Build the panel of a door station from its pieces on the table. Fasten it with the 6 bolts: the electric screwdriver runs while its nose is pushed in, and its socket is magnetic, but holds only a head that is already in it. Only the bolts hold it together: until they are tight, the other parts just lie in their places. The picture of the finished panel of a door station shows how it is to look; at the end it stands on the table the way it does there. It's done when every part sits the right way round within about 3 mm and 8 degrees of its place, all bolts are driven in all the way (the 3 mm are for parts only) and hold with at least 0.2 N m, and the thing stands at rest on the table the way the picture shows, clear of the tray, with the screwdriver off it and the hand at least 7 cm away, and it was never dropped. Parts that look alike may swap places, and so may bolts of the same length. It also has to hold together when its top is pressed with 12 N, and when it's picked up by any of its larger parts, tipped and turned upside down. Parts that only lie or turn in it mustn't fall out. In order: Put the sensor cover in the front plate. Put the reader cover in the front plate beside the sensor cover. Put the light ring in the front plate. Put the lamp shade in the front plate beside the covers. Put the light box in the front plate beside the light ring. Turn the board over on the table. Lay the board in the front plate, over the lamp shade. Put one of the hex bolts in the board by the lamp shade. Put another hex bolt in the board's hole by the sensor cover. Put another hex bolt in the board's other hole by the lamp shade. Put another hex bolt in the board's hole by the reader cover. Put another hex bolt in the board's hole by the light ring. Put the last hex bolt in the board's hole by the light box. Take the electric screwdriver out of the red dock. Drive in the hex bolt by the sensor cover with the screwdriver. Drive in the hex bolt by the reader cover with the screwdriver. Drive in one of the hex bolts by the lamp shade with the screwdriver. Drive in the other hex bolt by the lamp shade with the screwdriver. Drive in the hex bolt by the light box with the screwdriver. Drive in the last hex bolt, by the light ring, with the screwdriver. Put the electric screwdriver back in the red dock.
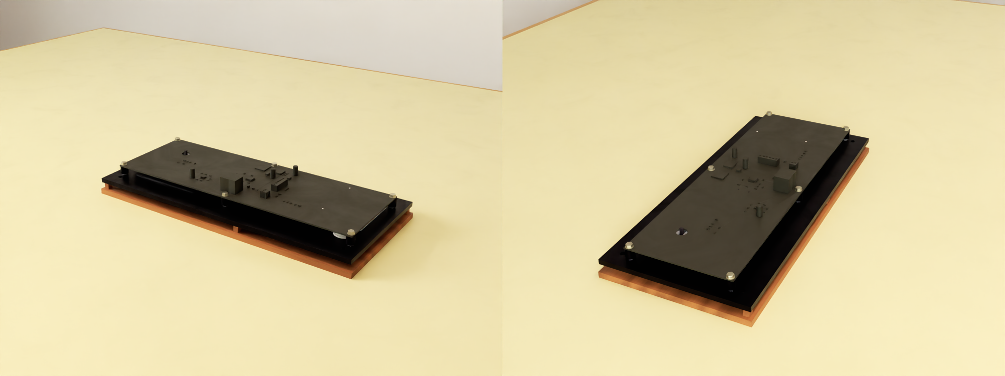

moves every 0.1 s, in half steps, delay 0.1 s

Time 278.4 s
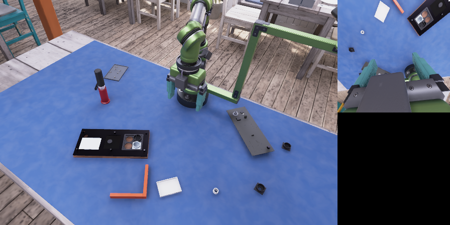C547 R514627382500600500416500554094e531575458

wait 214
R503502497
R514508491
R528516482500502500500
R545526471
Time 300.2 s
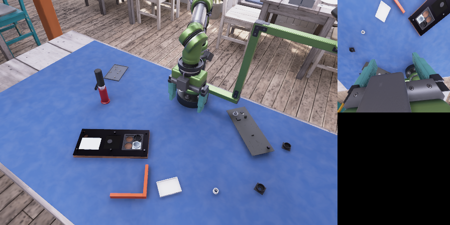C547 R516628381500600500416500554094e531575457

R560538460500504500500
R568546457
R571552457500504500460
R572558456500504500460
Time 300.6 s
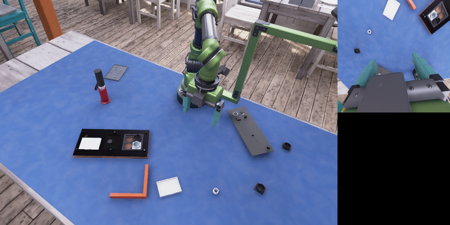C547 R529637372500600500417500556094e532577451

R572562456499504499460
R573562459499504499500
R573562459
R573564461500504500470
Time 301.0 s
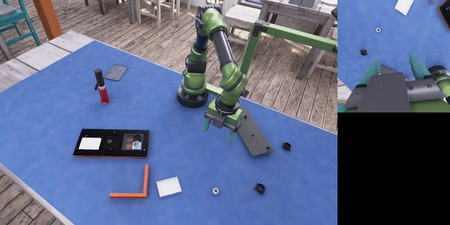C547 R545650363500600501419500559071e535581441

R573566464
R573568467499504499500
R571570468
R571570468499504499500
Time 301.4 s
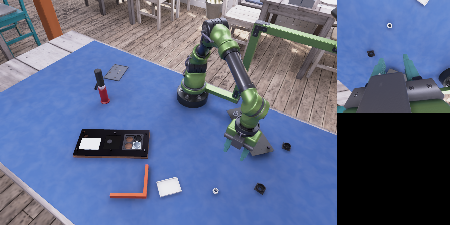C547 R560665356500600501421500561048e540588429

R571570471
R570570473499502501500
R569572474499502501500
R569574477499504499500
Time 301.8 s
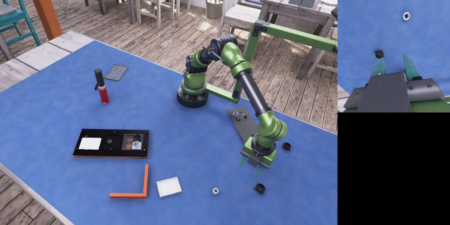C547 R578682349499600501422499563048e550600417

R565572479499504499500
R553566482
R539558485
R524542492
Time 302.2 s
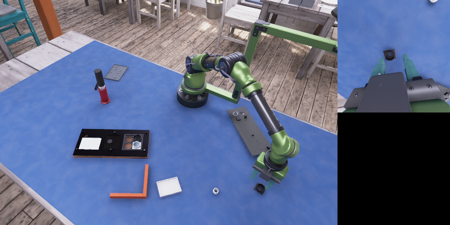C547 R589696345500600500423499564048e557612410

R510528498
R501514499
R500506500500502500500
hold
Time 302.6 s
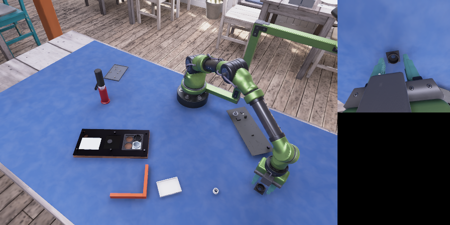C547 R591700344500600500424500565048e558614409

hold
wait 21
R500504500500500500497
R500510500
R500512500500500500505
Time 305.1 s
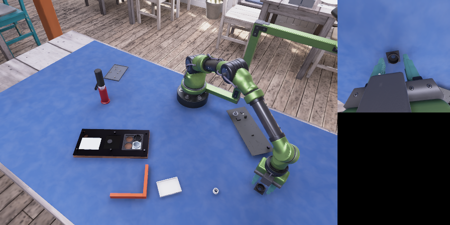C547 R591700344500600500424500565048e558614409

R501510499
R501508499
hold
R499502499
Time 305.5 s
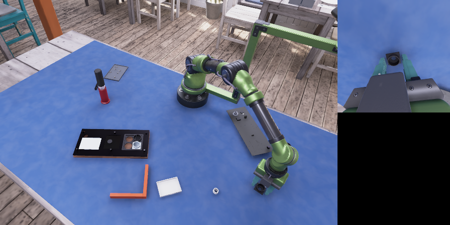C547 R591703344500600500424500565043e558616409

R499502499500500500460
R500502500500500500460
R500500500500500500469
hold
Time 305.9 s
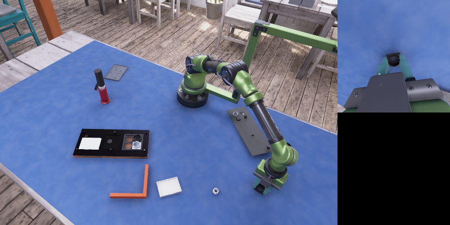C547 R591703344500600500424500565030e558616408

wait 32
R500496500
R500484500
R496468502500502500500
R475456503500506500500
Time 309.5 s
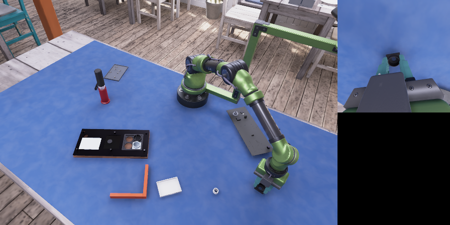C547 R591701344500600500424500565030e558615409

R448454508500508500500
R421458510500512500500
R404466514503516500500
R399472520503518500500
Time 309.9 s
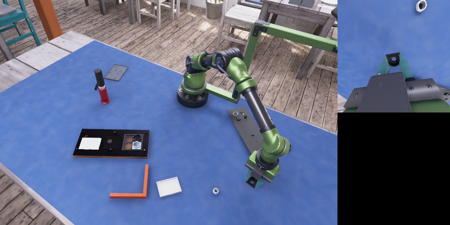C547 R578691346500600500429500571030e552606413

R399476522500518500500
R399478525500518500500
R400480527501518501500
R400482529501518501500
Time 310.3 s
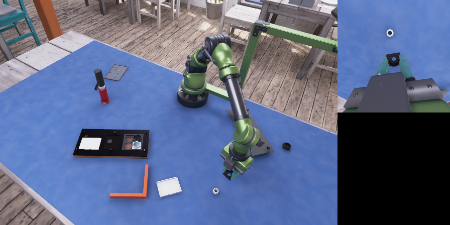C547 R553686352500600500441500580030e540595421

R399484531500518500500
R400488532500518500500
R402492534501518501500
R400492535501518501500
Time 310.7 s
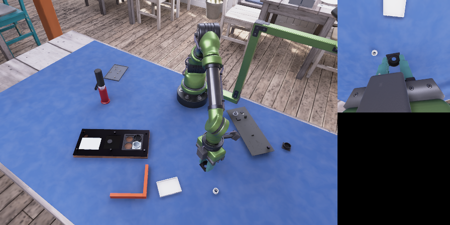C547 R535683358500600500451500587030e534590426

R399492539500518500500
R401494544500518500500
R399498545500518500500
R401500546501518501500
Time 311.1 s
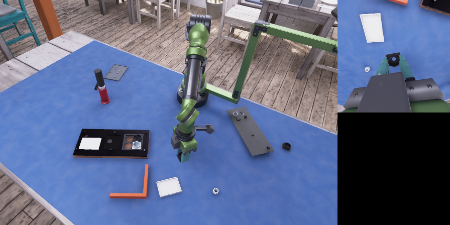C547 R513682367500600500463500593030e527586432

R402504548501518501500
R405506548500518500500
R405508551500518500500
R407512552501520501500
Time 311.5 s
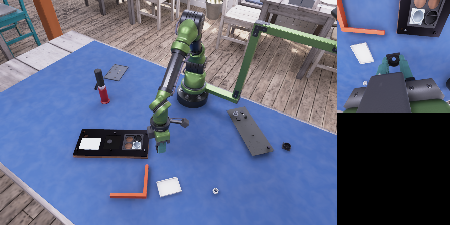C547 R492683377500600500476500597030e521585437

R409516555501520501500
R412518555500518500500
R415520555500518500500
R418524554499518501500
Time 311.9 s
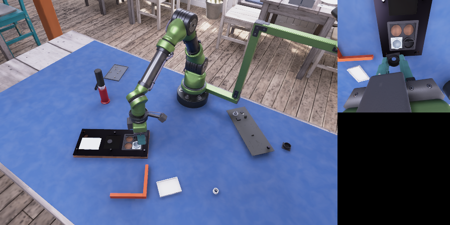C547 R470687390500600500491500600030e512586439

R426528551499518501500
R449532540501512501500
R471532525501506501500
R489530512
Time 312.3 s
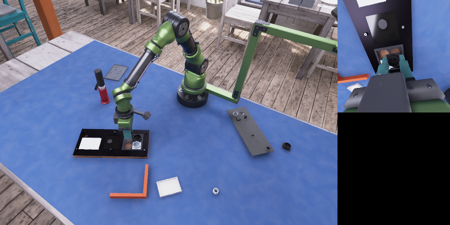C547 R459694399500600500501500600030e506588439

R497526503500502500500
R500518500
hold
hold
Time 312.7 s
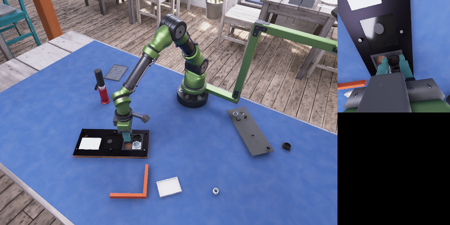C547 R458697399500600500502500600030e504590437

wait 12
R500502500
R503502500
R506504500
hold
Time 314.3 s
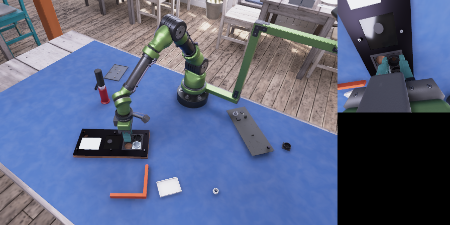C547 R459698399500600500502500600030e504590437

R501502499
R500506500
R500510500e490502504
hold
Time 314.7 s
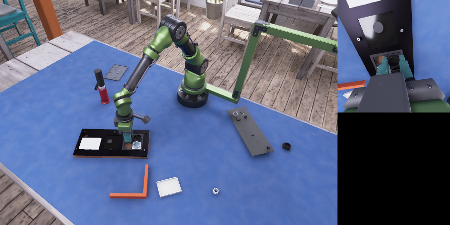C547 R459699399500600500502500600030e504590437

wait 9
R500502500
R500502500499500499515
R500502500499500499507
hold
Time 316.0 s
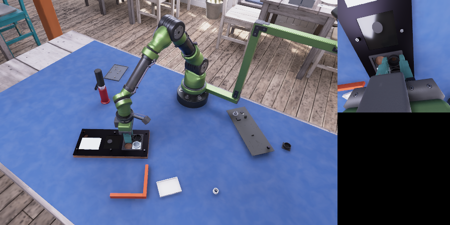C547 R459700399500600500501500600030e503590438

hold
hold
hold
hold
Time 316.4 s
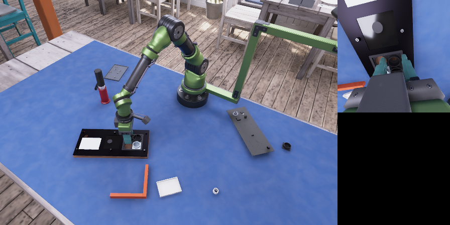C547 R459700399500600500501500600037e503591438

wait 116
R500496500
R500482500
R504468498500496500514
R524462489499482501500
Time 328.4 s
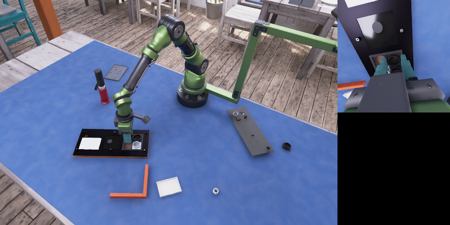C547 R459697399500600500501500600037e504589439

R549462480497468500523
R573466473496454499500
R590472467494444497500
R597474465493438499500
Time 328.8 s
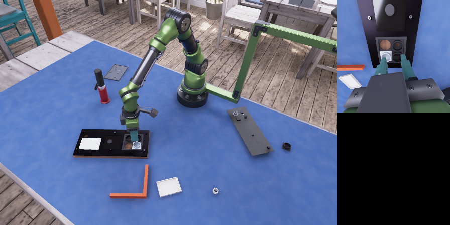C547 R468690396500600498480502598037e510585442

R601476466493438499500
R603482471493440499500
R604488472494440497500
R603490473494440497500
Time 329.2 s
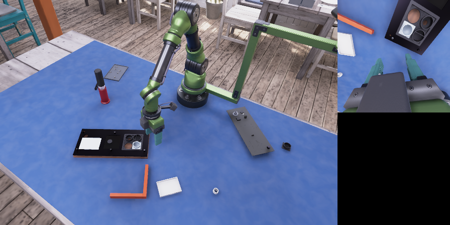C547 R490685389503600493439507579060e517580447

R601492475493440496500
R603496479491442497500
R606498482491442497500
R604498486493442499500
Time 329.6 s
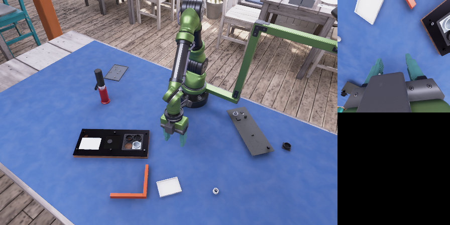C547 R515684383508599490409512539060e523579448

R603498487493442499500
R604498489493444496500
R606498493493444496500
R607500497491444497500
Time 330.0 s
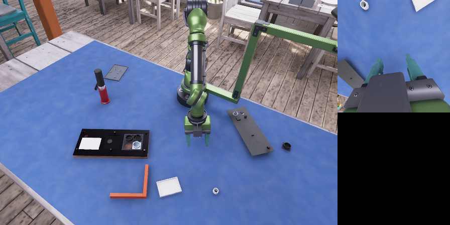C547 R535683380513599490401514501060e525579448

R608502500490442496500
R609502501491444495500
R609502501493444496500
R606504502491444497500
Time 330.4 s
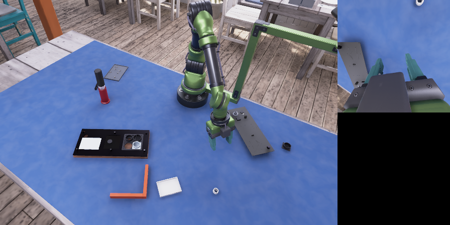C547 R558684380520598491410515460060e528580444

R603506504490444496500
R605510506490444493500
R608514509491444495500
R606514513491444495500
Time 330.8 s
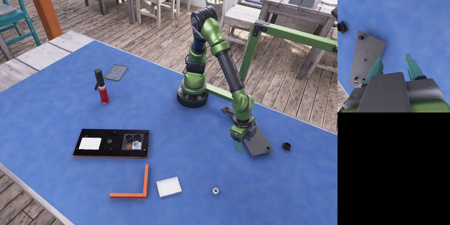C547 R581685381526596494435513425060e531583436

R606514516490444493500
R604516519490446493500
R602520523491446492500
R601524527491444492500
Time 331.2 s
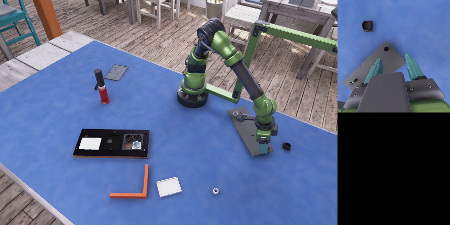C547 R604688384531595500472509404060e537590426

R595526527491446492500
R585524523491452492500
R570522519493460493500
R547516514494472494500
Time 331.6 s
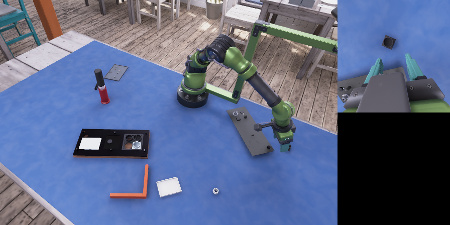C547 R626694390535593508515503401060e548601416

R529508511496482496500
R514504505
R509502503
hold
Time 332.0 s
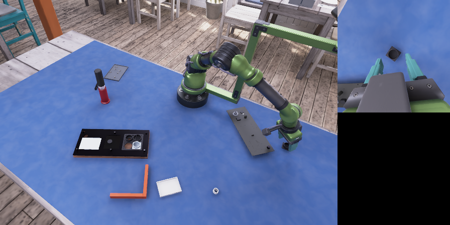C547 R632696392536593510527500404060e550603414

hold
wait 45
R500500500500500500496
R504506501
R510512504500500497492
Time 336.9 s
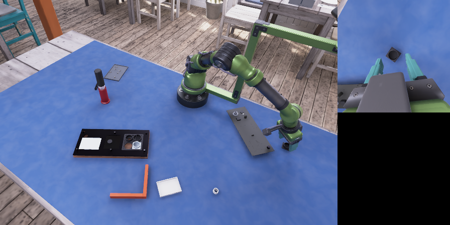C547 R632696392536593510526500404060e551604414

R514516505501500496500
R516518507503500494496
R516518504503500494500
R511514503501500496500
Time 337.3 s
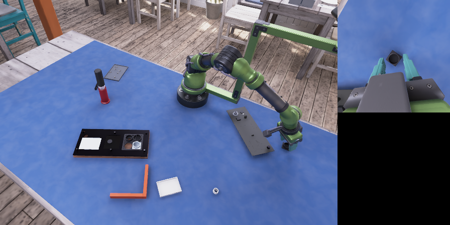C547 R635699393539592510526500404048e551606413

R509508503
R504504501
R503502500
hold
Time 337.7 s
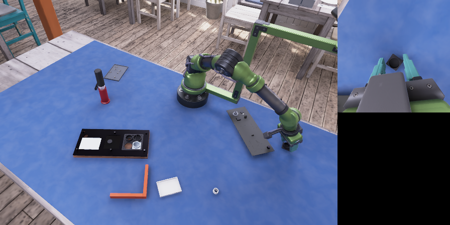C547 R637701394540591511526500404048e552608412

hold
R500500500500500500460
R500500500500500500460
R500500500500500500460
R500500500500500500460
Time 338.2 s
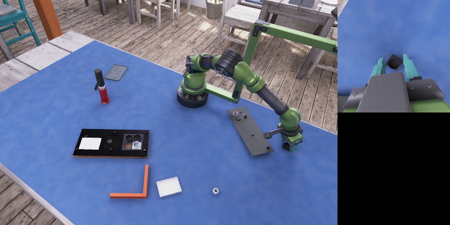C547 R637702394540591511526500404045e553608412

R500500500500500500469
hold
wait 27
R497492500
R497478500
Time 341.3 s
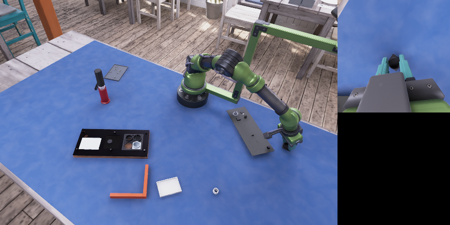C547 R637701394540591511526500404030e552608412

R486466500500504500500
R467458499500510500500
R442458500500518500500
R418462502501526501500
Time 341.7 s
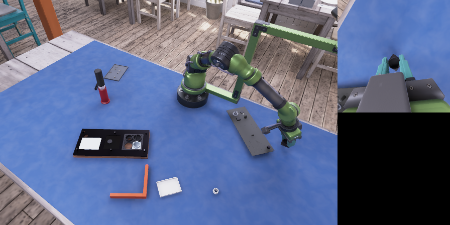C547 R632694394541591509521500402030e549603414

R402470504503532503500
R400472507502534504500
R400474507500534503500
R400474501501536501500
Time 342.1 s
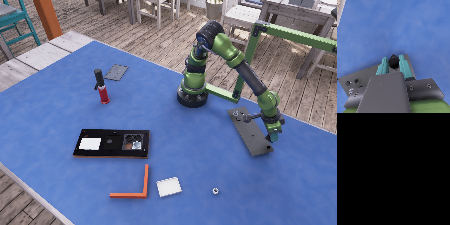C547 R609686395541591498494500400030e533587430

R397474496503540503500
R392474494503544503500
R392478494501546501500
R392484491501548501500
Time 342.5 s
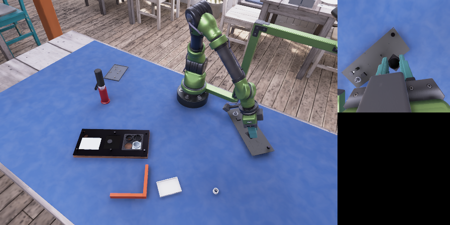C547 R586681394537592486463501407030e525579448

R392488489501550501500
R394492487501550501500
R392494486501550501500
R392494486500552503500
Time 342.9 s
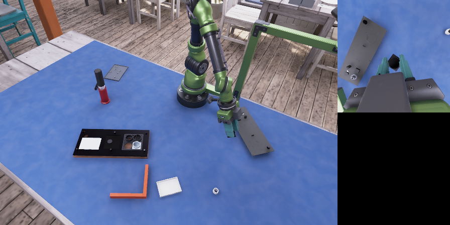C547 R566679392530592476435501424030e527575459

R392498486500552503500
R392500486501552501500
R392502486500552500500
R392502486500550500500
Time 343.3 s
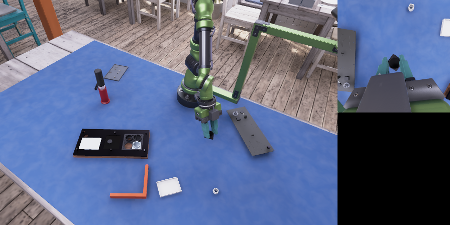C547 R539679388517592466409501459030e532574466

R391502487499548501500
R392502489499550501500
R392506491499550501500
R392508491500548500500
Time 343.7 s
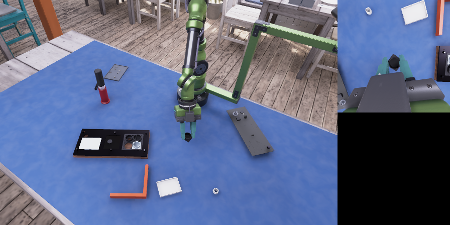C547 R516680386503592461400501495030e526574464

R392510494500546500500
R392510500499546501500
R393512503499546501500
R390514503499546501500
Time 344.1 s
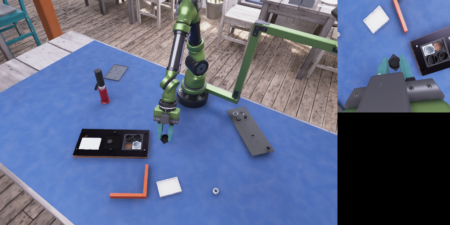C547 R496682385492592462403502525030e520576462

R388518504499544501500
R391522507497544503500
R397524510497544503500
R404524511496540502500
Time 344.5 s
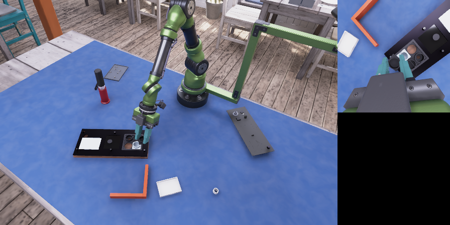C547 R469687387477591466419501558030e511580454

R422526512497532500500
R449532510499522501500
R475532506500512500500
R490528502
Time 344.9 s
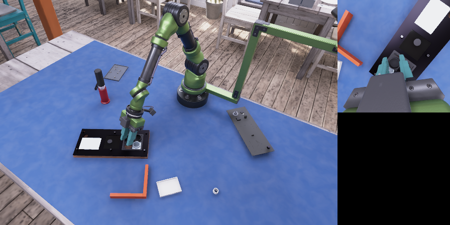C547 R457693389472591469430502572030e506584448

R500520500
R503512500
hold
hold
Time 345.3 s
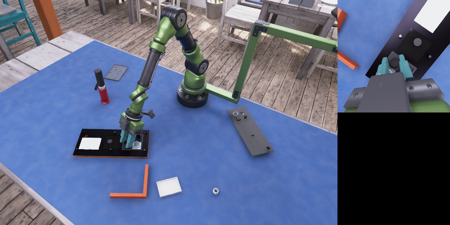C547 R457696389472591469430502572030e505585447

R500500500
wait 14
R503502500
hold
R503502500
R501504499
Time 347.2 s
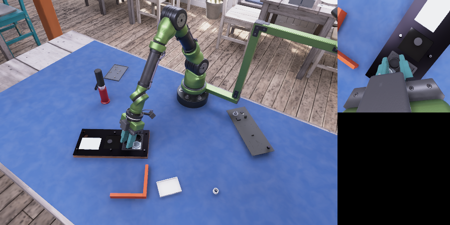C547 R458696389472591469430502572030e505585446

R500508500
R499508499
hold
R500502500
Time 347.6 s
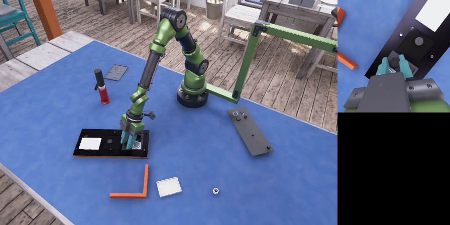C547 R458698389472591469430502572030e505586446

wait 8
R500504500500500500515
R500504500500500500507
hold
hold
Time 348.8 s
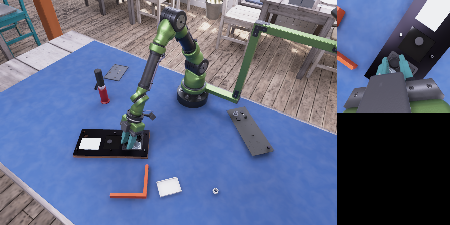C547 R458698389472591470430502572038e505586445

hold
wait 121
R500492500
R500478500
R514464491500498500500
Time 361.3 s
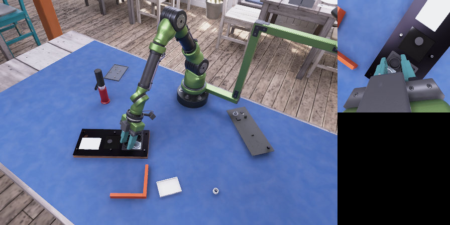C547 R458697389472591469430502572037e505586445

R533456477503492497500
R554460460506486494500
R569468450510482493500
R583478444510480493500
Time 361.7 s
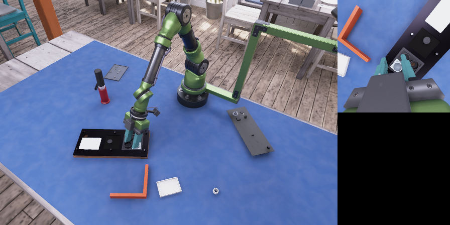C547 R466689383476592470426502567037e509582449

R586484441510480493503
R588490443511478491500e505508477
R589494444511478491500
R591498445510480493500
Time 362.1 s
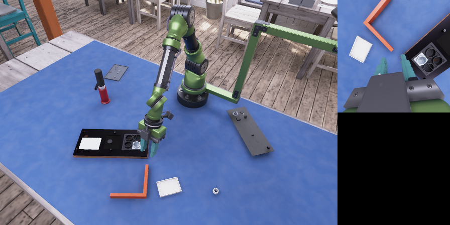C547 R487685369487596475415502553037e513584443

R591502445511480494503
R586504450511480494496
R585506454511480494500
R587508455510480496500
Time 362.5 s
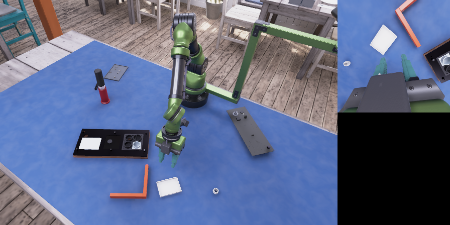C547 R504686359494598482409502542039e515586436

R591512457511480497500
R592516458511480497500
R592518461511480497500
R591522462511480497500
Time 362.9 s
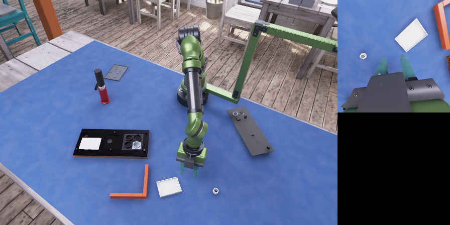C547 R523689350498599490404501528036e519593425

R590528464511480500500
R583532468511482500500
R573534473508484500500
R550532482506490500500
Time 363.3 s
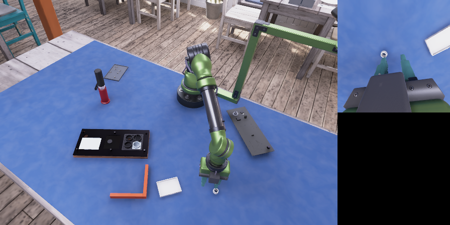C547 R544696342500600499401500512036e528605411

R525528494503496500500
R507520498500498500500
R501510499
R501504499
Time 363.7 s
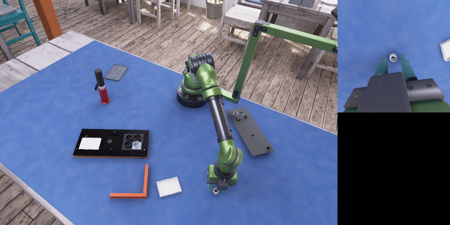C547 R547700341500600500401500510036e530609409

hold
R500500500
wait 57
R500500500500498500500
R500502500500490500500
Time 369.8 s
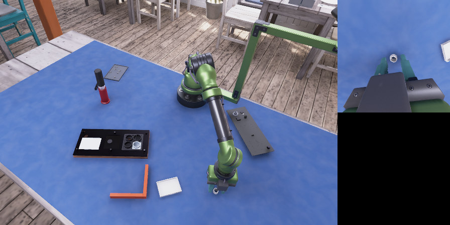C547 R547700341500600500401500510036e530609409

R500506500500480500500
R500510500500468500500
R500512500500460500500
R501512501500464500500e484510496
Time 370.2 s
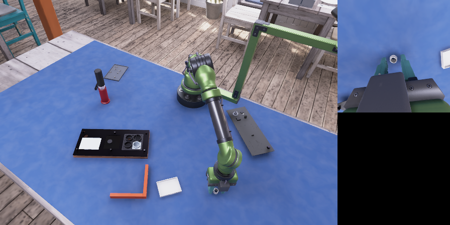C547 R547702341500600500400500492036e529610408

R500508500500474500464
R500504500500486500500
hold
hold
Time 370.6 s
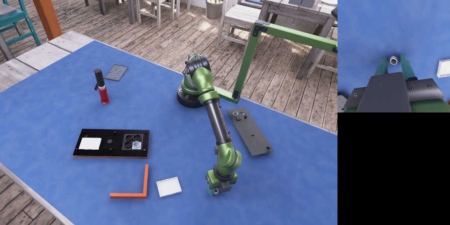C547 R547703341500600500403500476023e527611408

hold
R497500500500500500500
hold
R500500500
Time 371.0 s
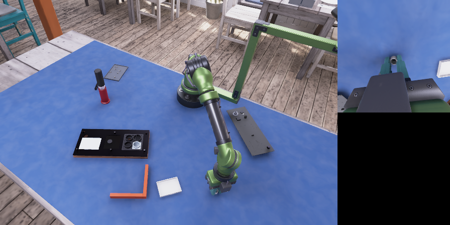C547 R547703341500600500403500476018e527611408

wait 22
R500488500
R499474501
R486460503500508500500
R466456507500520500500
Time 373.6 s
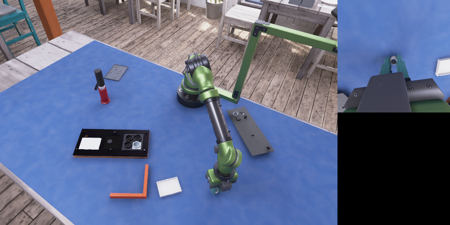C547 R547699341500600500403500476018e527608410

R439458511500536500500
R420464515500548500500
R406468518500552500500
R400472524500554500500
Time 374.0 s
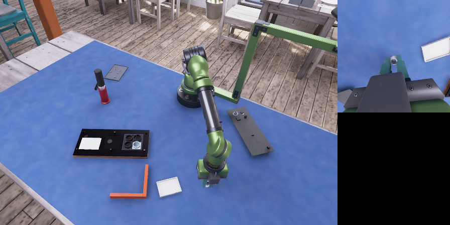C547 R535692343500600500400500500018e523603414

R399476528500554500500
R400480529500554500500
R402484531500556500500
R403486532500556500500
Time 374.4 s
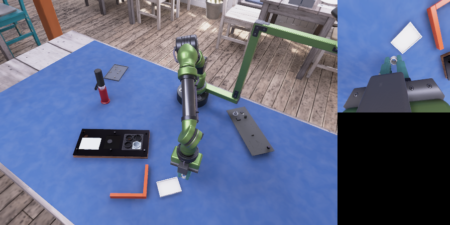C547 R514686349500600499408500539018e516598421

R405490531500554500500
R407492531500554500500
R407494533500554500500
R406496538500554500500
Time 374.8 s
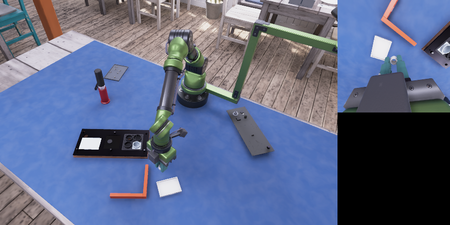C547 R491684357500600499435501576018e509595427

R406498541500554500500
R406500543500554500500
R406500543500554500500
R406500543499554501500
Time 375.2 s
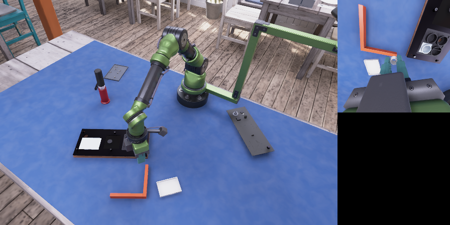C547 R470683366500600499471501596018e504596430

R411502545499554501500
R413504547499554499500e465510516
R414508550499554499500
R411510550500554500500
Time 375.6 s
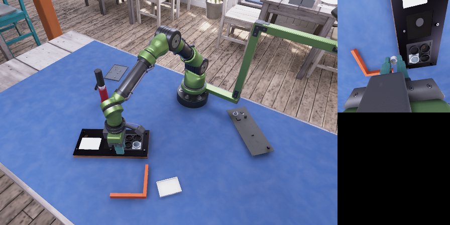C547 R451684376500600498512502599018e497598433

R414512550500554500500
R416514553499552501500
R415518555499552501500
R412520557500554500500
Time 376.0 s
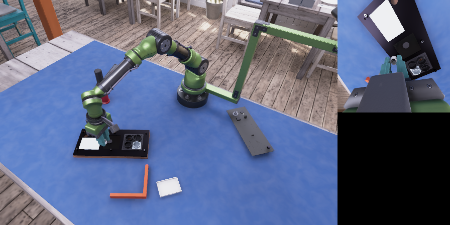C547 R435686386499600498545502589018e491601434

R415524557500554500500
R421526554499550501500
R436526544499540501500
R454528534499530501500
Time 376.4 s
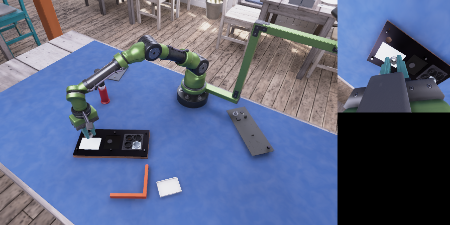C547 R417691398499600498576502565018e482610435

R474526519500516500500
R487524507500506500500
R496516502
R499508501
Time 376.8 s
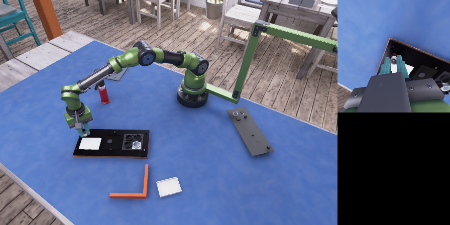C547 R410697403498600498585502553018e478615436

R501502501500500500500
hold
hold
hold
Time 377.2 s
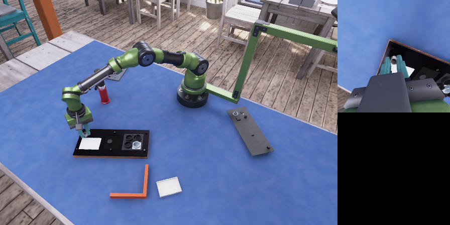C547 R410698403498600498585503553018e478615436

R499500499
hold
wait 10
R499502501
R500504503
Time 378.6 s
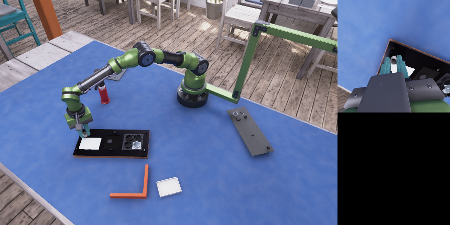C547 R410698403498600498585503553018e477616436

R501506501
hold
hold
hold
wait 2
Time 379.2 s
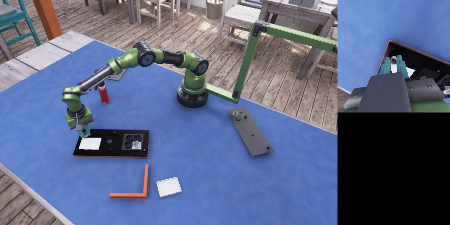C547 R410699403498600498585503553018e477616436

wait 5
R500502500500502500508
R500504500500506500500
R500504500500506500500
R500504500500504500500
hold
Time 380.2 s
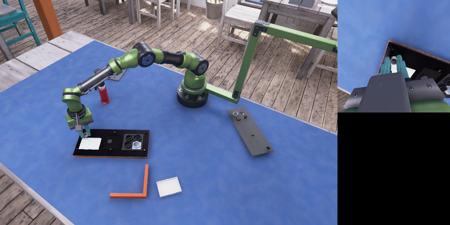C547 R410699403498600498586503550018e477616436

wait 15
R500500500500500500514
R500500500500500500507
hold
hold
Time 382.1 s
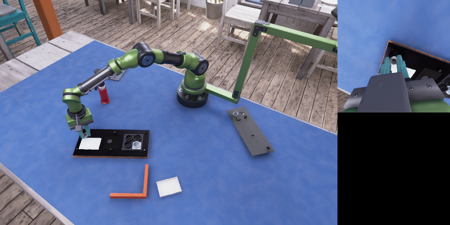C547 R410700403498600498587503550021e477616436

hold
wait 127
R500494500
R500478500
R490466504497506500534
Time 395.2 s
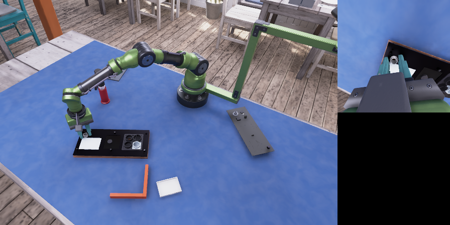C547 R410699403498600498587503550025e477616436

R471462516496518502500
R449464534494532503540
R430472547492546503540
R421478560487556505540
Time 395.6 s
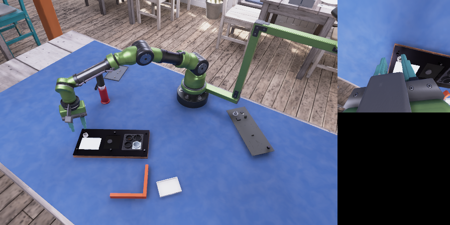C547 R402691408496600495594505534045e476616438

R420484570487558505533
R424488574487558505500
R430494580489558506500
R436500585487560507500
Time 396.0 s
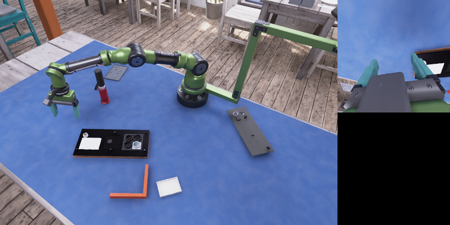C547 R384688425488599489598510485086e466625449

R444504591487560507500
R456506596487560507500
R467508601489560506500
R481508604489560506500
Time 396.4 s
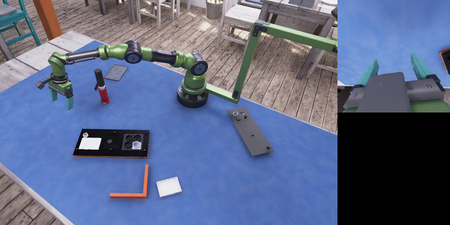C547 R374689446478597487581511443086e464625458

R497508602489558506500
R512508600489558506500e522440529
R527514600490556507500
R543518594490552507500
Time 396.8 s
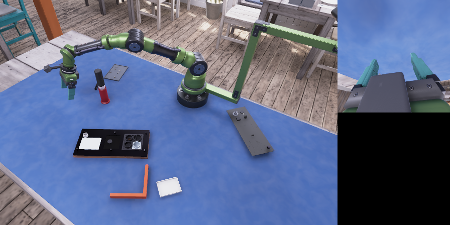C547 R375691465470595490553508416086e467617463

R559520586492548506500
R573520580493544504500
R581520572493540504500
R585518561493536504500
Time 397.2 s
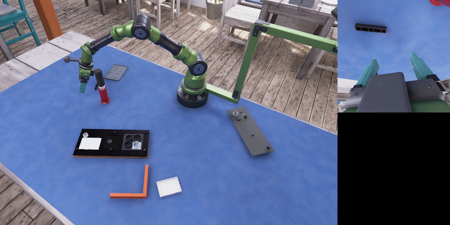C547 R389695483462593496521504402086e474604467

R582518547494532503500
R569516535496526502500
R546512521499518501500
R524508512500510500500
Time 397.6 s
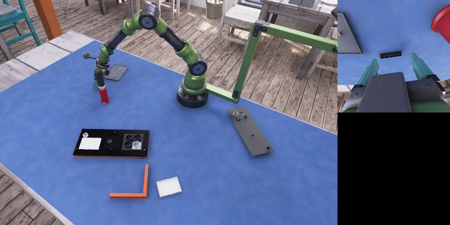C547 R404698493459591501498500400086e482595470

R513504507
R507502504
hold
hold
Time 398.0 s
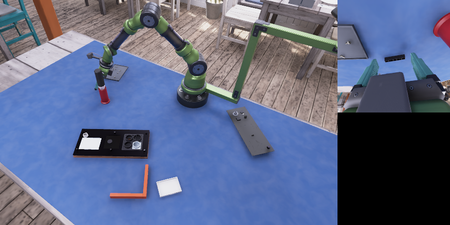C547 R407699494459591502496500400086e483594471

R500500500500502500500
hold
hold
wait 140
R497500500498500496503
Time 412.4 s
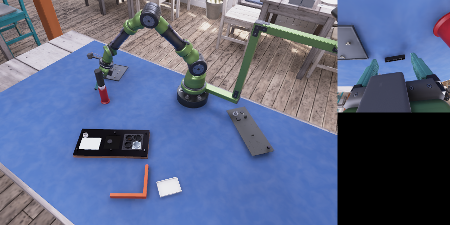C547 R407699494459591502495500400086e483594471

R493504499498500484500
R487506499499498472497
R483506500499500458500
R483504500499502452497
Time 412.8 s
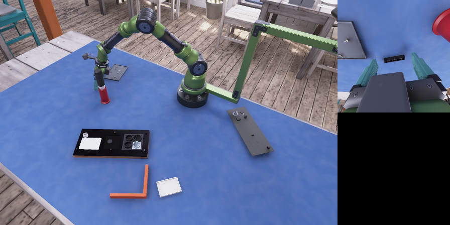C547 R405700494473596501495500400089e479598467

R489502500498502459500
R494502500498500473497
R494502500498500487497
hold
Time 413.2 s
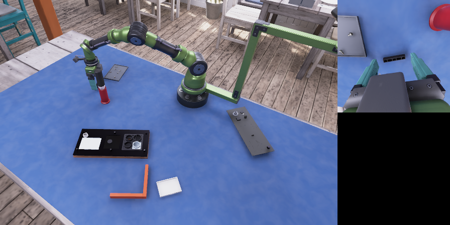C547 R402700494500600500495500400083e469612467

R497500500500500500497
R499500499500500500497
hold
hold
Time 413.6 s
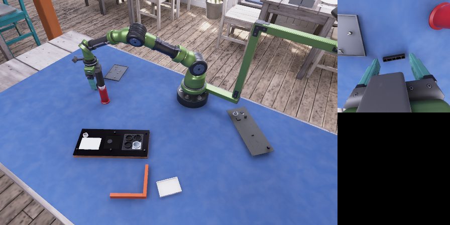C547 R402700494500600500495500400077e468612467

hold
hold
hold
R500500500500500500503
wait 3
R500500500500500500497
hold
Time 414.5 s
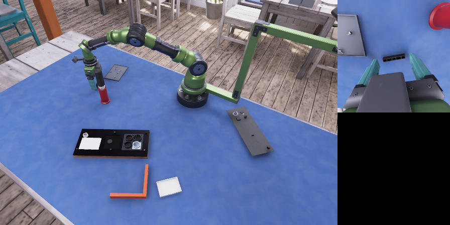C547 R402700494500600500495500400080e468612467

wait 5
R500500500500500500503
hold
hold
hold
R500500500500500500503
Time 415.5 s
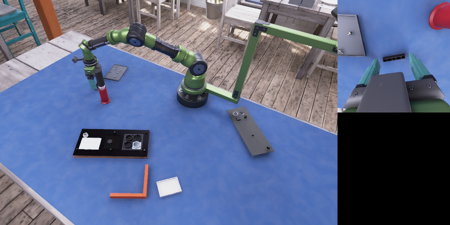C547 R402700494500600500495500400077e468612467

R500500500500500500497
hold
hold
hold
hold
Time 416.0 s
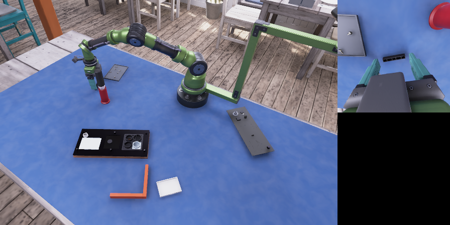C547 R402700494500600500495500400077e468612467

hold
hold
hold
R500500500500500500503
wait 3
R500500500500500500503
R500500500500500500497
hold
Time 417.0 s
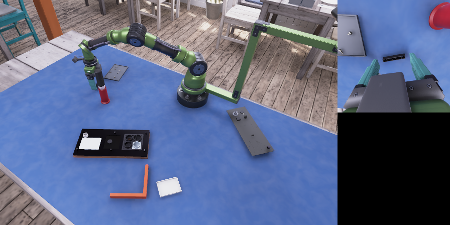C547 R402700494500600500495500400080e468612467

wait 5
R500500500500500500503
hold
hold
hold
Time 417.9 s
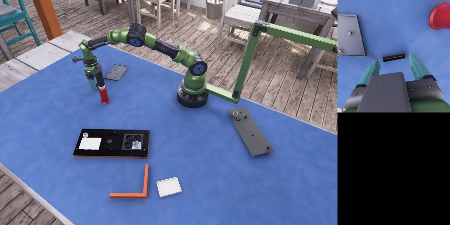C547 R402700494500600500495500400079e468612467

R500500500500500500497
hold
hold
hold
hold
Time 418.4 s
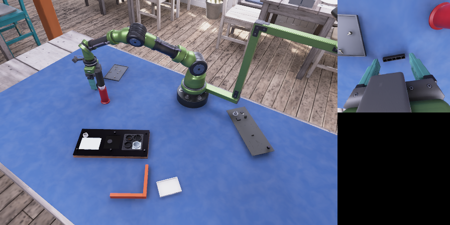C547 R402700494500600500495500400077e468612467

hold
hold
hold
R500500500500500500503
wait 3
R500500500500500500503
R500500500500500500497
hold
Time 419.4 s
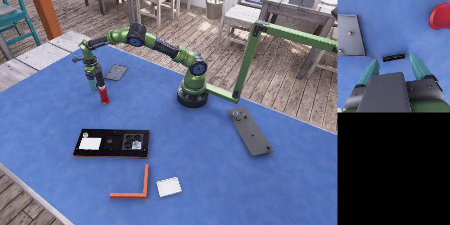C547 R402700494500600500495500400080e468612467

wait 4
R500500500500500500503
hold
hold
hold
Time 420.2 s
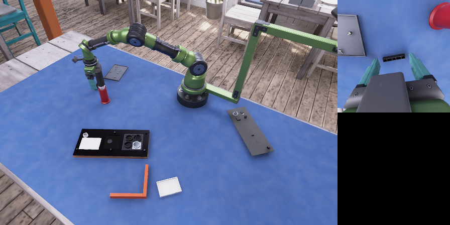C547 R402700494500600500495500400081e468612467

R500500500500500500497
hold
hold
hold
hold
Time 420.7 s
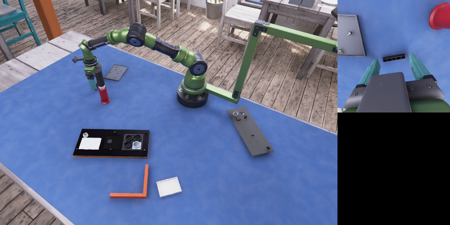C547 R402700494500600500495500400077e468612467

hold
hold
hold
R500500500500500500503
hold
hold
hold
R500500500500500500497
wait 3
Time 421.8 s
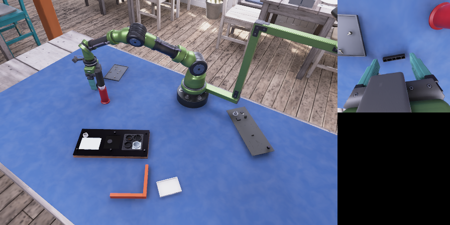C547 R402700494500600500495500400080e468612467

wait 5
R500500500500500500503
hold
hold
hold
R500500500500500500503
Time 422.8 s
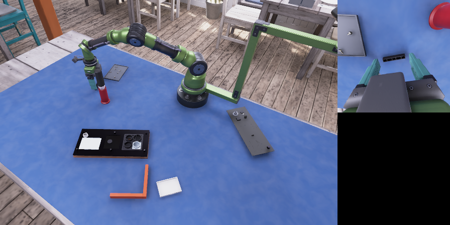C547 R402700494500600500495500400080e468612467

R500500500500500500497
hold
hold
hold
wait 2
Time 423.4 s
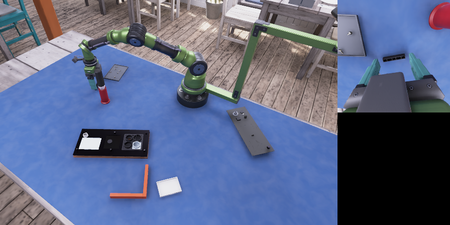C547 R402700494500600500495500400077e468612467

hold
hold
R500500500500500500503
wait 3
R500498500500500500497
hold
R500500500
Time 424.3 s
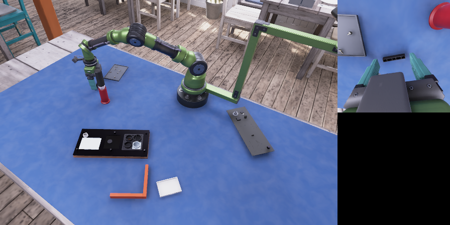C547 R402700494500600500495500400080e468612467

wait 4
R500500500500500500503
hold
hold
hold
R500500500500500500503
R500500500500500500503
R500500500500500500503
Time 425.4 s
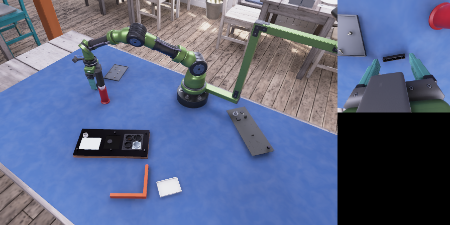C547 R402700494500600500495500400078e468612467

R500500500500500500497
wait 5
R500500500500500500503
hold
hold
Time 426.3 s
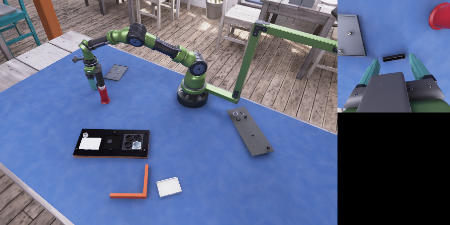C547 R402700494500600500495500400078e468612467

hold
R500500500500500500497
hold
hold
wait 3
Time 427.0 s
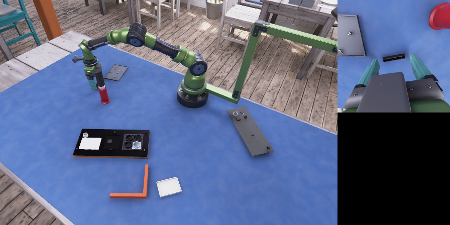C547 R402700494500600500495500400081e468612467

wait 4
R500500500500500500503
hold
hold
R500500500500500500497
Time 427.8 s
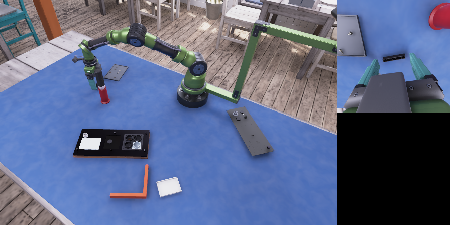C547 R402700494500600500495500400081e468612467

hold
hold
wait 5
R500500500500500500503
hold
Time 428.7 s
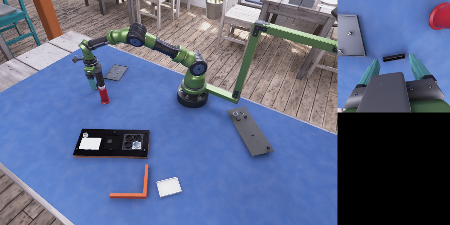C547 R402700494500600500495500400078e468612467

hold
R500500500500500500497
hold
hold
R500500500500500500508
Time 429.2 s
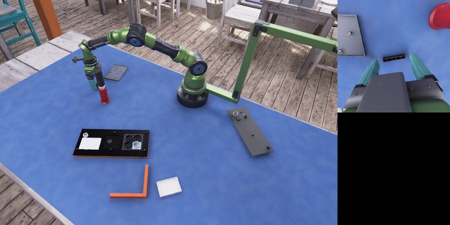C547 R402700494500600500495500400077e468612467

hold
hold
hold
R500500500500500500497
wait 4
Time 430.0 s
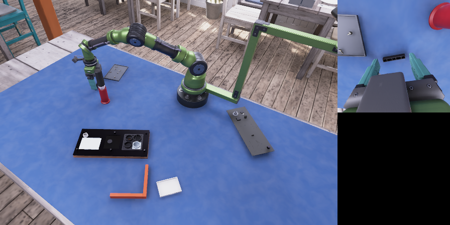C547 R402700494500600500495500400076e468612467

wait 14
R500506500
R500512500
R501516499
R501514499500498500500
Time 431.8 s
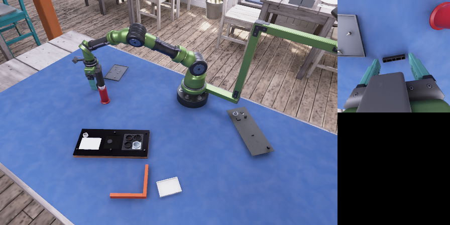C547 R402701494500600500495500400076e468613467

R499510499
R500506500
hold
hold
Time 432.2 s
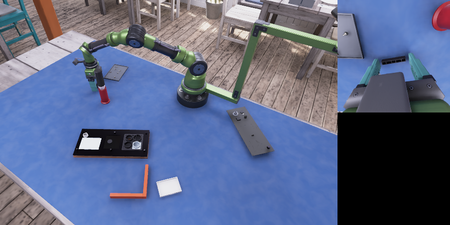C547 R402704494500600500495500400076e468614467

R500500500500500500482
hold
hold
hold
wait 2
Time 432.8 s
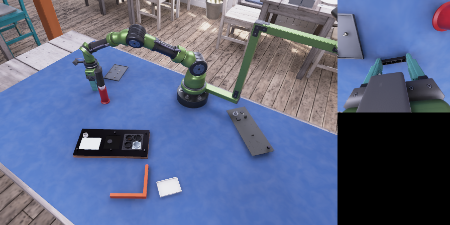C547 R402704494500600500495500400061e468614467

hold
R500500500500500500495
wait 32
R500498500
R500486500
R500472497500498500500
R493460487500488500500
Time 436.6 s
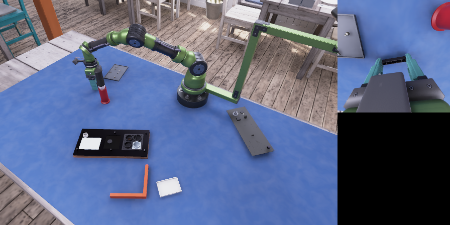C547 R402702494500600500495500400061e468613467

R482454472500474500500
R470454447500454500500
R464458427500438500500
R465462417500430500500
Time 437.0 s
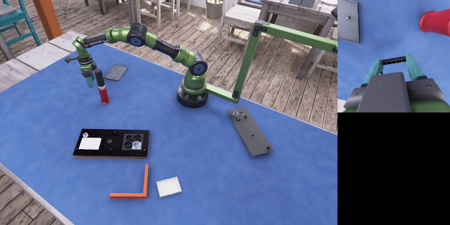C547 R398692486500600500521500402061e469611466

R471468412500428500500
R482472406500426500500
R493476403499426499500
R507482402499426499500e511490477
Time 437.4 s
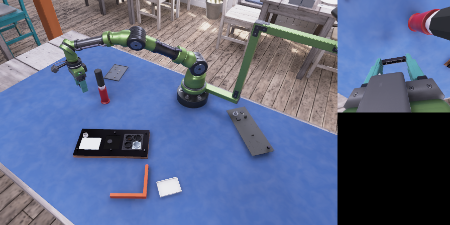C547 R393685463500600500574500432061e469613460

R517488403500428500500
R529492406499428501500
R539498410499430499500
R547498413500430500500
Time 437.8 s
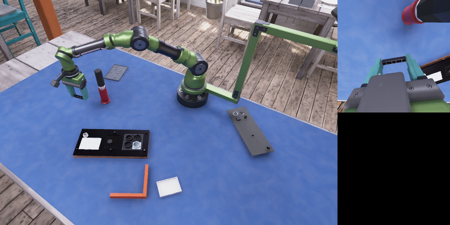C547 R398683443500600500598500480061e473609454

R553498412500430500500
R559502415500430500500
R563506419499432499500
R567506423499432499500
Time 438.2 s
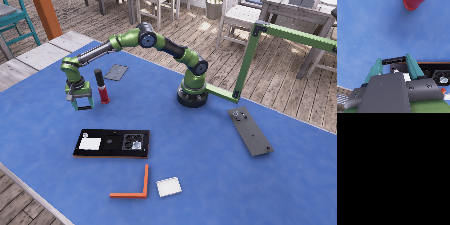C547 R409683427500600500597500526061e479604449

R569508428500430500500
R572512430500430500500
R576516434500428500500
R578520439500428500500
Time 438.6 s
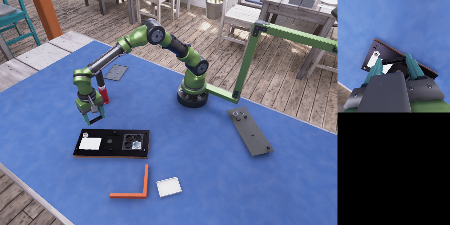C547 R426686410500600500565500576061e488597445

R579522443501428499500e520486494
R575526447501430499500
R570528453500434500500
R556530465499448499500
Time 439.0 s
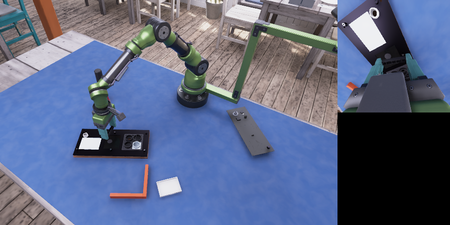C547 R440691399500600500525500597061e491595444

R538530478499464499500
R520528488500482500500
R508524494500494500500
R501516499
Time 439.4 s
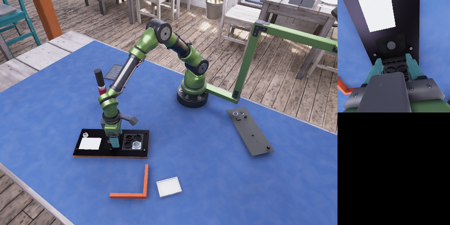C547 R448697395500600500501500600061e492595442

R500508500
R499502501500500500500
hold
hold
hold
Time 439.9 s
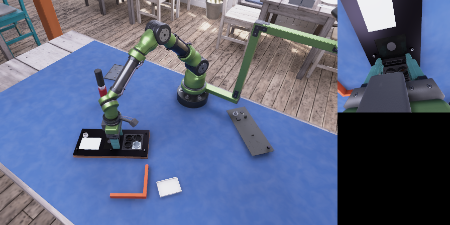C547 R447699395500600500501500600061e491596441

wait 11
R500502500
R501506501
R500506503
R499504501
hold
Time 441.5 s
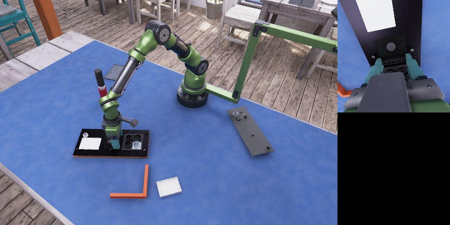C547 R447699395500600500501500600061e491597441

hold
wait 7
R500500500500500500514
R500500500500500500508
hold
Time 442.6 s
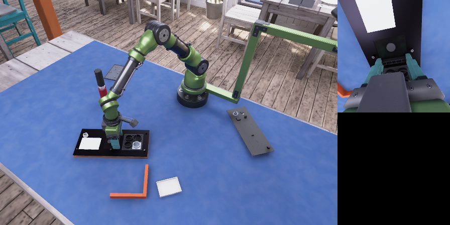C547 R447700395500600500501500600064e491597441

hold
hold
hold
hold
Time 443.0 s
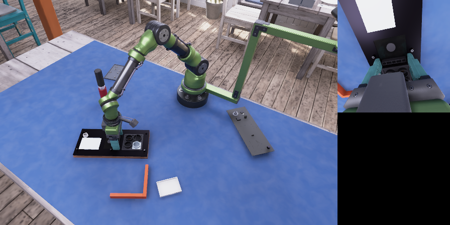C547 R447700395500600500501500600069e491597441

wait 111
R500488500
R500474500500500500505
R510464487500498500500
R523462473500496500509
R543466455500492500500
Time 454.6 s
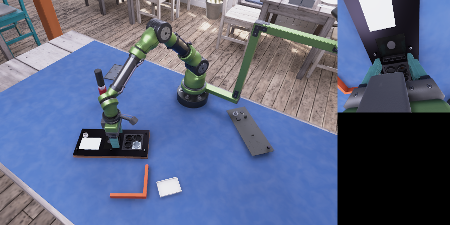C547 R448695394500600500501500600069e493595442

R556474441500490500500
R566484430500490500500
R566492428500490500500
R569500430500490500500
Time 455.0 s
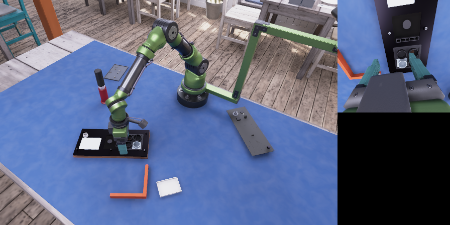C547 R461689380500600500493500600078e500594436

R569504433500490500500
R572504436500490500500
R571506437500490500500e516516468
R572510439500490500500
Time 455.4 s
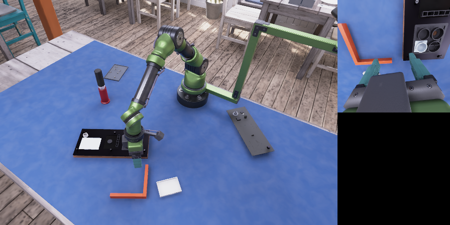C547 R476690366500600500486500599078e504597428

R573514440500490500500
R575520442500488500500
R575526444499490499500
R570528453499492499500
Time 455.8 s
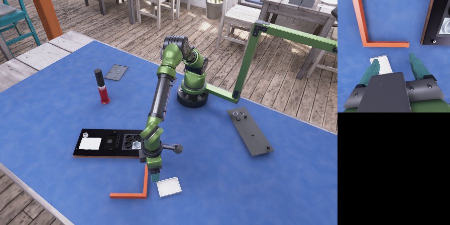C547 R490692355500600501479499598078e508600422

R558528459500492500500
R536528474
R515526490
R503516497
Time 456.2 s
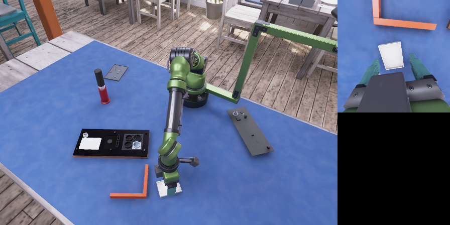C547 R502699346500600501474499596078e513606414

R501508499
hold
R500502500
hold
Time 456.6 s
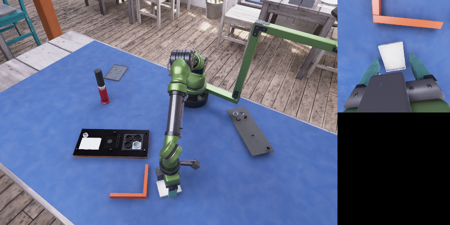C547 R503701346500600501474499596078e513608414

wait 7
R500502500500500500496
R500508500
R501514499500500500494
R501514499
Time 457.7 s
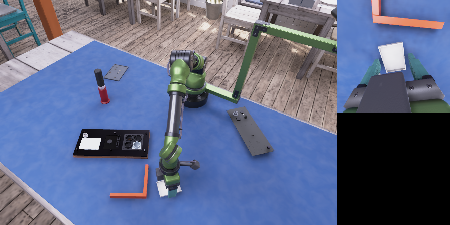C547 R503702346500600501474499597072e512608413

R501510499
R501506499
R500504500
hold
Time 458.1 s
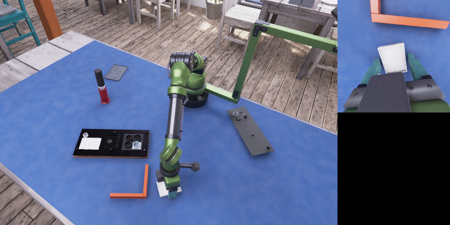C547 R503704345500600501474499596072e512609413

R500500500500500500481
R500500500
hold
hold
hold
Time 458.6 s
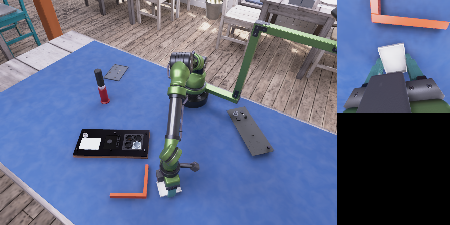C547 R503704345500600500474500596058e512609413

hold
R500500500500500500492
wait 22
R500498500
R500488500
R497472503
R480458509
R458452515500504500500
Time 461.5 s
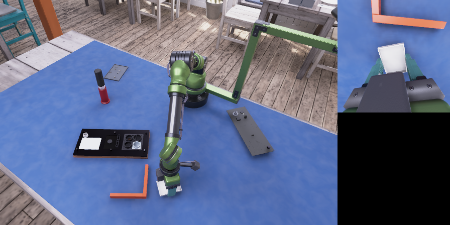C547 R503701346500600500474500596058e513608414

R434452526500506500500
R417460535500508500500
R409468541500508500500
R406474541500508500500
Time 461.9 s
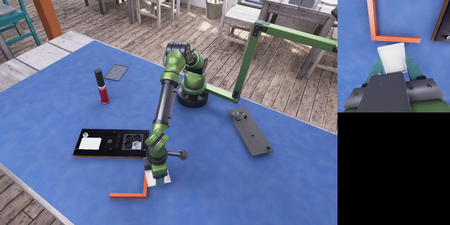C547 R490692351500600500477500597058e508603419

R406482541500508500500e460498528
R406486543500510500500
R408490548501510501500
R409492552501508501500
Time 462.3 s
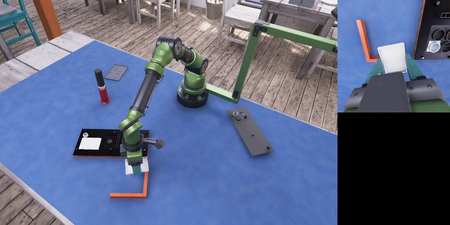C547 R470687360500600500484500599058e500601426

R409496555500508500500
R408498553500510500500
R409502552500510500500
R411506553500508500500
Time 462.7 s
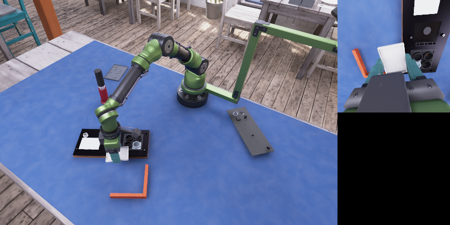C547 R450686371500600500490500600058e493602431

R412514555500508500500
R415520557501508501500
R418524557501508501500
R424526554500508500500
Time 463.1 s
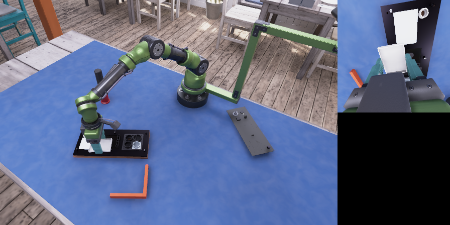C547 R429689385500600501497499600058e482609435

R445528544500506500500
R468530528
R485528510
R494524500499502501500
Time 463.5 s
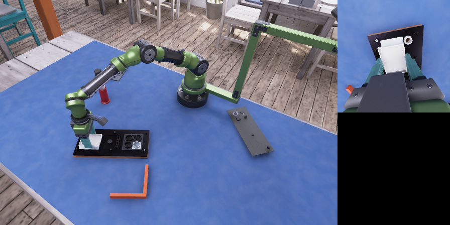C547 R419695392500600501501499600058e478614437

R499518499
R500510500500500500500
hold
hold
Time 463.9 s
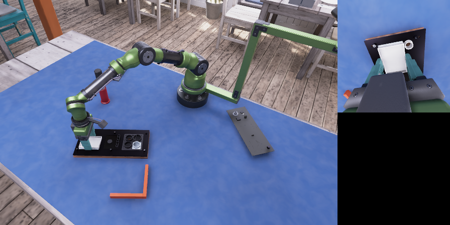C547 R418699393500600500502500600058e477616437

hold
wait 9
R499502499
R496504499
hold
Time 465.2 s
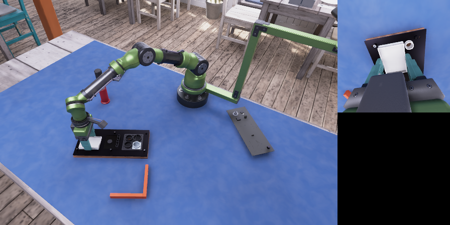C547 R418699392500600500501500600058e477616437

R499502499
hold
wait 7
R500500503
hold
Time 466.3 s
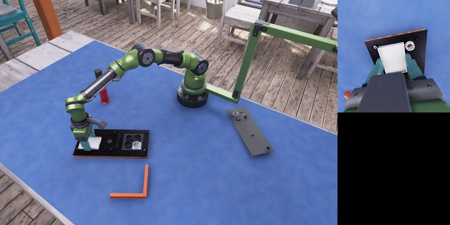C547 R418699392500600500501500600058e477617436

hold
R500500497
hold
R500500500
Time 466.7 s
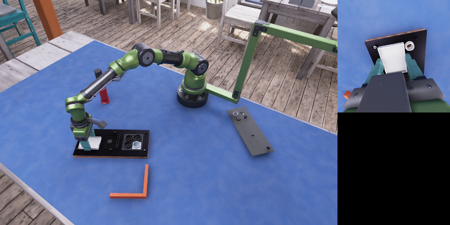C547 R418699392500600500501500600058e477617436

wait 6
R500500500500500500514
R500500500500500500509
hold
hold
hold
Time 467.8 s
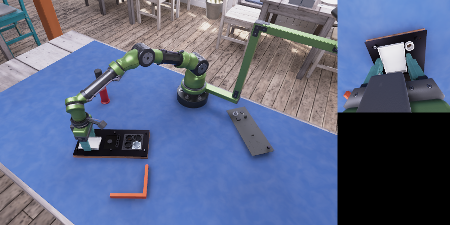C547 R418699392500600500501500600070e477617436

hold
hold
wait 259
R500492500
R500478500
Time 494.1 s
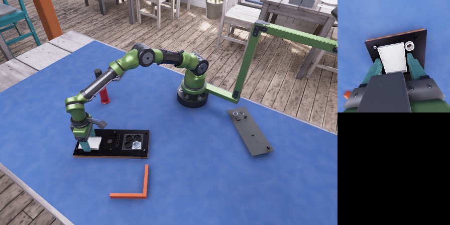C547 R418699392500600500501500600067e477617436

R513466493499504499500e507480510
R536460482493508496500
R562462473490514493500
R584468467487520490500
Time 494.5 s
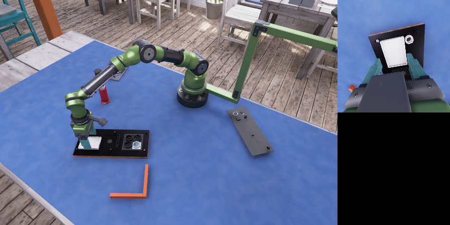C547 R421693391501600498504502600067e478612438

R598474464484522488500
R604476463484524485500
R608480465487524482500
R607484466490522479500
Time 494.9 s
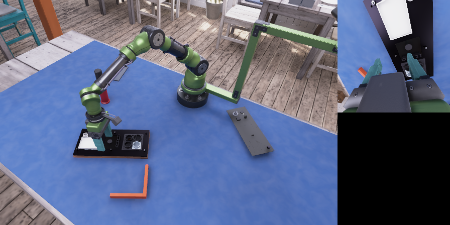C547 R441687383508599486521512597067e487600441

R605486468491522478500
R608488468492522476500
R610488475495520473494
R610488480498520473500
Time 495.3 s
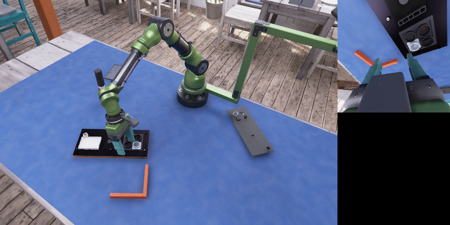C547 R467684375522595476541513590067e496591444

R609490485499520472492
R609492487503518470500e517486508
R609494490505518469500
R609496493508518469500
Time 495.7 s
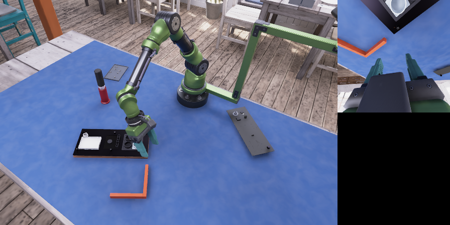C547 R488682372536589473554504584059e500588445

R610496494511516469500
R609498496515514467500
R609500499518514467500
R610500500520514467500
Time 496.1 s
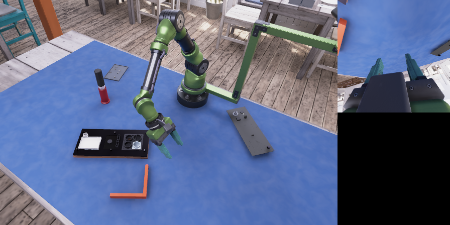C547 R512681371552581474563484576059e504587444

R610500503522512468500
R608500506526510470500
R608502509529510470500
R609506513532508469500e501518467
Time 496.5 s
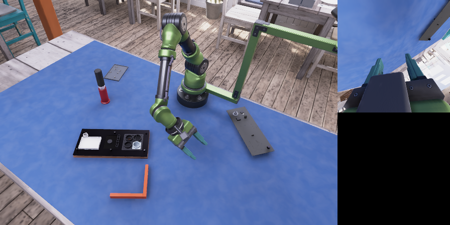C547 R538681372570569482562454563059e507589437

R611510517536506471500
R608510517539504474500
R608512520540504475500
R607516524543502478500
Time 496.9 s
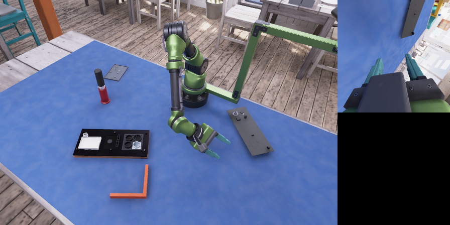C547 R559683375581558494553429547059e508593431

R603522529545500479500
R597524526545498482500
R580526521539498488500
R558528514527498492500
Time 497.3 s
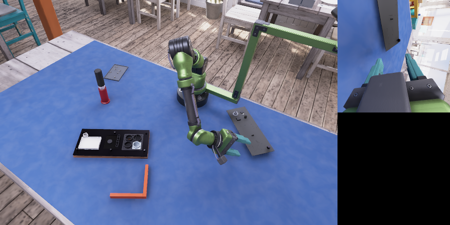C547 R581687380589543511541411520059e512602419

R536532509515498495500
R520530505
R511522503
R506512500
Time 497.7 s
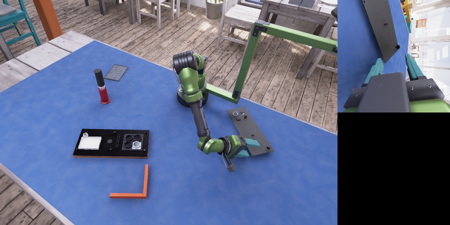C547 R591694382591537518537407507059e515609412

R501506499
hold
R500500500
hold
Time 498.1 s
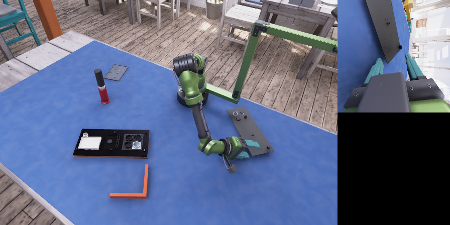C547 R591695382591538518537407508059e516611411

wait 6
R511502503
R523502505
R527502506
R526500505501500499490e504506496
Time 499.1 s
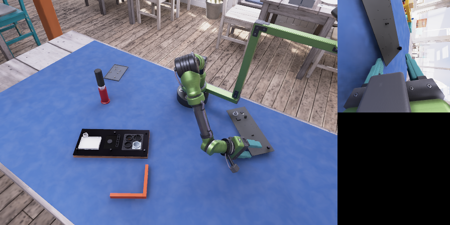C547 R594696383591538518537407508059e517611410

R518500504501500501500
R508496500500500503480
R504494501
R501494501499500501480
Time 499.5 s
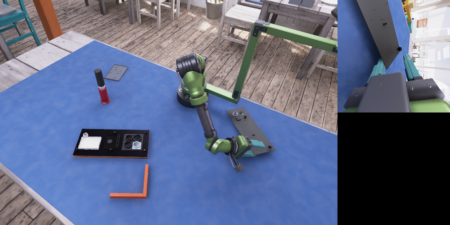C547 R598695383590538518538408507042e518611410

R501496501499500504500
R503496500499500504490
R503496500500500503500
R501494501500500503490
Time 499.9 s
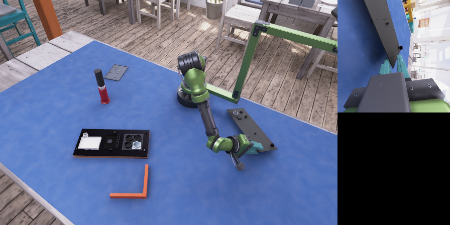C547 R598694384589541518540409508020e520608411

R501494501
R503494500500500503490
R503496500499500504500
R503496500
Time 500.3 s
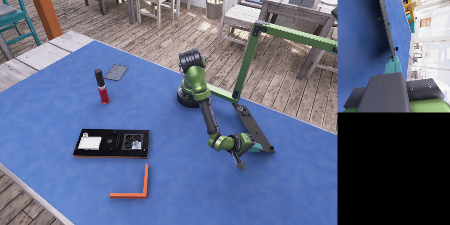C547 R599693384589543518542410508001e520607412

R503496500
R501498501
hold
hold
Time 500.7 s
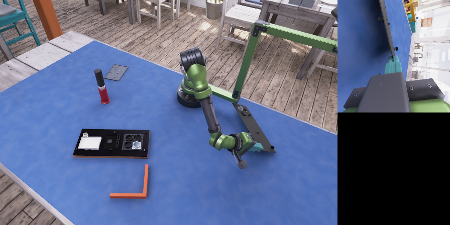C547 R599693384588544518543410509001e521606412

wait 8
R501496493
R502490483
R505488469
R510488452
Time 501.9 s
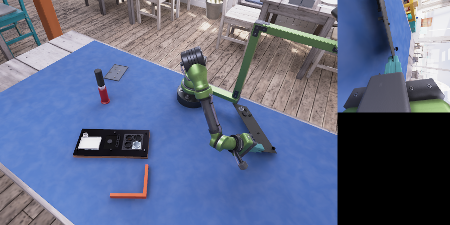C547 R600691380588544518543410509001e522606412

R511482442
R510470440
R499448455493498499500
R481424476479496496500
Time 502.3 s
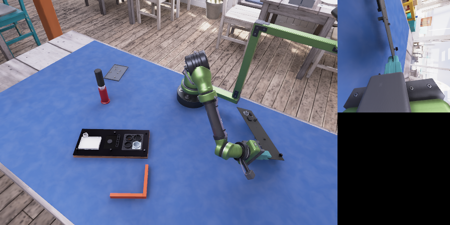C547 R601684369588544518542410511001e526607411

R465406497466492495500
R456402508459490494500
R451402514457488493500
R447404518456486494500
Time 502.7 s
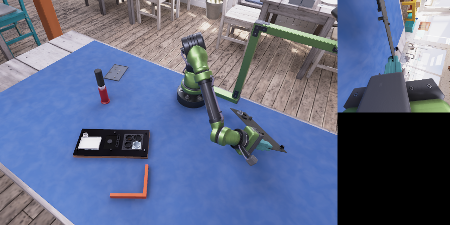C547 R594666369589545512538415535001e522597420

R445406520455486495500e476450574
R444408521452484496500
R444410521450484497500
R445414523448482497500
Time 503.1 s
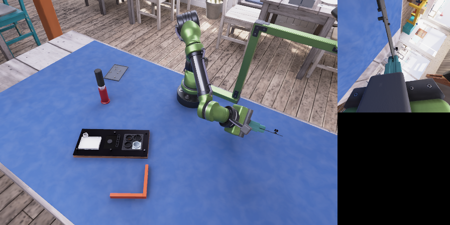C547 R581646373589545505531432567001e518586436

R441418527442480497500
R436424533436480500500
R433438536432478502500
R433458536431476503500
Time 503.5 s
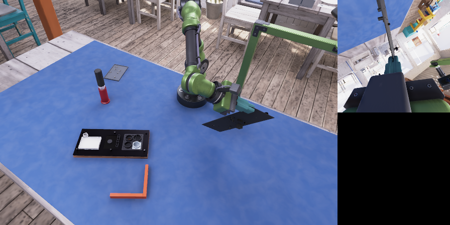C547 R568629380589546496520469593001e520578453

R433484536429476505500
R432506537429478507500
R432530537431478509500
R433554536431476512500
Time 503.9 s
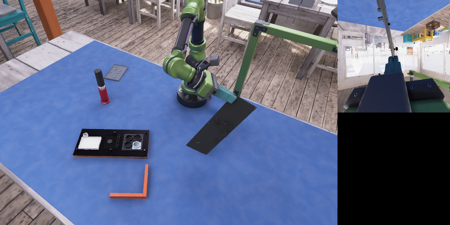C547 R554627387588546486504521598001e527574464

R436574536435476513500
R441586533440478514500
R446594531444482516500
R450596530447482516500
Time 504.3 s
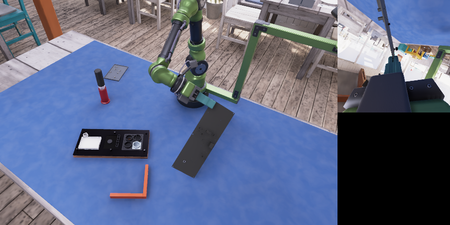C547 R541644395586546478486563576001e524575465

R455598529451482517500
R461600526454484517500e419526495
R461600524457486517500
R462600522458486518500
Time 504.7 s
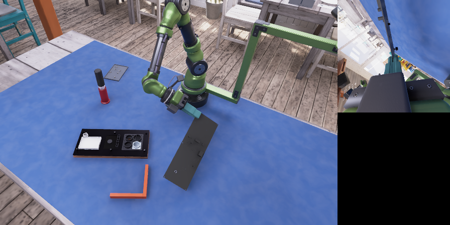C547 R530668401584546470468585543001e503581463

R468594522462486517500
R474582519471488513500
R482566513480492509500
R490550507489498506500
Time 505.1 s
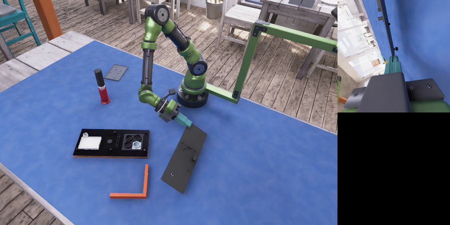C547 R525686405582546467458589520001e487592462

R497536503
R500530500
R499520499
hold
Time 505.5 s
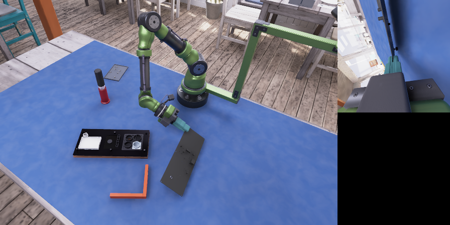C547 R524693405581547466457588519001e482597461

hold
R500500500
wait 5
R500500500499500499515
R500500500497500497508
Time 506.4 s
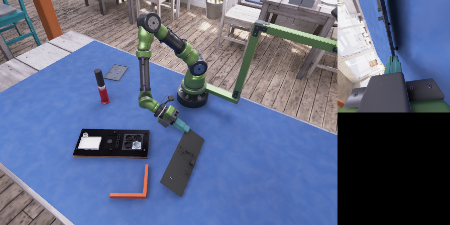C547 R524693405582547466457588519001e482597461

R500502500497500497516
R499502499498500496500
R499504499497500494510
R501504499497500494500
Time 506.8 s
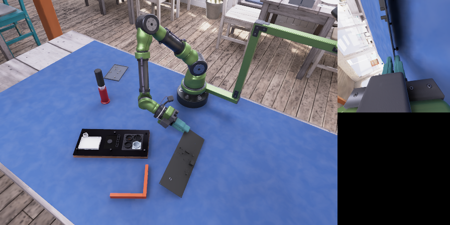C547 R524693405583544465460590517009e479599461

R501504499498500496525
R500502500498500496500
R500502500497500494508
R500504500497500494500
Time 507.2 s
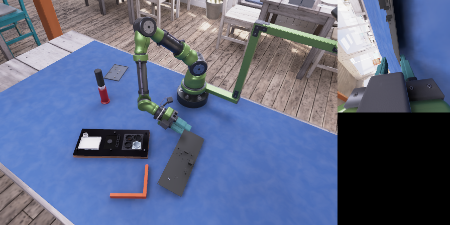C547 R524694405585540464463592515042e477602461

R500504500498500496509
R499504501498500496500
R499504501498500496508
R500504500498500496500
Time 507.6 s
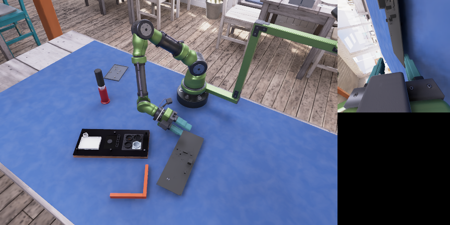C547 R524695405586537464466593514058e475604461

R500504500498500496500
R500502500
hold
hold
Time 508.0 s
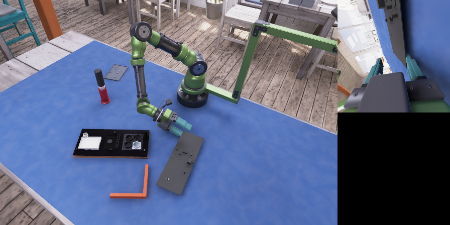C547 R524695405586535464468594513060e473606461

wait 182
R493500502
R479500508
R469494512
R464484515
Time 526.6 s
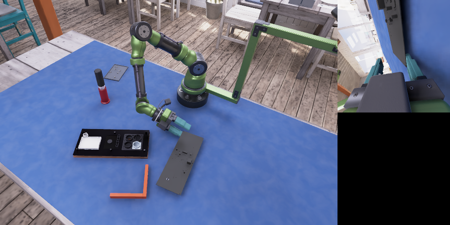C547 R522695406586535464468594513059e473606462

R470470502504498507500
R488454480513498518500
R506458456522496535479
R515478437531494552500
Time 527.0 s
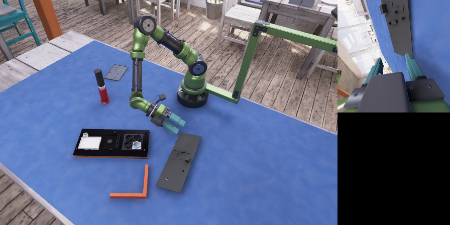C547 R516689406584542466462591517059e480598463

R518496423536496564471
R519506419533498570500
R518510417527500570500
R516512416523502569500
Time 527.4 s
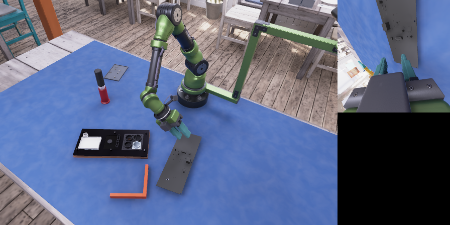C547 R520687391557580484427559534031e504584450

R515516420519502565500
R515522432511502558500e558516436
R511526447507502545500
R506526470505502527500
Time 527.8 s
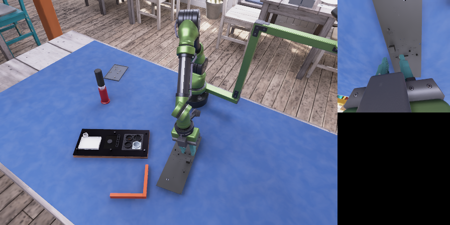C547 R523690374514599496409514540030e519585437

R503524491502502513500
R500516500
R500508500
hold
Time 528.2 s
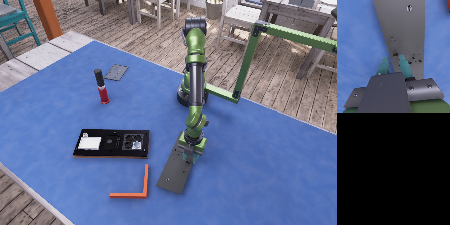C547 R524695370501600498409502541030e524587431

hold
hold
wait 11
R499504501500498500500
R497510503500494500503
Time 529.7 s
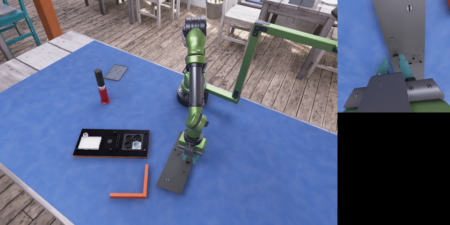C547 R524695370501600498409502541030e523587431

R496514504500494500500
R496514504500496500497
R497514503
R497512503500498500500
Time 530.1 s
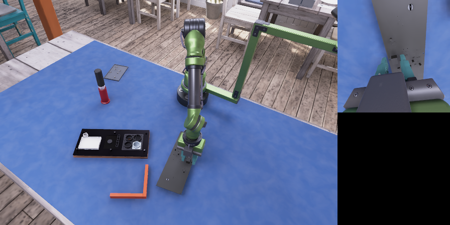C547 R523698371501600498407502537033e522588430

R499508501
R500506500
hold
hold
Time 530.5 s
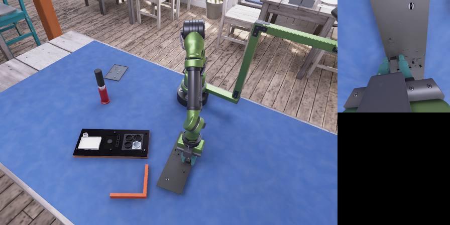C547 R523700371501600498407502537027e522589429

R500500500500500500472
hold
hold
hold
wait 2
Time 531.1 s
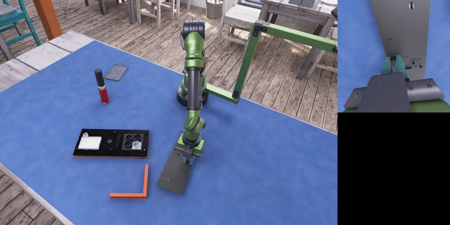C547 R523700371501600498407502537014e522589429

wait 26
R500492500
R500478500
R490464502500494500500
R472454506500482500500
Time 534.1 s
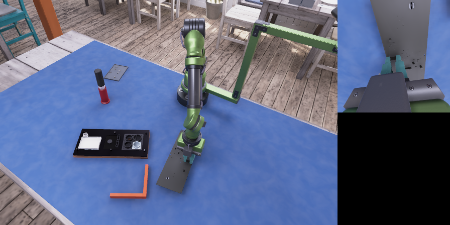C547 R523697371501600498407502536014e522588430

R449452513500466500500
R427458519499450501500
R409466524499440501500
R405472528500436503500
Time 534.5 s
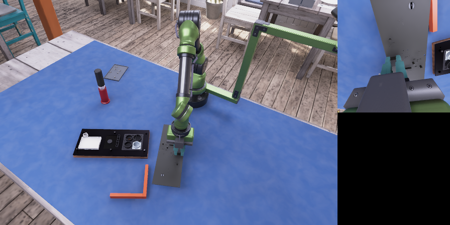C547 R510687374501600497400502508014e519585437

R403476529500434503500
R403482532500434503500
R403488535500434503500
R402494536499434504500
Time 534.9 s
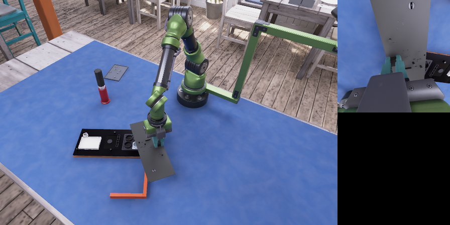C547 R487682382501600498411500455014e509584445

R402496536499434504500
R405500539500434503500
R406504543500432503500
R406506546500434503500
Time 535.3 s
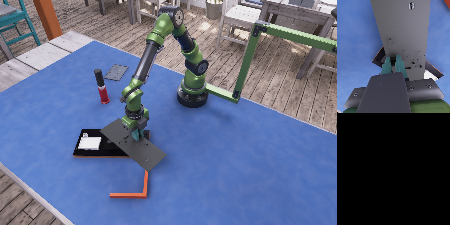C547 R469682389501600497438498422014e503585449

R406508546500436503500
R409516546500436503500
R422522542500442503500
R441526533499456501500
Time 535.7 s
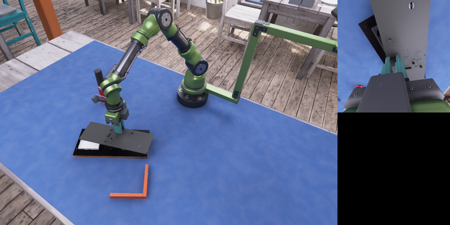C547 R449685400500600498481498402014e492590454

R462526522499472501500
R482526513499486501500
R496522504
R500512500
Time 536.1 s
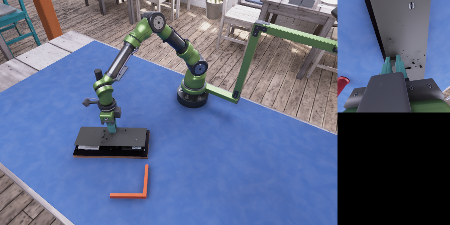C547 R442691404500600497499497400014e486594456

R500504500
hold
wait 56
R499500499503500500500
R500502497506500500500
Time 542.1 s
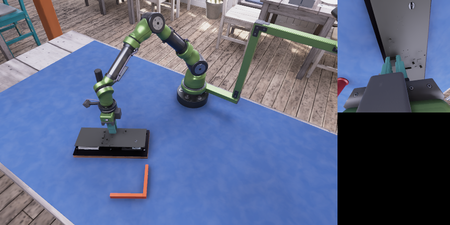C547 R442692404500600497499497400014e486594456

R500508497
R501510499
R500510500
R500508500
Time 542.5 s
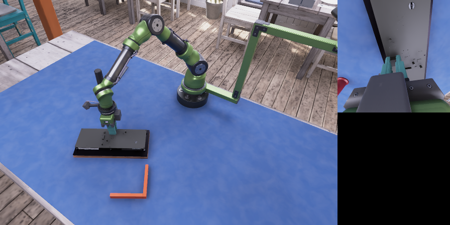C547 R442693403500600500499500400014e485595454

hold
hold
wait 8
R501500501
hold
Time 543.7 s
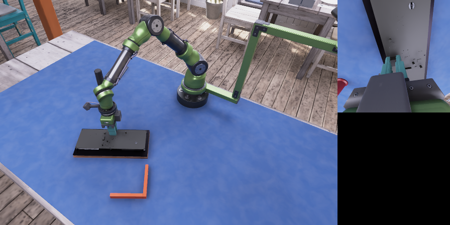C547 R442694403500600500499500400014e485596454

hold
R499500499
R499502499
hold
R500502500
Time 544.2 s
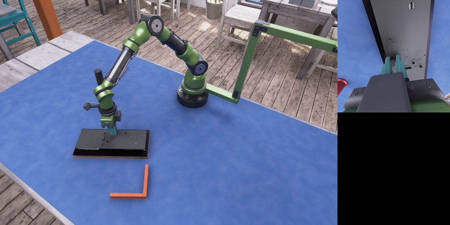C547 R442694403500600500499500400014e484596454

R500502500
R500502500
R500502500
R503502500
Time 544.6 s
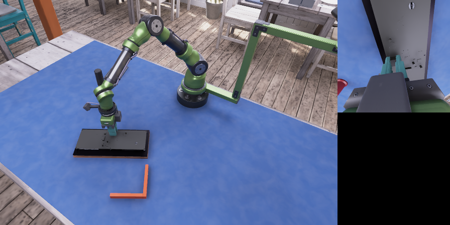C547 R442695403500600500499500400014e484596454

hold
R499500499
hold
hold
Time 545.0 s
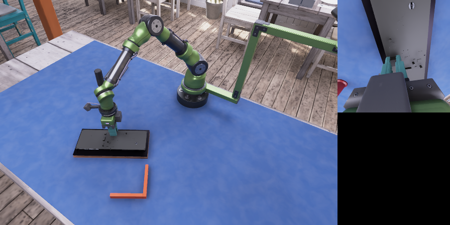C547 R442695403500600500499500400014e484596454

R500502500
hold
R500502500
hold
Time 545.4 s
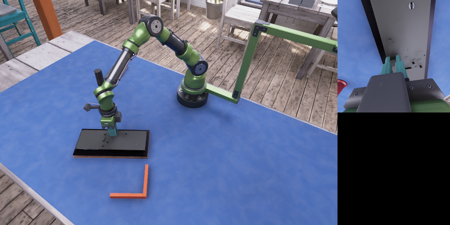C547 R442696403500600500499500400014e484596454

hold
hold
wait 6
R500500500
R501502501
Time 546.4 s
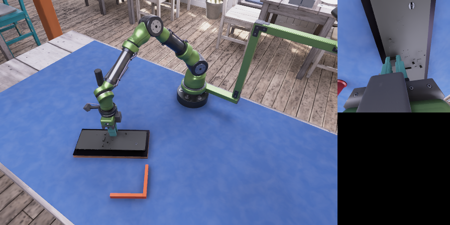C547 R442696403500600500499500400014e484596454

R501504501
hold
R500502500
R501502499
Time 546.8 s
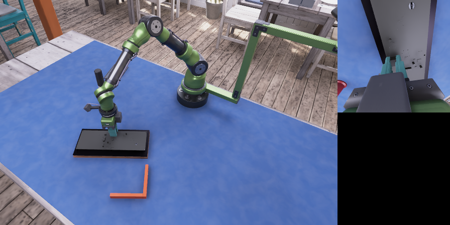C547 R442696403500600500499500400014e484596454

hold
R500502500
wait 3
R501502501
hold
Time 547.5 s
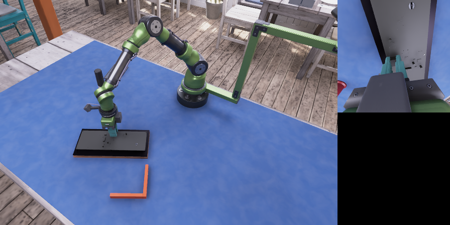C547 R442697403500600499498499400014e484597454

R500502500
hold
R500504500
hold
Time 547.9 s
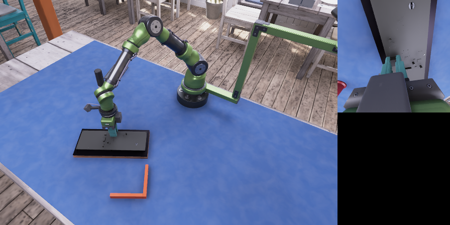C547 R442697403500600499499499400014e484597454

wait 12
R500502500
R501500501
R501498501
hold
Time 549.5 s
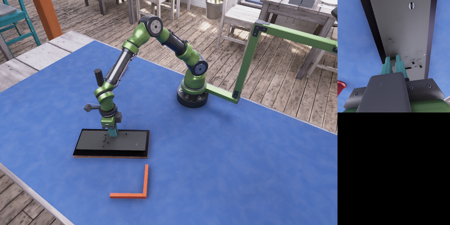C547 R442697403500600499499499400014e484597454

R500498500500500500500
hold
R499500499
hold
hold
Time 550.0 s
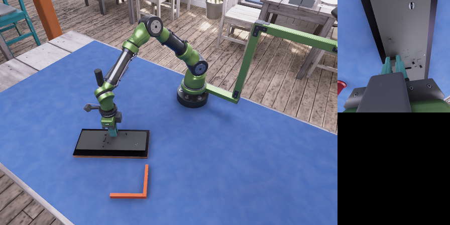C547 R442697403500600499499499400014e484597454

R500500503
hold
R500500500
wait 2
R499500499
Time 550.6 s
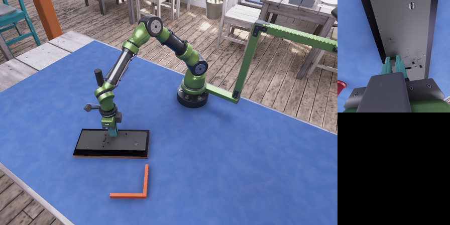C547 R442697404500600499499499400014e484597454

hold
hold
R500502500
R501502499
hold
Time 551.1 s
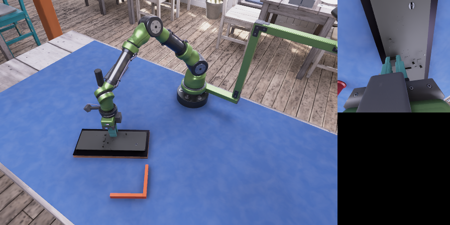C547 R442697403500600500499500400014e484597454

hold
hold
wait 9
R500500500
hold
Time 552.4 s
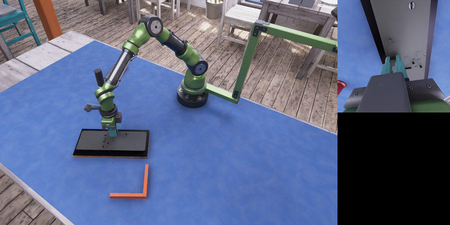C547 R442697403500600500499500400014e484597454

R500502500
R500504500
hold
hold
R500502500
R500502500499500499514
R500502500499500499508
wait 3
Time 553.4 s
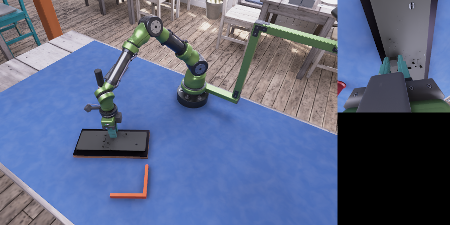C547 R442697403500600499499499400028e484597454

hold
hold
R500500500500500500504
hold
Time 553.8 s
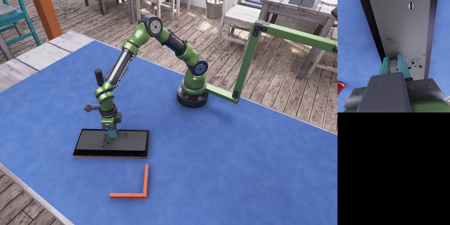C547 R442697403500600499499499400022e484597454

hold
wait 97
R500492500
R500480500
R500466511501502501536
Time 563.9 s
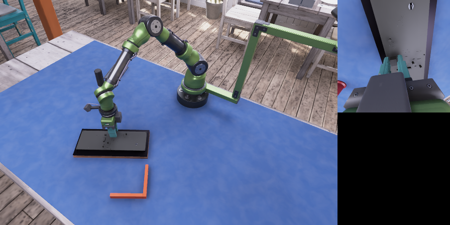C547 R442696403500600499499499400022e484596454

R498458531500506503500
R494460558499510507540
R491468582499514510540
R493474595500518511540
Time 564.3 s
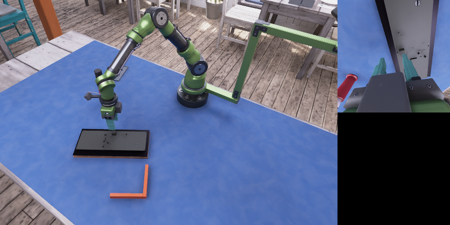C547 R442688412496600499493498400052e489591459

R495480601500520511535
R498486603502520513500
R498490603502520513500e554470524
R497494602503520514500
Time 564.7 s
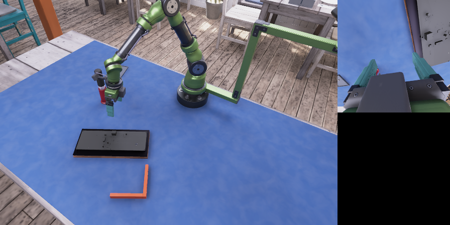C547 R441684434487599500479497402094e500582468

R497498605503520514500e546480510
R498500606505522513500
R498498606506522514500
R496500606506524514500e526492505
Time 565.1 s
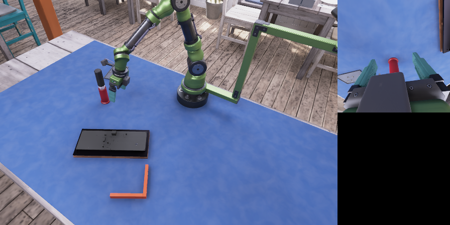C547 R440683459476597506463496407094e511577472

R493502606507524513500
R487506604510522512500
R481512604510522512500
R477518600509522511500
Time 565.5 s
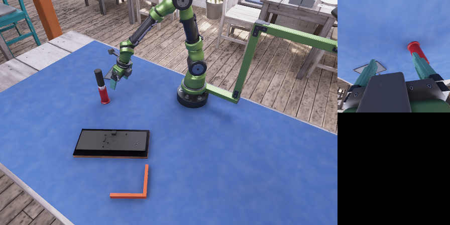C547 R438684479469594515449497414094e513577473

R476520601510522510500e463512498
R474524600510520510500
R474528597510518510500
R477530594512518508500
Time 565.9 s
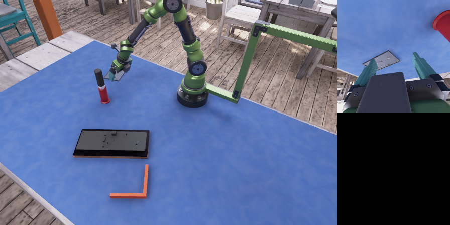C547 R433689501466590526437498423094e505579473

R481530584510516507500
R485528563506512506500
R491524533503506503500
R496518510501502501500
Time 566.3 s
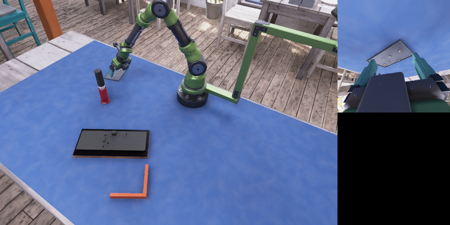C547 R429695517465587535429500430094e495585474

R497512503
R500506503
hold
R500502500
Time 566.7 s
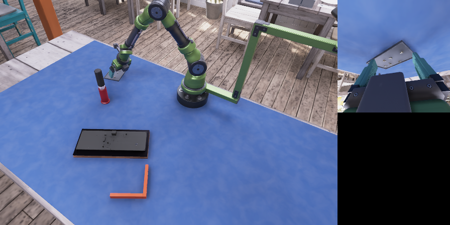C547 R429698518465587535429499430094e492587473

hold
hold
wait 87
R500498503500506500500
R500496511499518501500
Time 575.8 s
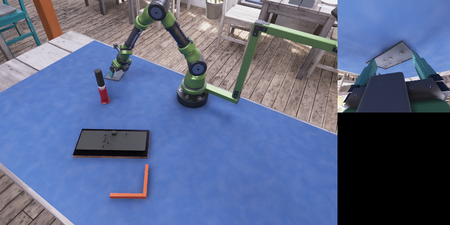C547 R429698518465587535428500430094e491587473

R503496523496534504500
R505494535492552509500e487510490
R507492542489566509500
R508492544488572510500
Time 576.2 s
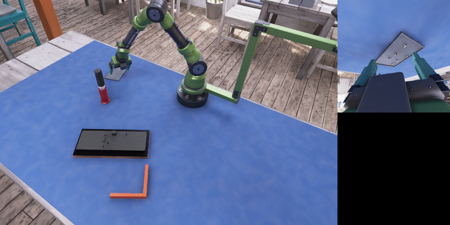C547 R430697523473587541411493455094e490588472

R509494539488576510471
R508496535486576512500
R504498528485574513460
R502498521485574513460
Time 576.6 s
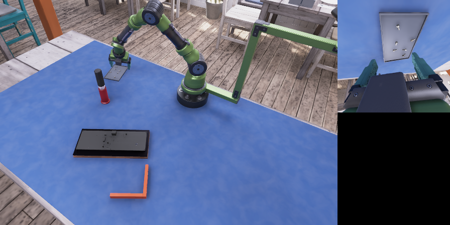C547 R432695531489590542402484510084e485592473

R499500513485574513460
R495502509485574513465
R490504502483574515500e473528505
R484506493481574515500e470532497
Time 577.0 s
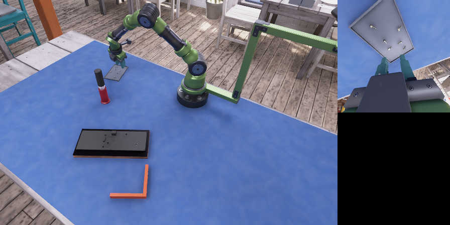C547 R431696534502594533425479563028e481596475

R478510488478572515500
R471514481478570515500e470536502
R467516477478570515500
R461518471476566513500e472540504
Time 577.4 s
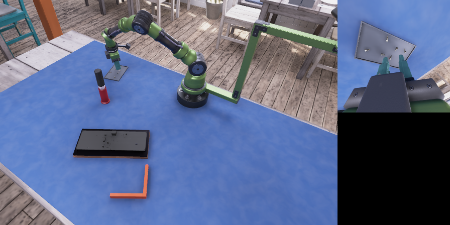C547 R426698531505599516471486595027e474603476

R464516477478556512500e473540502
R474514484485538507500
R487510490490522504500
R496506496
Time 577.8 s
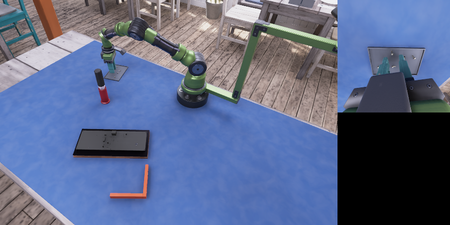C547 R419701526501600501507499600027e469611476

R499504499
hold
hold
hold
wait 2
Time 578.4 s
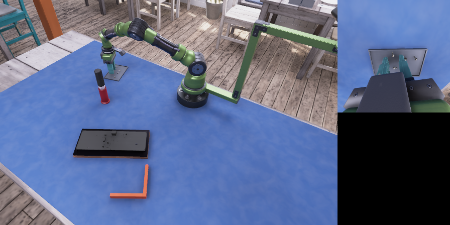C547 R419702526500600500509500600027e469611477

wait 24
R500500500500500500492
R500506500
R500510500
R500508500
R500506500
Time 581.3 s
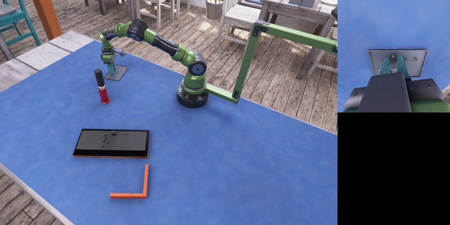C547 R419703526500600500509500600019e468612477

R500506500
hold
R500502500
R500502500500500500480
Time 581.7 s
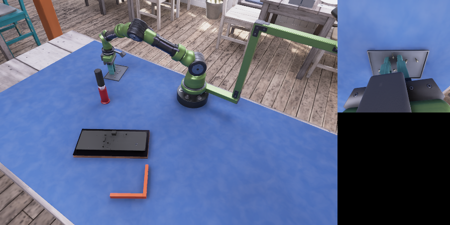C547 R419704526500600500509500600019e468612477

hold
hold
hold
hold
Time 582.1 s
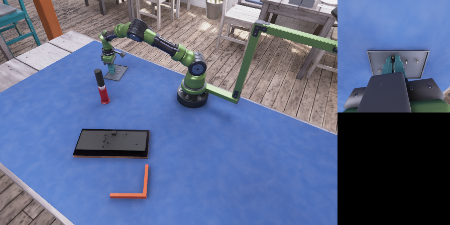C547 R419704526500600500509500600006e468612477

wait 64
R500494500
R500480500
R504464493501496499500
R513450471501488493500
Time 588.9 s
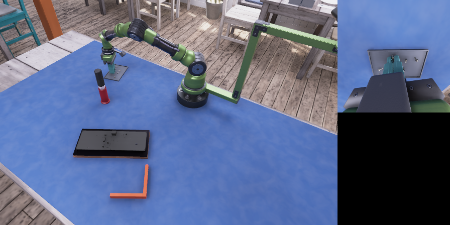C547 R419703526500600500509500600006e469611477

R523444450502480486500
R531440433504472482500
R538438423504466479500
R540438420504464476500
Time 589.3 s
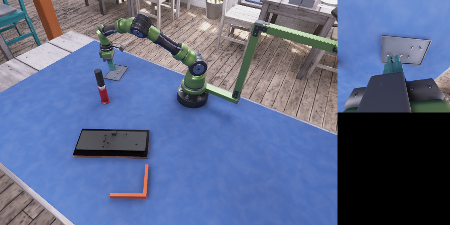C547 R424689514510599503492498600006e476601467

R543440423504464476500e541466448
R546440425506462476500
R549440428509460476500
R551442429511456474500
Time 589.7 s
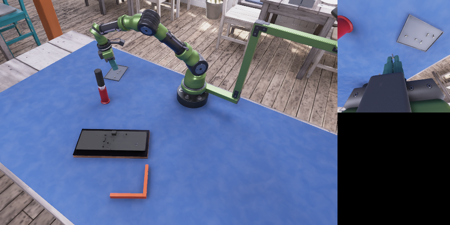C547 R432678500522597510468497595006e483595459

R549442431512454473500
R548442429515450473500
R543448425519444471500
R532458420525438471500
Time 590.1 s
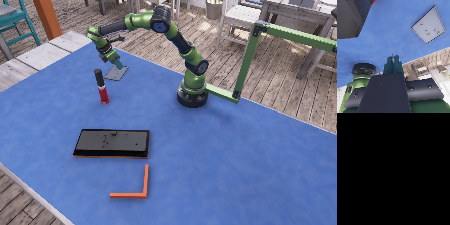C547 R443665485533590529437498578006e495588451

R518470417529434472500
R499486414532432475500
R486502410533434479500
R478516407531440485500
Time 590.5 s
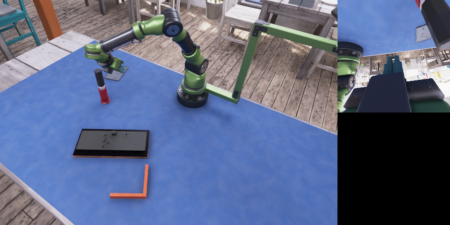C547 R447659467527574561408501540006e503589441

R474524406528444491500
R474528406527448495500
R476532403524452498500e520550433
R479534403521456501500
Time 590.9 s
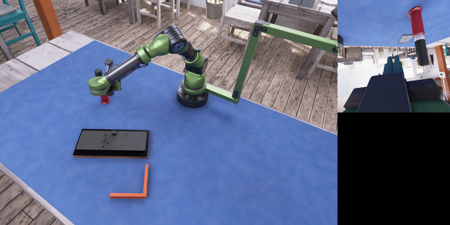C547 R441663447502556583400505499006e505597426

R481534404518458504500
R485534403516460504500
R490538403514464505500
R498540404516466507500
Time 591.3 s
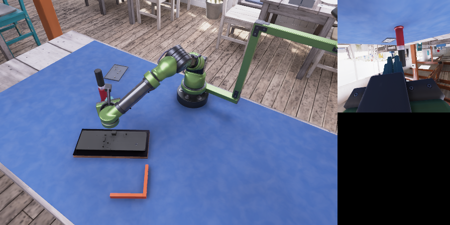C547 R437671423471542586406506466006e511612412

R503540404514466508500
R507540402512466508500
R509540404510468510500
R513540405507472510500
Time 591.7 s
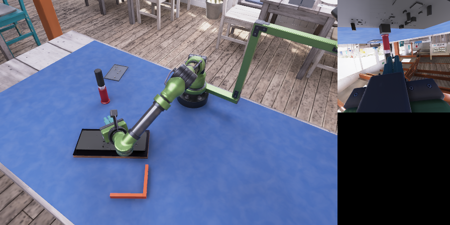C547 R438680402448531580417505444006e516625403

R515540415506474508500
R512538435504480507500
R506532459503488506500
R502526480503494503500
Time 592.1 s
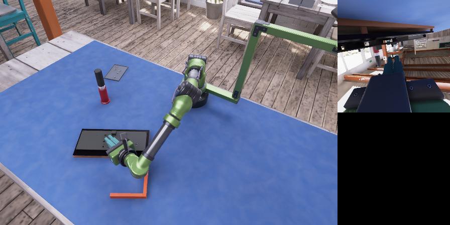C547 R441688386434524571427503431006e520637399

R500520494
R499514499
hold
hold
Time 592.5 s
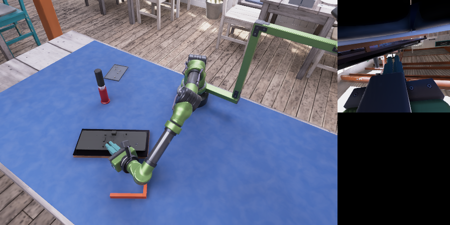C547 R441692384433523570428503430006e519640399

hold
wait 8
R500502500
hold
hold
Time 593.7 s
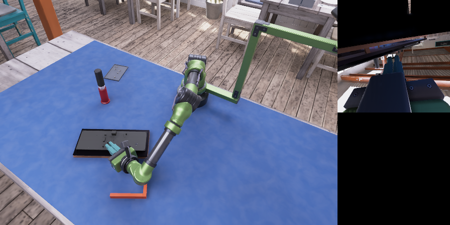C547 R441692384433523570428503430006e519640399

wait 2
R500500503
R500502503
R500502500
R500502497
R500504497
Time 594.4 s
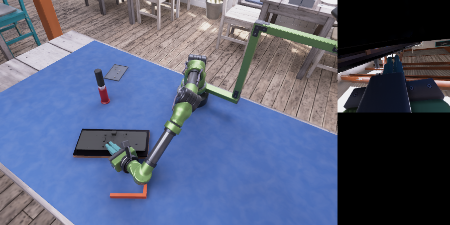C547 R441692385433523570428503430006e519641399

R500506500
hold
hold
hold
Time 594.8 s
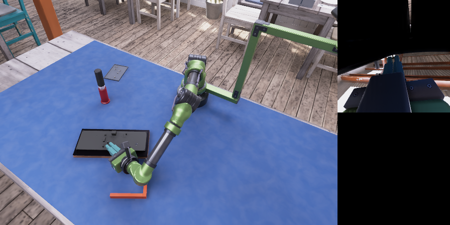C547 R441693385433523570428503430006e519641399

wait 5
R500502500
R500504500
R500504500500500500515
R499502499500500500506
hold
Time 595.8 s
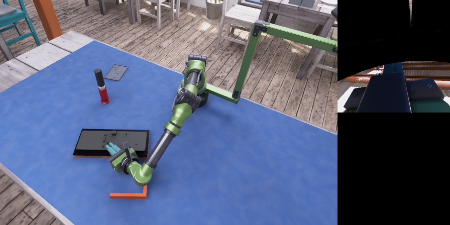C547 R441694385433523570428503430006e519642399

R500500500
hold
hold
hold
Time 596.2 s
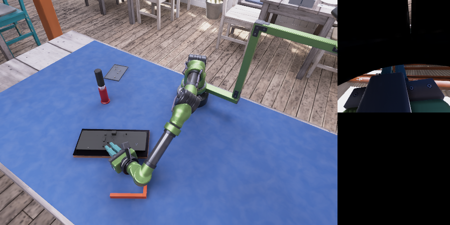C547 R441694384433523570428503430012e519642399

hold
hold
hold
hold
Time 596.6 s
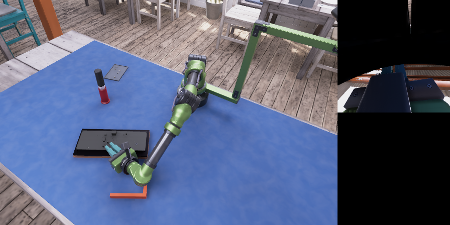C547 R441694384433523570428503430012e519642398

hold
hold
hold
hold
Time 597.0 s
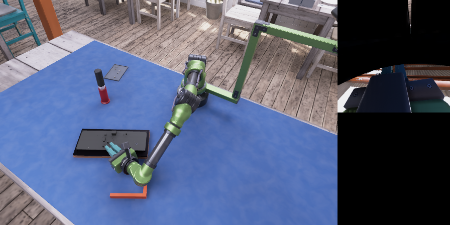C547 R441694384433523570428503430012e519642398

hold
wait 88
R500488500
R500474503499500499505
R499460513494502500500
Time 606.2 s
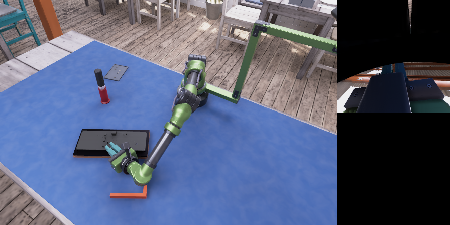C547 R441692384433523570428503430012e519639399

R498454528492508500516
R497460558484516502500
R495472586476524502500
R497482599469528504500
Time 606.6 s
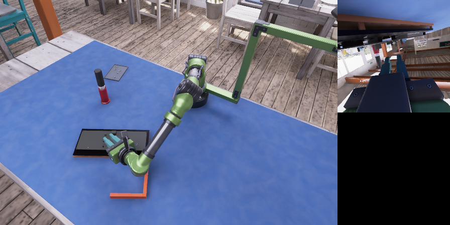C547 R440684391437528572424499435025e520629401

R500486602469532504500
R500490602469534504500
R500494602469534506500
R505496599469536506500
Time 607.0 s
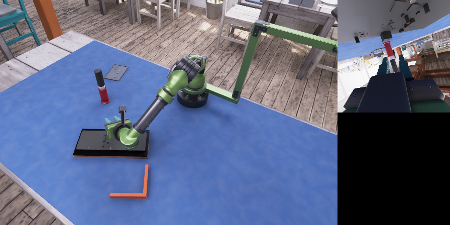C547 R440681413453544577412483455028e516612410

R512496597469538506500
R514496599469538509500
R514500599469540512500
R515502600469544512500
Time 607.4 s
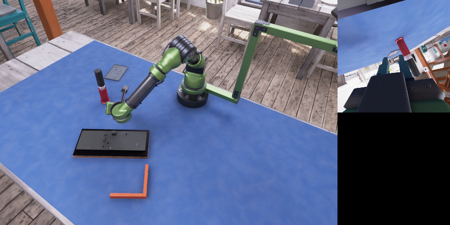C547 R442681437472561574405469490028e512596424

R518504600468544511500
R518508600469546512500
R514510599471550513500
R514510596469552515500
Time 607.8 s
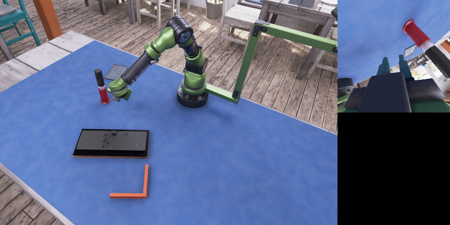C547 R445682456488574566410463524028e510589435

R511510593469554515500
R507512592469556515500
R498514592471556516500
R487516592471554516500
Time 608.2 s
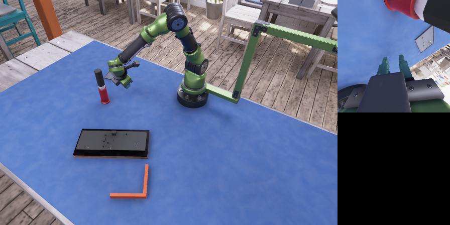C547 R447684476502587549433465565028e506584447

R477518591474554516500
R471518588476552513500
R470520587478548515500
R470522587479546513500
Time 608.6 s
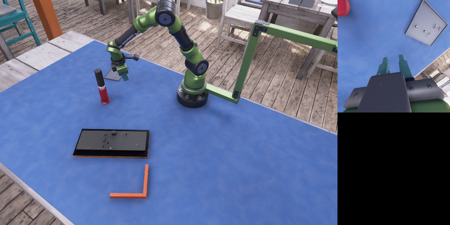C547 R443688496508596528469475592028e497586458

R470526587480546512500
R470530587480546512500
R471532588482542513500e448544558
R474530580483536512500e450548541
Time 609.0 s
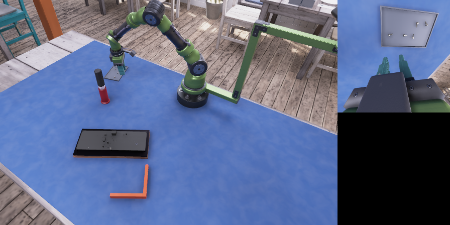C547 R436694517505599509509491599028e482594474

R478526564486530509500e454548528
R485524539492520506500
R495522517e480524503
R499516504
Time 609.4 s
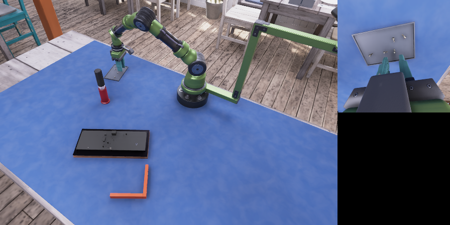C547 R432700529501600500528500596028e476602479

R499508501e493510490
hold
hold
hold
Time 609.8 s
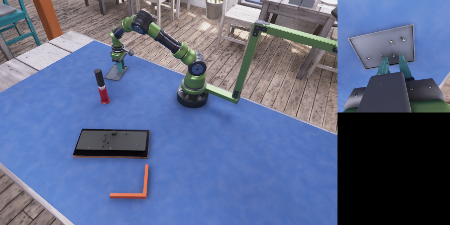C547 R432702530500600500528500596028e474604478

hold
hold
hold
R500500500500502500500
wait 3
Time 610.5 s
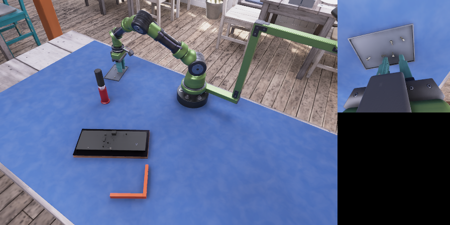C547 R432702530500600500529500596028e474604478

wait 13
R500502500500500500492
R500508500e494508494
R503510500
R501508499e493510490
R500506500
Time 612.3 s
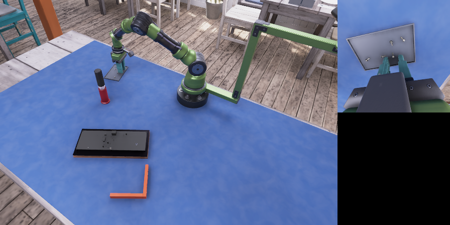C547 R432703529500600500529500596020e472606476

R500504500
R501504501
hold
R501502499
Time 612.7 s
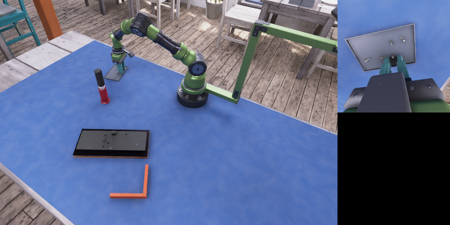C547 R432704530500600500529500596020e472606476

R501500499500500500480
hold
hold
hold
hold
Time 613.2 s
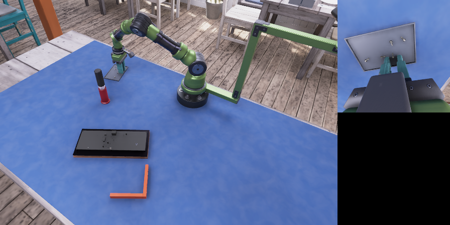C547 R432704529500600500529500596020e472606476

hold
hold
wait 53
R500490500
R500476500
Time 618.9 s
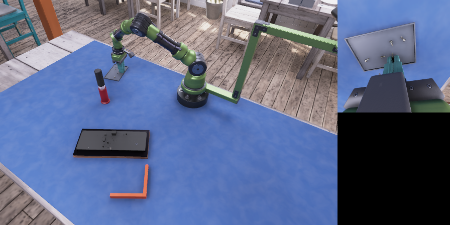C547 R432703529500600500529500596006e472606476

R500464483497502503500
R500460459490506507500
R504460432483510509500
R505460411478514512500e542456471
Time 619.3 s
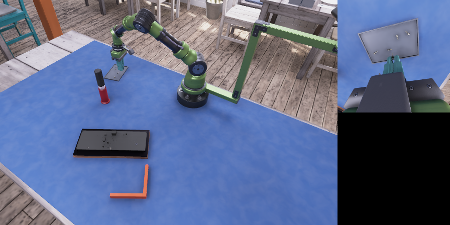C547 R433695521495600494533507594006e478599473

R506464398475516512500
R510470396472514509500
R514476398469514504500
R519478396468514502500
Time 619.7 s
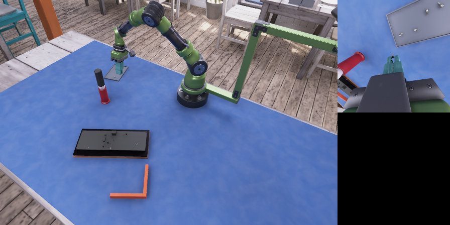C547 R435689499487596475542528586006e488590468

R521478396466514498500
R523480398464512494500
R529484397466512490500
R533488399466510487500
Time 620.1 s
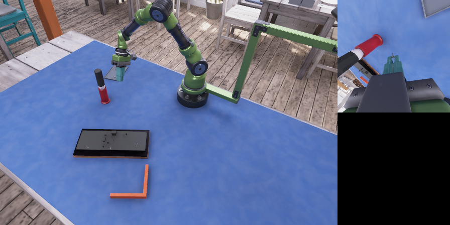C547 R439685480486589456550545574006e494586467

R536488399466508481500
R538488396465508478500
R541490396467506474500
R541492399467506471500
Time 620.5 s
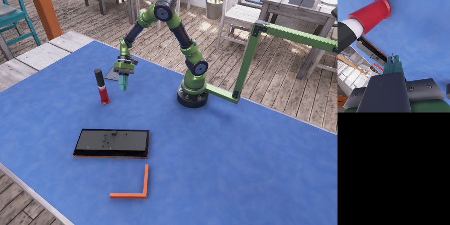C547 R447682458494577436561554558006e497584465

R546496403468504467500
R551498405471500464500
R554500405473498458500
R556502407476496455500
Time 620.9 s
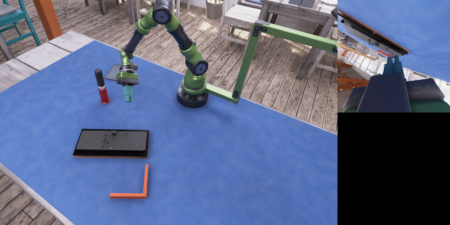C547 R457681436510560420575548546006e495585462

R557508411478494454500
R560512414480492451500e464538460
R560516419486490451500
R558518425487490452500
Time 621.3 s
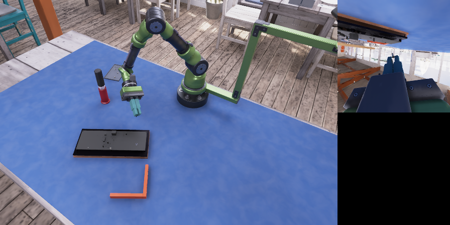C547 R471684415535537414587521545006e487594453

R544520442491490461500
R529522461496492472500
R515522478498496484500
R505522491
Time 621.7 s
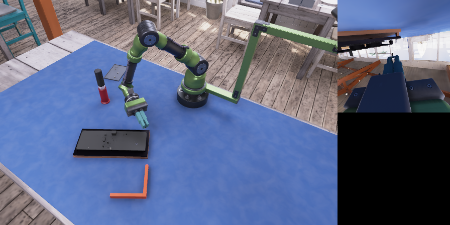C547 R478688405547524415587504549006e480603448

R500518500
R500512500
R499506499
hold
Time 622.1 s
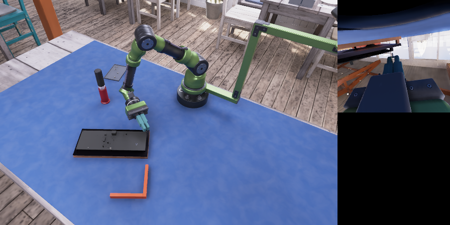C547 R479691405547523415587504549006e479605447

hold
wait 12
R502502504
R502504504
R500504500
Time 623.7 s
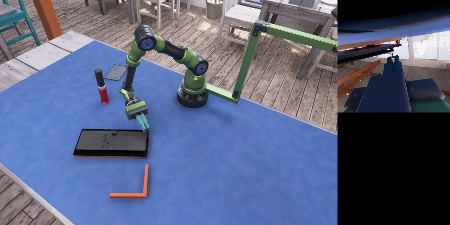C547 R479692406547524415587504549006e479605447

R499504499
R500506497
R501506499
hold
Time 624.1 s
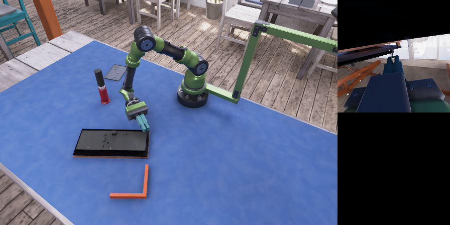C547 R478692405547523415587504549006e478606447

hold
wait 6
R500502500
R500506500501498499514
R500506500500500500512
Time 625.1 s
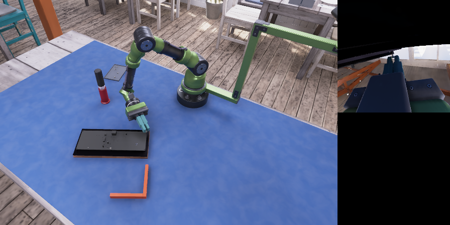C547 R479693405547524415587504549006e478606447

R500502500500500500500
hold
hold
hold
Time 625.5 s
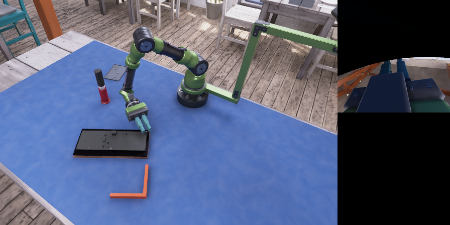C547 R479694405547524415587503549018e478607447

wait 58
R500494500
R501480501
R503462506500496503504
R506448517502488507500
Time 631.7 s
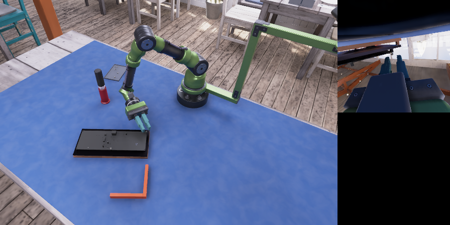C547 R479691406547524415587503549018e479605447

R508442538503476517510
R510444568505458530500
R508454590507446539500
R503464602507442539500
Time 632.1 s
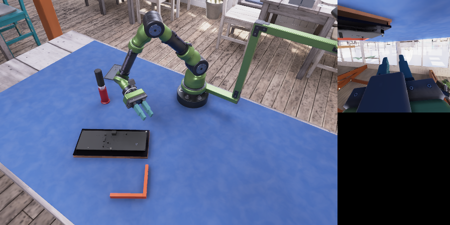C547 R481679416560535428572515568028e487594453

R494472605507440537500
R483480605507442534500
R474486605505442530500
R466490608505444527500
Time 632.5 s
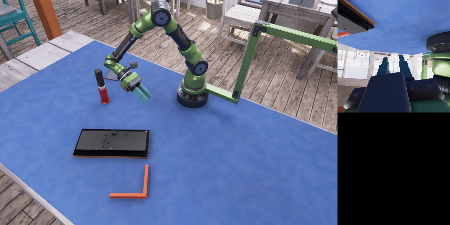C547 R479673438572556459532525591028e493587461

R460496609505446524500
R457498606506446522500
R455502603506448520500
R452504603506450517500
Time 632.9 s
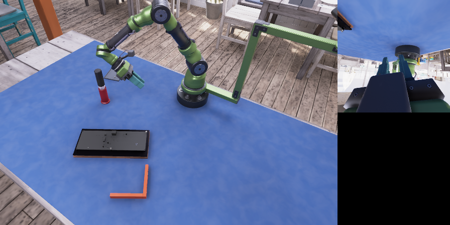C547 R470672461570570490490524597028e493587465

R449508603507450515500
R445512602507450513500
R442516599509450511500
R440520598510452510500
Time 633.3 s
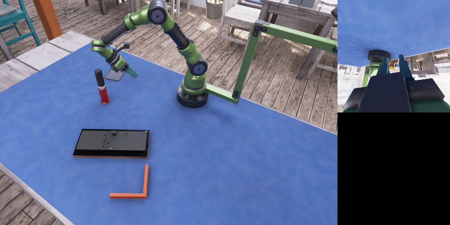C547 R459674483561577518455516588028e490588467

R439524594510452507500
R437530589510454507500
R437538586511454505500
R439544585513456504500
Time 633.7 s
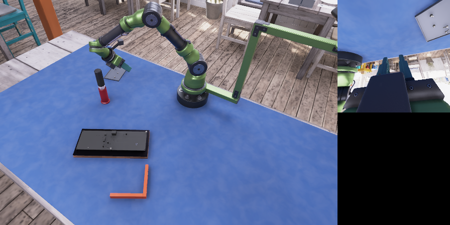C547 R446679503547578542427507568028e485592468

R438550582513458501500
R438556577514458500500
R442558567513462498500
R452554554511470500500
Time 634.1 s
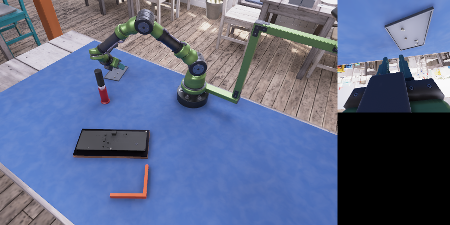C547 R432691521530572563409501541028e475602470

R467548538507478501500
R482538519503486500500
R493526504
R497514500
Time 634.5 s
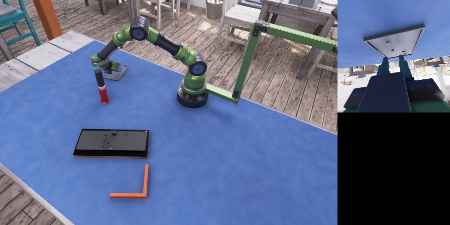C547 R427698526523570568405500531028e471608471

R500508500
hold
hold
hold
hold
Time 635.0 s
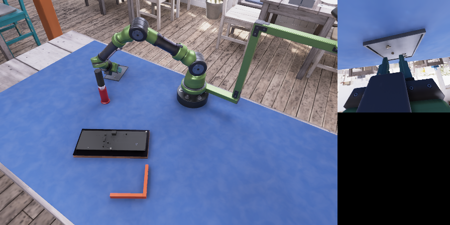C547 R427699526523570568405500531028e471608471

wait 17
R500502500501500501492
R500508500
R500512500500498500500
R500510500
R500506500
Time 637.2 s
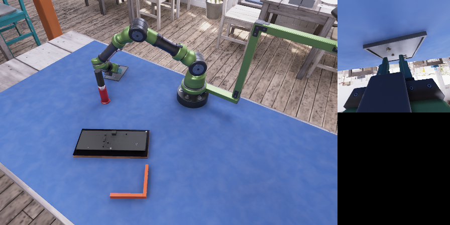C547 R427701526522569569405500531024e470609471

R500504500
R500504500
hold
R500502500
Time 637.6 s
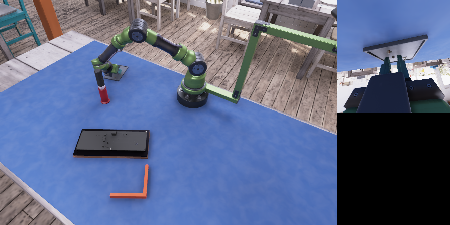C547 R427702526522570568405500530020e470610471

R500502500500500500480
hold
hold
hold
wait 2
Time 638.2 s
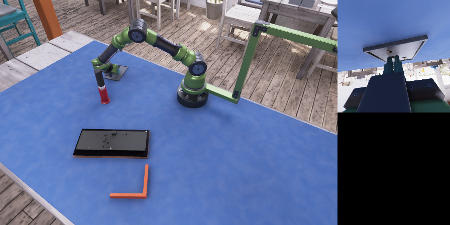C547 R427702526522570568405500531006e470610471

hold
hold
hold
hold
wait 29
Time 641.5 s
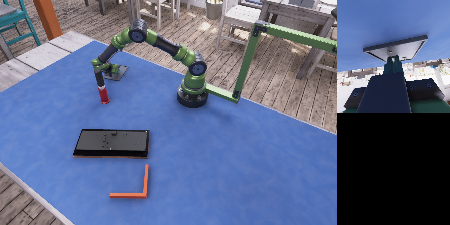C547 R427702526522569569405500531006e470610471

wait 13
R500500500
R500488500
R501470496
R511450480494500500500
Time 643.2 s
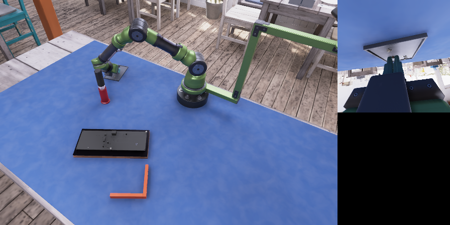C547 R427700526522570569405500530006e470609471

R520438461487498502500
R531432444483498503500
R538434434482498502500
R539436424477496501500
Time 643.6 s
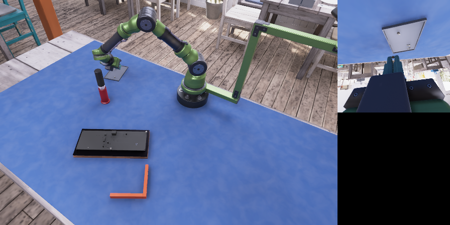C547 R432687517519576562404501529006e480597470

R536440418476496502500
R538442417475496503500
R536442413472496504500
R533448407469494504500
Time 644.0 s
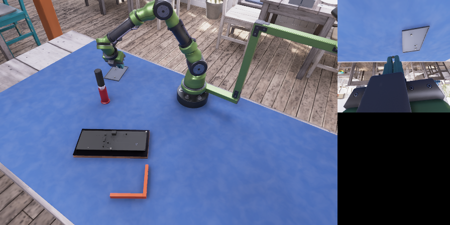C547 R440674500515586548403503525006e496584469

R530458402466494504500
R521470393463494504500
R513484388460492504500
R503498384460492504500
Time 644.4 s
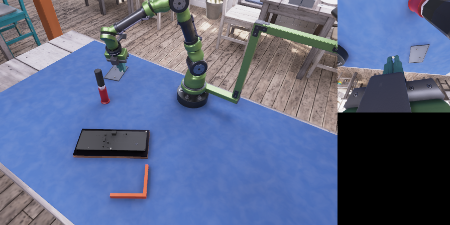C547 R446666478510596525402505519006e509578470

R494510384462492505500
R489522384465492505500
R486532387465494505500
R484538389468494505500
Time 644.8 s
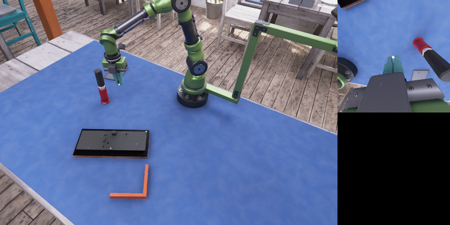C547 R445669453506600499401506511006e511578469

R486540390470494505500
R490546394472494504500
R495552398473496502500
R495554401476496502500
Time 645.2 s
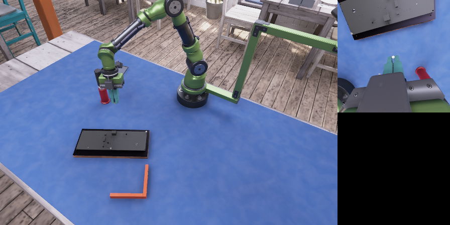C547 R442679427504597476400505505006e501582465

R493552405477496503500
R495546421480496503500
R500540439486498503500
R501538465493500502500
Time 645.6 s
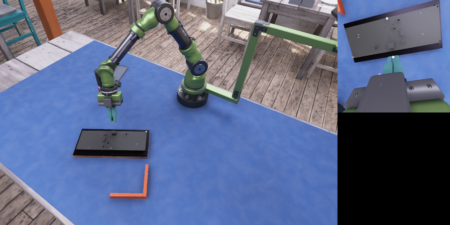C547 R442688412503593464400504502006e494586462

R501536484497500500500
R501528496497500500500
R501522501
R500514503
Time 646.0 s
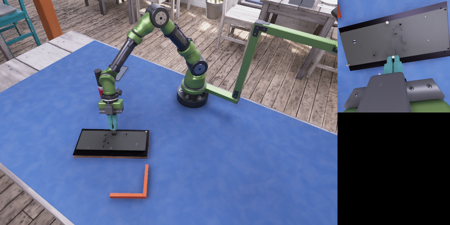C547 R442695408503592462400503501006e489590461

R501508501
hold
hold
hold
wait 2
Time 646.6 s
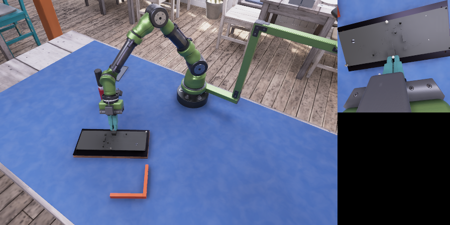C547 R442695408502592461400503501006e489590461

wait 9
R501508501
R501510501
R502512504
hold
R503514503
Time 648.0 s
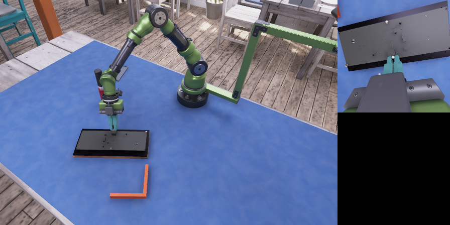C547 R442695408502592460400503501006e489590462

R503516503
R501510499
hold
hold
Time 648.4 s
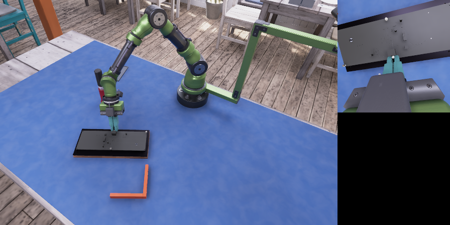C547 R442698409503592462400503501006e488591461

R500500500
hold
hold
hold
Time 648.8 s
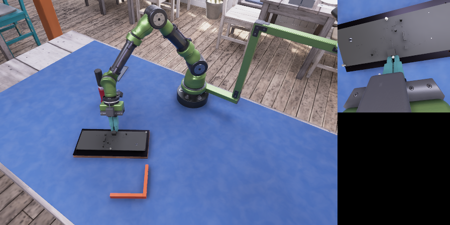C547 R442698409503592462400503501006e488591461

hold
hold
hold
hold
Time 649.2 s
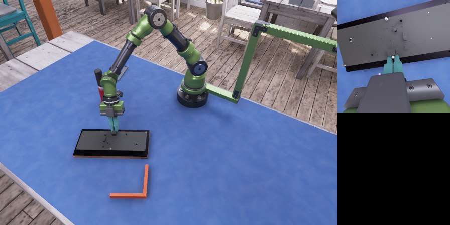C547 R442698409503592462400503501006e488591461

R500500500500500500514
R500500500500500500512
hold
hold
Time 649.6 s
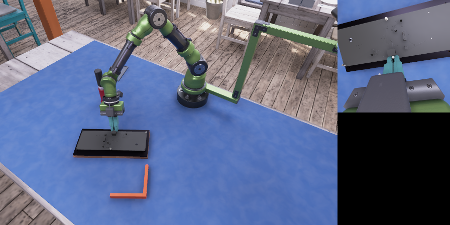C547 R442698409503592462400503501006e488591461

hold
hold
hold
hold
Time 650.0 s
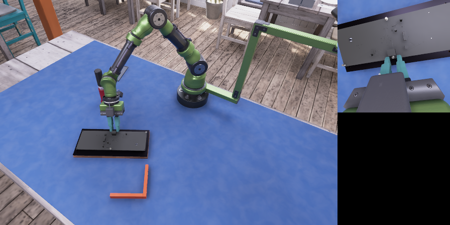C547 R442698409503592462400504501018e488591461

hold
hold
hold
hold
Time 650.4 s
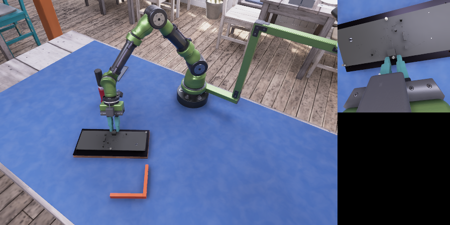C547 R442698409503592462400504501018e488591461

hold
hold
hold
hold
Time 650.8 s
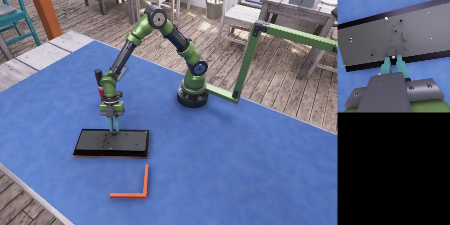C547 R442698409503592462400503501018e488591461

hold
hold
hold
hold
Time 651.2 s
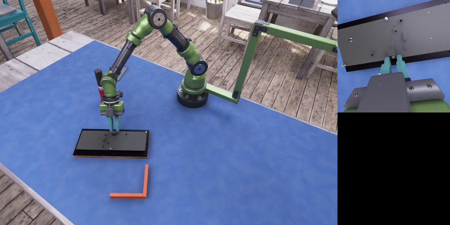C547 R442698409503592462400503501018e488591461

hold
hold
hold
hold
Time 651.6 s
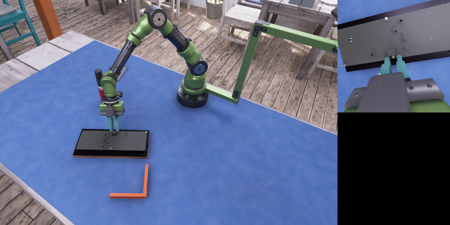C547 R442698409503592462400503501018e488591461

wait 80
R500492500
R500478500
R499462507499504499503
R496446518498516496500
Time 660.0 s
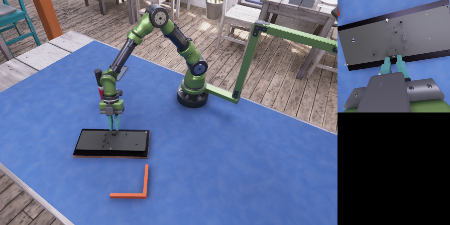C547 R442693409502592461400504502018e491589462

R495438540498534490510
R496442565495556482500
R498450584491570478500
R499454588489574476500
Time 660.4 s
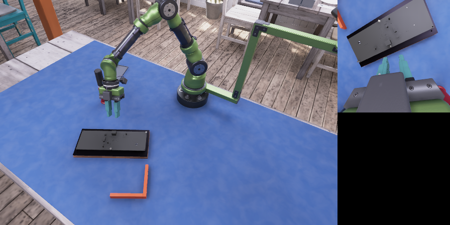C547 R441681422497591458409515539028e501582467

R498458586491574475500
R497464585491576475500
R498472584488574475500
R495478581485574475500
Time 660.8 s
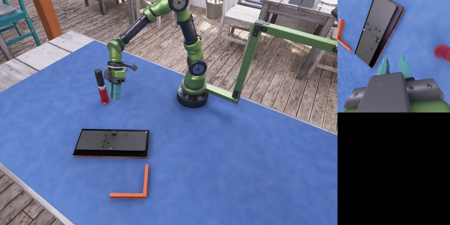C547 R441673438490589455442532575028e509578471

R491482579485574475500e520494505
R488488577485572475500
R484494575482572475500
R479502577481572476500e489504503
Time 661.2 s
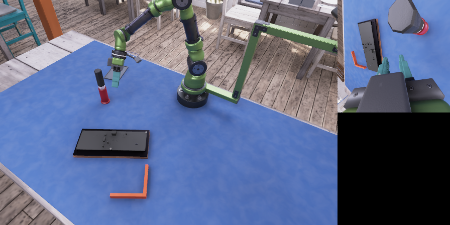C547 R438670457479585452503550587028e513577474

R478508576480572475500
R478510576478572477500
R477512580478572477500e470510505
R477516580475570477500
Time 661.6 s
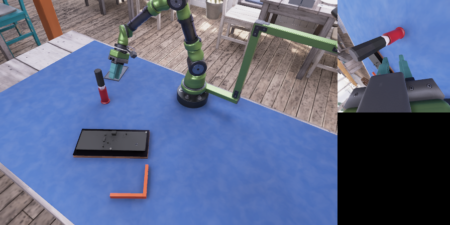C547 R434672472469582452549557567028e510578475

R475518581474570478500e456518503
R477520585471572478500e449524498
R477522585471570478500
R477526588470568480500e436536503
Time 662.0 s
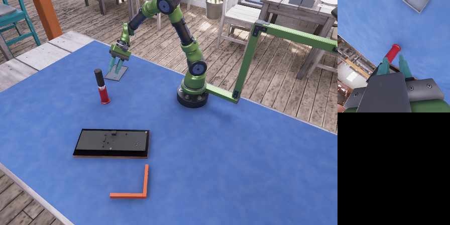C547 R429676490459579455582554519028e501582475

R478530590468568481500e426548499
R480534591467568482500e425556503
R481536592466570481500e421570505
R483540594464568483500e420582509
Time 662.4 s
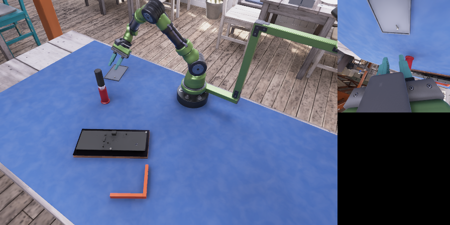C547 R425682510448575460584539463028e486592476

R483544594464566485500e420596512
R485544597463566487500e424612516
R488542588466560490500e435616519
R490540571472548492500e454604520
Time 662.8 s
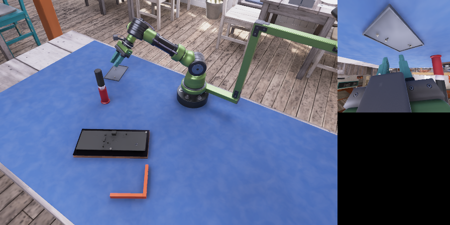C547 R421692532437571468554510417028e465618480

R494536550479534496500e471580516
R498530526489520497500
R500522511
R500512503500502500500
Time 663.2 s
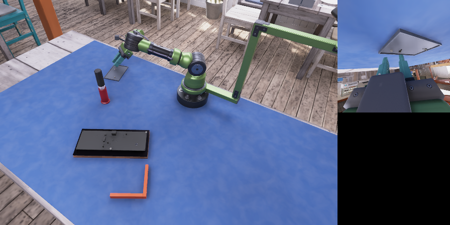C547 R420698539434570471540500408028e461629483

R501506501
hold
hold
hold
hold
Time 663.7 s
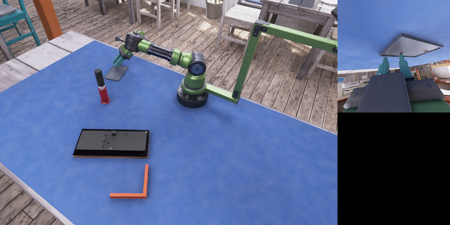C547 R421699539434570472539500408028e461630483

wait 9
R500500500500500500492
R500506500500502500500
R501512499
R501512499e496516496
R500508500
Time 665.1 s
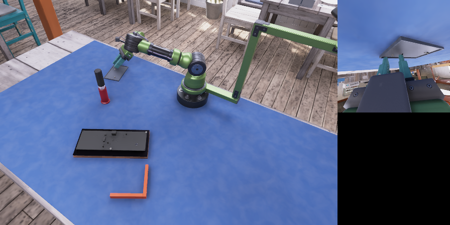C547 R421701539434570472539500408020e461631483

R501506501e494520494
R501504501
hold
hold
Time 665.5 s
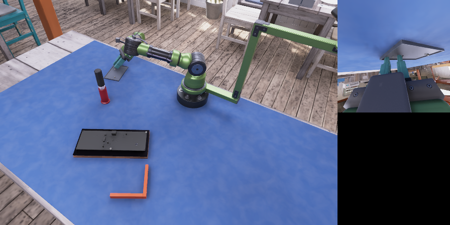C547 R421702539434569472539500408020e460634482

R500502500500500500480
hold
hold
hold
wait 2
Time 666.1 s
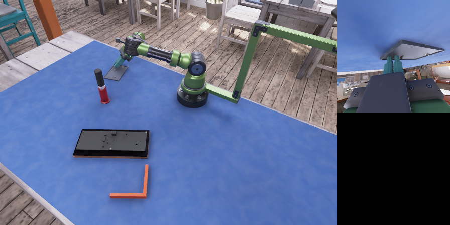C547 R421702539434569472538500408006e460634482

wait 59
R499500499
R499486499e500498494
R498470493499500499500
R501458473494496492500
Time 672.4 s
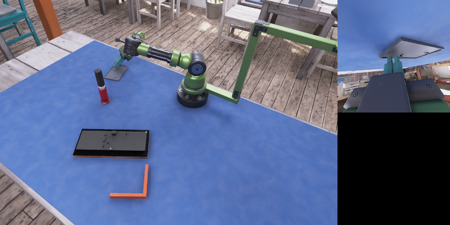C547 R421700539434570472539500408006e460634482

R499452449490492485500
R498452424487486479500
R501454409484484476500
R505454402484482474500e516460452
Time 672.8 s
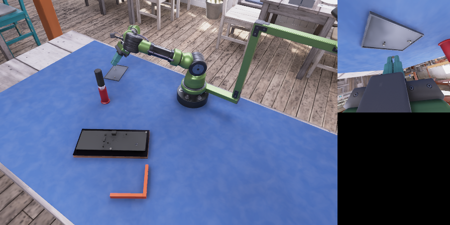C547 R421690526445574463544488411006e462626475

R507456402485480472500
R510454402487480471500
R516454402488480472500
R522456402491478472500
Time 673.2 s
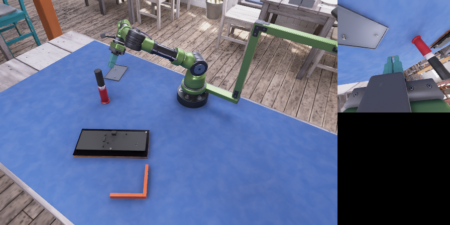C547 R423680506467579449551470420006e466617465

R527460402492476470500
R531460403495474470500
R536460404498472470500
R540462406499470469500
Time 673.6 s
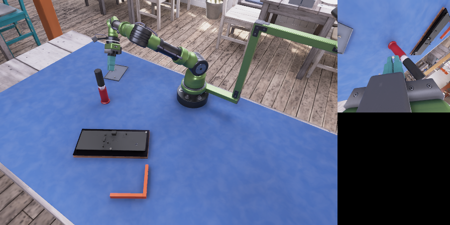C547 R429671485493581442556455431006e473608456

R544464410501468470500e536470468
R549466411503466470500
R553470412508464472500
R560474414512460473500
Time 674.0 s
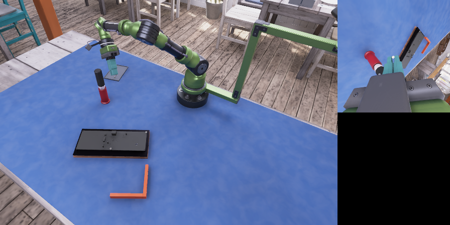C547 R439664466524581446560444443006e482601449

R563478416513456474500
R566486419518452475500
R569494422522446480500
R567506426527440487500
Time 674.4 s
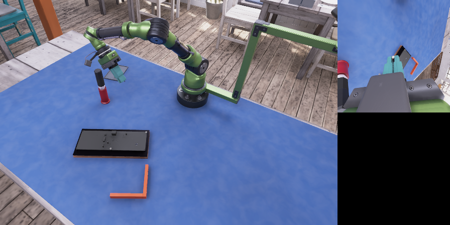C547 R452660448553579469566439457006e491596442

R562516432530436492500
R552526434530432501500
R541532434527430509500e566520428
R528538430523430516500
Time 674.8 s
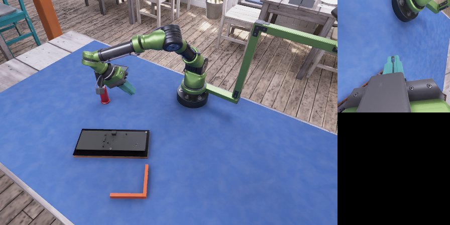C547 R465664433559579515580444480006e503596430

R521542426519434524500
R518546420513438527500
R516548416508442530500
R516550413501446531500
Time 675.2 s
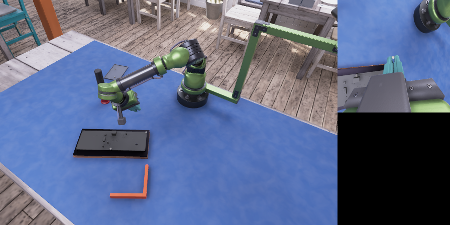C547 R470675415524583551590462520006e524603414

R519548413497450530500
R519548413492454528500
R520548412491458527500
R526546414488460524500
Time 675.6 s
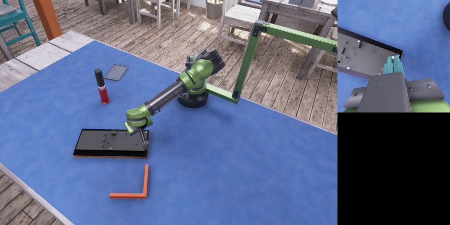C547 R473684398491586550585480549006e537607410

R528540421488464522500
R524534440489474517500
R517530461493484510500
R508526483496492504500
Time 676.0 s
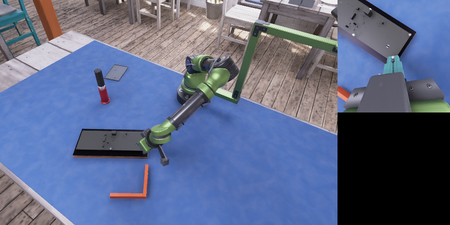C547 R478692383468586539573496568006e549612408

R503522494
R500514500
R500508500
hold
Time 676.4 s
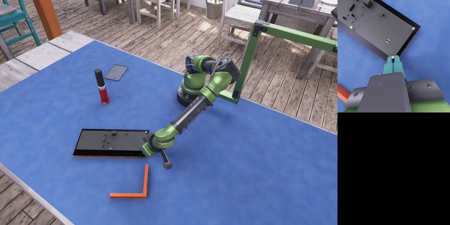C547 R479696382466586538572498570006e551614407

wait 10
R499500501
hold
R496502502
R497502500
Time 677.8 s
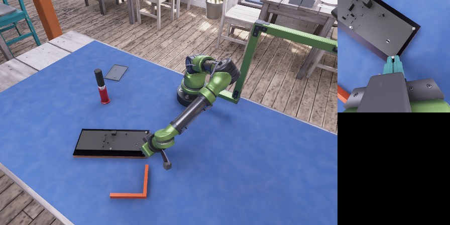C547 R479696382466586538572498570006e551614407

R501502499
R501504499
R501506499
hold
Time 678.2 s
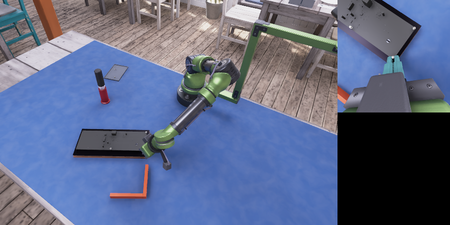C547 R479697382466586538572498570006e551614407

R500504500
hold
hold
hold
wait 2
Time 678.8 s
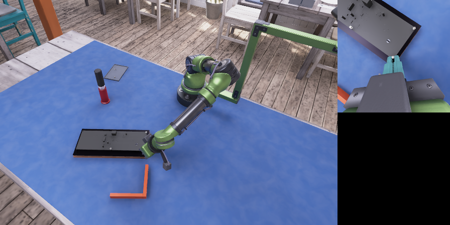C547 R479697382466586538572498570006e551615407

hold
hold
R500502500
R499500501
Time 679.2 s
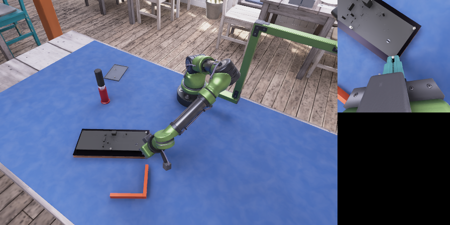C547 R479697382466586538572498570006e551615407

hold
R500500500
R503500497
R504500498
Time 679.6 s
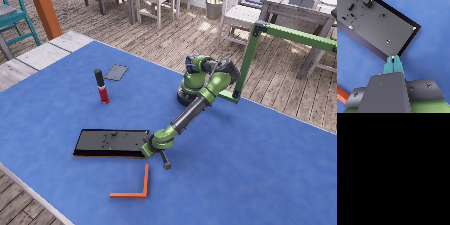C547 R479697382466586538572498570006e551614407

hold
R499500501
R497500503
hold
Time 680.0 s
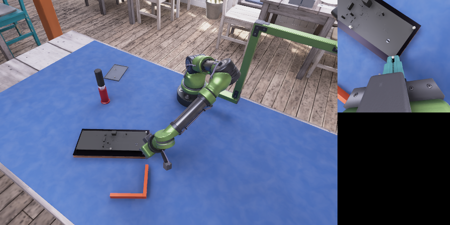C547 R479697382466586538572498570006e551614407

R500502500
R501502499
R500502497
R498504496
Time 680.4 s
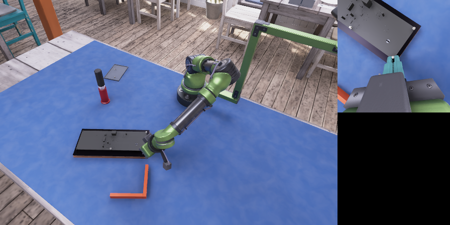C547 R479697382466586538572498570006e551614407

R499504499
hold
R501498501
hold
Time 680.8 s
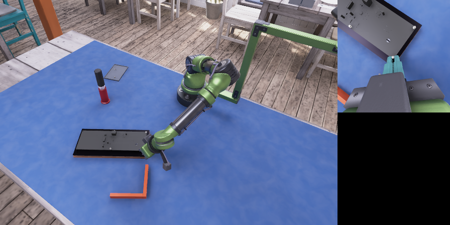C547 R479697382466586538572498570006e551615407

hold
hold
hold
hold
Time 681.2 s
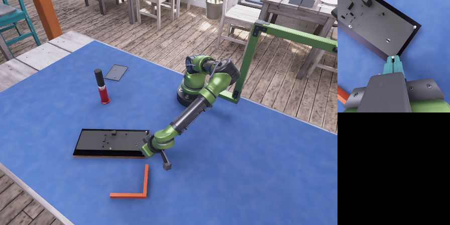C547 R479697382466586538572498570006e551615407

hold
hold
R500502500
R500504500
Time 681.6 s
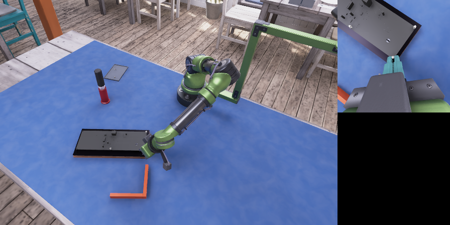C547 R479697382466586538572498570006e551615407

R500506500500500500514
R500504500500500500512
hold
hold
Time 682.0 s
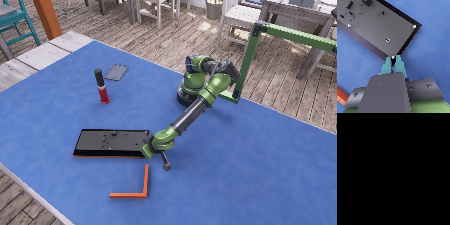C547 R479698382466586538572498570020e551615407

hold
hold
hold
hold
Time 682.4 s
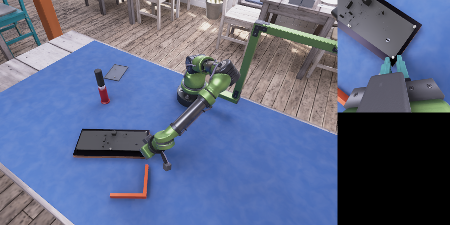C547 R479698382466586538572498570018e551615407

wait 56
R499488501
R499470501500498500504
R495454514503494497500
R489448531507488493510
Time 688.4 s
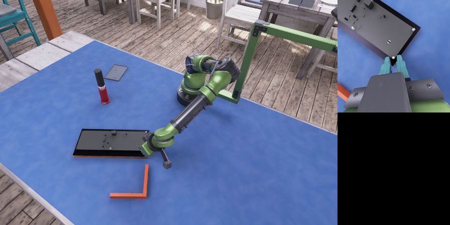C547 R478692383466586537570497571018e551611409

R479456560511476486500
R471468583516466480500
R467478596519462477500
R467482598518460475500
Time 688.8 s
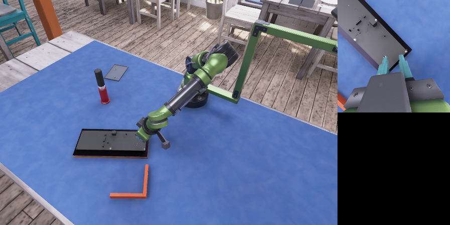C547 R474685396469587539554483582028e548602415

R470486601518458475500
R474488600518458475500
R474490600519458474500
R476494601518456473500
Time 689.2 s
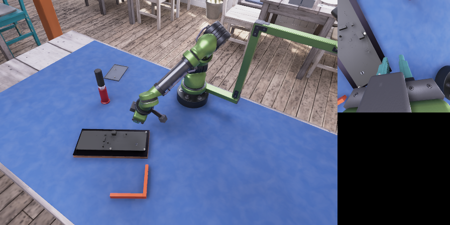C547 R467683418472587541522465591028e541591425

R477496602518454473500
R477498605518452473500
R480502605518452470500
R483504605519450468500
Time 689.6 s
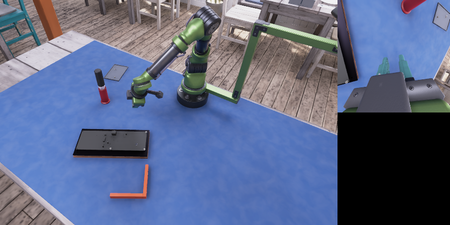C547 R462682443477587543476452585028e531582439

R481506604520448467500
R479506601519446466500
R473508601517446464500
R469510600517446464500
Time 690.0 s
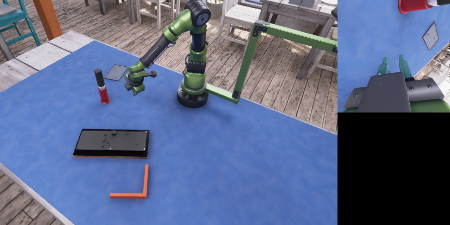C547 R458683462481587546439453564028e525580445

R463516600517448464500
R456520596516450466500
R450522590513454469500
R446524583512458470500
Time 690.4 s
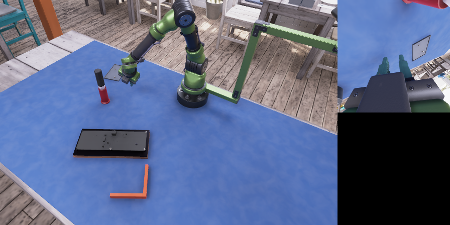C547 R450687484486586549410468530028e513581447

R440524581511462471500
R434524578508466474500
R433526577508470477500
R431528575508474480500
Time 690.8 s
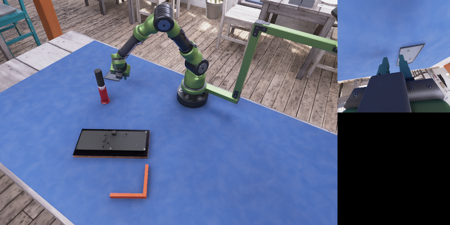C547 R435693503490585552401489500028e492590453

R437526567505478483500
R443522557504482487500
R464520535503488491500
R485520516
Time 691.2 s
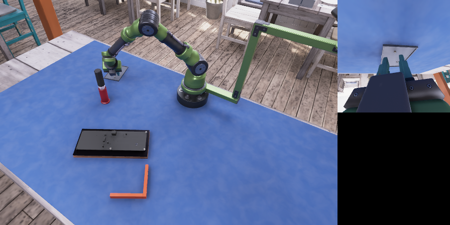C547 R424698516493584554401500487028e480598461

R494514503500498500500
R497506500
hold
hold
hold
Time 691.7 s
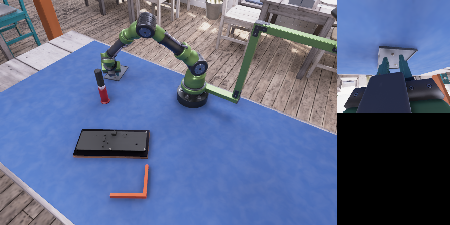C547 R423700516492584554401500486028e479599461

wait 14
R499502501500500500492
R500508503
R501510501
R501508499
R500506500
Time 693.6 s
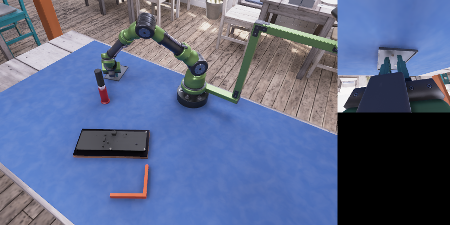C547 R423702517492584554401500486020e478600461

R500504500
R500504500
hold
hold
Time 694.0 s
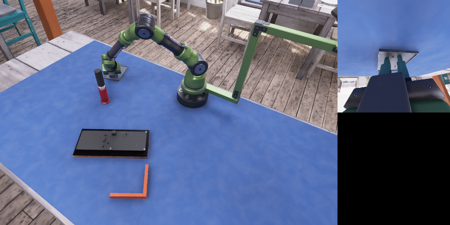C547 R423702517492584554401500486020e478600461

R500502500500498500480
hold
R500502500500500500500
hold
hold
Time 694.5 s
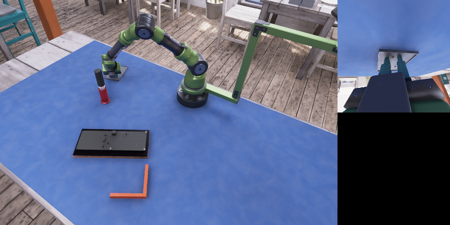C547 R423702517492584554401500485018e478600461

hold
hold
hold
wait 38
R501492501
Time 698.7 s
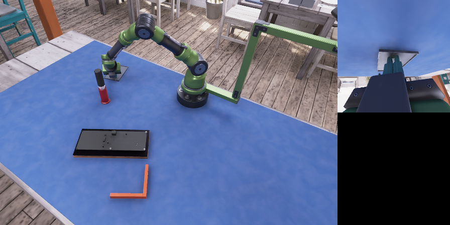C547 R423702516492584554401500486006e478600460

R501478501
R484466490496498502500
R464462474489496503500
R442464456483492503500
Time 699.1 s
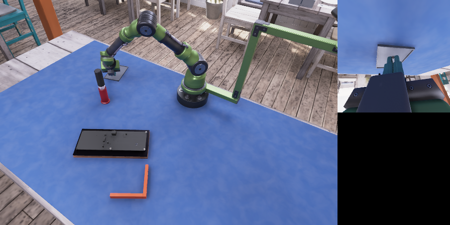C547 R421697515491585552401499484006e480598462

R426470444477490503500
R422474434473490505500
R423478430473490505500
R429480424473488502500
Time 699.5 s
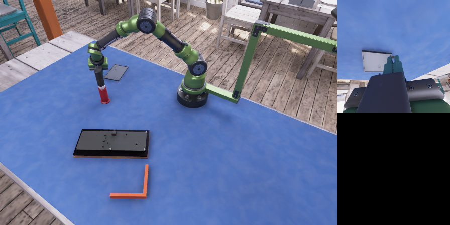C547 R404690501485593534403492478006e479598468

R434484418472488501500
R441488414472490501500
R447492408473490499500
R458494402473490496500
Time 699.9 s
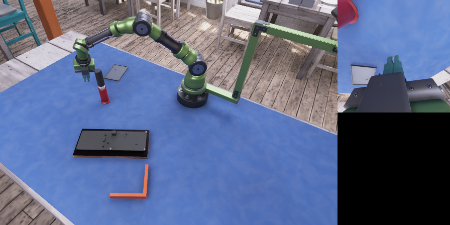C547 R392688485483597515405488473006e475602471

R468494398472488495500
R482496392470488494500
R496498388472488492500
R507500385471488489500
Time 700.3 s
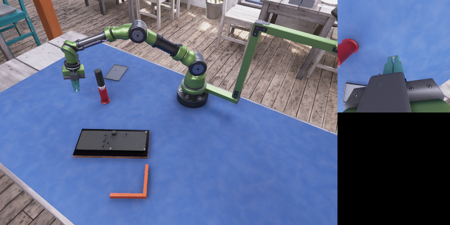C547 R387687459488599491407486467006e469611469

R516500388470490488500
R524500393471488487500
R531500397471488484500
R540506400473488482500
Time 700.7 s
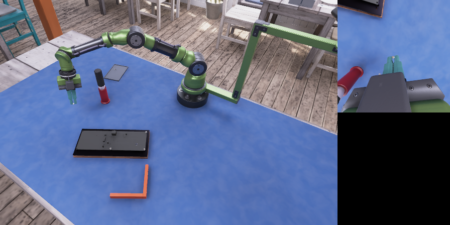C547 R391687438498596472408487462006e467615467

R548512403473486479500
R551518408474486478500
R549520414477486478500
R539522430481490482500
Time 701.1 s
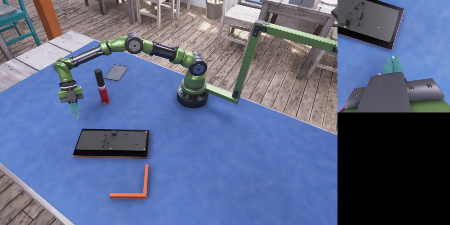C547 R401689418516588455411493455006e465620464

R529526453486492486500
R515526476491496492500
R505524489
R500516497
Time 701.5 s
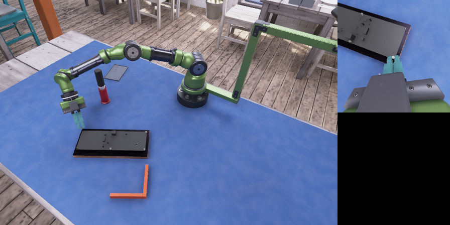C547 R406695408526581448413497451006e462628462

R500510500
hold
hold
hold
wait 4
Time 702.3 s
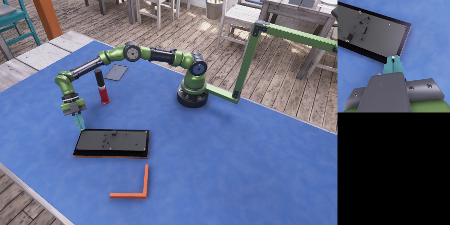C547 R406696408526582448413497451006e462628462

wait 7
R499502501
R499504501
hold
R500502500
R501504499
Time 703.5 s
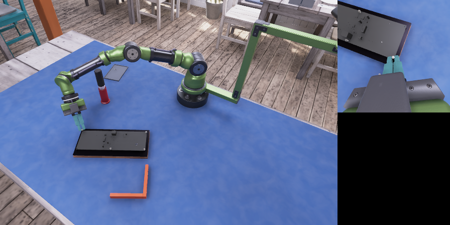C547 R406697409526582448413497451006e462629462

R501506499
hold
R500502500
hold
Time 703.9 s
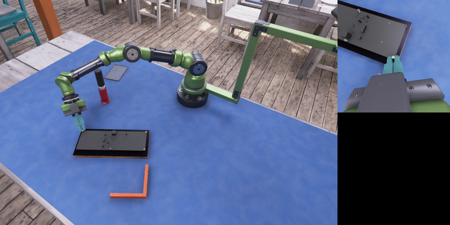C547 R406698408526582448413497451006e462629462

hold
hold
hold
hold
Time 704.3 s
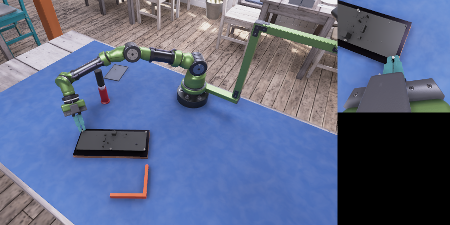C547 R406698408526582448413497451006e462629462

hold
hold
hold
R499502501500500500515
R499502501500500500512
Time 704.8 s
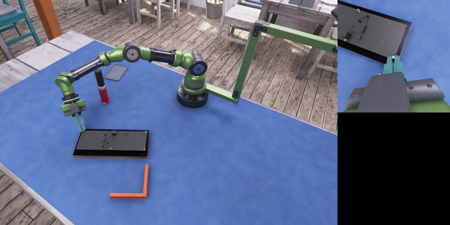C547 R406698409526582448413497451006e462629462

hold
hold
hold
hold
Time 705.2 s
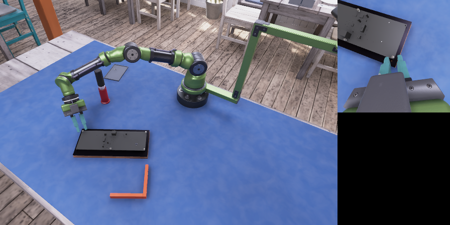C547 R406698409526582448413496451018e462630462

hold
hold
hold
hold
hold
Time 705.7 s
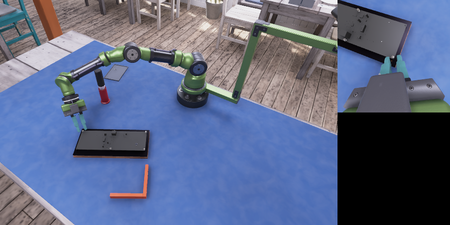C547 R406698409526582448413497451018e462630462

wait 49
R500496500
R500482500
R500468503501502499505
R495454517506508497500
R488450538508520494510
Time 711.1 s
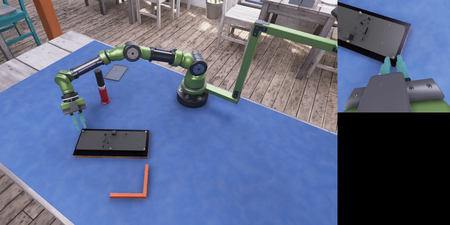C547 R406695409526582448412497452018e462628462

R479454568513534493500
R474466591518546490500e518452525
R473474601521552490500
R474482605521552490500
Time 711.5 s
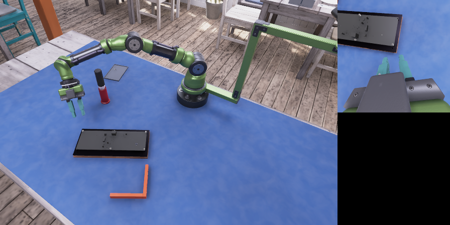C547 R402685422518585451404506474028e465619466

R480488608520552488500
R486494611517550488500e512476517
R491498611517550488500
R499500609518552490500e513478504
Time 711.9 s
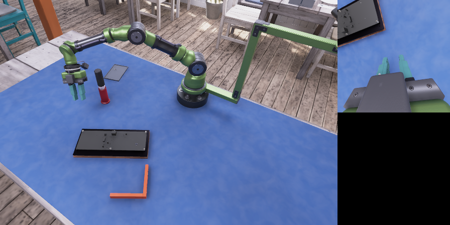C547 R397682446508591458402515514028e468612471

R504502609518552490500
R510504609515550490500e510484504
R516508611515550490500
R521510608514552491500
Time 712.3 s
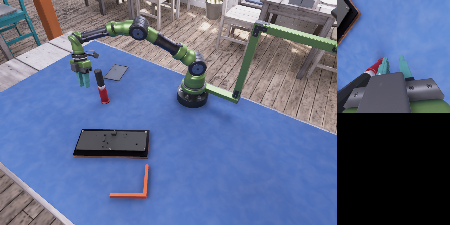C547 R398683472500595469419518556028e471607473

R525508607514552491500e509488508
R529510603514552491500
R532514597514552491500e500498494
R535518600514552491500
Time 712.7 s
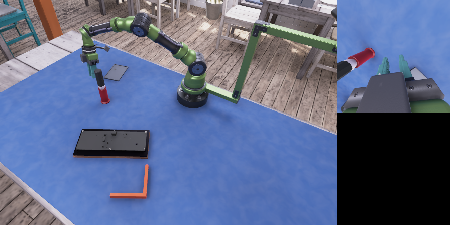C547 R403685492497598478444516581028e473605475

R538522599514554491500
R539528601514554491500
R542532598514554491500
R543534594514552491500e482528502
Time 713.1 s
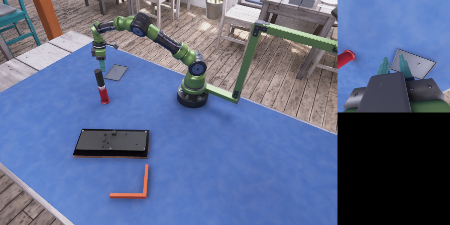C547 R411689514497599489481510598028e472606476

R539536581513546493500e477536495
R530536564510538496500
R519532541507524498500
R508528518503510500500
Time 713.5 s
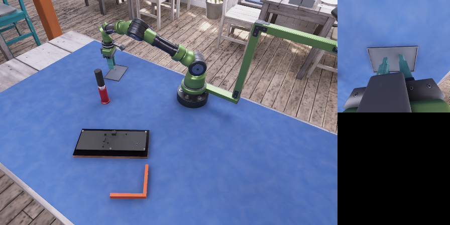C547 R420698532500600499519501598028e468613478

R502518504
R500508503
hold
R500502500
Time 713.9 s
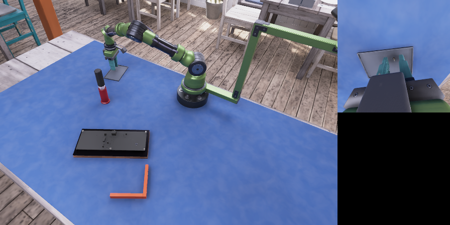C547 R421701534500600500521500598028e467614479

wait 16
R500500500500500500486
hold
hold
hold
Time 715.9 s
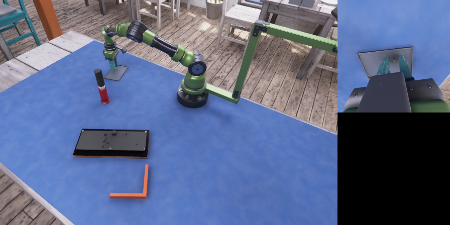C547 R421701534500600500520500598028e467615479

hold
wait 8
R500504500
R500510500
R500514500
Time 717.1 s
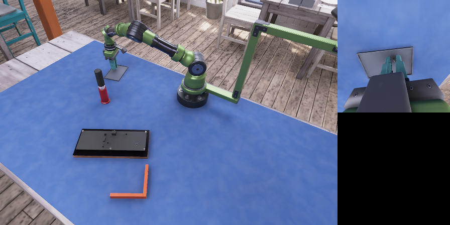C547 R421702534500600500520500598014e467615479

R500512500
R500506500
R500504500
hold
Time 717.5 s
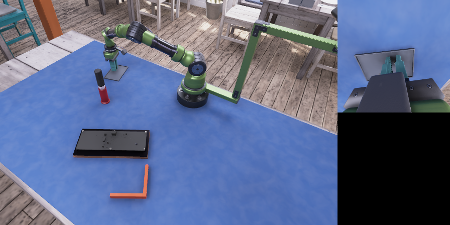C547 R421704534500600500521500598014e466616479

hold
R500500500500500500493
hold
hold
hold
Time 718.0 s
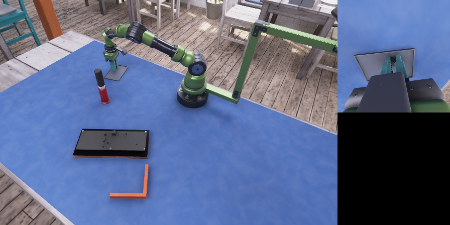C547 R421704534500600500521500598006e466616479

R500500500500500500497
hold
hold
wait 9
R500492500500498500500
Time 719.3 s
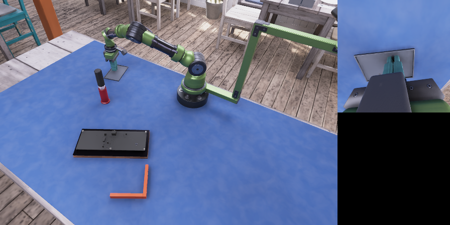C547 R421704534500600500521500598006e466616479

R501486499500492500500e501496493
R507486498500472500500e501498487
R513494498500450500500
R513496498500436500500e507488498
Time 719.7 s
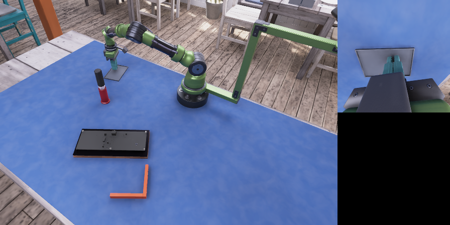C547 R422702534500600500506500600006e467615478

R514498500500432500500e506490497
R514500500500432500500
R514500500500432500500e506490500
R514502500500434500500
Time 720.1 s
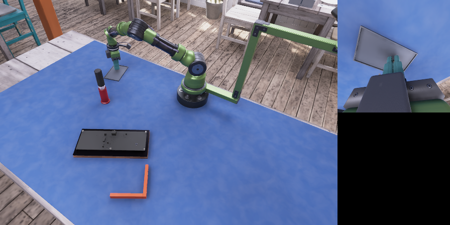C547 R425702533500600500458500591006e468612478

R513504498500438500500e501498493
R508508500500458500500
R504516498501478499500
R503512500
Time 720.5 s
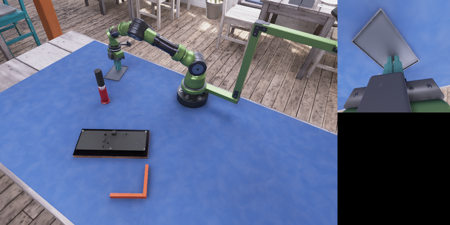C547 R427704533500600500426500568006e468612477

R500506500500498500500
hold
R500500500
hold
R500500500500500500508
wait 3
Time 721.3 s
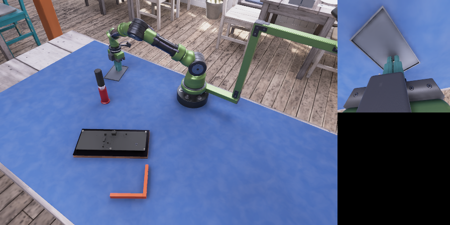C547 R427704533500600500426500567006e468612477

hold
hold
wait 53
R500492500500502500500
R500480497500504500510
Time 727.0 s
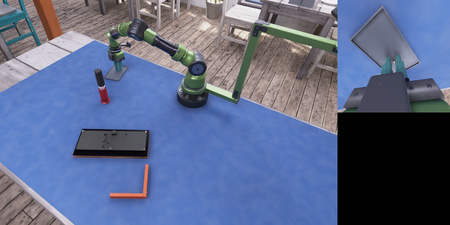C547 R427704533500600500426500567014e469612477

R500476497500522500500
R499484499500548500514e495508482
R500492500500568500500
R499496499500574500500
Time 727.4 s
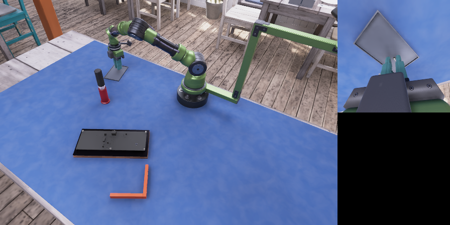C547 R427700533500600500444500583025e468612474

R500498500500576500500
R499498499500576500500e487524479
R499500499500576500500
R497498497500576500500
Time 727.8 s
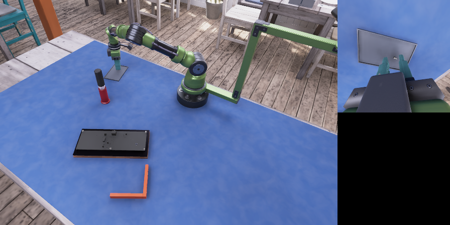C547 R427700533500600500491500600028e466616471

R499498499500578500500
R499500499500576500500e488528483
R499500499500576500500
R497498497500576500500
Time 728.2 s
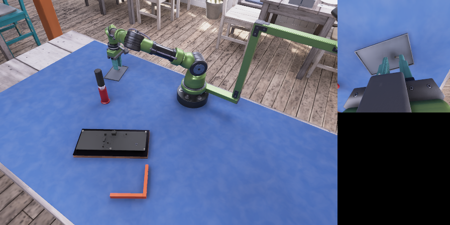C547 R426699532500600500546500589028e464621468

R499498499500576500500
R499498499500576500500e491532486
R497498497500578500500
R497500497500576500500
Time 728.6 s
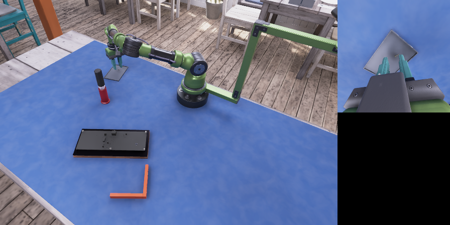C547 R426699532500600500587500550028e462627465

R499500499500576500500
R499500499500576500500e493532490
R499498499500576500500
R497500497500576500500
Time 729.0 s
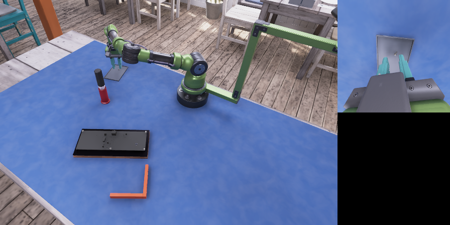C547 R426699532500600500600500495028e461633463

R497500497500576500500
R499502499500572500500e494534494
R500508500500552500500
R500518500500528500500
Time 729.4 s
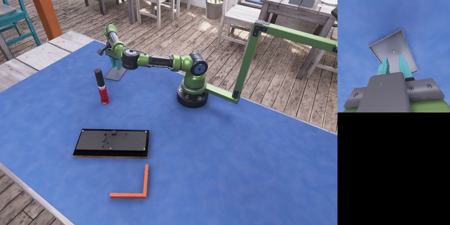C547 R425699531500600500582500443028e460639462

R501516501
R501510501
hold
R500502500
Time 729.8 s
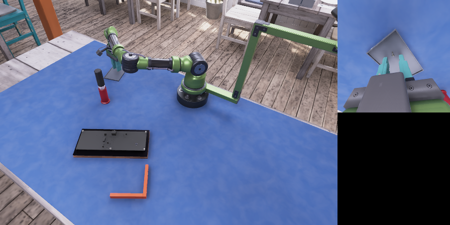C547 R425701531500600500574500433028e459643461

hold
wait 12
R500502500500500500492
R500508500500496500500
R500510500
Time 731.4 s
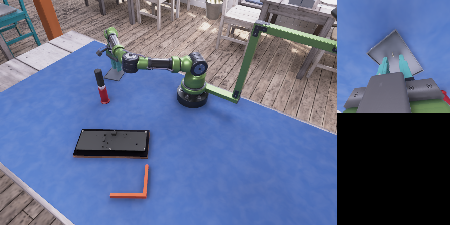C547 R425702531500600500575500434028e459643461

R500508500
R500506500
hold
R500502500
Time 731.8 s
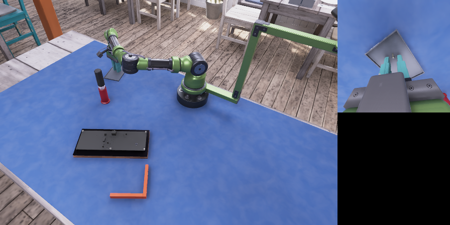C547 R425704531500600500576499434020e459644461

R500502500
R500502500500500500480
hold
hold
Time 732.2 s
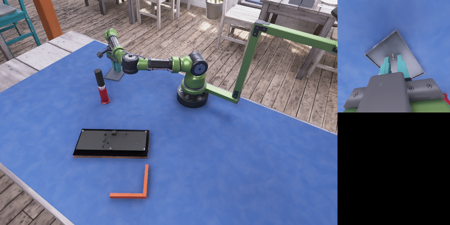C547 R425704531500600500576500434020e459644461

hold
hold
hold
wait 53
R500492500
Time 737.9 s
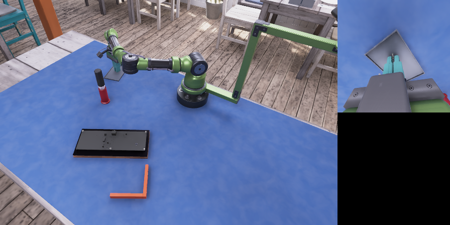C547 R425704531500600500576500434006e459644461

R499480499
R488468489497496503500
R472460474494494506500
R454458453490490510500
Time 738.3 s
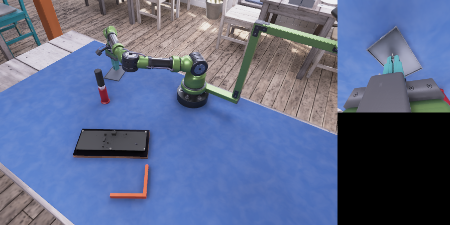C547 R423699529499600498577500436006e459641461

R439462436488488513500e505476489
R430468425483488515500
R432470421482488516500
R434474418483488515500e505488489
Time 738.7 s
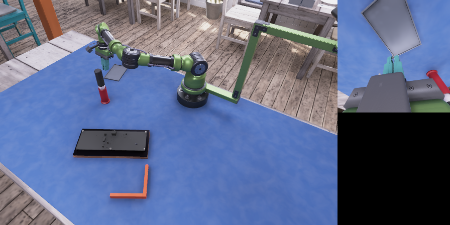C547 R410691516490599488582501442006e461635459

R436478414483488515500
R440482412483488515500
R444484408483488515500
R447486405485490513500e505504480
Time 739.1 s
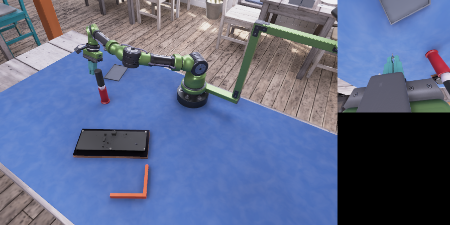C547 R397687497482595475586504450006e462633457

R449486402483490512500
R455488402483490512500
R461488402482492513500e505506477
R466488399483492512500
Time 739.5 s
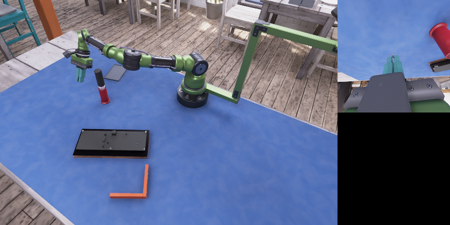C547 R385684473475588460590506456006e463634451

R471490397483492509500
R476490395482492510500
R482492394482492510500e512508467
R487496394482492508500
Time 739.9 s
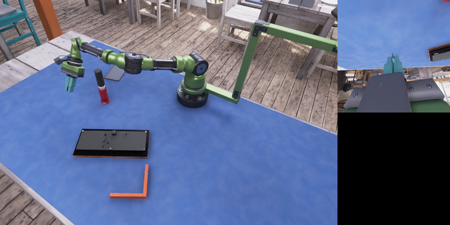C547 R381682454472581449592507461006e465634447

R493500394482494508500
R502500394482494508500
R511500395482494508500e524504451
R520502395483494506500
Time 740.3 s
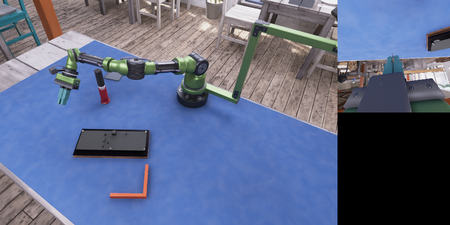C547 R380681431471572438593507464006e468635439

R527506396482494505500
R534506400480492503500e534500452
R543506406480492503500
R550508410482494502500
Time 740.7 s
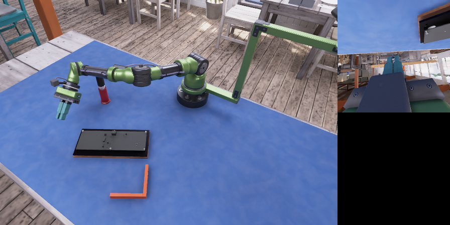C547 R388683406472561426595505469006e477635425

R556510412482494502500e547500451
R559516418482494502500
R562520423483494500500
R555520436486496500500e540502466
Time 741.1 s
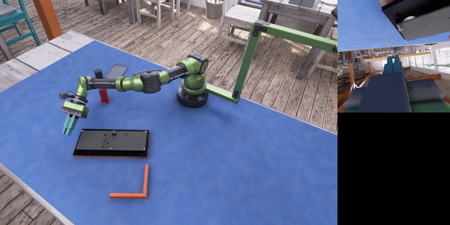C547 R400686388474550417596503472006e487635416

R541522454489496500500
R525524474
R511522488
R503518497499500499500
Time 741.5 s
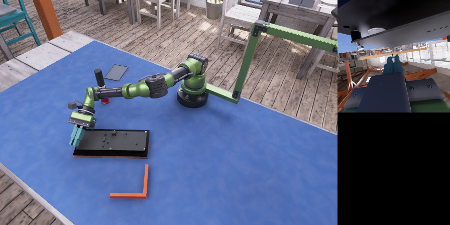C547 R406690381476545414596501473006e490636412

R499512501
R497506503
hold
hold
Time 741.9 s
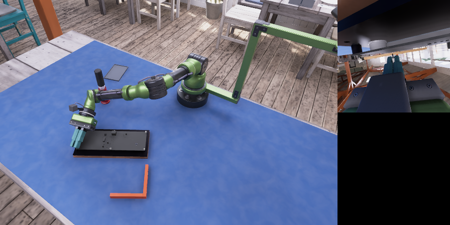C547 R406692382476545414596501473006e490637413

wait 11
R499502499
hold
hold
R500502503
R500504503
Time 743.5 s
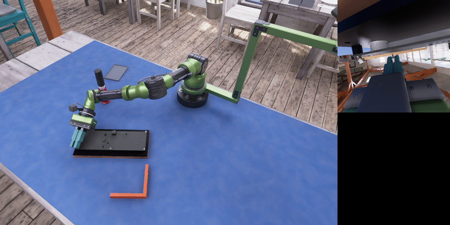C547 R406692381476545414596501473006e489638413

R499506501
hold
R500502500
R500502500501500501500
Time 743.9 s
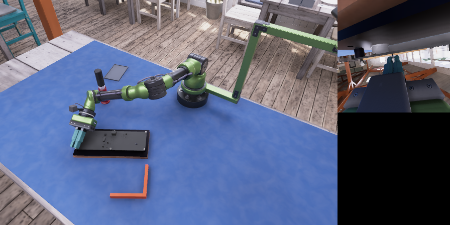C547 R406693382476545414596501473006e489638413

hold
hold
hold
hold
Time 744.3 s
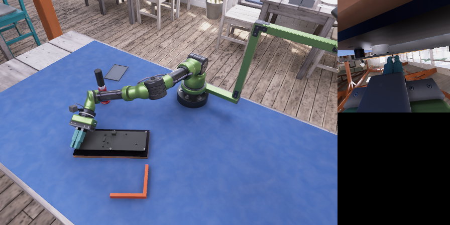C547 R406693382476545414596501473006e489638413

hold
hold
R499504501
R500506503500500500515
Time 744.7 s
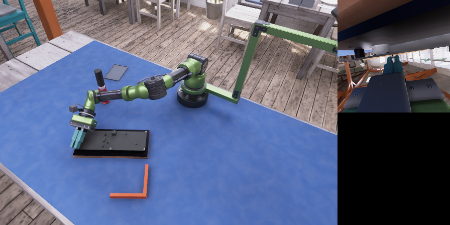C547 R406693382476545414596501473006e489638413

R500504503500500500506
hold
hold
hold
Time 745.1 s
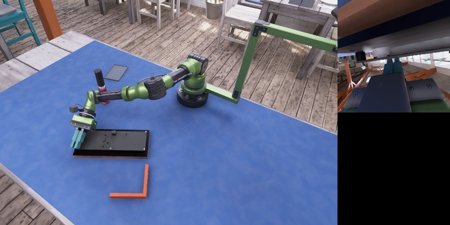C547 R406694382476545414596501473008e489638413

hold
hold
hold
hold
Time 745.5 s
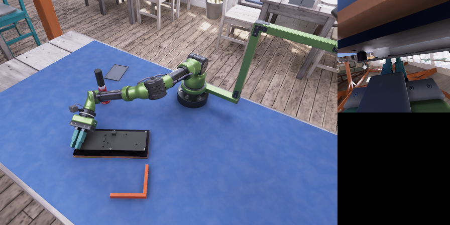C547 R406694382476545414596501473012e489638413

hold
hold
hold
hold
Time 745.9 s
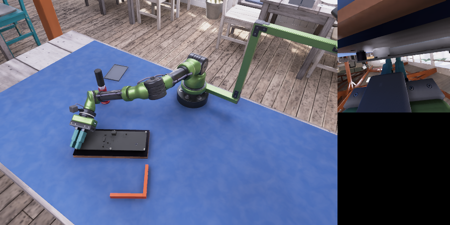C547 R406694382476545414596501473012e489638413

hold
hold
hold
hold
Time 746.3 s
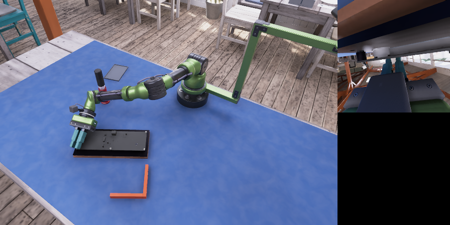C547 R406694382476545414596501473012e489638413

hold
hold
hold
hold
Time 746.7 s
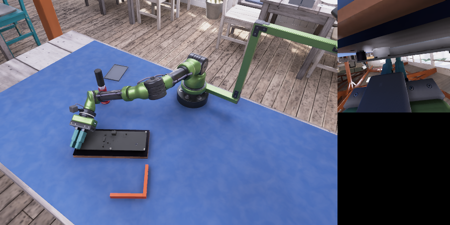C547 R406694382476545414596501473012e489638413

hold
hold
hold
hold
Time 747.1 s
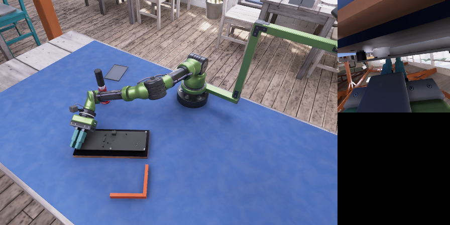C547 R406694382476545414596501473012e489638413

hold
hold
hold
hold
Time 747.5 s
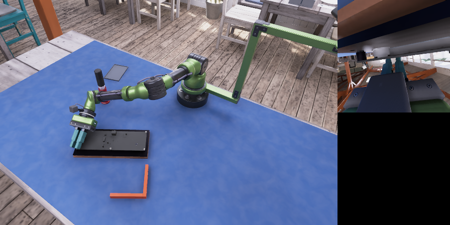C547 R406694382476545414596501473012e489638413

hold
hold
hold
hold
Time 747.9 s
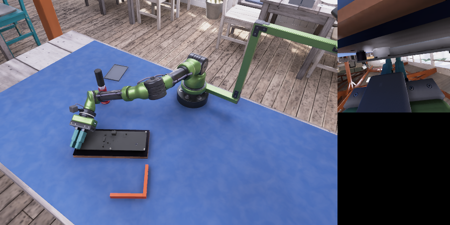C547 R406694382476545414596501473012e489638413

hold
hold
hold
hold
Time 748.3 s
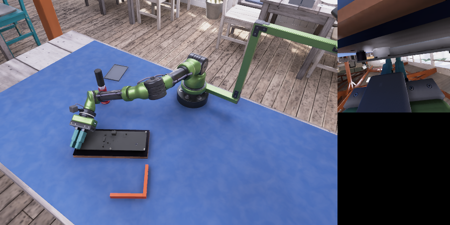C547 R406694382476545414596501473012e489638413

hold
hold
hold
hold
hold
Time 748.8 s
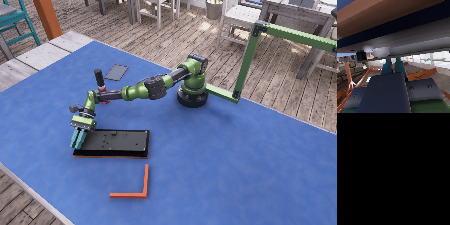C547 R406694382476545414596501473012e489638413

hold
hold
hold
hold
hold
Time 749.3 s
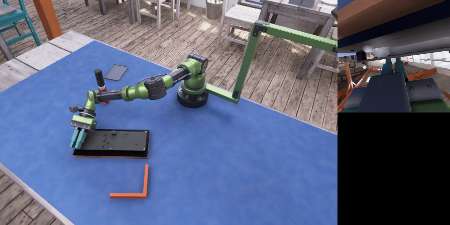C547 R406694382476545414596501473012e489638413

hold
hold
hold
hold
hold
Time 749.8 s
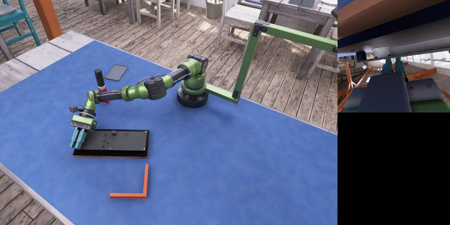C547 R406694382476545414596501473012e489638413

hold
hold
hold
hold
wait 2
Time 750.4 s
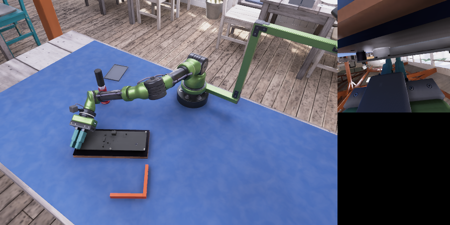C547 R406694382476545414596501473012e489638413

hold
hold
hold
hold
hold
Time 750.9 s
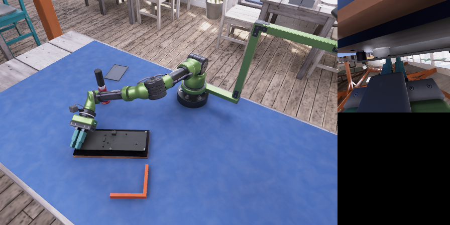C547 R406694382476545414596501473012e489638413

hold
hold
hold
hold
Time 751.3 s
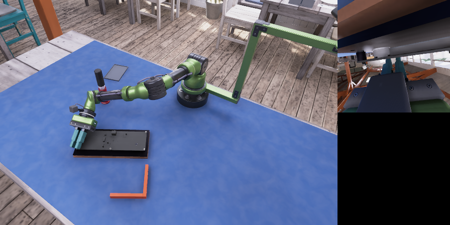C547 R406694382476545414596501473012e489638413

hold
hold
hold
hold
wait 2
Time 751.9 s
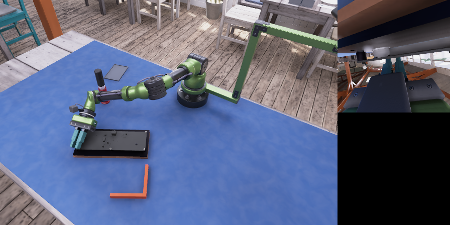C547 R406694382476545414596501473012e489638413

hold
hold
hold
hold
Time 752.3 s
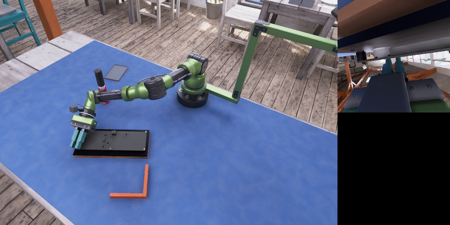C547 R406694382476545414596501473012e489638413

hold
hold
hold
hold
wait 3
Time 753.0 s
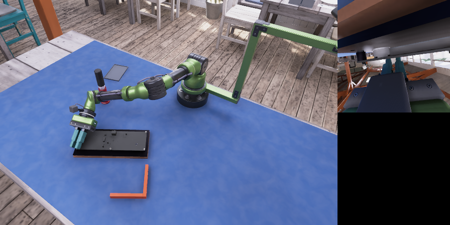C547 R406694382476545414596501473012e489638413

hold
hold
hold
hold
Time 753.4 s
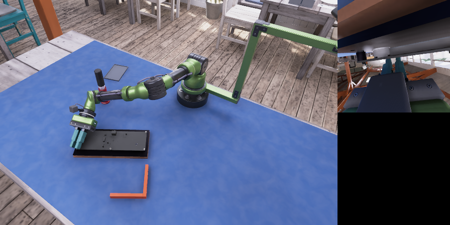C547 R406694382476545414596501473012e489638413

hold
hold
hold
hold
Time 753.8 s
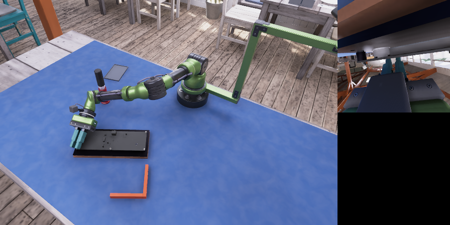C547 R406694382476545414596501473012e489638413

hold
hold
hold
hold
hold
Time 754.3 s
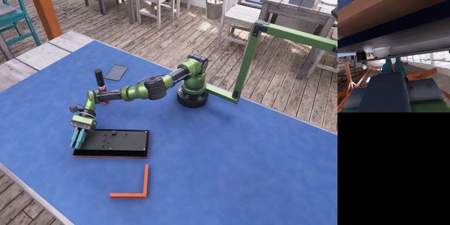C547 R406694382476545414596501473012e489638413

hold
hold
hold
hold
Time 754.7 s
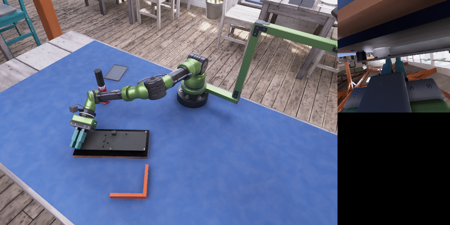C547 R406694382476545414596501473012e489638413

hold
hold
hold
hold
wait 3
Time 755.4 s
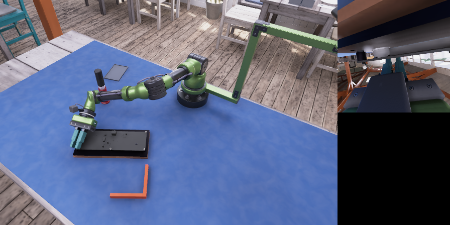C547 R406694382476545414596501473012e489638413

R500490500
R500474500500500500514e506492497
R506456506503498494500
R516442510505496486540
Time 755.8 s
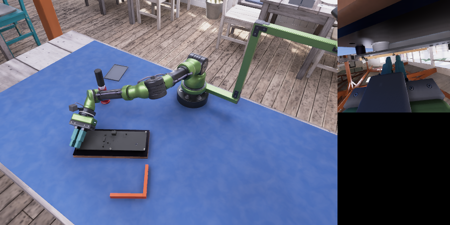C547 R406691382476545414596501474012e490636413

R535434522512492470540
R553434537521486454533
R566438549528480447500e491444530
R572442558531478450500
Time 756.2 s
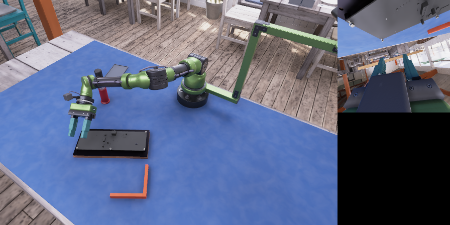C547 R413679387491556418596483478053e491626415

R570448566534476455500
R563450573537474461500
R550452584540472469500
R539452595542472479500
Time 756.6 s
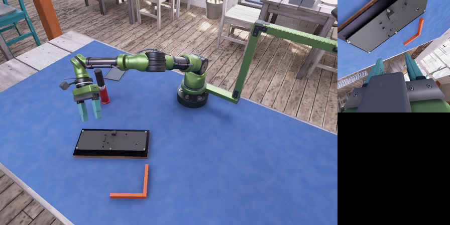C547 R429666403529574439588455487058e488611427

R525456601545476488500
R513462606547478495500
R498466606547480503500
R486468605547484512500
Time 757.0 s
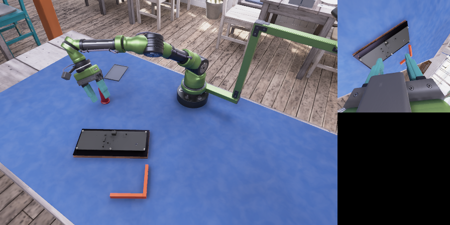C547 R433657424542586471587453485058e487603437

R474474605547486517500
R467478607547490520500e501502496
R463482606547494526500
R460486603547496529500
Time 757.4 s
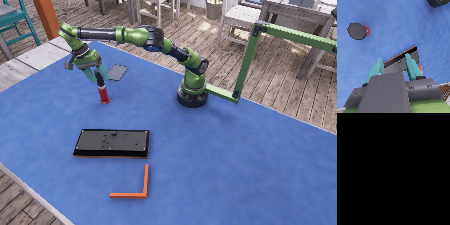C547 R428652444533594502593468480058e487602438

R460490592542498529500
R465496574535500527500
R479506549523500519500
R491516521513500510500
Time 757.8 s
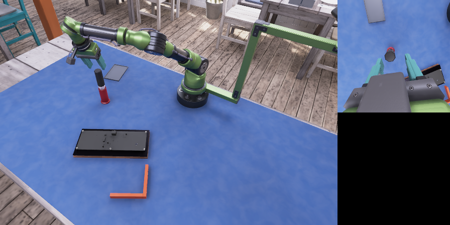C547 R421649464514594531597494475058e489604433

R497516506
R501510501
hold
R500502500
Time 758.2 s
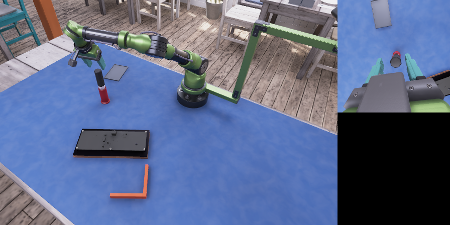C547 R420652467510593536597500475058e490605431

hold
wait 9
R500504500500500500503
R501516499
R501532499500500500496
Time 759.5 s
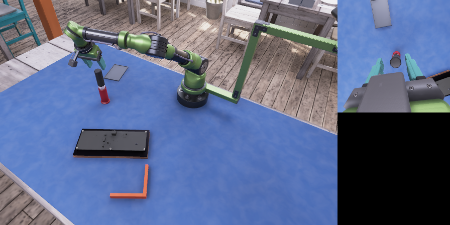C547 R420653467510593536597500475058e490605430

R501548499
R500556500500500500494
R501558501
R501552501
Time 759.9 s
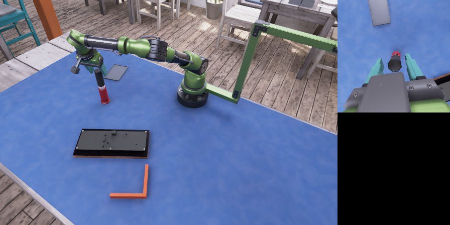C547 R420662467510593536597500475052e490608428

R500538500
R501524499
R501514499
R500508497500500500503
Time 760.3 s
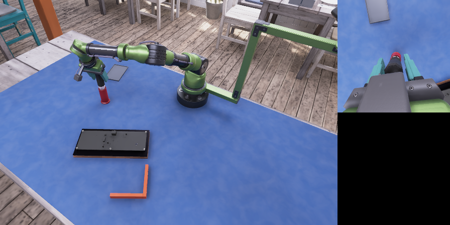C547 R420670467510593536597500475052e489611426

hold
R500500500
R500500500500500500460
R500500500500500500460
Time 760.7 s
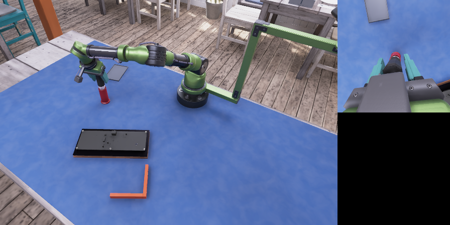C547 R420671467510593536597500475054e489611426

R500500500500500500460
R500498500500500500460
R500498500500500500460
R500500500500500500490
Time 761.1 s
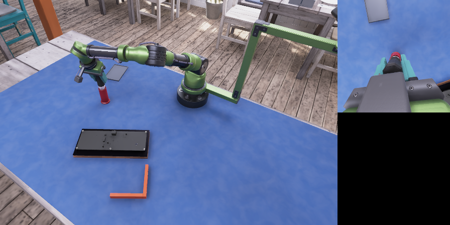C547 R420672467510593536597500475037e489611426

R500500500500500500490
R500500500500500500490
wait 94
R500490500
R500474500
R500448500
R501424499e509476514
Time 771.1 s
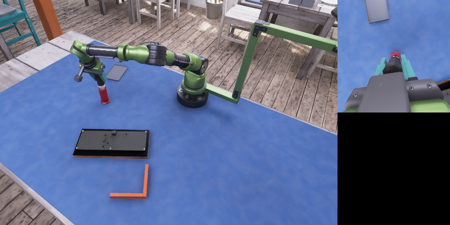C547 R420668467510593536597500475036e490609427

R501410499
R500406500
R507416490500492500500
R522432468499480501500
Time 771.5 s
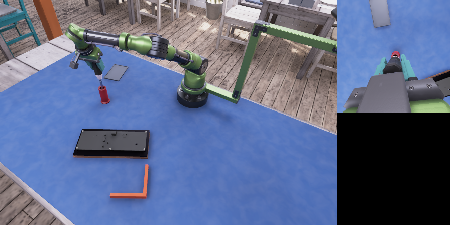C547 R421649466510593536597500475036e492603431

R538454442497466500500
R553474426499454499500
R562490418499448499500
R566498416499446499500e607464489
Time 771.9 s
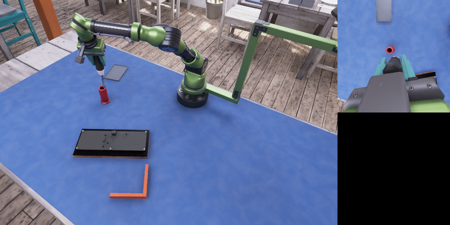C547 R428641456501593536600500498036e505596429

R569504422499448499500
R569510425500448500500
R570516426500446500500
R573520423500446500500
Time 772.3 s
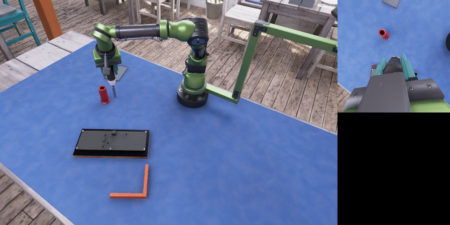C547 R442642439486593533593500537036e527588429

R572522425500448500500
R572526427500448500500
R561524442501456499500
R541518462501472499500
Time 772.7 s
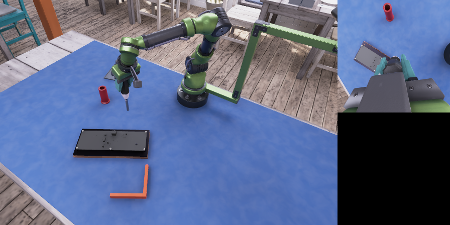C547 R458647423474593526571501571036e544583437

R529518478501482496500e473468563
R525512480499484499500e440452601
R523504475497484503500e454468580
R523506475499484501500
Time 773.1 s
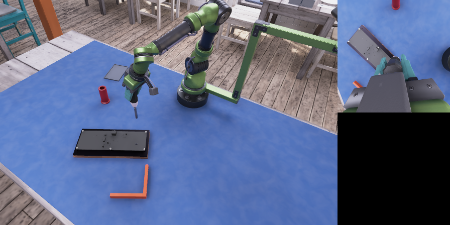C547 R465652416471593522557499582036e541577450

R526514475500482500500e491494521
R537526469500474500500e486494523
R540534466501468501500e488494519
R525532477501476501500
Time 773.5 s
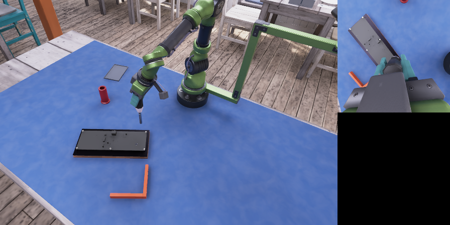C547 R473656410466593515541500591036e538575457

R507522493e494500497
R499512501
R497506500
hold
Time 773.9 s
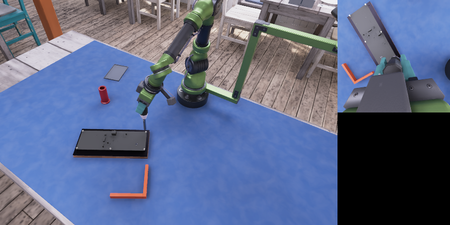C547 R474661408465593513535500594036e537575457

hold
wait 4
R500498500500498500500
hold
R500498500500500500500
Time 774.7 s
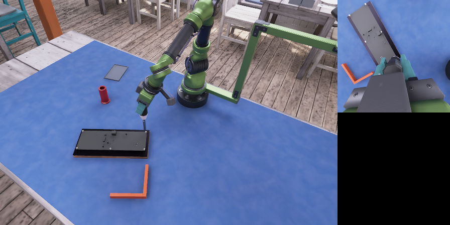C547 R474661408465593513534500594036e537575456

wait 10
R503502497
R506508494e497502494
R507512493
R503508497
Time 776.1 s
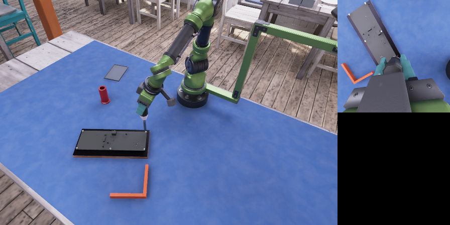C547 R475662407465593513534500594036e537576456

R501506499e494500500
R500504500
R500502500
R500502500
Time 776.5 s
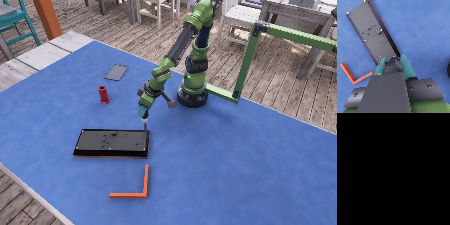C547 R475664407465593513534500594036e537576455

R501502499
R504502498
R506502500
R507502504
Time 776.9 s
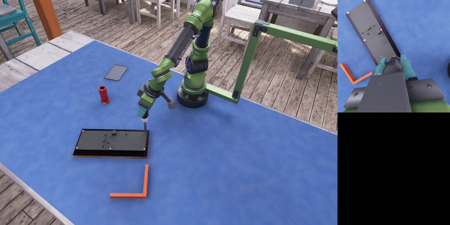C547 R475664406464593514534499594036e537576455

R504502507
R499502507
R494502506e492500503
R492502503
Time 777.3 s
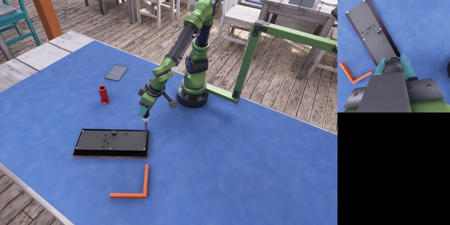C547 R476664407465593513534500594036e536575457

hold
R500500497
R501498496
R503498497
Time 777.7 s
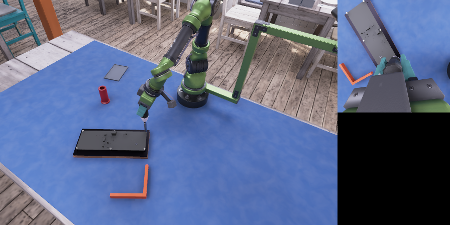C547 R475664407465593513534499594036e536575456

hold
hold
hold
hold
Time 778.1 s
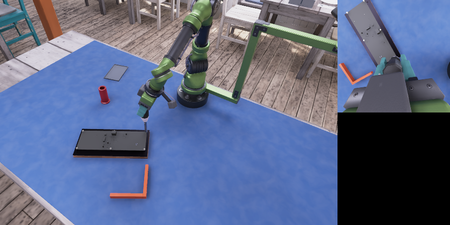C547 R475664407465593513534500594036e536575456

hold
hold
hold
hold
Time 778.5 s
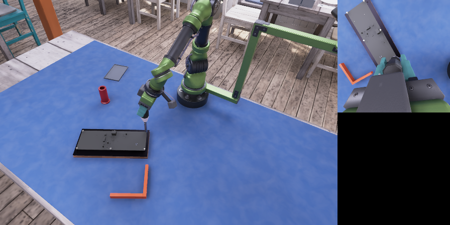C547 R475664407465593513534500594036e536575456

hold
hold
hold
hold
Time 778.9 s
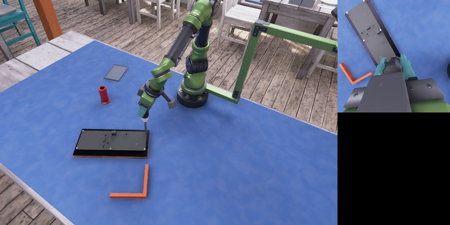C547 R475664407465593513534500594036e536575456

hold
R500500500
R499502499
R500504500
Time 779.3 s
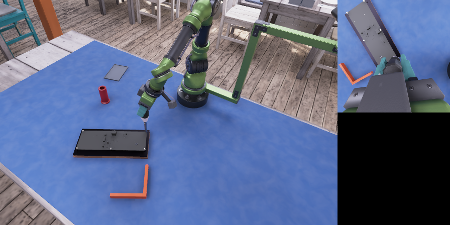C547 R475664407465593513534500594036e536575456

R500506503
R500508503
R501510501
R500510500
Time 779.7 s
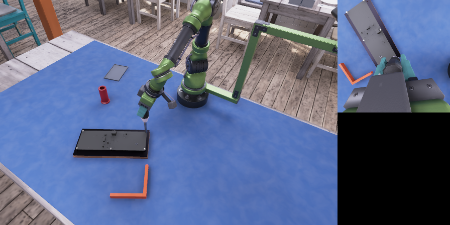C547 R475665407465593513534500594036e536576456

R500510500
hold
hold
hold
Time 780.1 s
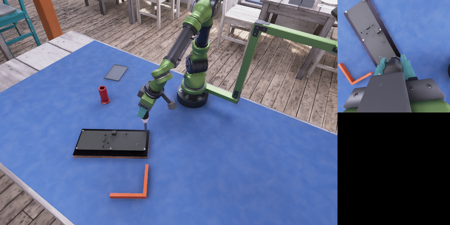C547 R475665407465593513534499594036e536576455

R500508500
hold
R501508501
R500510503
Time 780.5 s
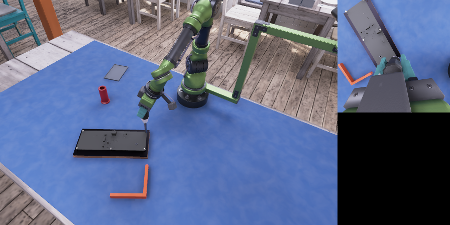C547 R475666407465593514534499594036e536576455

hold
hold
hold
R501510501
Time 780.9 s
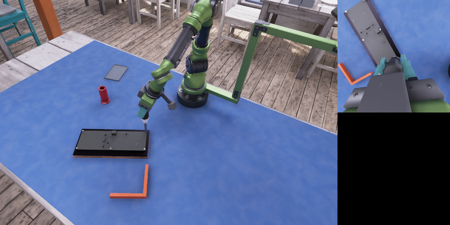C547 R475666407465593513534499594036e536576455

hold
hold
R501512501
hold
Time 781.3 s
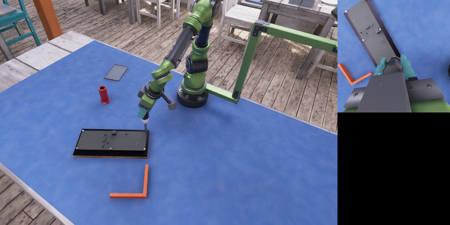C547 R475666407465593513534499594036e536576455

hold
hold
R499512501
hold
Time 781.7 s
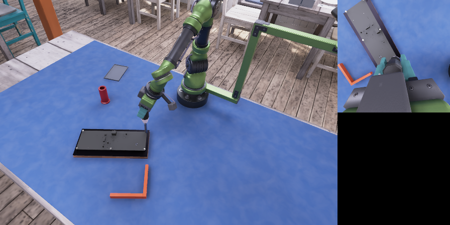C547 R475666407465593514534499594036e536576455

hold
hold
hold
hold
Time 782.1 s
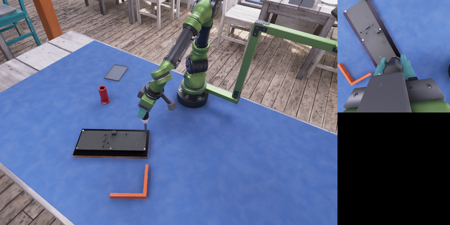C547 R475666407465593514534499594036e536576454

hold
hold
hold
R501510501
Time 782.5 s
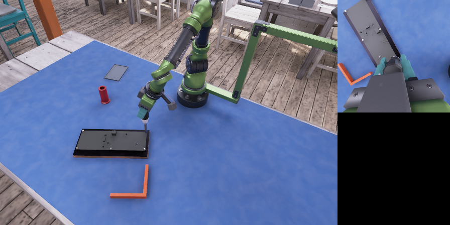C547 R475666407465593513533499594036e536576454

hold
hold
hold
hold
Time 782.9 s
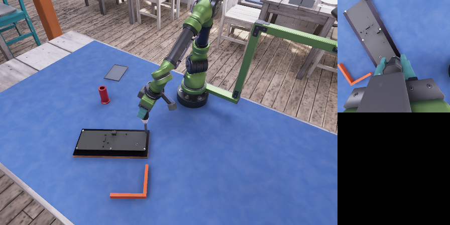C547 R475666407465593514534499594036e536576454

hold
hold
hold
R500508503
R501500501
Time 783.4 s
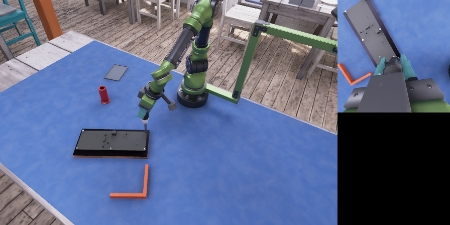C547 R475666407465593514534499594036e536576454

R501496501500498500500
R501496501500490500500
R500496500500486500500
R500492500
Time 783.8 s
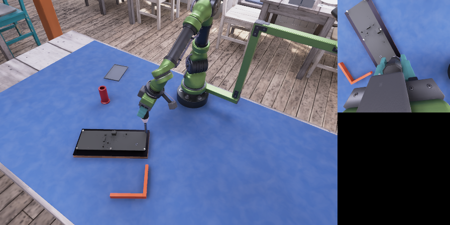C547 R475665407464593511530500595036e535575457

R500490500
R500492500
R500496500
hold
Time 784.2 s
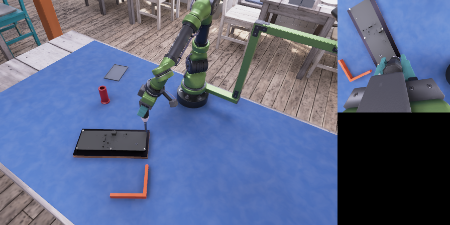C547 R475664407464593511528499596036e535575458

R500498500
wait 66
R500490500
R500478500
R498470487499498501500
R496464466502496504500
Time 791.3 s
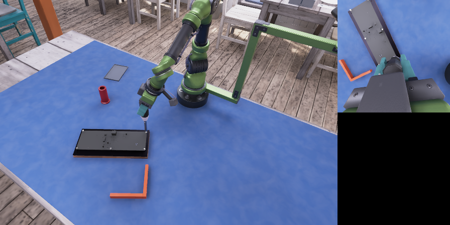C547 R475661407464593511528500596036e535575459

R497470439503494506500
R499482419502492504500
R499498417500492500500
R498510426498494496500
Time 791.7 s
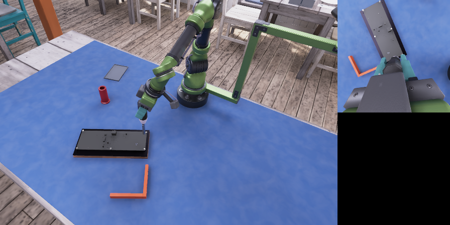C547 R475656395461591511524499597036e537577451

R496516449496496496500
R492518476
R491514495499500499500
R496508502
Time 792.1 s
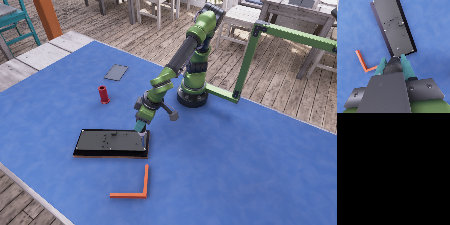C547 R474660384463592508521500598036e537581440

R500502500
R500500500
hold
hold
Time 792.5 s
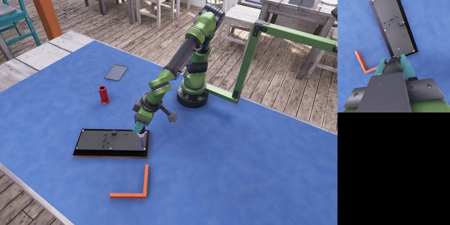C547 R473661384463593508521500598036e537582439

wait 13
R506504497
R513510495
R511510497
R504506498
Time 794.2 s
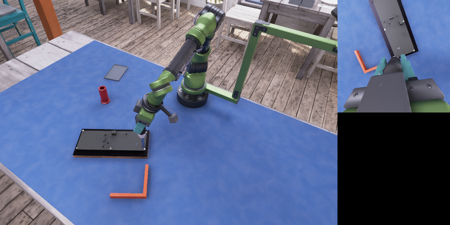C547 R474662384463593508521500598036e537582439

R500504500
R499504501
hold
R500500500
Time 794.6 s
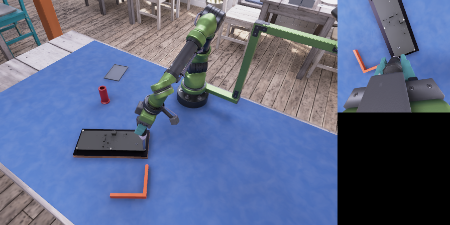C547 R475664384463593508521500598036e538582438

hold
hold
hold
hold
hold
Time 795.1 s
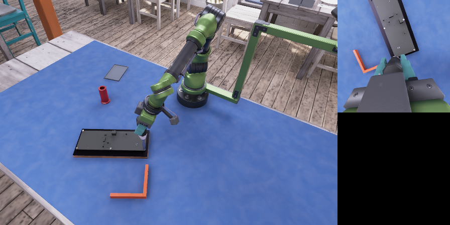C547 R475664384463593508521500598036e538582438

hold
hold
R499500501
R499502501
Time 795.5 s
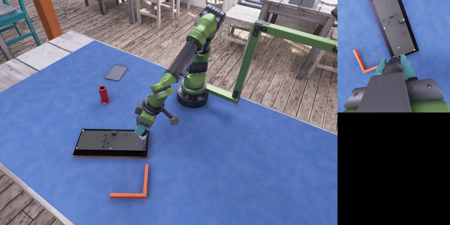C547 R475664384463593508521500598036e538582438

R500502500
R504502498
R506502497
hold
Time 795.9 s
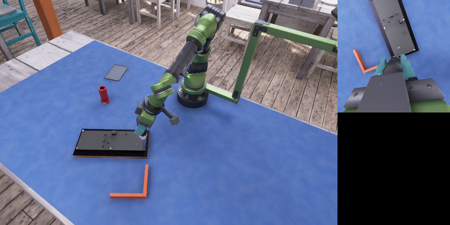C547 R475664384463593508521500598036e538582438

R504502498
hold
R500502500
R497500500
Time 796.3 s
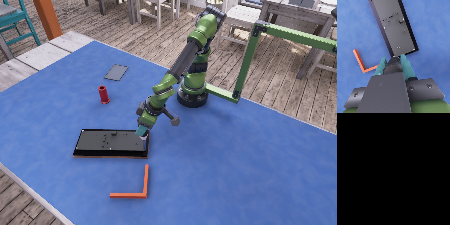C547 R475664384462592509521500598036e538582438

R499498501
hold
hold
hold
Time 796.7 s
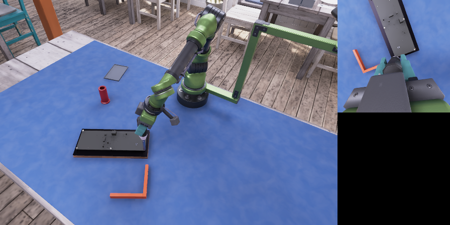C547 R475664384463593508521500598036e538582438

hold
hold
hold
hold
hold
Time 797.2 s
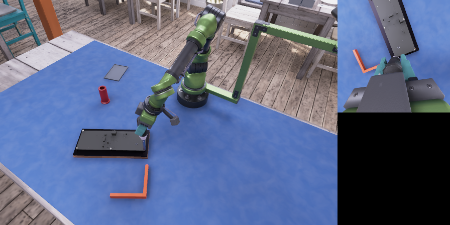C547 R475664384463593508521500598036e538582438

hold
hold
hold
hold
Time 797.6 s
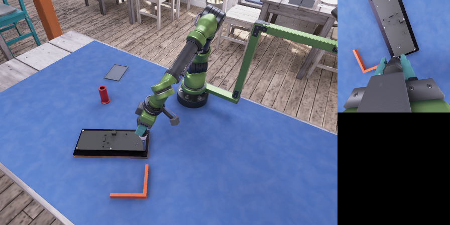C547 R475664384463593508521500598036e538582438

R501502499
R501504499
R503506500
R501510501
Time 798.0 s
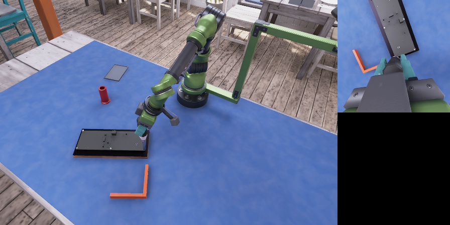C547 R475664384463593508521500598036e538582438

R501510501
R501510501
R501510501
R501510501
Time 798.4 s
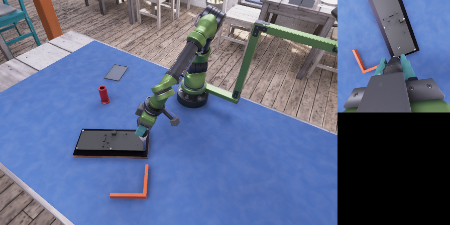C547 R475665384463592508521500598036e538582438

hold
hold
hold
R501510501
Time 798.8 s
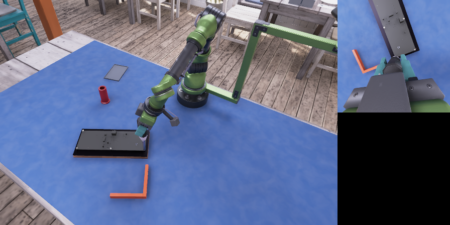C547 R475665384463592508521500598036e538582438

hold
R500510500
hold
hold
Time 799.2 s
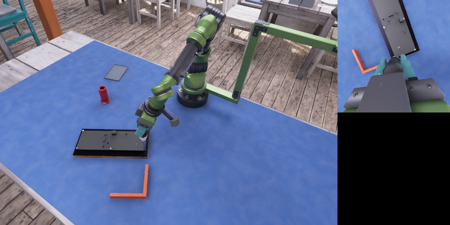C547 R475666384463593508521500598036e538582438

R501510501
hold
R501510501
hold
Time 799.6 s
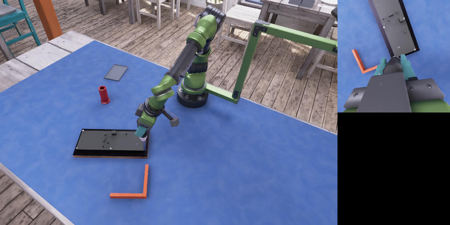C547 R475666384463593508521500598036e538582437

R501510501
hold
hold
hold
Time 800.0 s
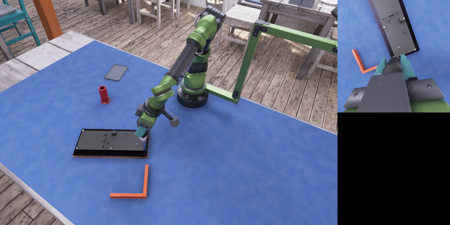C547 R475666384463593508521500598036e538582437

hold
R501510501
hold
R501510501
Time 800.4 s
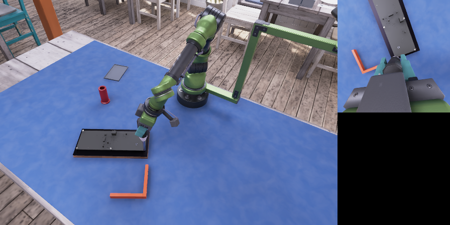C547 R475666384463593508521500598036e538582437

hold
R501510501
hold
hold
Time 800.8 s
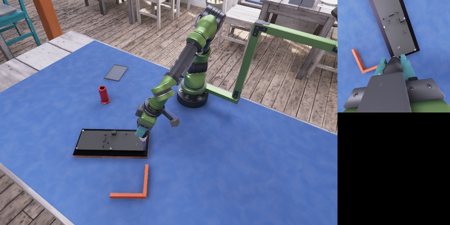C547 R475666384463593508520500598036e538582438

hold
hold
hold
hold
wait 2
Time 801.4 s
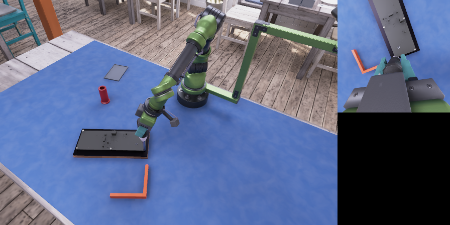C547 R475666384463593508521500598036e538582437

hold
hold
hold
R501506501
R501498501
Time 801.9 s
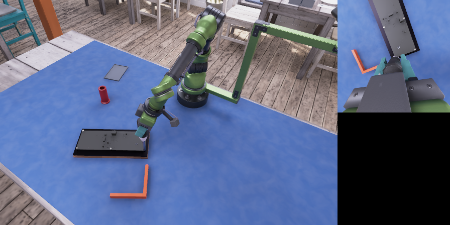C547 R475666384463593508521500598036e538582437

R501496501500496500500
R500498500500488500500
R500496500501486499500
R499490501
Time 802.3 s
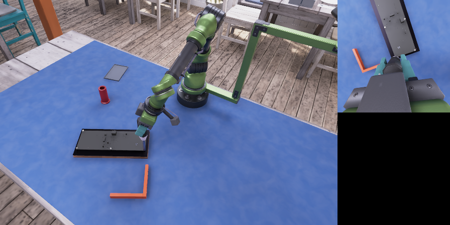C547 R475665384462592506517500598036e538582439

hold
R499492499
hold
hold
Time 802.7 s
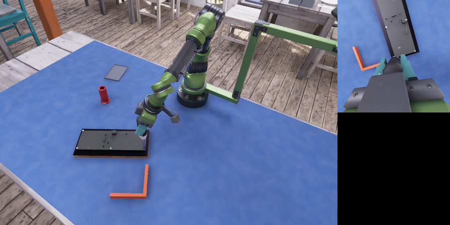C547 R475664384463593506514499599036e537581440

hold
hold
R503498500499500501500
hold
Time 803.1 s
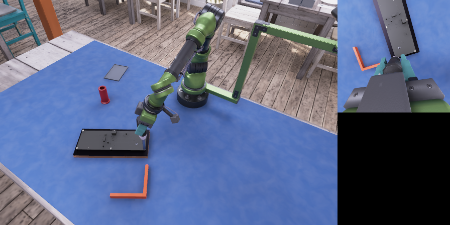C547 R475664384463593506514500599036e537581440

R500498500
hold
hold
hold
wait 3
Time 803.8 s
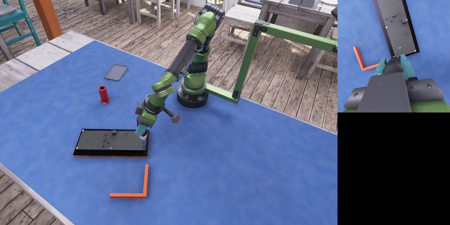C547 R475664384462593505514500599036e537581440

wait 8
R500496500
R500484500
R496470502
R478462509500504500500
R457460519500508500500
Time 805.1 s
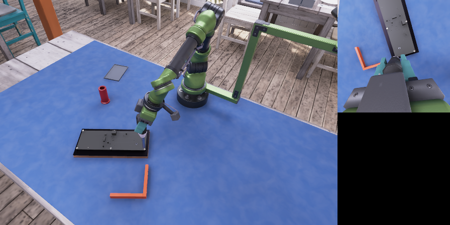C547 R474660384462593505514500599036e537581441

R437468534500510500500
R426476546500510500500
R422488553500512500500
R422496553500512500500
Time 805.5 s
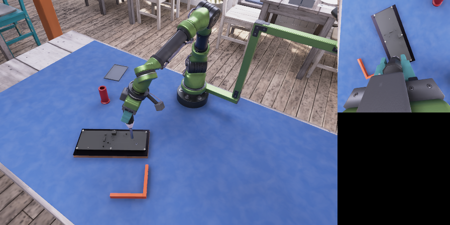C547 R458654393463593508523500597036e532580442

R425504556500512500500
R431510556500512500500
R440516548500510500500
R451520537501506501500
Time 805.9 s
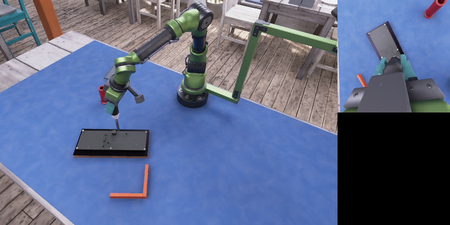C547 R445656404465593511530500595036e527581441

R469520523501504501500
R485516513
R494510506
R499504501
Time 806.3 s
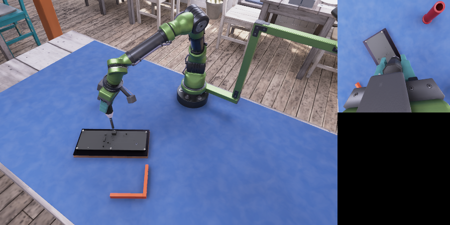C547 R439660408464593513533500595036e523583439

R500500500
hold
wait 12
R503502500
R507508498
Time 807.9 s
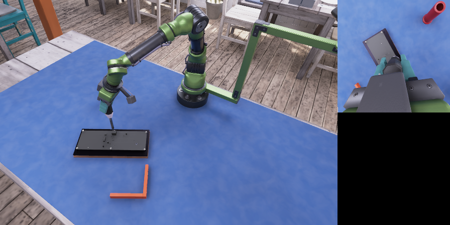C547 R439661409464593513533499594036e523583439

R508510497
R506508497
R501506499
R500504500
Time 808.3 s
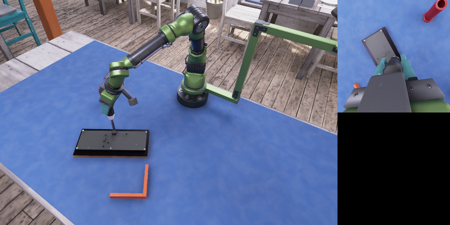C547 R440663408464593513533499595036e523583438

R500504500
R500504500
hold
R500502500
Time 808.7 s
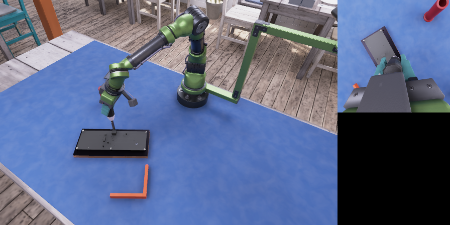C547 R440664408465593513533500595036e523583438

R499502499
R496502499
R497502497
R500502494
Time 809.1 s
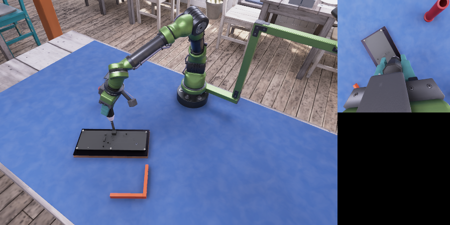C547 R439664408465593513533499595036e523584437

R503502494
R503502497
R506502500497500500500
R506502503
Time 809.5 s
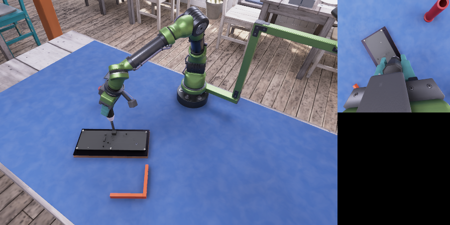C547 R440664407464592513533499594036e523584437

R503502503
R499504501
R497504500
R499502499
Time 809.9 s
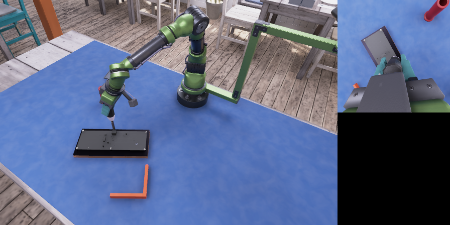C547 R440664408464593512533500594036e523583438

hold
hold
hold
hold
hold
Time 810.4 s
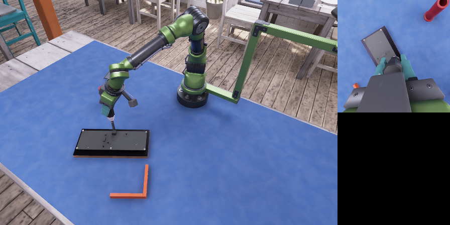C547 R440664408465593513533500594036e523584438

hold
hold
hold
hold
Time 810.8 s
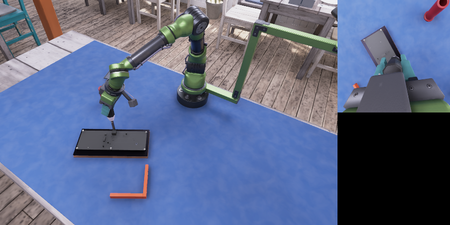C547 R440664408465593513533500594036e523584438

hold
hold
hold
R499504499
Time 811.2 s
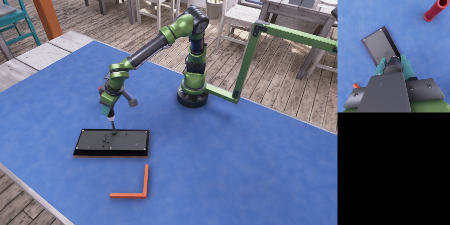C547 R440664408465593513533500594036e523584438

R499506499
R500508500
R500510500
R500510500
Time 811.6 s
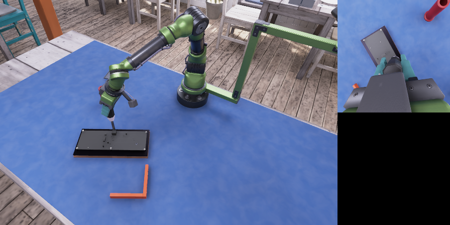C547 R440665408465593513533500594036e523584437

R499512499
hold
R499510499
hold
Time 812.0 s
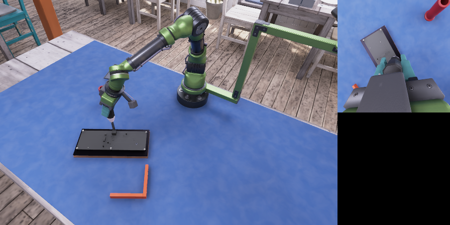C547 R440665408465593513533499594036e523584437

R500510500
hold
hold
R500510500
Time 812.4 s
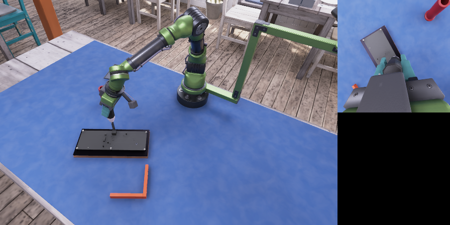C547 R440666408465593513533499595036e523584437

hold
R500510500
hold
hold
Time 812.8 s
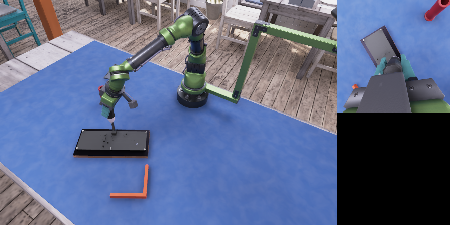C547 R440666408464593513533499595036e523584437

R500510500
hold
R500510500
hold
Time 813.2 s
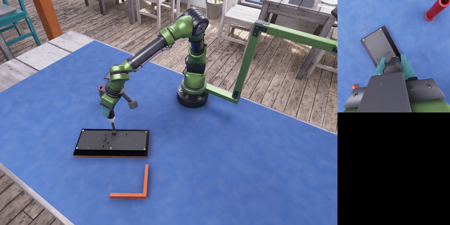C547 R440666408464593513533499595036e523584437

R500510500
hold
R500512500
hold
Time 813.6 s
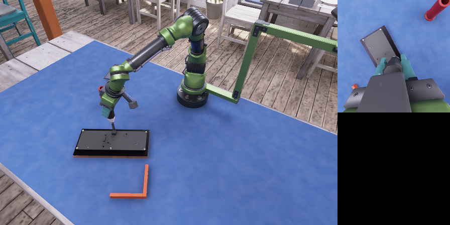C547 R440666408464593513533499594036e523584437

hold
R500512500
hold
hold
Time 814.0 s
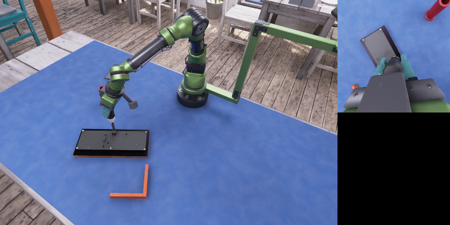C547 R440666408464593513533499595036e523584437

hold
hold
hold
hold
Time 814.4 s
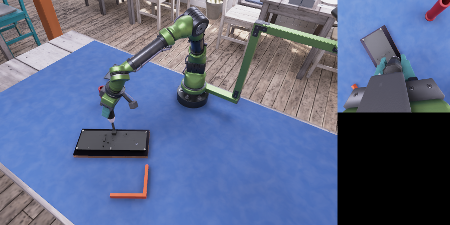C547 R440666408464593513532500595036e523584437

hold
hold
hold
hold
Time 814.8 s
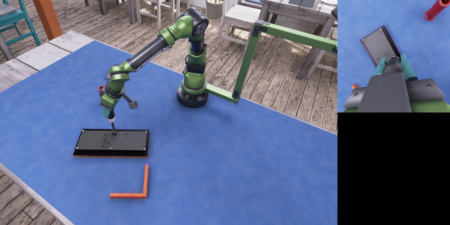C547 R440666408464593513533500595036e523584437

hold
hold
hold
hold
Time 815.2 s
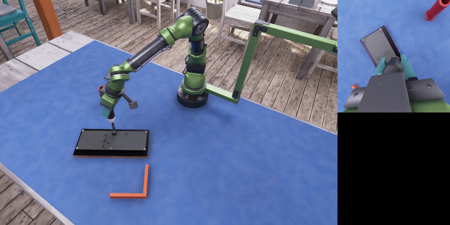C547 R440666408464593513533500595036e523584437

hold
R500504500
R499498501500498500500
R500496500500492500500
R500496500500486500500
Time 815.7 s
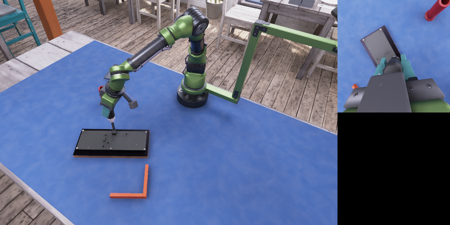C547 R440665408464593512531500595036e523584438

R500494500
R499490501
hold
hold
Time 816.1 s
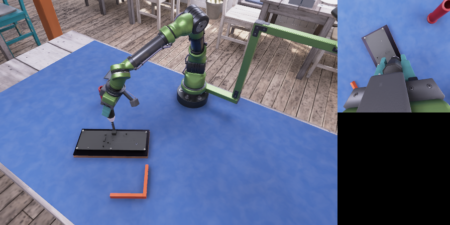C547 R440664408464593510526500596036e523583439

hold
hold
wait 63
R500494500
R500482500
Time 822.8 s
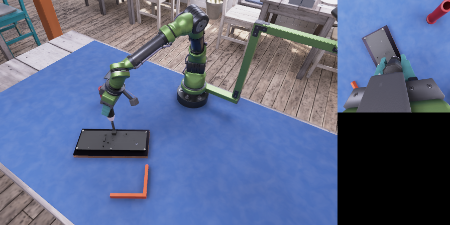C547 R440664408464593510526500596036e523583439

R500468497
R501458482500498500500
R500458462500496500500
R500474434500494500500
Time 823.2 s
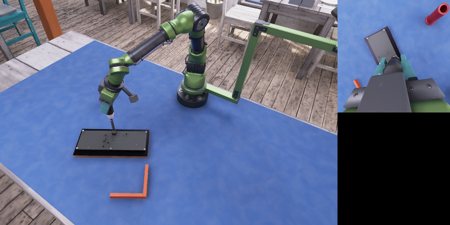C547 R440659406464593510526500597036e523582440

R499494414500492500500
R496510414500492500500
R494520431499494501500
R493522461
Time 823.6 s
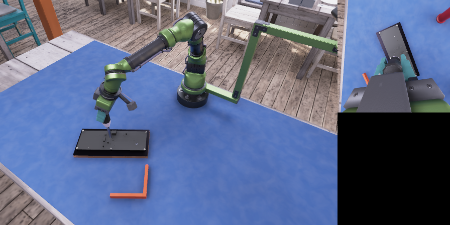C547 R439657388463593508520499598036e520589429

R494518486
R494510500
R499506501
hold
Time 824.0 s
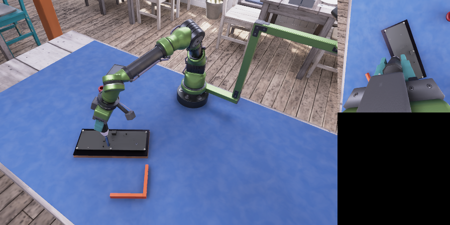C547 R438660385463593507520500598036e519591428

hold
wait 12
R503502497
R510508493
R513512493
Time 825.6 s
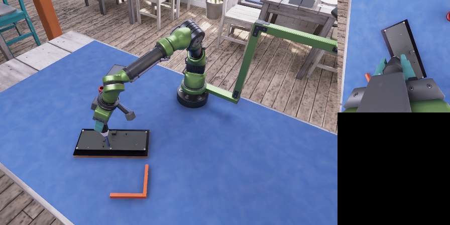C547 R439661385463593507520500598036e520591427

R507508496
R501506499
R501504499
R501502499
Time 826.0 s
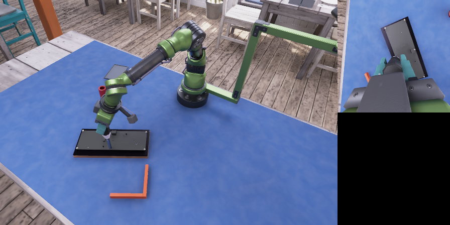C547 R440663384463593507520500598036e520591427

R501502499
hold
R503502503
R503502506
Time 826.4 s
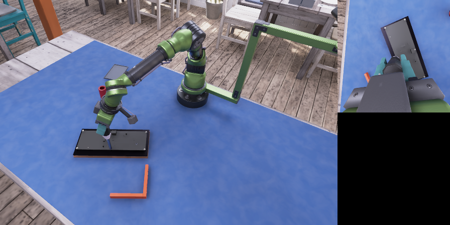C547 R440664384463592508520500598036e520591427

R499502507
hold
R494502503501500499500
R493502499
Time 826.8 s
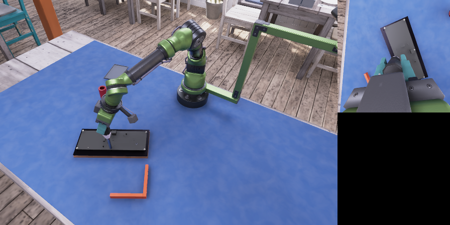C547 R440664385463593507520501598036e520591427

R496502496
R498500496
R503498497
R504498498
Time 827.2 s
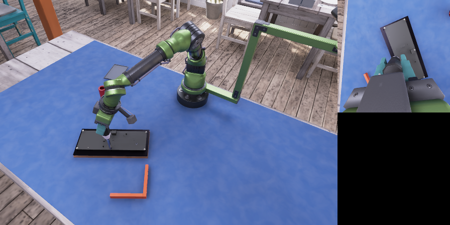C547 R439664384464593508520499598036e519592426

R503498500
R500498500
hold
R500498500
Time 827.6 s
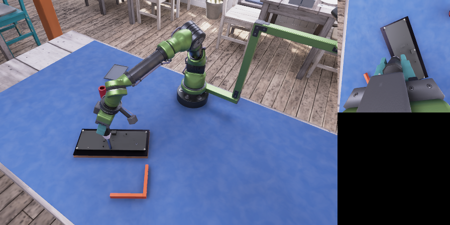C547 R440664384463593508520500598036e520591427

hold
hold
hold
hold
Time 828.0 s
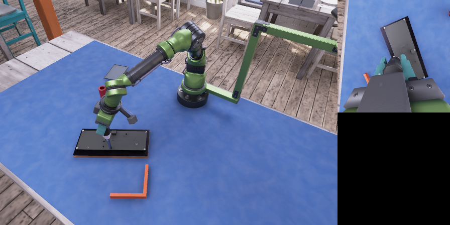C547 R440664384463593508520500598036e520591427

hold
hold
hold
hold
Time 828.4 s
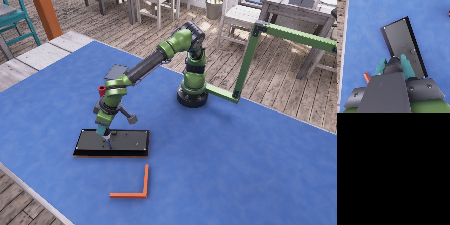C547 R440664384463593508520500598036e520591427

hold
R500500500
R499502499
R499504499
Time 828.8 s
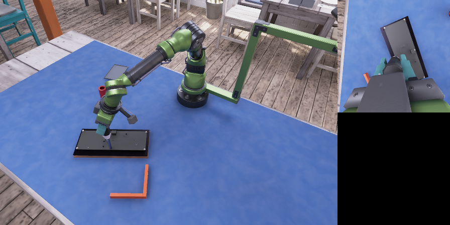C547 R440664384463593508520500598036e520591427

R501506499
R501508501
R500510500
R500512500
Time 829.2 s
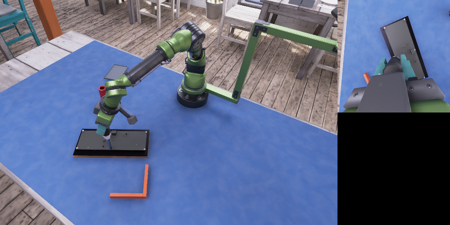C547 R440665384463593508519500598036e520592426

R500512500
hold
R500510500
hold
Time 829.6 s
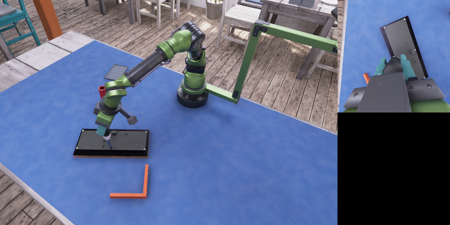C547 R440665384463593508519500598036e520592426

R500510500
hold
R500510500
hold
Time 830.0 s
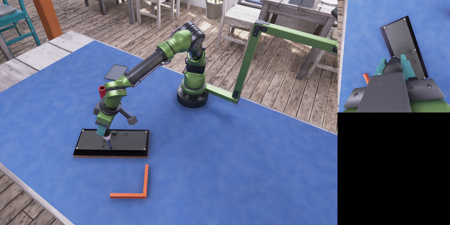C547 R440665384463593508519499598036e519592426

R500512500
hold
hold
hold
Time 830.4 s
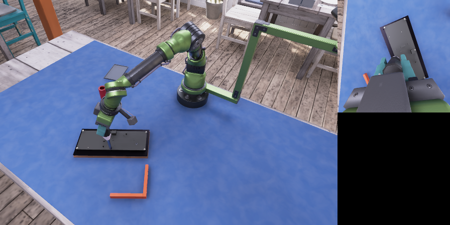C547 R440666384463593508519499598036e519592426

hold
hold
R500510500
hold
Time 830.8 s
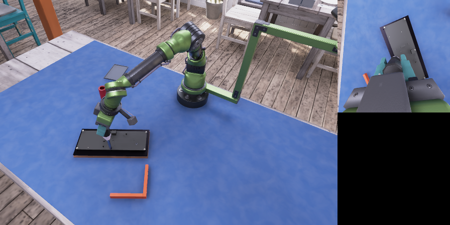C547 R440666384463593508519499598036e519592426

hold
R500512500
hold
hold
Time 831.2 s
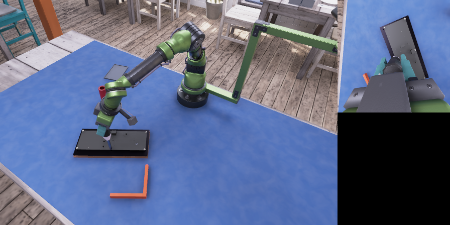C547 R440666384463593508519499598036e519592426

hold
hold
hold
hold
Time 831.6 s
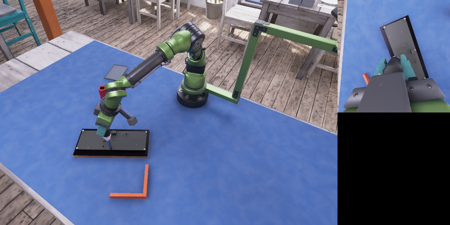C547 R440666384463593508519499598036e519592426

hold
hold
R499510501
hold
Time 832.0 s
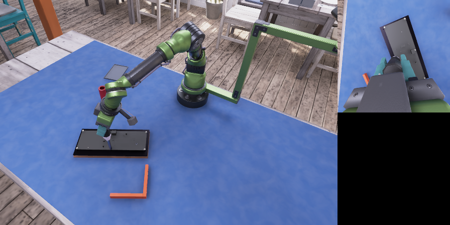C547 R440666384463593508519500598036e519592426

hold
R500510500
hold
hold
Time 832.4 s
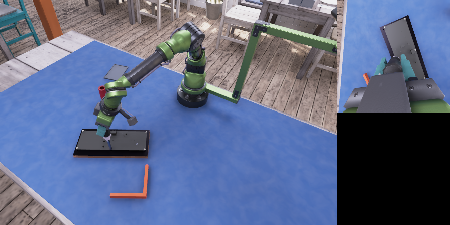C547 R440666384463593508519500598036e519592426

hold
hold
hold
hold
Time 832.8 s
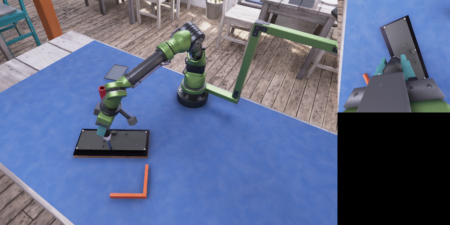C547 R440666384463593508519500598036e519592426

R500508500
R500502500
R500496500500498500500
R497496500500490500500
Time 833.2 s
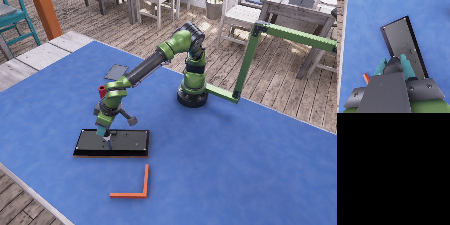C547 R440666384463593508519500598036e519592426

R499496501499486501500
R500492500
R500488500500498500500
hold
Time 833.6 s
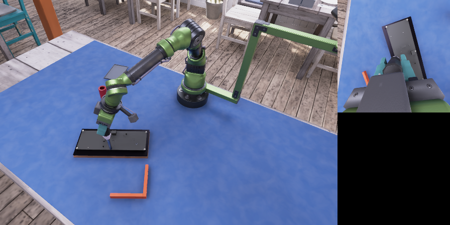C547 R440665384463593505513500599036e520590428

hold
hold
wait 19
R500490500
R499478501
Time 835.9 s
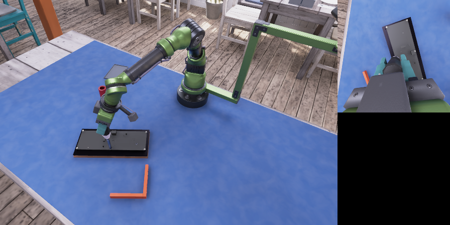C547 R440664384463593505513500599036e519590428

R484466502
R460462501500502500500
R436466500500504500500
R415476499500506500500
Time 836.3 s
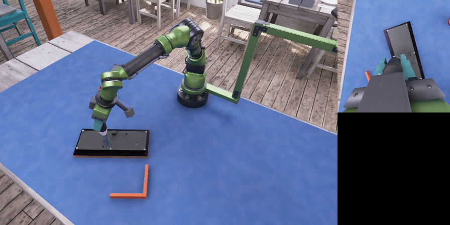C547 R434657384463593505514500599036e514592428

R404488500500506500500
R402502501499506501500
R410512502499504501500
R421518502500504503500
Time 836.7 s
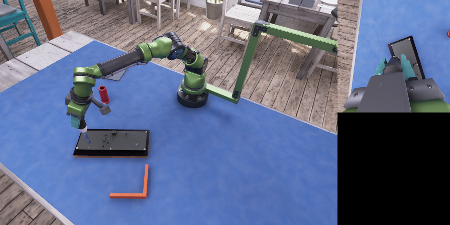C547 R414656385464593507518500598036e497606424

R442520500
R466520498499502501500
R483514500
R492506500
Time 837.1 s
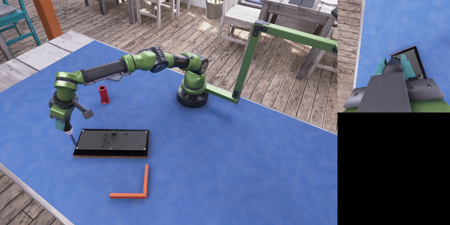C547 R403661385464593507520500598036e488615424

R496500499
hold
hold
hold
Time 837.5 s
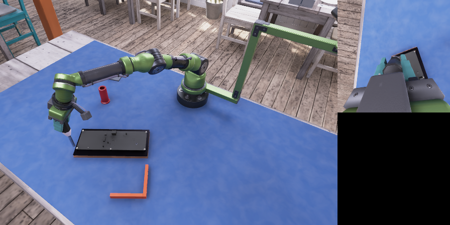C547 R402661385463593507520500598036e488616424

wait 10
R507502498
R515508495
R515508495
R507506498
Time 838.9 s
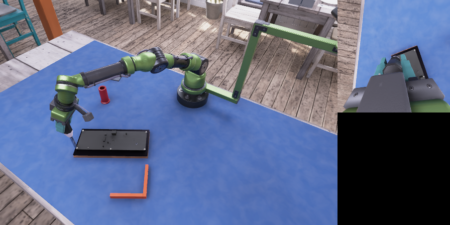C547 R404663384463593507520500598036e490613423

R501506499
hold
R500502500
R500502500
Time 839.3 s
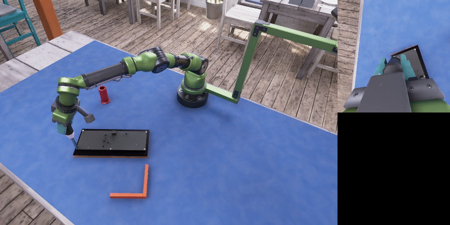C547 R405664384463593507520500598036e491614423

hold
R497500500
R496500502
R494502503
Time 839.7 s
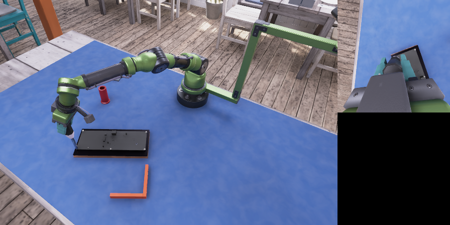C547 R404664384463593507520500598036e490614423

R497498503
R497498503
R499498501
R500498500
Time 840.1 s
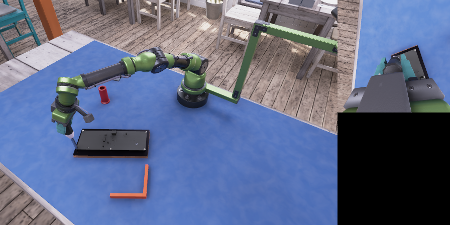C547 R404664385464593507520501598036e490614423

R501498499
hold
hold
hold
hold
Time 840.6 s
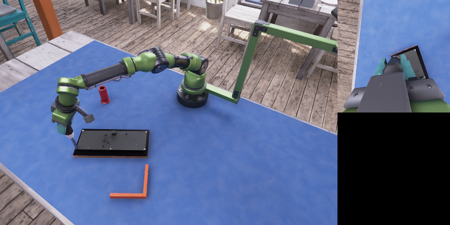C547 R404664385463593507520500598036e490614423

hold
hold
hold
hold
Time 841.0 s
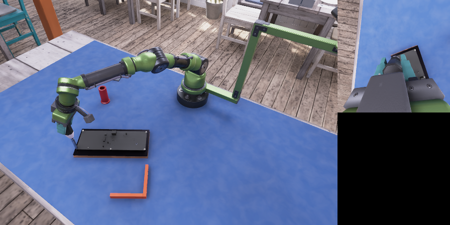C547 R404664385463593507520500598036e490614423

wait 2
R500502500
R501504499
R503506500
R501508501
R500510500
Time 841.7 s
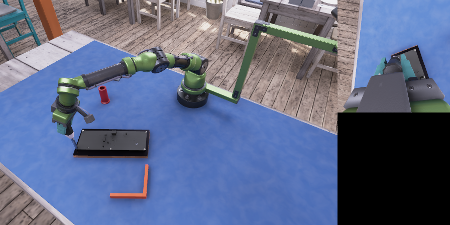C547 R404664385463593507520500598036e491613423

R500512500
R500512500
R500512500
hold
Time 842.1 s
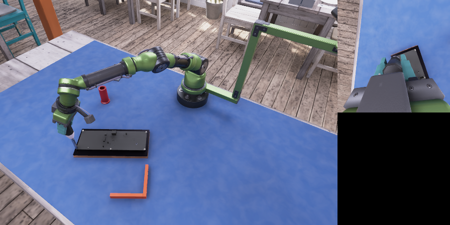C547 R404665385463593507520500598036e491613423

R500512500
hold
R499512501
hold
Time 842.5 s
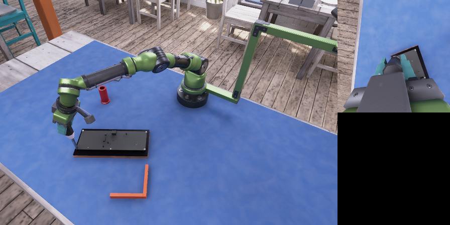C547 R404665385463593507520500598036e491613423

hold
R500512500
hold
R500512500
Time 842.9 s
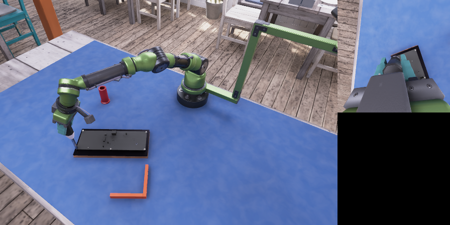C547 R404665385463593507520501598036e491613423

hold
hold
R499512501
hold
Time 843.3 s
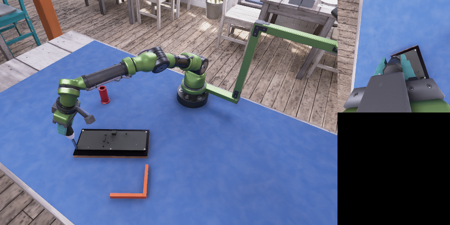C547 R404666385463593507520500598036e491613423

R500512500
hold
R500512500
hold
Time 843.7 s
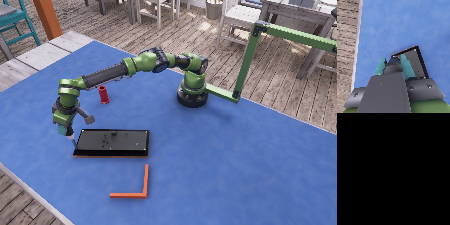C547 R404666385463593507520500598036e491613423

hold
R500512500
hold
hold
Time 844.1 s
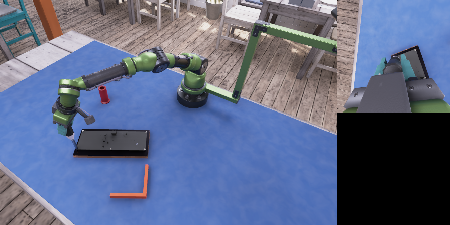C547 R404666385463593507520500598036e491613423

hold
hold
hold
hold
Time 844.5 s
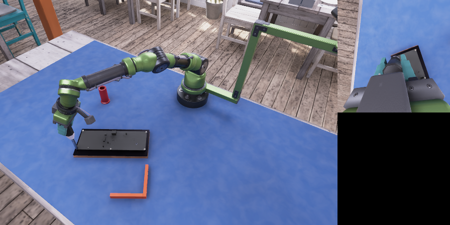C547 R404666384463593507519500598036e491613423

R499512501
hold
hold
hold
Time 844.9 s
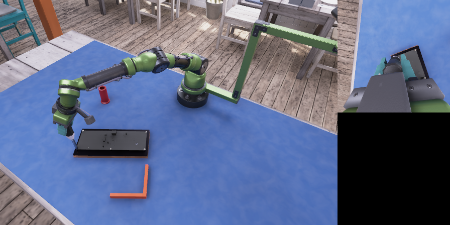C547 R404666385463593507520500598036e491614423

hold
hold
hold
hold
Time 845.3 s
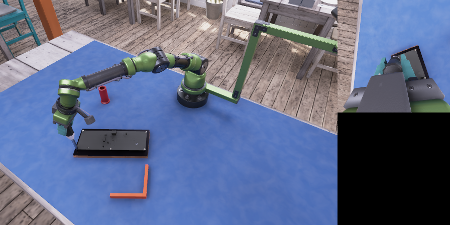C547 R404666385463593507520500598036e491614423

R500508500
R500502500
R500498500500498500500
R499500499500490500500
R499500499500486500500
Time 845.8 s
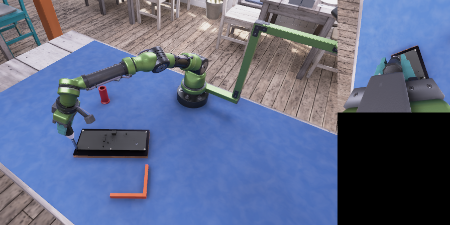C547 R404665385463593507519500598036e491613423

R499494499
R501490499
hold
hold
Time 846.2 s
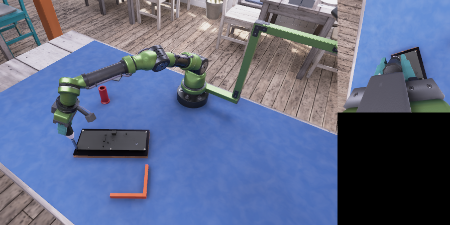C547 R404664384463593505514500599036e491612424

hold
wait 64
R500490500
R500478500
R500468514
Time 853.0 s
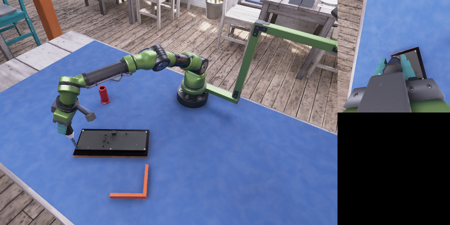C547 R404664384463593505514500599036e491612424

R501464534500502500500
R500470561500506500500
R499484582500508500500
R499500585500506500500
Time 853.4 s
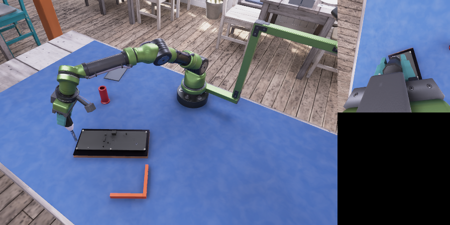C547 R404657391463593505515500599036e493606427

R498512575501506499500e517470519
R494516552
R492516526500502500500
R493512510
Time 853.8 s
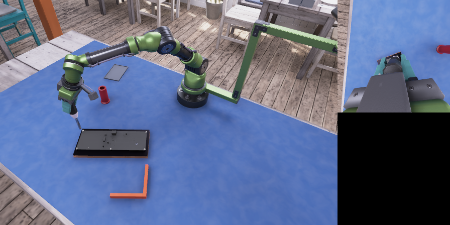C547 R403660407463593507520500598036e496599432

R496508504
hold
hold
hold
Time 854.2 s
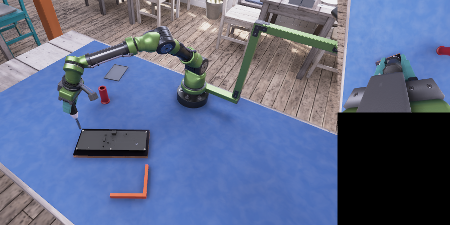C547 R402661408463593507520500598036e496599432

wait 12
R503500500
R513506498
R517510497
R511508497
R504504498
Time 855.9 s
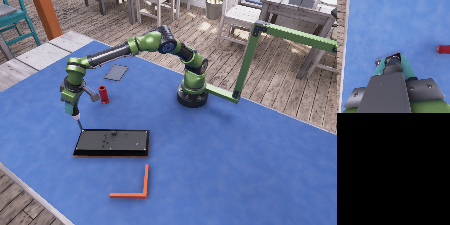C547 R404663408463593507520500598036e497598432

R500504500
R500504500
R500502500
R500502500
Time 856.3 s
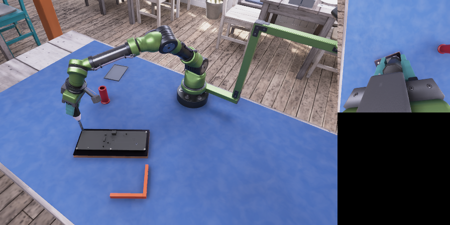C547 R405664408463593507520501598036e498598431

R497502500
hold
R496502502
R496502502
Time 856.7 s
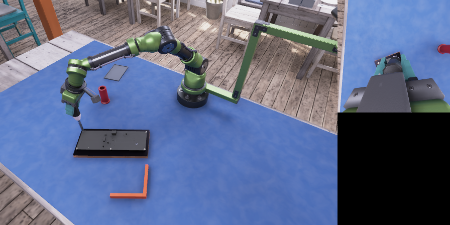C547 R404664408464593507520500598036e497599431

hold
R496500502
R499500501
R500502500
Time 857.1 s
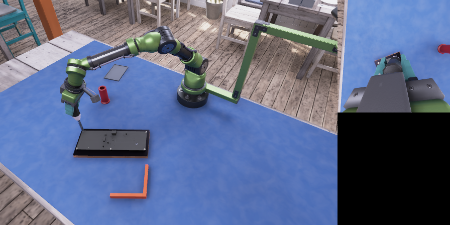C547 R404664408464593507520501598036e497599432

hold
R500502500
hold
hold
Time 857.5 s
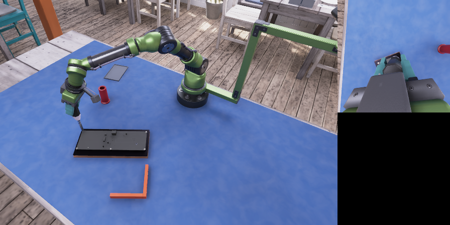C547 R404664408464593507520501598036e497598432

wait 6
R500502500
R501502499
hold
hold
R497502500
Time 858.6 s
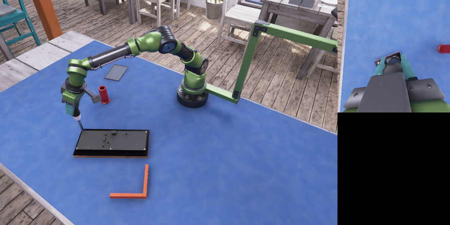C547 R405664408463593507520500598036e497598431

R496500502
hold
R496502502
hold
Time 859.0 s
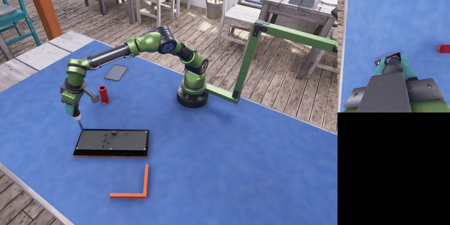C547 R404664408464593507520501598036e497599432

R500500500
R501500499
hold
hold
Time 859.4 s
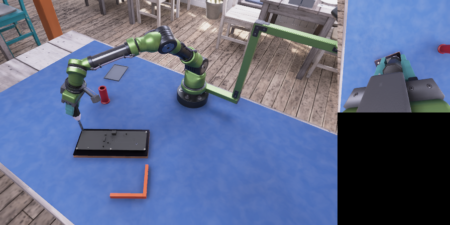C547 R405664408464593507520500598036e497598431

hold
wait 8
R503502500
hold
R500502503
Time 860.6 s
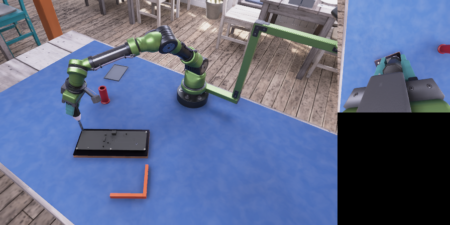C547 R405664408463593507520501598036e497598431

R497502506
R494502506
R493502502
R493500499
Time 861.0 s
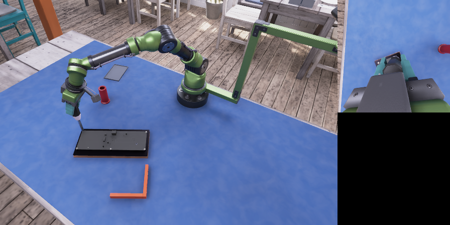C547 R404664408464593506520501598036e497598432

R496500496
R498500496
R503500497
R503500500500500503500
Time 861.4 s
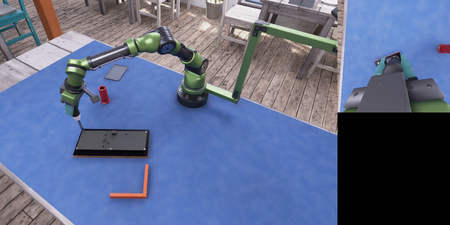C547 R404664408464593507520500598036e497599431

R501502501
R499502501
R497500503
hold
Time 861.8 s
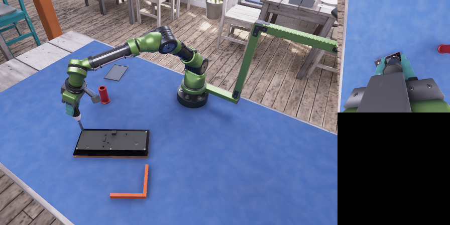C547 R405664408463593507520500598036e497598431

R499500501
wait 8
R500500500
R501500499
hold
R499500501
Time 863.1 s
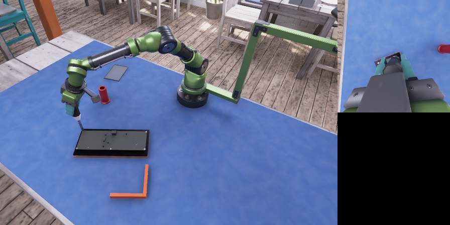C547 R405664408463593507520500598036e497598431

R496500502
R496502502
R496500502
hold
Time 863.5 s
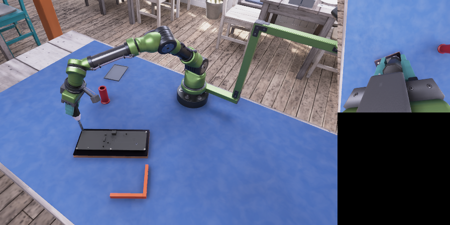C547 R404664408464593507520500598036e497599431

R497502500
R500502500
hold
R500502500
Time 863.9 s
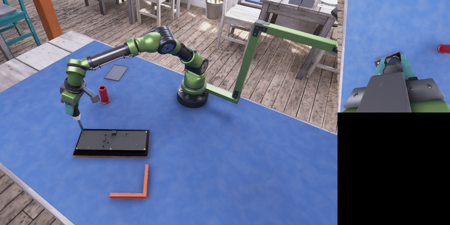C547 R404664408464593507520500598036e497599431

hold
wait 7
R503502500
R506500500
R503500503
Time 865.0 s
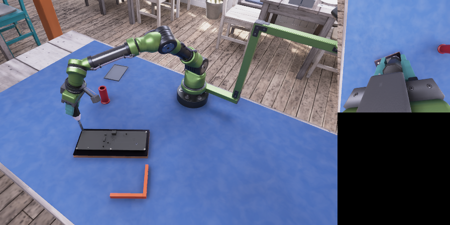C547 R405664408463593507520500598036e497598431

R500502506
R496502504
R494502503
R493502499
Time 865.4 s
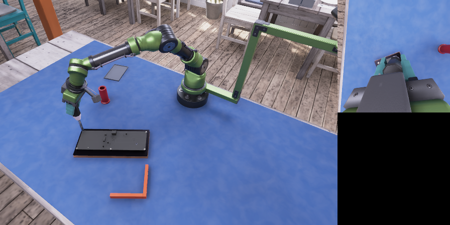C547 R405664408463593506520501598036e497598432

R496502496
R498500493
R501500493
R503500497
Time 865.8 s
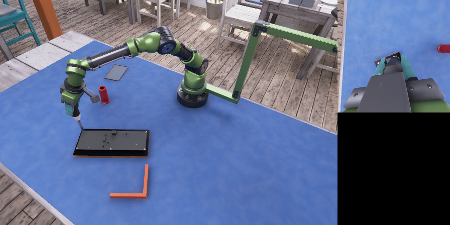C547 R404664408464593508520500598036e496599431

R501500501
hold
hold
R499502499
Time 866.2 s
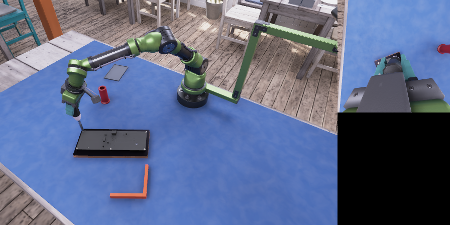C547 R405664408463593507520500598036e497598431

hold
hold
hold
hold
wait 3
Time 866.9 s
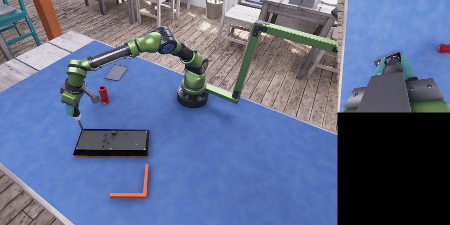C547 R405664408464593508520500598036e497599431

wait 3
R500500500
hold
hold
R497500500
R496500502
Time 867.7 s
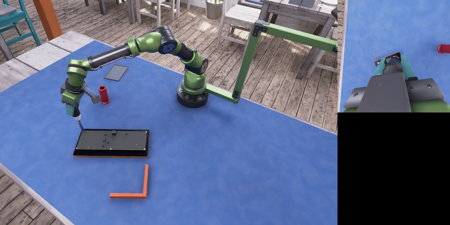C547 R405664408464593508520500598036e497599431

R494500503
R496500502
hold
R500500500
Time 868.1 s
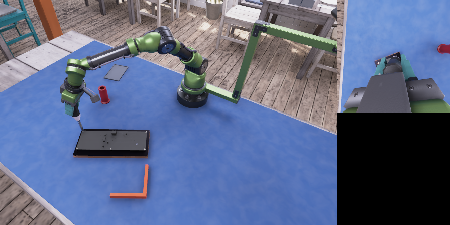C547 R404664408464593507520500598036e496599432

hold
R500500500
R500500500
hold
hold
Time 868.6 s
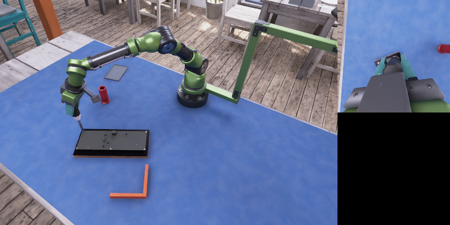C547 R405664408464593507520500598036e497599431

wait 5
R500500500
R503500500
R504502501
R503500503
R500500506
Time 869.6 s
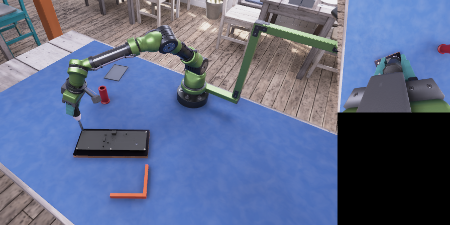C547 R405664408463592507520501598036e498598432

R496500504
R494500503
R494500497
R497500494
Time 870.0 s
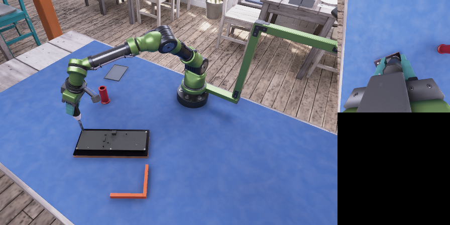C547 R404664408464593507520500598036e497598432

R500500494
R504498496
R504498498
R503498503
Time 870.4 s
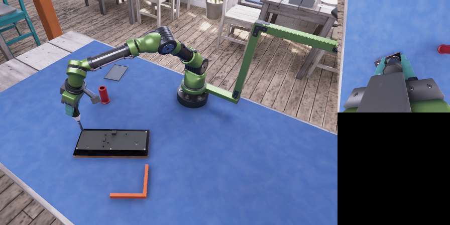C547 R404664408463593508520500598036e497599431

R500498503
R499498501
hold
hold
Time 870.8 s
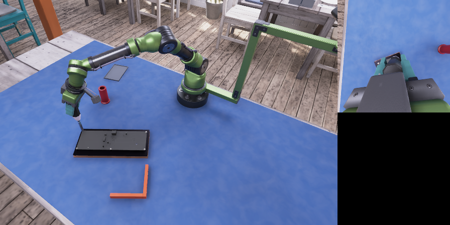C547 R404664408463593507520500598036e497599431

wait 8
R500500500
hold
R500502500
R501504501
R501508501
R501510501
R500512500
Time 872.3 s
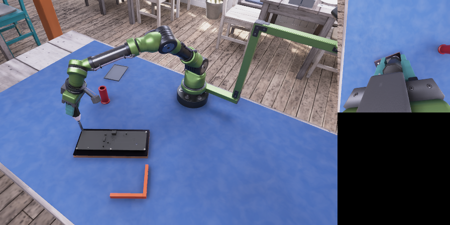C547 R404665408463593507520501598036e497598431

R500514500
R501512499
R501512499
hold
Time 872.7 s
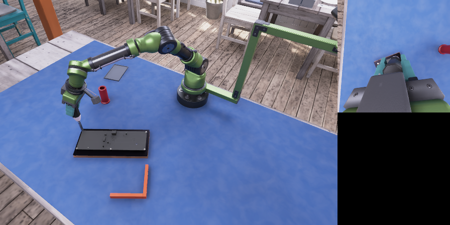C547 R404665408463593507520500598036e497599431

R500512500
hold
R500512500
hold
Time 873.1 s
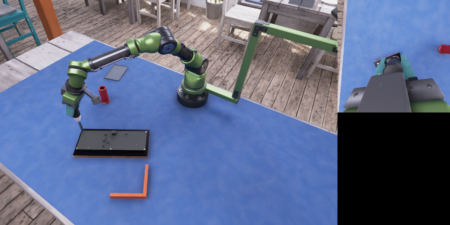C547 R404665408463593507520500598036e497599431

hold
hold
R501512501
hold
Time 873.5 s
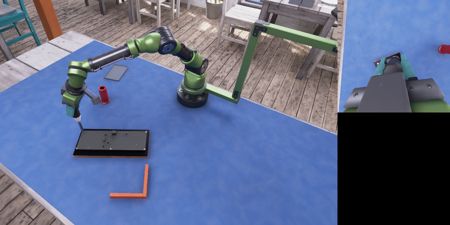C547 R404666408463593507520500598036e497599431

R500512500
hold
hold
hold
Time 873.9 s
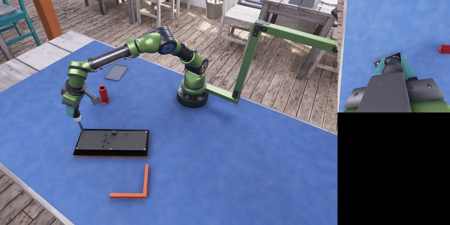C547 R404666408463593507520500598036e497599431

hold
hold
R501512501
hold
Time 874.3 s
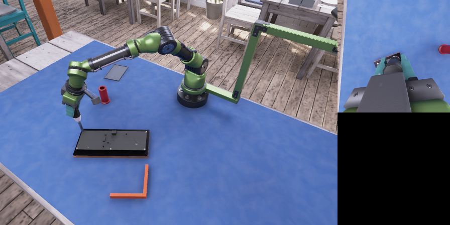C547 R404666408463593507520500598036e497599431

R500512500
hold
R500512500
hold
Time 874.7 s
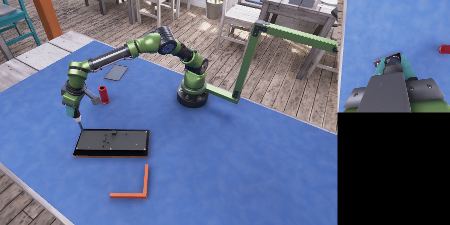C547 R404666408463593507520500598036e497599431

hold
hold
hold
hold
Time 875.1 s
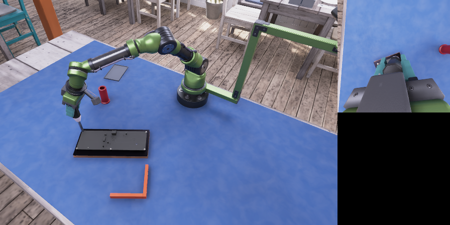C547 R404666408463593507519500598036e497599431

hold
hold
hold
hold
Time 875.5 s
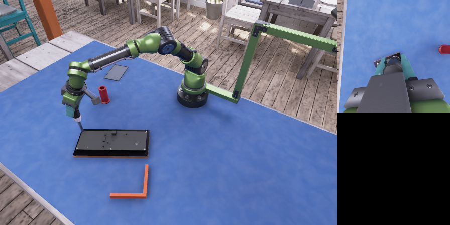C547 R404666408463593507520500598036e497599431

hold
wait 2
R500508500
R500502500
R500498500500498500500
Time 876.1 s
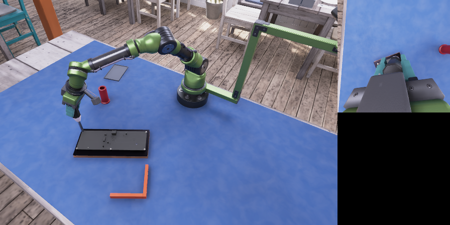C547 R404666408463593507520500598036e497599431

R500498500500490500500
R500496497500486500500
R499494499
R500490500
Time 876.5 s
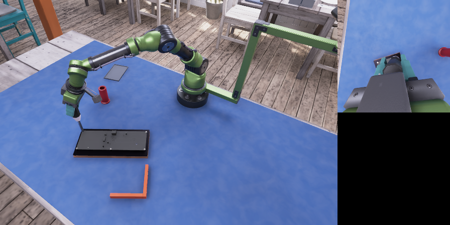C547 R404665407463593505513500599036e497598432

hold
R500492500
hold
hold
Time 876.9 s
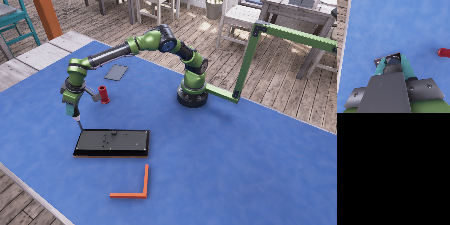C547 R404664408463593505513500599036e497598433

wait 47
R500496500
R500484500
R499468507
R498456528499504499500
R499452554497508497500
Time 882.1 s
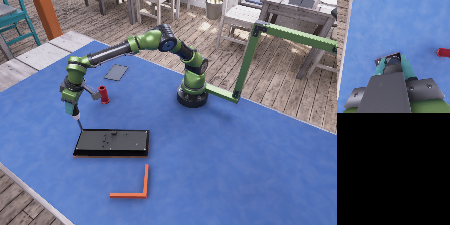C547 R404661408463593505513500599036e497597433

R500454575496510496500
R502456590497512494500
R508460599497512494500
R514462599497512497500
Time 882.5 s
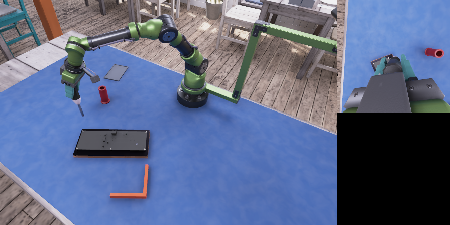C547 R404650426466594505521502598036e499590443

R521466597499510499500
R527468597500508500500
R532476597501508501500
R535482591503508503500
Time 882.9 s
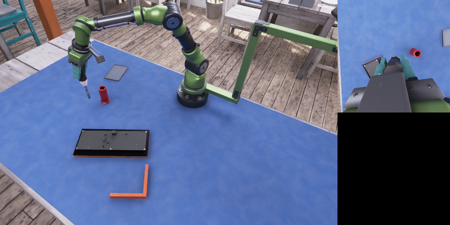C547 R409644447467594506528503596036e506582453

R539492584507506504500
R539502573507504504500
R525514546506502503500
R509522520
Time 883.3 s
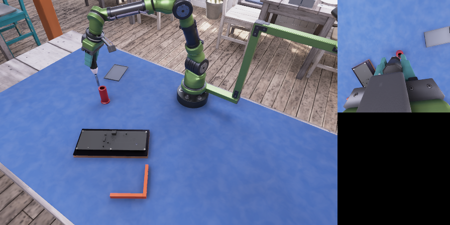C547 R417643464465593511532501595036e514578460

R502520504
R501516501
R500528500
R499548501
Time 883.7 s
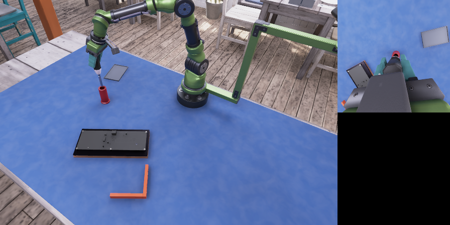C547 R418648465464593512532500595036e514578459

R499558501
R501558501
R501558499
R501556499
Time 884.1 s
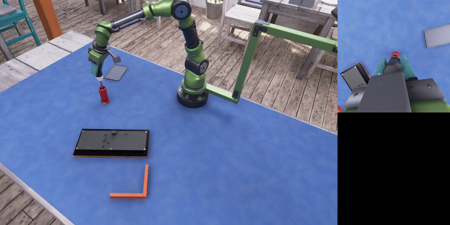C547 R417659465465593512532500595036e511579457

R500546500
R499534499
R500522497
R501512499
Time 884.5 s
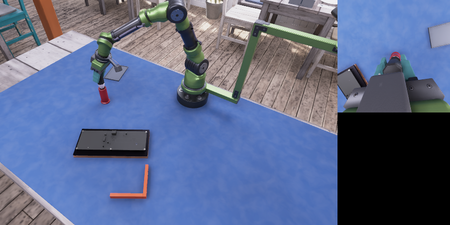C547 R417670465465593512532500595036e507581455

R501504501
hold
R500500500
hold
hold
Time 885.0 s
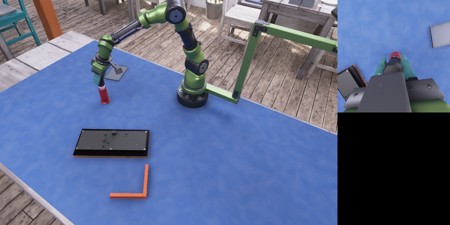C547 R417671465464593512532500595036e506582455

R500500500500502500521
hold
R500500500500500500500
hold
hold
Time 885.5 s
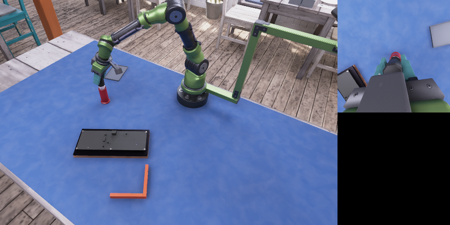C547 R417671465465593512532500595043e506582455

hold
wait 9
R500498500
R500486500
R500472500
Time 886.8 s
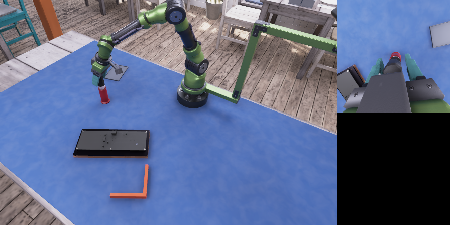C547 R417671465465593512532500595057e507581455

R500452500
R497436500
R499430501
R501436501
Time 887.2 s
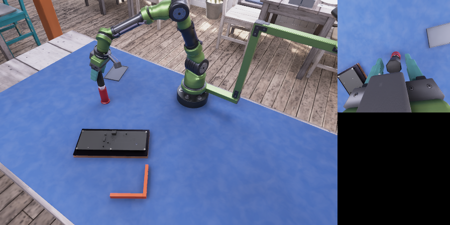C547 R417662465464593512532500595057e510580457

R503452500
R501468499
R500484500
hold
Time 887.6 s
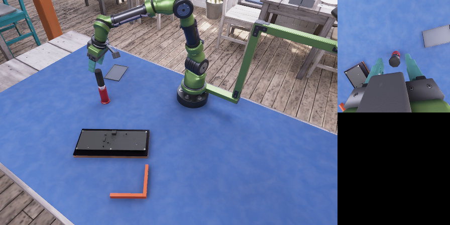C547 R418651465465593512532500595057e513578459

hold
hold
hold
hold
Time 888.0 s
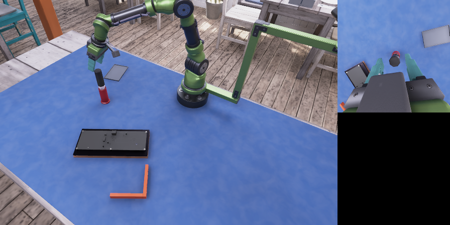C547 R417650465464593512532500595057e513578459

hold
hold
hold
hold
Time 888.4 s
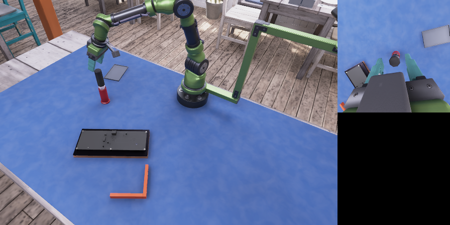C547 R417650465465593512532500595057e513578459

done
